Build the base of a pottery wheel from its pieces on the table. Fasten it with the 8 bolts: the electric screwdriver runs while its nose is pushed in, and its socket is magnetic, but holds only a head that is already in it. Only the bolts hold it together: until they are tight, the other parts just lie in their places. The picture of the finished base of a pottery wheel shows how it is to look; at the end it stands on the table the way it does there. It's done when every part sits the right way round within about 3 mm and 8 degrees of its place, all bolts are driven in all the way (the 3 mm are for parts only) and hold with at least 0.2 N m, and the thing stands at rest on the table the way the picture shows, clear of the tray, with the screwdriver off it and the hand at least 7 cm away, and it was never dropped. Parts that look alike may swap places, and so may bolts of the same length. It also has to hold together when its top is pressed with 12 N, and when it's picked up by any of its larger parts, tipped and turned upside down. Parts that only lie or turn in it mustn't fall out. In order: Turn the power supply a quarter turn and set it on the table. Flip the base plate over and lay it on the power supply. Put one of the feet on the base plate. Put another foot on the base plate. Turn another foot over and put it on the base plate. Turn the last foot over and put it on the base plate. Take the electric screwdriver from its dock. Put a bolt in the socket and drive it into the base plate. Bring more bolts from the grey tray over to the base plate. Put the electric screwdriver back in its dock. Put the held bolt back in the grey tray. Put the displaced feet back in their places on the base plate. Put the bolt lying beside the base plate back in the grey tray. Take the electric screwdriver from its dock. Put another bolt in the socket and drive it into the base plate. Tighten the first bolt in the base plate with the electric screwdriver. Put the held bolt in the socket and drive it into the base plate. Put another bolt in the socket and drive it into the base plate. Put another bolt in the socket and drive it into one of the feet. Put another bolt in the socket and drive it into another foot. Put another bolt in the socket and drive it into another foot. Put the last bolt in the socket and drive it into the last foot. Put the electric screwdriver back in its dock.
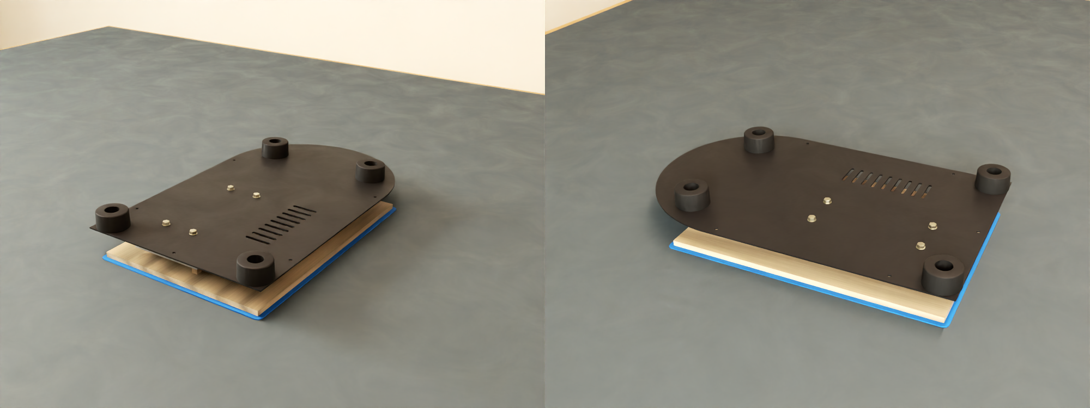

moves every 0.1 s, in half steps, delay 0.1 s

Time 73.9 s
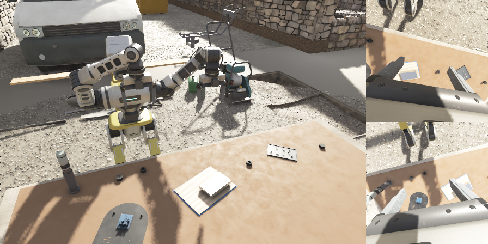C533 R451615470500600500594500533110e388593483 L530626500500600500594500533110e526593569

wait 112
R500492500e500492500 L500492500
R500476500e500476500 L500476500e500476500
R500462500e500462500 L500462500e500462500
R500452500e500450498 L500452500e500450500
R500444500e498442498 L500444500e500442500
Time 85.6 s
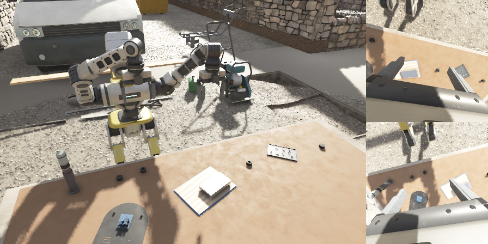C533 R451607470500600500594500533110e388586483 L530619500500600500594500533110e526586569

R500440500e498436498 L500440500e502438500
R500440500e498434494 L500440500e506436502
R502446500e497438488 L500446500e510438503
R502456500e495446484 L500456500e512446505
R502470500e493456484 L500470500e514458505
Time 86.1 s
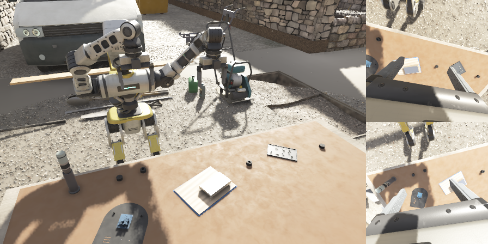C533 R450593470501600500594499533110e389574485 L530605500500600499594500533110e524574568

R502486500e493474484 Le514474503
hold
R500500498
hold
hold
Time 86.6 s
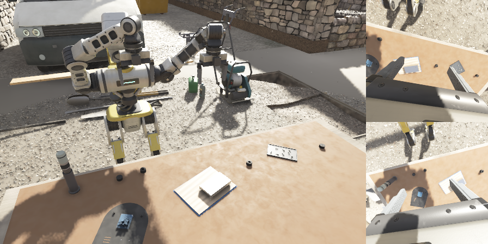C533 R451591470500600500594500533110e388569482 L530602500500600500594500533110e526568569

hold
L500498500
B500500501
R502500502 L502500502 B499500506
R510500505500498500500 L505500510500498500500 B497500514
R518500509500494500500 L513500523500494500500 B495500523
R523500511500492500500 L516498531500492500500 B493500532
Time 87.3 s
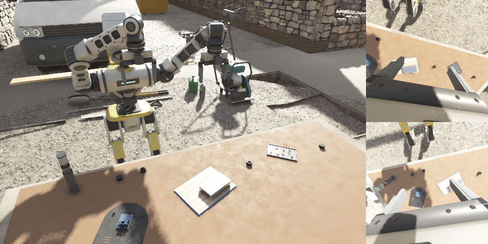C533 R454591472500600500593500537110e390569483 L532602505501600500593500537110e526569573

R525500511500492500500 L514500535500492500500 B492500541
R525500513500492500500 L512500535500492500500 B491499548
R523498515500492500500 L512500533500492500500 B489499555
R519498513500494500500e517496521 L508498531500494500500 B487499562
R517500515498494500500 L506498530500494500500 B487499567
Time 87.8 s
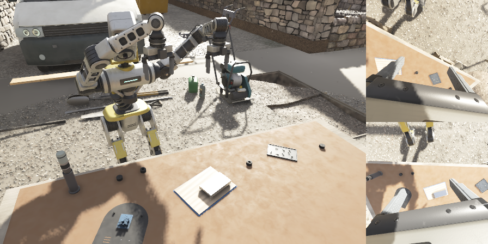C533 R474591489500600501581500559110e408569488 L541602541501600500581500559110e522572602

R515500515498494500500 L505500526500494500500 B486499572
R513500511 L503500520 B485499576
R509498511500496498500 L501498520500496500500 B484499579
R505498510 L499498516 B484499580
R504500506500498500500 L499500510502498500500 B484499581
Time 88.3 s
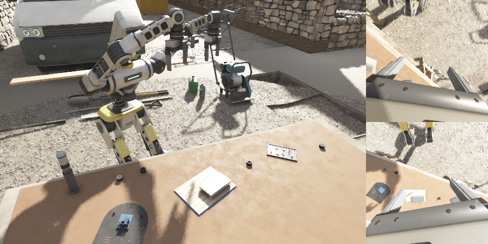C533 R491590521500600500557500582110e428569502 L538602591501600499557500582110e503575643

R504500504 L500500506 B484499581
B484499580
R498500498 L498500498 B485499578
R496500494 L500500492 B485499575
R497500490502502500500 L505500488500502500500 B486499570
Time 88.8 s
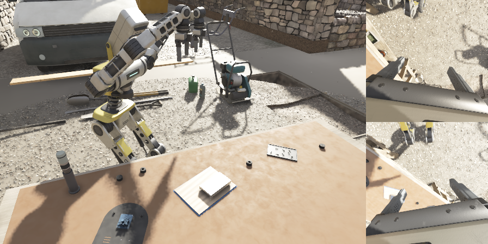C533 R497590557500600499527501596110e444569521 L517602639501600500526500596110e463575679

R497500488500504500500 L507498486500504500500 B487499565
R497500486500504500500 L509500482500504500500 B488499560
R499500482500504500500 L511500479500504500500 B490499553
R497500480500506500500 L513500479500506500500 B491500545
R499500478500506500500 L517498475500506500500 B492500538
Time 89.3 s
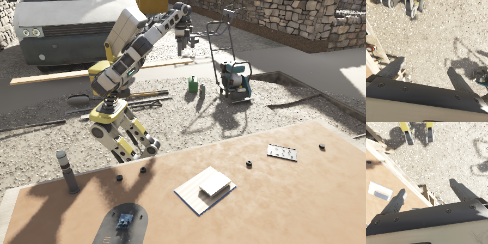C533 R493590576500600499510501600110e450569529 L499602661500600500509500600110e438573689

R499500478500506500500 L517500475500506500500 B494500530
R499500474500508500500 L520500473500508500500 B496500521
R500500470502508500500 L522500469500508500500 B498500511
R500500470502508500500 L522500469500508500500 B501500504
R497500474500506500500 L520500473500506500500 B507500500
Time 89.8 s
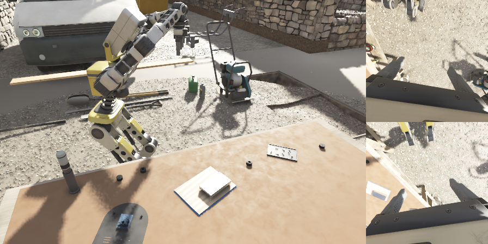C533 R491590577500600500509500600110e452568527 L496602662500600500509500600110e432570688

R499502482500506500500 L515500481500504500500 B516500500
R503502490 L511502491 B526500500
L506502496500502500500 B536500500
R502500498 L504502498 B544500500
B551500501
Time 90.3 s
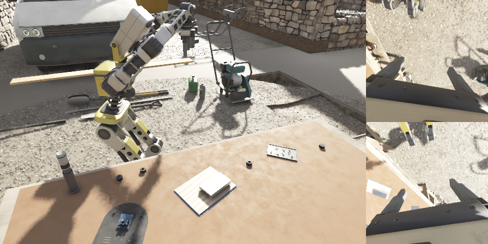C533 R504590572501600500512500599110e462568521 L512602656501600500512500599110e446568684

R502500500 B556500501
B561500500
B565500500
B568500501
B568500501
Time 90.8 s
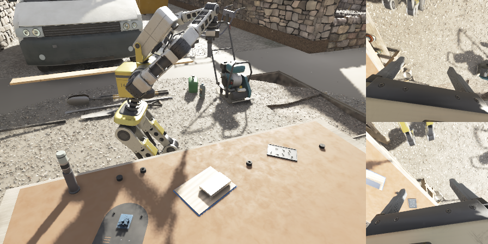C533 R537590568500600500512500599110e493568518 L544602652501600500512500599110e477568680

B567500500
B566500500
B563500500
B558500500
R498500500 B552500501
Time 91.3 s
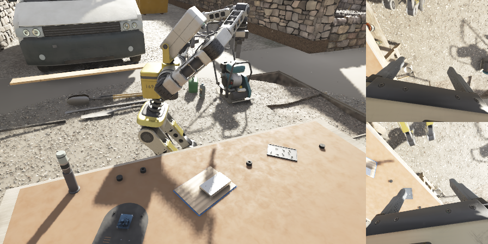C533 R573591564500600500512500599110e530568514 L580602648500600500512500599110e513568676

L498498500 B545500501
B537500500
B528500500
B519500500
B509500500
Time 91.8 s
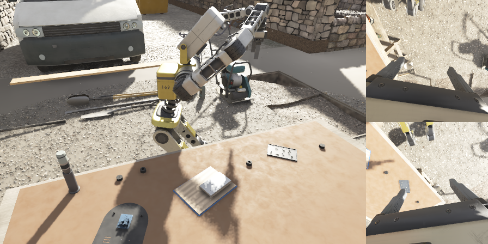C533 R594591562500600500512500599110e554568511 L602602646500600500512500599110e538568673

B503500497
R496498494500502500500 L502498494500502500500 B502500489
R497500482500506500500 L513500481500506500500 B504500477
R500502470500508500500 L522502467500508500500 B506500465
R496500466500508500500 L522500459500508500500 B508500455
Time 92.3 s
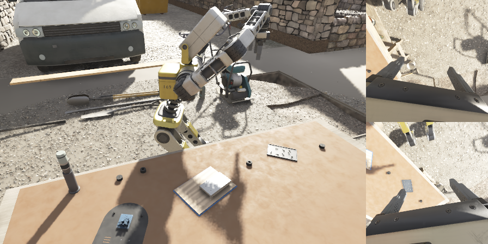C533 R595591554500600500519500598110e553568507 L609602638500600500519500598110e544568670

R492500467500510500500 L520500461500510500500 B510500446
R492500469500510500500 L518500463500510500500 B512499438
R493500474500508502500 L514500465500508500500 B513499431
R491500477500506502500 L510500470500506498500 B513499427
R491500483500504500500 L505500478500506498500 B513499424
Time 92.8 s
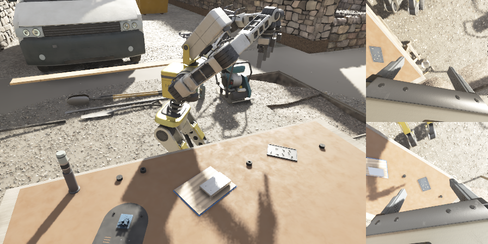C533 R590591519500600500551500586110e537568483 L631602593500600500551500586110e580565641

R493500490500504500500 L503500484 B514499423
R496498492 L501500488500502500500 B514499423
R498500498 L500500496 B513499425
R500500504 L500500504 B512499429
R504500506500498500500 L499498512500498500500 B512499435
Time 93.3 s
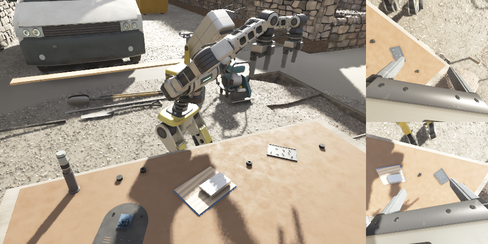C533 R579591493500600500573500568110e520568473 L639602553500600500573500568110e600565616

R511500511500496500500 L503500520500494500500 B511500442
R515500513498494500500 L505500526500494500500 B509500451
R519498517498492500500 L506500532498494500500 B507500460
R521498519500492500500 L506500536498492500500 B505500471
R523500519500492500500 L508500540500490500500 B503500482
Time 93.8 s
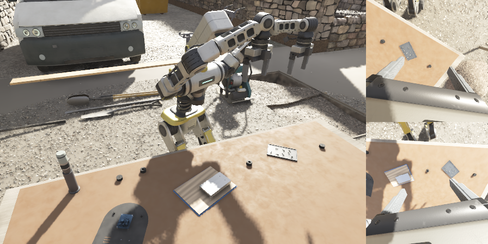C533 R571590480500600500582500557110e508568470 L639602530501600500582500557110e613566596

R527502522500490500500 L510500545500490500500
R525500521500490500500 L508500542500492500500
R519500517500492500500 L506500534500492500500
R512500509 L503500520
hold
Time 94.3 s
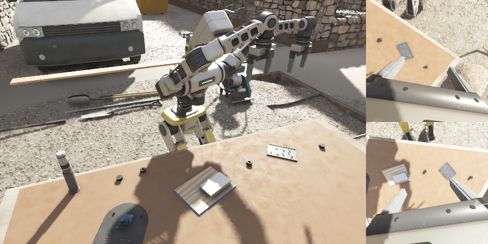C533 R576590484500600500578500562110e513569475 L641602538501600499578500562110e615568603

R502500500 L500500502
hold
hold
hold
R500500500
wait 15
L502500504
L506502508498498500500
L507504510496496498500
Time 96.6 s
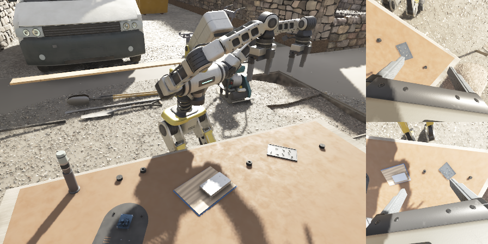C533 R576590484500600500579500562110e513569475 L642602539501600499578500563110e615569604

L509504515496496498500e495500518
L513504519496494498500
L515506523494494498500e492506528
L517510527492494498500
L516512529492492498500e492510538
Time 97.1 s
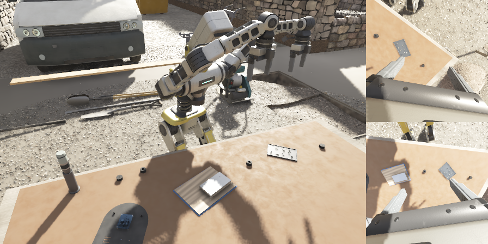C533 R577591484500600500579500562110e513569475 L645604544503600495575501566110e614570608

L516516531490492497500e490510539
L516520531490492497500e492518542
L516526531488492497500e494524542
L516530529488492499500e494526544
L513534527486494501500e496532544
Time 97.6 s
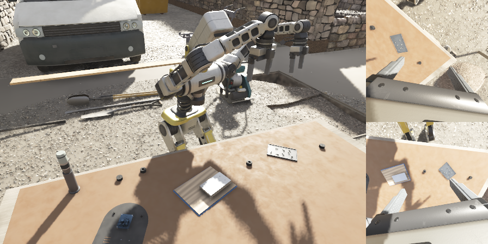C533 R576590484500600500579500562110e513569475 L650610553506598484569508572110e612576622

L511538523486496501500e496536544
L505544514484498501500e496542542
L502548506482500501500e500546538
L500552498482506499500
L501558486482516495500e509560527
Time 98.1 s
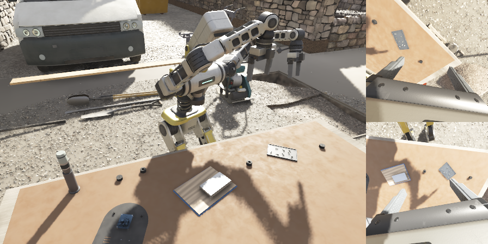C533 R576590484500600500579500562110e513569475 L651621556505595470568519571110e611585631

L502566470483530487500
L501570452481544475500e522572509
L496568430480558463500e530578498
L483560407480568455500e535576484
L468546390479574447500e538572470
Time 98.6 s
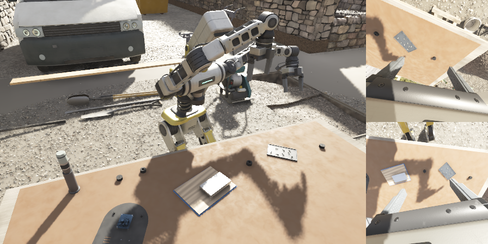C533 R577590484500600500579500562110e513569475 L650640540510585449596506528110e618608634

L455522373473576440500
L456482357464566434500e541554446
Re498496498 L474430348446544435500e537538440
L498378358431520446500e531522442
Re502504502 L507328368414510455500e529514440
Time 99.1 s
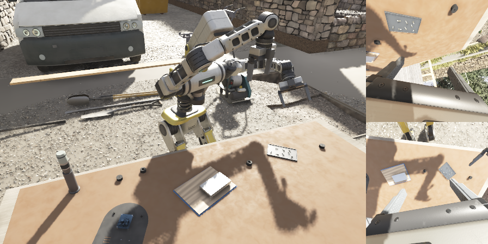C533 R576591484500600500579500562110e513568475 L642635508517557420589457488110e626621623

L496314398414510467500e525504445
L476320429421516472500e521502449
L451334449430524470500e517496449
L430370464442530463500e515490455
L419424471461532450500
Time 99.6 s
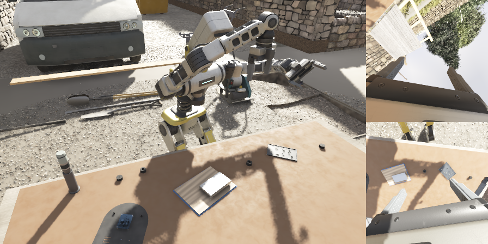C533 R577590484500600500579500562110e513569475 L634589484507484401570430516110e633622607

L423484474479526441500
L435526476489520437500
L441554479497518438500e503482484
Re498498498 L445566485501518440500
L450576491505518442500
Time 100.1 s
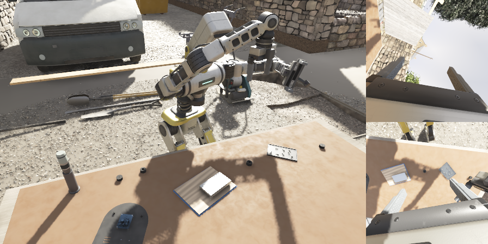C533 R576591484500600500579500562110e513569476 L614591477472478407525404515110e635617600

L456578498505520444500
L462584502507522448500
L467584508509522450500
L475582515509520454500
L481580517510520459500e498480496
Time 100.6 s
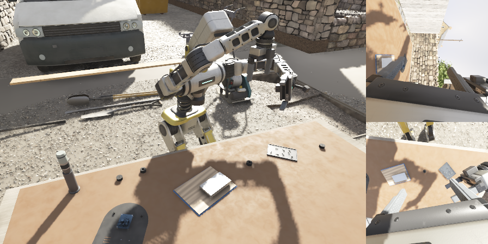C533 R576590484500600500579500562110e513569475 L603615478448506415474404508110e636612597

L489576519512518463500
L493568522512518467500
L497562522510516470500e498482496
L501556520509514474500
L501548520509512478500
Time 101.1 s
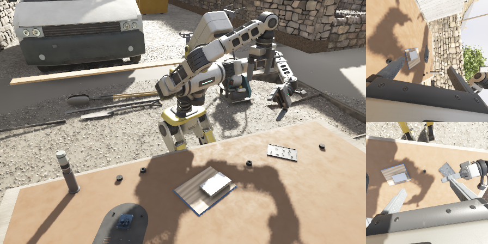C533 R577590484500600500579500562110e513569475 L601632484441529425449414506110e635608597

L503540518509510482500
L503530516507508486500
L503522512505506490500e500490498
L502514506502504494500
L500506502
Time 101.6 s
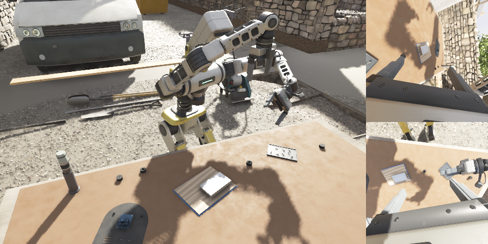C533 R577590484500600500579500562110e513569475 L602641488440542432439421505110e635606596

hold
hold
hold
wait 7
R489514487500508500500e482500493
R475532473500518500500e457494480
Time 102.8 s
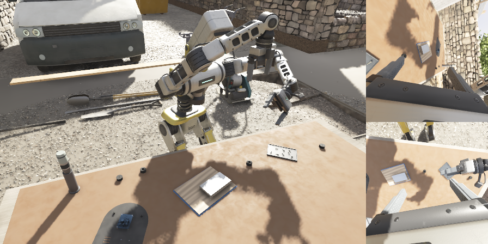C533 R576590484500600500579500562110e513568475 L602642488440542432438422505110e635606596

R466548458500528500500e439490473 L500500500
R461558450500534500500
R457570446500538500500e436510456
R455576441500540500497
R451578443500540500500
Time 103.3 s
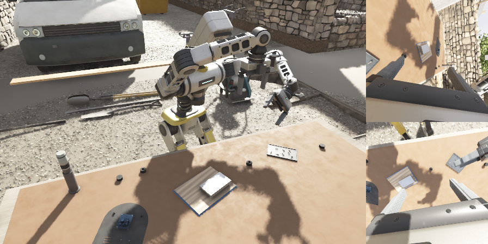C533 R568604473500600500592500539110e498568466 L602642488440542432438421505110e635606596

R449578443500540500500
R451578445500540500500
R453578449500540500500e447524473
R453580449500540500500
R455578447500540500500
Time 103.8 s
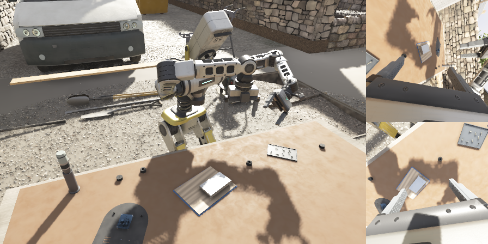C533 R554626457500600500600500502107e482575456 L602642488440542432438421505110e635606596

R457578448500540500500
R457576450500540500500e463528484
R457576450500540500500
R455578449500540500500
R455582449500540500500
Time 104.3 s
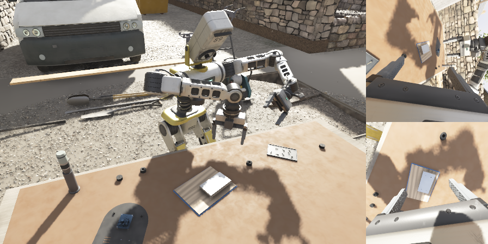C533 R542647443500600500593500464107e471584450 L602642488440542432438421505110e635606596

R457580450500540500500e469550484
R459580450500538500500e471556482
R461578452500536500500e475558485
R466568458498532500500
R474554468498528502500
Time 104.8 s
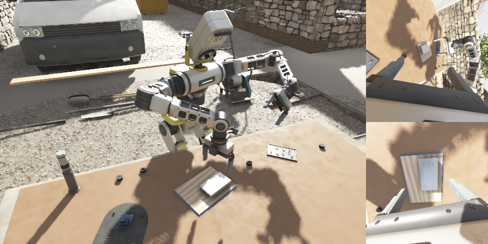C533 R531670429500600500574500433107e462598446 L602642488440542432438422505110e635606596

R485532483500516500500
R492512494
R498500498500500500503
hold
R502500500498500500497
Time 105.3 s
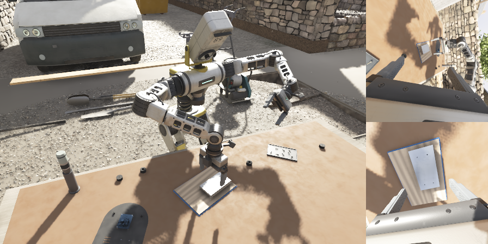C533 R526677425500600500564500423108e461602445 L602642488440542432438422505110e635606596

hold
R500500500500500500500
hold
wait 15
R500502500500500500492
R502516500
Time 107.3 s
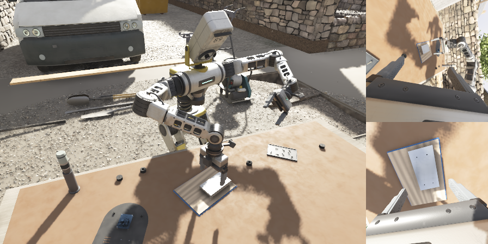C533 R527677425500600500564500423105e461602445 L602642488440542432438421505110e635606596

R502532498500500500494
R500548498e504530492
R500556498
R500554500
R502546502
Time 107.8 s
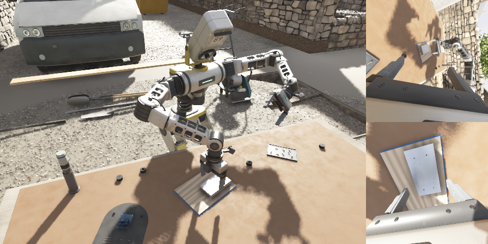C533 R527687424500600500564500423095e462607444 L602642488440542432438422505110e635606596

R500534500
R500522500
R500510500
hold
R500500500
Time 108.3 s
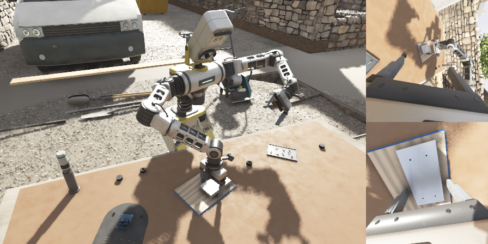C533 R527695425500600500564500423095e464610443 L602642488440542432438422505110e635606596

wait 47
R500500500500500500460
R500500500500500500460
R500500500500500500460
R500500500500500500490
R500498500500500500490
R500494500500500500490
R498486500
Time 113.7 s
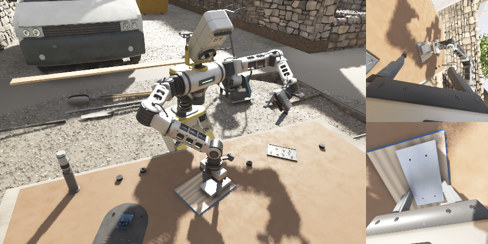C533 R527695425500600500564500424069e464610443 L602642488440542432438421505110e635606596

R498474502500504500500
R496464504500514500500
R494462506500526500500
R492462508502538498500
R487470513502548498500
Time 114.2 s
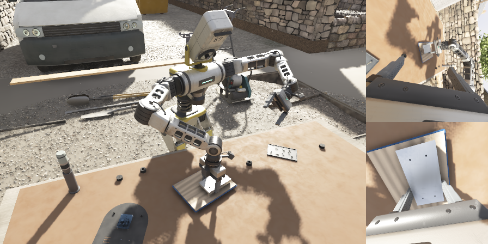C533 R526691426499600500553500415069e461608444 L602642488440542432438421505110e635606596

R485480515500554498500
R483490517500558500500
R483492515502560500500
R483492517502558500500e478512505
R483490515502558498500
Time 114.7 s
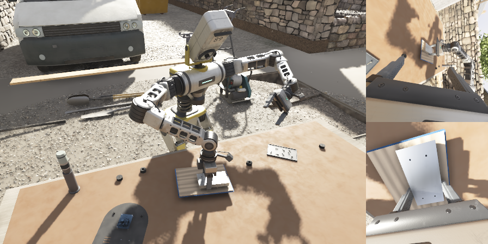C533 R521688429499600500507500400069e456608445 L602642488440542432438421505110e635606596

R483490515502558498500
R483492515500558498500
R483494515500558500500
R483494515500558498500
R483496515500556498500
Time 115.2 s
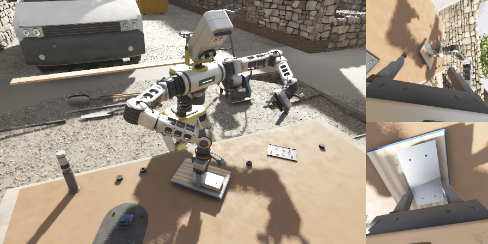C533 R517689433500600500452500412069e450610446 L602642488440542432438421505110e635606596

R485502515502550498500
R487508511502540498500e494500504
R492512508500528500500
R498514506498516500500
R500512504500508498500
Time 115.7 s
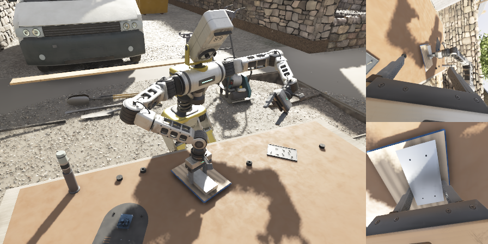C533 R513693436500600500419500441069e447611447 L602642488440542432438421505110e635605596

R500506502
R500498500
R500496500
hold
hold
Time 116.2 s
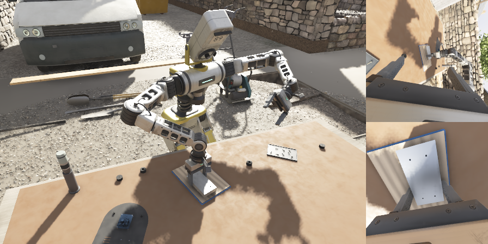C533 R513695436500600500418500443069e447612447 L602642488440542432438422505110e635605596

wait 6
R500502500500502500526
hold
hold
hold
hold
R498486502
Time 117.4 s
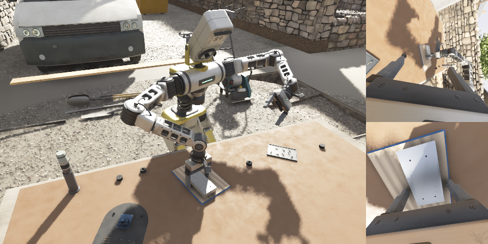C533 R513695436500600500418500443095e447612447 L602642488440542432438422505110e635605596

R498464502
R500442500
R500428500
R490428491500496500500
R473438482500490500500
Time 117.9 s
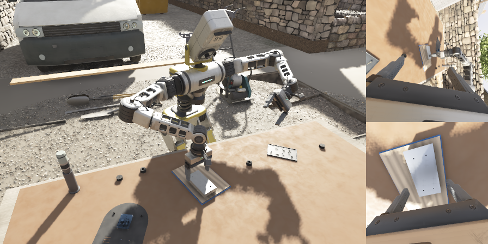C533 R513684436500600500418500443095e444609449 L602642488440542432438421505110e635605596

R454456471500484500500
R438474458500480500500
R425488450500476502500
R417496445500472502500
R415502443500472500500
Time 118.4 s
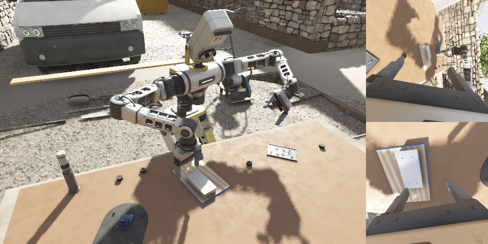C533 R499673427500600500428500431095e433611455 L602642488440542432438421505110e635605596

R417506441500472500500
R417508441500470500500
R417510443500470502500
R415512443500470502500
R413510443498470500500
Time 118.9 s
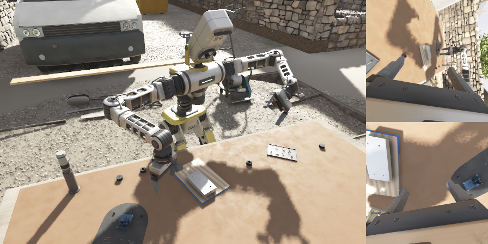C533 R474675410500600500451500413095e424616462 L602642488440542432438421505110e635605596

R413512443498472500500
R417514445500472502500
R421516445500472502500
R421516445498472500500e517490485
R429518452498476500500
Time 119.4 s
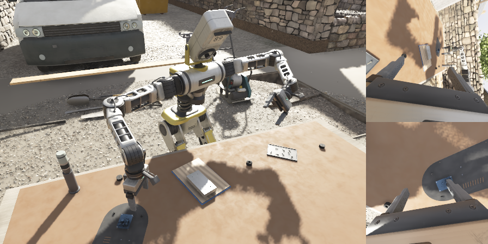C533 R453678396500600501473501404095e425616462 L602642488440542432438421505110e635605596

R444518461498480500500
R467514476500486502500
R487504489
hold
R500500500
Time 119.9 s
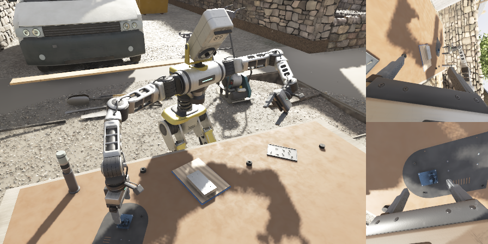C533 R440682387500600501489501401095e430615457 L602642488440542432438421505110e635605596

hold
hold
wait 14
R500504500500500500492
R500516498
R498532496500500500492
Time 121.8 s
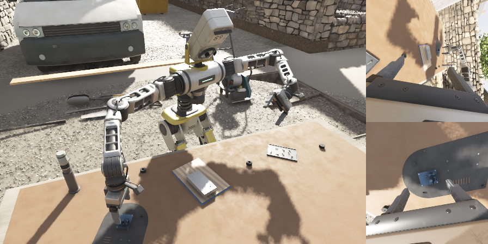C533 R440683387500600500488500401087e429615457 L602642488440542432438422505110e635605596

R498544496
R498548498
R500546500
R500540500
R500528500
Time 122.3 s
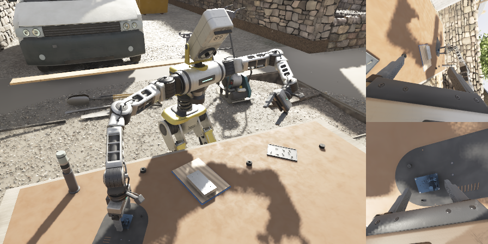C533 R440694387500600500488500401086e432617455 L602642488440542432438422505110e635605596

R500518500
hold
R502502498
hold
R500500500
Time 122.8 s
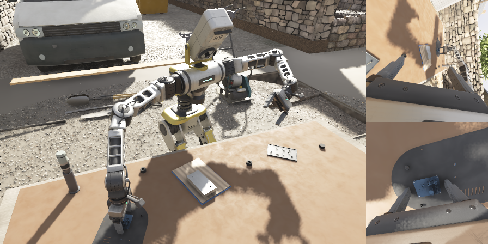C533 R440698387500600500488500401086e434619454 L602642488440542432438422505110e635605596

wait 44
R500500500500500500460
R500500500500500500460
R500500500500500500460
R500500500500500500490
R500500500500500500490
R500498500500500500490
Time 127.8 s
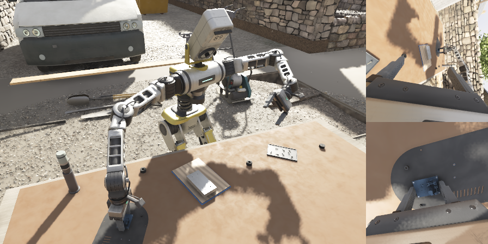C533 R440698387500600500488500401060e434619454 L602642488440542432438421505110e635605596

R500492500
R500484500
R500474500
R502466498
R502464498496500500500
R502466498
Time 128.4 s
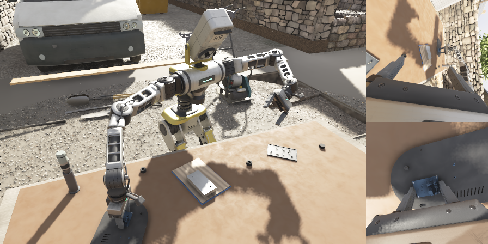C533 R440693387500600501488501401060e433618455 L602642488440542432438422505110e635605596

R500472498
R498484498
hold
R500496500
hold
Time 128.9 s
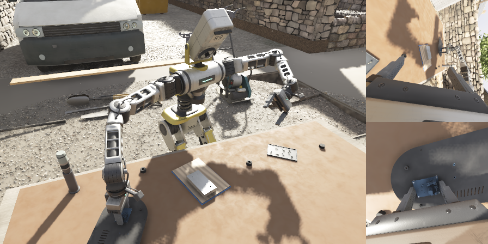C533 R440688387500600500488500401060e431616456 L602642488440542432438422505110e635605596

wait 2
R500492500 L500496500
R500480500e502480498 L500482500e500482498
R500464498e502462498 L500466500e500464498
R502450498e502450498 L500454502e500452498
R500444500e500446500 L500448502e500446500
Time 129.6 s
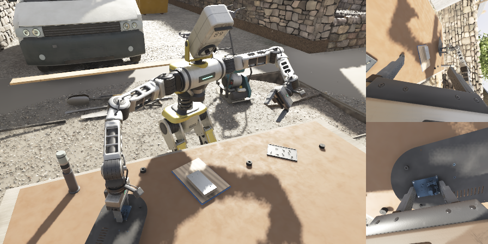C533 R440683386500600500488500401060e431612456 L602636488440542432438422505110e635601596

R500438500e500440500 L500442502e500442500
R500440500e500442500 L500442500e502442498
R500444500e500448500 L500448500e502446498
R500456500e500458500 L500458500e504456498
R500470500 L500472502
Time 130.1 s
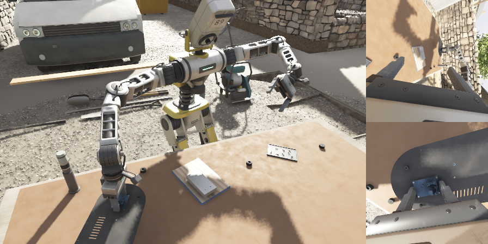C533 R440668387500600500488500401060e431597456 L602621488440542432438422505110e635586596

R498486500
hold
hold
hold
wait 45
R502496500498502500500 L500500500500500500489
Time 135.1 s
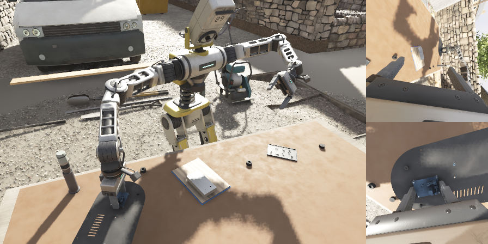C533 R440666387500600500488500401060e431594456 L602619488440542432438422505110e635583596

R514492507498512500500 L490500497508500492500
R527488514498522500500 L476500495517500481488
R543484520498534500500 L464504494522504465500
R554484529498542500500 L458508494523510453489e475418447
R560484535498546500500 L454506493515522445500
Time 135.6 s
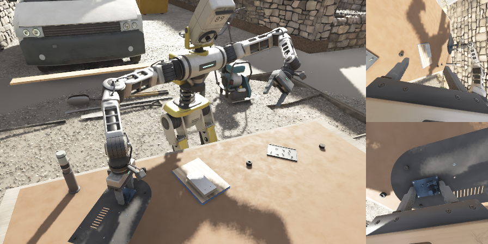C533 R447664390500600500468500405060e429594458 L596620486449561440425434498077e633573591

R562486538500550498500 L452506493505538440489
R564484538500552498500 L446506491493552442500
R566484538500552500500 L443506487481562445489
R566484538498550500500 L443508487473568452500
R562486538498550500500 L443508489470572458489
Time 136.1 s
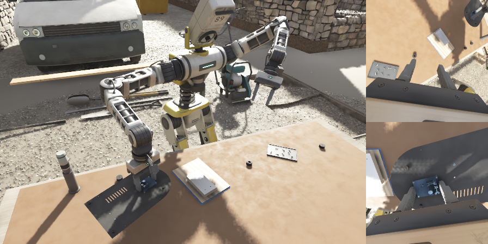C533 R465660401500600500427500431060e426594461 L582621483466582454409484538055e625557575

R562488536500552500500 L443508487470572460500
R564490534500552500500 L441506487470572460492e488498459
R566490534500550500500 L441508487470572460500
R566488536500550500500 L443510487468574460500
R566492538502550500500 L445514487468574460500
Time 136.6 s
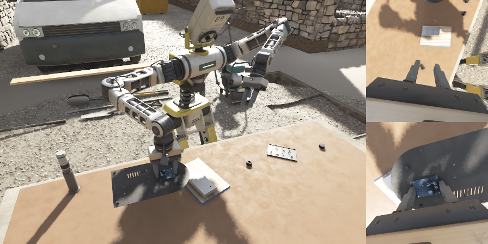C533 R484658411501600500402501478060e429593458 L564624479466582454464534587036e621558562

R568494538506550498500 L447516487470572460500
R568494540512550497500 L449516487470570460500e478500457
R568490542516550493500 L453516487470568462500
R570488544523550491500 L459516490476558469500
R570490544529550490500 L464514492481546475500
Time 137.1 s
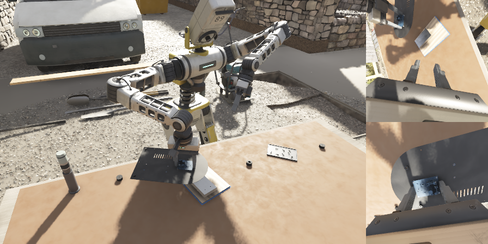C533 R503656423508599511404505527060e437590453 L551629475466582454536556575036e616559550

R570490544533544490500 L478508495487528483500
R568490542535538490500e535494482
R568490544535528488500
R568492546533520486500
R568492546531510484500
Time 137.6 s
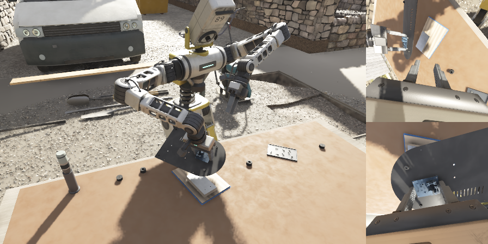C533 R522655435527590535418502558060e445590449 L548630475467582453549557566036e615560548

R570492544529504482500
R570490542529502482500
R570492542529500482500
R568494542527498479500
R562496540525500479500
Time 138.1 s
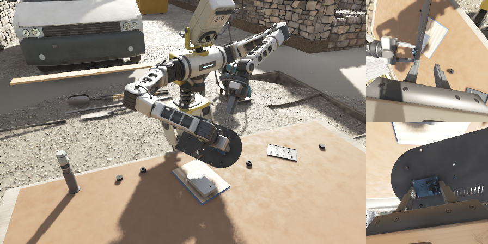C533 R541653447542571556419501559060e454595445 L548630475467582453549557566036e615560548

R552498535523500483500e533520492 L500500500500502500500
R541498526519500487500
R525498515512500493500 L500500502500500500500
hold
hold
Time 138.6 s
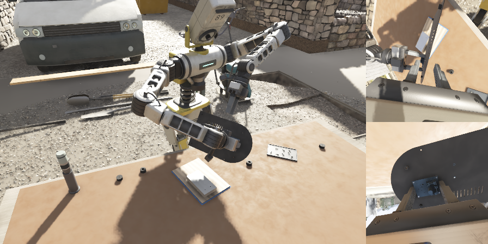C533 R550653453549558565420501559060e460599443 L548630475467582454549557566036e615559547

hold
R498498500504500502500
hold
hold
R500498502 L500500500
R500498502502500500500
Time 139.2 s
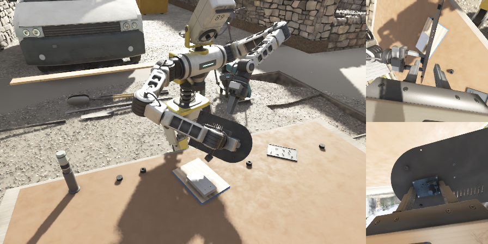C533 R550653453548558566420500559060e460599443 L548630475467582454549557566036e615559547

hold
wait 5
L498502498500500500494
L496510496
L492520492500500500488
L489528487
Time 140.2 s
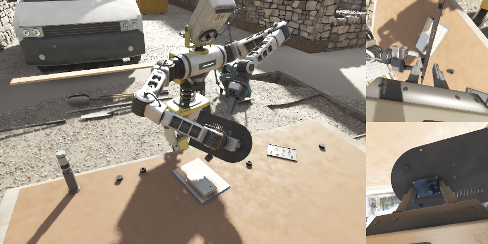C533 R550653453549558566420500559060e460599443 L548631474467582454549557566030e615559547

L487532485498500500496
L487532483
L487530483
L489528487
L491522489498500500500
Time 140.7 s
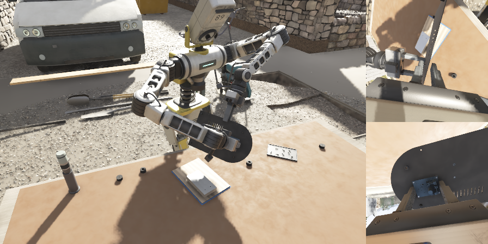C533 R550653453549558566420500559060e460599443 L545639470467582453549557566020e611562540

L494516492
L496510496
L498504498
hold
hold
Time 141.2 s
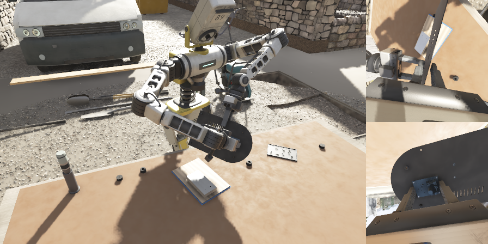C533 R550653453549558566420500559060e460599443 L543643468467581452549558565020e609564536

L500500500500500500480
hold
hold
R500498500
hold
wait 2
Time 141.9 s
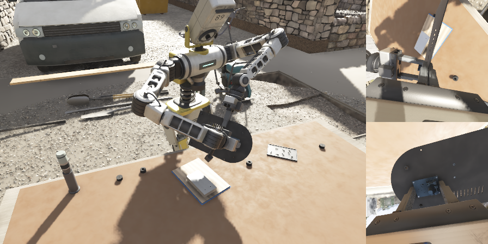C533 R550653453549558566420500560060e460599443 L543643468467582453549558566001e609564536

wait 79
R500500502502500500522
hold
hold
hold
hold
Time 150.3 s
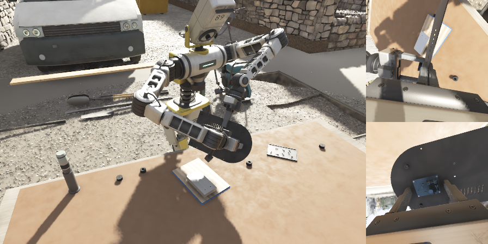C533 R550653453549557566420500560082e460600443 L543643468467582453549557565001e609564536

R492492492
R483480479
R474470466
R470464458
R470464460 L502496500502492506500
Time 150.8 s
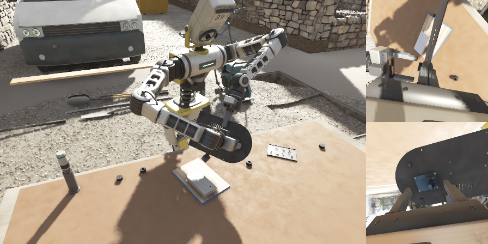C533 R545648446549557566420500560082e457598444 L543643468467582453549557565001e609564536

R472470466 L502496500505482510500e500494502
R481482477 L500498500511472517500
R492492492 L498498500513466521500
L500498500515462523500
R502500500498500500506 L500496502515460525500
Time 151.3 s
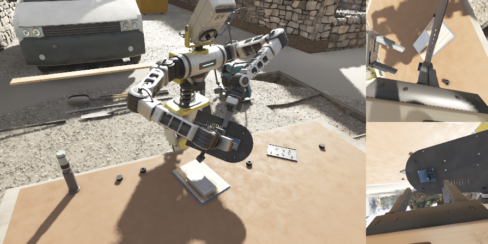C533 R541643441549557566420500560082e456596444 L543643468467582453525556579001e609565536

R503496482494500504500 L500496500515458525500e500500502
R506490460487500509505 L498498500517458525500
R508488434481500515500 L500498500517458525500
R507488416477500519505 L500498502517458525500
R499500412473500521500 L500496506517458525500
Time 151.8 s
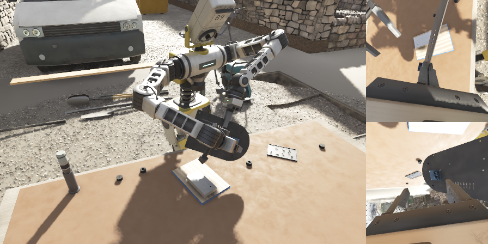C533 R542641430544568559420500560098e461594443 L543643468467582453479542588001e610566536

R487516417471500520505 L497496510515458525500
R470538436471500522500 L497496518515458525500e506494508
R456558457471500522506 L496496528517460525500
R449570483469500520500 L498496536517460525500
R449576509469498520500 L498498542517458525500
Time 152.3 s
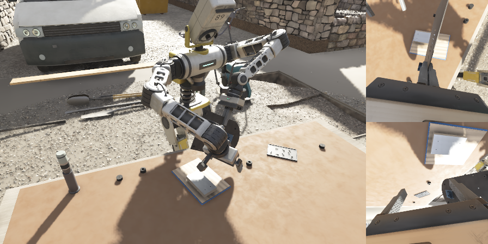C533 R534653413526590536420500559109e467591442 L542643474467582453435516574001e612566539

R450576531471498522500 L495498546517458525500
R450572541471496522500e451490511 L497500548517458525500
R451566549471496520500 L497506546517458525500e521518517
R457560554473496519500 L498510544517458525500
R463552552477496517500 L496516534517458525500
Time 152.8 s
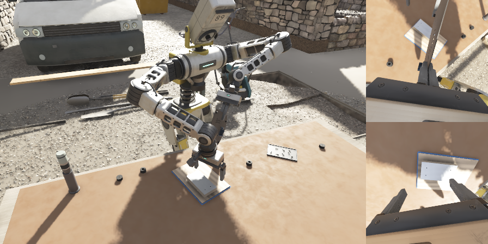C533 R521672424507599510418500557109e456589445 L541645486467582453410488542001e618571543

R469540544481496515500e484514503 L499522522517458525500
R482524527487496509500 L502526502517458525500
R493510512 L501528486517460525500
L503526474517460525500e502542492
R500500500 L506522466517458525500
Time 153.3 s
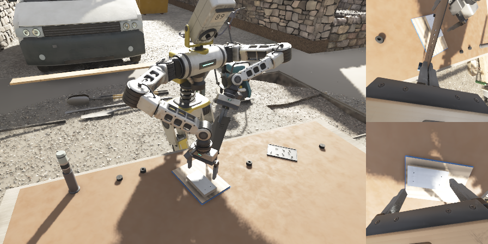C533 R516678431500600500416500555109e453591445 L542652487467582453406465505001e622582542

L506518460517460525500
L504516458517462527500
L504512456516466529500
L502510456516472533500
L500508458514484535500e502526502
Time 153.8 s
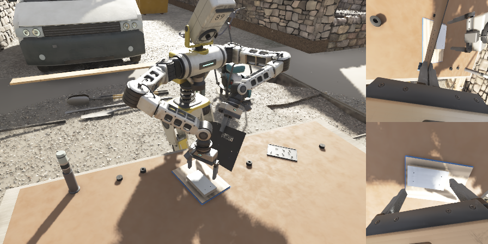C533 R516678431500600500416500555109e453591445 L543657475463581455423446466001e621593540

L498506460510494535500
L498502464504500528500
L500500470501504522500
L501498480499504514500
hold
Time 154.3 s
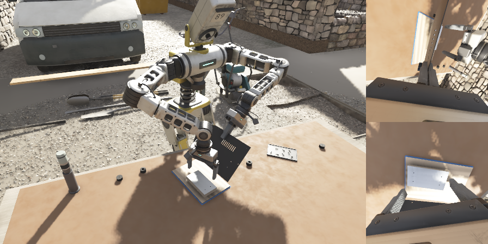C533 R516678431500600500416500555109e453591445 L543659466444572460441431459001e621601540

L500498500498500502500
L500496500
hold
hold
hold
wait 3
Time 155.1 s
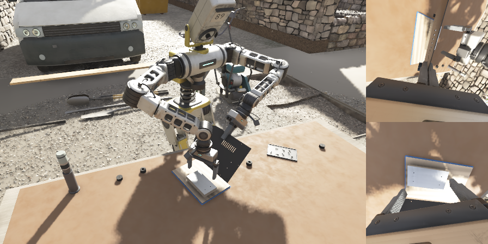C533 R516678431500600500416500555109e453591445 L543659465443572460441430459001e621603540

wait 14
L496506498496500506500
L488516493491500512500
L485526489487500519500
L481530487485500523500
L481534487483500525500
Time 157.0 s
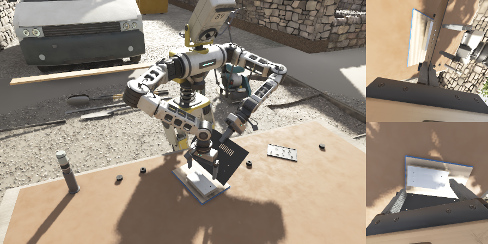C533 R516678431500600500416500555109e453591445 L540665463435561455450421465001e620613542

L479536487480500527500
L479538487482498527500
L479536487482498527500
L479534487480500527500
L479536487481500525500
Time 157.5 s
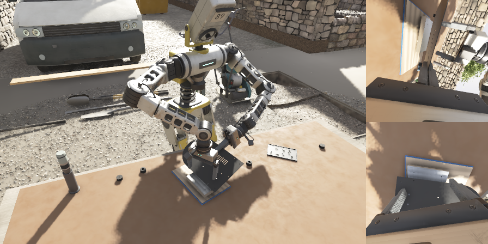C533 R516678431500600500416500555109e453591445 L534675459423535447472406480001e609642552

L477532487483500521500
L477526487485500519500
L475520485489498513500
L473516480493498510500
L475510481
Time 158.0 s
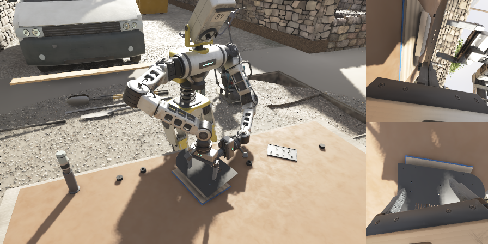C533 R516678431500600500416500555109e453591445 L528682456420518443485402490001e594654554

L479508485
L486504491
hold
hold
hold
hold
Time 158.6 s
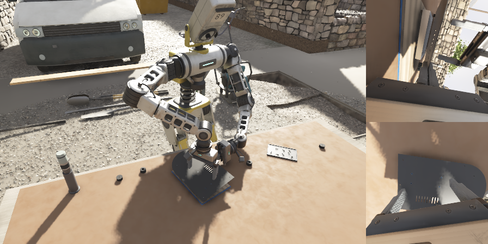C533 R516678431500600500416500555109e453591445 L524685453419517443486402490001e587655551

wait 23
L500500502
L500502502498502504500
L498504502496502504500
L498506500496502504500
L498506502
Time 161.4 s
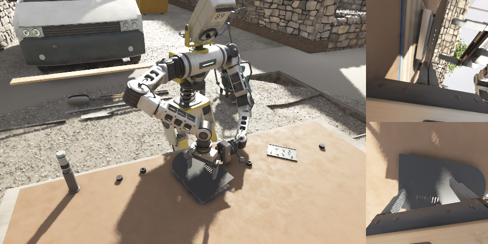C533 R516678431500600500416500555109e453591445 L524685453419516444486401491001e586655551

L500504502
L500502502
hold
hold
hold
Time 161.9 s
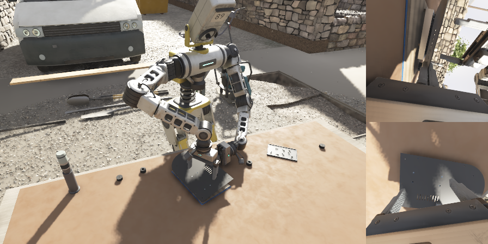C533 R516678431500600500416500555109e453591445 L524687453418515444487401492001e585656550

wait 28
L500496502
hold
hold
hold
L502498500
L502500500
hold
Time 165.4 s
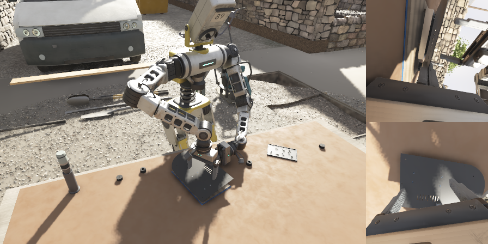C533 R516678431500600500416500555109e453591445 L524687453418515444487401492001e585656551

hold
hold
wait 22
L500498500500500502514
L500498500500500502507
hold
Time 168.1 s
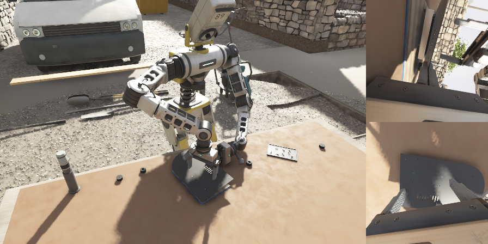C533 R516678431500600500416500555109e453591445 L524687453418515445488401492001e585656551

hold
hold
hold
L500500502500500500508
hold
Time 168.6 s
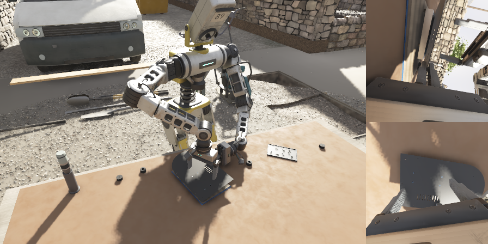C533 R516678431500600500416500555109e453591445 L524687453418514444488401492006e585656551

hold
L500500500
L500500500500500500508
hold
L500500500500500500508
hold
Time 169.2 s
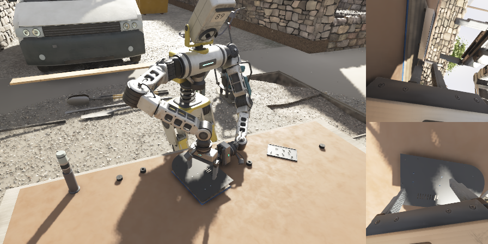C533 R516678431500600500416500555109e453591445 L524687453418514444488401492023e585656551

L500500498500500500507
hold
L498498498498500500505
hold
L498498500500500500505
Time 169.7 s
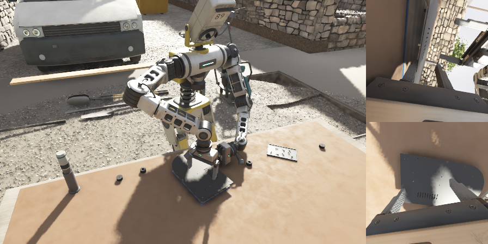C533 R516678431500600500416500555109e453591445 L524687453418514444488401493044e584656550

L498500500
L500502500500500500503
hold
L500500500500500500504
hold
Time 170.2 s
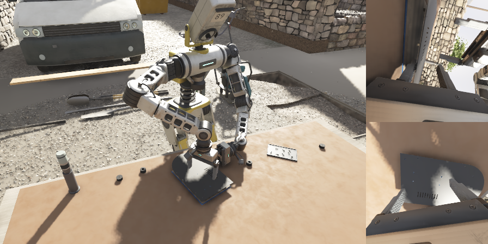C533 R516678431500600500416500555109e453591445 L523687453418514444488401493052e584656550

L502500502
L512498507
L521498515
L531494522
L535492526
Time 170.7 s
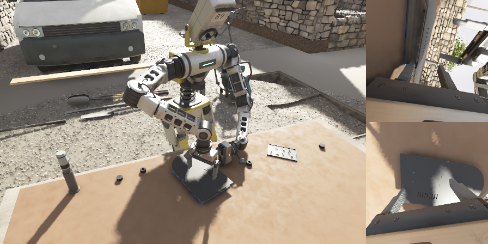C533 R516678431500600500416500555109e453591445 L527687455418514444488401493056e588657554

L537484526
L533474524
L529464520
L523458517500500500500
L517458513
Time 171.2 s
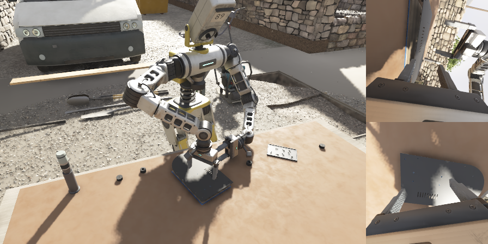C533 R516678431500600500416500555109e453591445 L536680462418514444488401493056e598655561

L512464509
L506478504
L502492500
hold
hold
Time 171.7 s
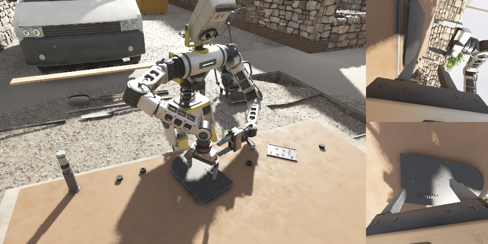C533 R516678431500600500416500555109e453591445 L538673463418514444488401492056e602653562

hold
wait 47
R500500500500500500496
R506490502 L513498511502500496500
R514476509500500500488 L533496526507500490500
R531470518 L552496539511500487500
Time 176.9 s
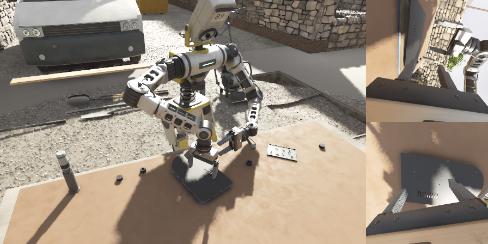C533 R517676431500600500416500555094e454590445 L540673465419517444486401491056e603652563

R549474527500500500487 L565494550513500483500
R568486536 L573492556513500479500
R582498545500500500488 L575490558513502479500
R587508549e589498489 L577492560515502479500
R588512547500500500487 L579494560515500479500
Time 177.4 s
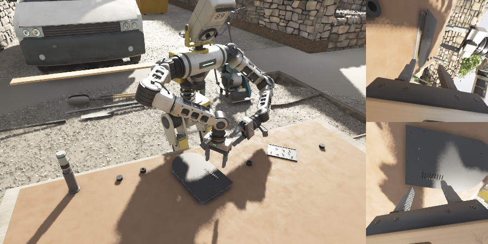C533 R537672442500600500416500555068e471588442 L560671481425540448467408478056e624635577

R588514545 L579494560515500479500
R588516547500502500495 L577494558515502479500
R588520547 L577494558515502479500
R586524547 L577492558515500479500
R584526545 L579490558515500479500
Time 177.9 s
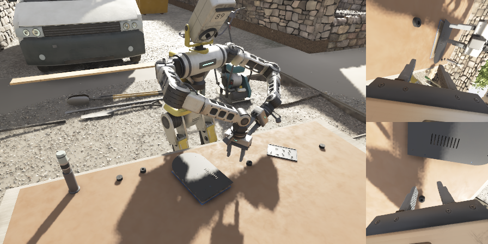C533 R558677453499600500417499555050e491591443 L580669496434559454451419467056e631623588

R578526542 L581490561515502477500
R566524536e568518530 L581490563515502477500
R554522529 L577486562515500479500
R533516518 L577486562515500479500
R514508509 L579490562515500479500
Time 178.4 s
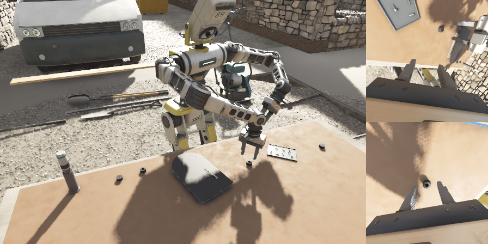C533 R576683464499600500417499555050e511597451 L601666513448578464436437456056e633610602

L577490558515500479500
L575490554515500479500
L567492548513502483500
L558494541511502487500
L535496526507500490500
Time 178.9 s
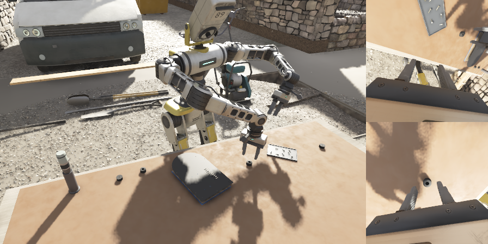C533 R577684464500600500417500555050e513598452 L621663528463590475426455450056e631603612

L513498511
hold
hold
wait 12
R500502500500498500495
R504514504
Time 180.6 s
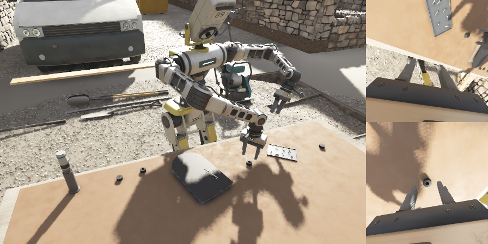C533 R577684464500600500417500555050e513598452 L624663530466591477425459449056e631601613

R508530508500500500500
R509540511
R512542509
R506542506
R502538504500500500503
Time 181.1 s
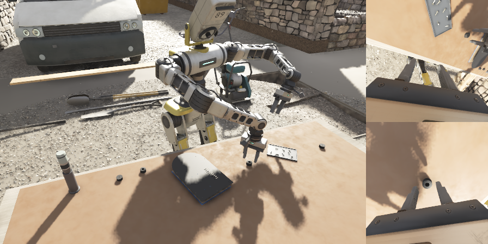C533 R579692466500600500416500555045e516604455 L624663530466591477425459449056e631601613

R500528500
R500518500500500498496
R500508500
R500502500500500500500
R500500500
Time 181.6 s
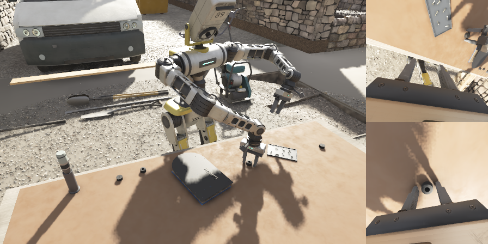C533 R579698466500600500416500555044e517608456 L624663530466591477425459449056e631601613

hold
hold
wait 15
R500500500500500500460
R500500500500500500460
R500500500500500500472
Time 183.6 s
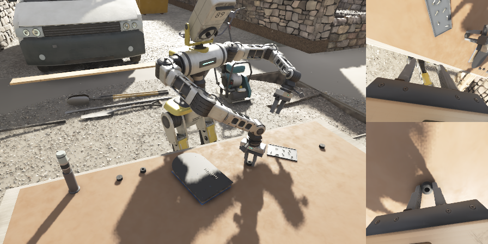C533 R579698466500600500416500555028e517608456 L624663530466591477425459449056e631601613

hold
R500498500
R498486498
R496474496
R487466485
R471464472
R454466457
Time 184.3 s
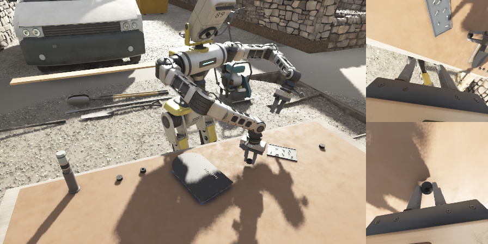C533 R578693465500600500416500555027e515605454 L624663530466591477425459449056e631601613

R439470447
R431474440
R431476438
R429478436
R428480434e431478482
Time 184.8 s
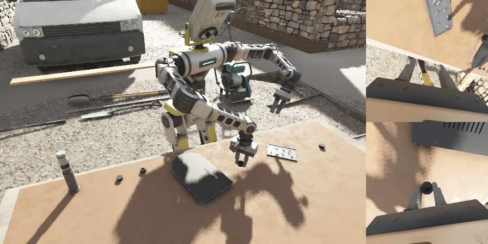C533 R562685450500600500416500555027e498598445 L624663530466591477425459449056e631601613

R428484434
R428488434
R428492434
R427492436
R427492436
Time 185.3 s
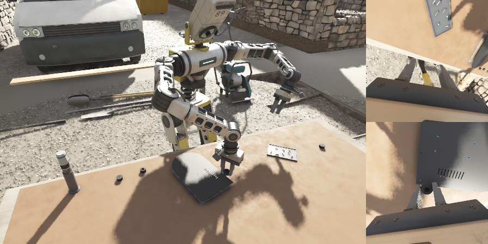C533 R542681432500600500416500555027e478594442 L624663530466591477425459449056e631601613

R427490436
R429494438
R435500444
R446504455
R458504464
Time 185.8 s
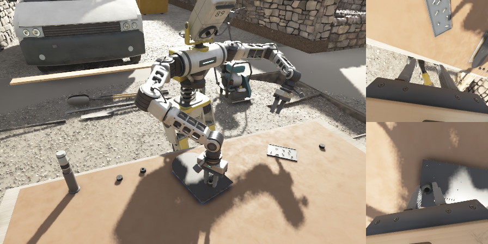C533 R523680415500600500416500555027e464594443 L624663530466591477425459449056e631601613

R475502479
R492500492
hold
hold
hold
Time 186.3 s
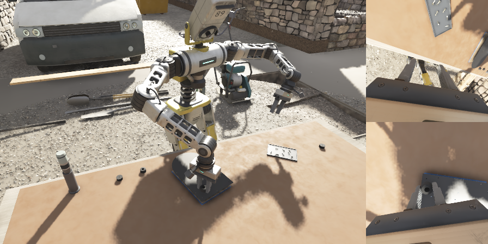C533 R517680410500600500416500555027e461594443 L624663530466591477425459449056e631601613

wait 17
R500504500
R498512498
R498522496
R498530496
R498532496
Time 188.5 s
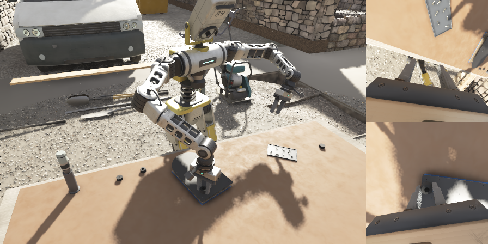C533 R517683410500600500416500555027e462596443 L624663530466591477425459449056e631601613

R498530496
R498524498
R500516498
R500510498
R502504500
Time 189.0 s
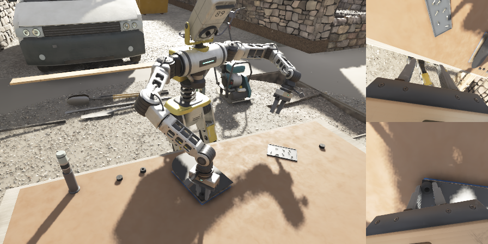C533 R516690409500600500416500555027e464599443 L624663530466591477425459449056e631601613

hold
hold
R500500500
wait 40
R500500500500500500517
hold
hold
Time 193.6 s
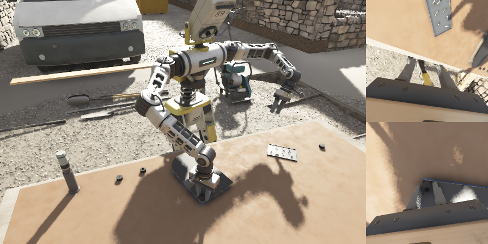C533 R517690409500600500416500555043e464599443 L624663530466591477425459449056e631601613

hold
R500498500
R500486500
R498472500
R500460500
R500452500
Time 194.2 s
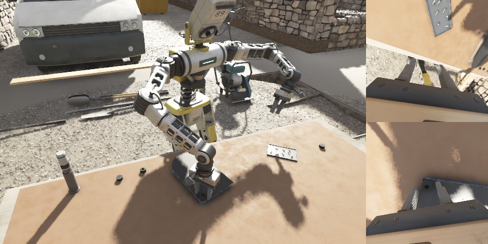C533 R516686409500600500416500555044e463598443 L624663530466591477425459449056e631601613

R500452498
R498458498
R498476498
hold
hold
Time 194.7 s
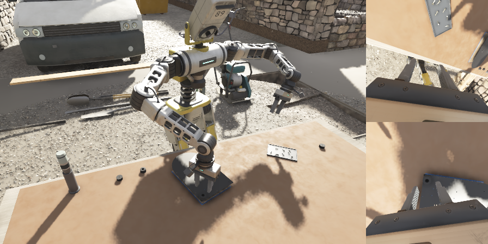C533 R516676408500600500416500555044e460593443 L624663530466591477425459449056e631601613

hold
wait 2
R496500500 L500500496 B500500494
R484500501500504500500 L497500488500504500500 B500500482
R462500500500508500500 L492500471500508500500 B500500467
R442502501500510500500 L486500459500510500500 B500500453
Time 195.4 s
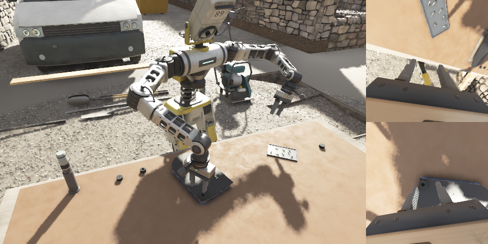C533 R509676409500600500420500559044e456593445 L623663525464591479422459453056e632601609

R438502503500512500500 L480498455500512500500 B500500442
R444500507500512500500 L480498459500510500500 B500500435
R455498510500508500500 L484500469500508498500 B500500430
R467500508500506500500 L487502479500506498500 B500500428
R482500507 L491500489500504500500 B500500430
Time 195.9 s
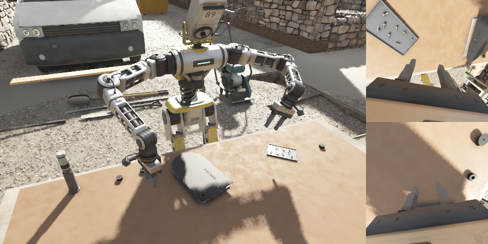C533 R459676418500600500443500582044e421593466 L605663490460591492411459481056e640605570

R496500502 L498500498 B500500435
R512500495500498500500 L508500506500496500500 B500500444
R527500485500494500500 L517500515500494500500 B500500455
R539498478500492500500 L525500523500492500500 B500500468
R550498473500490500500e534496462 L530500530500490500500 B500500483
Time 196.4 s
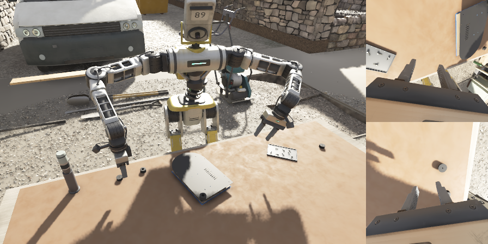C533 R432677430500600500460500592044e402593489 L589663473459591500409459498056e639605540

R554500471500488500500 L536500534500488500500
R552500471500488502500 L534500530500488502500
R537500480500492502500 L525500521500492500500
R519500491500496500500 L511500513500496500500
R504502496
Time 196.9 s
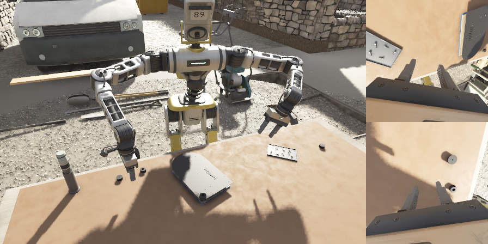C533 R442676425500600500454500589044e409593483 L595663479459591497409459491056e641601548

R502500498
L500500500
hold
hold
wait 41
R501500512500492500505
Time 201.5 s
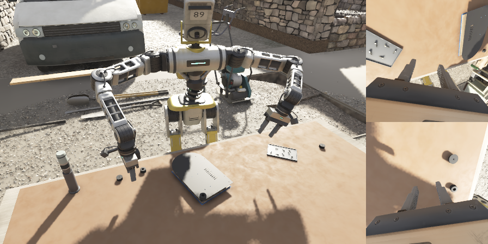C533 R442676425500600500453500589044e410593483 L595663479459591497409459491056e641601548

R504498532500480500500
R507500554500468500500
R512506569500458500500
R514514575500452500500
R514522575500452500500
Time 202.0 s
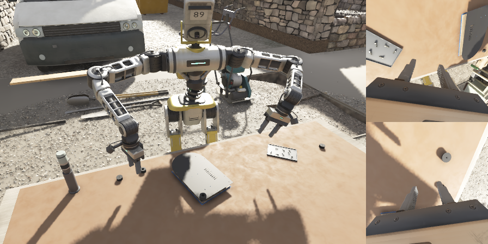C533 R444677438500600500431500573049e404593488 L595663479459591497409459491056e641601548

R512528567500456498500
R511528555502462498500
R506522536502474500500
R503510516
R500502504500498500500
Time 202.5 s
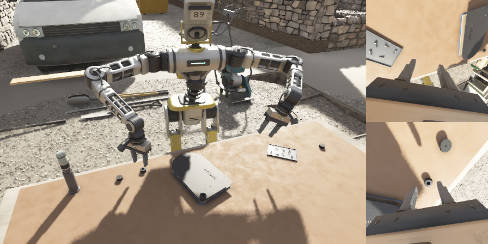C533 R447683452500600500411500546049e399594494 L595663479459591497409459491056e641601548

hold
R500500500
hold
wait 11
R502506502500500500495
R504518506
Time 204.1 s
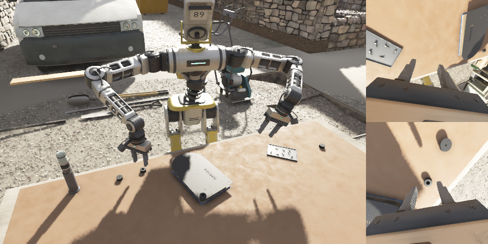C533 R447684452500600500411500546048e399594494 L595663479459591497409459491056e641601548

R505532510
R505540512e511508487
R505544510
R504540504
R502536502
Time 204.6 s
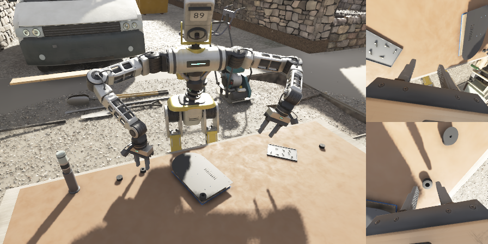C533 R448694455500600500411500546044e402598491 L595663479459591497409459491056e641601549

R500526498
R498514498
hold
hold
hold
hold
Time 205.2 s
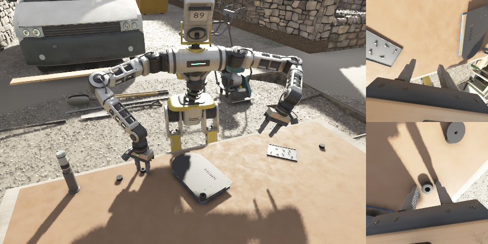C533 R448698454500600500411500546044e403599490 L595663479459591497409459491056e641601549

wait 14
R500502500500500500460
R500502500500500500460 L518502503500500496500
R500500500500500500460 L546504509500500492503
R504488500500498500490 L571508514501500488500
R506474502500496500490 L589510517501500484495
R518466505500488500490 L597512519501500480500
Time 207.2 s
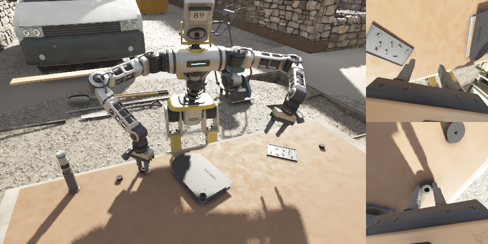C533 R449696455500600500411500545028e403599490 L607664482465594497407465491058e642600552

R534462510500476500500 L601514522503500480500
R555462515500462500500 L603518520503504480500
R575464518500452500500 L603522520501508478500
R587468523500444500500e543488456 L603524520499514478500
R595472525500440500500 L605524520499520480497e500492506
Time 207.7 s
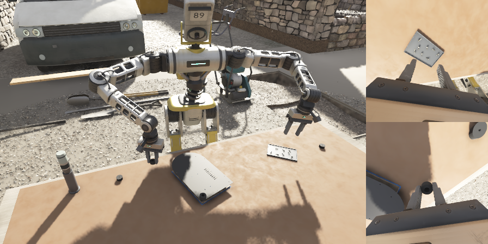C533 R463686458500600500401500514027e405596487 L634668487484599499401484495053e642598557

R599476528502440500500e561492449 L607524520499524480507
R601480528500440500500 L605526520499528482500e500494498
R598484534500440500500 L601530520499530486500
R600482532500440498500 L599526518499530490500
R597492529502440500500 L593534519500530494500
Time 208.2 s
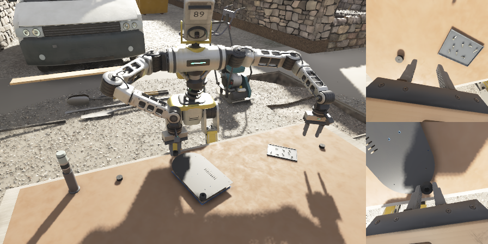C533 R489680466500600500409499458027e423593473 L663675493498600501402498520050e642597558

R595496523500442500500 L589532515500528496500
R583500523500450498500 L575530514500526498500
R565502520500460498500 L559526513498522500500
R539502510500476500500 L536516508498514500500
R516500505500490500500
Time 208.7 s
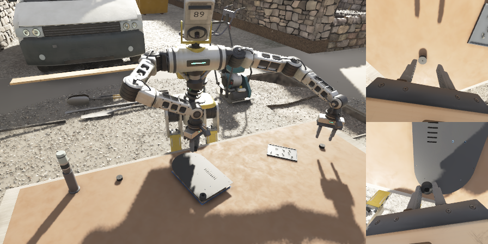C533 R511680473500600500438500422027e445595466 L683683498500600501409499542050e641603550

R502500500
hold
hold
hold
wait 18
R500506500
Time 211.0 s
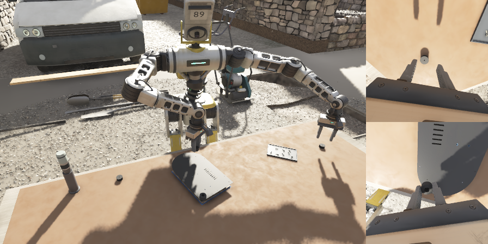C533 R512680473500600500440500420027e447595465 L684683498500600500410500543050e641603549

R500516498
R500526498
R500532496
R500532496
R500528496
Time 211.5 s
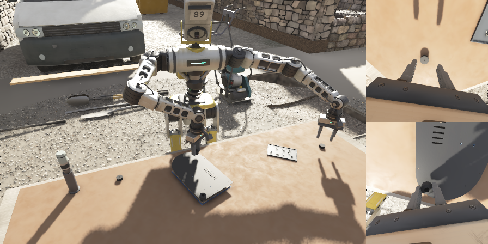C533 R512686472500600500439500420027e448599466 L684683498500600500410500543050e641603549

R500522498
R500514500
R500508500
hold
hold
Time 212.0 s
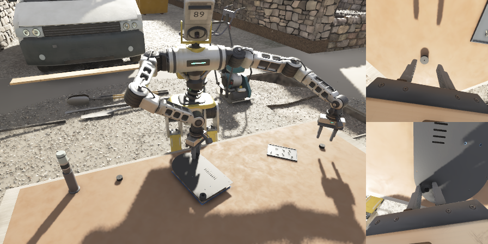C533 R512690472500600500440500420027e449602466 L684683498500600500410500543050e641603549

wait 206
L502504500500500500494
R500498502 L506516504
L510528507
R500498500 L510538509
R500498498500500500517 L508544506
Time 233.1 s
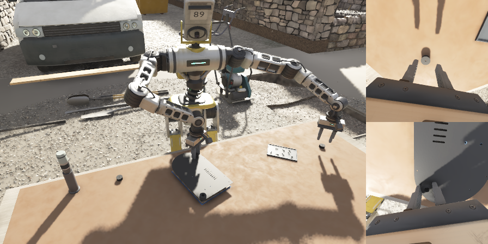C533 R512690472500600500440500420027e448602466 L685688498500600500410500543044e640605548

R500500500 L508544504
R500498500 L504538502
R498488500e498486498 L502526502
R498472500 L500518502
R498460500
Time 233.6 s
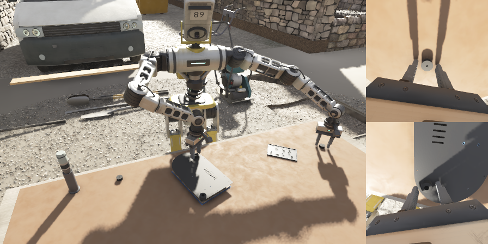C533 R512687472500600500440500420044e448599465 L686698500500600500410500543044e638612543

R500452500
R500452500
R502460500
R500480502
R500494500
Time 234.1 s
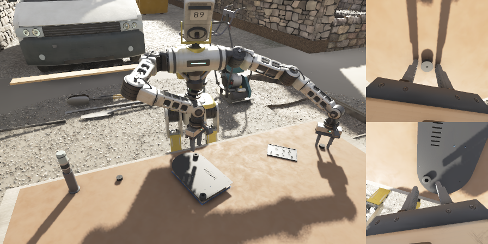C533 R512677472500600500440500420044e446593465 L686698500500600500410500543044e638612543

hold
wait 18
R504498500500498498500 L500500500500500500460
R516494497501482486500 L500500500500500500460
R530490496500462470500 L498498500500500500463
R544486492496446458500 L496486500500498500500
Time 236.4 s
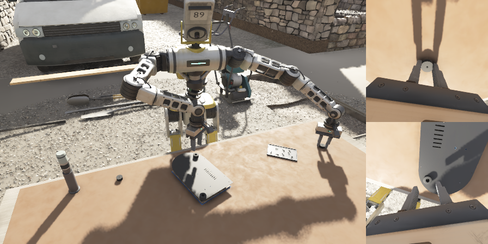C533 R513676472504600500444502417044e445593466 L686698500500600500410500543027e638612543

R557482491493436448500e457514512 L492474500500496502500
R561482489487436441500 L476464497499492510500e509474517
R563482489483442439504 L454462491499484518500
R563482491485454437500 L433462484499476524500
R562484493491468437500 L417468479500470532500
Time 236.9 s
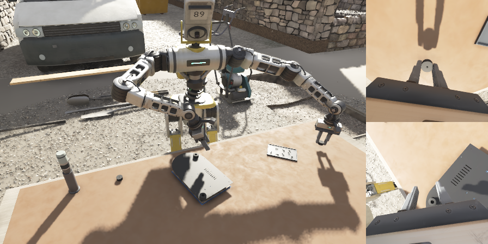C533 R528671470549587507500508400048e434598469 L681691498493600500407494536027e640607547

R563484489497484438497 L407470473502466536500
R565486490503494440500 L401474470504466538500
R563490489507500440500 L399478470506466540500
R561490487509500440500 L397478472508468540500
R555492487509500442500 L397478472508472540500
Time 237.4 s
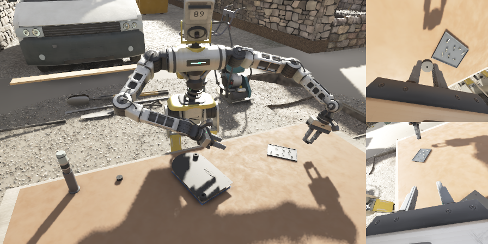C533 R546667467587548516517501402048e431623477 L656683491463593495407463506027e641605550

R551492489507502446500 L401478472506476540500
R540496492507502454500 L399478472504484540500
R530498496506500462500 L397478474500492540500
R516500497503500478500 L397478474498496540500
L397480474496498538500
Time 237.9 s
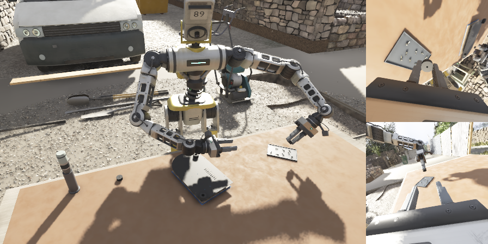C533 R558666465598503517517501402045e445649495 L628677484433573489428432489027e640607550

L399480474494500538500e495516488
L401480472492500538500
L403478471492500538500
L401478472494500538500
L401480472494500538500
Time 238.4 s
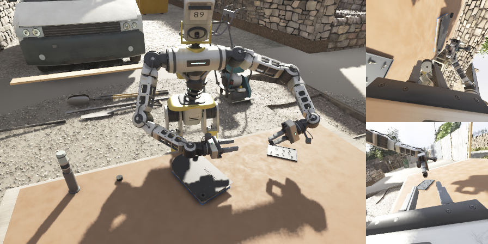C533 R558666464599500517517500401045e446651495 L598671475410541485460409493027e638615545

L399484474494500536500
L403486477494500536500
L411486477494498534500
L427490480496498528500
L445492485497500522500
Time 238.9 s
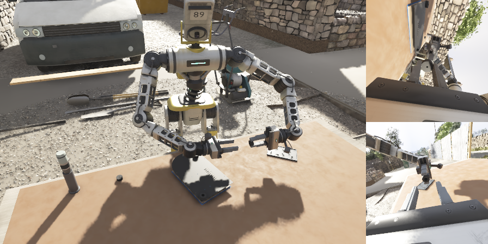C533 R558666464599500517517500401045e446651495 L574667469402511484489401498027e632625540

L468496490497500514500
hold
hold
hold
hold
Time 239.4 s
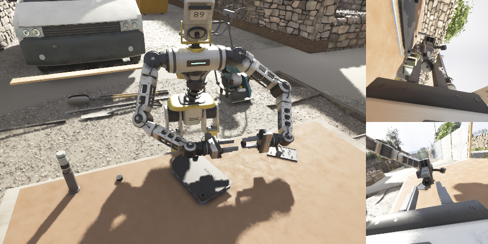C533 R558666464599500517517500401045e446651495 L566666467401500484500400500027e628630537

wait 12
R502500500500500500503
R510500503
R518502503500500500493
R526502505
R530502506
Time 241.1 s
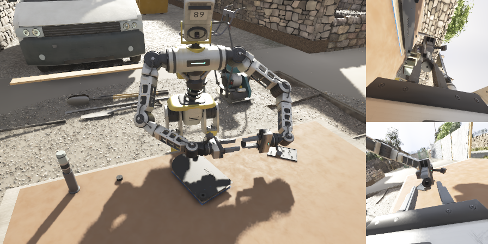C533 R561666465599500517517500401041e448651495 L566666467401500484500400500027e628630537

R530502506
R526502505
R520500505
R514500503
hold
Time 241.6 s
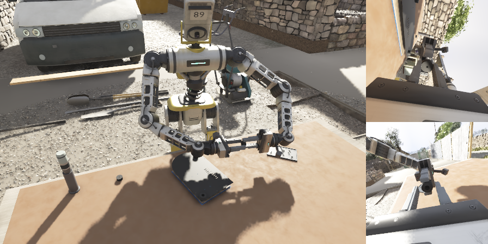C533 R568667467599500517517500401042e454651495 L566666467401500484500400500027e628630537

R504500500
hold
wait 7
R498500500500500500460
R500500500500500500460
R500500500500500500460
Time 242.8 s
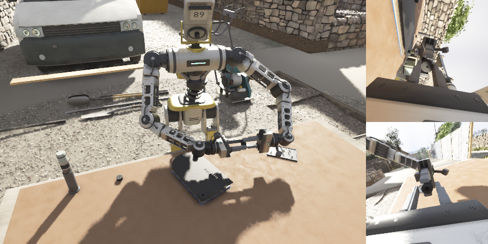C533 R568667467599500517517500401029e455651495 L566666467401500484500400500027e628630537

R500500500500500500490 L500500500
R500500500500500500490 L500500500500500500519
R500500500500500500490
hold
hold
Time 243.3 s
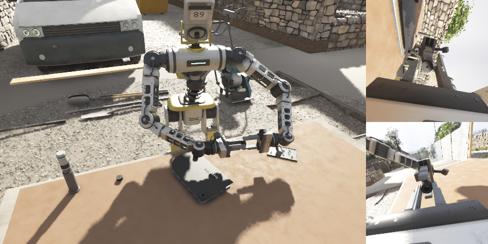C533 R568667467599500517517500401027e455651495 L566666467401500484500400500046e628630537

hold
R490498499500500502500 L506500500
R474498497498500506500 L514500503
R456500494497500516500 L520500503
R442502493497500526500 L520500503
R426506490494500538500 L514500503
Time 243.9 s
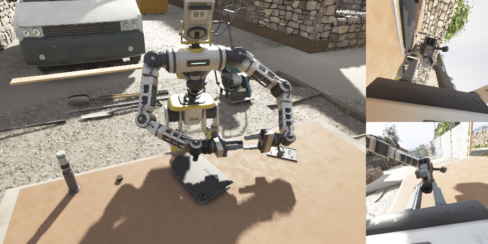C533 R563666466598507517517500401027e448649493 L569666467401500484500400500046e629629538

R414510491491498548500
R408512491491498554500
R404514489491500558500
R402514489491500558500e456374455
R403516487491500558500 Le502494496
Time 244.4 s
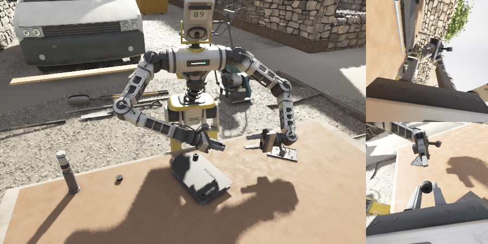C533 R540669463586549514517500401027e427624479 L571666467401500484500400500046e629629538

R401520486493500560500
R399522486493500560500
R398524488491498560500
R400522488491498560500
R403522487491500558500
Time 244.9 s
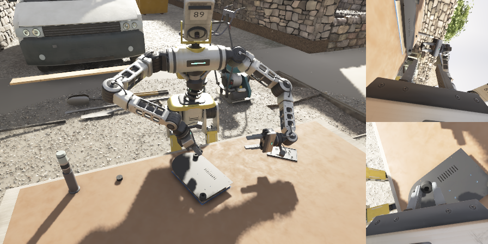C533 R513674460548587508517500401027e422600475 L571666467401500484500400500046e629628538

R407524487491500556500
R418524489493498550500
R432520492494498540500
R458512496497500526500
hold
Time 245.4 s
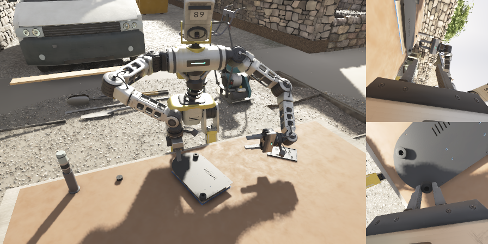C533 R489680456505600500517500401027e424593473 L571666467401500484500400500046e629628538

hold
hold
hold
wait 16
R500506500
R502518500
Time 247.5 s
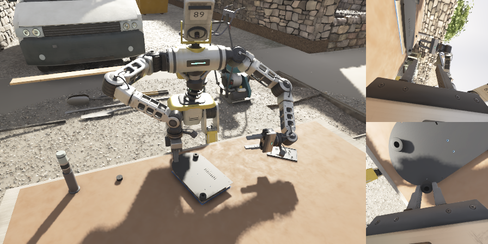C533 R488680456500600500516500401027e425593472 L571666467401500484500400500046e629628538

R502526500
R502530498e512510495
R502528498
R504526498
R502520500
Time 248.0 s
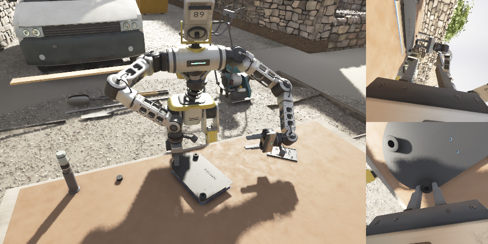C533 R488687456500600500517500401027e427596471 L571666467401500484500400500046e629628538

R500512500
R500506500
hold
hold
hold
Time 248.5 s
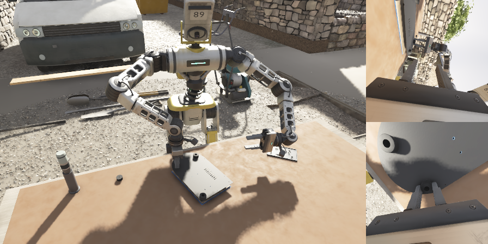C533 R488690456500600500517500401027e428598471 L571666467401500484500400500046e629628538

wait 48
R500500500500500500517
hold
hold
hold
R500498500
R500486500
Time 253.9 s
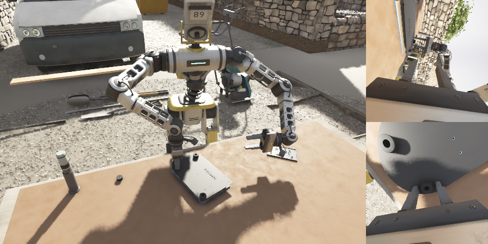C533 R488690456500600500517500401044e428598471 L571666467401500484500400500046e629628538

R500472498
R496458498
R486450497500500500504
R468452494
R448460491
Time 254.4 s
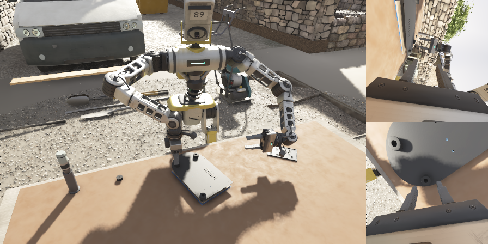C533 R486680455500600500517500401048e425593472 L571666467401500484500400500046e629628538

R431474486
R417488481
R409500479e446492543
R405508479500500500504
R403510479
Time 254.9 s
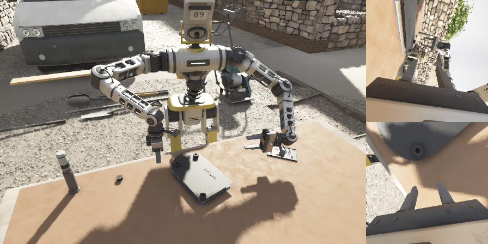C533 R463676450500600500517500401048e407589485 L571666468401500484500400500046e629628538

R403512481
R405514481
R407516481500500502505
R409518483
R417522483500500500497e485502521
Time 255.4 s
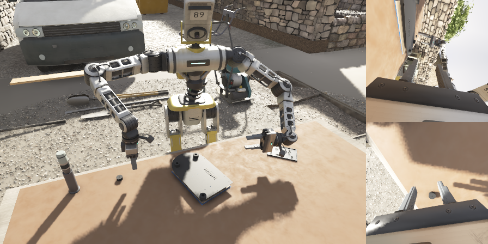C533 R439679445500600500517500401053e399591494 L571666467401500484500400500046e629628538

R431522484
R447520487
R470510492
hold
hold
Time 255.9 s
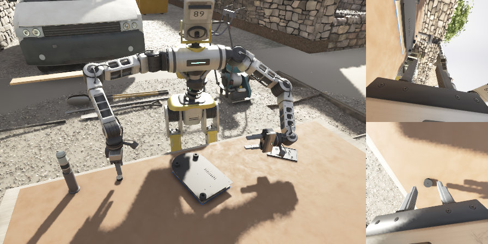C533 R425684442500600500517500401050e396592498 L570666468401500484500400500046e629628537

hold
hold
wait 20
R500502500500500500494
R496512500
R490524497
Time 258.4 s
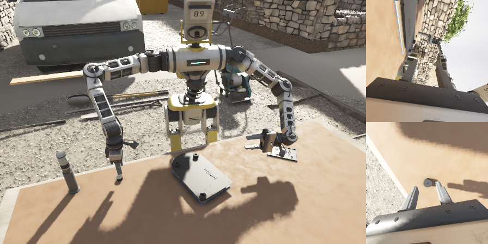C533 R425684442500600500517500401044e396592498 L571666468401500484500400500046e629628537

R486536497
R486544495
R490544497
R494540500
R498530500
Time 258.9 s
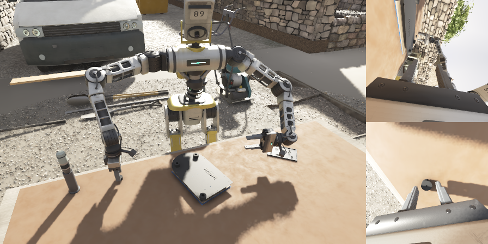C533 R422695441500600500517500401044e399596495 L570666467401500484500400500046e629628537

R498520500
R500512500
R500504500
hold
hold
hold
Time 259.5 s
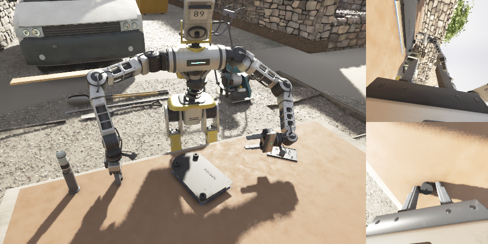C533 R422699441500600500517500401044e400598493 L571666468401500484500400500046e629628537

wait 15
R500500500500500500460 L496498498
R500500500500500500460 L479494489
R500498500500500500460 L455488477
R504486498500500498490 L434486468
R510472499500500496490 L418486461
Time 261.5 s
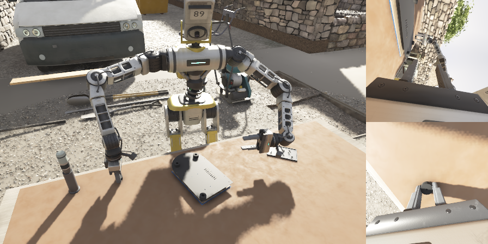C533 R422697441501600500517500401027e399598494 L562664463401500484500400500046e627630534

R526464499503500488490 L410488459
R544460500505500478500 L408492457
R566458498506500466500 L408498457
R584460499506500458500 L408502457
R596464499509500452500e504504492 L410506457
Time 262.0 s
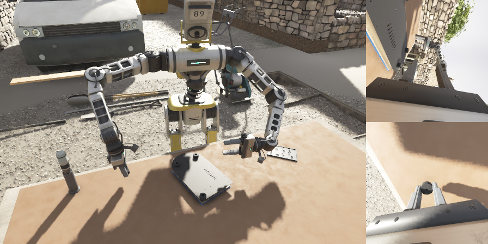C533 R434688441520598503517500401027e398596496 L539663452401500484500400500046e619634525

R604466500509500448500 L416508457e447514451
R604466500509500446500 L430510464
R602466502509500448500 L447510475
R604470502507500448500 L471514488
R606468500507500448500 L490504495
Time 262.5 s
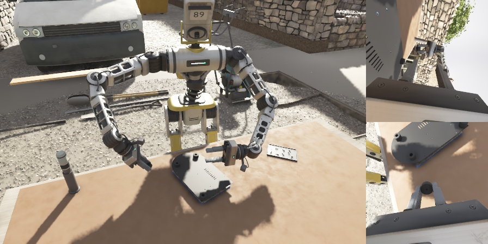C533 R465677441566574511517500401027e401601492 L520665443401500484500400500046e603639512

R606470500509500448500
R606470502509500448500
R604472502509500448500
R602474500509500448500
R600478498509502448500
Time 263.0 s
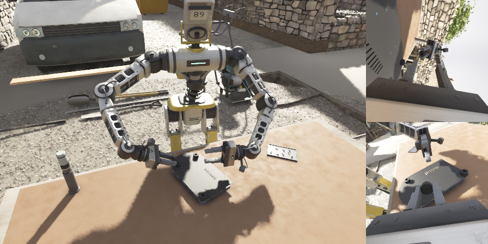C533 R491670442591538516518500402027e408612488 L520665443401500484500400500046e603639512

R594482497507502452500e561562483
R580486498506500460500
R562490497506500468500
R534496500503502482500
hold
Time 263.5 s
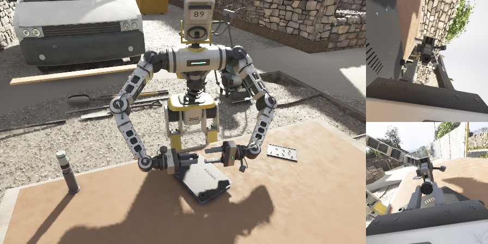C533 R512666441599500517517500401027e425628484 L520665443401500484500400500046e603638512

hold
hold
hold
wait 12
L500500500500500500503
L494500498
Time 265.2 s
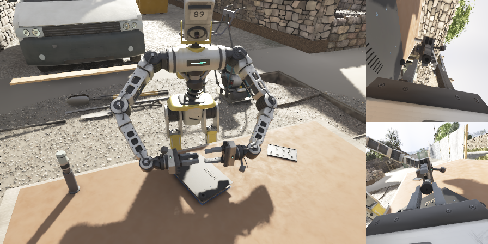C533 R512666441599500516516500401027e425628484 L520665443401500484500400500047e603638512

L484500497500500500493
L476500497
L472500494
L470500494
L470500494
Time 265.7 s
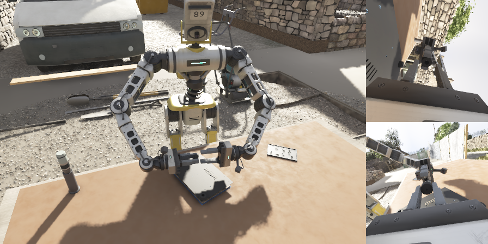C533 R512666441599500516516500401027e425628484 L515665442401500484500400500042e600639511

L476500497
L482500497
L490500499
hold
L500500500
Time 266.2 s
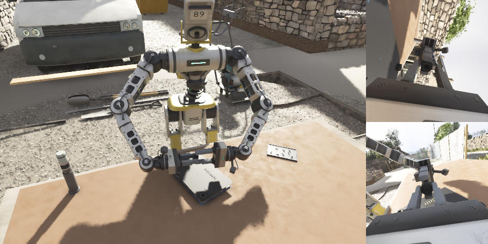C533 R512666441599500516516500401027e425628484 L510665441401500484500400500042e597640509

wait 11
L500500500500500500460
L500500500500500500460
L500500500500500500460
hold
hold
hold
L500500500500500500472
hold
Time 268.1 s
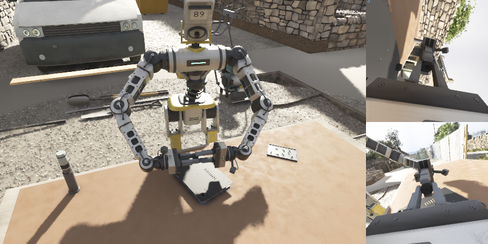C533 R512666441599500516516500401027e425628484 L510665441401500484500400500027e597640509

R500502500500500500519
hold
hold
hold
R496498500 L504500500500500498500
R484498499500500504500 L512500503500500496500
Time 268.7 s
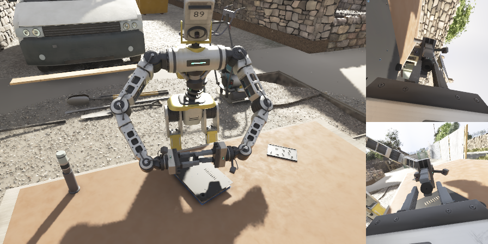C533 R512666441599500516516500401046e425629484 L510665441401500484500400500027e597640509

R468498500497500510500 L522500501503500490500
R452500507497500520500 L532502498503500480500
R439498515496500530500 L536504494504500468500
R429496520494500542500 L539508490506500456500
R420496526491498550500 L539512488509500448500
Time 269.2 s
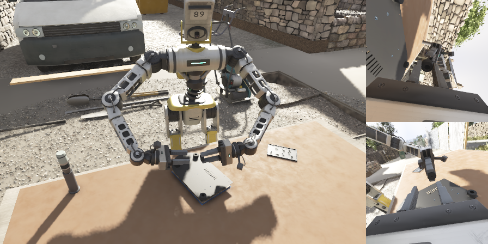C533 R500666443597518516516500401046e415621486 L517666441403520484481402497027e604633508

R416496527491498554500e436412528 L541514486509500444500
R416496527491500556500 L543518484509500442500
R414494527491500556500 L545520484509502442500
R412494527491500556500 L545520486507504442500
R412494527493498554500 L545522486501510440500
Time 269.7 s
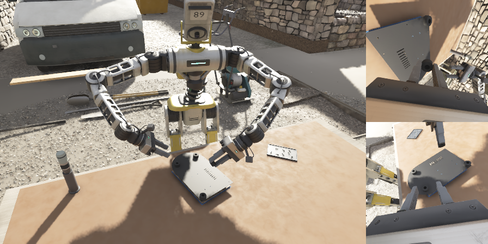C533 R475664451572569511516499401046e396597498 L530671436430571489430429490027e608604496

R417494523493498550500 L547524487495520440500
R429494518494500544500 L547524487491532439500e438442464
R445494511496500532500e489484521 L545522486491542439500
R472498504499498518500 L543522488493548444500
R490502501 L538524492497546448500
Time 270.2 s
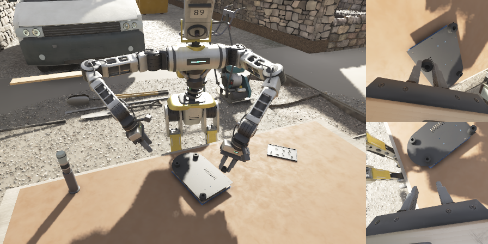C533 R459663456546589507516500401046e392591505 L542677433472596497405472516027e596591488

L533516492498540456500
L522514495500532468500
L510508497501518484500
hold
L500500500
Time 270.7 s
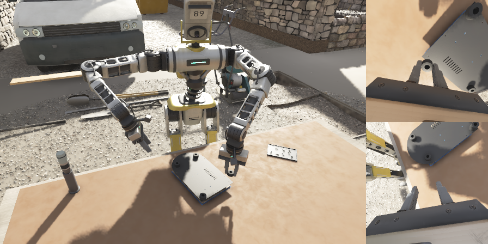C533 R458663455544589508517500401046e392592505 L548680431501600500410500543027e583591485

hold
L500500500
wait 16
L498506498
L496518496
L496526496
L496530494
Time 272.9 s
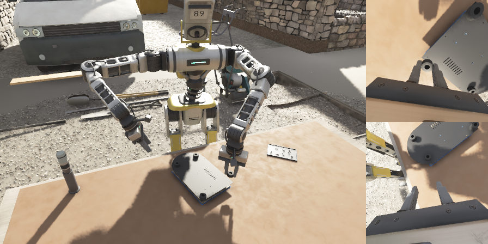C533 R458663455544589508517500401046e392592505 L548683431500600500410500543027e581594484

L496530496
L496526496
L500518496
L500512500
L500506500e502510500
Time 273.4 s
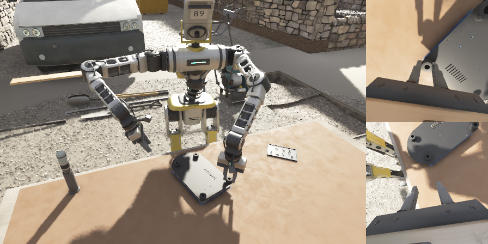C533 R458663455544589508517500401046e392592505 L547689430500600500410500543027e578599484

L500504500
hold
hold
hold
hold
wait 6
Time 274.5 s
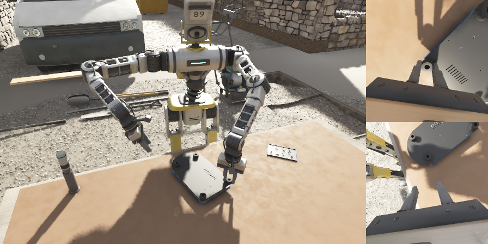C533 R458663455544589508517500401046e392592506 L547690430500600500410500543027e579600484

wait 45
R494498500500500500504 L500500500500500498517
R474490491500500504500
R453478481498500508504 L500496500
R435470474497500512500 L500484500
R421468472497500516504 L502470500
R412470467497500516500 L504454494
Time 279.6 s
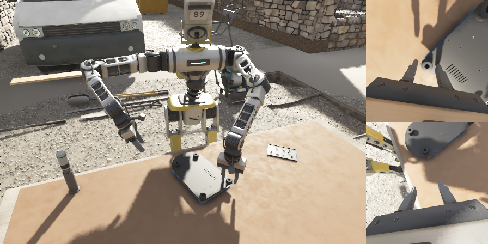C533 R449658452540592507517500401055e390591508 L547689430501600500410501543044e579599484

R408472467499500516504 L513442489500500500510
R406470467497502518500 L527438481
R406470467497502518504 L545440475500500500517
R404468467499504518500e502486494 L566448470
R404470467499508518504 L578456470500502500509
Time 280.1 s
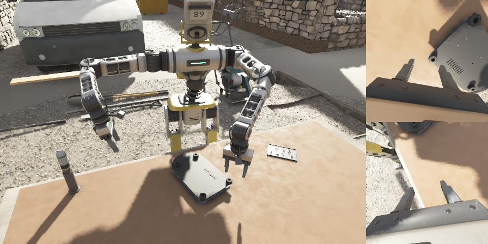C533 R424650443525597504516500401067e390590510 L553674426501600500410501543063e584591485

R404472467499512518500 L589464483
R404476467499516518500 L594470495500502500509
R406476465499522518500 L598474509
R406478467499526518500 L599484526500502500508
R412482469499524516500e520484467 L596490537
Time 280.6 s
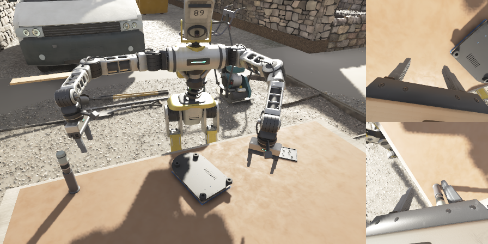C533 R398642434510599501503501400071e392587505 L577664423501600500410501544081e596586489

R418484469499522512500 L594496545502502500509
R427488472499520510500 L589502553
R445496479500516506500 L583508561500500500508
R471500488498508504500 L576516570500500500500
L570518576500502500504e568506570
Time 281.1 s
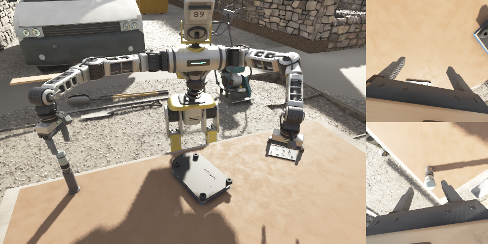C533 R376639426501600501482501402071e399585495 L604664439501600500411501545106e621582506

L562520582
R500500498 L553524583e558518577
L545528585502502500500
L539534586
L531538586e536526578
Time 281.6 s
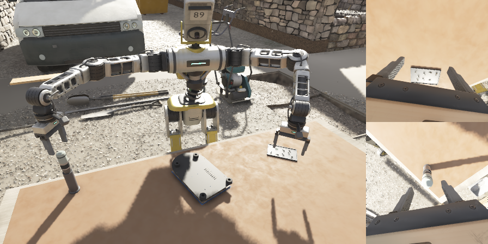C533 R376639426500600500482500402071e399585495 L618670459501600500412501547110e634585523

Re500496500 L523538583
L514532571500502500500e521518561
L505524554
L500516532
hold
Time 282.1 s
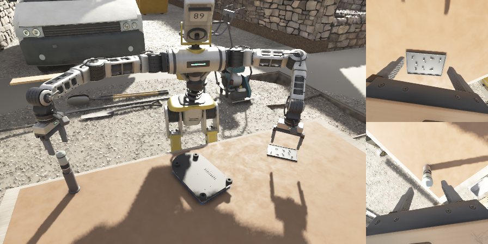C533 R376639426500600500482500402071e399586495 L623679479501600500412501548110e640591541

hold
hold
hold
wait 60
R500502500500500500486 L500500500500498500460
R500510500 L504500506500486500460
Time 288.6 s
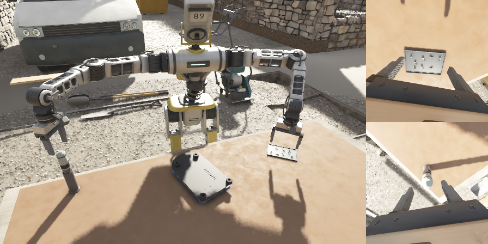C533 R376639426500600500482500402071e399586495 L623679480501600500412501548110e641591541

R500522498500500500493 L507500512500470500460e505512518
R498534498 L509506517500456500460
R498544498500500500497 L511518519502446500460
R500552500 L511530515500442500478
R500554502500500500497 L511538513500442500500
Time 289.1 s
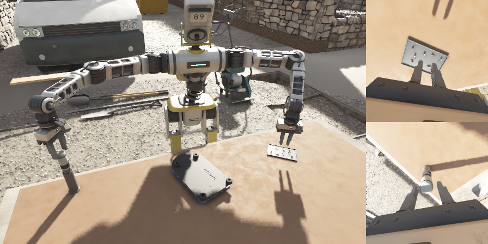C533 R376649426500600500482500402049e399590494 L625683484501600500400501507011e641593545

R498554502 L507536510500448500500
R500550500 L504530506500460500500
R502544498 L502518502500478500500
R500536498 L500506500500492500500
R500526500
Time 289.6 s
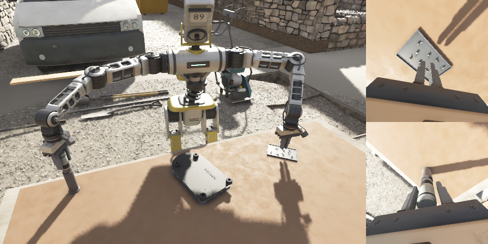C533 R376661426500600500482500402046e400594493 L627689486501600501403501477011e641595544

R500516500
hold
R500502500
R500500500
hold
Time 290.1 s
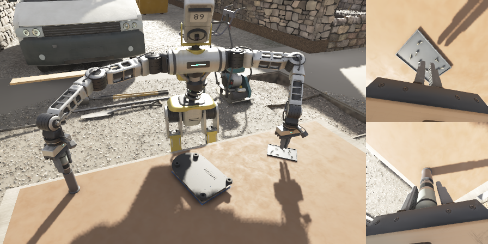C533 R376664426500600500482500402046e400595492 L627689486501600501403501477011e641595544

hold
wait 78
R500500500500500500460 L500498500500506500500
R500500500500500500460 L500494502500526500500
R500498500500500500462 L500488504500550500500
R500492498 L500484506500568500500
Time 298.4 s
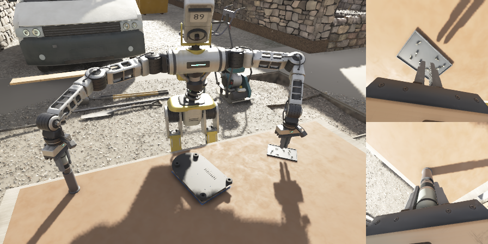C533 R376664426500600500482500402035e400595492 L627688486501600501400501490011e641595545

R500482498 L499482510500580500500
R500466500 L499484512500588500500
R500454502 L499488514500592500500
R500444500 L497494516500592500500
R502436500 L497500518500592500500
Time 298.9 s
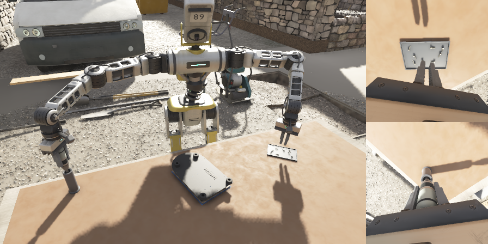C533 R376656426500600500482500402035e399593494 L626684489501600500423501564011e642595550

R502430500 L499508518500592500500
R500426500 L497514516500592502500
R502426500e504468496 L497518514500588500500
R504432500 L499518510500582500500
R502444500 L500516508500570500500e500496494
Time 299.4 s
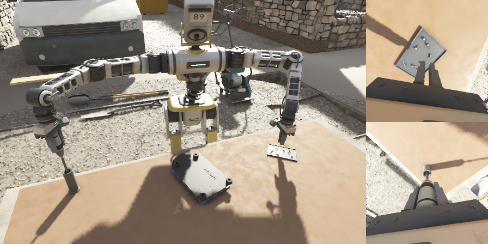C533 R376637426500600500482500402035e399586494 L625687493501600500497500600011e642596553

R500458500 L500512504500552500500
R500478500 L500506500500526500500
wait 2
L500500502500500500500
hold
L500500500
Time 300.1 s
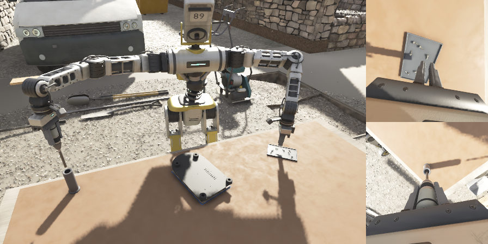C533 R376631426500600500482500402035e400582494 L625689494500600500528500596011e642595552

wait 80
L500506500
L500514500500502500500
L500522500
L500526498500502500500e499512488
L500526498500502500500
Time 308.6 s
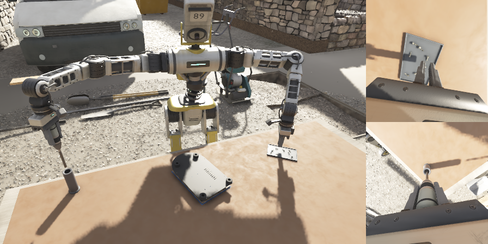C533 R376631426500600500482500402035e400582494 L625692494500600500529500596011e642596551

R502496500 L500522500500502500500
L502516500
L502514500
L500508500
hold
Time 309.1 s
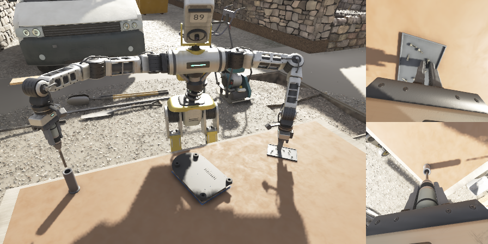C533 R376630426500600500482500402035e400583494 L625698494500600500530500595011e642598548

hold
hold
hold
hold
hold
hold
L500502500
L500504500
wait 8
L500502502
hold
hold
L500502500500500500489
hold
hold
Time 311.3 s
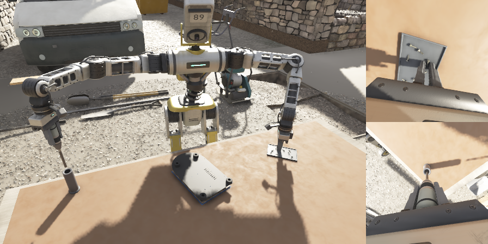C533 R376630426500600500482500402035e400583494 L625698494501600500530500595009e642598548

hold
L500500502
L500496502
L502488500
L500478500
L500476502
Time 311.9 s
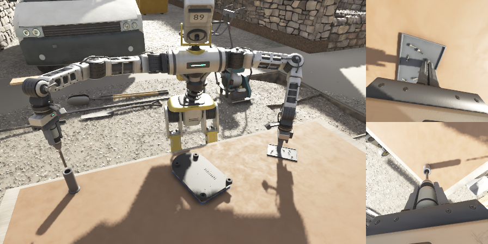C533 R376630426500600500482500402035e400583494 L625696494501600500530500595002e642598549

L500478502
L500482500
hold
L500498500
hold
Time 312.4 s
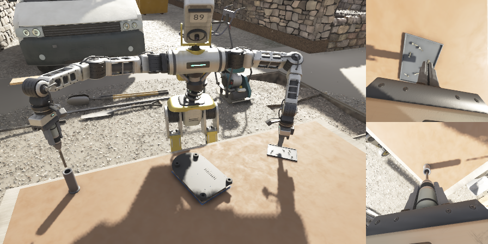C533 R376630426500600500482500402035e400583494 L625692494501600500530500595002e642597552

hold
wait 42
R508498502500504500500 L494498496500496504500
R530496504500512500500 L473490484495480514500
R552494507500520500500 L449482473493464524500
R574492510500528500500 L432478464490450534500
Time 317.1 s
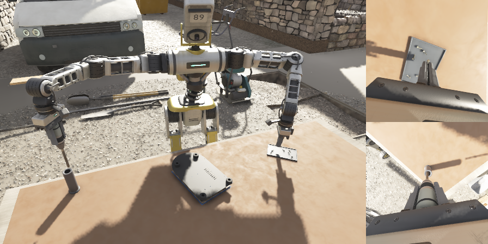C533 R380630426500600500476500403035e399583495 L621690492494600497520504598002e642597551

R587490513500534498500 L418476455490442541500
R595492513500536498500 L411478451493440548500
R597494513500538500500 L407480449495442552500
R602494512500538500500e500490500 L405480447495452552500
R602494512502540498500 L405482449493464552500
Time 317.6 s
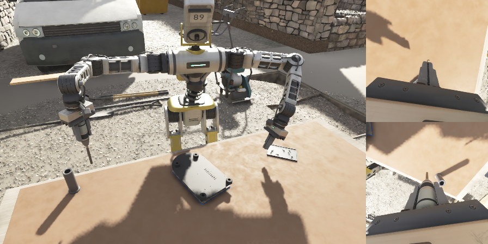C533 R405629430499600500446499416035e395584501 L598685479460589479465506593002e642598549

R603492514502540498500 L405484449487478547500
R603494516500538498500 L405486451483488545500
R601496518500538500500 L407486449480496543500
R599500516500540500500 L409490449476500543500
R601498514500540498500e526482471 L411492449474500541500
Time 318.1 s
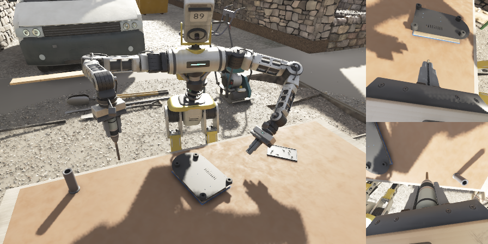C533 R432628434499600500420499440035e397581497 L572680465431561461451499587002e639606540

R601498514500538498500 L413494451476500541500
R601496514500538500500 L414496455476500541500
R601498514500538500500 L420502459478500537500
R601498516500540500500 L434506466480500531500
R601496516500540500500e550476461 L453506475485498523500
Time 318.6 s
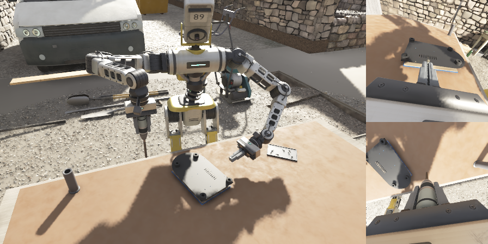C533 R463628438500600500403500477035e409576486 L548680451414520452451500587002e624636535

R601498514500538500500 L477504487493498512500
R602500512500538498500
R602502512500538498500 L500500500
R602502512500540500500
R601502514500540500500e578480468
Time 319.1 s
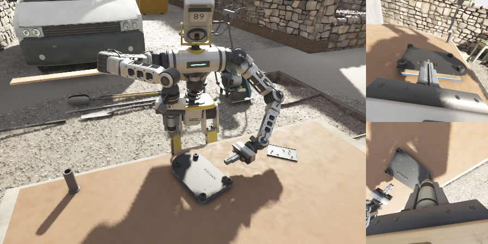C533 R488628441500600500400500509035e423572477 L545680449414514451450500587002e621640534

R599502516500538500500
R597500515500538500500
R597502515498538498500
R599502514498538498500
R599502516500538500500
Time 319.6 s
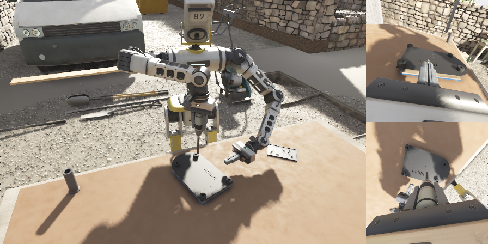C533 R515630446500600500410500544035e445568470 L545680449414514451450500587002e621640534

R597504515500536500500
R591508515500532500500
R579512512500524498500
R564514508500516498500
R546514505498510500500
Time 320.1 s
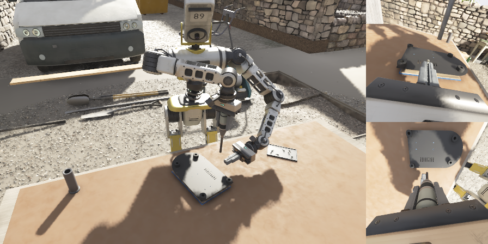C533 R540632449500600500426500568035e469569469 L545680450414514451450500587002e621640534

R530510504
R514504501
hold
hold
hold
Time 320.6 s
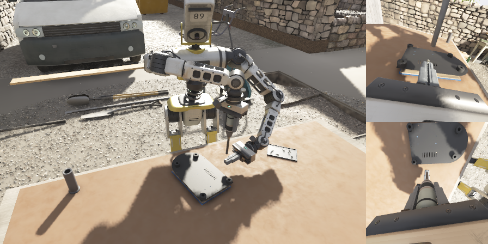C533 R545634450500600500428500570035e476571470 L545680449414514451451500587002e621640534

hold
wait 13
R500498500500492500500
R500498500500474500500
R500500500500454500500
R500500500500436500500
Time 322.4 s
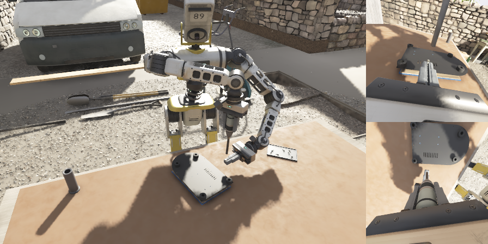C533 R545634450500600500417500555035e476572470 L545680450414514451451500587002e621640534

R500498500500424500500
R500498502500414500500
R500500502500408500500
R500500500500406500500
R500500500500406500500
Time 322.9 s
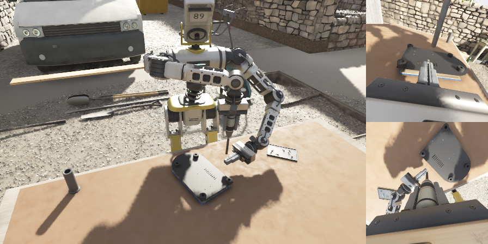C533 R545635450500600500401500486035e476574469 L545680450414514451451500587002e621640534

R500498500500406500500
R500498500500410500500
R500498500500416500500
R500500500500428500500
R500500500500442500500
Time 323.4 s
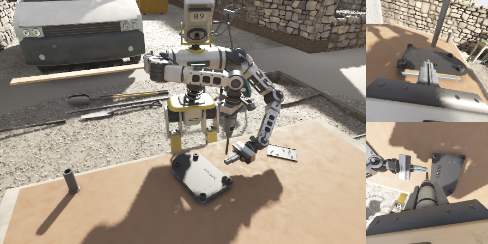C533 R545635450500600500448500414035e475578468 L545680450414514451451500587002e621640534

R500498502500460500500
R500496502500480500500
hold
hold
hold
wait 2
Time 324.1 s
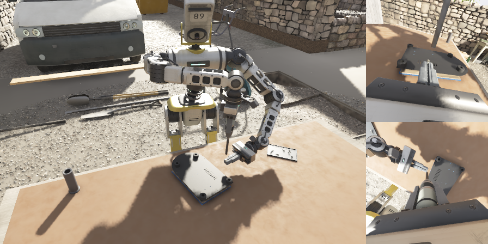C533 R545635450500600500465500406035e475578468 L545680450414514451451500587002e621640534

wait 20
R500500500
R500510500
R502520500
R502524500
R502526500
R502522500
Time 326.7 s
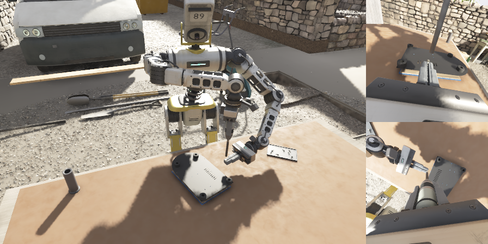C533 R545639450500600500465500406035e475580467 L545680450414514451451500587002e621640534

R502518500
R500512498e502500500
R500506498
hold
hold
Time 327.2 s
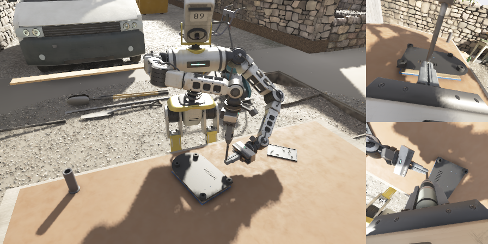C533 R546643450500600500465500406035e476582467 L545681450414515451450500587002e621640534

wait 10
R500500502
R500498502
R500500502
R500502500500506500500 L500498500
R500504500500536500500
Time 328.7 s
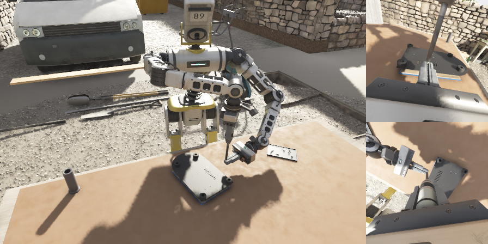C533 R546643450500600499465499406035e476582467 L545680450414515451451500587002e621640534

R500502500500570500500
R500500500500586500500 L500496500498500502500
R500500500502588500500
R498502500502588500500
R498502500500586500500
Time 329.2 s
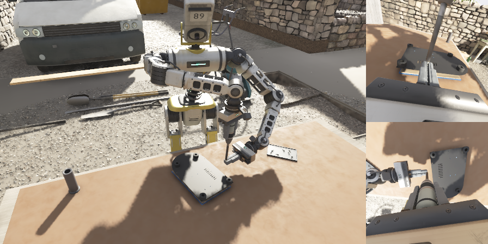C533 R546643450500600500418500443035e476581468 L545681450414514451451500587002e620640534

R498502500500586500500
R498500500500588500500
R498500500500588500500
R500500500500588500500
R500502500500588500500e502484504
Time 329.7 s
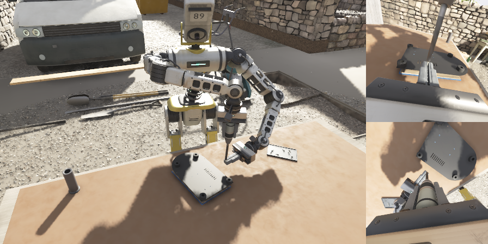C533 R545643449500600500404500529035e476578468 L545680450414514451451500587002e620640534

R500500502498582500500
R498502502498552500500
R498504500500518500500
hold
hold
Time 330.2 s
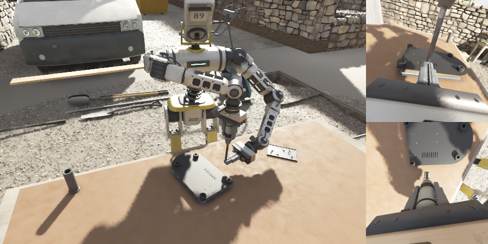C533 R545644450500600500429500570035e476576468 L545681450414514451450500587002e620640534

hold
hold
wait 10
L500498500500500500514
L500498500500500500509
R502498500
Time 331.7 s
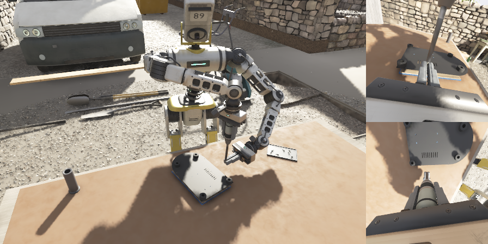C533 R545644449500600500428500570035e476576468 L545680449414514451451500587016e620640534

R502490500 L508502506
R500480500500498500500 L515498511502500496500
R492476500500486500500 L531496520507500490500
R482478497500472500500 L547494527511500481500
R468486494500452500500 L564494536516500471500
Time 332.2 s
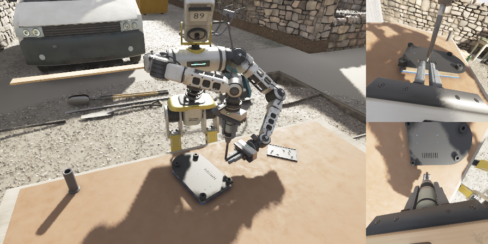C533 R544641449500600500425500567035e476575469 L548680452415518451450500587011e624637536

R458492492500436500500 L576496544520502463500
R453500489500424500500 L581500549524502457500
R449506489500418500500 L585504551527500455500e542386508
R447510487502414500500 L589506551527500453500
R445510485502412500500 L593508553527500453500
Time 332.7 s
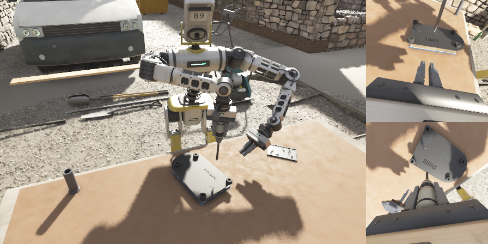C533 R533641447500600500401500512035e464576466 L569679464428555459451500587011e638611540

R445510487500410500500 L595514553529498454500
R447512489500412500500 L597520554531496452500
R453516489500422500500 L601522554533492452500
R458520492500432500500 L603524556533488454500
R470524496500450500500 L599526556533486456500
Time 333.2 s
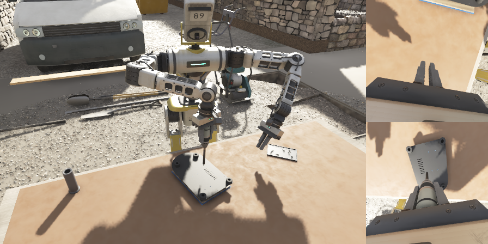C533 R518644443500600500423500436035e451580466 L594683478461589477447499585011e642596547

R480528497500470500500 L591528551531486456500
R490528497500484500500 L580526543526488461500
R494524498 L564520536522490467500
R498512500 L539512522513494479500
L516506509
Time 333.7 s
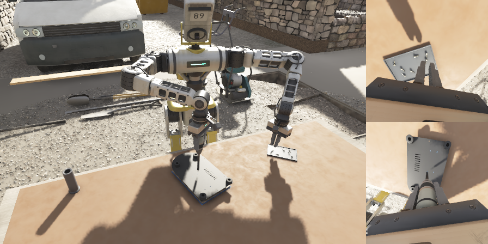C533 R513652442500600500443500418035e446584466 L617689491497600498436499577011e642595549

hold
L500500500
R500498500
hold
hold
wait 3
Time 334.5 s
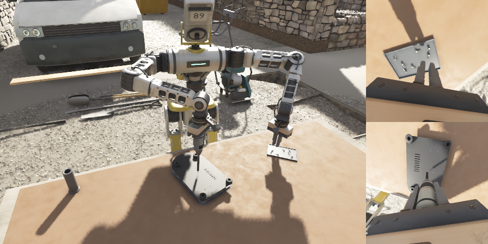C533 R513653442500600500443500418035e446585466 L619690492500600500436500576011e642595548

hold
hold
hold
hold
hold
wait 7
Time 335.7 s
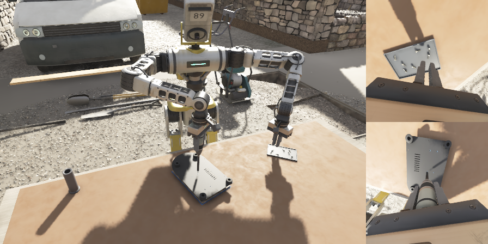C533 R513653442500600500443500418035e446585466 L619690492500600500436500577011e642595548

hold
hold
hold
hold
hold
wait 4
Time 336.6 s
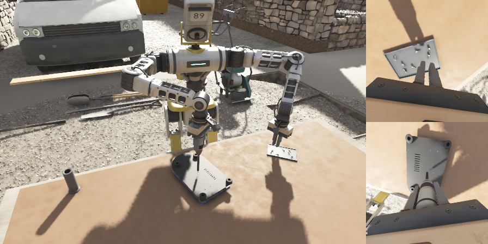C533 R513653442500600500443500418035e446585466 L619690492500600500436500576011e642595548

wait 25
R500500498 L500506500
R500504494 L500516500
R500508494 L498522500
R500506496 L498526500
R500504498 L500524502
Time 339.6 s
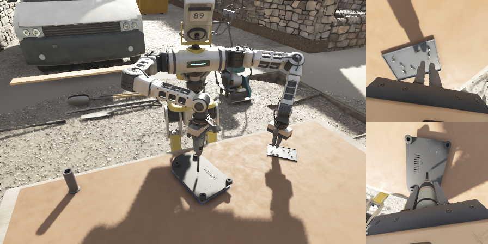C533 R513654441500600500443500418035e447585466 L619693492500600500436500577011e642596547

R500504500 L500522504
R500504500 L500516502
R500502500 L500512500
R500504500 L500508500
hold
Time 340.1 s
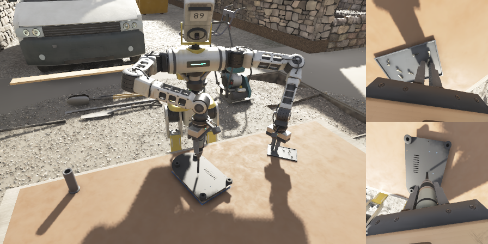C533 R513655441500600500443500418035e447586466 L619698493500600500436500577011e641598544

hold
L500502500500500500489
hold
hold
hold
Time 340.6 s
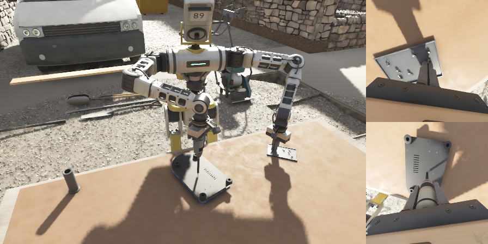C533 R513655441500600500443500418035e447586466 L619698493500600500436500577002e641598544

L500500500
L500494500
L500484500
L502478500
L500478500
L498480500
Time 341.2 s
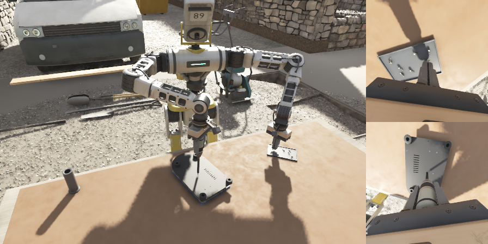C533 R513655441500600500443500418035e447586466 L619695493501600500436500577002e641597546

L500482498
L500490498
hold
hold
hold
hold
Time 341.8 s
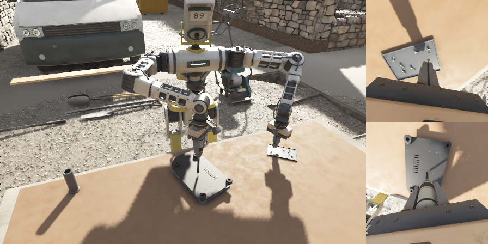C533 R513655441500600500443500418035e447586466 L619692493501600500436500576002e642596547

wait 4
R498502502
R498498502
hold
R500496502
R500496504
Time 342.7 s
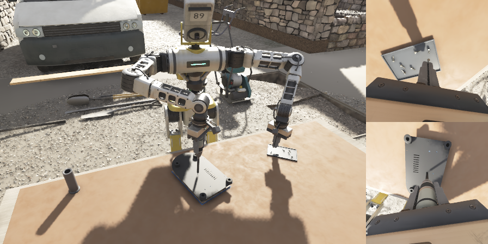C533 R513655441500600500443500418035e447586466 L618692492501600500436500577002e642596547

R502496504
R500498502
R500500500
R500502500
R500504500
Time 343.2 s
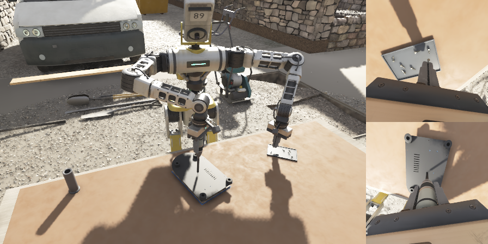C533 R513655442500600500443500418035e446586466 L618692492501600500436500576002e642596547

hold
hold
hold
hold
hold
hold
hold
hold
R500500500
R500498500
R500496500
hold
R500498500
R500500500
R500504500
R500504500
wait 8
R500500500
R500498500
R500496502
hold
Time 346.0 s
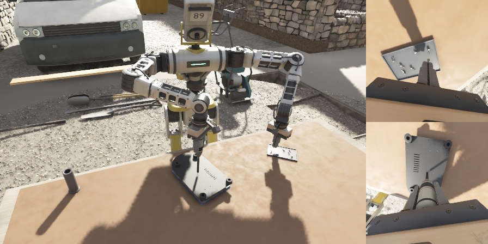C533 R513655442500600500443500418035e447586466 L618692492501600500436500577002e642596547

R500500500
R500502498
R500504500
R500502500
hold
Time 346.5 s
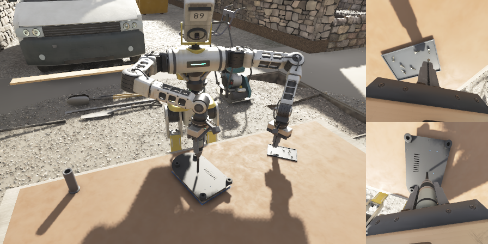C533 R513655442500600500443500418035e446586466 L618692492501600500436500577002e642596547

hold
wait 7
R500500500
hold
R500502500
hold
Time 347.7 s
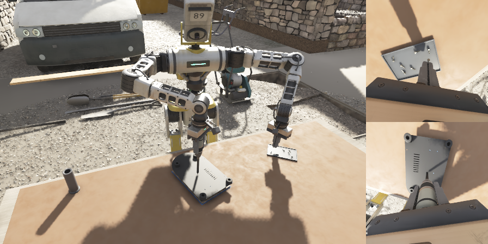C533 R513656442500600500443500418035e446587466 L618692492501600500436500576002e642596547

R500502500
R500502500
R500504498
hold
hold
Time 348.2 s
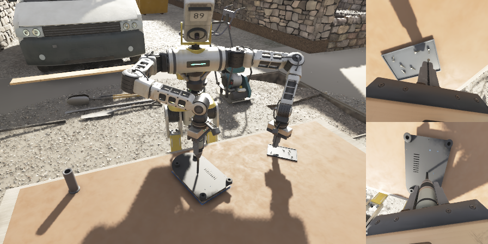C533 R513656442500600500443500418035e447587466 L618692493501600500436500576002e642596547

R500502500
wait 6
R500498500
hold
R500496498
hold
R500500500
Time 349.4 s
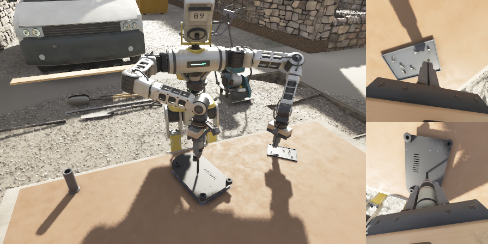C533 R513656442500600500443500418035e446587466 L618692492501600500436500577002e642596547

R500502500
hold
R500502498
hold
hold
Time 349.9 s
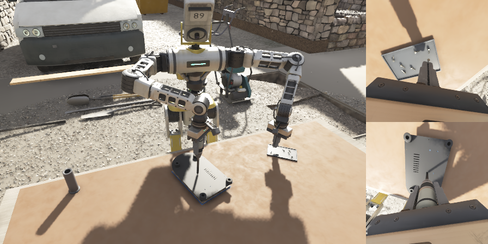C533 R513656442500600500443500418035e447587466 L619692493501600500436500576002e642596547

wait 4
R500504500
R500508500
R500514500
R500516500 L500500500
R500516498
hold
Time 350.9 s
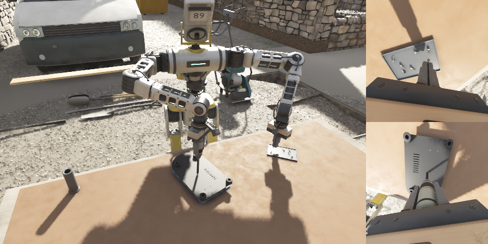C533 R513657442500600500443500418035e447588465 L618692493501600500436500577002e642596547

R500516500
hold
hold
hold
hold
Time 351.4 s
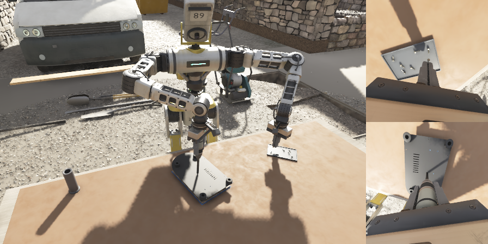C533 R513658442500600500443500418035e447588465 L618692493501600500436500577002e642596547

hold
hold
R500504500
R500496500
R500496500
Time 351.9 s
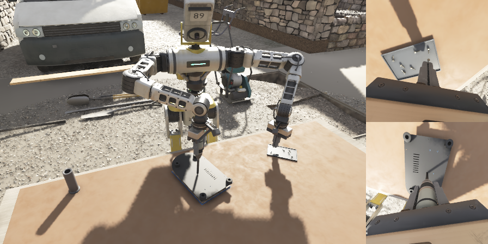C533 R513657442500600500443500418035e447588465 L618692493501600500436500576002e642596547

hold
hold
hold
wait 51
R500498500 L490496495498502504500
R500492498e500490502 L469488482491506514500
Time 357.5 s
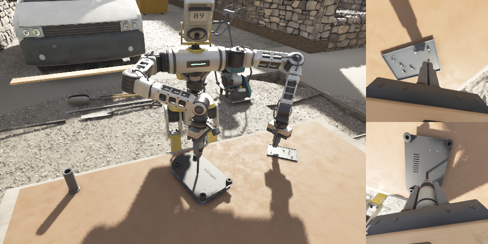C533 R513657442500600500443500418035e447587465 L618692493501600500436500576002e642596547

R500482498 L446482467485510525500e500500504
R502466498 L424476456478512535500
R506454500498498500500 L411476449474514541500
R512452505500496500500 L407478447471514544500
R526444505500492500500 L405476443469512546500
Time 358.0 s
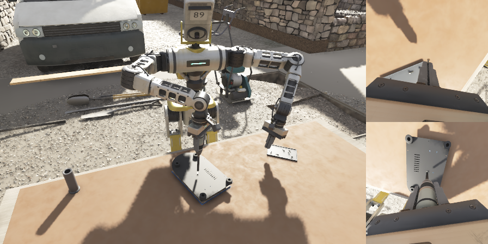C533 R514650442500600500444500417035e447581466 L600686482471594484445498583002e641597546

R539444510500488500500 L403478442467508546500
R553446513500484500500 L399482442469506546500
R565450516500482500500 L399486442471502546500
R571458516500482500500 L401488442471500546500
R569470516500482500500 L403488446471500546500e473586478
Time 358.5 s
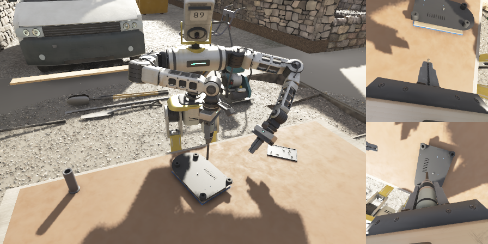C533 R525637445500600500454500411035e457577466 L576682467437570465451499587002e639605540

R565482514500484500500 L407492449473500547500
R557494511500490500500 L411498449473500547500
R547502511500494500500 L420502453476498543500
R535508510 L434504464480498537500
R522508507 L451502475484498527500
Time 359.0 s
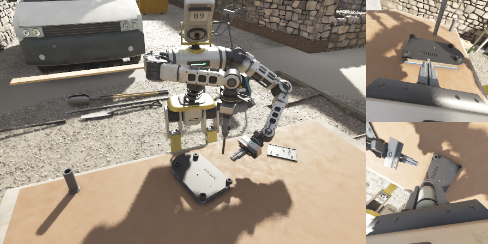C533 R542633449499600500465500406035e473576468 L551680453416528453451500587002e627632536

R510506503 L475502489
hold
R500498500
hold
hold
hold
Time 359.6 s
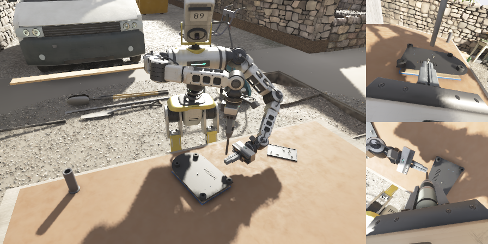C533 R545635449500600500465500406035e476577468 L545681450414514451450500587002e620641535

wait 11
R500500502
R500510502
R502520502
R502524502
R502524502
R502522502
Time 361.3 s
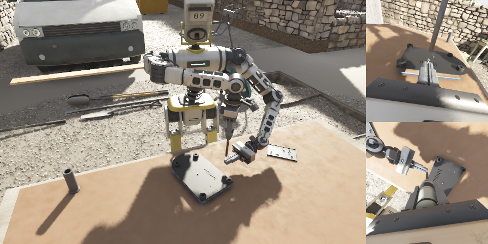C533 R545638450500600500465500406035e476579468 L545681450414514451450500587002e620641535

R504516502
R502510500 L500498500
R500504500
hold
R498500500
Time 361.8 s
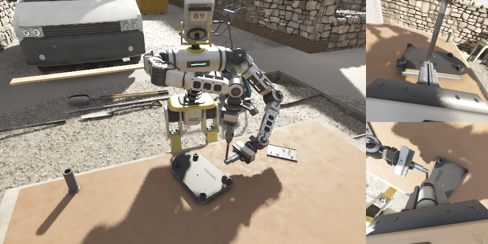C533 R546643450500600500465500406035e476581467 L545681450414515451450500587002e620641535

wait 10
R500498500
hold
R500500500
R500502500500516500500
R500502500500550500500
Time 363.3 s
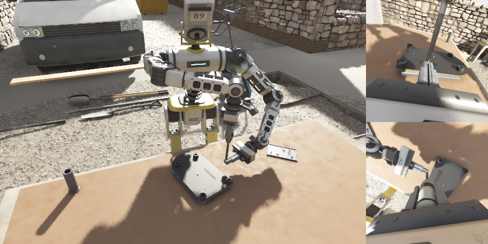C533 R546642450500600500464500407035e476581467 L545680450414515451450500587002e620641535

R500502500500578500500
R500500502500588500500
R498500502500588500500 L500498500498500502500
R496500500500586500500
R496500498500588500500
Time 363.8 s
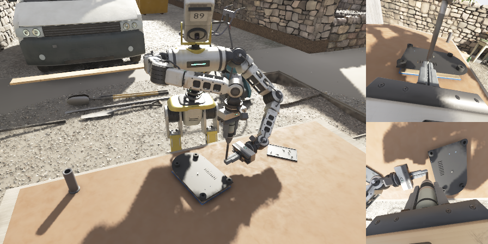C533 R546643450500600500411500455035e476580468 L545681450414514451450500587001e620641535

R498500498500588500500 L500498500
R498500500500588500500
R500500500500588500500
R500500500500588500500e504484504
R500500502500588500500
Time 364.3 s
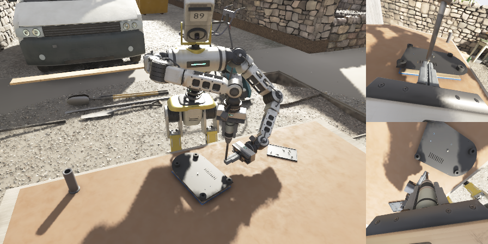C533 R545643450500600500410500544035e476577468 L545681450414514451450500587001e620641535

R498502502500570500500
R498504502500536500500
hold
hold
hold
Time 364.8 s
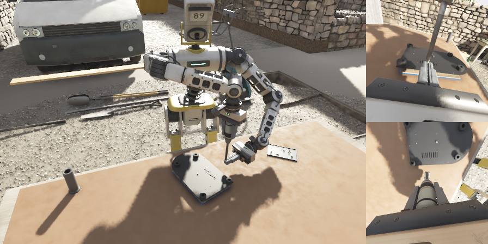C533 R545643450500600499429501570035e476575469 L545681450414514451450500587002e620641535

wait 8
R500504502
hold
hold
R500502500
L500498500500500500515
L500498500500500500509
hold
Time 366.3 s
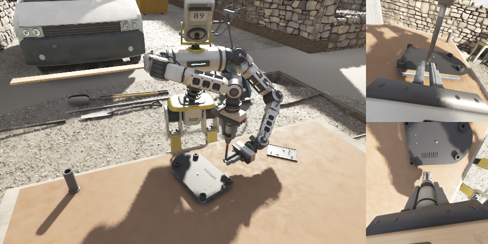C533 R545644450500600500429500570035e476575469 L545680450414514451451501587017e620641535

hold
R500494500 L502502502
R500488500 L508498504502500500500
R500482498500498500500 L520496509504500496500
R494478492500488500500 L535494516507500486500
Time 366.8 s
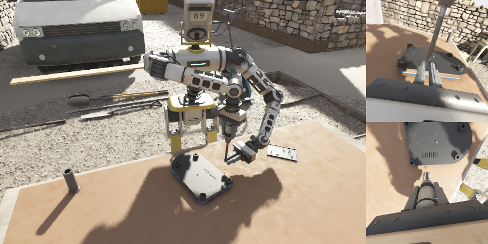C533 R545642450500600500428500570035e476575469 L546680451414515451450500587011e621640536

R487480485500476500500 L553496523511500477500
R479486475500460500500 L566498536518502467500
R472492466500444500500 L580500545524502459500
R464500458500430500500 L592502547527500453500e554380507
R463506454500422500500 L597504550529500452500
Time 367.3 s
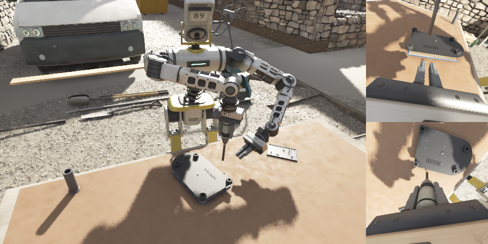C533 R540639443500600500408500540035e473575468 L563679459423546456451500587011e634622539

R461508452500420500500 L599508550531498452500
R461508452500420500500 L597512550533494454500
R461508452500420500500 L597512550541482456500
R461510452498420500500 L599514550546466459500
R461512452498420500500 L599514550550448461500
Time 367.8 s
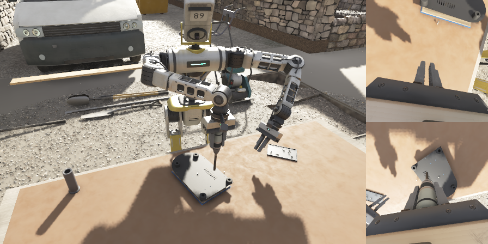C533 R529642430500600500406500466035e467580466 L590681473454585473441494581011e641599544

R462514456500424500500 L599514552552432463500
R468518464500434500500 L601516552546422467500
R475522473500448500500 L601518552538416470500
R485526483500466500500 L596518545529416476500
R493526490498482500500 L586520541521422483500
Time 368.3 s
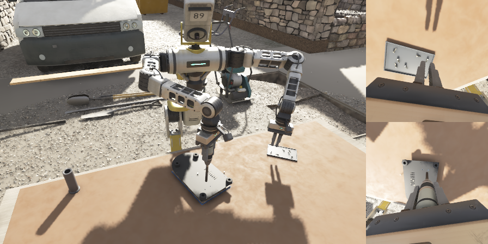C533 R520647420500600500441500419035e464586465 L617685487493600494402495521011e642595549

R498522496 L570520534511434491500
R500516500500498500500 L553518525504450496500
R500508502 L527510514500472498500
hold
L500500500500500500500
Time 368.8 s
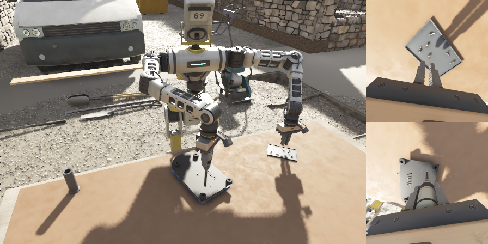C533 R520652419500600500446500416035e464589465 L631690494501600500403501475011e642596554

hold
hold
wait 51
R500500500 L500502500
R500504500 L498510500
R500508500 L498518500500498500500
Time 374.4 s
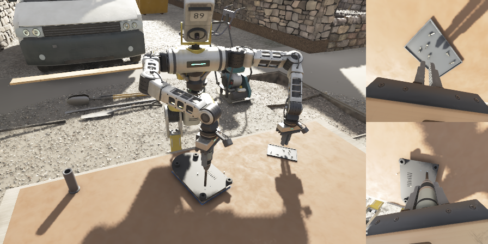C533 R520653419500600500445500416035e464589465 L631690494500600500403500475011e642596553

R500506502 L498524500
R500504502 L498526500500498500500
R500504500 L498524500
L498518500
R500502500 L500514500
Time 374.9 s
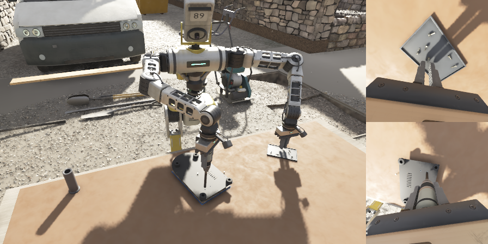C533 R520655419500600500445500416035e464590465 L630696494500600500403500474011e642598550

R500502500 L500510500
R500502500
hold
L500500500500498500489
hold
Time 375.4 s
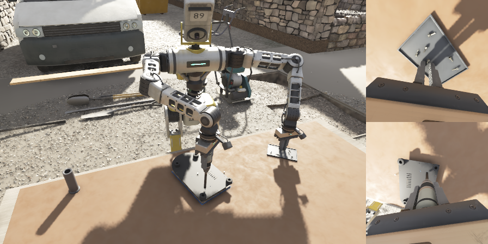C533 R520655419500600500445500416035e464590465 L630698494500600500403500474011e642598549

hold
hold
hold
L500496500
L500488500
L500480500
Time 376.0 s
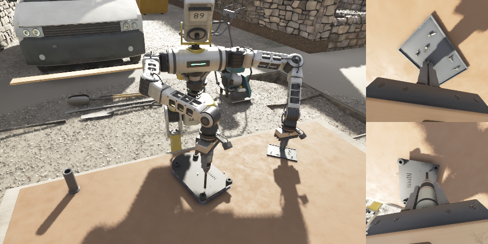C533 R520655419500600500445500416035e464590465 L630698494500600501404501473002e642598549

L500476500
L502478500
L502482500
L500488500
hold
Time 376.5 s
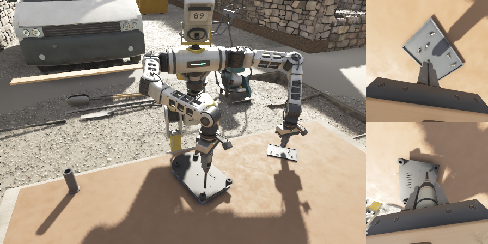C533 R520655419500600500445500416035e464590465 L630692494500600500404500473002e642597552

hold
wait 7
R502500502
hold
R502502500
hold
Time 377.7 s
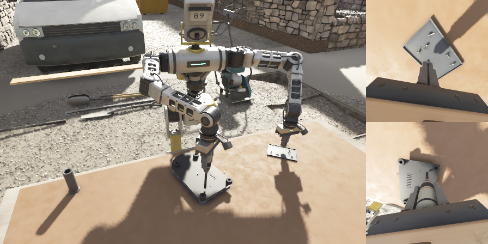C533 R520656420500600500445500416035e464590465 L630692494500600500404500473002e642597552

R500502500
R500504500
hold
hold
hold
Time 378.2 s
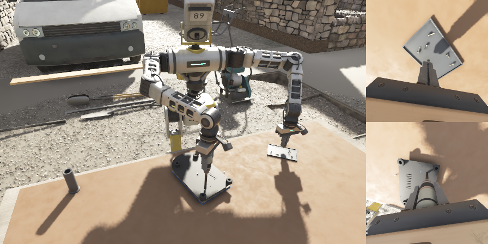C533 R520657419500600500445500416035e465591465 L630692494500600500404500473002e642597552

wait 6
L500498500500502500500
R500504500 L484492493500518500500
R500508500 L461484482500538500500
R500510500 L438480468496558504500
R500510500 L422478460489572511500
L408480455479580519500e497496476
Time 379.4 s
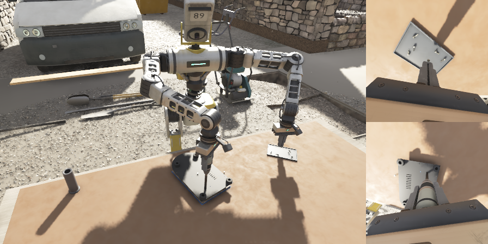C533 R520658419500600500445500416035e465592465 L622689490499600499400499499002e642597549

R500508500 L401482450468582526500
L397484448460580532500
L395486446454578533500
R498508500 L397484444450564535500
R498508500 L399482444452546539500
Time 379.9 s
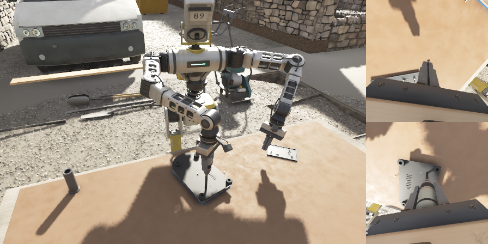C533 R520658419500600499445500416035e465592465 L596684476468593480429491570002e641598543

L401484446455528544500
L401488448461514546500
R498510500 L403492448467504548500
L405494449471500550500
L409498451473498551500
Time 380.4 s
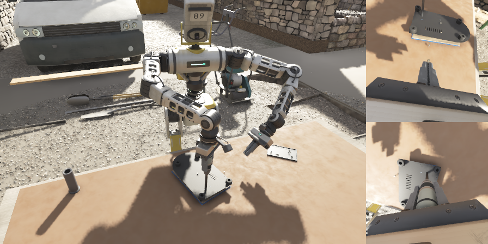C533 R520659419500600499445500416034e465592465 L568680462430560462452500588002e637611537

L414500453473496547500
R498508500 L428504462478496541500
L442506471482498535500
L465504482489498521500
L488502493496498508500e488514497
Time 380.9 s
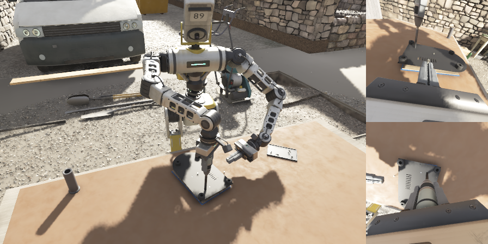C533 R520659419500600499446500416034e465592465 L546680450414518452451500587002e621640536

hold
R500510502
R500510502
hold
hold
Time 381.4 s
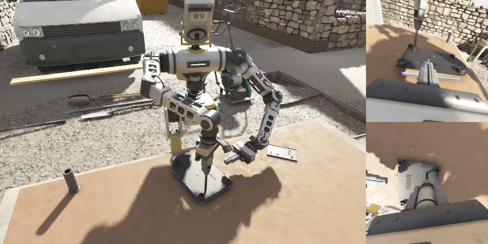C533 R520659419500600499446499416034e465592465 L545680450414514451450500587002e620642535

hold
hold
R502510504
hold
hold
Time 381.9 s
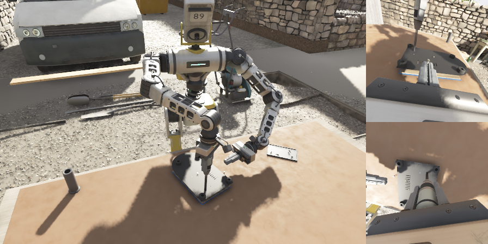C533 R520659419500600499446499416035e465592465 L545680450414514451451500587002e620642535

R502510504
hold
hold
hold
hold
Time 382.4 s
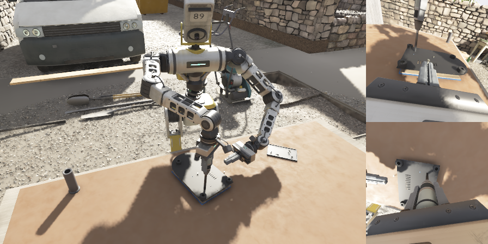C533 R520659419500600500446500416035e465593465 L545680450414514451451500587002e620642535

hold
hold
hold
hold
hold
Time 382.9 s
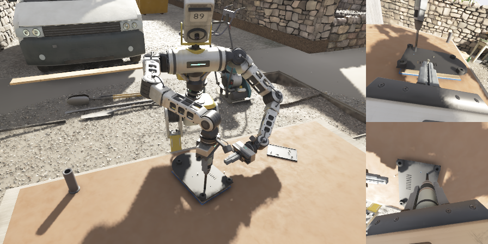C533 R520659419500600500446500416034e465593465 L545680450414514451451500587002e620642535

hold
hold
R498510498
hold
hold
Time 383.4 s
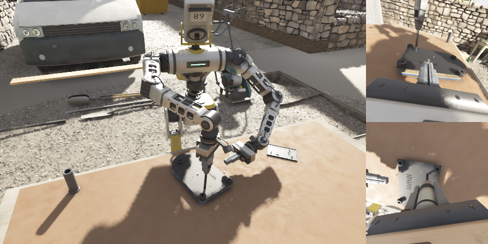C533 R520659419500600499446500416034e465593465 L545680450414514451451500587002e620642535

hold
hold
hold
hold
hold
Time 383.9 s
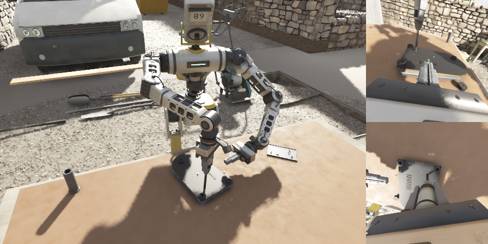C533 R520659419501600500445501416034e465593465 L545680450414514451451500587002e620642535

R500512498
R500510498
hold
hold
hold
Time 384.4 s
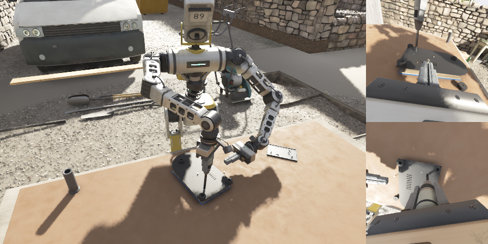C533 R521660420500600500446500416034e466593465 L545680450414514451451500587002e620642535

hold
hold
hold
hold
hold
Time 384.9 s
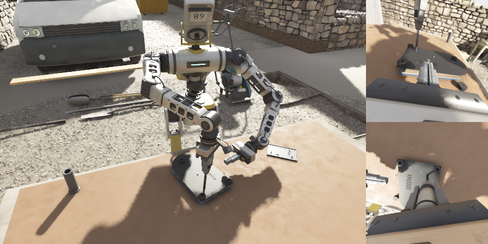C533 R520660419500600500445500416034e466593465 L545680450414514451451500587002e620642535

R496510500
hold
hold
hold
hold
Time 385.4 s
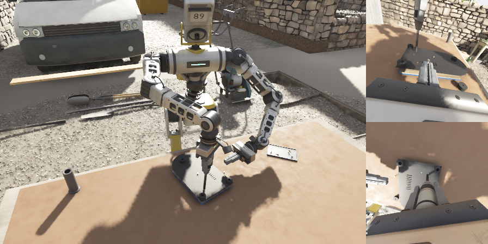C533 R521660420501600500445500416034e465593465 L545680450414514451451500587002e620642535

hold
hold
hold
hold
hold
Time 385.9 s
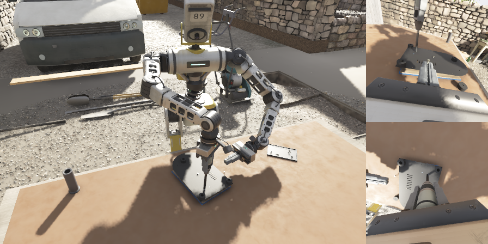C533 R521660420501600501446501416034e465593465 L545680450414514451451500587002e620642535

hold
hold
hold
hold
hold
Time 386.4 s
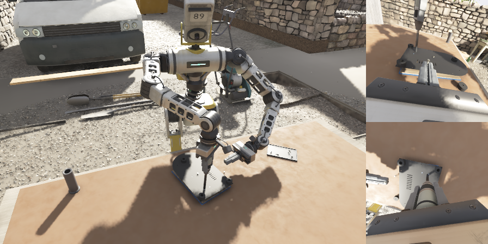C533 R521660419501600500445501416034e465593465 L545680450414514451451500587002e620642535

hold
hold
hold
hold
hold
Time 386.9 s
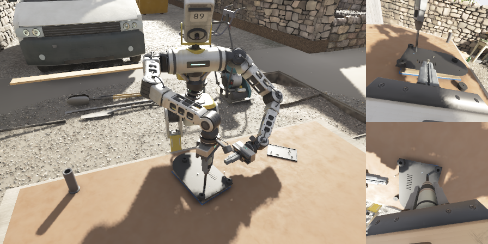C533 R521660420501600500446501416034e465593465 L545680450414514451451500587002e620642535

hold
hold
hold
hold
hold
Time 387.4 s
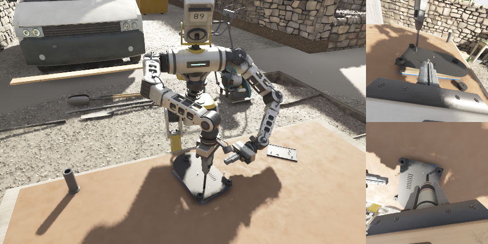C533 R521660419501600500445500416035e465593465 L545680450414514451451500587002e620642535

hold
hold
hold
hold
hold
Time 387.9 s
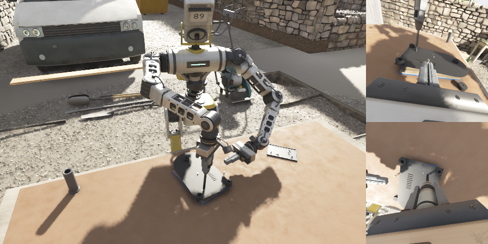C533 R520660419500600500446500416035e465593465 L545680450414514451451500587002e620642535

hold
hold
hold
hold
R498508500
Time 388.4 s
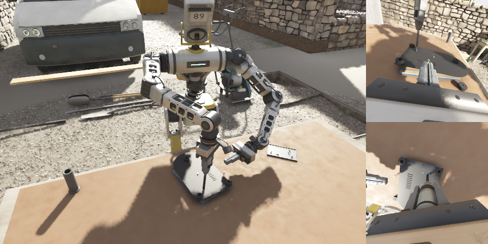C533 R520660419500600500446500416035e465593465 L545680450414514451451500587002e620642535

hold
hold
hold
hold
hold
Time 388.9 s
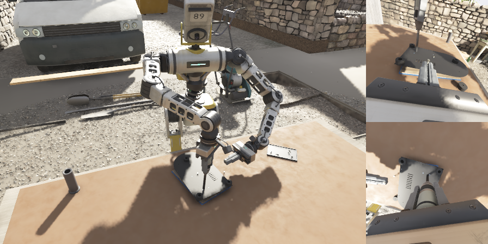C533 R520660419500600500446500416035e466593465 L545680450414514451451500587002e620642535

hold
hold
hold
hold
hold
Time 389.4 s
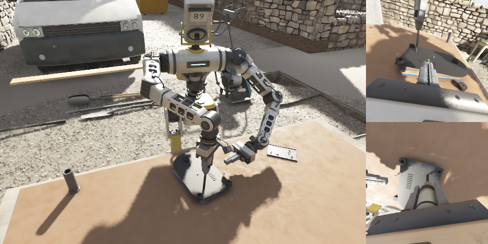C533 R520660419500600500446500416035e465593465 L545680450414514451451500587002e620642535

hold
hold
hold
hold
hold
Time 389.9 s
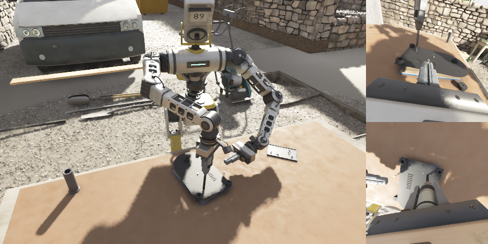C533 R520660419500600500445500416035e465593465 L545680450414514451451500587002e620642535

hold
hold
hold
hold
hold
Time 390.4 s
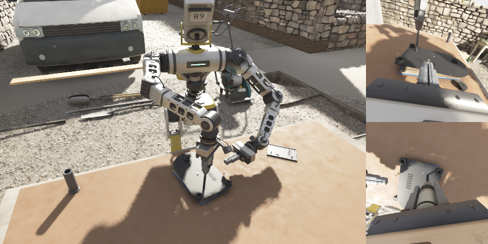C533 R520660419500600500446500416035e465593465 L545680450414514451451500587002e620642535

hold
hold
hold
hold
hold
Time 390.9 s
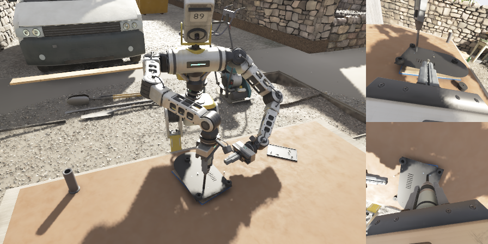C533 R520660419500600500446500416035e465593465 L545680450414514451451500587002e620642535

hold
hold
hold
hold
hold
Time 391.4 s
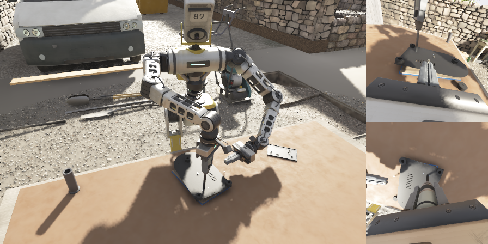C533 R520660419500600500445500416034e465593465 L545680450414514451451500587002e620642535

hold
hold
hold
hold
hold
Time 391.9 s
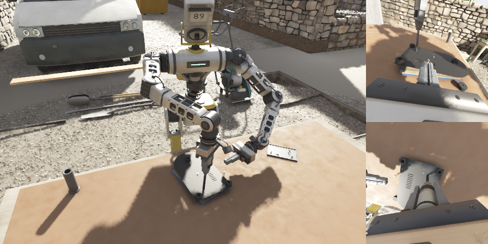C533 R520660419500600500445500416035e465593465 L545680450414514451451500587002e620642535

hold
hold
hold
hold
hold
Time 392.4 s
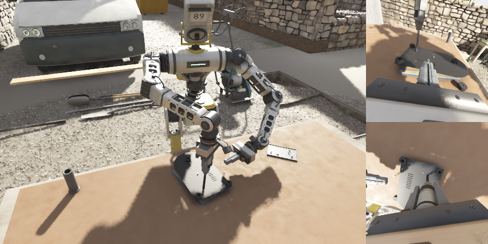C533 R520660419500600500445500416035e465593465 L545680450414514451451500587002e620642535

hold
hold
hold
hold
hold
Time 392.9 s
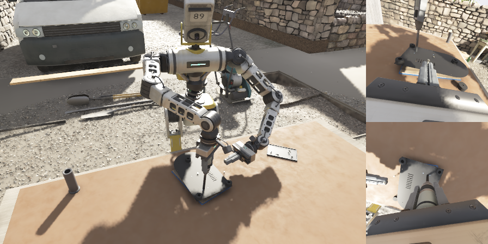C533 R520660419500600500445500416035e465593465 L545680450414514451451500587002e620642535

hold
hold
hold
hold
hold
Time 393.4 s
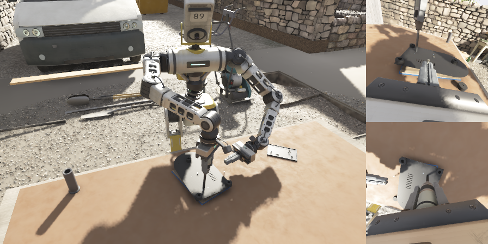C533 R520660419500600500445500416034e465593465 L545680450414514451451500587002e620642535

hold
hold
hold
hold
hold
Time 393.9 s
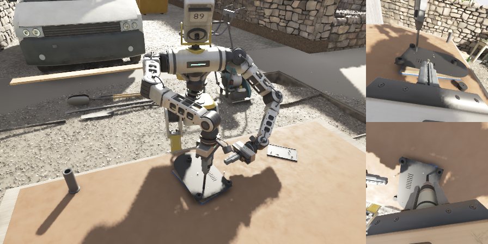C533 R520660419500600500445500416034e465593465 L545680450414514451451500587002e620642535

hold
hold
hold
hold
hold
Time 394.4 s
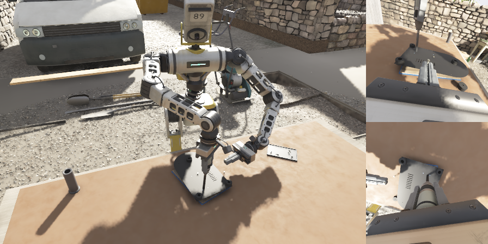C533 R520660419500600500445500416034e465593465 L545680450414514451451500587002e620642535

hold
hold
R498506500
R500500500
R498490500
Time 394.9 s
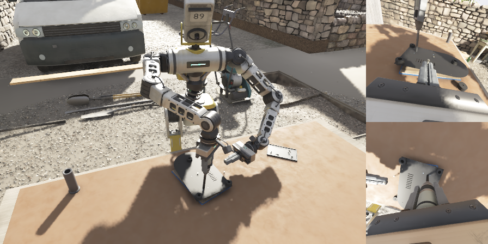C533 R520660419500600500445500416034e465593465 L545680450414514451451500587002e620642535

R498480500
R500466500
R502460500
R500460500
R500462498
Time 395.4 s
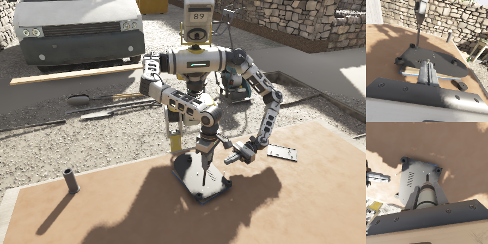C533 R520654419500600500445500416034e465590465 L545680450414514451451500587002e620642535

R500472500
R502486500
hold
hold
hold
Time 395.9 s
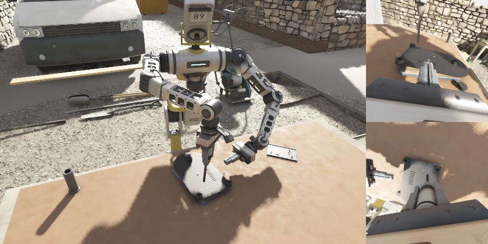C533 R520648419500600500445500416034e465587465 L545681450414514451451500587002e620642535

hold
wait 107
R498496502 L502500502
R478490503500496500500 L518496509505500490500
R454484501500492500500 L541494520511500479500
R430480504500490500500e432478502 L562494532518500469500
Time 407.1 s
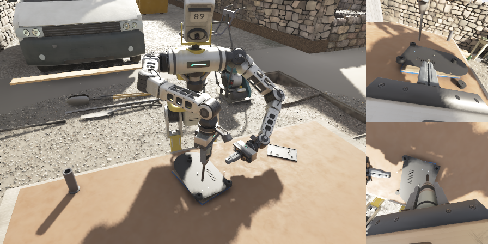C533 R515647419500600500448500415034e459586465 L549680452416523452450501587002e625636536

R417476507500488500500 L576496540522502463500
R407474507500486500500 L588498545524502459500
R399476506502484500500 L596502547524500457500
R397480506502484500500 L599506550524500457500
R402480505500486500500 L601508552527500455500
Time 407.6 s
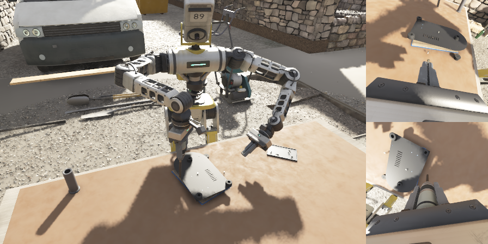C533 R490641421500600500460500408034e436582469 L573680464432562461450500587002e639609541

R402480505500486502500 L601510552527500455500
R400478504502484502500 L601512552527500455500
R400480502500484500500 L603516550529498456500
R398482504500486500500 L605518550529496456500
R398486504500486500500e444496539 L603522550529496456500e503482512
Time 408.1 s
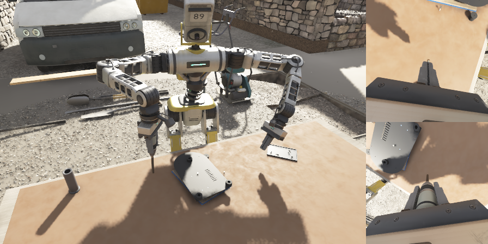C533 R465637422500600500472500404034e420581476 L598683477460589477449499586002e642600548

R401486507500484500500 L599524550526494457500
R401488507500484502500 L590526543524494461500
R399488506502486502500 L578532538522496465500
R398486504500486500500 L559536527516496473500
R398488504500484500500 L537538516511498483500
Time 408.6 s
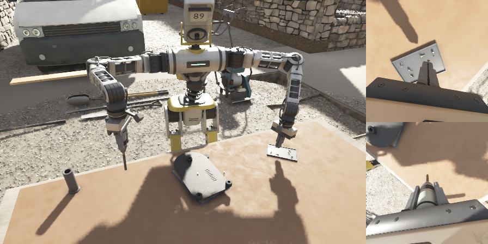C533 R438633423500600500486500401034e406582487 L622690489495600497444499583002e642598550

R400488504500484500500 L520536509507500490500
R400486502500486500500 L506530504
R400488502500486502500 L500520502
R399490506500484502500 L500512500
R399492508500484500500 L500506500
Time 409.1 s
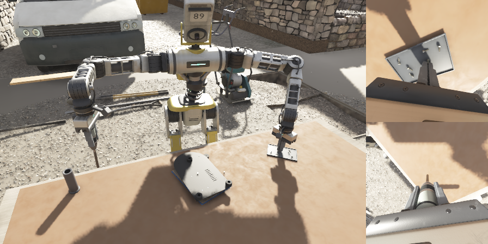C533 R410631424500600500500500400034e399584494 L625697490501600501444500583002e641600546

R397492508500486498500e493494510
R401492509500490496500
R407494507500492494500
R422498506500494494500
R438498503500496496500
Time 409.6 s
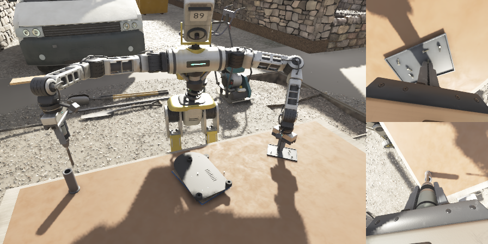C533 R383629426505600501511500401034e398583496 L625698490501600501444500583002e641600546

R466498500500498498500
R490498499
hold
R502498500
hold
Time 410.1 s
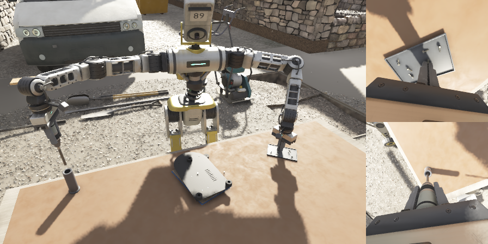C533 R377629426506600501512500401034e401583492 L625698490501600501444500583002e641600546

hold
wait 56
R500500500 L500500500500500500514
R500508500 L500500500500500500509
R498520500
R498534500 L500494500
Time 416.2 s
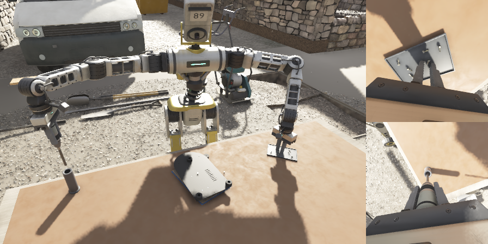C533 R377630426506600501512500401034e401584492 L625698490501600501444500583012e641600546

R498544500 L500486500
R498548500 L500476502
R500550498 L502472504
R500552500 L502470502
R500556500 L500472500
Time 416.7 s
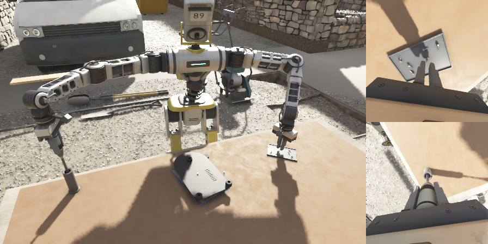C533 R376643426506600501512500401034e400588492 L625693491501600501444500583011e642598548

R500556500 L500482500
R500554500
R500548500
R500540500
R500530500
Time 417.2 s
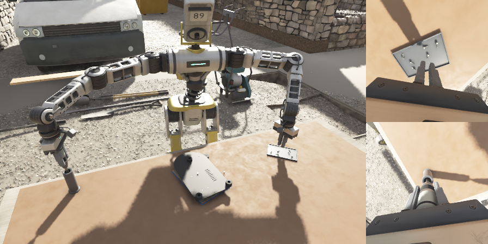C533 R376658426506600501512500401034e401594492 L625689491501600501444500583011e642597550

R498520500
R500514498
R500508498
R500504500
hold
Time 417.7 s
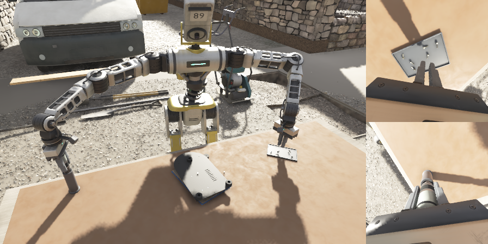C533 R376664426507600501512500401034e402597490 L625689491501600501444500583011e642597550

hold
R498498500
hold
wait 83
L498500500500500500505
R498500500 L478496497500498500500
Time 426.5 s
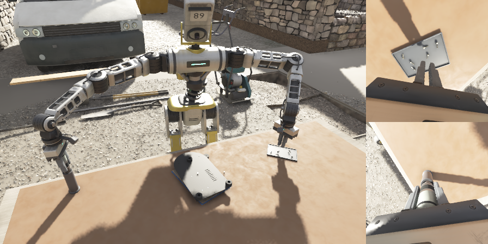C533 R376664426507600501512500401034e402597490 L625689491501600501444500583011e642597550

L454490495500498500507
R498502500 L432484492500496500500
R498506500500500500526 L418482489500496500505
L405484487500496500500e491500451
R498500500500500502518 L399488486500496500505
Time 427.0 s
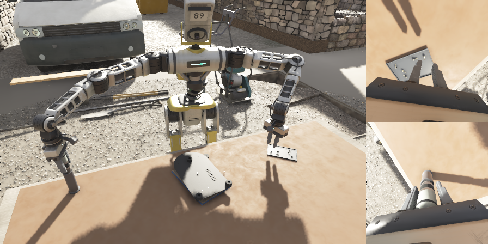C533 R376665426507600501512500401060e403598490 L606686488501600501441500581026e641598542

R500482500 L397490486500496500500
R498460500500500500503 L397492486500494500506e474508424
R498442498 L397492486500494500500
R500432498500500500503 L397492486500496500505
R504424498 L397492486500496502500
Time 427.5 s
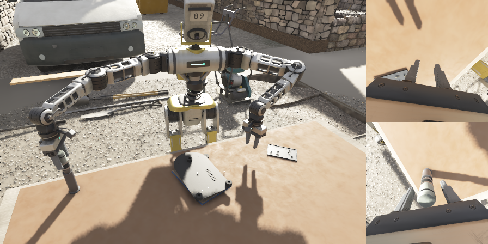C533 R376653426506600500512500401070e401593491 L578683484501600500437501578042e633601521

R506424500502500500493 L399494486500494502504e446510423
R520438499502500502500 L399496486
R538460496500500504493 L399498486500496500500
R560486493500498504500 L398500488500494500500
R581508490500496504492e491494514 L398500488
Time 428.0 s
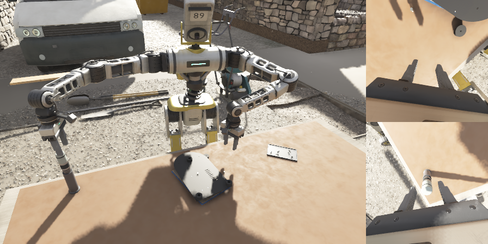C533 R382640425504600500512500401055e399588494 L553682480501600500434501575046e619604505

R593524489500494504500 L400502488500496502500
R595528489500492504492 L404506491500496502500
R595532487500490504500 L418506491498496500500e428512464
R597534485500488502492e515504479 L436506492498496500500
R599536488500488500500 L464504494
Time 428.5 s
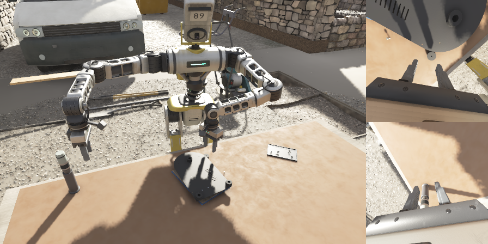C533 R407647422499600500519500402031e399588494 L528684477501600500431501572046e598609491

R599534488498488498493
R597536487500488498500
R597536485500488500492
R597538487500488500500e540504460 L500498500
R597538487500488500493 Le502506498
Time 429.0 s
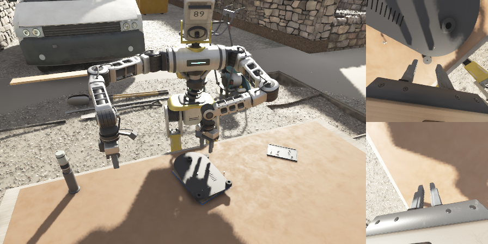C533 R434657418499600500531500405016e406590486 L525684477501600500431501572046e593609490

R595536487500488498500e548510461
R595538489500488498492
R595532489498488500500
R597538489500486500500
R597536485500488500500
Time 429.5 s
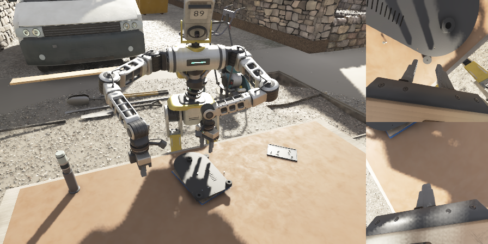C533 R463668415500600500543500410000e424594473 L525684477501600500431501572046e593609490

R597538487500488500500
R597540487498488500500
R597540487498488500500
R593540487500488500500
R587540487500488500500
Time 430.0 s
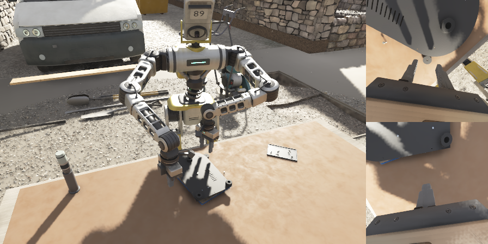C533 R486677412499600500552501414000e442600467 L525684477501600499431501572046e593609490

R575536490498490498500
R558528493498492498500
R532516496
hold
hold
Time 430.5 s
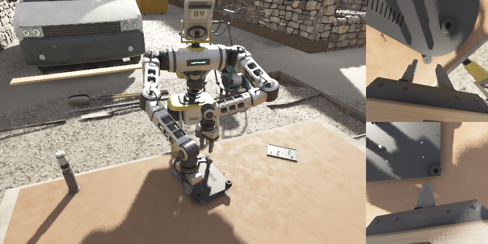C533 R502685410500600500557500418000e462607466 L525684477501600500431501572046e593609490

R498500500
hold
hold
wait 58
R500504502
R498512504
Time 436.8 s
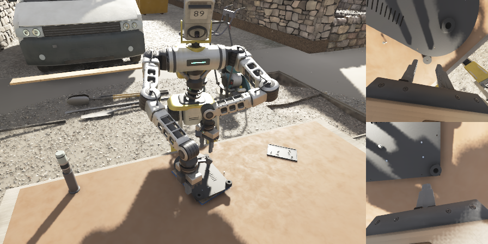C533 R502685410500600500557500418000e462607466 L525684477501600500431501572046e593609490

R496522506
R496526508
R498528508
R498526506
R500518504
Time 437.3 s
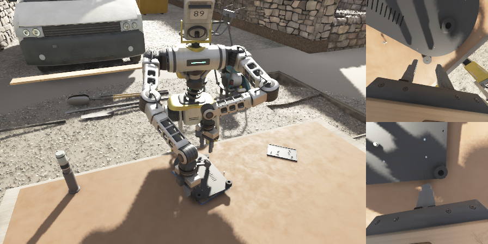C533 R501691412500600500557500418000e462610467 L525684477501600500431501572046e593609490

R504510504
R506506504
R506502502
R506500500
R506500498
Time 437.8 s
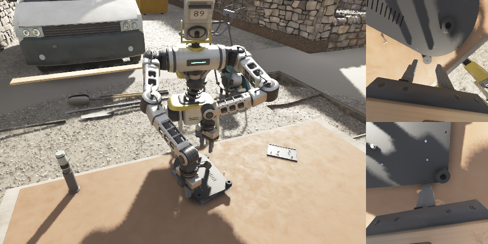C533 R502693413500600500557500418000e463612468 L525684477501600500431501572046e593609490

R508500498
R508500500
R506500500
R506500500
R506500498
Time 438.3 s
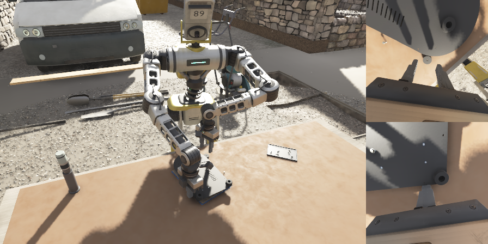C533 R503693413500600500557500418000e465612468 L525684477501600500431501572046e593609490

R506500498
hold
R504500500
R504500500
R504500500
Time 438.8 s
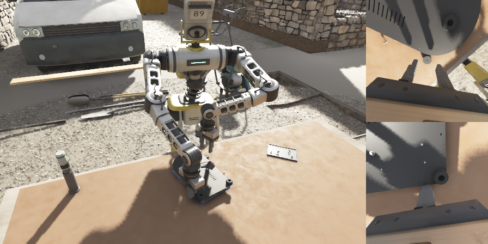C533 R505693412500600500557500418000e467612468 L525684477501600500431501572046e593609490

R502500498
hold
hold
hold
hold
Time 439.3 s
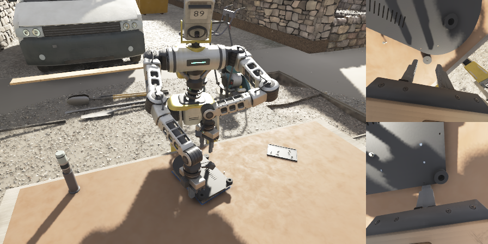C533 R505693412500600500557500418000e468613468 L525684477501600500431501572046e593609490

R500500500
hold
hold
hold
hold
hold
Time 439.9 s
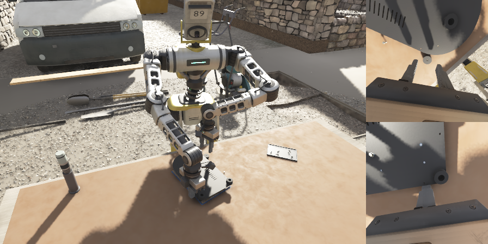C533 R505693412500600500557500418000e468613468 L525684477501600500431501572046e593609490

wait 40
R502500502
R504500502
R504500502
R504500502
hold
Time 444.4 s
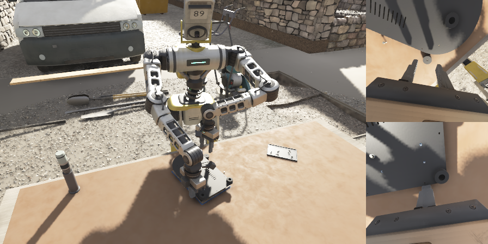C533 R506693413500600500557500418000e468613468 L525684477501600500431501572046e593609490

R502500502
hold
hold
hold
hold
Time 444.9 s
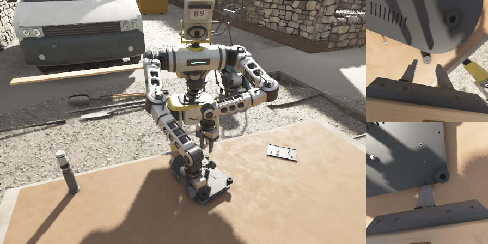C533 R506693413500600500557500418000e468612468 L525684477501600500431501572046e593609490

hold
hold
hold
hold
hold
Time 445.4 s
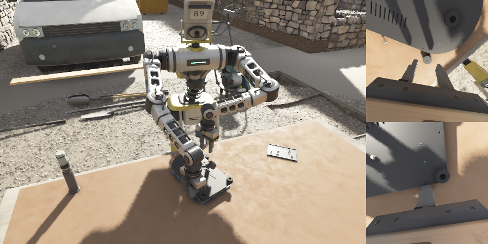C533 R506693413500600500557500418000e468612468 L525684477501600500431501572046e593609490

hold
hold
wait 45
L500506502500500500503
R496498498 L504518504
R492494496500500500514 L506530506500500500495
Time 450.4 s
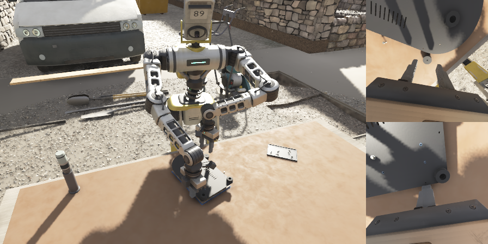C533 R506693413500600500557500418000e468612468 L525684477501600499431501572049e593609490

R490488493500500500508 L506540508
R490480497500500500505 L506544508
R490470501 L502542504
R488462507500500500518 L500536502
R485458517 L500526500
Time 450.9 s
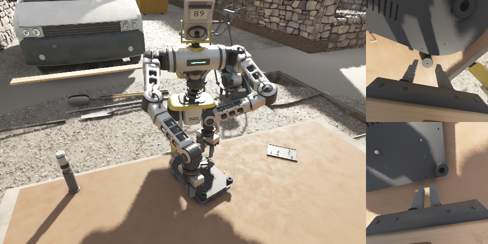C533 R504689412500600500557500418014e463610467 L527694479501600500431501572044e593614492

R482458527500500500532 L500516500
R482458533
R482460533
R484466529
R489476521
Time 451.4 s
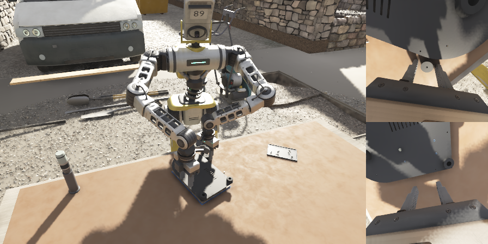C533 R499677419500600499557499418046e448601466 L526698479501600500431501572044e592617492

hold
R500498502
hold
hold
hold
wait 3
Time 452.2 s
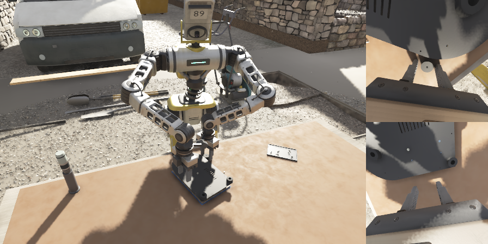C533 R498674422500600500557500418046e444599466 L526698479501600500431501572044e592617492

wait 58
L500500500500500500460
L500500500500500500460
L500500500500500500472
hold
L500496500
L500486500
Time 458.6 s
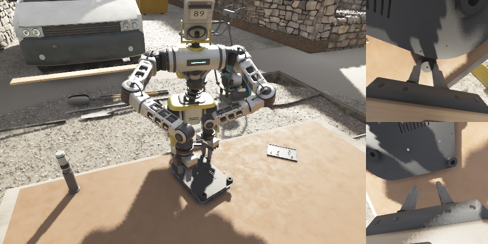C533 R498674422500600500557500418046e444599466 L526698479501600499431501572027e592617492

R500492506500506500500 L500476500
R501476516500518500500 L500470500
R504458530500534502504 L500468502
R507450548502546500500 L504468504
R508452565502554500500 L506464504502494504500
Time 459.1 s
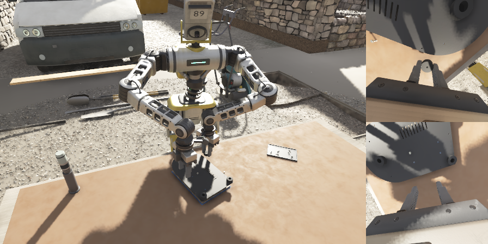C533 R498669425500600499546500411050e442596466 L526692479501600499431501572027e593613491

R512466581500558500500 L506458504501482512500
R513484589500560500500 L508458504501466520500
R511506587502560500500 L508464500502450532500
R510528581502560500503e492504504 L508470498508436542500
R510548573502558500500 L510474497513428549500
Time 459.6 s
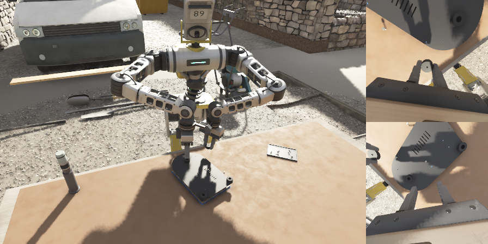C533 R501662447500600500494500400050e434592468 L528682480485599498416489553027e605611496

R509556561500554500495 L514476497517430555500
R506558544500546500500 L516478497519440557500
R506544528500534500500 L516478495517454557500
R503522514 L516478497511470557500
L518478497505484554500
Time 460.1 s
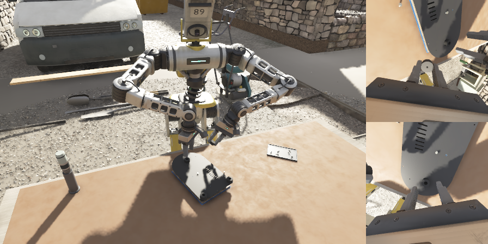C533 R503676461500600500451500413048e435598469 L532675479441581491419441496027e626616519

L520478495497494554500
L522478493493498554500
L524478495491500554500
L526480497491500554500
L524484499491500554500
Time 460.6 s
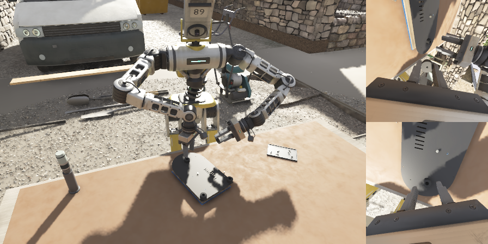C533 R503676462500600500450500414048e435599469 L538669478410542486459409492027e631623538

L520488499491500550500
L518494499492500540500e479550517
Re500498498 L514496499494500530500
R500500500 L506498498497500516500
hold
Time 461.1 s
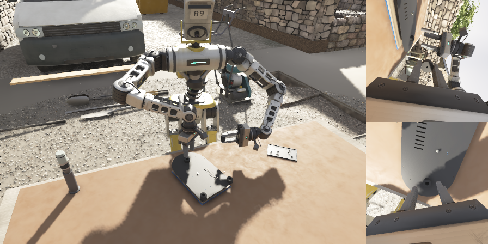C533 R503677462500600500450500414048e435599469 L544667478401502483498400499027e626635546

hold
hold
hold
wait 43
R500504500500502500497
R496514504
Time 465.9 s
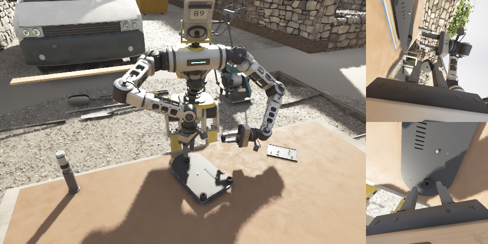C533 R503677461500600500449500414046e435599469 L544667478401500483500400500027e626636546

R492526508
R489536509
R490540507
R494540504
R498536504
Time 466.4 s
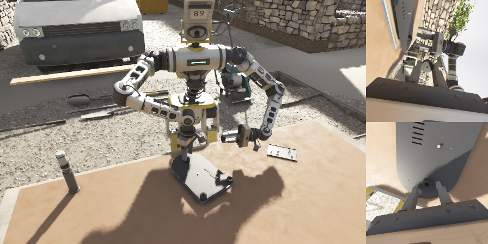C533 R501684463500600500449500414045e434602469 L544667478401500483500400500027e626636546

R502526502
R500516500
hold
R500502500
hold
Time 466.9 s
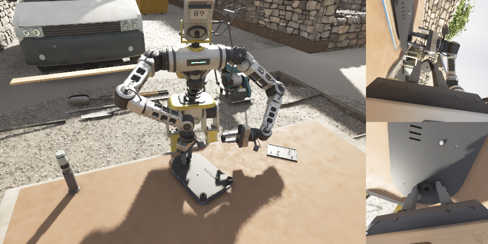C533 R501690463500600500449500414045e435606470 L544667478401500483500400500027e626636546

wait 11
R500500500500500500460
R500500500500500500460
R500500500500500500460
hold
R500496500
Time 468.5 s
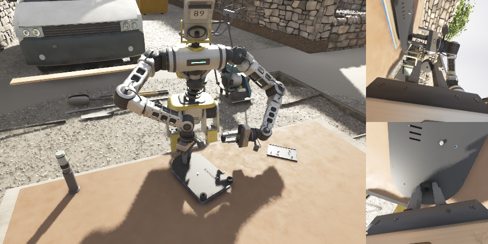C533 R501690463500600500449500414028e435606470 L544667478401500483500400500027e626636546

R498482500
R494468498
R484458491
R473460486
R461468480
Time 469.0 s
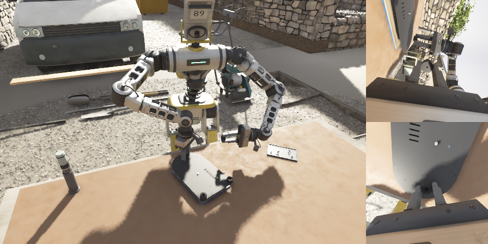C533 R499683462500600500449500414028e433602470 L544667478401500483500400500027e626636546

R453482477
R455496479
R465504484e475490511
R480504491
hold
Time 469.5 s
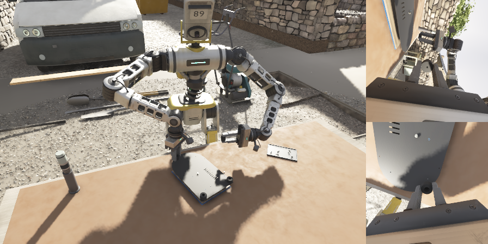C533 R488680457500600500449500414028e423599474 L544667478401500483500400500027e626636546

hold
hold
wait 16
R500506498
R502518498
R504528498
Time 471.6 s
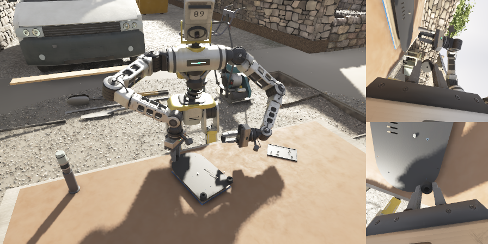C533 R488681457500600500449500414028e423598474 L544666478401500483500400500027e626636546

R504532498
R504530498
R502526496
R500520498
R500512500
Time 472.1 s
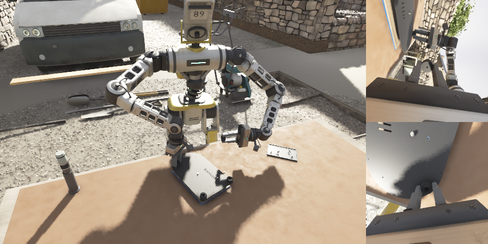C533 R489689456500600500449500414028e426603473 L544667478401500483500400500027e626636546

R500506500
hold
hold
hold
hold
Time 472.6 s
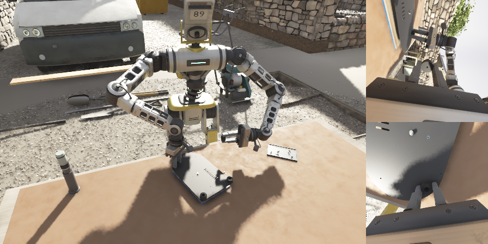C533 R489690456500600500449500414028e426604473 L544667478401500483500400500027e626636546

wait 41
R500500500500500500517
hold
hold
hold
R500496500
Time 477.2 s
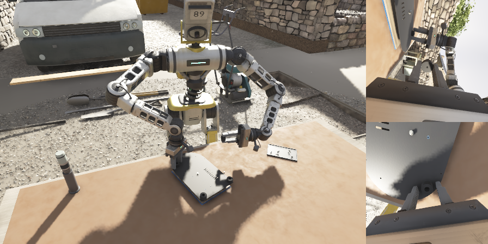C533 R489690456500600500449500414045e426604473 L544667478401500483500400500027e626636546

R502484498
R502468498500498498500
R504452502500494496500
R512446507501488490500
R526446509501476478500
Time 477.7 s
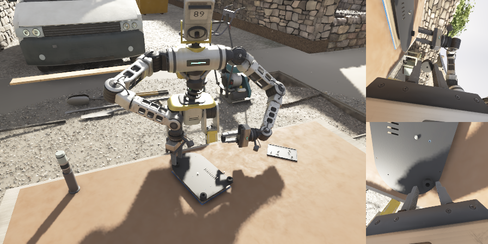C533 R490682456502600500452501412045e424601473 L544666478401500483500400500027e626636546

R537452514500462466500
R549466519497450454500
R559478521493446446500e467512524
R563482524489448441500
R563482526489456441504
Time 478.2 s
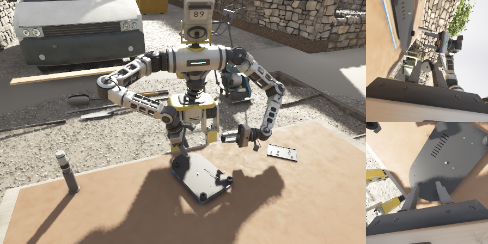C533 R504671462544589506498508400045e414601480 L544667478401500483500400500027e626636546

R564484530491468439500
R565486528495480440497
R561488525501492440500
R561488525505498442500
R561490525507498442500
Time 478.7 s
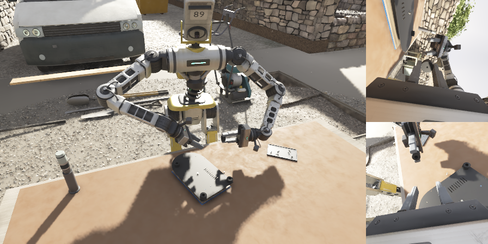C533 R521667469583553514517500401046e411617487 L544666478401500483500400500027e626636546

R559490523509498442500
R553492523509500444500
R547496523509502450500
R537500518506502458500
R525502513504500468500
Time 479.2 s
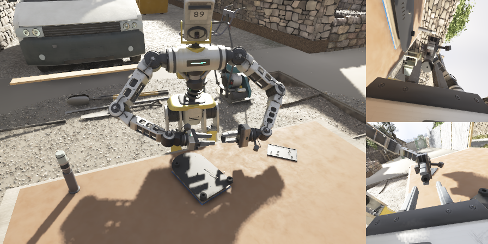C533 R534666475598511517517501401046e418639498 L544666478401500483500400500027e626636546

R514500507501500484500
hold
R500500500500500500500
hold
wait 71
R506500502500500500503
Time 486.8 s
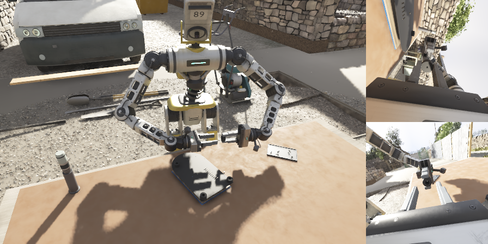C533 R536666476599501517517500401046e423646503 L544667478401500483500400500027e626636546

R516502503
R524502505500500500493
R530502506
R530502506
R528502504
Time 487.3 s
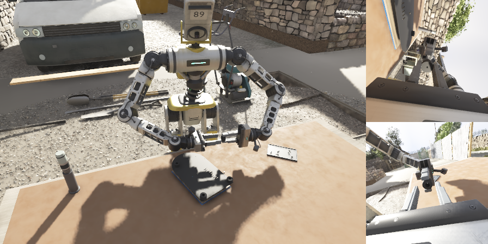C533 R542666477599500517517500401042e426648503 L544667478401500483500400500027e626636546

R522502501
R516500503
R510500503
hold
hold
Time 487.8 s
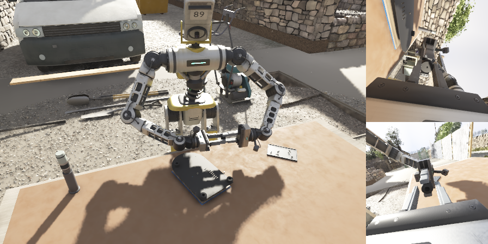C533 R546667478599500517517500401042e430649501 L544666478401500483500400500027e626636546

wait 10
R500500500500500500460
R500500500500500500460
R500500500500500500470
hold
L500500500500500500519
hold
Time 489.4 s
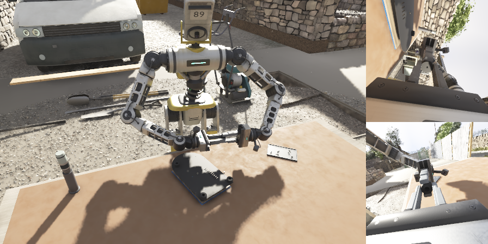C533 R546667478599501517517500401027e430649501 L544667478401500483500400500027e626636546

hold
hold
R496500500 L504500498
R488502497500500504500 L512500497500500496500
R478502497499500510500 L518500493501500488500
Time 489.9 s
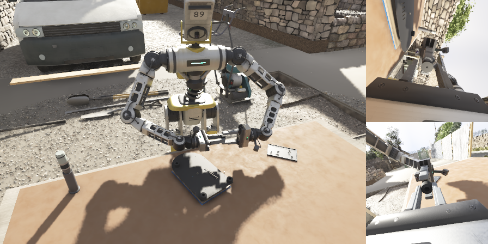C533 R546667478599501517517500401027e430649502 L544667478401501483499400500046e626636546

R470502496497500522500 L515500481503500478500
R468502496494500532500 L510502466506500468504
R466506496492498544500 L505504452508502456500
R462510496491498552500 L499506444509500448500
R460512494491500554500e486384429 L497506442509500446500
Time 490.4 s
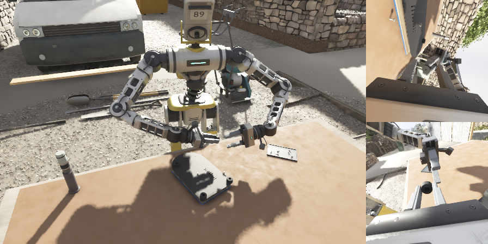C533 R537668477594530517518500402027e421635492 L547667469406530485470405495050e630629540

R460514494493500554500e499398444 L499508442509500446500
R460516496493502556500e513408451 L501512438509498446500
R458518494495504558500 L502516436513496445500
R456520492499512560500 L502516436517490443500
R455520489505520560500 L504518436521480443500
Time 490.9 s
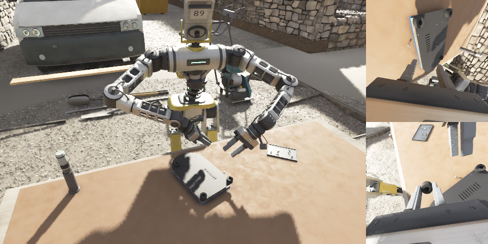C533 R526672476567573512515502401027e421609477 L547670452433574489428432485050e626615518

R456520492509532561500 L503518438527468445500
R458522494509542561500 L503518438527458445500
R460522494507548558500e562478471 L505518440525452447500
R462520494505548552500 L505518446521452451500
R468518496502542544500 L504516456516458457500
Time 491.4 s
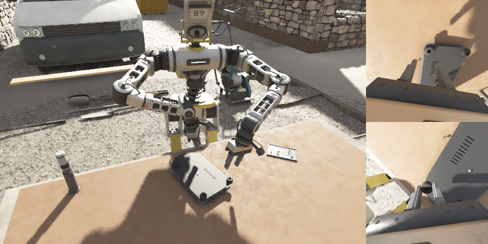C533 R515678473520598502477507403027e434601469 L549675435480598496418481446050e606604495

R476514497500534534500 L504514468510466466500
R488508499499518520500 L503508484505480482500
hold
hold
hold
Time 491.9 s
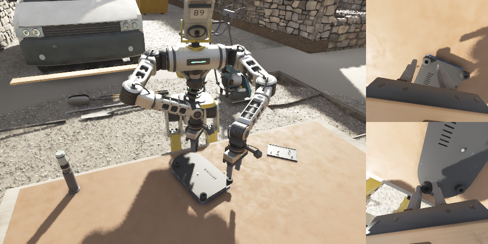C533 R510680473499600500458500409027e443600467 L550677430501600501429501430050e588602487

hold
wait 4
R500500500500502500500
hold
R500500500500500500500
hold
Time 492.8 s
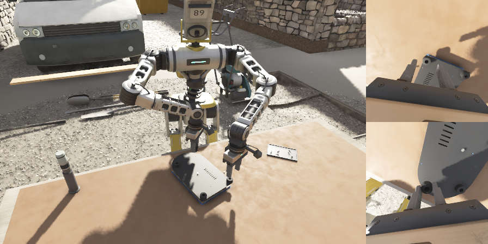C533 R511680473500600500457500410027e443600467 L550677430501600501429501430050e588603487

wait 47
R500504500 L498504500
R502514498 L492514502
R504524498 L488524505
R506528498 L486534505
R506530498 L486538503
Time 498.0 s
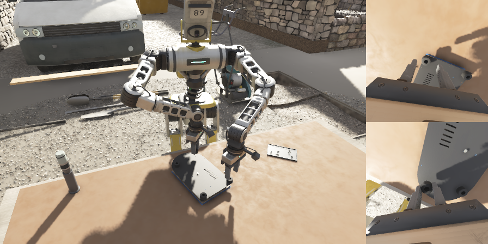C533 R511684473500600500457500410027e444602467 L548681430501600501429501430050e587604487

R504528500 L492536500
R502522498 L496532500
R500514500 L498524500
R500508500 L502514502
L502506502
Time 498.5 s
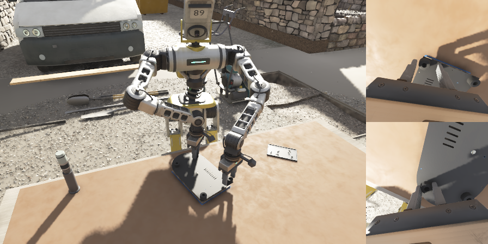C533 R512690472500600500457500410027e446606467 L546689430501600501429501430050e583609487

hold
L500500500500500500492
hold
L500500500500500500493
hold
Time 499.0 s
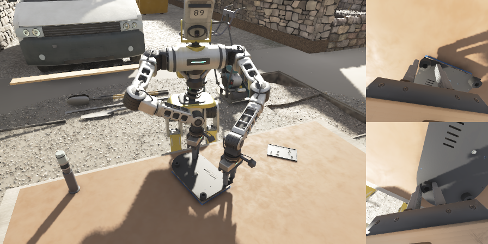C533 R512690472500600500457500410027e446606467 L547690431501600501429501430035e583610487

L500500498500500500494
hold
hold
hold
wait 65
R500500500500500500517 L500500500500500500513
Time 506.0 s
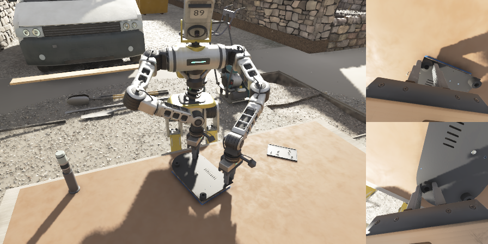C533 R512690472500600500457500410027e446606467 L547690431501600501429501430029e583610487

hold
hold
hold
R500498500 L500498500
R500486500 L500490500
R500472498e496478496 L500480502500502500496
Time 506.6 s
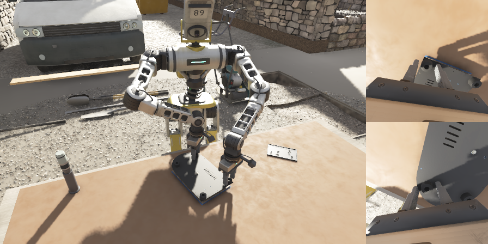C533 R512690472500600500457500410044e446605467 L547689431501600501429501430042e583609487

R494456498 L500470504500512500500
R486444497500500500503 L502468508500522500493
R470440490500498500500 L499470514500538500500
R451446485 L497476522500556500493
R431454480502496500500 L494486528500570500500
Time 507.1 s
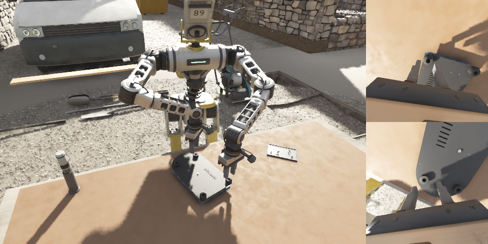C533 R507676471500600499458500409047e437596468 L546682433501600500415501448025e589604487

R415460475502494500505 L496496534500578500494
R408464469500494500500 L496502536500582500500
R406468467500496502503 L498504536500582500496
R404470467500496502500e423476552 L496510534500582500500
R404472467500494500500 L494514532502582500500e512498503
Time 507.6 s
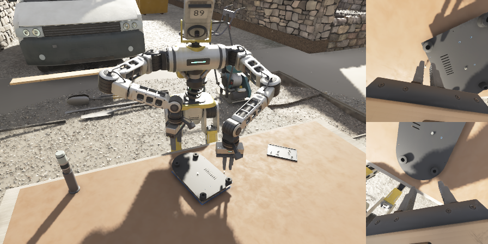C533 R486667464500600500462500408055e418590476 L545681441501600500401501512015e594603489

R404472467500494500500 L496518530502580500500
R404472467500496502505 L497518524500574500500
R408472469500496502500e451490555 L497518520500564500500
R409474471502494500503 L497516514500550500500
R407474471500494500500 L500510508500528500500
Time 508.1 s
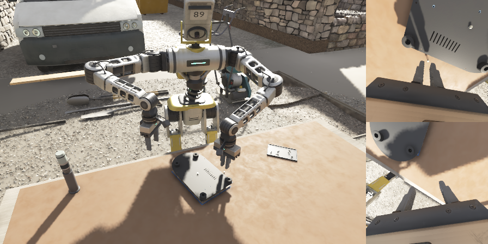C533 R460659455500600500466500406060e400587492 L544685448501600500433501574015e596604490

R405474471500494502500
R406472469500494502500 L500500500
R406474469500496500505 L500500500500500500500
R406474467500496500500
R406476467500494502500
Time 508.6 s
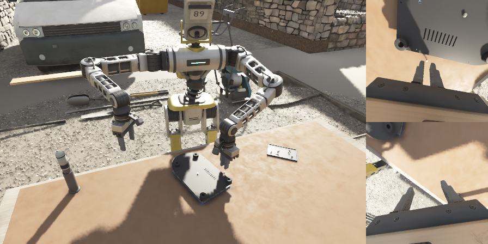C533 R432651446501600500471500404068e392588506 L544687449501600500443501582015e597604490

R408478467500494502500
R408478469500494502500e498492506
R406478469
R406478467500496500505
R404480467500494500500
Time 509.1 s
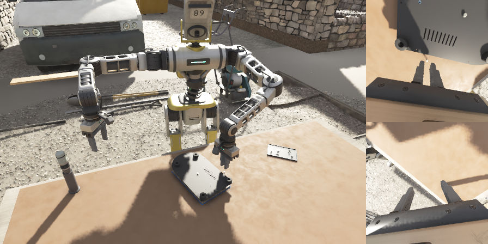C533 R409645438500600500476500403068e391586507 L544687449501600500443501582015e596604490

R404480467500494502500
R408482469498494502497
R416482469
R427486474500496502500
R443492479500496502500
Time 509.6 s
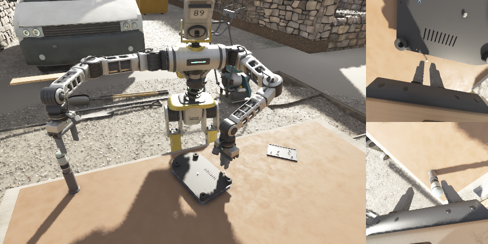C533 R383639429501600500480500402070e395585500 L544687449501600500443501582015e596604490

R467496488
hold
R500500498
hold
hold
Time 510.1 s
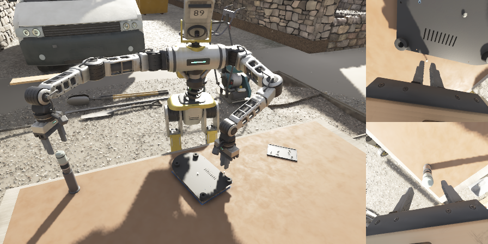C533 R375638426500600500482500402070e399585494 L544687449501600500443501582015e596604490

hold
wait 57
R500500500500500500486 L500500500500500500503
R500508500 L502506500
R498518498500500500482 L504516502500500500495
R498532498 L506524504
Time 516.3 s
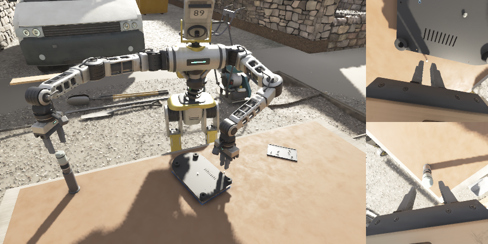C533 R375639426500600500482500402056e399585494 L544687449501600500443501582018e596604490

R500544500500500500497 L506528504
R500550500 L504528502
R500556502500500500497e502512496 L502524502
R500556500 L500520502
R498554500 L498514500
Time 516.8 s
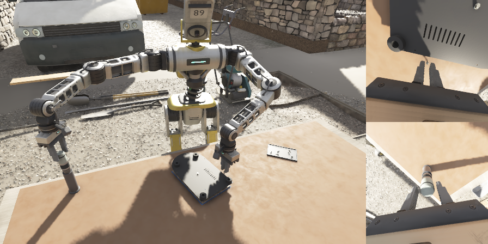C533 R375651426500600500482500402046e399589494 L546694450501600500443501582013e596607491

R498548500 L498510500
R500540498 L500502500
R500528500
R500518500
R500510500
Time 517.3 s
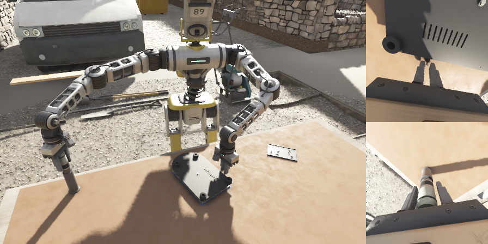C533 R375663426500600500482500402046e401593492 L545696450501600500443501582013e595608491

hold
hold
hold
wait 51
R500500500500500500460 L500500500500500500495
R500500500500500500460
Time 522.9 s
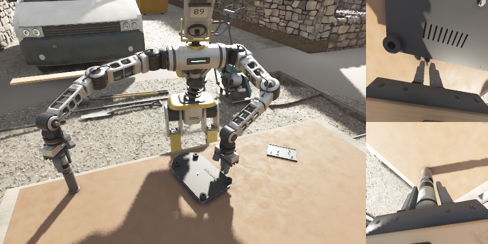C533 R375664426500600500482500402046e401594491 L545696450501600500443501582013e595608491

R500500500500500500460
R500500500500500500490
R500498500500500500490 L500500500500500500495
R500492500500500500490
R500484500 L500498500
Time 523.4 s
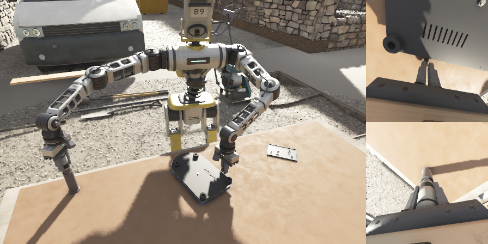C533 R375664426500600500482500402035e401594491 L545696450501600500443501582006e595608491

R500470498 L502490502
R502456498 L506480504
R502444498 L510470505
R502436500 L514462507502502500500
R502430500 L525458511502506496500
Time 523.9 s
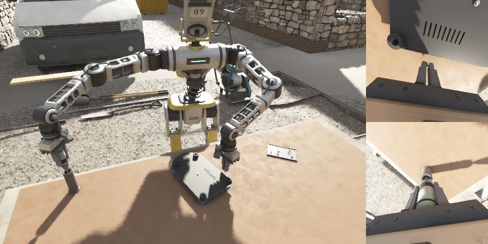C533 R375654426500600500482500402035e399589493 L547691451501600500443501582006e599604492

R500426500 L541458518502510492500
R498426502 L561466527505516486500
R498432502 L576476532507522482500
R500444502 L588488535509526480500
R502458502 L596494537511528479500
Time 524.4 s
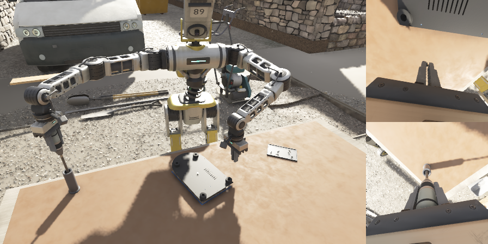C533 R375636426500600500482500402035e399584494 L559682457510599502453503588006e607598495

R502478500 L598500538511526477500
R500492500 L598504536511520477500
L598506536509514478500e531484524
L598508536507508478500
L598508538507504476500
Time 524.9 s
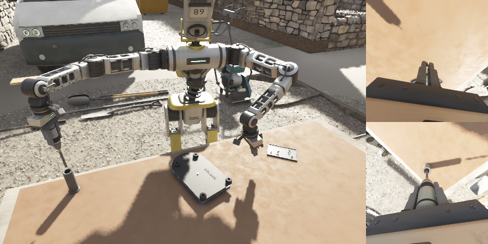C533 R375631426500600500482500402035e399582494 L586682467531595508473501596006e617593502

L596510539507500476500
L594512537507500476500e530516534
L592514535505500476500
L590518533505500476500e524522531
L582520531505500478500
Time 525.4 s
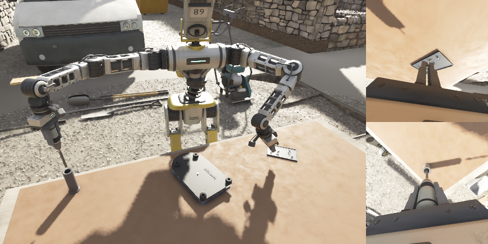C533 R375631426500600500482500402035e399582494 L612685477551585513475500597006e625595510

L569520528505500482500e513522523
L551516521503500486500
L527510512500500492500e505514510
hold
hold
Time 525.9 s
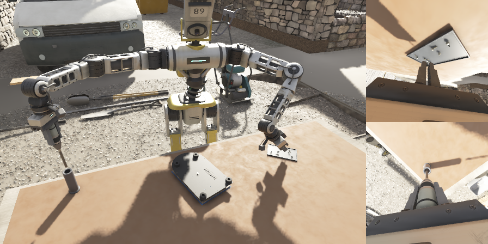C533 R375631426500600500482500402035e399582494 L628690484563576516475500597006e629600516

hold
hold
hold
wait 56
L502504500
L502510500
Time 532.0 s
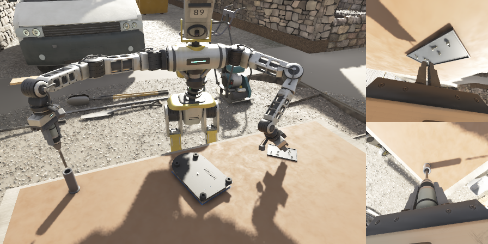C533 R375631426500600500482500402035e399582494 L628690484563576516475500597006e629600516

L500516500
L498520500
L500518500
L500514500
L500510498
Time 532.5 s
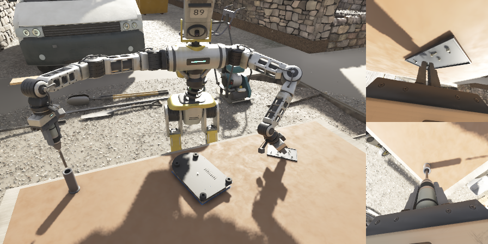C533 R375631426500600500482500402035e399582494 L628694484563576516475500597006e628602515

L500508498
hold
hold
L502500502500500500515
L502500502500500500503
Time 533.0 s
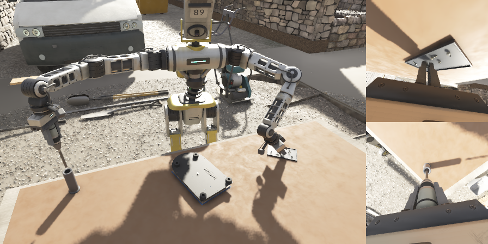C533 R375631426500600500482500402035e399582494 L628695483563576516475500597007e627603514

L500500500500500500505
hold
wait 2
L500498500
L500492500
L500484502500500502500
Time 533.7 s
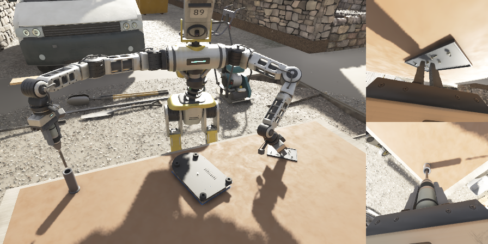C533 R375631426500600500482500402035e399582494 L628695483563576516475500597012e627603514

L500478502498500508500
L500478504497500518500
L497480510494500528500
L497484514490496535503
L497490518485492545500
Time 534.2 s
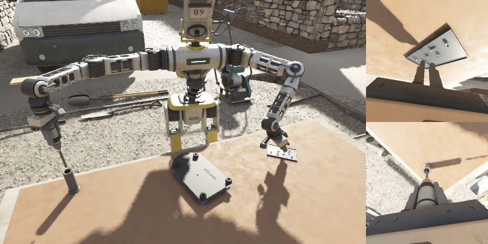C533 R375631426500600500482500402035e399582494 L627690485550586513475500597012e635597525

L495496520483486549495
L493502520481476547500
L493506518484470543500
L497506514486468537500
L500504508491474526500
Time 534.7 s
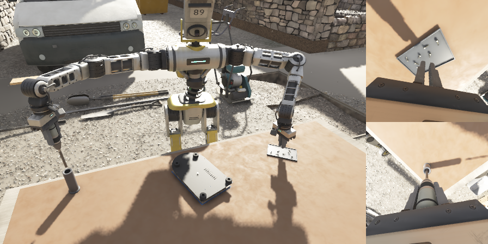C533 R375631426500600500482500402035e399582494 L626690490508600503456501590011e641595546

hold
hold
L498500500500500500500
hold
hold
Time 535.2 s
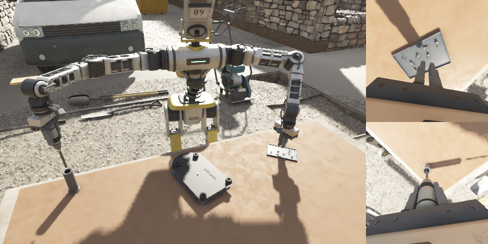C533 R375631426500600500482500402035e399582494 L626690490500600501448500585011e642595548

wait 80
L500502500
L500508500
L500518500
L500524500500502500500
L498524500
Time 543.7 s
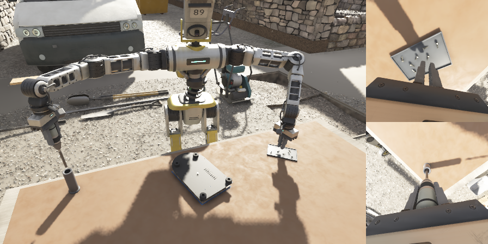C533 R375631426500600500482500402035e399582494 L626692490500600501448500586011e641595547

L498522500
L498520500e497500486
L500516500
L500510500
L500506502
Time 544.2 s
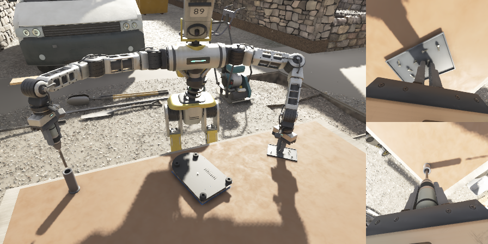C533 R375631426500600500482500402035e399582494 L625698490500600501449500586011e641596543

hold
hold
L500502500500502500489
hold
L500502502500500500500
hold
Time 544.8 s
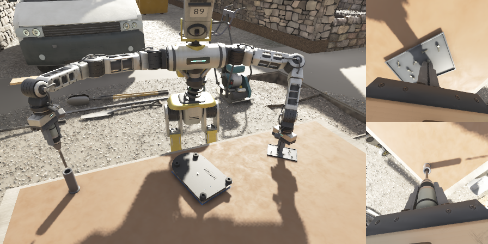C533 R375631426500600500482500402035e399582494 L625698490501600500449500586002e641597543

L500500502
L502494500
L502486500
L500478498
L500476500
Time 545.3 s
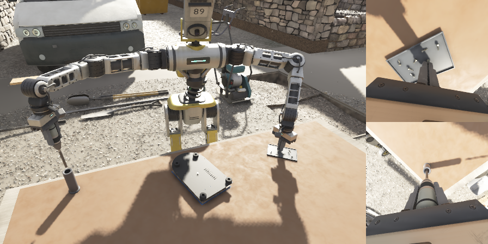C533 R375631426500600500482500402035e399582494 L625696491500600501449500586002e641596544

L500478500
L500484500
L500490500
hold
hold
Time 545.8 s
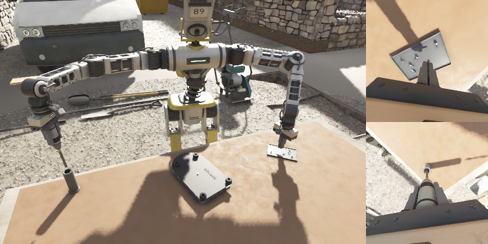C533 R375631426500600500482500402035e399582494 L625691490500600501449500586002e641595546

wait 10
R510496501500504500500 L492498496498500504500
R532494502500512500500 L471490484493500514500
R556492505500520500500 L447482473487500523500
R578490510500528500500 L428478464482500531500
R591490513500534500500 L416478459478502537500
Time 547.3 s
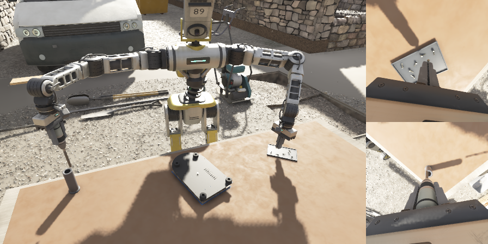C533 R381630426500600500474500404035e397582497 L619689487491599495449500586002e641595547

R597492513500538498500 L410478455478502541500
R601494514500538498500 L409478451476500541500
R605496514500538498500 L407480451476500541500
R605496514500538500500e504490494 L404482453476500543500e493518476
R603496514500540500500 L404484453476500543500
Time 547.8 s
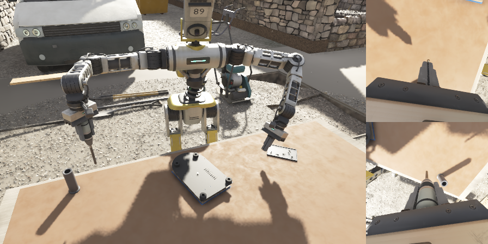C533 R411629431500600500440500420035e395582500 L592683473453584474450500587002e640598543

R603494514500540498500 L406486453476500541500
R601496516502538498500 L406486455476500541500
R601496514502538498500 L406486457476500543500
R601496514500538500500 L406490457476500543500
R601496516500540500500e530484466 L408496457478500541500
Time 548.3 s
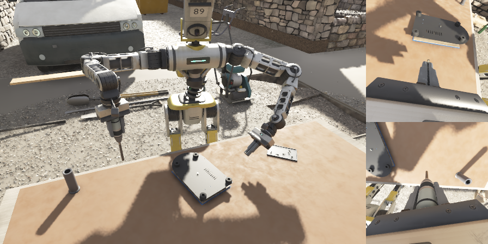C533 R436628434500600500417500444035e398580495 L569680462428556459451500587002e636611538

R601498518500540500500 L412500461478500539500
R601496516500538500500 L422504464478500537500
R601496514500538498500 L438506468482498531500
R602500512500540498500 L457506478489498521500
R600502512500540500500e556482457 L479502489493500510500
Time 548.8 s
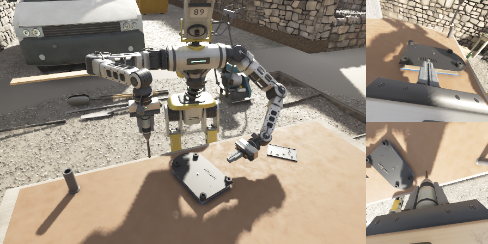C533 R463628438500600500403500477035e408577485 L547680451415520452451500587002e621636536

R599502514500538500500 L494500498
R601500514500538500500
R601502514500538500500 L500502502500500500500
R601500516498538500500
R599498516498540498500
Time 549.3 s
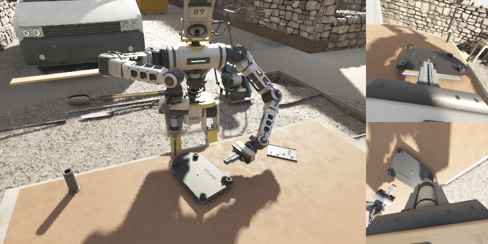C533 R491629442499600500401499513035e426573473 L544680450414514451451500587002e618639535

R599498516500540498500
R601500514500538500500e589486479
R603502516500538500500
R601504516500538500500
R597508513500536498500
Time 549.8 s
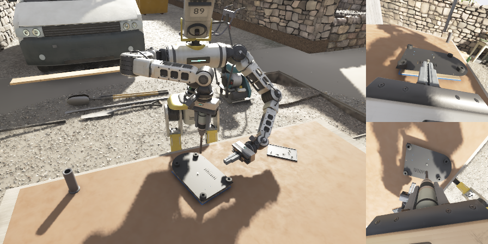C533 R519629446500600500412500548035e450570467 L544680450414514451451500587002e617639535

R592510511500530498500
R580514510498524500500
R564514510498516500500
R546514507500508498500
R528510506
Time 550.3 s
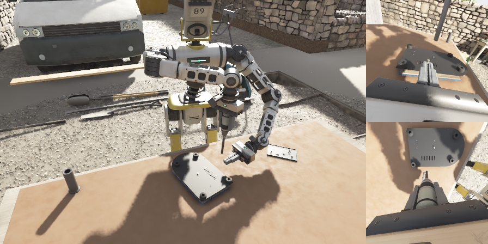C533 R542633450500600500427500569035e472572467 L544680450414514451451500587002e617639535

R512504503
hold
hold
hold
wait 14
R500498500500494502500
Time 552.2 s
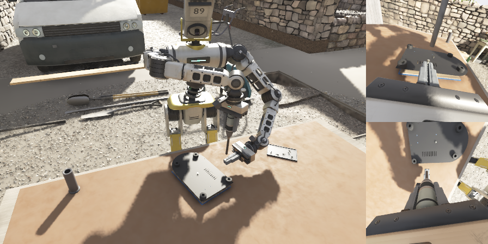C533 R546635450501600500428500570035e476574468 L544680450414514451451500587002e617639535

R500498500500476502500
R500498502500456500500
R498498502500438498500
R496498500500424500500
R498500500498416500500
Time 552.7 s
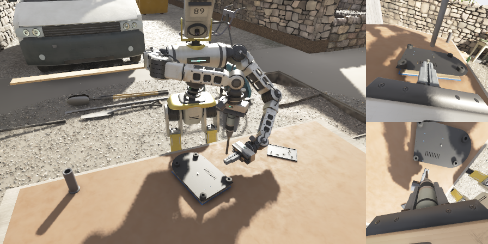C533 R545635451500600500407500538035e475575468 L544680450414514451451500587002e617639535

R500500500500410500500
R498498502500406500500
R498498502500406500500
R498500502500406500500
R498500500500410500500
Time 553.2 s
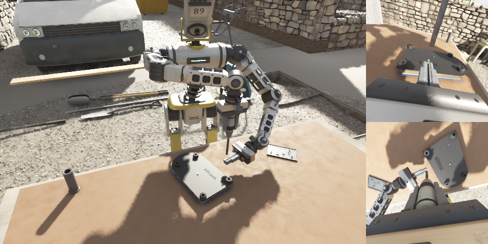C533 R545635451500600500407500463035e475577467 L544680450414514451451500587002e617639535

R496498500500416500500
R496498500500426500500
R498498500500440500500
R500498500500458500500
R500498500500478500500
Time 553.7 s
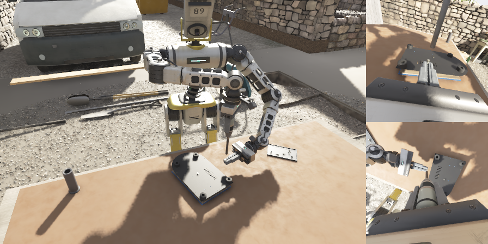C533 R544635451500600500456500410035e474578467 L544680450414514451451500587002e617639535

hold
hold
hold
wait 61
R500502500
R500512500
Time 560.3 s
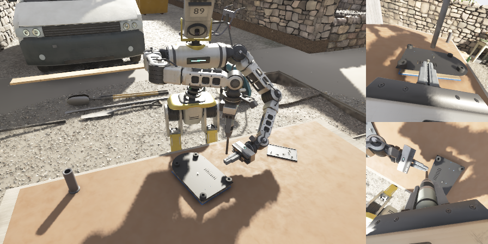C533 R544635451500600500465500406035e474579467 L544680450414514451451500587002e617639535

R500520500
R498524500
R498524500
R498522498
R498516500 L500498500
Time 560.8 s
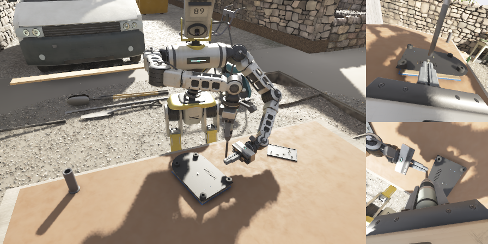C533 R544640450500600500465500406035e474581466 L544680450414514451451500587002e617639535

R500510500
hold
R500502500
hold
hold
hold
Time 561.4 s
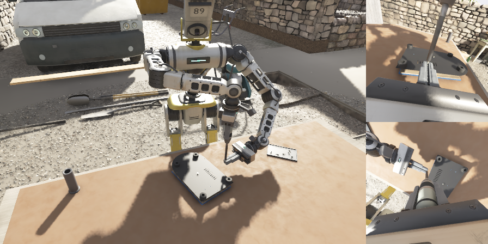C533 R544643450499600500465500406035e474583466 L544680450414515451451500587002e617639535

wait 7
R502500500
R502498500
hold
R500502500
R502502502500522498500
R502502502500558498500
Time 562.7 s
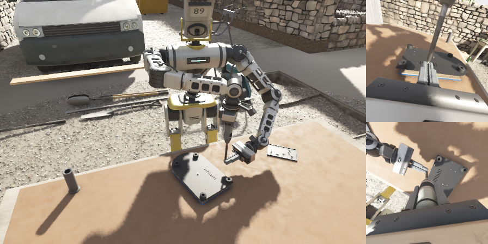C533 R544643450499600500465499406035e474582466 L544680450414515451451500587002e617639535

R504502502500582498500
R504500504500588498500
R502500502500588498500
R502498502500586498500
R502498500500588498500e502490502
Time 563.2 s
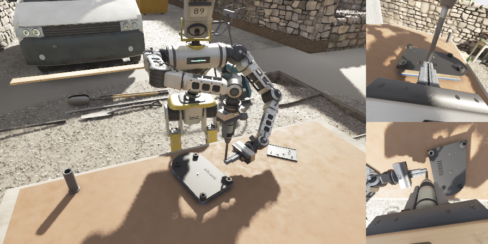C533 R544643451500600500409500458035e474582466 L544680450414514451451500587001e617639535

R504498500500588500500 Le504500498
R504498498500588500500
R504498498500588498500
R502500498500588500500
R502498498498586500500
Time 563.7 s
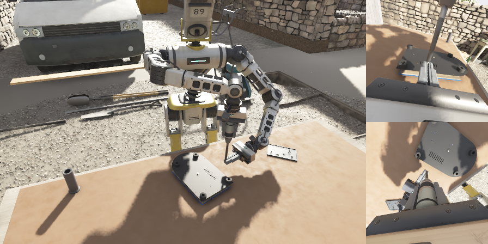C533 R545643451500600500405500531035e475580467 L544680450414514451451501587002e618639535

R502500500498564500500
R500502500500530500500
R500504500
hold
hold
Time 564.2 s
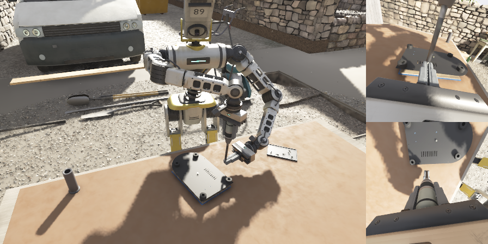C533 R546644451500600500429500570035e476579467 L544680450414515451451500587001e618639535

R500500500
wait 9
L500498500500500502500
hold
hold
hold
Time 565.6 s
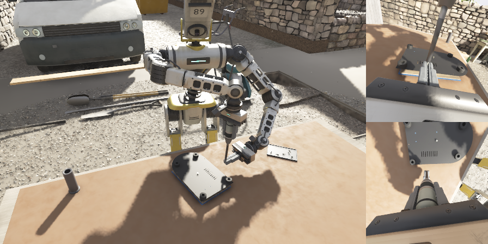C533 R546644451500600500428500570035e476579467 L544680450414514451451500587001e618639535

hold
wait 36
L500500500500500500514
L500500500500500500510
hold
hold
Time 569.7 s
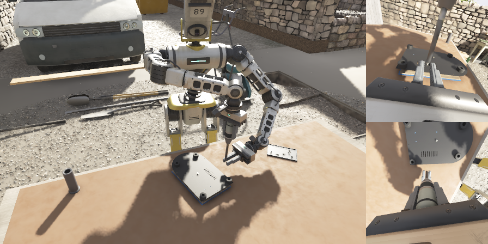C533 R546644451500600500428500570035e476579467 L544680450414514451451500587012e618639535

hold
R500492500 L506500504500500498500
R498484500 L515498511502500496500
R494480496500492500500 L531494516504500492500
R489480489500480500500 L547492519509500486500
R481484479500464500500 L565494524513500477500
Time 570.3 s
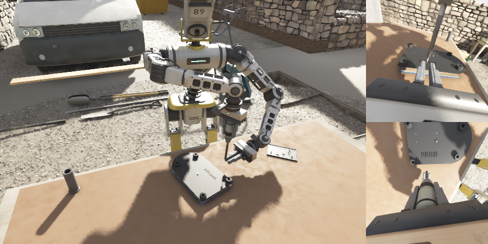C533 R545642450500600500427500568035e476578467 L548680452414517451451500587011e621636536

R472490468500448500500 L580498531518500467500
R464498460500434500500 L588502535520500461500
R461504454500426500500 L592504535522500459500
R459508452498422500500 L596506535524500459500
R459508452498420500500 L598508538524500459500
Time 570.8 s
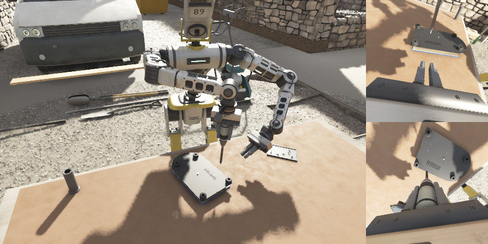C533 R537640441500600500403500523035e470579466 L569679460425550457450500587011e636615540

R459508454500418500500 L596510539524502459500
R457508453500418500500 L594512539522504457500e513448511
R459510454500420500500 L596512537521508455500
R459512454500422500500 L600512538519512455500
R466516460500432500500 L602518540517518453500
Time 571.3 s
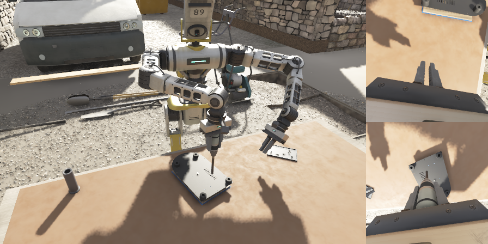C533 R526643428500600500414500450035e464583465 L596682470451583472453502588011e641599545

R472520468500444500500 L602520542517522453500
R481524479500462500500 L596522539517524455500
R489526487498478500500 L592524535518526459500
R496524496498490500500 L578524530516524465500
R500520498 L563520524514518471500e497496486
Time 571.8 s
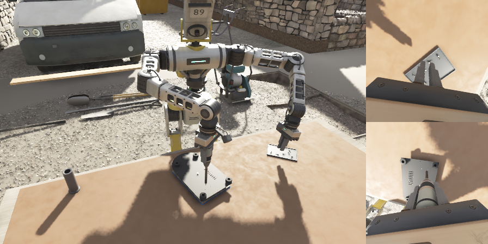C533 R519650420500600500445500417035e462588464 L625688482490599495475502597011e641596546

R500510500 L537512516509512482500
L514506505
L502502502500500498500
hold
hold
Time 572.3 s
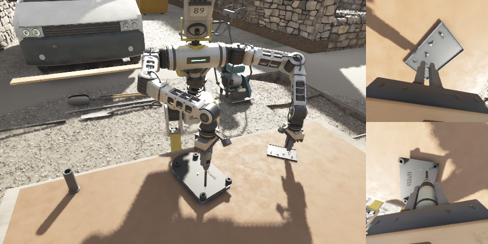C533 R519653420500600500445500416035e462588464 L632690485500600500481500598011e641596545

hold
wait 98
R500500502 L500502500
R500504504 L500510500
R498506506 L498518498
R498504504 L498524498500498500500
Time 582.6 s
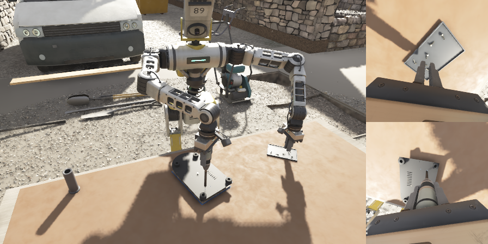C533 R519653421500600500445500416035e462588464 L632691485500600500481500598011e641596544

R498504502 L498526500
R498506500 L500524500
R500506500 L500518498
R500502500 L500514500
R500502502 L500510500
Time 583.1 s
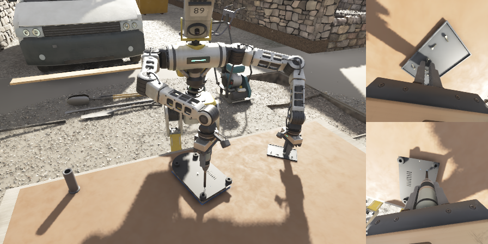C533 R518655421500600500445500416035e462589464 L632697484500600500480500598011e640599541

hold
hold
L500502498500500500489
hold
hold
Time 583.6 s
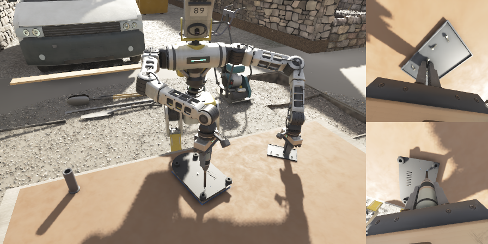C533 R518655421500600499445499416035e461589464 L632698484500600500480500598001e640599541

L500502500
hold
L500496500
L500490500
L500482498
L500476498
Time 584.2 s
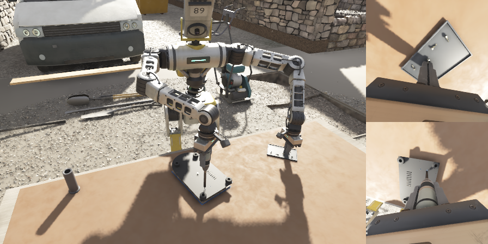C533 R518655421500600499445499416035e461589464 L631697484500600500480500598002e640599541

L500478500
L498482500
L500488498
hold
hold
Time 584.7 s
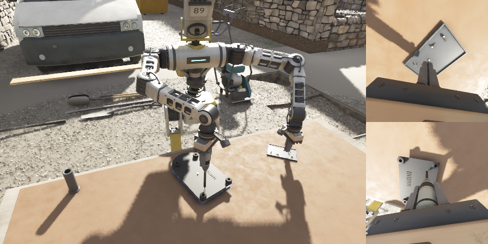C533 R518655421500600499445499416035e461589464 L631692484500600500480500598002e640597543

L500500500
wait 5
R500500500
R500498498
hold
R502496496
R502496496
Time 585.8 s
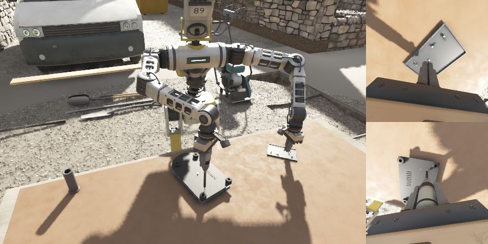C533 R518655421500600500445500416035e461589464 L631692484500600500480500598002e640597543

R502496496
R502498498
R500502498
R500504500
R500504500
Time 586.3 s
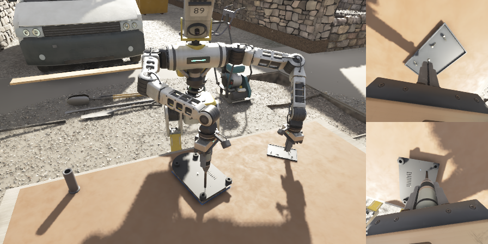C533 R519655420500600500445500416035e462589465 L631692484500600500480500598002e640597543

hold
hold
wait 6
R500502498
R498500498
R498500496
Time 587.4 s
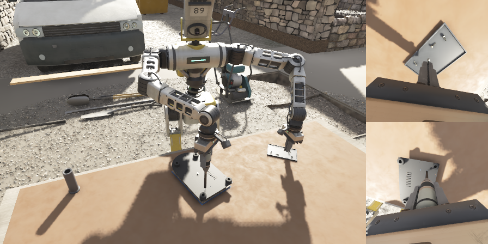C533 R519655420500600500445500416035e463589465 L631692484500600500480500598002e640597543

hold
R504496498
R506498498
R502500500
hold
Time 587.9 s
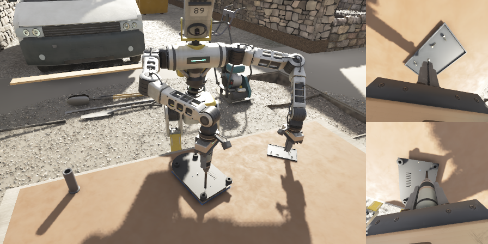C533 R519655420500600500445500416035e464590465 L631692484500600500480500598002e640597543

R498500500
R498500500
hold
hold
hold
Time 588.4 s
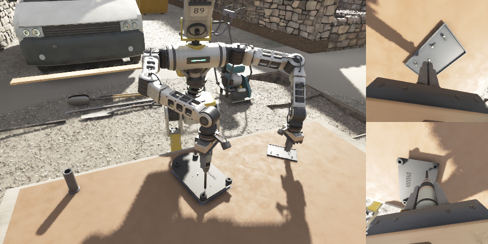C533 R519656420500600500445500416035e463590465 L631692484500600500480500598002e640597543

hold
hold
hold
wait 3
R502500500
hold
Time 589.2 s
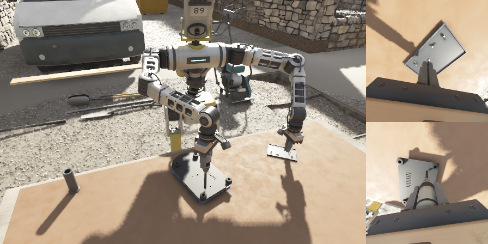C533 R519656420500600500445500416035e463590465 L631692484500600500480500598002e640597543

R502500500
R502502500
R502502502
R502502502
R500502502
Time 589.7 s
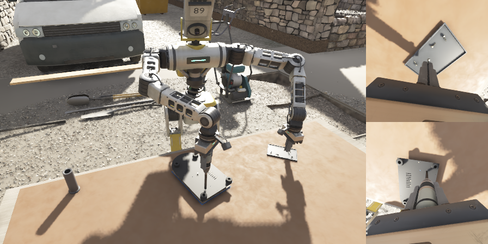C533 R519656420500600500445500416035e463590465 L631692484500600500480500598002e640597543

hold
hold
hold
hold
R500504500
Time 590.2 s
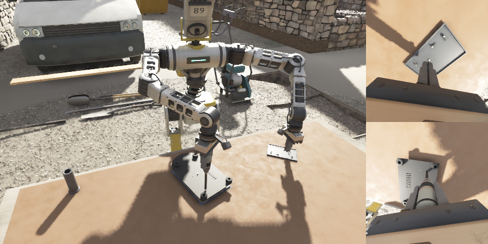C533 R519656420500600499445499416035e463590465 L631692484500600500480500598002e640597543

hold
hold
R500502500
hold
R498500500
R498498502
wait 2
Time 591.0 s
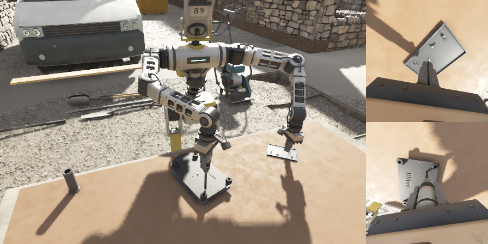C533 R519656420500600499445500416035e463590465 L631692484500600500480500598002e640597543

R498498502
R500500502
R500502500
R500502500502498500500
hold
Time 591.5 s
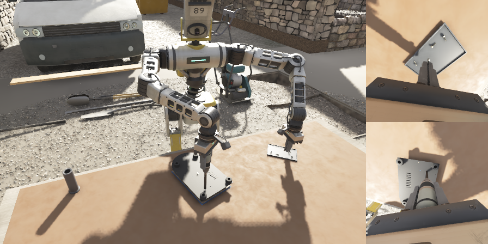C533 R519657420500600499445499416035e463590465 L631692484500600500480500598002e640597543

hold
hold
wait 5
R500504502 L486496495498496506500
R500510500 L465488486493490516500
R500514498 L441480477489484525500
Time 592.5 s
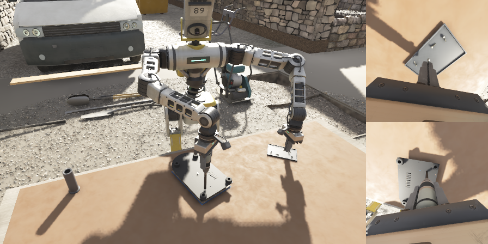C533 R519657420500600499446499416035e463590465 L630692484499600499479500598002e640597543

R500516498 L420476467486480533500
R500516500 L408476461484476541500
L400476458483476545500
L398480460483480545500
L398484460483484545500e497512488
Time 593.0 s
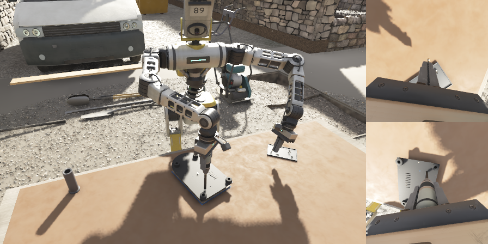C533 R519658420500600500446500416035e463591465 L609685475469593483460503592002e641598544

R500516500 L400484460483488545500
L400484458481492545500
L400486460478496543500
L400486462476498541500
R500516498 L400488462476500541500
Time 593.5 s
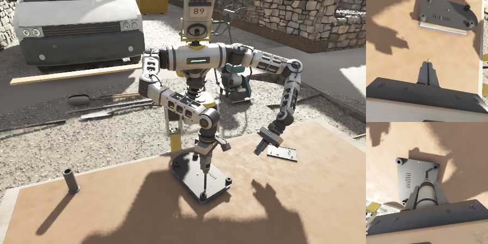C533 R519658420500600500446500416035e463592465 L578681463434566463450500587002e637608539

L402492462478500543500
L404496465478500541500
L410500465478500539500
L422504470480500535500
L433508474482500529500
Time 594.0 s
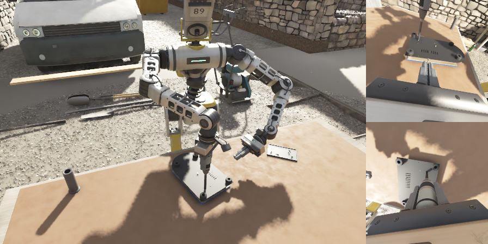C533 R519658420500600500446500416035e464592465 L552679453416528453451500587002e624633537

R500516500 L455508481489498519500
L480504491495498510500
hold
hold
hold
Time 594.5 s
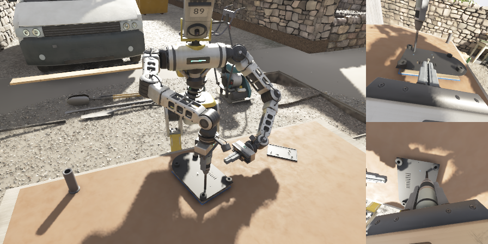C533 R519658420500600500446500416035e464592465 L545680450414514451450500587002e617640536

hold
R500516500
hold
hold
R500516500
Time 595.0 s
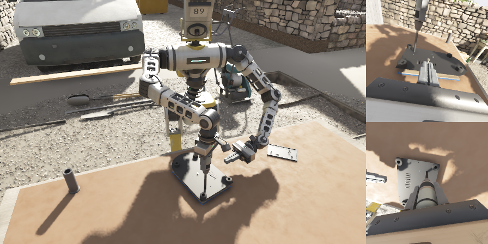C533 R519659420500600500446500416035e464592465 L545680450414514451450500587002e617640536

hold
hold
R500516500
hold
hold
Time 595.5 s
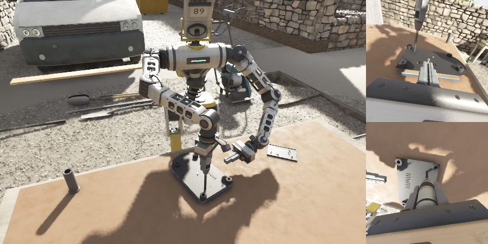C533 R519659420500600500446500416035e464592465 L545680450414514451450500587002e617640536

hold
hold
hold
R498514500
hold
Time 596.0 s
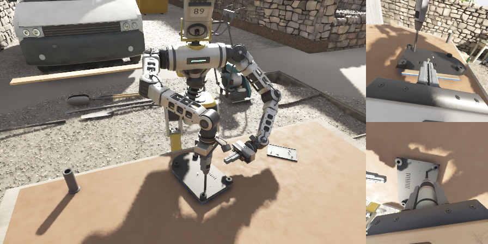C533 R519659420500600500446500416034e464592465 L545680450414514451450500587002e617640536

hold
hold
hold
hold
hold
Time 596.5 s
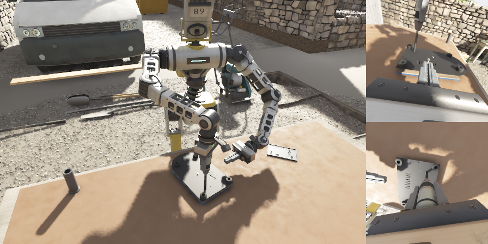C533 R519659420500600500446500416034e463592465 L545680450414514451450500587002e617640536

hold
hold
hold
hold
hold
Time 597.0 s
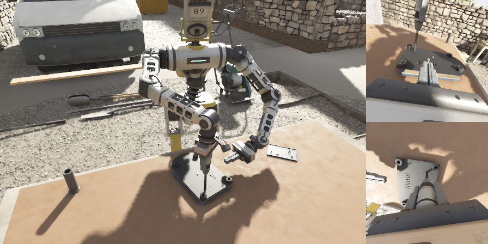C533 R519659420500600500446500416034e463592465 L545680450414514451450500587002e617640536

hold
hold
hold
hold
hold
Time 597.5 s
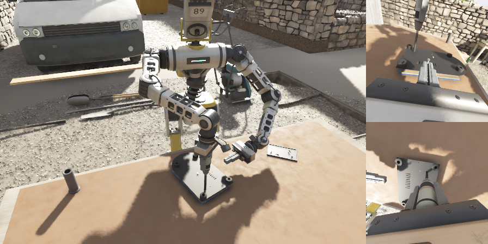C533 R519659420500600500446500416034e463592465 L545680450414514451450500587002e617640536

hold
hold
hold
hold
hold
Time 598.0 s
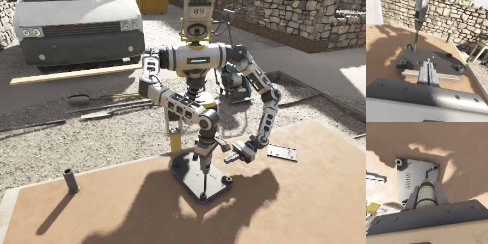C533 R519659420500600500446500416034e463592465 L545680450414514451450500587002e617640536

hold
hold
hold
hold
hold
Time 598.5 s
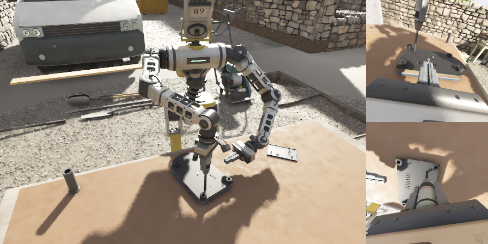C533 R519659420500600500446500416034e463592465 L545680450414514451450500587002e617640536

hold
hold
hold
hold
hold
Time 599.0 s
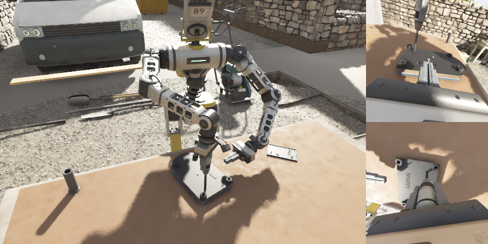C533 R519659420500600500446500416034e463592465 L545680450414514451450500587002e617640536

hold
hold
hold
hold
hold
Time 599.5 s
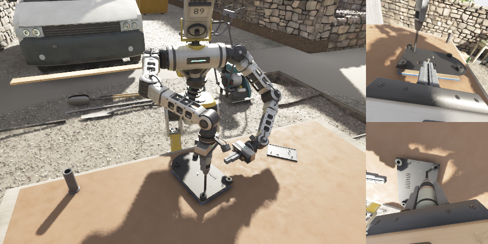C533 R519659420500600500446500416034e463592465 L545680450414514451450500587002e617640536

hold
hold
hold
hold
hold
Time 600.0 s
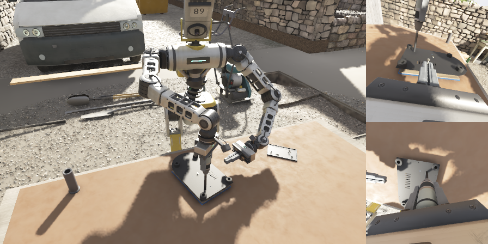C533 R519659420500600500446500416034e463592465 L545680450414514451450500587002e617640536

hold
hold
hold
hold
hold
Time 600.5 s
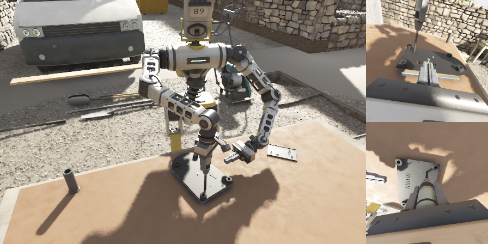C533 R519659420500600500446500416034e463592465 L545680450414514451450500587002e617640536

hold
hold
hold
hold
hold
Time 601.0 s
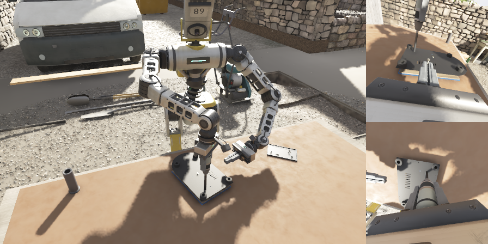C533 R519659420500600500446500416034e463592465 L545680450414514451450500587002e617640536

hold
hold
R500510500
R500500500
R498488506
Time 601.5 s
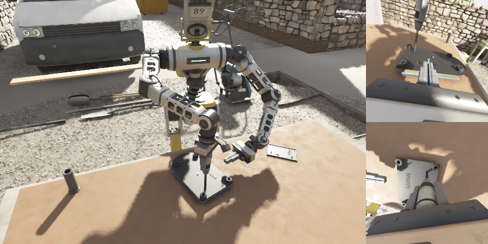C533 R519659420500600500446500416034e463592465 L545680450414514451450500587002e617640536

R495478516
R492470534502502500500
R487466553 L498498502
R482478563502504500500
R478494571
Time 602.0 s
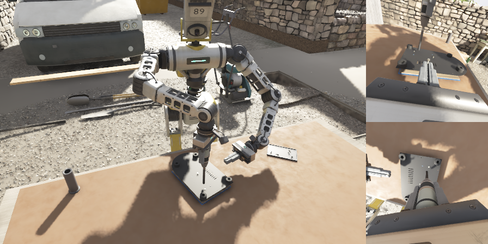C533 R517653429500600500445500417034e453587465 L545680450414514451450500587002e617640536

R478502569500502500500
R483504555500502500500
R490504534
R495502514
hold
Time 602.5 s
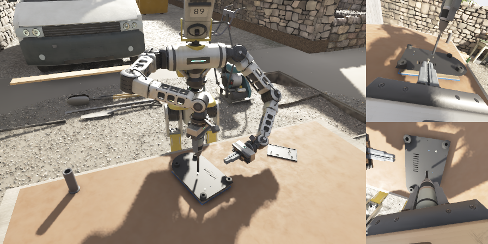C533 R512654442500600500443500418034e445587466 L545680450414514451450500587002e617640536

hold
hold
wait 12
R500502500
R500506500
R500510502
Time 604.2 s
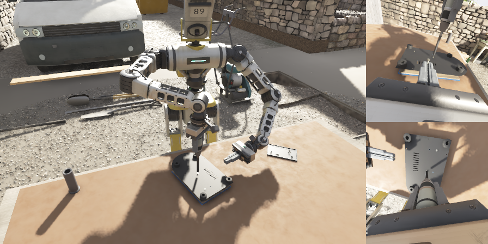C533 R512654442500600500443500418034e445587466 L545680450414514451450500587002e617640536

R500508502
R500506502
R500506500500506500500
R502504500500538500500e504494500
R504500502500570500500 Le498494496
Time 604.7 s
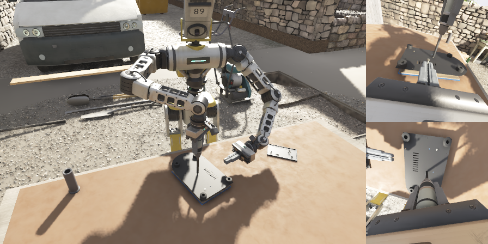C533 R512657443500600500439500421034e445588466 L545680450414514451450500587002e617640536

R504500502500584500500
R502500502498586500500
R502500502498588500500
R502498500500588498500
R502498498500588500500
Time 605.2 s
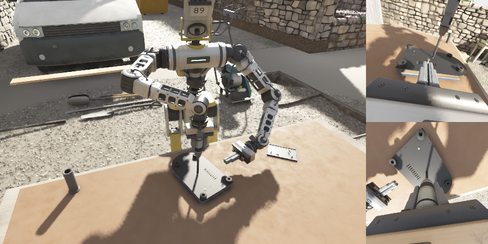C533 R513657443500600500400500497034e446587465 L545680450414514451450500587002e617639536

R504498498500588500500
R504498498498588500500
R502498498498588500500
R502498498498588500500
R502498498500582500500
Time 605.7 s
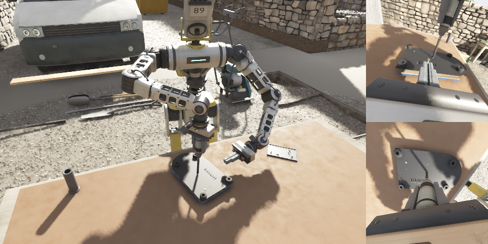C533 R514657443500600500424500566034e446587465 L545680450414514451450500587002e617639536

R500500498500550500500
R500502500500518500500
R500502500
hold
hold
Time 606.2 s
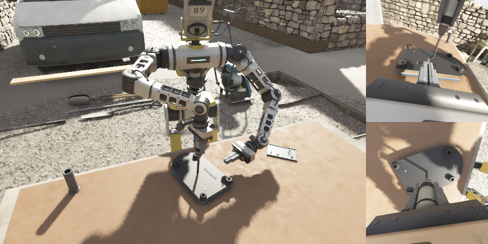C533 R514657443500600500448500586034e447587465 L545680450414514451450500587002e617639536

hold
hold
hold
R500506500
R500510500
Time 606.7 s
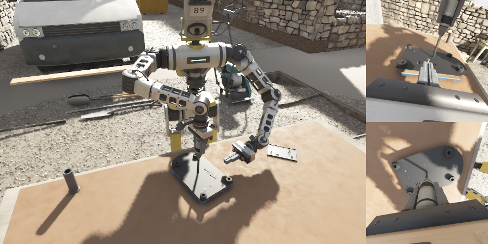C533 R514657443500600500448500585034e447587465 L545680450414514451450500587002e617639536

R502514500
R502516498
R500516500
R500514500
hold
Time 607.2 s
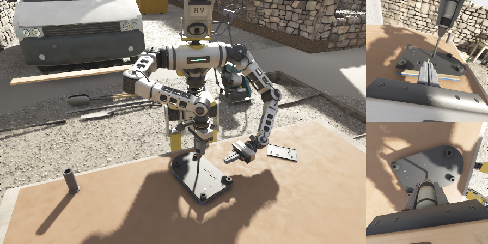C533 R514658443500600500448500585034e447588465 L545680450414514451450500587002e617639536

hold
R500514500
hold
hold
R500514500
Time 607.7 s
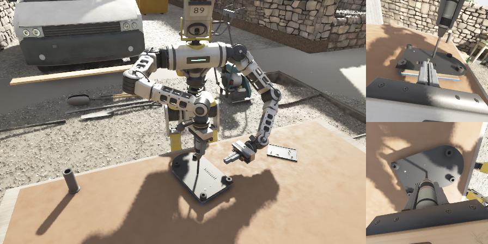C533 R514658443500600500448500585034e447588465 L544680450414514451450500587002e617639536

hold
R500514500
hold
R500514500
hold
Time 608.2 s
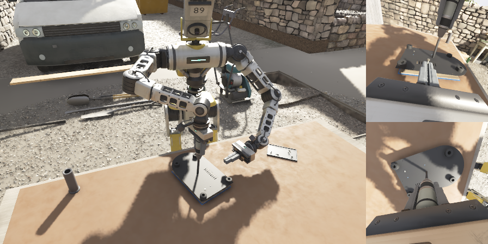C533 R514659443500600500448500585034e447588465 L545680450414514451450500587002e617639536

hold
hold
hold
R498514500
hold
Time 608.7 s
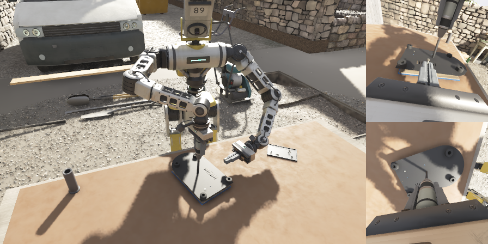C533 R514659443500600500448500585034e447588465 L545680450414514451450500587002e617639536

R500514500
hold
hold
hold
hold
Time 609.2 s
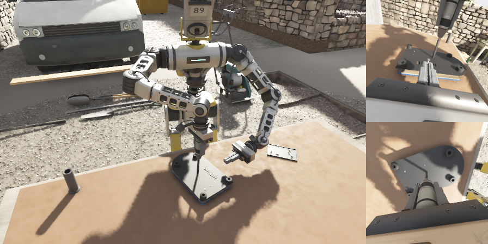C533 R514659443500600500448500586034e447588465 L545680450414514451450500587002e617639536

hold
hold
hold
hold
hold
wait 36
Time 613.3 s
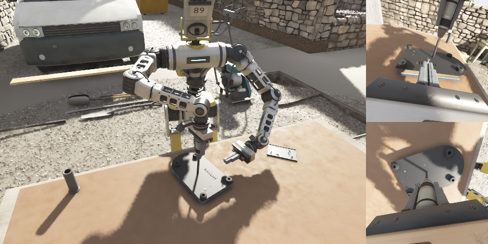C533 R514659443500600500448500586034e447588465 L545680450414514451450500587002e617639536

hold
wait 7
R500512500
R500504500
R500494500
R502478502498496500500
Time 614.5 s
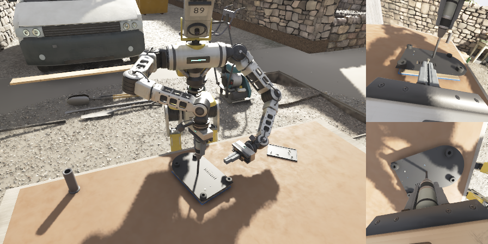C533 R514658443500600500448500585034e447588465 L545680450414514451450500587002e617639536

R504462502498490500500
R508448500500478500500
R512450503502462500500
R520458503500442500500
R524464505500426500500
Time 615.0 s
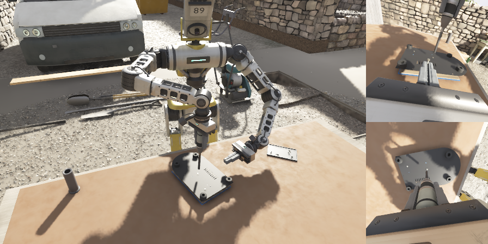C533 R515649443500600500434500575034e447583465 L545680450414514451450500587002e617639536

R528468508500418500500
R530468508500416500500
R532470508500414500500
R530472510500414500500
R532474508500414500500
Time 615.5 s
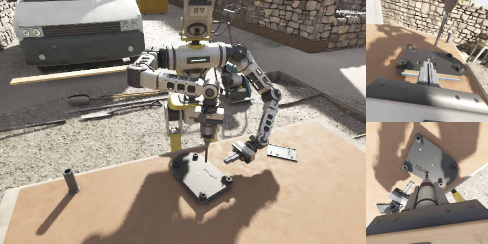C533 R523640445500600500400500510034e454581465 L545680450414514451450500587002e617639536

R532474506500414500500
R534476508500414500500
R534478508500414498500
R536482508500418498500
R537486510500426500500
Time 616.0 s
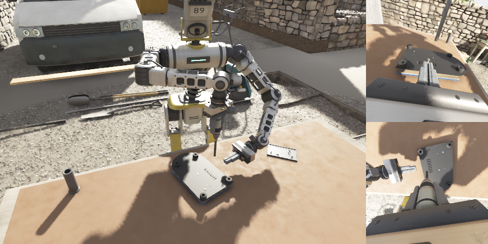C533 R533633447500600500430500429034e464579465 L545680450414514451450500587002e617639536

R539494510500442500500
R540500508498458500500
R534508508498476500500
R528510508500490500500
R516506503
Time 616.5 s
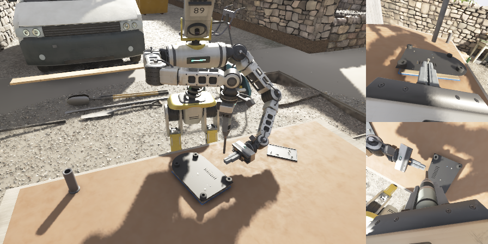C533 R542633450500600500464500407034e472579466 L545680450414514451450500587002e617639536

R504502500
hold
hold
hold
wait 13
R502504502
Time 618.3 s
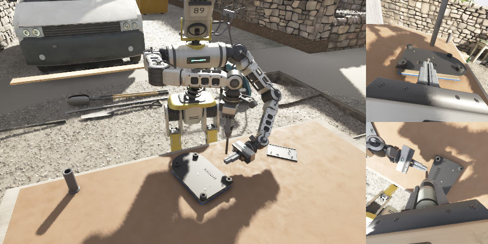C533 R544634450500600500465500406034e474580466 L545680450414514451450500587002e617639536

R502516504
R502524504
R502524502
R504522502
R502518504
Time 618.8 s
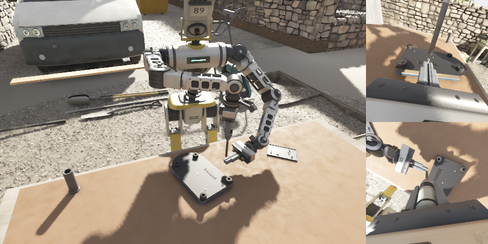C533 R544640451500600500465500406034e474582466 L545680450414514451450500587002e617639536

R500512502
R498506500
R500502500
hold
hold
hold
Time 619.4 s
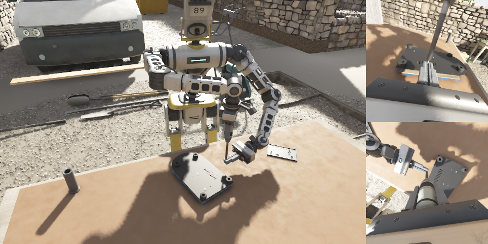C533 R545642451500600500465500406034e474584466 L545680450414514451450500587002e617639536

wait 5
L500498500
hold
hold
R500498500
hold
R500500500
R500502500500506500500
R500502502500536500500
R502502502500570500500
R502500502500584500500
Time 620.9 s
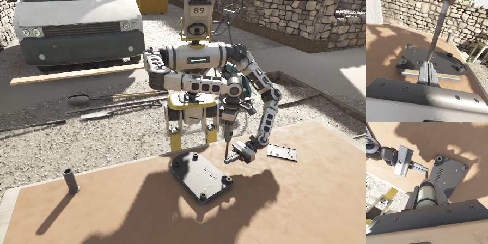C533 R545642451500600500448500415034e474584466 L545680450414514451450500587002e617639536

R500500502500586500500
R500500502500588500500e498490500
R500500502500588500500 Le500502500
R502502500500588500500e502496502
R504502500500588500500
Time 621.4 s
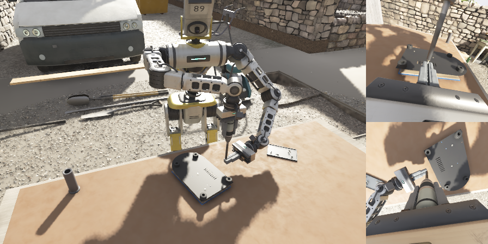C533 R545642451500600500404500472034e474583466 L545680450414514451450500587001e617638536

R504494498500588498500
R502498500500588498500
R502498498500588500500
R504500498500582500500
R502502500500550500500
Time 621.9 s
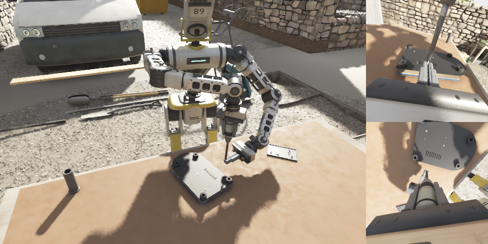C533 R545643451500600500415500552034e475582467 L545680450414514451451500587001e618639536

R500502500500518500500
R500502500
hold
hold
hold
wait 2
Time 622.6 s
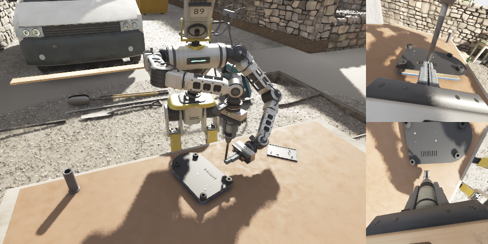C533 R546643451500600500429500570034e476582467 L545680450414514451450500587001e618639536

hold
hold
hold
hold
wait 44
L500500500500500498514
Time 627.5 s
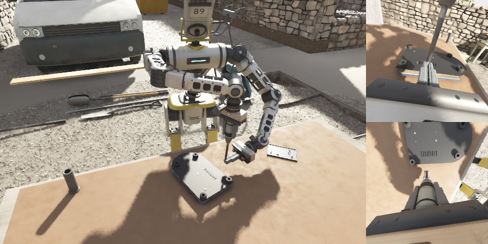C533 R546643451500600500429500570034e476582467 L545680450414514451450500587001e618639536

L500500500500500498510
L500500500500500500500
hold
hold
R500492500 L506498502
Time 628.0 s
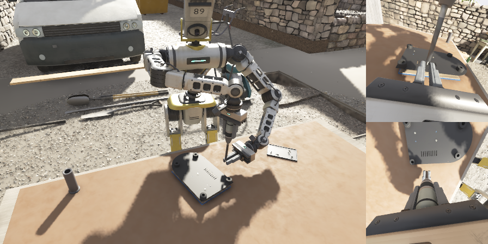C533 R546643451500600500429500570034e476582467 L545680450414514451450500587011e618639536

R498484500500498500500 L514498507500500498500
R490478497500486500500 L527496516505500490500
R478480493500472500500 L541496522511500483503
R463484488500454500500 L558494531516500473500
R449492485500436500500 L570496540520502463495
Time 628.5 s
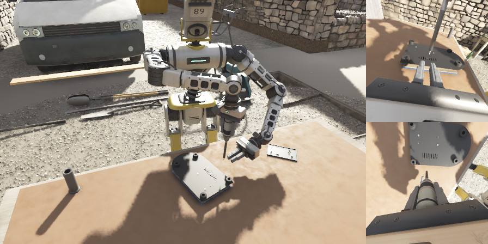C533 R542640450500600500419500558034e473580466 L552679454416525452450500587014e623634538

R437500480500422500500 L578500544524502457500
R431508480500414500500 L584504547527500453500
R429510480500410500500 L589508549529500452500
R429510480500410500500 L591512549529500454500
R429512478500410500500 L591516551533494456500e516430509
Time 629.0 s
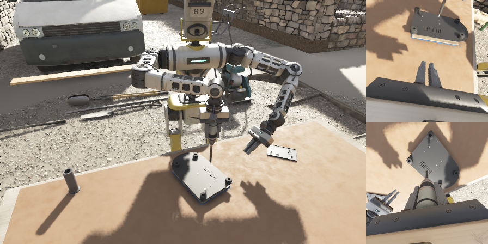C533 R523641444500600500403500477034e454582465 L577680468438571465450500587008e639603541

R431516478500410500500 L593518553535488456500
R439518479500418500500 L595518551539480456500
R451522483500430502500 L597522552540470458500
R465524488500450502500 L594522547538464458500
R476526493500468500500 L588522547536460460500
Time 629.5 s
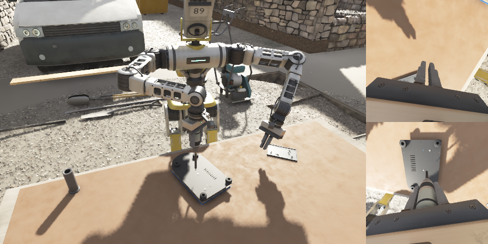C533 R509647439500600500437500422034e443585466 L600685481473595483433494574008e641594545

R486526497500484500500 L574522540530464464500
R496524500500494500500 L558520533524470469500
R500512500 L535514520515482481500
R500504500
hold
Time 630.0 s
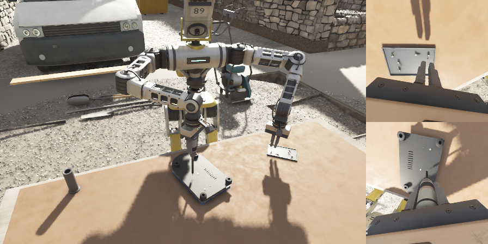C533 R506652439500600500446500416034e440588467 L615689489500600500416500554008e641594543

hold
L500500500
hold
hold
hold
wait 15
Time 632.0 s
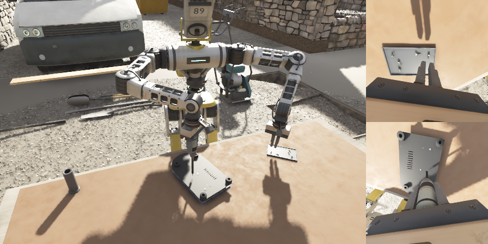C533 R506652439500600500446500416034e440588467 L615689489500600500416500554008e641594543

hold
hold
hold
hold
hold
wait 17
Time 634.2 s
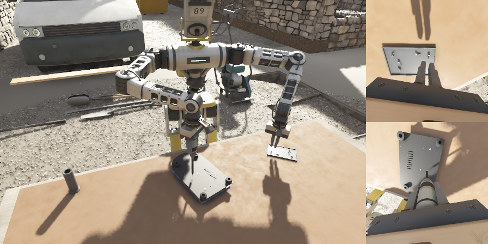C533 R506652439500600500446500416034e440588467 L615689489500600500416500554008e641594543

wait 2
L500500500500500498491
L496508496
L492516492500500500500e495500478
L490522491
L493522490
L494522494
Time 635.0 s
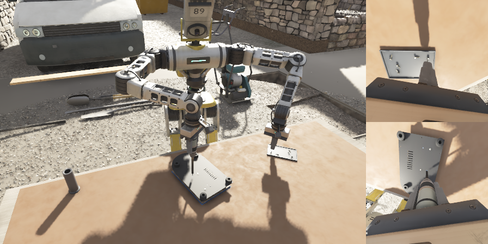C533 R506653439500600500446500416034e440588467 L614692488501600500416500554000e640594539

L496518496
L500512498
L502508498
L506504500
L510504503500498500500
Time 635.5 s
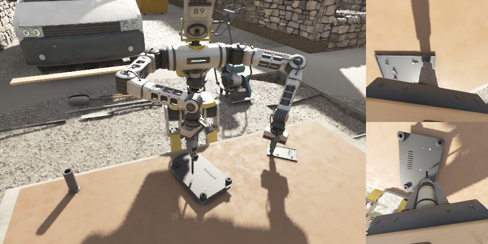C533 R506652439500600500446500416034e440588467 L613696487501600500416500554000e639596536

L512504503
L510502505
L506500504
L502496502
L502494500
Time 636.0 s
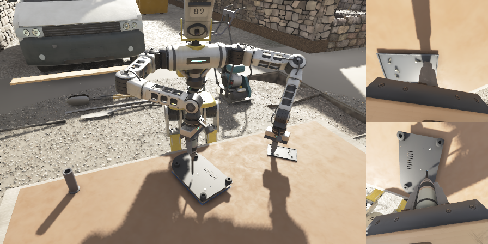C533 R506652439500600500446500416034e440588467 L615696487501600500415500553000e639596537

L502490500500500500514
L502488504500500500508
L504488506500500500511
L505486510
L505482512
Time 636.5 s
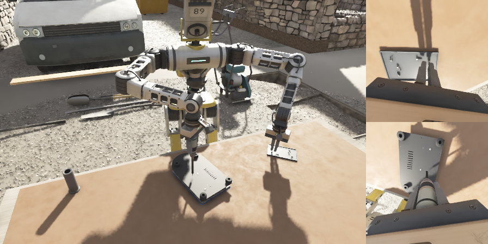C533 R506652439500600500446500416034e440588467 L616694488501600500415500553011e640595539

L505482510
L504486508
L502492506
hold
hold
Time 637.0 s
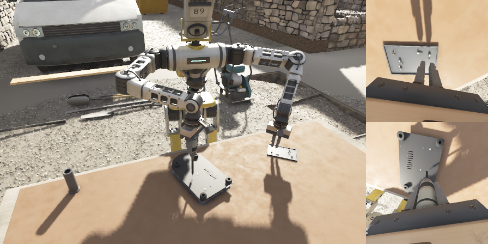C533 R506652439500600500446500416034e440588467 L617690490501600500415500553011e641593544

hold
hold
hold
hold
hold
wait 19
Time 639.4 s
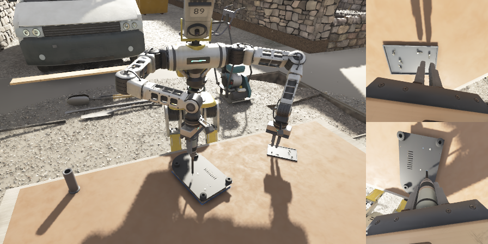C533 R506652439500600500446500416034e440588467 L617690490501600500415500553011e641593544

hold
hold
hold
hold
hold
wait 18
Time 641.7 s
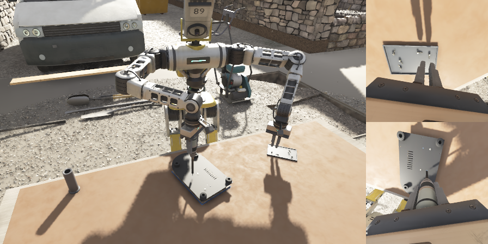C533 R506652439500600500446500416034e440588467 L617690490501600500415500553011e641593544

hold
hold
hold
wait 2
R500502500 L498506500500496500500
R500506500 L496514500500490500500
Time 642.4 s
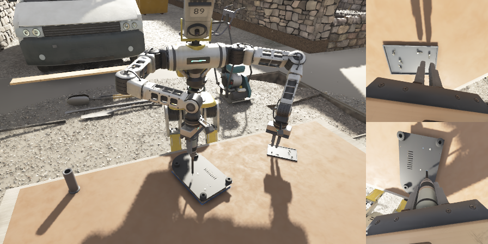C533 R506652439500600500446500416034e440588467 L617690490501600500415500553011e641593544

R500508498 L496522500500488500500
R500506498 L496526500500486500500
R500504500 L496524500500486500500
R502504502 L494522502500490500500
R502504502 L496516500
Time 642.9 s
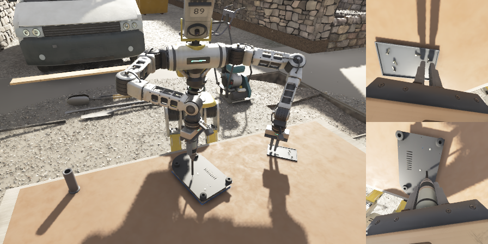C533 R506655438500600500446500416034e441589467 L615696490500600501410500543011e640596540

R500502502 L500512500500498500500
hold
R500504500 L500502500
L500502500500500500489
hold
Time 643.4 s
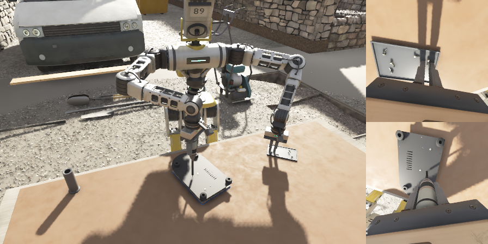C533 R506655439500600500446500416034e441590467 L615698490501600501409500541011e640597539

R500502500
hold
hold
L500496500
L500490500
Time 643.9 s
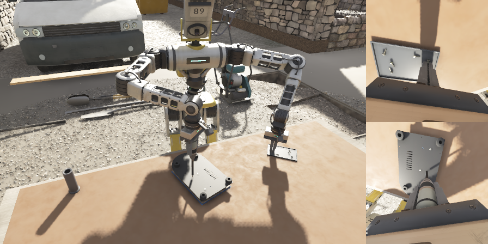C533 R506655439500600500446500416034e441590467 L615698490501600501409500541002e640597539

L500482498
L500476498
L500476498
L500480498
L500488500
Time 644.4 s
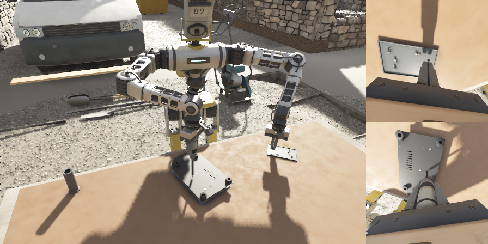C533 R506655439500600500446500416034e441590467 L615693490501600501409500541002e640595541

hold
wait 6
R498502500
R498500500
R496500500
hold
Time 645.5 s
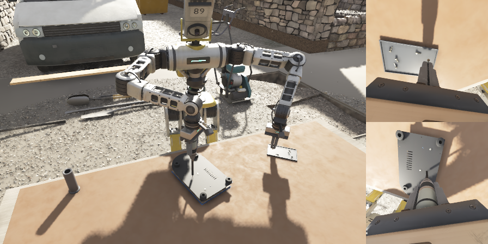C533 R506655439500600500446500416034e440590467 L615692490501600501409500541002e641595542

R498498498
R502496496
R502498498
R502500502
hold
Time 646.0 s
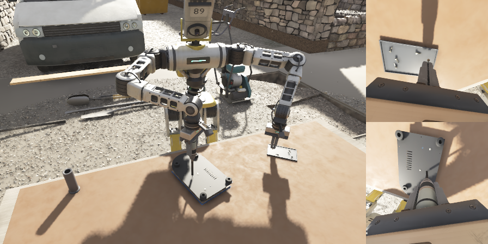C533 R506655438500600500446500416034e440590467 L615692490501600501409500541002e641595542

R500500500
R500500500
hold
hold
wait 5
R500502500 L492496494496506504500
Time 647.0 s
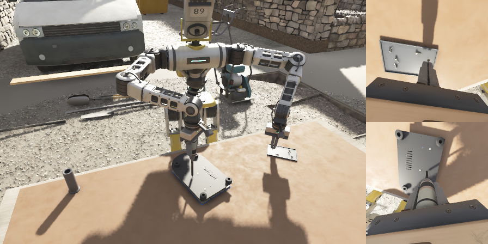C533 R506656438500600500446500416034e440590467 L615692490501600501409500541002e641595542

R500514500e502500500 L473488482489518513500
R500520500 L450480471481532525500
R500518500 L430476460472544532500
R500518500 L418474453466550534500
L409474449462548536500
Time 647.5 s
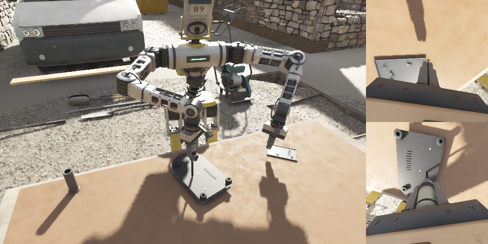C533 R506658439500600500446500416034e441590467 L605688484483598489421493561002e641593543

L405478449460542538500
L405480445460532540500
R500516500 L405482445462522542500
L405484445465512544500
L405486447469504546500
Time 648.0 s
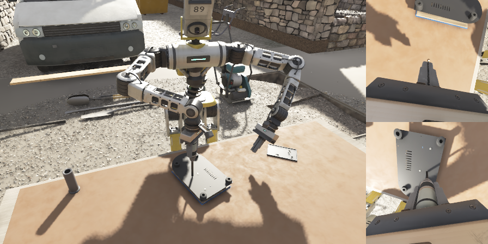C533 R506658438499600500446500416034e441590466 L580682470444577468449498586002e639600540

L405488447473500549500
L409492447473500547500
L415496449473498547500
R498516500 L424500456478498543500e436604492
L438504462482498535500
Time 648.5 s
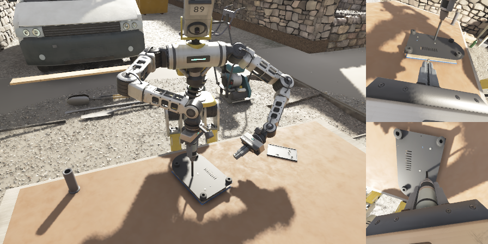C533 R506658438499600500446500416034e441591466 L553679454417532453451500587002e625631537

L456504471484500527500
R500516500 L477502487
hold
hold
hold
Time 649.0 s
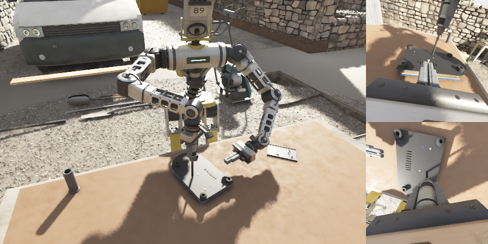C533 R506658438499600500446500416034e441591466 L545680450414514451451500587002e617639535

R498516500
hold
hold
hold
R498516502
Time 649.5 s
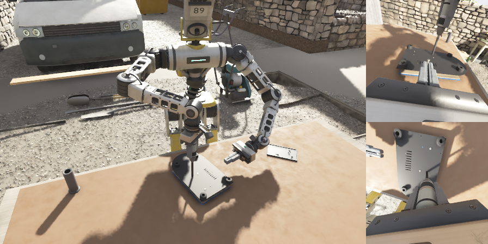C533 R506658438500600500446500416034e441591467 L545680450414514451451500587002e617639535

hold
hold
R500516500
hold
hold
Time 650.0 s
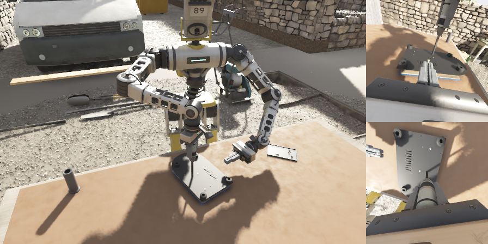C533 R506659439500600500446500416034e441591467 L545680450414514451451500587002e617639535

hold
hold
hold
R500516500
hold
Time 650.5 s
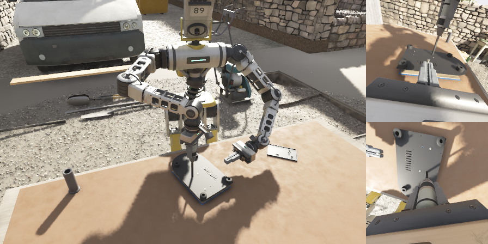C533 R506659438499600500446500416034e441591466 L545680450414514451451500587002e617639535

hold
hold
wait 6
R498512500
R498504500
R498490500
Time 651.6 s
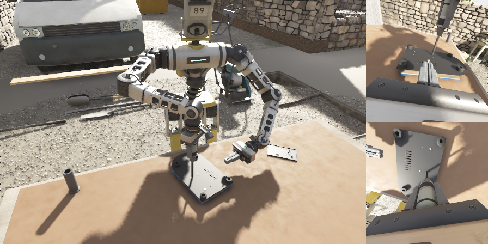C533 R506659438499600500446500416034e441591466 L545680450414514451451500587002e617639535

R500474502
R508458504500498500500
R522442507500494500500
R537440510500492500500e528466494
R555440517500490500500
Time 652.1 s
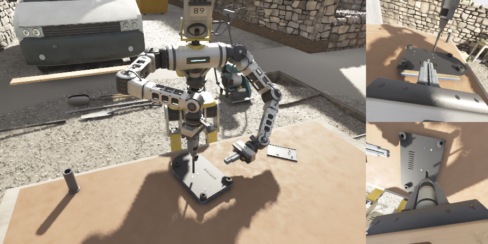C533 R508651439500600500447500415034e442588466 L545680450414514451451500587002e617639535

R567442522500488500500
R573448524500486500500
R577454524500484500500
R579464524500484500500
R575474522500488498500
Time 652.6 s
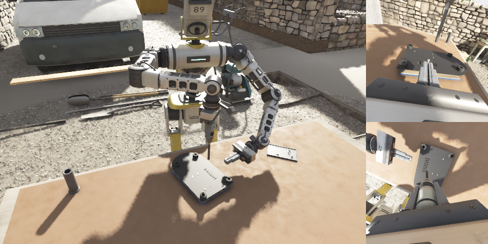C533 R528635446499600500459500409034e461579465 L545680450414514451451500587002e617638535

R565490518500492500500
R553502515500494500500
R539508512
R526508507
hold
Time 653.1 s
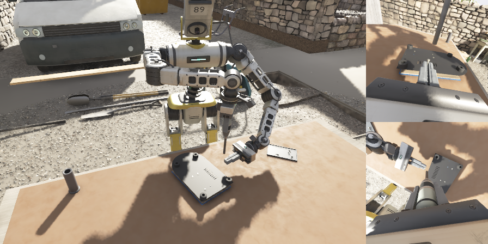C533 R543634450500600501465500406034e473580466 L545680450414514451451500587002e617638535

R502500500
hold
hold
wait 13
R502504502
R502512502
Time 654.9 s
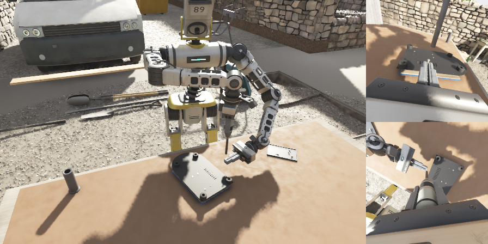C533 R544635450500600500465500406034e473580466 L545680450414514451451500587002e617638535

R502520502
R504524500
R504524502
R502520502
R500514500
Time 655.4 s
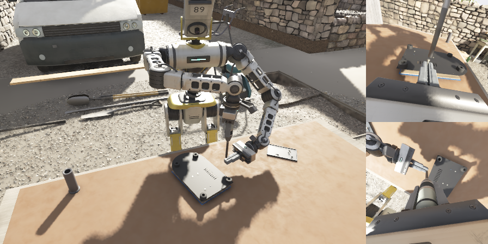C533 R544641451500600500465500406034e474583466 L545680450414514451451500587002e617638535

R500508500
R500504500
L500498500
hold
hold
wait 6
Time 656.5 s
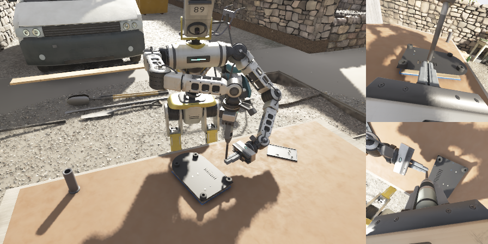C533 R544642451500600500465500406034e474584466 L545680450414515452451500587002e617638535

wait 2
R500498500
R502496500
L500498500500500502500
R502500500
R502500500500526500500
R502500500500562500500
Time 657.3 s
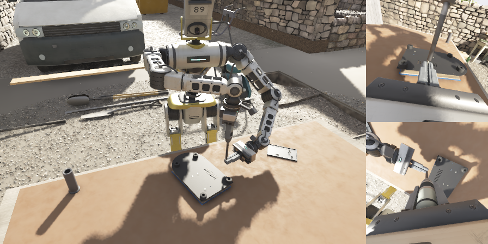C533 R545642450500600500463500407034e475584466 L545680450414514451451500587002e617638535

R502500502498582500500
R502500502498586500500
R502500502500588500500
R502500502500588500500
R502500500500588500500
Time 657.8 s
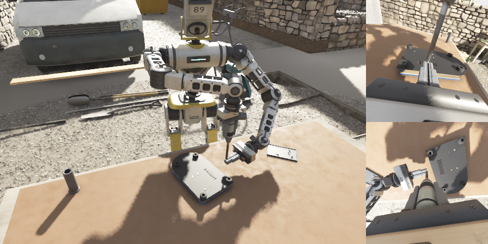C533 R545642451500600500408500460034e475583466 L545680450414514452451500587002e617638535

R502498500500588500500
R502498500500588498500
R504498500500586500500
R504500498500588500500
R504500500500586500500
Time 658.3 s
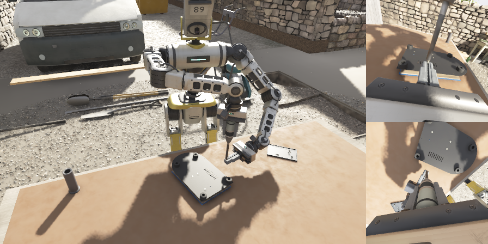C533 R546642451500600500408500540034e476582467 L545680450414514452451500587002e617638535

R500502500500562500500
R500504500500526500500
R500504500
hold
hold
hold
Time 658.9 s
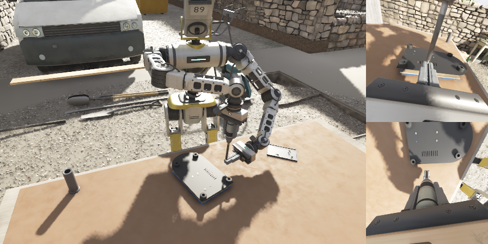C533 R546643451500600500428500570034e476582467 L545680450414515452451500587002e617638535

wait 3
R500500502
R500498502500486500500
R498498500500452500500
R498500500500424500500
R498500502500414500500
R496500502500414500500
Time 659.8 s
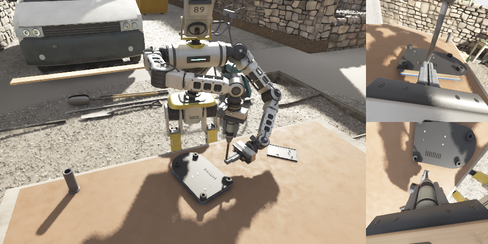C533 R546642451500600500410500544034e476582467 L545680450414514451451500587002e617638535

R496500500500412500500
R496500500500412500500
R498500498500412500500
R498500498500412500500
R498500496498412500500
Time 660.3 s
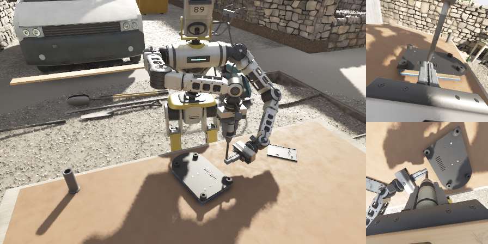C533 R545642451500600500407500463034e475583466 L545680450414514451451500587002e617638535

R498500498498412500500
R498500500500412500500
R498500500500426500500
R498504500500460500500
hold
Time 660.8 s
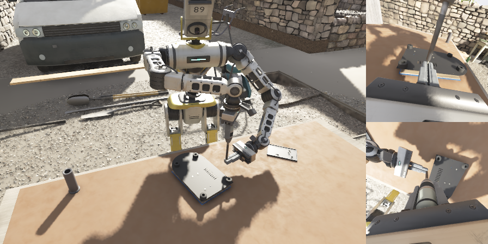C533 R545642450500600500461500408034e475584466 L545680450414514452451500587002e617638535

R500504500
hold
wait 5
R500500500
R500498500
R500494500
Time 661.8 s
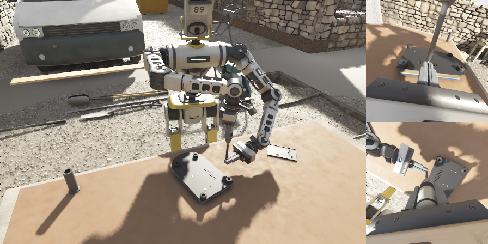C533 R545643450500600500465500406034e475584466 L545680450414515452451500587002e617638535

R500492500
R500492500
R500492500
R500492500
hold
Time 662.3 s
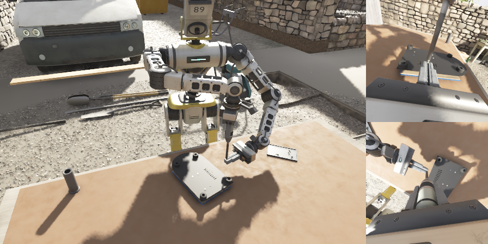C533 R545641450500600500465500406034e475583466 L545680450414514452451500587002e617638535

hold
hold
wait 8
R500502502
R500506502
R500506500
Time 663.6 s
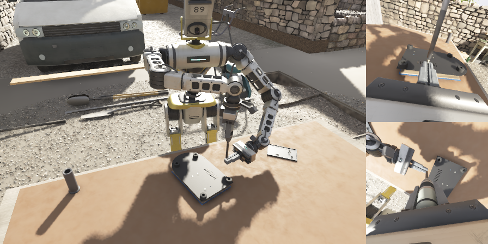C533 R545641450500600500465500406034e474584466 L545680450414514452451500587002e617638535

R500504500500506500500
R500502502500536500500
R500500502500570500500
R502498502500586500500
R502498502500588500500
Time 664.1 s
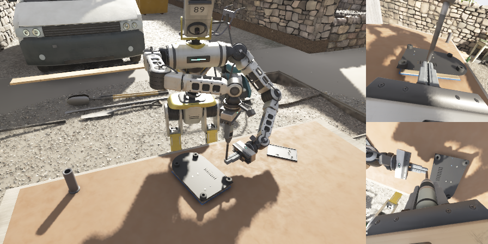C533 R545642451500600500435500424034e475584466 L545680450414514452451500587002e617638535

R502498502500588500500
R502500502500588500500
R502500500500586500500
R502498498500586500500
R504498498500588500500
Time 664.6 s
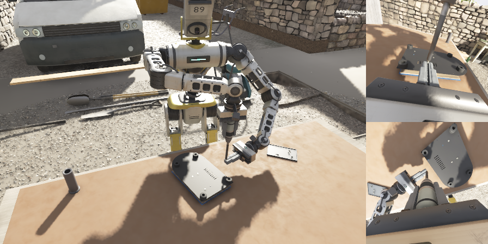C533 R545642451500600500401500488034e475583466 L545680450414514451451500587002e617638535

R504500500498588500500
R502498500498588500500
R502498500500582500500
R500500500500550500500
R500502500500518500500
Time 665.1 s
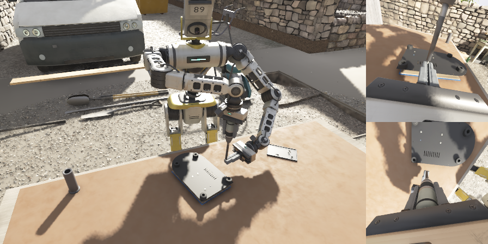C533 R546643451500600500426500568034e476583467 L545680450414514452451500587001e617638535

hold
hold
hold
hold
hold
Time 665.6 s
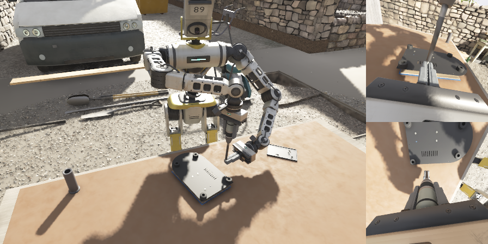C533 R546643451500600500429500570034e476583467 L545680450414514452451500587001e617638535

hold
hold
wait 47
L500500500500500500514
L500500500500500500509
hold
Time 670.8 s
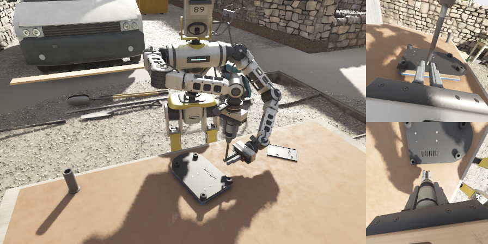C533 R546643451500600500428500570034e476583467 L545680450414514452451500587016e617638535

R500494500 L504500504
R500488502 L510500507502500498500
R500482500500498500500 L521498511505500490500
R498480498500494500500 L531496516509500482500
R494482492500484500500 L539496520516500471500
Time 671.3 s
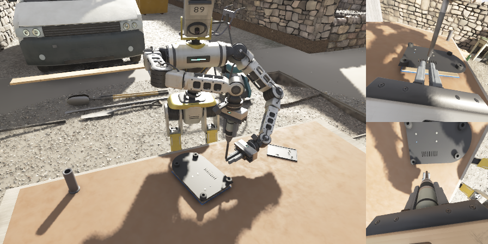C533 R546641451500600500428500569034e476582467 L548680451415520452451500587011e619636536

R489486485500472500500 L545498525522500461500
R483492479500460500500 L553500527525500455500
R477496473500450500500 L560504529527500453500e543394474
R476500471500444500500 L563506528529500454500e529406478
R477504473500442500500 L563508528531498456500
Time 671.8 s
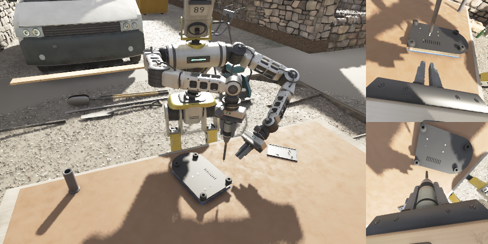C533 R542639445500600500408500540034e473581466 L562680459430560460451500587011e633612533

R477504473500442500500 L563508528534490458500
R477504473500440500500 L563508528540478460500e501436476
R477506473500440500500 L563508528544462462500
R475508473498444500500 L563510528546448465500
R476508471498444500500 L561510527546436467503
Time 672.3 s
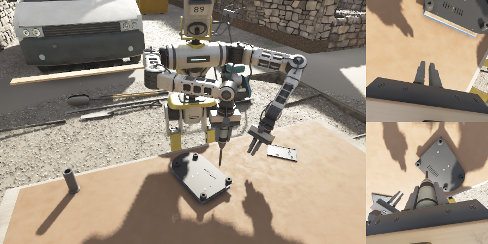C533 R536641438500600500401500485034e470583465 L579681466464591477432492573011e636594527

R476508469500440500500 L562510530544426468500
R476508469500438500500 L564510532538418470496
R476508469500438500500 L562508532529416478500
R478508471500440500500 L558508529521414485500
R479512473500444500500 L555510527513414491500e509498519
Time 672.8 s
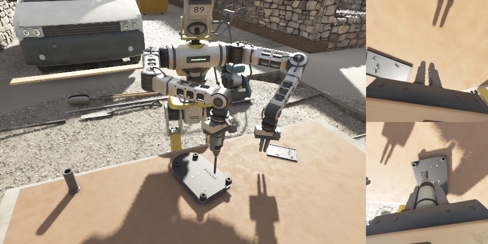C533 R528644428500600500428500431034e466585465 L598684475498600499400498497009e635590525

R481514477500454500500 L551510527504414496500
R485518485500466500500 L551512525500414498500
R490522493500478500500 L551514523500416500500
R496522496500488500500 L549516521500420500500
R498520498 L545516519500426500500
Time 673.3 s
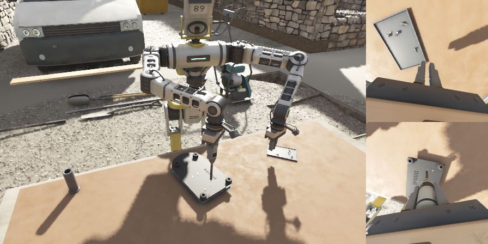C533 R525649425500600500450500413034e465587465 L611687481500600500427500432009e638591533

R500518500 L537516516500438500500
R500514500 L525510511500454500500e503498510
L512504507500478500500
hold
hold
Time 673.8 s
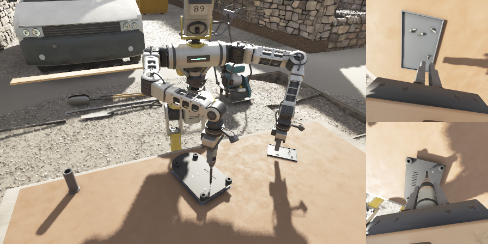C533 R525653424500600500451500413034e466590465 L618690484500600500461500408009e639592538

hold
hold
hold
hold
hold
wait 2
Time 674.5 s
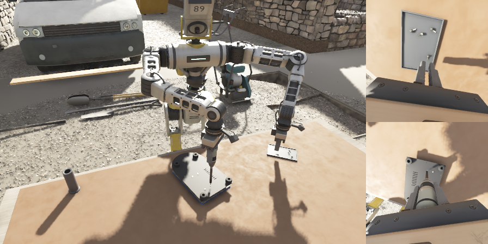C533 R525653424500600500451500413034e466590465 L618690484500600500460500408009e639592537

hold
hold
hold
hold
hold
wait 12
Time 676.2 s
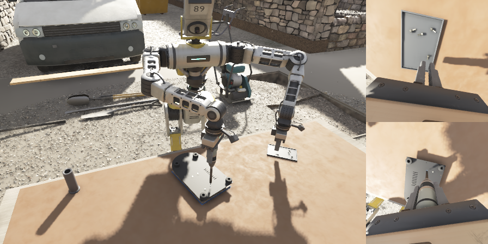C533 R525653424500600500451500413034e466590465 L618690484500600500460500408009e639592537

hold
hold
hold
hold
hold
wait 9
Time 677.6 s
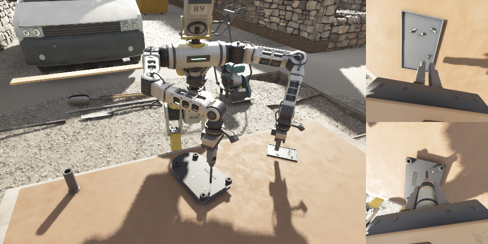C533 R525653424500600500451500413034e466590465 L618690484500600500460500408009e639592537

hold
hold
hold
hold
hold
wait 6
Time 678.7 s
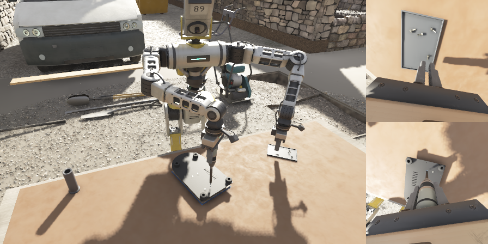C533 R525653424500600500451500413034e466590465 L618690484500600500460500408009e639592537

hold
R500500500 L500502500
R500504498 L500510500500498500500
R500508498 L498520498500494500500
R500506500 L498524498500494500500
R500504500 L498526498500496500500
R500504500 L500524500500496500500
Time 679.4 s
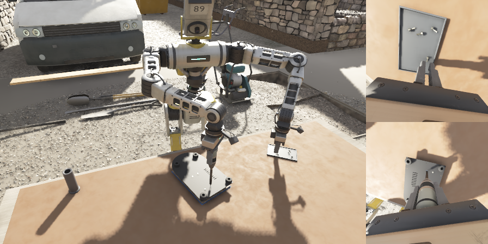C533 R525654424500600500451500413034e466591465 L617694484500600500464501407009e639593536

R500504500 L498520500
R500504502 L500514500500498500500
R500504502 L500510500
hold
hold
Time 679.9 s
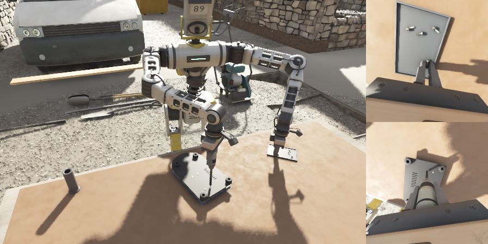C533 R525656424500600500451500413034e466591465 L617698484500600501465501406009e638595533

L500502500500500500491
hold
hold
L500498500
L500490500
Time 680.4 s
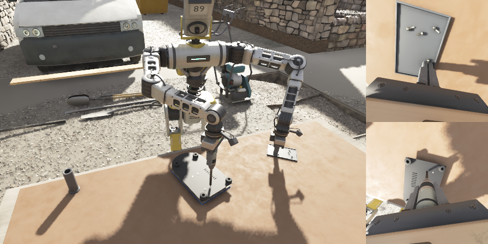C533 R525656424500600500451500413034e466591465 L617698484500600501465501406002e638595533

L500482500
L500476500
L500476500
L500480498
L500488500
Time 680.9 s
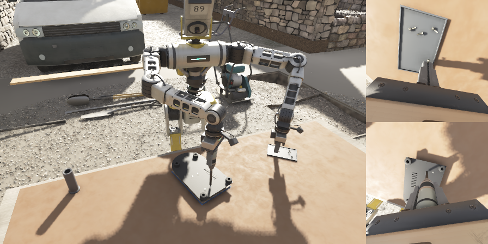C533 R525656424500600500451500413034e466591465 L617693484500600500465501406002e639593536

L500494500
hold
hold
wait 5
R500504500 L492496498500514500500
R500514500 L478490493500534500500
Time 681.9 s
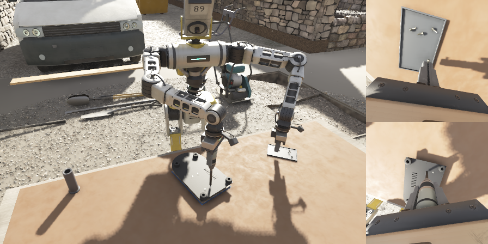C533 R525656424500600500451500413034e466592465 L617692484500600501464501407002e639593536

R500518502 L465484486500554500500e495492478
R500516502e500508500 L457482482500568500500
R500514500 L451482477500578500500
L447482473500582500500
R500514500 L445488475500584500500
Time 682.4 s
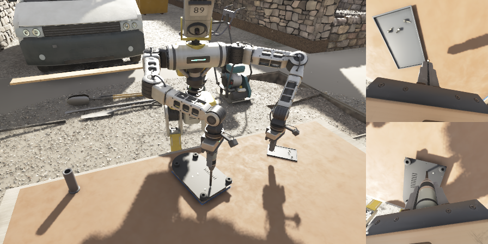C533 R525658424500600500451500413034e467592465 L608687480501600500423501436002e637590530

L445488473498586502500
R500514500 L445490473494586506500
L443492473489584509500
L440494471481584517500
L434494466471584524500
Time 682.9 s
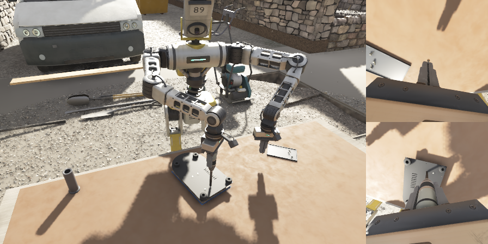C533 R525658424500600500451500413034e467593465 L593685472496600497401497512002e633590521

R500514500 L434494468460582530500e507510514
L434492468454576533500
L434492470452564535500
R500514500 L436492468454548537500
L436492468456530540500e502564528
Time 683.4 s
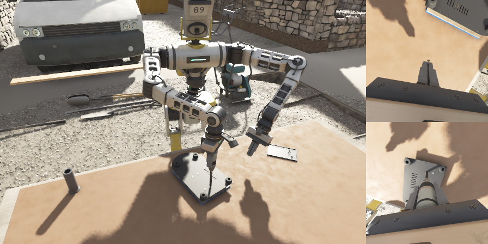C533 R525658424500600500451500413034e467593465 L572682463456586474440494580002e634597525

R500514500 L438492468461516544500
L442494469467506546500
L442494467469500546500
L444496471473498547500
R500514502 L447498473473498547500
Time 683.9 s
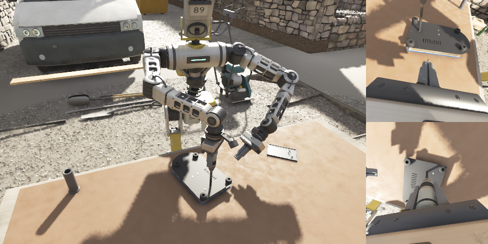C533 R525658424499600500451500413034e467593465 L555680455424550458451500587002e629623534

L455500477475498545500
R498514500 L461502482480498537500
L473502486485500525500
L486502493493500512500
R500514500
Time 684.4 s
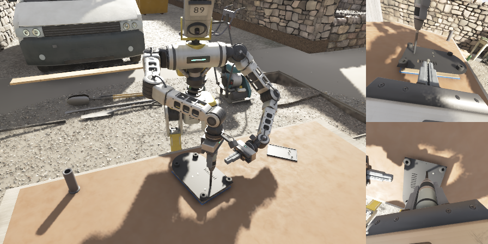C533 R525659424500600500451500413034e467593465 L545680450414514451451500587002e615642538

L500500500500500500500
R500514500
hold
hold
L500502498
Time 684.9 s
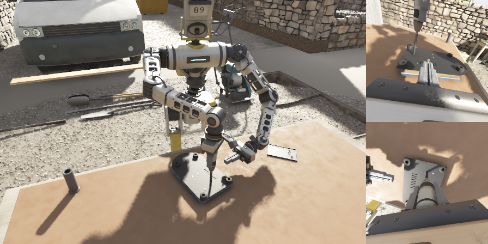C533 R525659424500600500451500413034e467593465 L545680450414514451451500587002e615642538

hold
R498514500
hold
hold
hold
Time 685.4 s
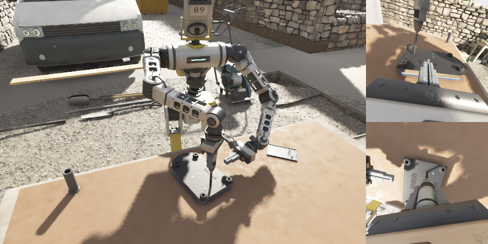C533 R525659424500600500452500413034e467593465 L545680450414514451451500587002e615642538

hold
hold
hold
hold
hold
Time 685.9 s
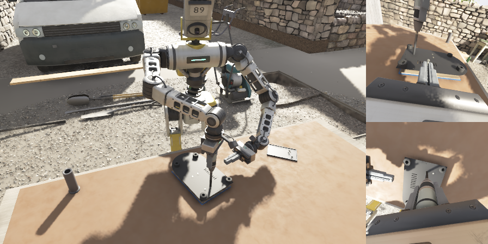C533 R525659424500600500451500413034e467593465 L545680450414514451451500587002e615642538

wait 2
R500508500
R498500500
R500484502
R502466504
R507444512500496500500
R515432523500494500500
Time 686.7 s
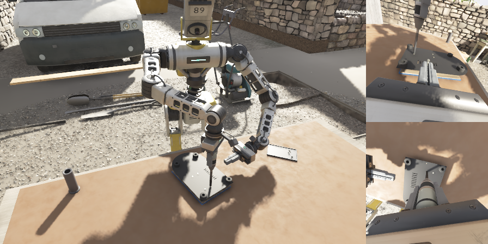C533 R525655424500600500451500413034e466591465 L545681450414514451451500587002e615642538

R526432536500492500500
R537434546500490500500
R545438557500488500500
R549444563500486500500
R547460563500488500500
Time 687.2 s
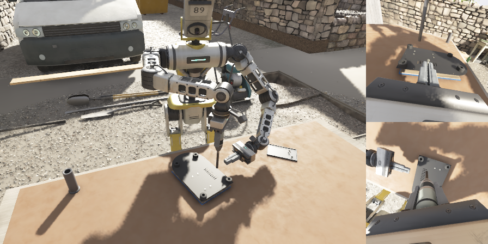C533 R533638435500600500458500409034e467582465 L545680450414514451451500587002e615642538

R541480556502492500500
R531498546502496500500
R522506535500498500500
R513508523
R505504510
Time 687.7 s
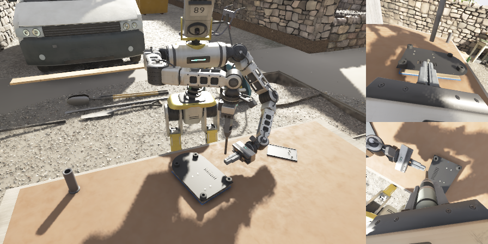C533 R543633449500600500465500406034e473579466 L545680450414514451451500587002e615642538

R502500502
hold
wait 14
R500502500
R502512502
R502520502
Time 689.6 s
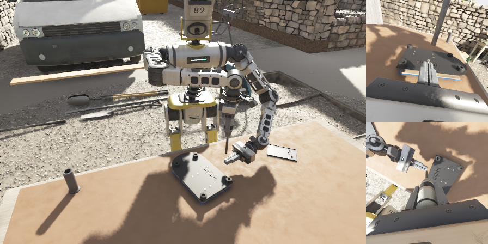C533 R544634450500600500465500406034e473580466 L545680450414514451451500587002e615642538

R504526502
R504528500
R504526500
R502520500
R500512500
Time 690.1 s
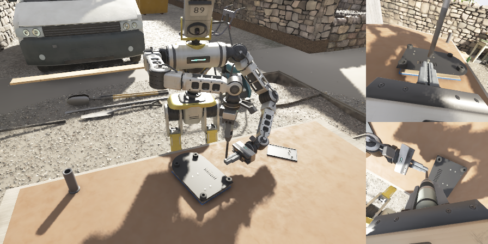C533 R545641451500600500465500406034e474584466 L545680450414514451451500587002e615642538

R500506500
hold
L500496500
hold
hold
hold
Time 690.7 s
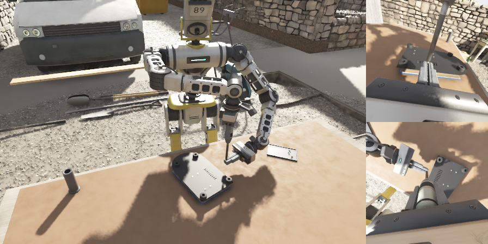C533 R545643451500600500465500406034e475584466 L545681450414515451451500587002e615641538

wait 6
R500500500
R500496500
hold
R500500500
R502502500500518500500
R502502502500554500500
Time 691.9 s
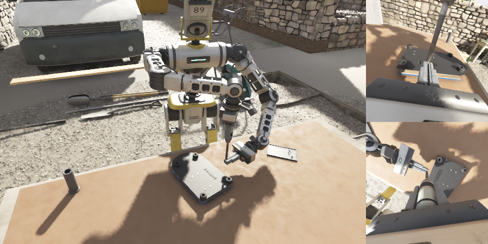C533 R545643450500600500463500407034e474584466 L545680450414514451451500587002e615641538

R502502504500580498500
R502500504500586498500
R502500502500588500500
R502500502500588500500
R502500502500588500500
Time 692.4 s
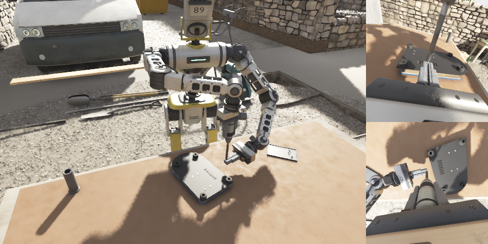C533 R545643451500600500410500457034e475584466 L545680450414514451451500587002e615641538

R502500500500588500500
R502500498500588500500
R504500498500588500500
R504500498500588500500
R502500498500586500500
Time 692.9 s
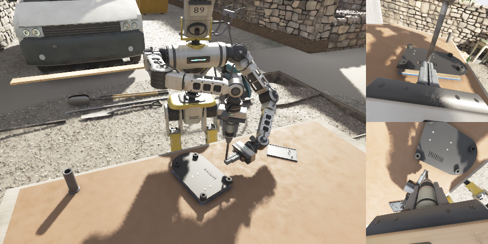C533 R546643451500600500411500545034e476583467 L545680450414514451451500587002e615641538

R502504500500568498500
R500506500500534498500
R500506500500508500500
R500506500
hold
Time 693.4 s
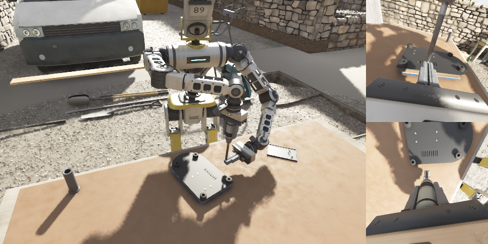C533 R546643451500600500429500570034e476583467 L545681450414515451451500587002e615641538

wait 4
R500500500
R500498500500490500500
R498500502500458500500
R498502502500426500500
R496502502500412500500
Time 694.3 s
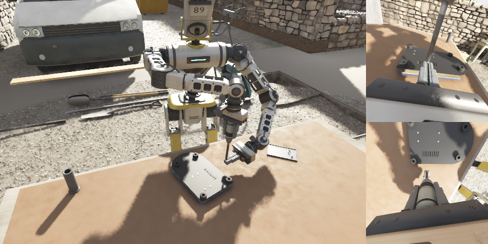C533 R546643451500600500420500561034e476583467 L545680450414514451451500587002e615641538

R496502502500410500500
R496502500500410500500
R496502500500412500500
R496502498498412500500
R496502498498410500500
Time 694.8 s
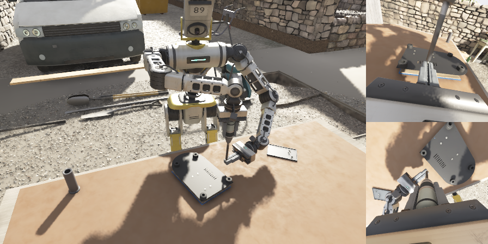C533 R545643451500600500401500483034e475584466 L545681450414515451451500587002e615641538

R496500498500412500500
R498500498500412500500
R498502498500412500500
R498502498498420500500
R498504500498452500500
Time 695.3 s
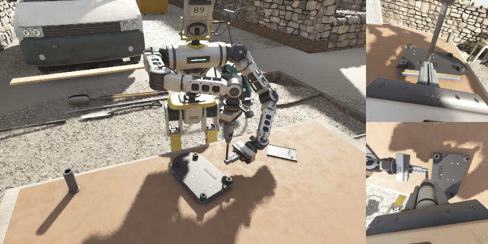C533 R545643450500600500446501416034e474585466 L545680450414515451451500587001e615641538

R500506500
hold
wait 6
R500502500
R500500500
R500496500
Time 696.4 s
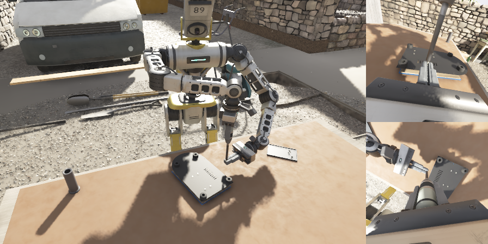C533 R545643450500600500466500406034e474585466 L545681450414515451451500587002e615641538

R500494500
R500492500
R500490500
hold
R500494500
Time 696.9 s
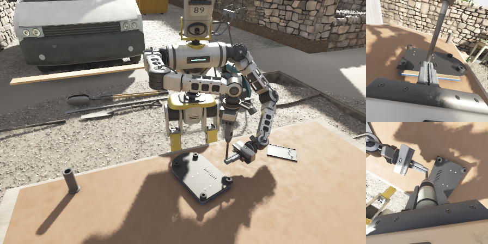C533 R545642450500600500465500406034e474584466 L545680450414514451451500587002e615641538

hold
hold
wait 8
R500500502
R498504502
R498506500
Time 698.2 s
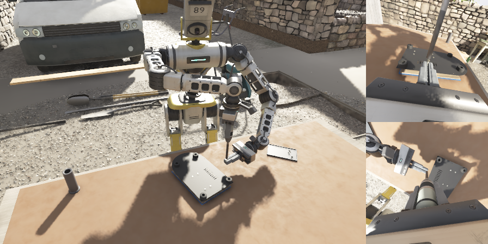C533 R545642450500600500465500406034e474584466 L545680450414514451451500587002e615642538

R498504500
R500502502500522500500
R502500502500558500500
R502500502502580500500
R502498504502586500500
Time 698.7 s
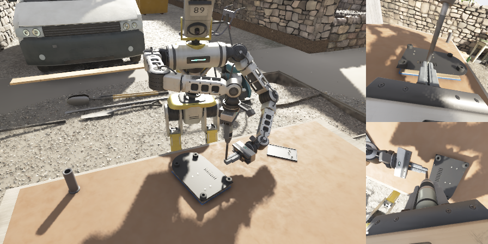C533 R544643451500600500447500415034e474585466 L545680450414514451451500587002e615642538

R502498504500588500500
R502498502500588502500
R502500500500588500500
R502500500500588500500e504490500
R502498498500588500500
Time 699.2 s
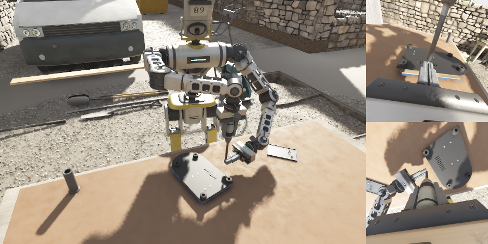C533 R545643451500600500402500482034e474584466 L545680450414514451451500587002e615642538

R502498498500588500500
R502500500500588500500
R502498498500586500500
R502498500500564500500
R500502500500530500500
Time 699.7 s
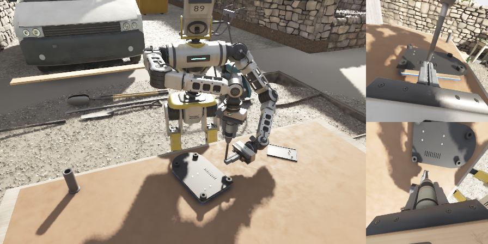C533 R546643451500600500420500560034e475583466 L545680450414514451451500587001e614641538

hold
hold
hold
hold
hold
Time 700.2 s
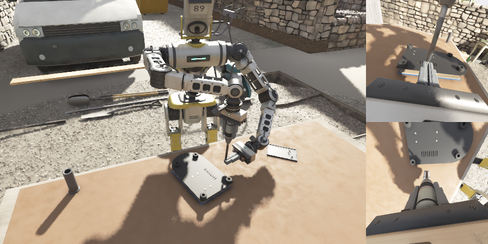C533 R546644451500600500428501570034e475583466 L545680450414514451451500587002e614641537

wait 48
L500500500500500500514
L500500500500500500509
hold
hold
R500498500
R500492500 L504500504
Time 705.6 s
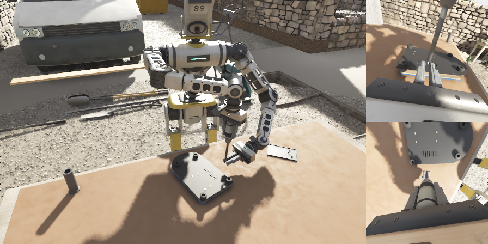C533 R546644451500600500428500570034e475583466 L545680450414514451451500587011e614641537

R500486500 L514498509502500498500
R498480498500494500500 L529496516505500490500
R498476494500482500500 L545494521509500482500
R501480488500466500500 L565494526516500473500
R501488484500452500500 L580494531520500465500
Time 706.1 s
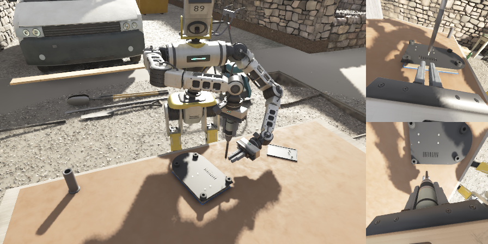C533 R545639449500600500419500559034e475581466 L555679454417529453451500587011e624632541

R501494478500438500500 L592498535522500459500
R502500472500426500500 L598504540525502455500
R502504472500420500500 L600508542527500453500
R502504472498420500500 L602512542529498456500
R500504472498420500500 L602512542532492458500
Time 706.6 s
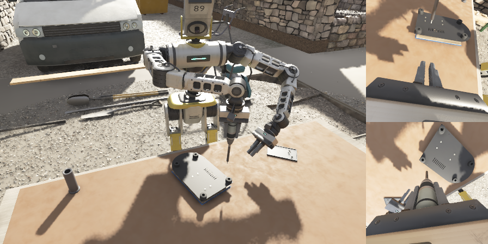C533 R546640442500600500400500495034e478582467 L581680465437569464450500587011e638607544

R500504472500420500500 L604514544538484460500
R499506474500420500500 L604514544542468462500
R499506474500420500500 L602516542546452467500
R501508474500420500500 L602516542548438469500
R501508474500422500500 L606518542546428469500
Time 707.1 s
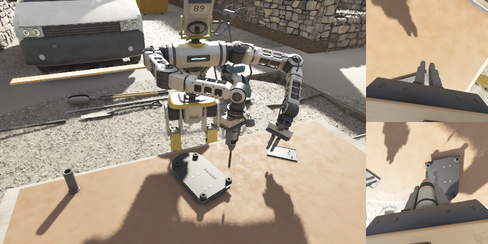C533 R546641436500600500425500434034e481584468 L607684476470594481426490566011e641599547

R501512478498432498500 L600520540538424470500
R501514482498444498500 L590522537530426474500e500494494
R499516486500460500500 L578522532519434481500
R500516494500476500500 L563520526511446489500
R500510500500488500500 L539514520506466494500
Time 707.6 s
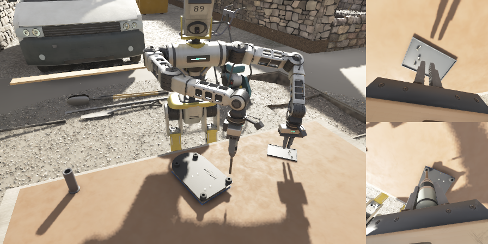C533 R546646431500600500468500405034e485587469 L631689486499600499400499505011e641597547

L516504507502486498500
L502500500
R500498500
hold
hold
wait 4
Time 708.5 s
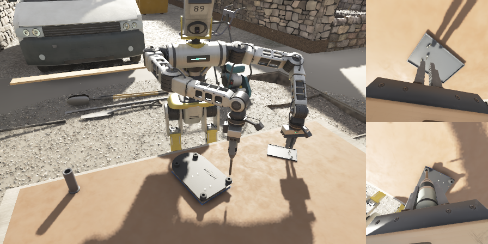C533 R546647431500600500471500404034e485587469 L635690488500600501400500494011e641597548

hold
hold
hold
hold
hold
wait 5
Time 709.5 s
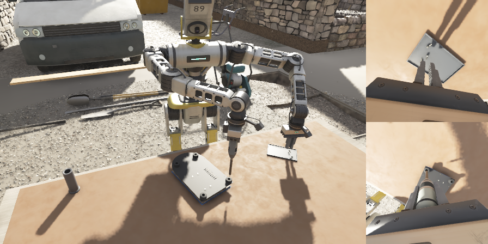C533 R546647431500600500471500404034e485587469 L635690488500600501400500494011e641597548

hold
hold
hold
hold
hold
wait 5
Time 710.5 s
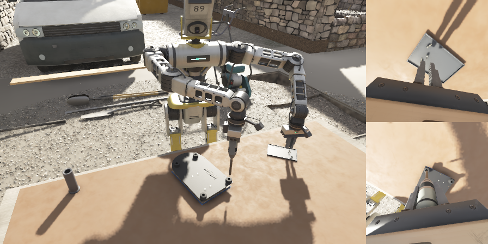C533 R546647431500600500471500404034e485587469 L635690488500600501400500494011e641597548

hold
hold
hold
hold
hold
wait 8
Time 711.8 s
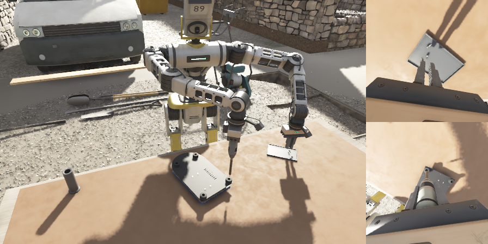C533 R546647431500600500471500404034e485587469 L635690488500600501400500494011e641597548

hold
hold
hold
hold
hold
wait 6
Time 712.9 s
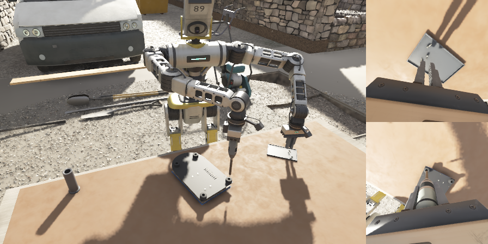C533 R546647431500600500471500404034e485587469 L635690488500600501400500494011e641597548

R500502500 L500502498
R498512500 L500510492
R498522500 L501516488
R498526502 L501522486
R500522502 L503522486
R502514502 L503522488
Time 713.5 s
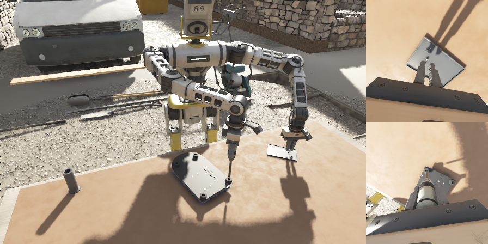C533 R545651431500600500471500404034e485590469 L635693485500600501400500494011e640599545

R502508502 L502518494
R500504502 L500512500
R500502500 L500506506
R500502500 L499502510
L501502514
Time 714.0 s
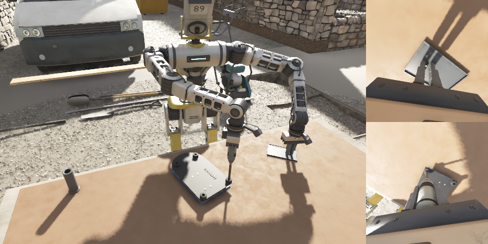C533 R546654431500600500471500404034e485591470 L635698484500600501400500494011e639601542

R500500500 L501502514
L499502512
L499502510
hold
L500502506
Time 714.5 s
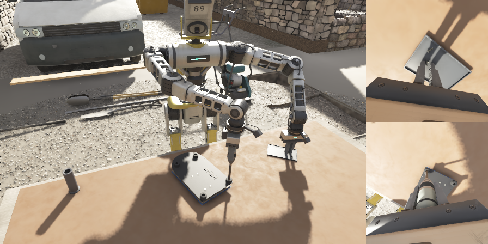C533 R546654431500600500471500404034e485591470 L635698487500600500400500494011e640600545

L500502504500500500489
hold
hold
hold
L502500500
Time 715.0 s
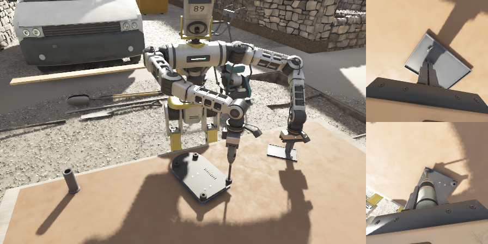C533 R546654431500600500471500404034e485591470 L635698488500600500400500494001e640600545

L502494500
L500488500
L498480498
L500476500
L500478500
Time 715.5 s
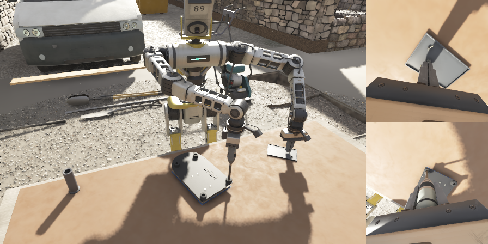C533 R546654431500600500471500404034e485591470 L635695488500600500400500494001e640599546

L500480500
hold
L500496500
hold
hold
hold
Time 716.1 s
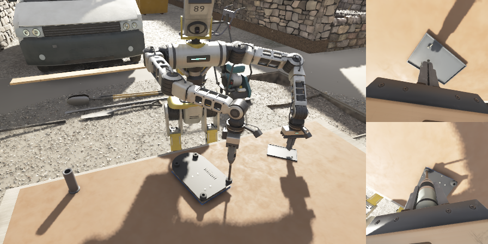C533 R546654431500600500471500404034e485591470 L635692488500600500400500494001e641598548

hold
hold
hold
hold
hold
hold
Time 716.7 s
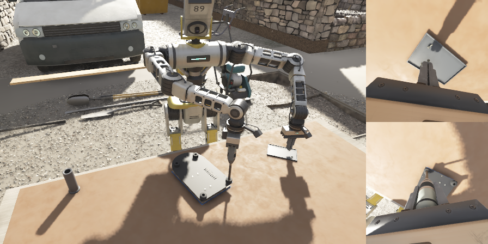C533 R546654431500600500471500404034e485591470 L635692488500600500400500494001e641598548

hold
hold
hold
hold
hold
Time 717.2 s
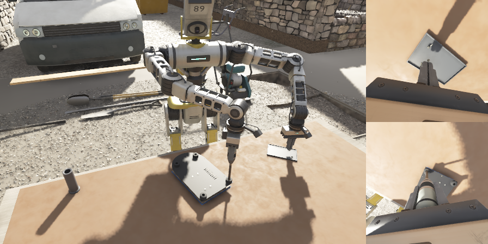C533 R546654431500600500471500404034e485591470 L635692488500600500400500494001e641598548

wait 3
R500498498
R500500496
R500502498
R500502500
R500502500
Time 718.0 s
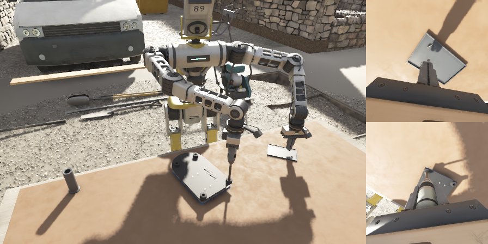C533 R546655431500600500471500404034e486592470 L635692488500600500400500494002e641598548

R500502500
R500502500
hold
R500500500
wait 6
R500504500 L486496493500510502500
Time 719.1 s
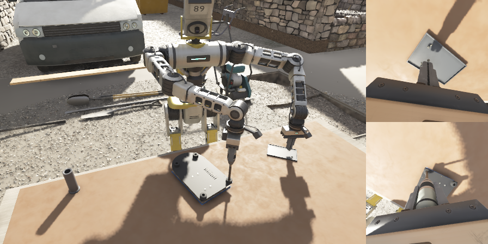C533 R546656431500600500471500404034e486592470 L635692488500600500400500494002e641598548

R500510500 L465488484498528504500
R500514500 L439482475492548508500
R500516500 L420480467483562515500
R500516500 L408480461475572523500
L402480456466576530500
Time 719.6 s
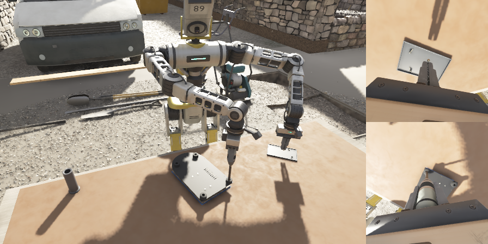C533 R546657431500600500471500404034e486593470 L623688483493600495404495527002e641598547

L396482454460572534500
L393480452454564533500e497510490
L390482454454552533500
L392484454456536536500
R500514500 L394488454462522540500
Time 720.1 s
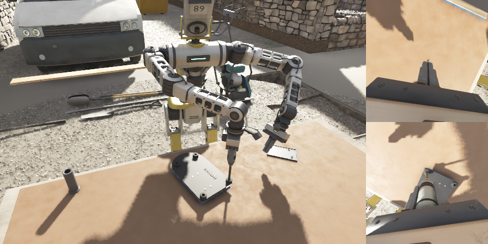C533 R546657431500600500471500404034e486593470 L595683471456586474441494581002e640601544

L392488454468510542500
L394490456471502544500
L398492456473500547500
L402494456473498547500
L406500459475498545500
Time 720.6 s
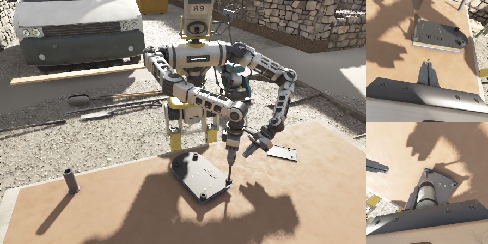C533 R546657431500600500471500404034e486593470 L565680458425551458451500587002e632618539

L416504465478500539500
L431504472480500531500
R500512500 L455504483487498521500
L480504493
R500512500 L496502498
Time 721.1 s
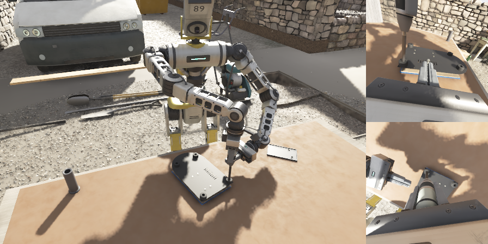C533 R546657430500600500471500404034e486593470 L545680450414514451450500587002e614641538

hold
R500514500
hold
hold
hold
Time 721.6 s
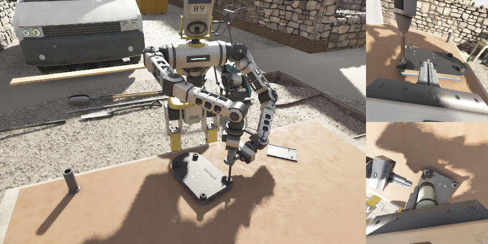C533 R546657430500600500471500404034e487593470 L545680450414515451450500587002e614641538

R500514502
hold
hold
R500514500
hold
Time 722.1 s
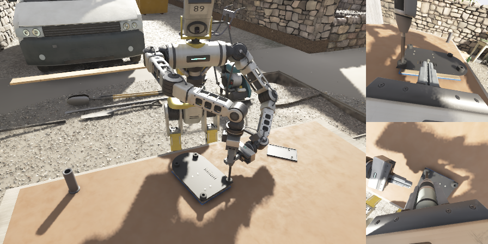C533 R546658431500600500471500404034e486593470 L545680450414515451450500587002e614641538

hold
hold
R500514500
hold
hold
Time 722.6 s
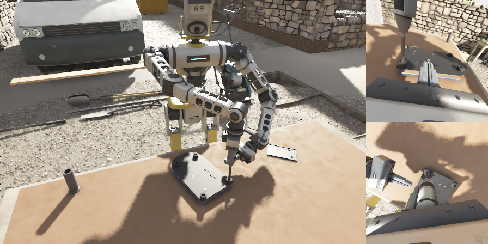C533 R546658431500600500471500404034e487593470 L545680450414515451450500587002e614641538

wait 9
R500512500
R502502500
R502488502
R500468504
R497446510500502500500
R497428518
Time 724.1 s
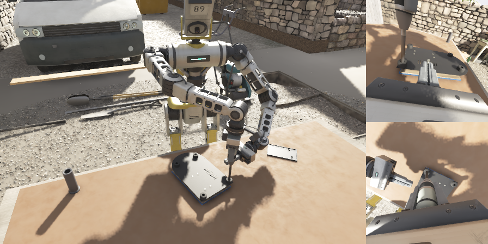C533 R546655431500600500471500404034e486592470 L545681450414515451450500587002e614641538

R496426530500504500500
R496428542500506500500
R493436550500506500500
R495456556502504500500
R495476556502504500500
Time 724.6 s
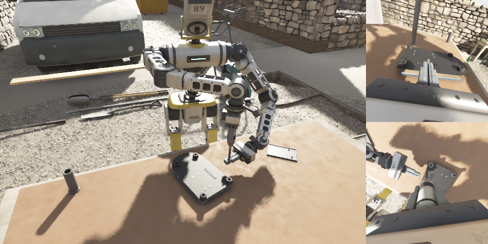C533 R545636440500600499467499406034e478581467 L545680450414515451450500587002e614641538

R495496546
R498504532
R499506516
hold
hold
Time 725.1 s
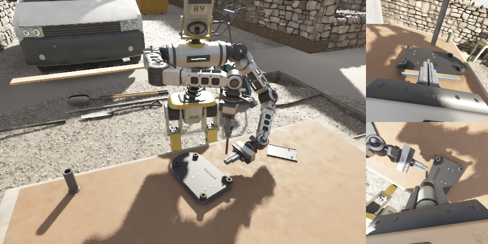C533 R544634450500600500465500406034e473580466 L545680450414515451450500587002e614641538

hold
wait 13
R500504500
R500514500
R502522500
R502528502
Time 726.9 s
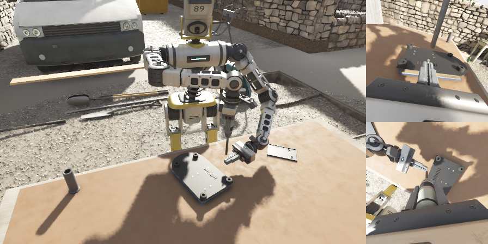C533 R544636450500600500465500406034e473581466 L545680450414515451450500587002e614641538

R502526502
R502522500
R502514500 L500498500
R500508500
R500502500
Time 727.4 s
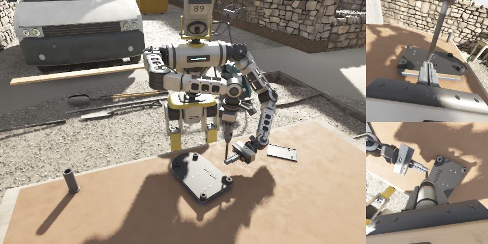C533 R544643450500600500465500406034e474584466 L545680450414515451450500587002e614641538

hold
hold
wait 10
R500500500500506500500
R502500502500538500500
R502500504500570500500
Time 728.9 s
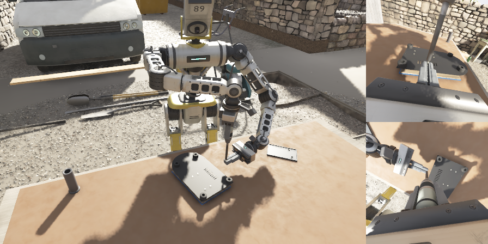C533 R544643450500600500460500408034e474584466 L545680450414515451450500587002e614641538

R502500504500584500500 L500498500500500502500
R502500502500588500500
R502500502500588500500
R502500500500588500500
R502500500500588500500
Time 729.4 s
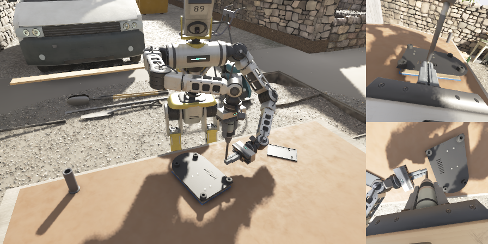C533 R545643451500600500407500464034e474584466 L545680450414515451451500587002e614641538

R502500500500588500500
R502500500500588500500
R504500498500588500500
R504500498500588500500
R504498500500580500500
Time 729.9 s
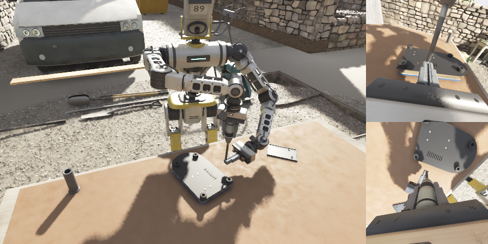C533 R546643451500600500411500545034e475583466 L545680449414514451450500587001e614641538

R502500500498550500500
R500502500
R500502500500502498500
hold
R500500500500500500500
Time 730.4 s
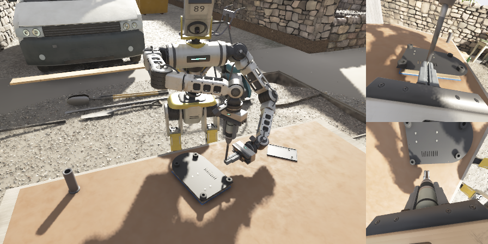C533 R546643451500600500428500570034e476583466 L545680450414515451450500587002e614641538

hold
hold
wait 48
L500500500500500500515
L500500500500500500509
hold
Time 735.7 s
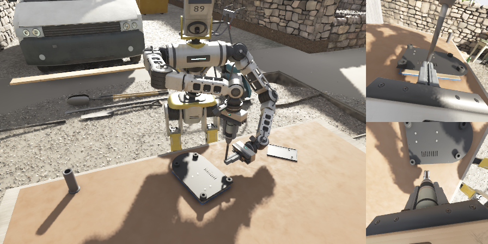C533 R546644451500600500428500570034e476583466 L545680449414515451450500587015e614641538

hold
L502502502
R500492500 L508500506500500498500
R500486500 L516498509500500496500
R500482498 L529496514507500490500
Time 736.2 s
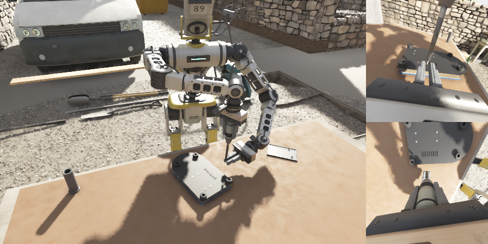C533 R546643451500600500428500570034e476583466 L546680450414516451450500587011e615640539

R498482496500496500500 L543494518511500481500
R491482487500486500500 L557494523518502469500
R483484479500474500500 L569498528522502459500
R474490468500462500500 L578502530525500455500
R468496462498452500500 L580506533527500451500
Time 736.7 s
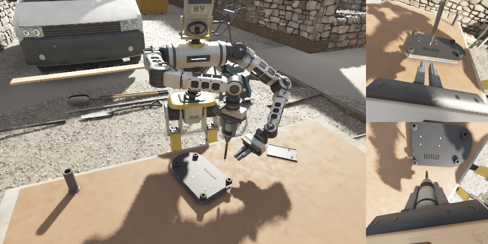C533 R542639446500600500417500555034e473582466 L563679457424549457451500587011e632620539

R464500456498446500500 L584508535527502449500e537398484
R463502454500444500500 L588506537525506449500
R465504454500444500500 L590510539519516445500
R467502454500442500500 L590514539513530441500
R467502452500442500500 L590512537507548438500
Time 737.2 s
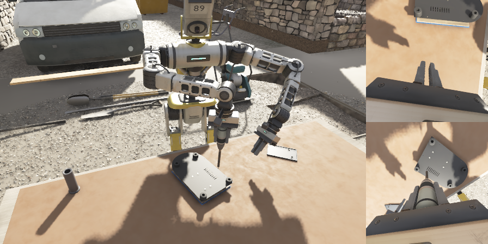C533 R534640435500600500401500511034e469582465 L584681466452584474459505591011e638602538

R465502452500442500500 L592508535505564438500
R465504454500442500500 L590508535507576444500
R467506454498442500500 L590508533507584450500
R467506454498442500500 L586510533506588462500
R467504452500442500500 L584512533506588472500
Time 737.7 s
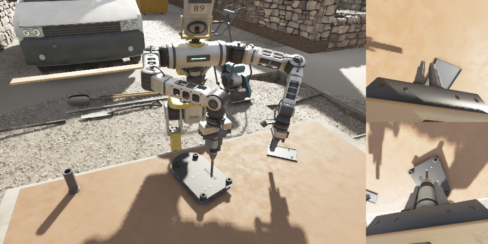C533 R524642422500600500409500458034e466584465 L609683476491600496528507596011e639596537

R469506454500444500500 L580514531503586484500
R472508458498446500500 L577514528502586492500e509488525
R476512467498456500500 L573516528502584498500
R481512475500468500500 L569514526500580500500
R489512485500480500500 L559516523500568500500
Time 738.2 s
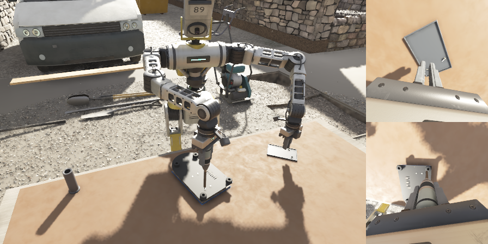C533 R516645410500600500440500420034e469587465 L632688485500600501592500540011e641594545

R496512496 L547516517500554500500
L528510510500534500500
R500500500500498500500
R500498500
hold
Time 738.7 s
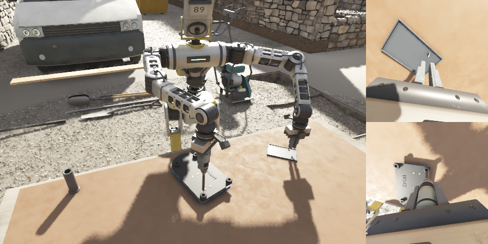C533 R516647410500600500444500417034e470588465 L639690487500600501599500515011e641595547

hold
hold
hold
hold
hold
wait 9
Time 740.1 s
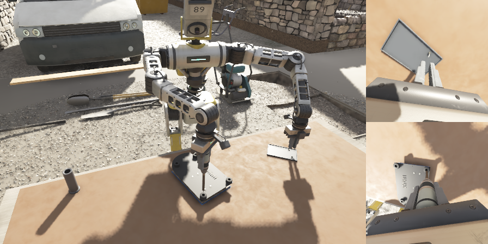C533 R516647410500600500444500417034e470588465 L638690487500600501599500515011e641595547

hold
hold
hold
hold
hold
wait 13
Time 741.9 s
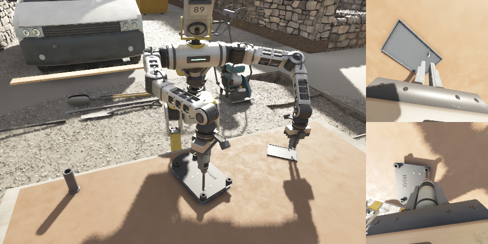C533 R516647410500600500444500417034e470588465 L638690487500600501599500515011e641595547

hold
hold
hold
hold
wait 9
L502494502
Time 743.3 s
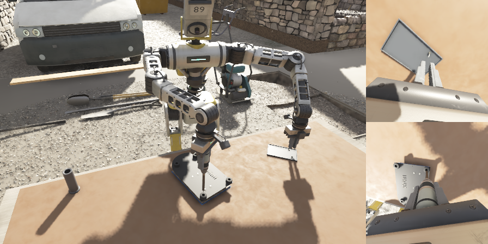C533 R516647410500600500444500417034e470588465 L638690487500600501599500515011e641595547

L502484502500498500500
L502486504
L502494506500498500500
L500506506500498500500
L500514506500498500500
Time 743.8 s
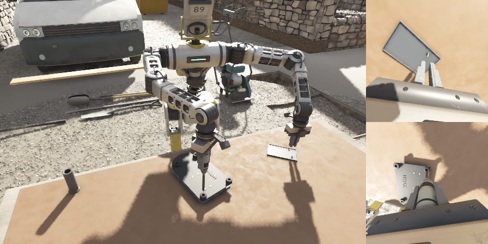C533 R516647410500600500444500417034e470588465 L639688488500600500599500516011e642594548

L500514506500498500500
hold
hold
hold
hold
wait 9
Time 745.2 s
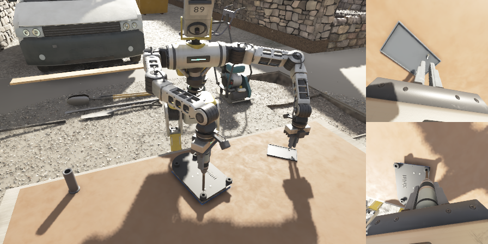C533 R516647410500600500444500417034e470588465 L639690489500600500598500517011e641594548

hold
hold
hold
hold
hold
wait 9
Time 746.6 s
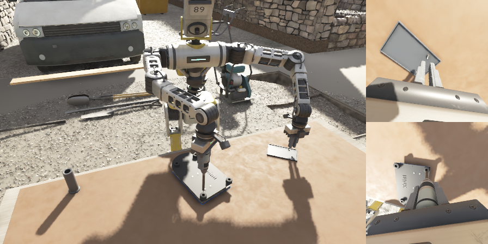C533 R516647410500600500444500417034e470588465 L639690489500600500598500517011e641594548

hold
hold
hold
hold
hold
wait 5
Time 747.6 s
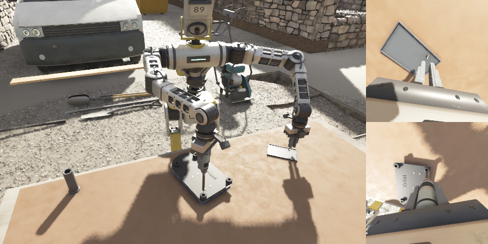C533 R516647410500600500444500417034e470588465 L639690489500600500598500517011e641594548

hold
hold
hold
hold
hold
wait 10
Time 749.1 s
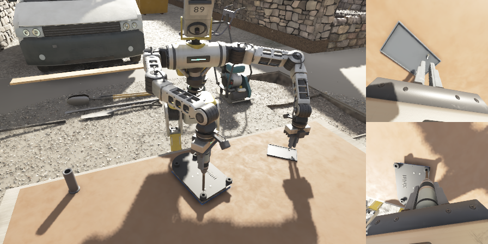C533 R516647410500600500444500417034e470588465 L639690489500600500598500517011e641594548

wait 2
R500506500 L500508500
R502518500 L498516500
R504526500 L498522502
R504526502 L500524502
R502518502 L502524502
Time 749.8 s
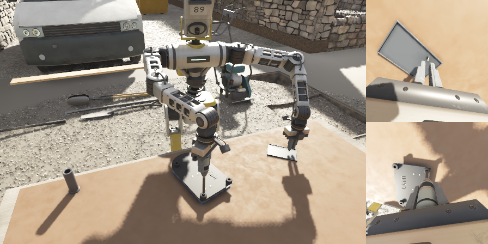C533 R516652410500600500444500417034e471591466 L639694489500600501598500517011e641596546

R500510500 L500522500
R500506500 L500516500
R500504500 L500510500
R500502502 L500504500
R500504502 L500502500
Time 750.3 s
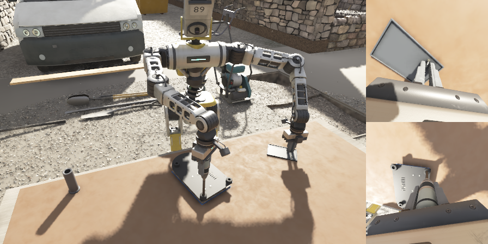C533 R516654410500600500444500417034e471592466 L639698489500600501598500517011e641597545

hold
R500504500
L500500500500500500489
hold
hold
hold
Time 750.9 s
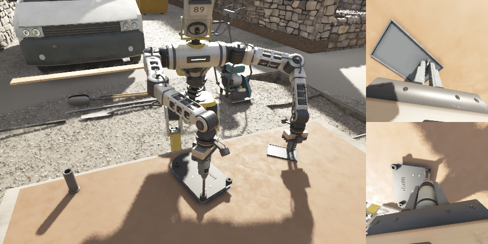C533 R516654410500600500444500417034e471592466 L639698489500600500598500517011e641597545

hold
hold
L500498498
L500490498
L500482498
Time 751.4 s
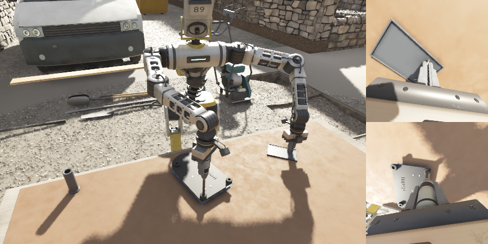C533 R516654410500600500444500417034e471592466 L639698489500600500598500517002e641597545

L500478500
L500480500
L500482500
L500486500
L500492502
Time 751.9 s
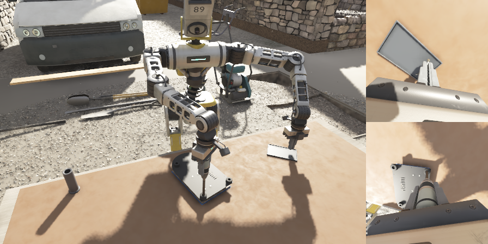C533 R516654410500600500444500417034e471592466 L639692489500600500598500517002e641595547

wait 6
R500500500
R500498500
R500496502
hold
hold
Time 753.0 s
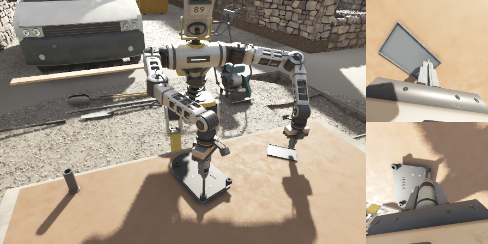C533 R516654410500600500444500417034e471592466 L639692489500600500598500517002e641595548

R500500500
R500502500
R500504500
hold
hold
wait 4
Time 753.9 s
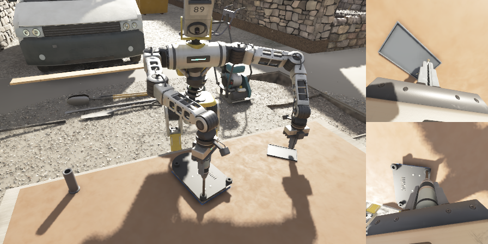C533 R516654410500600500444500417034e471592466 L639692489500600500598500517002e641595548

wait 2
R500500500
R498498502
R498496500
hold
R500498500
R500500500
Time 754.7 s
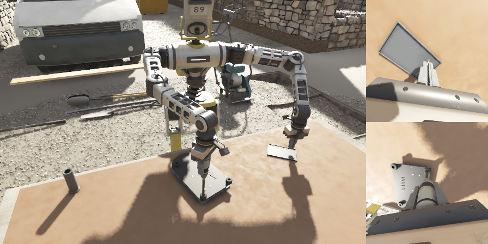C533 R516654410500600500444500417034e471592466 L639692489500600500598500517002e641595548

R500502500
R500504500
hold
hold
hold
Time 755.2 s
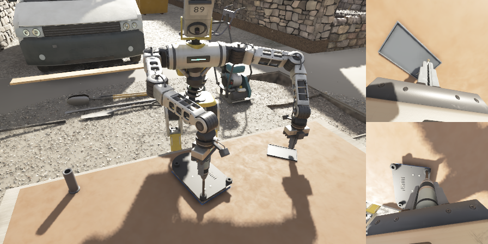C533 R516655410500600500444500417034e471592466 L639692489500600500598500517002e641595548

hold
hold
hold
hold
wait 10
R498498500
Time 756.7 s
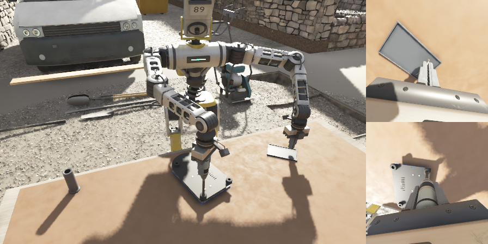C533 R516655410500600500444500417034e471592466 L639692489500600500598500517002e641595548

R498498498
R498500498
R498500498
R500502498
R500502500
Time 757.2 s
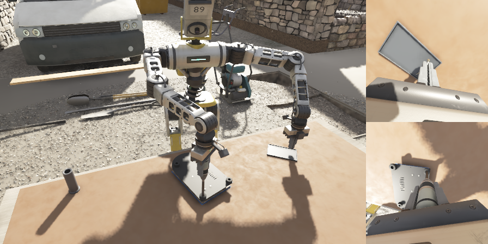C533 R515655409500600500444500417034e471592466 L639692489500600500598500517002e641595548

hold
R498500500
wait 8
R500498500
R500496500
hold
R498496500
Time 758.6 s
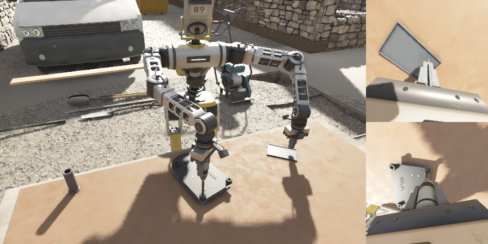C533 R515655409500600500444500417034e471593466 L639692489500600500598500517002e641595548

R500498500
R500500500
hold
R500500500
hold
hold
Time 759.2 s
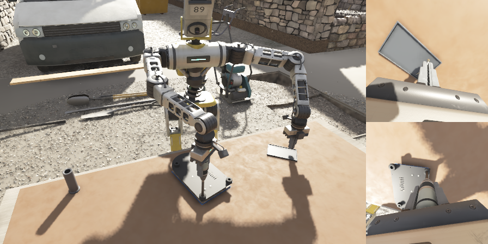C533 R515656409500600500444500417034e471593466 L639692489500600500598500517002e641595548

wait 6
R500500500 L498498498500498500500
R500506500 L480492491500480500500
R500512500 L461484484500458500500e499494486
R500516500 L445482479500440500500
R500518500 L435482474500428500500
R500516500 L426484470502420502500
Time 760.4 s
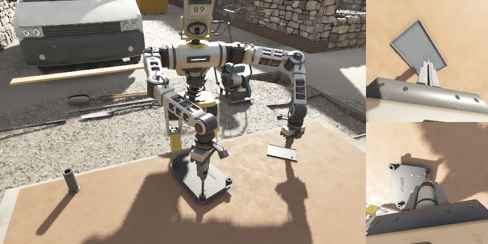C533 R515656409500600500444500417034e471593466 L631689486500600500590500544002e641594545

L422484466502416504500
L420488465499416510500
L418490463497416520500
R500516500 L412490463496414532500
L408490461494416544500
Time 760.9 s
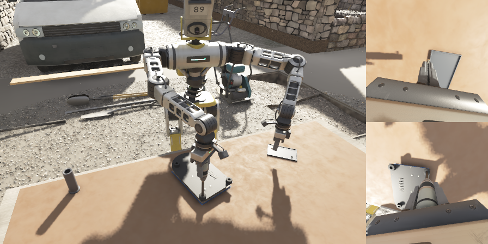C533 R515657409500600500444500417034e472593466 L610685477493600498533504594002e639597537

L408492461495422554500
L408490461497428558500e498514504
L408490461495442560500
L406490461491460560500
R500516500 L408490461485476557500
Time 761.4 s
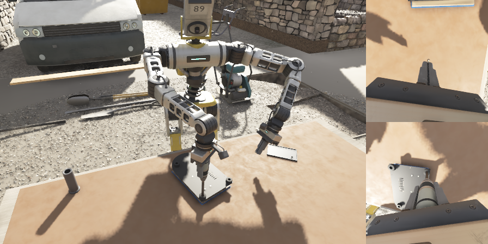C533 R515657409500600500444500417034e472593466 L582682466451583474459504591002e637603536

L410490459479488555500
L414494459475496551500
L418496457473498549500
L420498461473498547500
L424500466473498545500
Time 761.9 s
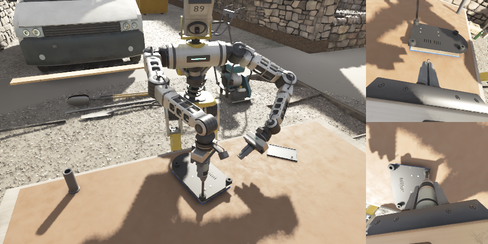C533 R515657409500600500444500417034e472593466 L560680456423549458452499588002e631620536

L437502472476500539500
R500514500 L453504479482500531500
L475502489491498518500
L490502495
R500514500
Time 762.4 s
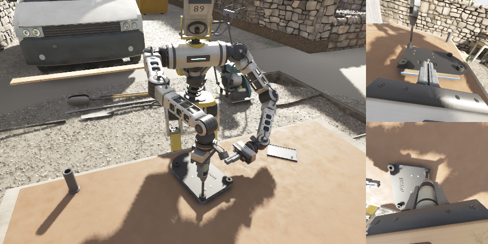C533 R515657409500600500444500417034e472593466 L545680450414514452451500587002e614641537

hold
R500514500
hold
R500514500
hold
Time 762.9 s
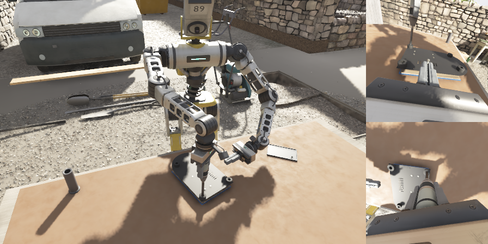C533 R515657409500600500444500417034e472594466 L545680450414514451451500587002e614641537

R500516500
hold
hold
hold
hold
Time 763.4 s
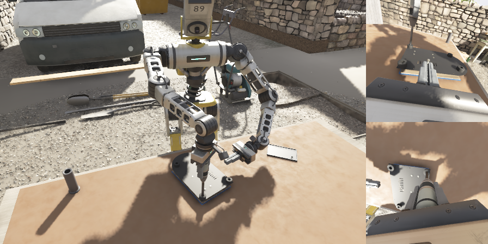C533 R516658409500600500444500417034e472594466 L545680450414514451451500587002e614641537

hold
hold
R500514500500502500500
hold
hold
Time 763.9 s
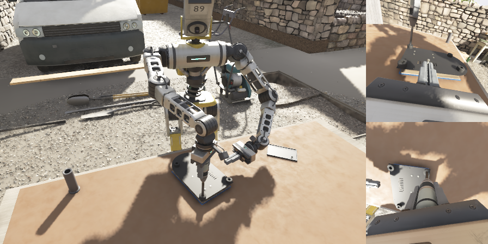C533 R516658409500600500444500417034e473594466 L545680450414514451451500587002e614641537

hold
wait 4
R498510500
R498500502
R500484502
R504466506
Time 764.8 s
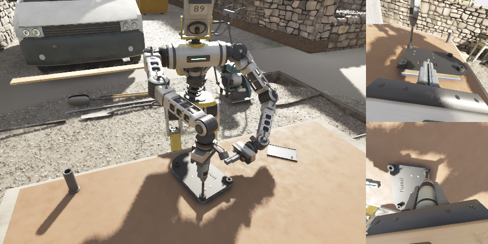C533 R516657409500600500444500417034e472593466 L545680449414514451451500587002e614641537

R511444517500496500500
R522436531500492500500
R529440546502492500500
R541444562502488500500
R548448573500486500500
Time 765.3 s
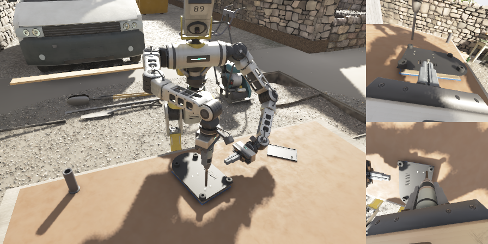C533 R520644416500600500447500415034e467586465 L545680449414514451451500587002e614641537

R554454579500484500500
R556462581502484498500
R556468579502484498500
R554478575500486500500
R548490567500490500500
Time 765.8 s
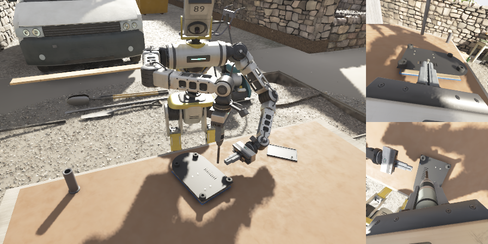C533 R534633437500600500460500408034e467580465 L545680449414514451451500587002e614641537

R539502554500494500500
R528510538
R517510525
R507504510
R502500502
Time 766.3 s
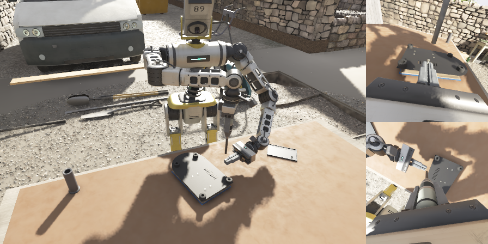C533 R543634450500600500465500406034e473580466 L545680449414514451451500587002e614641537

hold
hold
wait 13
R500504500
R502516500
R504526500
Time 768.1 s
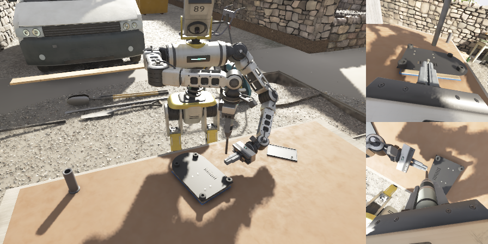C533 R544635450500600500465500406034e473580466 L545680449414514451451500587002e614641537

R504528500
R504526500
R502522500
R500516500 L500498500
R500510500
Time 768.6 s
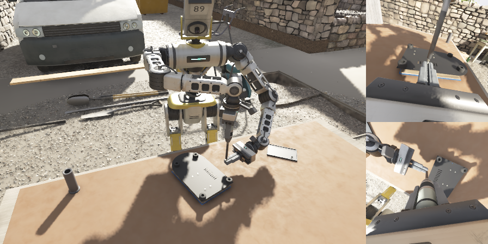C533 R544642450500600500465500406034e474584466 L545680449414514451451500587002e614641537

R500504502
L500498500
hold
hold
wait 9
R500500502500510500500
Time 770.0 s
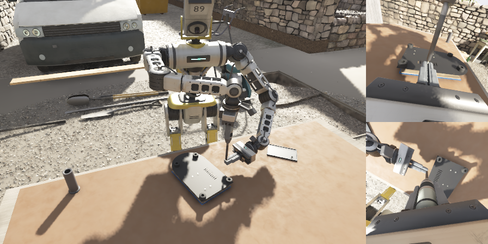C533 R544643450500600500465500406034e474585466 L545680449414515451451500587002e614641537

R502500502500542500500
R502500502502574500500
R502500502502586500500
R502500504500588500500e502492500
R502500502500588500500
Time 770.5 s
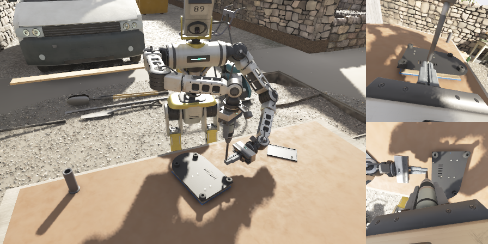C533 R545643451500600500427500432034e474585466 L545680449414515451451500587002e614641537

R502502500500588500500
R502502500500588500500
R502500500500588500500
R504500500500588500500
R504500500500588500500
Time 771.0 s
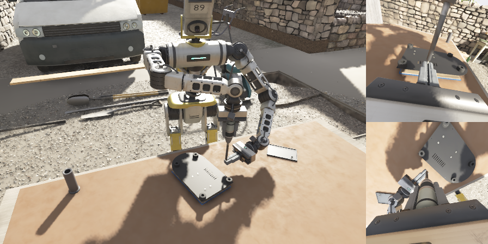C533 R545643451500600500400500508034e475583466 L545680449414514451451500587002e613640537

R504498498500586500500
R502498500500576500500
R500502500500544500500
R500504500
hold
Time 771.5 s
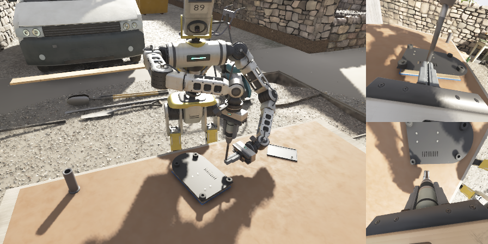C533 R546643451500600499428500569034e476583467 L545680449414514451451500587001e613640537

hold
R500500500500500500500
hold
hold
hold
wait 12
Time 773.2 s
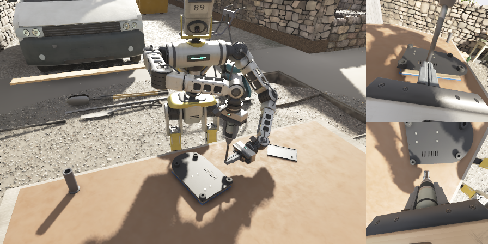C533 R546644450500600500428500570034e476583467 L545680449414514451451500587001e613640537

hold
hold
hold
hold
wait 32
L500500500500500500514
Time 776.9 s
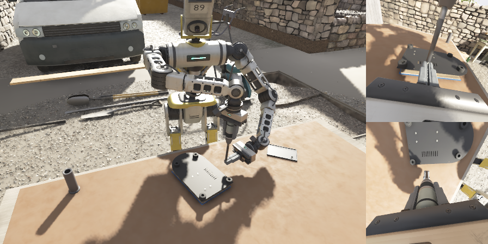C533 R546644450500600500428500570034e476584467 L545680449414514451451500587001e613640537

L500500500500500500510
hold
hold
R500496502 L504500502500500498500
R500490502 L510498507
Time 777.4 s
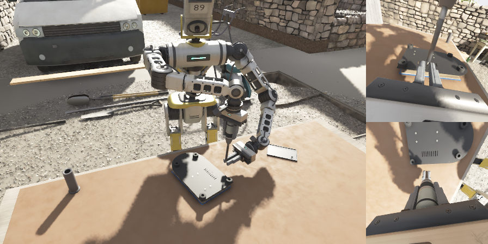C533 R546644451500600500428500570034e476584467 L545680449414514451451500587011e613640537

R500484500 L519498511504500492500
R498480500500496500500 L529496514509500482500
R490480501500488500500 L537496514516500471500
R478482503500478500500 L543498514522500461500
R466488504500466500500 L549502515527502455500
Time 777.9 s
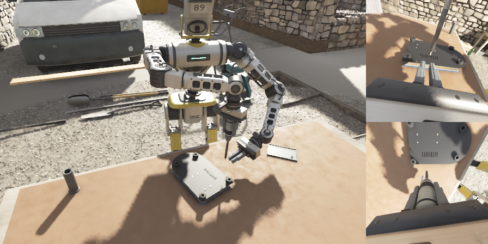C533 R545640451500600500424500565034e475582466 L552680453418533454451500587011e622632538

R458492504502454500500 L555504517529500452500e550398461
R452496503502446500500e450496495 L559504517531498450500
R446500505500444500500 L559506517533494452500e518408459
R446502507500442500500e444496499 L559506515539484454500
R447504509500442500500 L561512517544470458500e500450468
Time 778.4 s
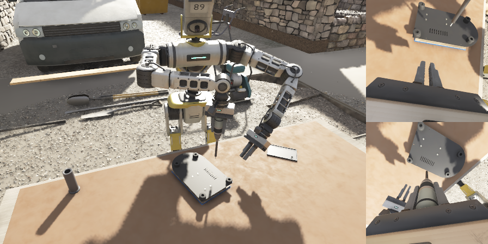C533 R532639452500600500403500524034e462581465 L568681457444576468448498585011e633605528

R450500507500444500500e450496503 L561504513546454463500
R447504509500442502500 L561510517552436463500e488478467
R450496505500442500500 L561500513548424465500
R448502505500442500500 L559502517542416470500
R446508505502442500500 L557506519533412476500
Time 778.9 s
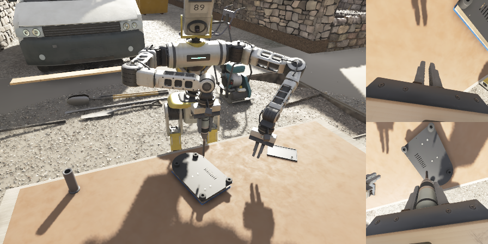C533 R518640454500600500405500470034e448580465 L585682461486598489409492542011e631595520

R448506503500440500500 L555502517523410483500
R448504505500440500500 L551500515513410489500e506494504
R448504507500442502500 L551502515506412494500
R448504505500442502500 L551502513502412500500
R448504505500440500500 L549502511500410500500
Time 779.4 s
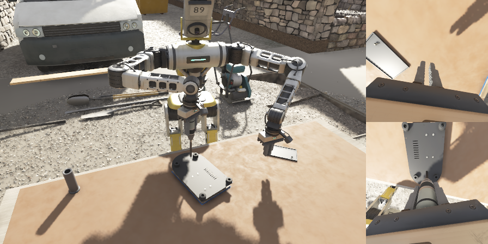C533 R503642455500600500435500424034e434583469 L599683466501600500409501460011e632594520

R448506507502442500500 L549504511500410500500
R450506505500444500500 L549504513500412500500e513496525
R458508504500450500500 L551506513500412500500
R468512504500462500500 L549506511500412500500
R478514503500474500500 L547508511500410500500
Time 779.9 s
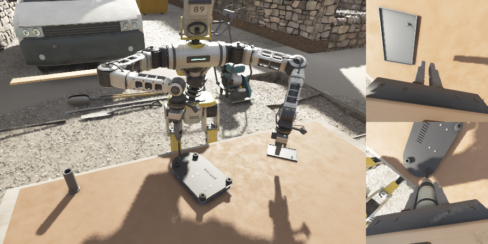C533 R490644456500600500481500402034e421584474 L613684469501600500469500405011e636594527

R488512501500486500500 L549510511500410500500
R494510500500494502500 L549510511500412500500
L549510511500412500500e505498514
R500500500500500500500 L547510511500412500500
L545514511500416500500
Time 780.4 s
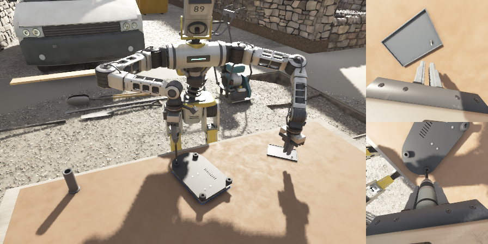C533 R488647456499600500491500400034e419585476 L626686472500600500551500414011e638595533

L539516510500424500500
L534512508500436500500
L524508507500456500500
L510504505500480500500
L502500500500494500500
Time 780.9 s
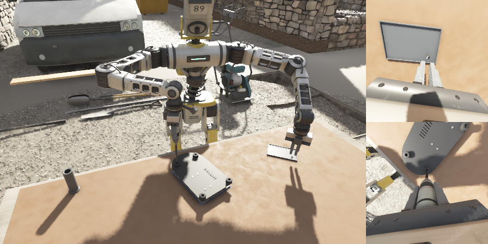C533 R488647457500600500491500400034e419585476 L635690475500600501590500456011e638596535

hold
hold
hold
hold
hold
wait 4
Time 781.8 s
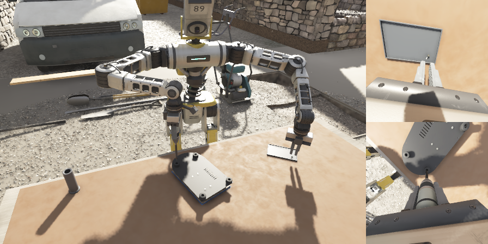C533 R488647457500600500491500400034e419585476 L635689475500600501590500456011e638596535

hold
hold
hold
hold
hold
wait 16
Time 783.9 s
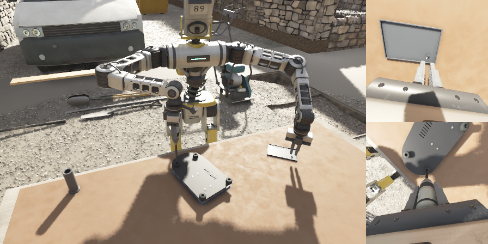C533 R488647457500600500491500400034e419585476 L635689475500600501590500456011e638596535

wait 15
L500502502500504500496
L502508504500512500500
L506514508500518500495
L507520510500524500500
L509522511500526500500
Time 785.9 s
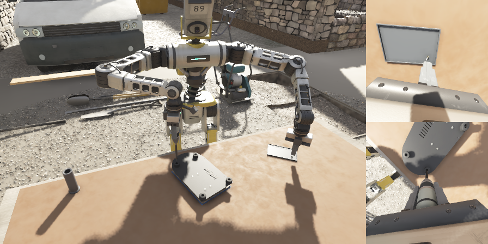C533 R488647457500600500491500400034e419585476 L636692476500600501585500448000e638597536

L506520508500522500500
L504516506500514500500
L502514504500508500500
L500510502
L500504504
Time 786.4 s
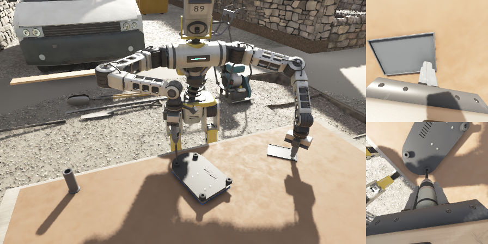C533 R488647457500600500491500400034e419585476 L637696478500600501576500436000e638599535

L501504510
L505504514
L505504514
L505504512
L503502510
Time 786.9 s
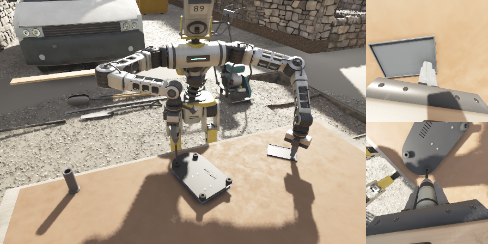C533 R488647457500600500490500400034e419585476 L638696479500600500576500435000e638599537

L502498508
L500496504
L502492500
L500490498500500500514
L496488496500500500508
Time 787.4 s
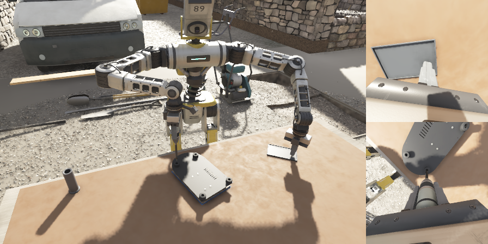C533 R488647457500600500491500400034e419585476 L638695481500600501576500435000e639598539

L492486492500500500511
L491484487e498488492
L491482487
L493484490
L495486490
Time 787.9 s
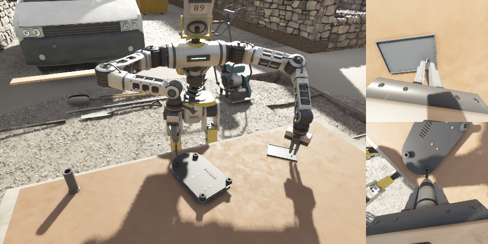C533 R488647456500600500490500400034e419585476 L636691478500600501576500435011e639596537

L496492494
hold
hold
hold
hold
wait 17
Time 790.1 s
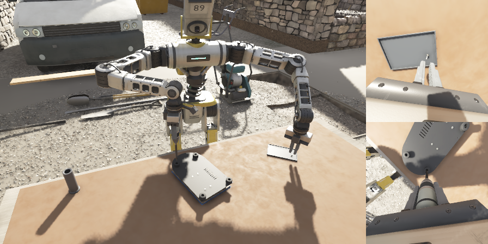C533 R488647457500600500491500400034e419585476 L636690477500600501576500435011e639595537

hold
hold
hold
hold
hold
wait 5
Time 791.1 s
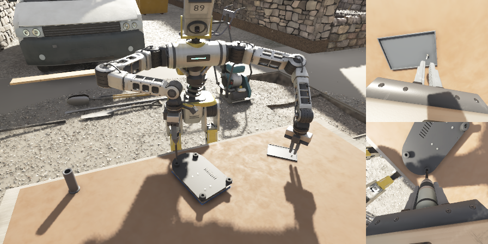C533 R488647457500600500491500400034e419585476 L636690477500600501576500435011e639595537

hold
hold
hold
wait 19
R500500500 L500502500
R500508500 L500510500
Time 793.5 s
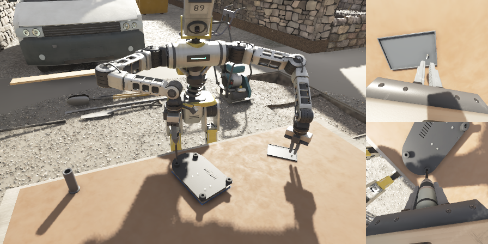C533 R488647457500600500491500400034e419585476 L636690477500600501576500435011e639595537

R500518498 L498518500500502500500
R500524498 L498524502
R500522498 L500526502500502500500
R500514500 L500522502
R500508500 L498518502500502500500
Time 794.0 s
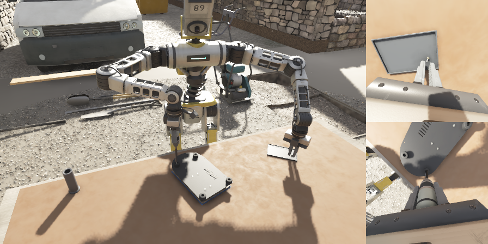C533 R488652456500600500490500400034e419587476 L635695477500600501575500434011e638598535

R500506502 L500514502
R500504502 L500510500
R500502502 L500506500
R500502500
hold
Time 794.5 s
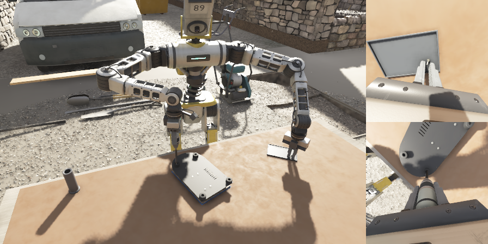C533 R488654456500600500491500400034e419588476 L635698478500600501575500434011e637599534

hold
L500500500500500500489
hold
hold
hold
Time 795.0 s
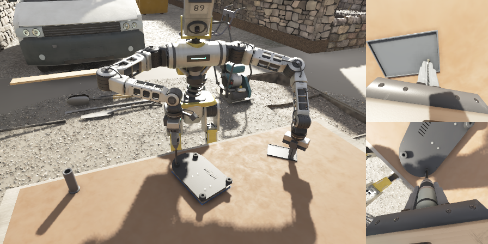C533 R488655456500600500490500400034e419588476 L635698478500600501575500434002e637599534

hold
L500492500
L502484500
L502478500
L500476500
L500478500
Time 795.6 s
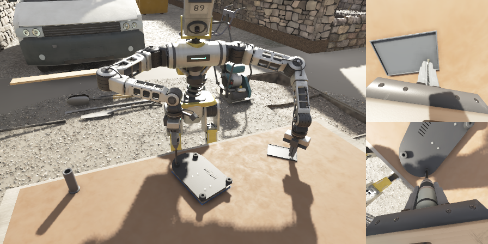C533 R488654456500600500491500400034e419588476 L635695478500600501575500434002e638598536

L500484500
L500492502
L500496500
hold
hold
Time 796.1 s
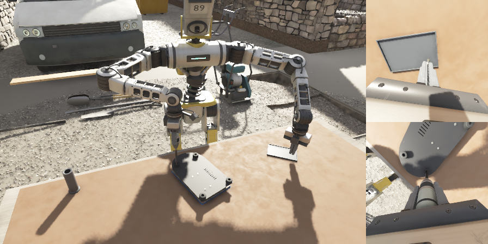C533 R488654456500600500491500400034e419588476 L635691478500600501575500434002e639596537

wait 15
R502500500
hold
R502502502
hold
R500502500
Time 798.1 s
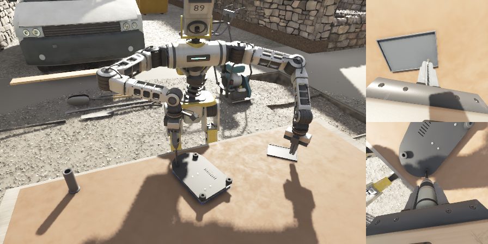C533 R488655456500600500490500400034e419589475 L635691478500600501575500434002e639596537

R500502500
R500502500
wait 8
R500498500
R500496500
hold
R500494498
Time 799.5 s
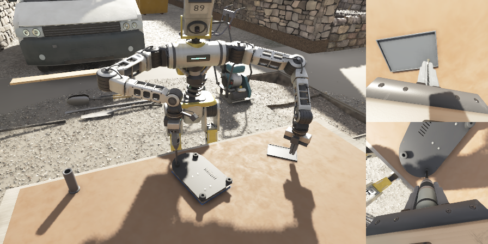C533 R488655456500600500490500400034e419589475 L635691478500600501575500434002e639596537

R500498498
hold
R500502500
R500502500
hold
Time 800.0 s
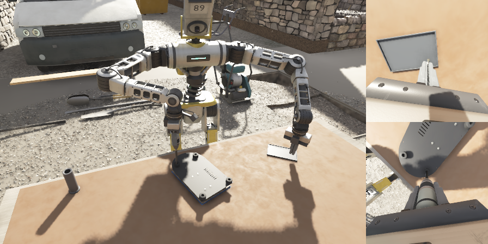C533 R488656456500600500491500400034e419589475 L635691478500600501575500434002e639596537

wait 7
L500500500500502500500
R500506500 L490496497500518500500
R500510500 L476490493500540500500
R498514500 L465486488500560500500
R498516498 L457486488500574500500
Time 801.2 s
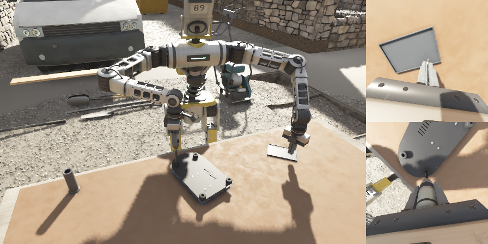C533 R488656456499600500491500400034e420589475 L632690477500600501560500420002e639596537

L451486487500584500500
L447486487500588500500e495492482
R498512500 L445486485500588500500
L445488485500588500500
R500512500 L445492483500590500500
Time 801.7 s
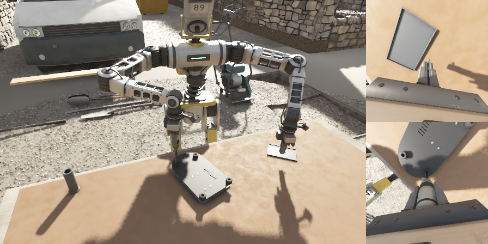C533 R488657456500600500491500400034e419589475 L617686473501600500476501403002e637595531

R500512500 L445492483500590500500
R500512500 L445494483500590502500e486496467
L445496483500590502500
R500512500 L445496483500588500500
L445496483500588500500
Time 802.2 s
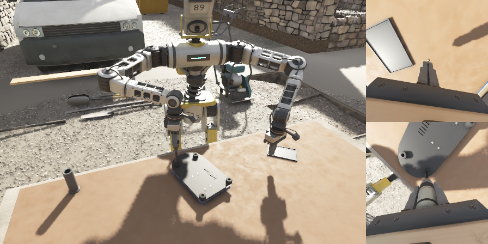C533 R488657456499600500491500400034e420589475 L603684469500600500415500447002e634595524

R500514500 L443496481496590504500
L441496479490590507500e487498475
Re498504502 L439498479481590513500
R498514502 L439496477473588521500e504504506
R498514500e498500502 L435496478464586528500
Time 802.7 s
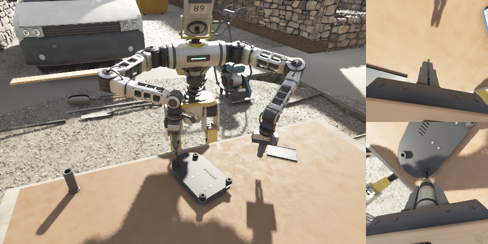C533 R488657456499600500491500400034e420590475 L587683463491599492405494529002e630594517

L435500482456580534500
L435494478450568537500
R500514500 L435496480452552537500
L435494478454536539500
L437494476459522544500
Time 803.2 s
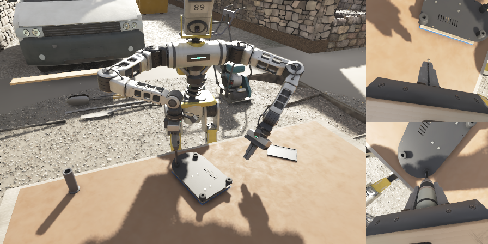C533 R488657456499600500491500400034e420589475 L569682458450582471444495583002e632600524

L439494477463510546500
L439494479467502548500
L441496481471500550500
R498514500 L445496481471498550500
L453498483473498545500
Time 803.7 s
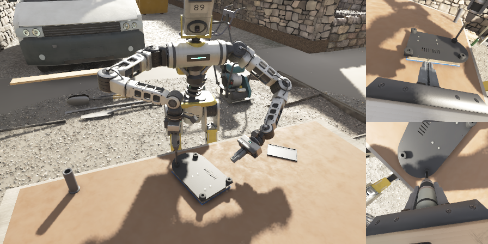C533 R488658456499600500491500400034e420589475 L550680452418535455451499587002e622630536

L461500488478498535500
L474500493487500523500
L490500497493500510500
R498514500
hold
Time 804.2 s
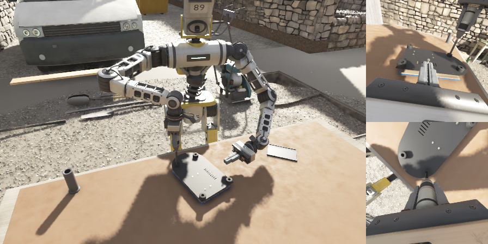C533 R488658456499600500492500400034e420590475 L545680450414514451451500587002e613641538

hold
hold
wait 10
R500508500
R500498500
R502480500
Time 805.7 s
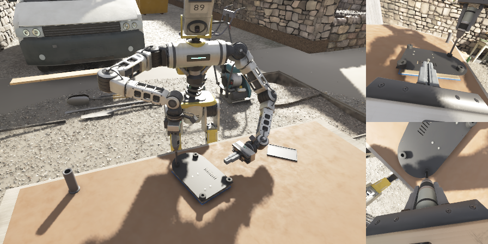C533 R488657456499600500491500400034e420590475 L545680450414514451451501587002e613641538

R506466500
R520450499500502498500
R536444496500506498500
R552448493500510500500
R571452490500512502500
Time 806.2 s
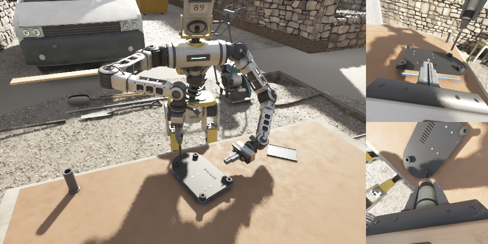C533 R495645455500600500486500401034e425585472 L545680450414514451451500587002e613641538

R585456491500512500500
R593460489500512500500
R595464489498514500500e591476477
R597466489498514500500
R595472491500514498500 L500500500
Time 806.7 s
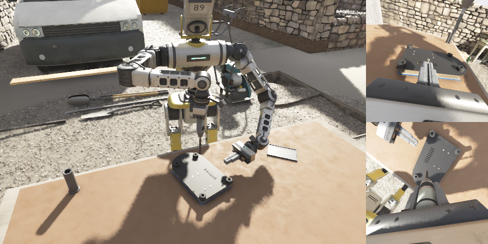C533 R517636453499600500475500403034e444580466 L545680450414514451451500587002e613641538

R591480493500514498500
R581492492498510500500
R573500492498506500500
R556508493500504498500
R538512494500502498500
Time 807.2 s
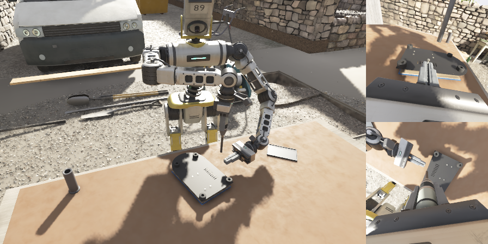C533 R540633451499600500466500406034e468578465 L545680450414514451451500587002e613641538

R520508497
hold
R500500500
hold
hold
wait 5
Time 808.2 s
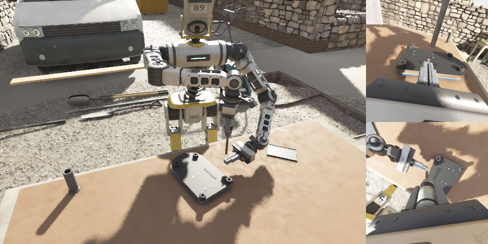C533 R544635450500600500466500406034e473580466 L545680450414514451451500587002e613641538

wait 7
R500500500
R500510500
R500520500
R502526500
R502524502
R502520500
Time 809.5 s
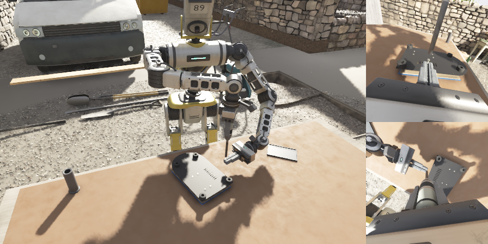C533 R544640450500600500466500406034e473582466 L545680450414514451451500587002e613641538

R502514500
R500508500
R500504500
hold
hold
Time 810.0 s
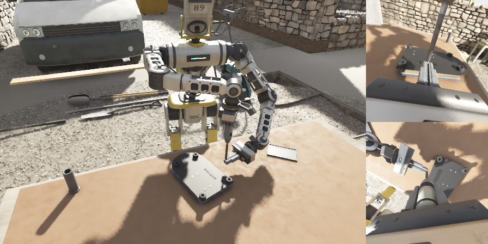C533 R544643450500600500466500406034e474584466 L545680450414514451451500587002e613641538

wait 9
R500498500
R500496500
hold
R500500502
R500502502500524500500
R502502502500560500500
R502500502500582500500 L500498500
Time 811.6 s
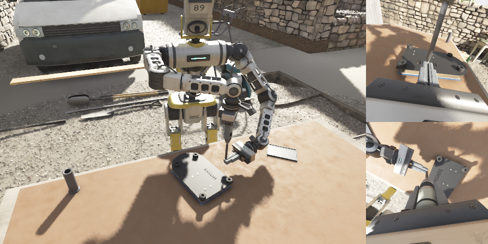C533 R544643450500600500453500412034e474584466 L545680450414514451451500587002e613641538

R502500504500586500500
R502500504500586500500
R502500502500588500500
R502500500500588500500
R502500500500588500500
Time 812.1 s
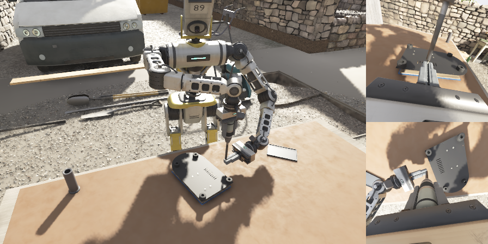C533 R545643451500600500406500466034e474583466 L545680450414514451451500587002e613641538

R502500498500588500500
R504500498500588500500
R504500500500588500500
R502500500500588500500
R500502500500564500500
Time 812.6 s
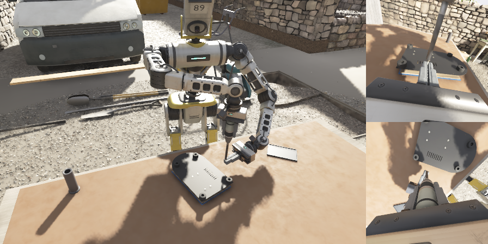C533 R545643451500600500411500546034e475583466 L545680450414514451451500587001e613641538

R500504500500528500500e500496500
R500506502 Le504502500
Re500498500
R500504502500500500500 Le504504500
R500500500
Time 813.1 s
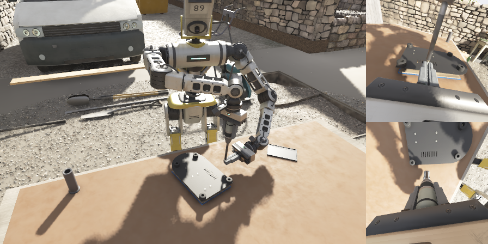C533 R546643451500600500428500570034e475583466 L545681450414515451451500587001e613641538

hold
hold
hold
R500502502
R500500502
R498498502502486500500
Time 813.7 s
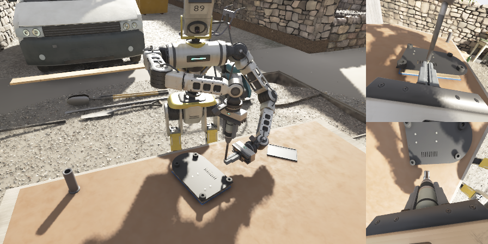C533 R546643451500600499429500570034e475583466 L545680450414514451451500587002e613641538

R498498502502452500500
R498500500500424500500
R498500502500414500500
R498498502500412500500
R498496502500412500500
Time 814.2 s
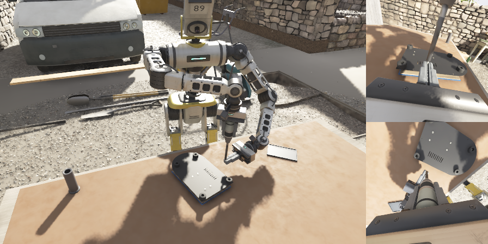C533 R545643451500600500401500512034e475583466 L544680450414514451451501587001e613641538

R496496500500412500500
R496496498502412498500
R498496498502412500500
R500496498500412500500
R500496498500412500500
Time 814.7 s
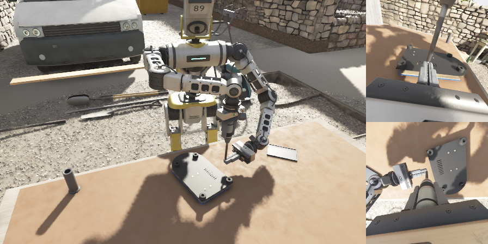C533 R544643451500600500419500442034e474584466 L544680450414514451451501587001e613641538

R498496498500412498500
R498498500500426498500
R500500500500460500500
R502500502
hold
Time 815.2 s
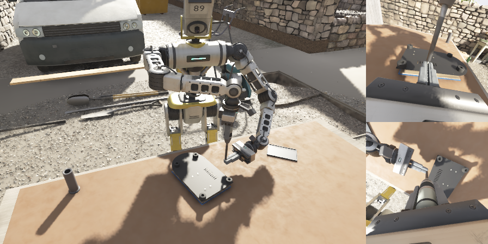C533 R544643451500600500465500406034e474584466 L545680450414514451451500587001e613641538

hold
R500498500
hold
hold
hold
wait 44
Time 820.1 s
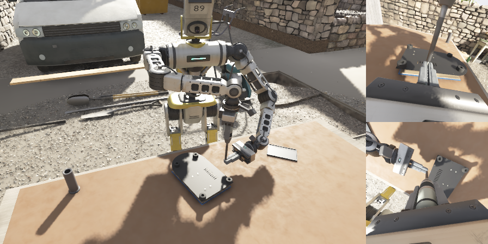C533 R544643451499600500465500406034e474584466 L545680450414514451451500587001e613641538

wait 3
L500500500502500500514
L500500500502500500510
L500500500500500500500
hold
R500494500 L504500502
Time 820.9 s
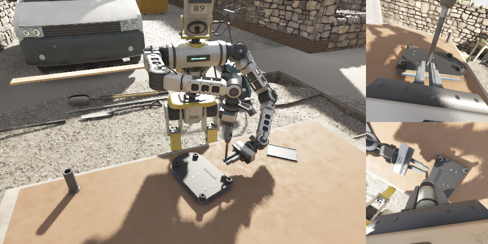C533 R544643451500600500465500406034e474584466 L545680450414514451451500587011e613641538

R498488500 L512498507500500498500
R494480504500496500500 L525494515504500492512
R485478509500490500500 L539488522509500484500
R471482520500484500500 L554482529513500475526
R452488531500476500500 L570478538520500465500
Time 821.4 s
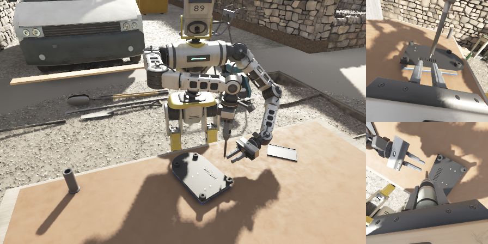C533 R542640452500600500470500405034e472583466 L551678454415524452451500587036e619637541

R438496541500468500500 L582474545524502459513
R427506548500462500500 L588472545525502455500
R421512552500460500500 L590470545525500453510
R419514554502460500500e422498506 L590470547527500453500
R427516548502462502500 L589472549527500455500e522428529
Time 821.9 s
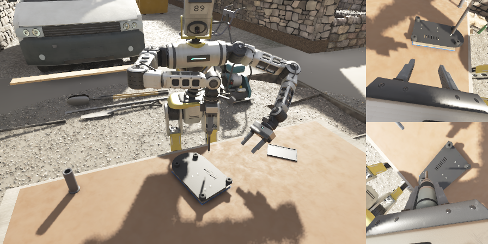C533 R523641464501600499502499400034e453582465 L574671466434565462451501587060e638607545

R442520539500468502500e445506509 L588474547527500455500
R458522528502478502500 L580478543524500459500e508472529
R477516515502488500500 L566474534520500465500
R487516509502494500500 L545488527515500477500
L522490507507502490500
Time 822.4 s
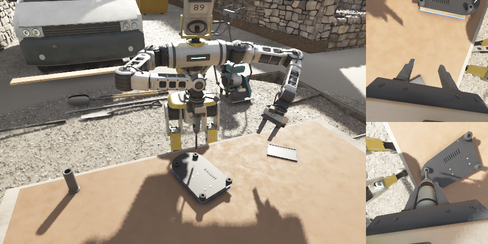C533 R511646472500600500524500403034e440585467 L595664477462590478450500586060e642594553

hold
R500498500 L498500500
hold
hold
hold
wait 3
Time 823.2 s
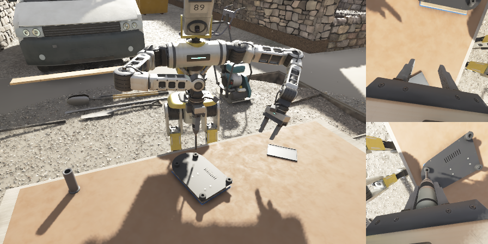C533 R511646472500600500524500403034e439585467 L596663478464591480451500587060e642593553

hold
hold
hold
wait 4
R500500500
R500508500
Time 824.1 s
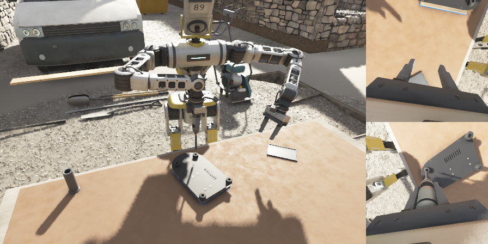C533 R511646472500600500524500403034e439585467 L596663478464591480451500587060e642593553

R500520500e502502500
R500526500 Le500500500
R498526500
R498518500
R498506498
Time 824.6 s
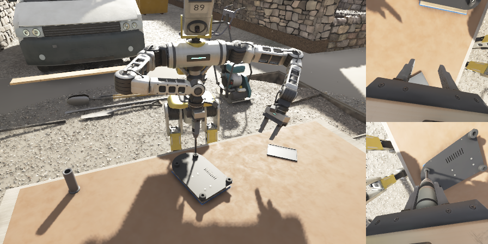C533 R511653472500600500524500403034e439588467 L596663478464591480451500587060e642593553

R498506500
R500504500 L500502500
R502504500
hold
R500502500
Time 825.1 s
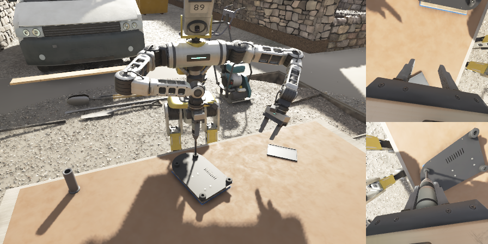C533 R511654472500600500524500403034e439589467 L596663478464591480451500587060e642593553

hold
hold
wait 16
R500500500
R500502502
R500504502
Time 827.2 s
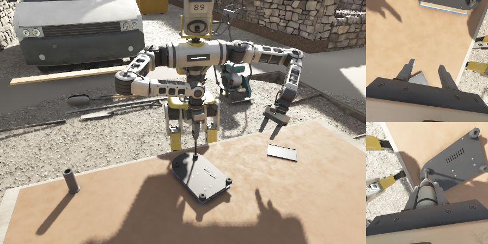C533 R511655472500600500524500403034e439589467 L596663478464591480451500587060e642593553

R500504500
hold
R500500500
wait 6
R500502500
R500508500
R500514502
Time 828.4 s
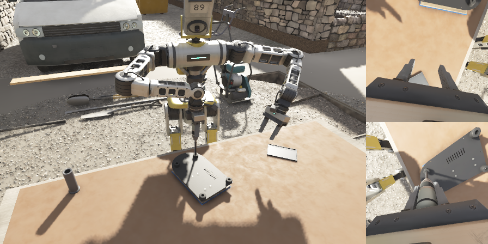C533 R511656472500600500524500403034e439590467 L596663478464591480451500587060e642593553

R500516502
R500514502
R500514500500500500500
hold
hold
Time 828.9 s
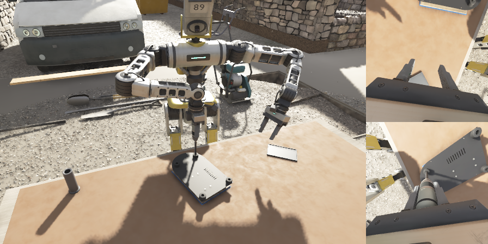C533 R511657472500600500525500403034e440590467 L596663478464591480451500587060e642593553

hold
hold
R498514500
hold
R500514502
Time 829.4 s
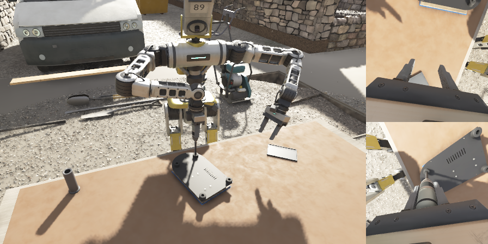C533 R511657472500600500525500403034e440591467 L596663478464591480451500587060e642593553

R500514500
hold
hold
hold
hold
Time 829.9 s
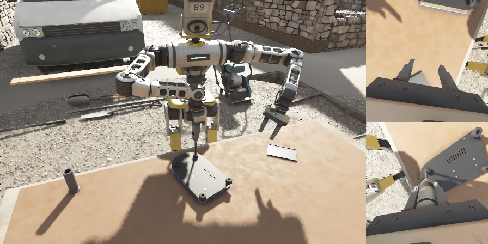C533 R511657472500600500525500403034e440591467 L596663478464591480451500587060e642593553

R498514500
hold
hold
R500514498
hold
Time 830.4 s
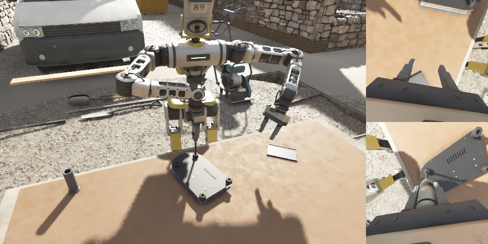C533 R511657472500600500525500403034e440591467 L596663478464591480451500587060e642593553

hold
hold
R500514500
hold
hold
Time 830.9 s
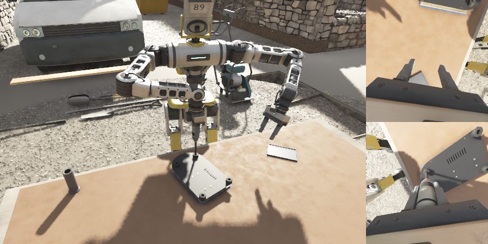C533 R511657472500600500525500403034e440591467 L596663478464591480451500587060e642593553

hold
hold
hold
R500514500
hold
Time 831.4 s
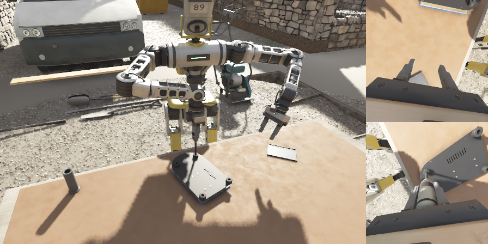C533 R511658472500600500525500403034e440591467 L596663478464591480451500587060e642593553

hold
hold
hold
hold
hold
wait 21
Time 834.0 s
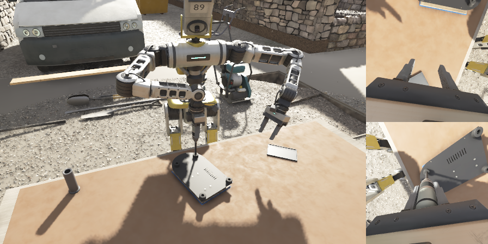C533 R511658472500600500525500403034e440591467 L596663478464591480451500587060e642593553

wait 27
R498510500
R498502500
R498492500
R494476498
R486460497500502500500
R470448492500504502500
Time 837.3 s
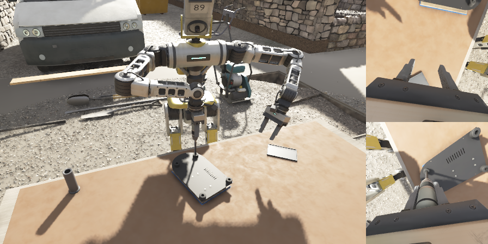C533 R510653472501600500524500403034e438589467 L596663478464591480451500587060e642593553

R453452485500508502500
R433460478500510500500
R415470475500512500500
R407474473500514500500
R406476469500514500500
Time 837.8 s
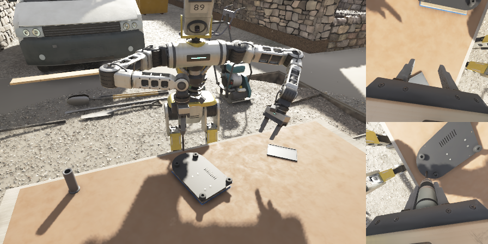C533 R493644467500600500515500401034e424584473 L596663478464591480451500587060e642593553

R406482467500514502500
R406486467500514502500e435490556
R404484467500514500500
R404480467500514500500
R406480469500514502500
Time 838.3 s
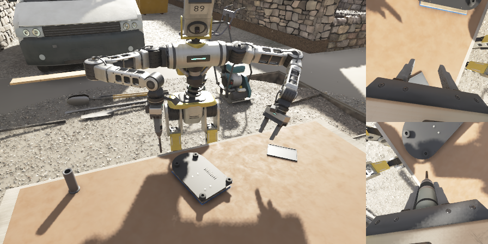C533 R464638457500600500501500400034e401582492 L596663478464591480451500587060e642594553

R408484469500514502500
R408484467500514500500
R406484467500514500500e474494541
R404484469500514502500
R404488469500514502500
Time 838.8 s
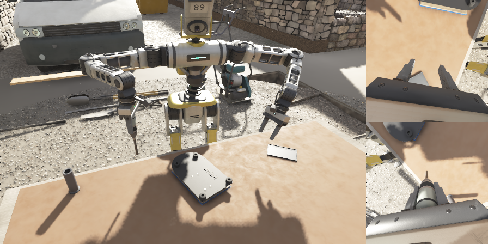C533 R441634449500600500489500401034e394582502 L596663478464591480451500587060e642593553

R406488469500514500500
R408486469498514500500
R407486471498514502500
R406488469500514502500
R406490467500514500500
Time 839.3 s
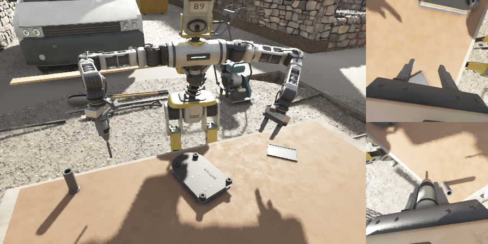C533 R412631439500600500475500403034e391582508 L596663478464591480451500587060e642592553

R408492469500514500500
R408490469500514502500
R408488469500514502500
R410490469498514502500
R413492471498512502500
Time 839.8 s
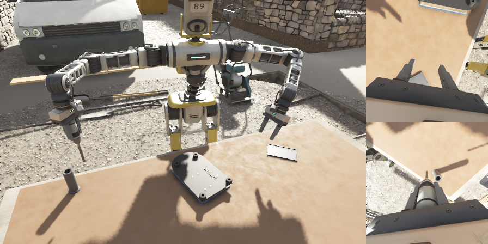C533 R389629431500600501463501407034e393582504 L596663478464591480451500587060e642592553

R425494476500510502500
R443498481500508502500
R471498488
hold
hold
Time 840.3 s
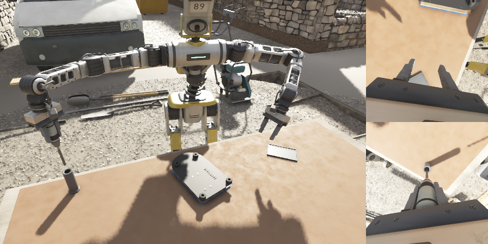C533 R374629427500600500456500410034e399581494 L596663478464591480451500587060e642592553

R502498500
hold
hold
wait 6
R502502500
R502514498
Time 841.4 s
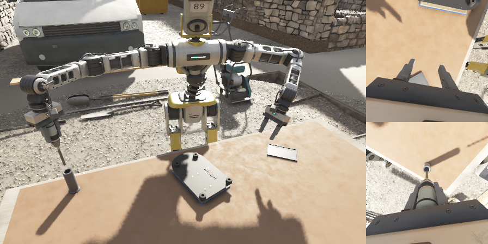C533 R374629427499600500457500410034e398581494 L596663478464591480451500587060e642592553

R502526498
R502536500
R502544500
R500550500
R500556500
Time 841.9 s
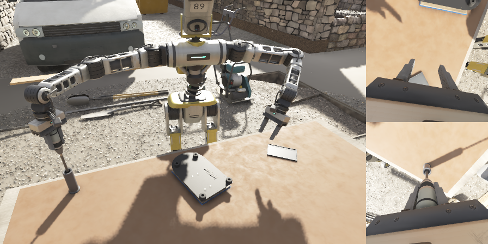C533 R375638426499600500457500410034e398584495 L596663478464591480451500587060e642592553

R500558500
R500556498
R500554498
R500550500
R500544502
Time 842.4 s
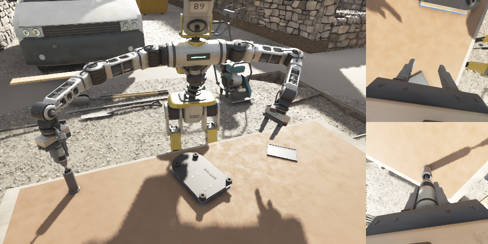C533 R375656426499600500457500410034e400591493 L596663478464591480451500587060e642592553

R502536500
R500526500
R500516498
R500510500
R502506500
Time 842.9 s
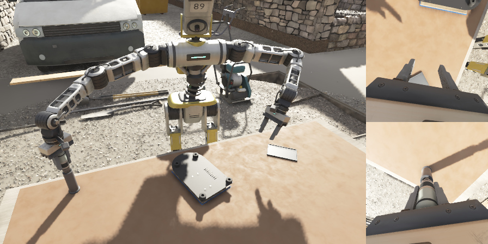C533 R375663426499600500457500410034e401593492 L596663478464591480451500587060e642592553

R500502500
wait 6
R500498500
R500500500
R500502500
R500504500500500500526
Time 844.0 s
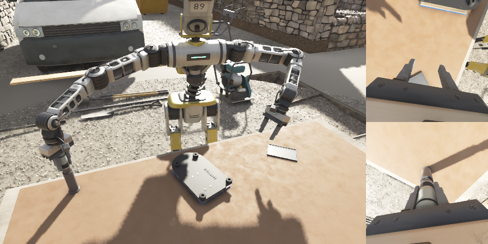C533 R375664426499600500457500410034e402594491 L596663478464591480451500587060e642592553

hold
R500502500
hold
R500500500
R500488500
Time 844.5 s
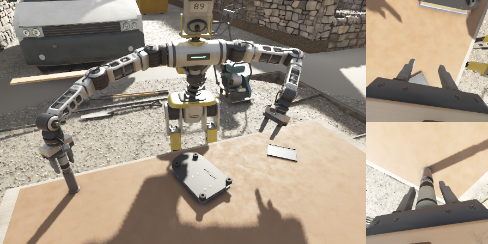C533 R375664426500600500457500410060e402594491 L596663478464591480451500587060e642592553

R500472500500500500505
R498456500
R498446500500500500507
R498440500
R500438500500500498503
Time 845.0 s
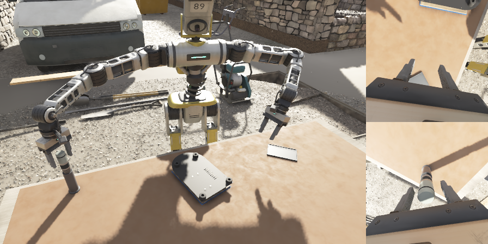C533 R374652426499600500457500410067e400589493 L596663478464591480451500587060e642592553

R502438500
R502438498500500500500
R502446498
R502456500
R500472502
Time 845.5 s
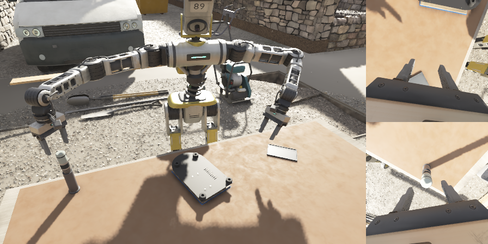C533 R375638426500600500456500410070e399585494 L596663478464591480451500587060e642592553

hold
hold
hold
hold
hold
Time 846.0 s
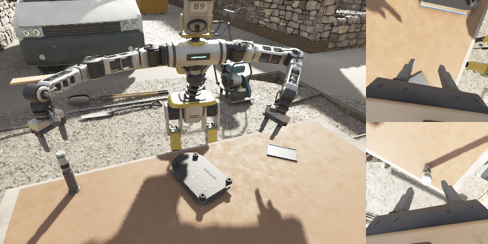C533 R375636426500600500456500410070e399584494 L596663478464591480451500587060e642592553

hold
hold
hold
hold
hold
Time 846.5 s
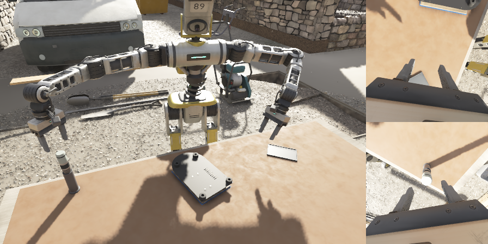C533 R375636426500600500456500410070e399584494 L596663478464591480451500587060e642592553

done
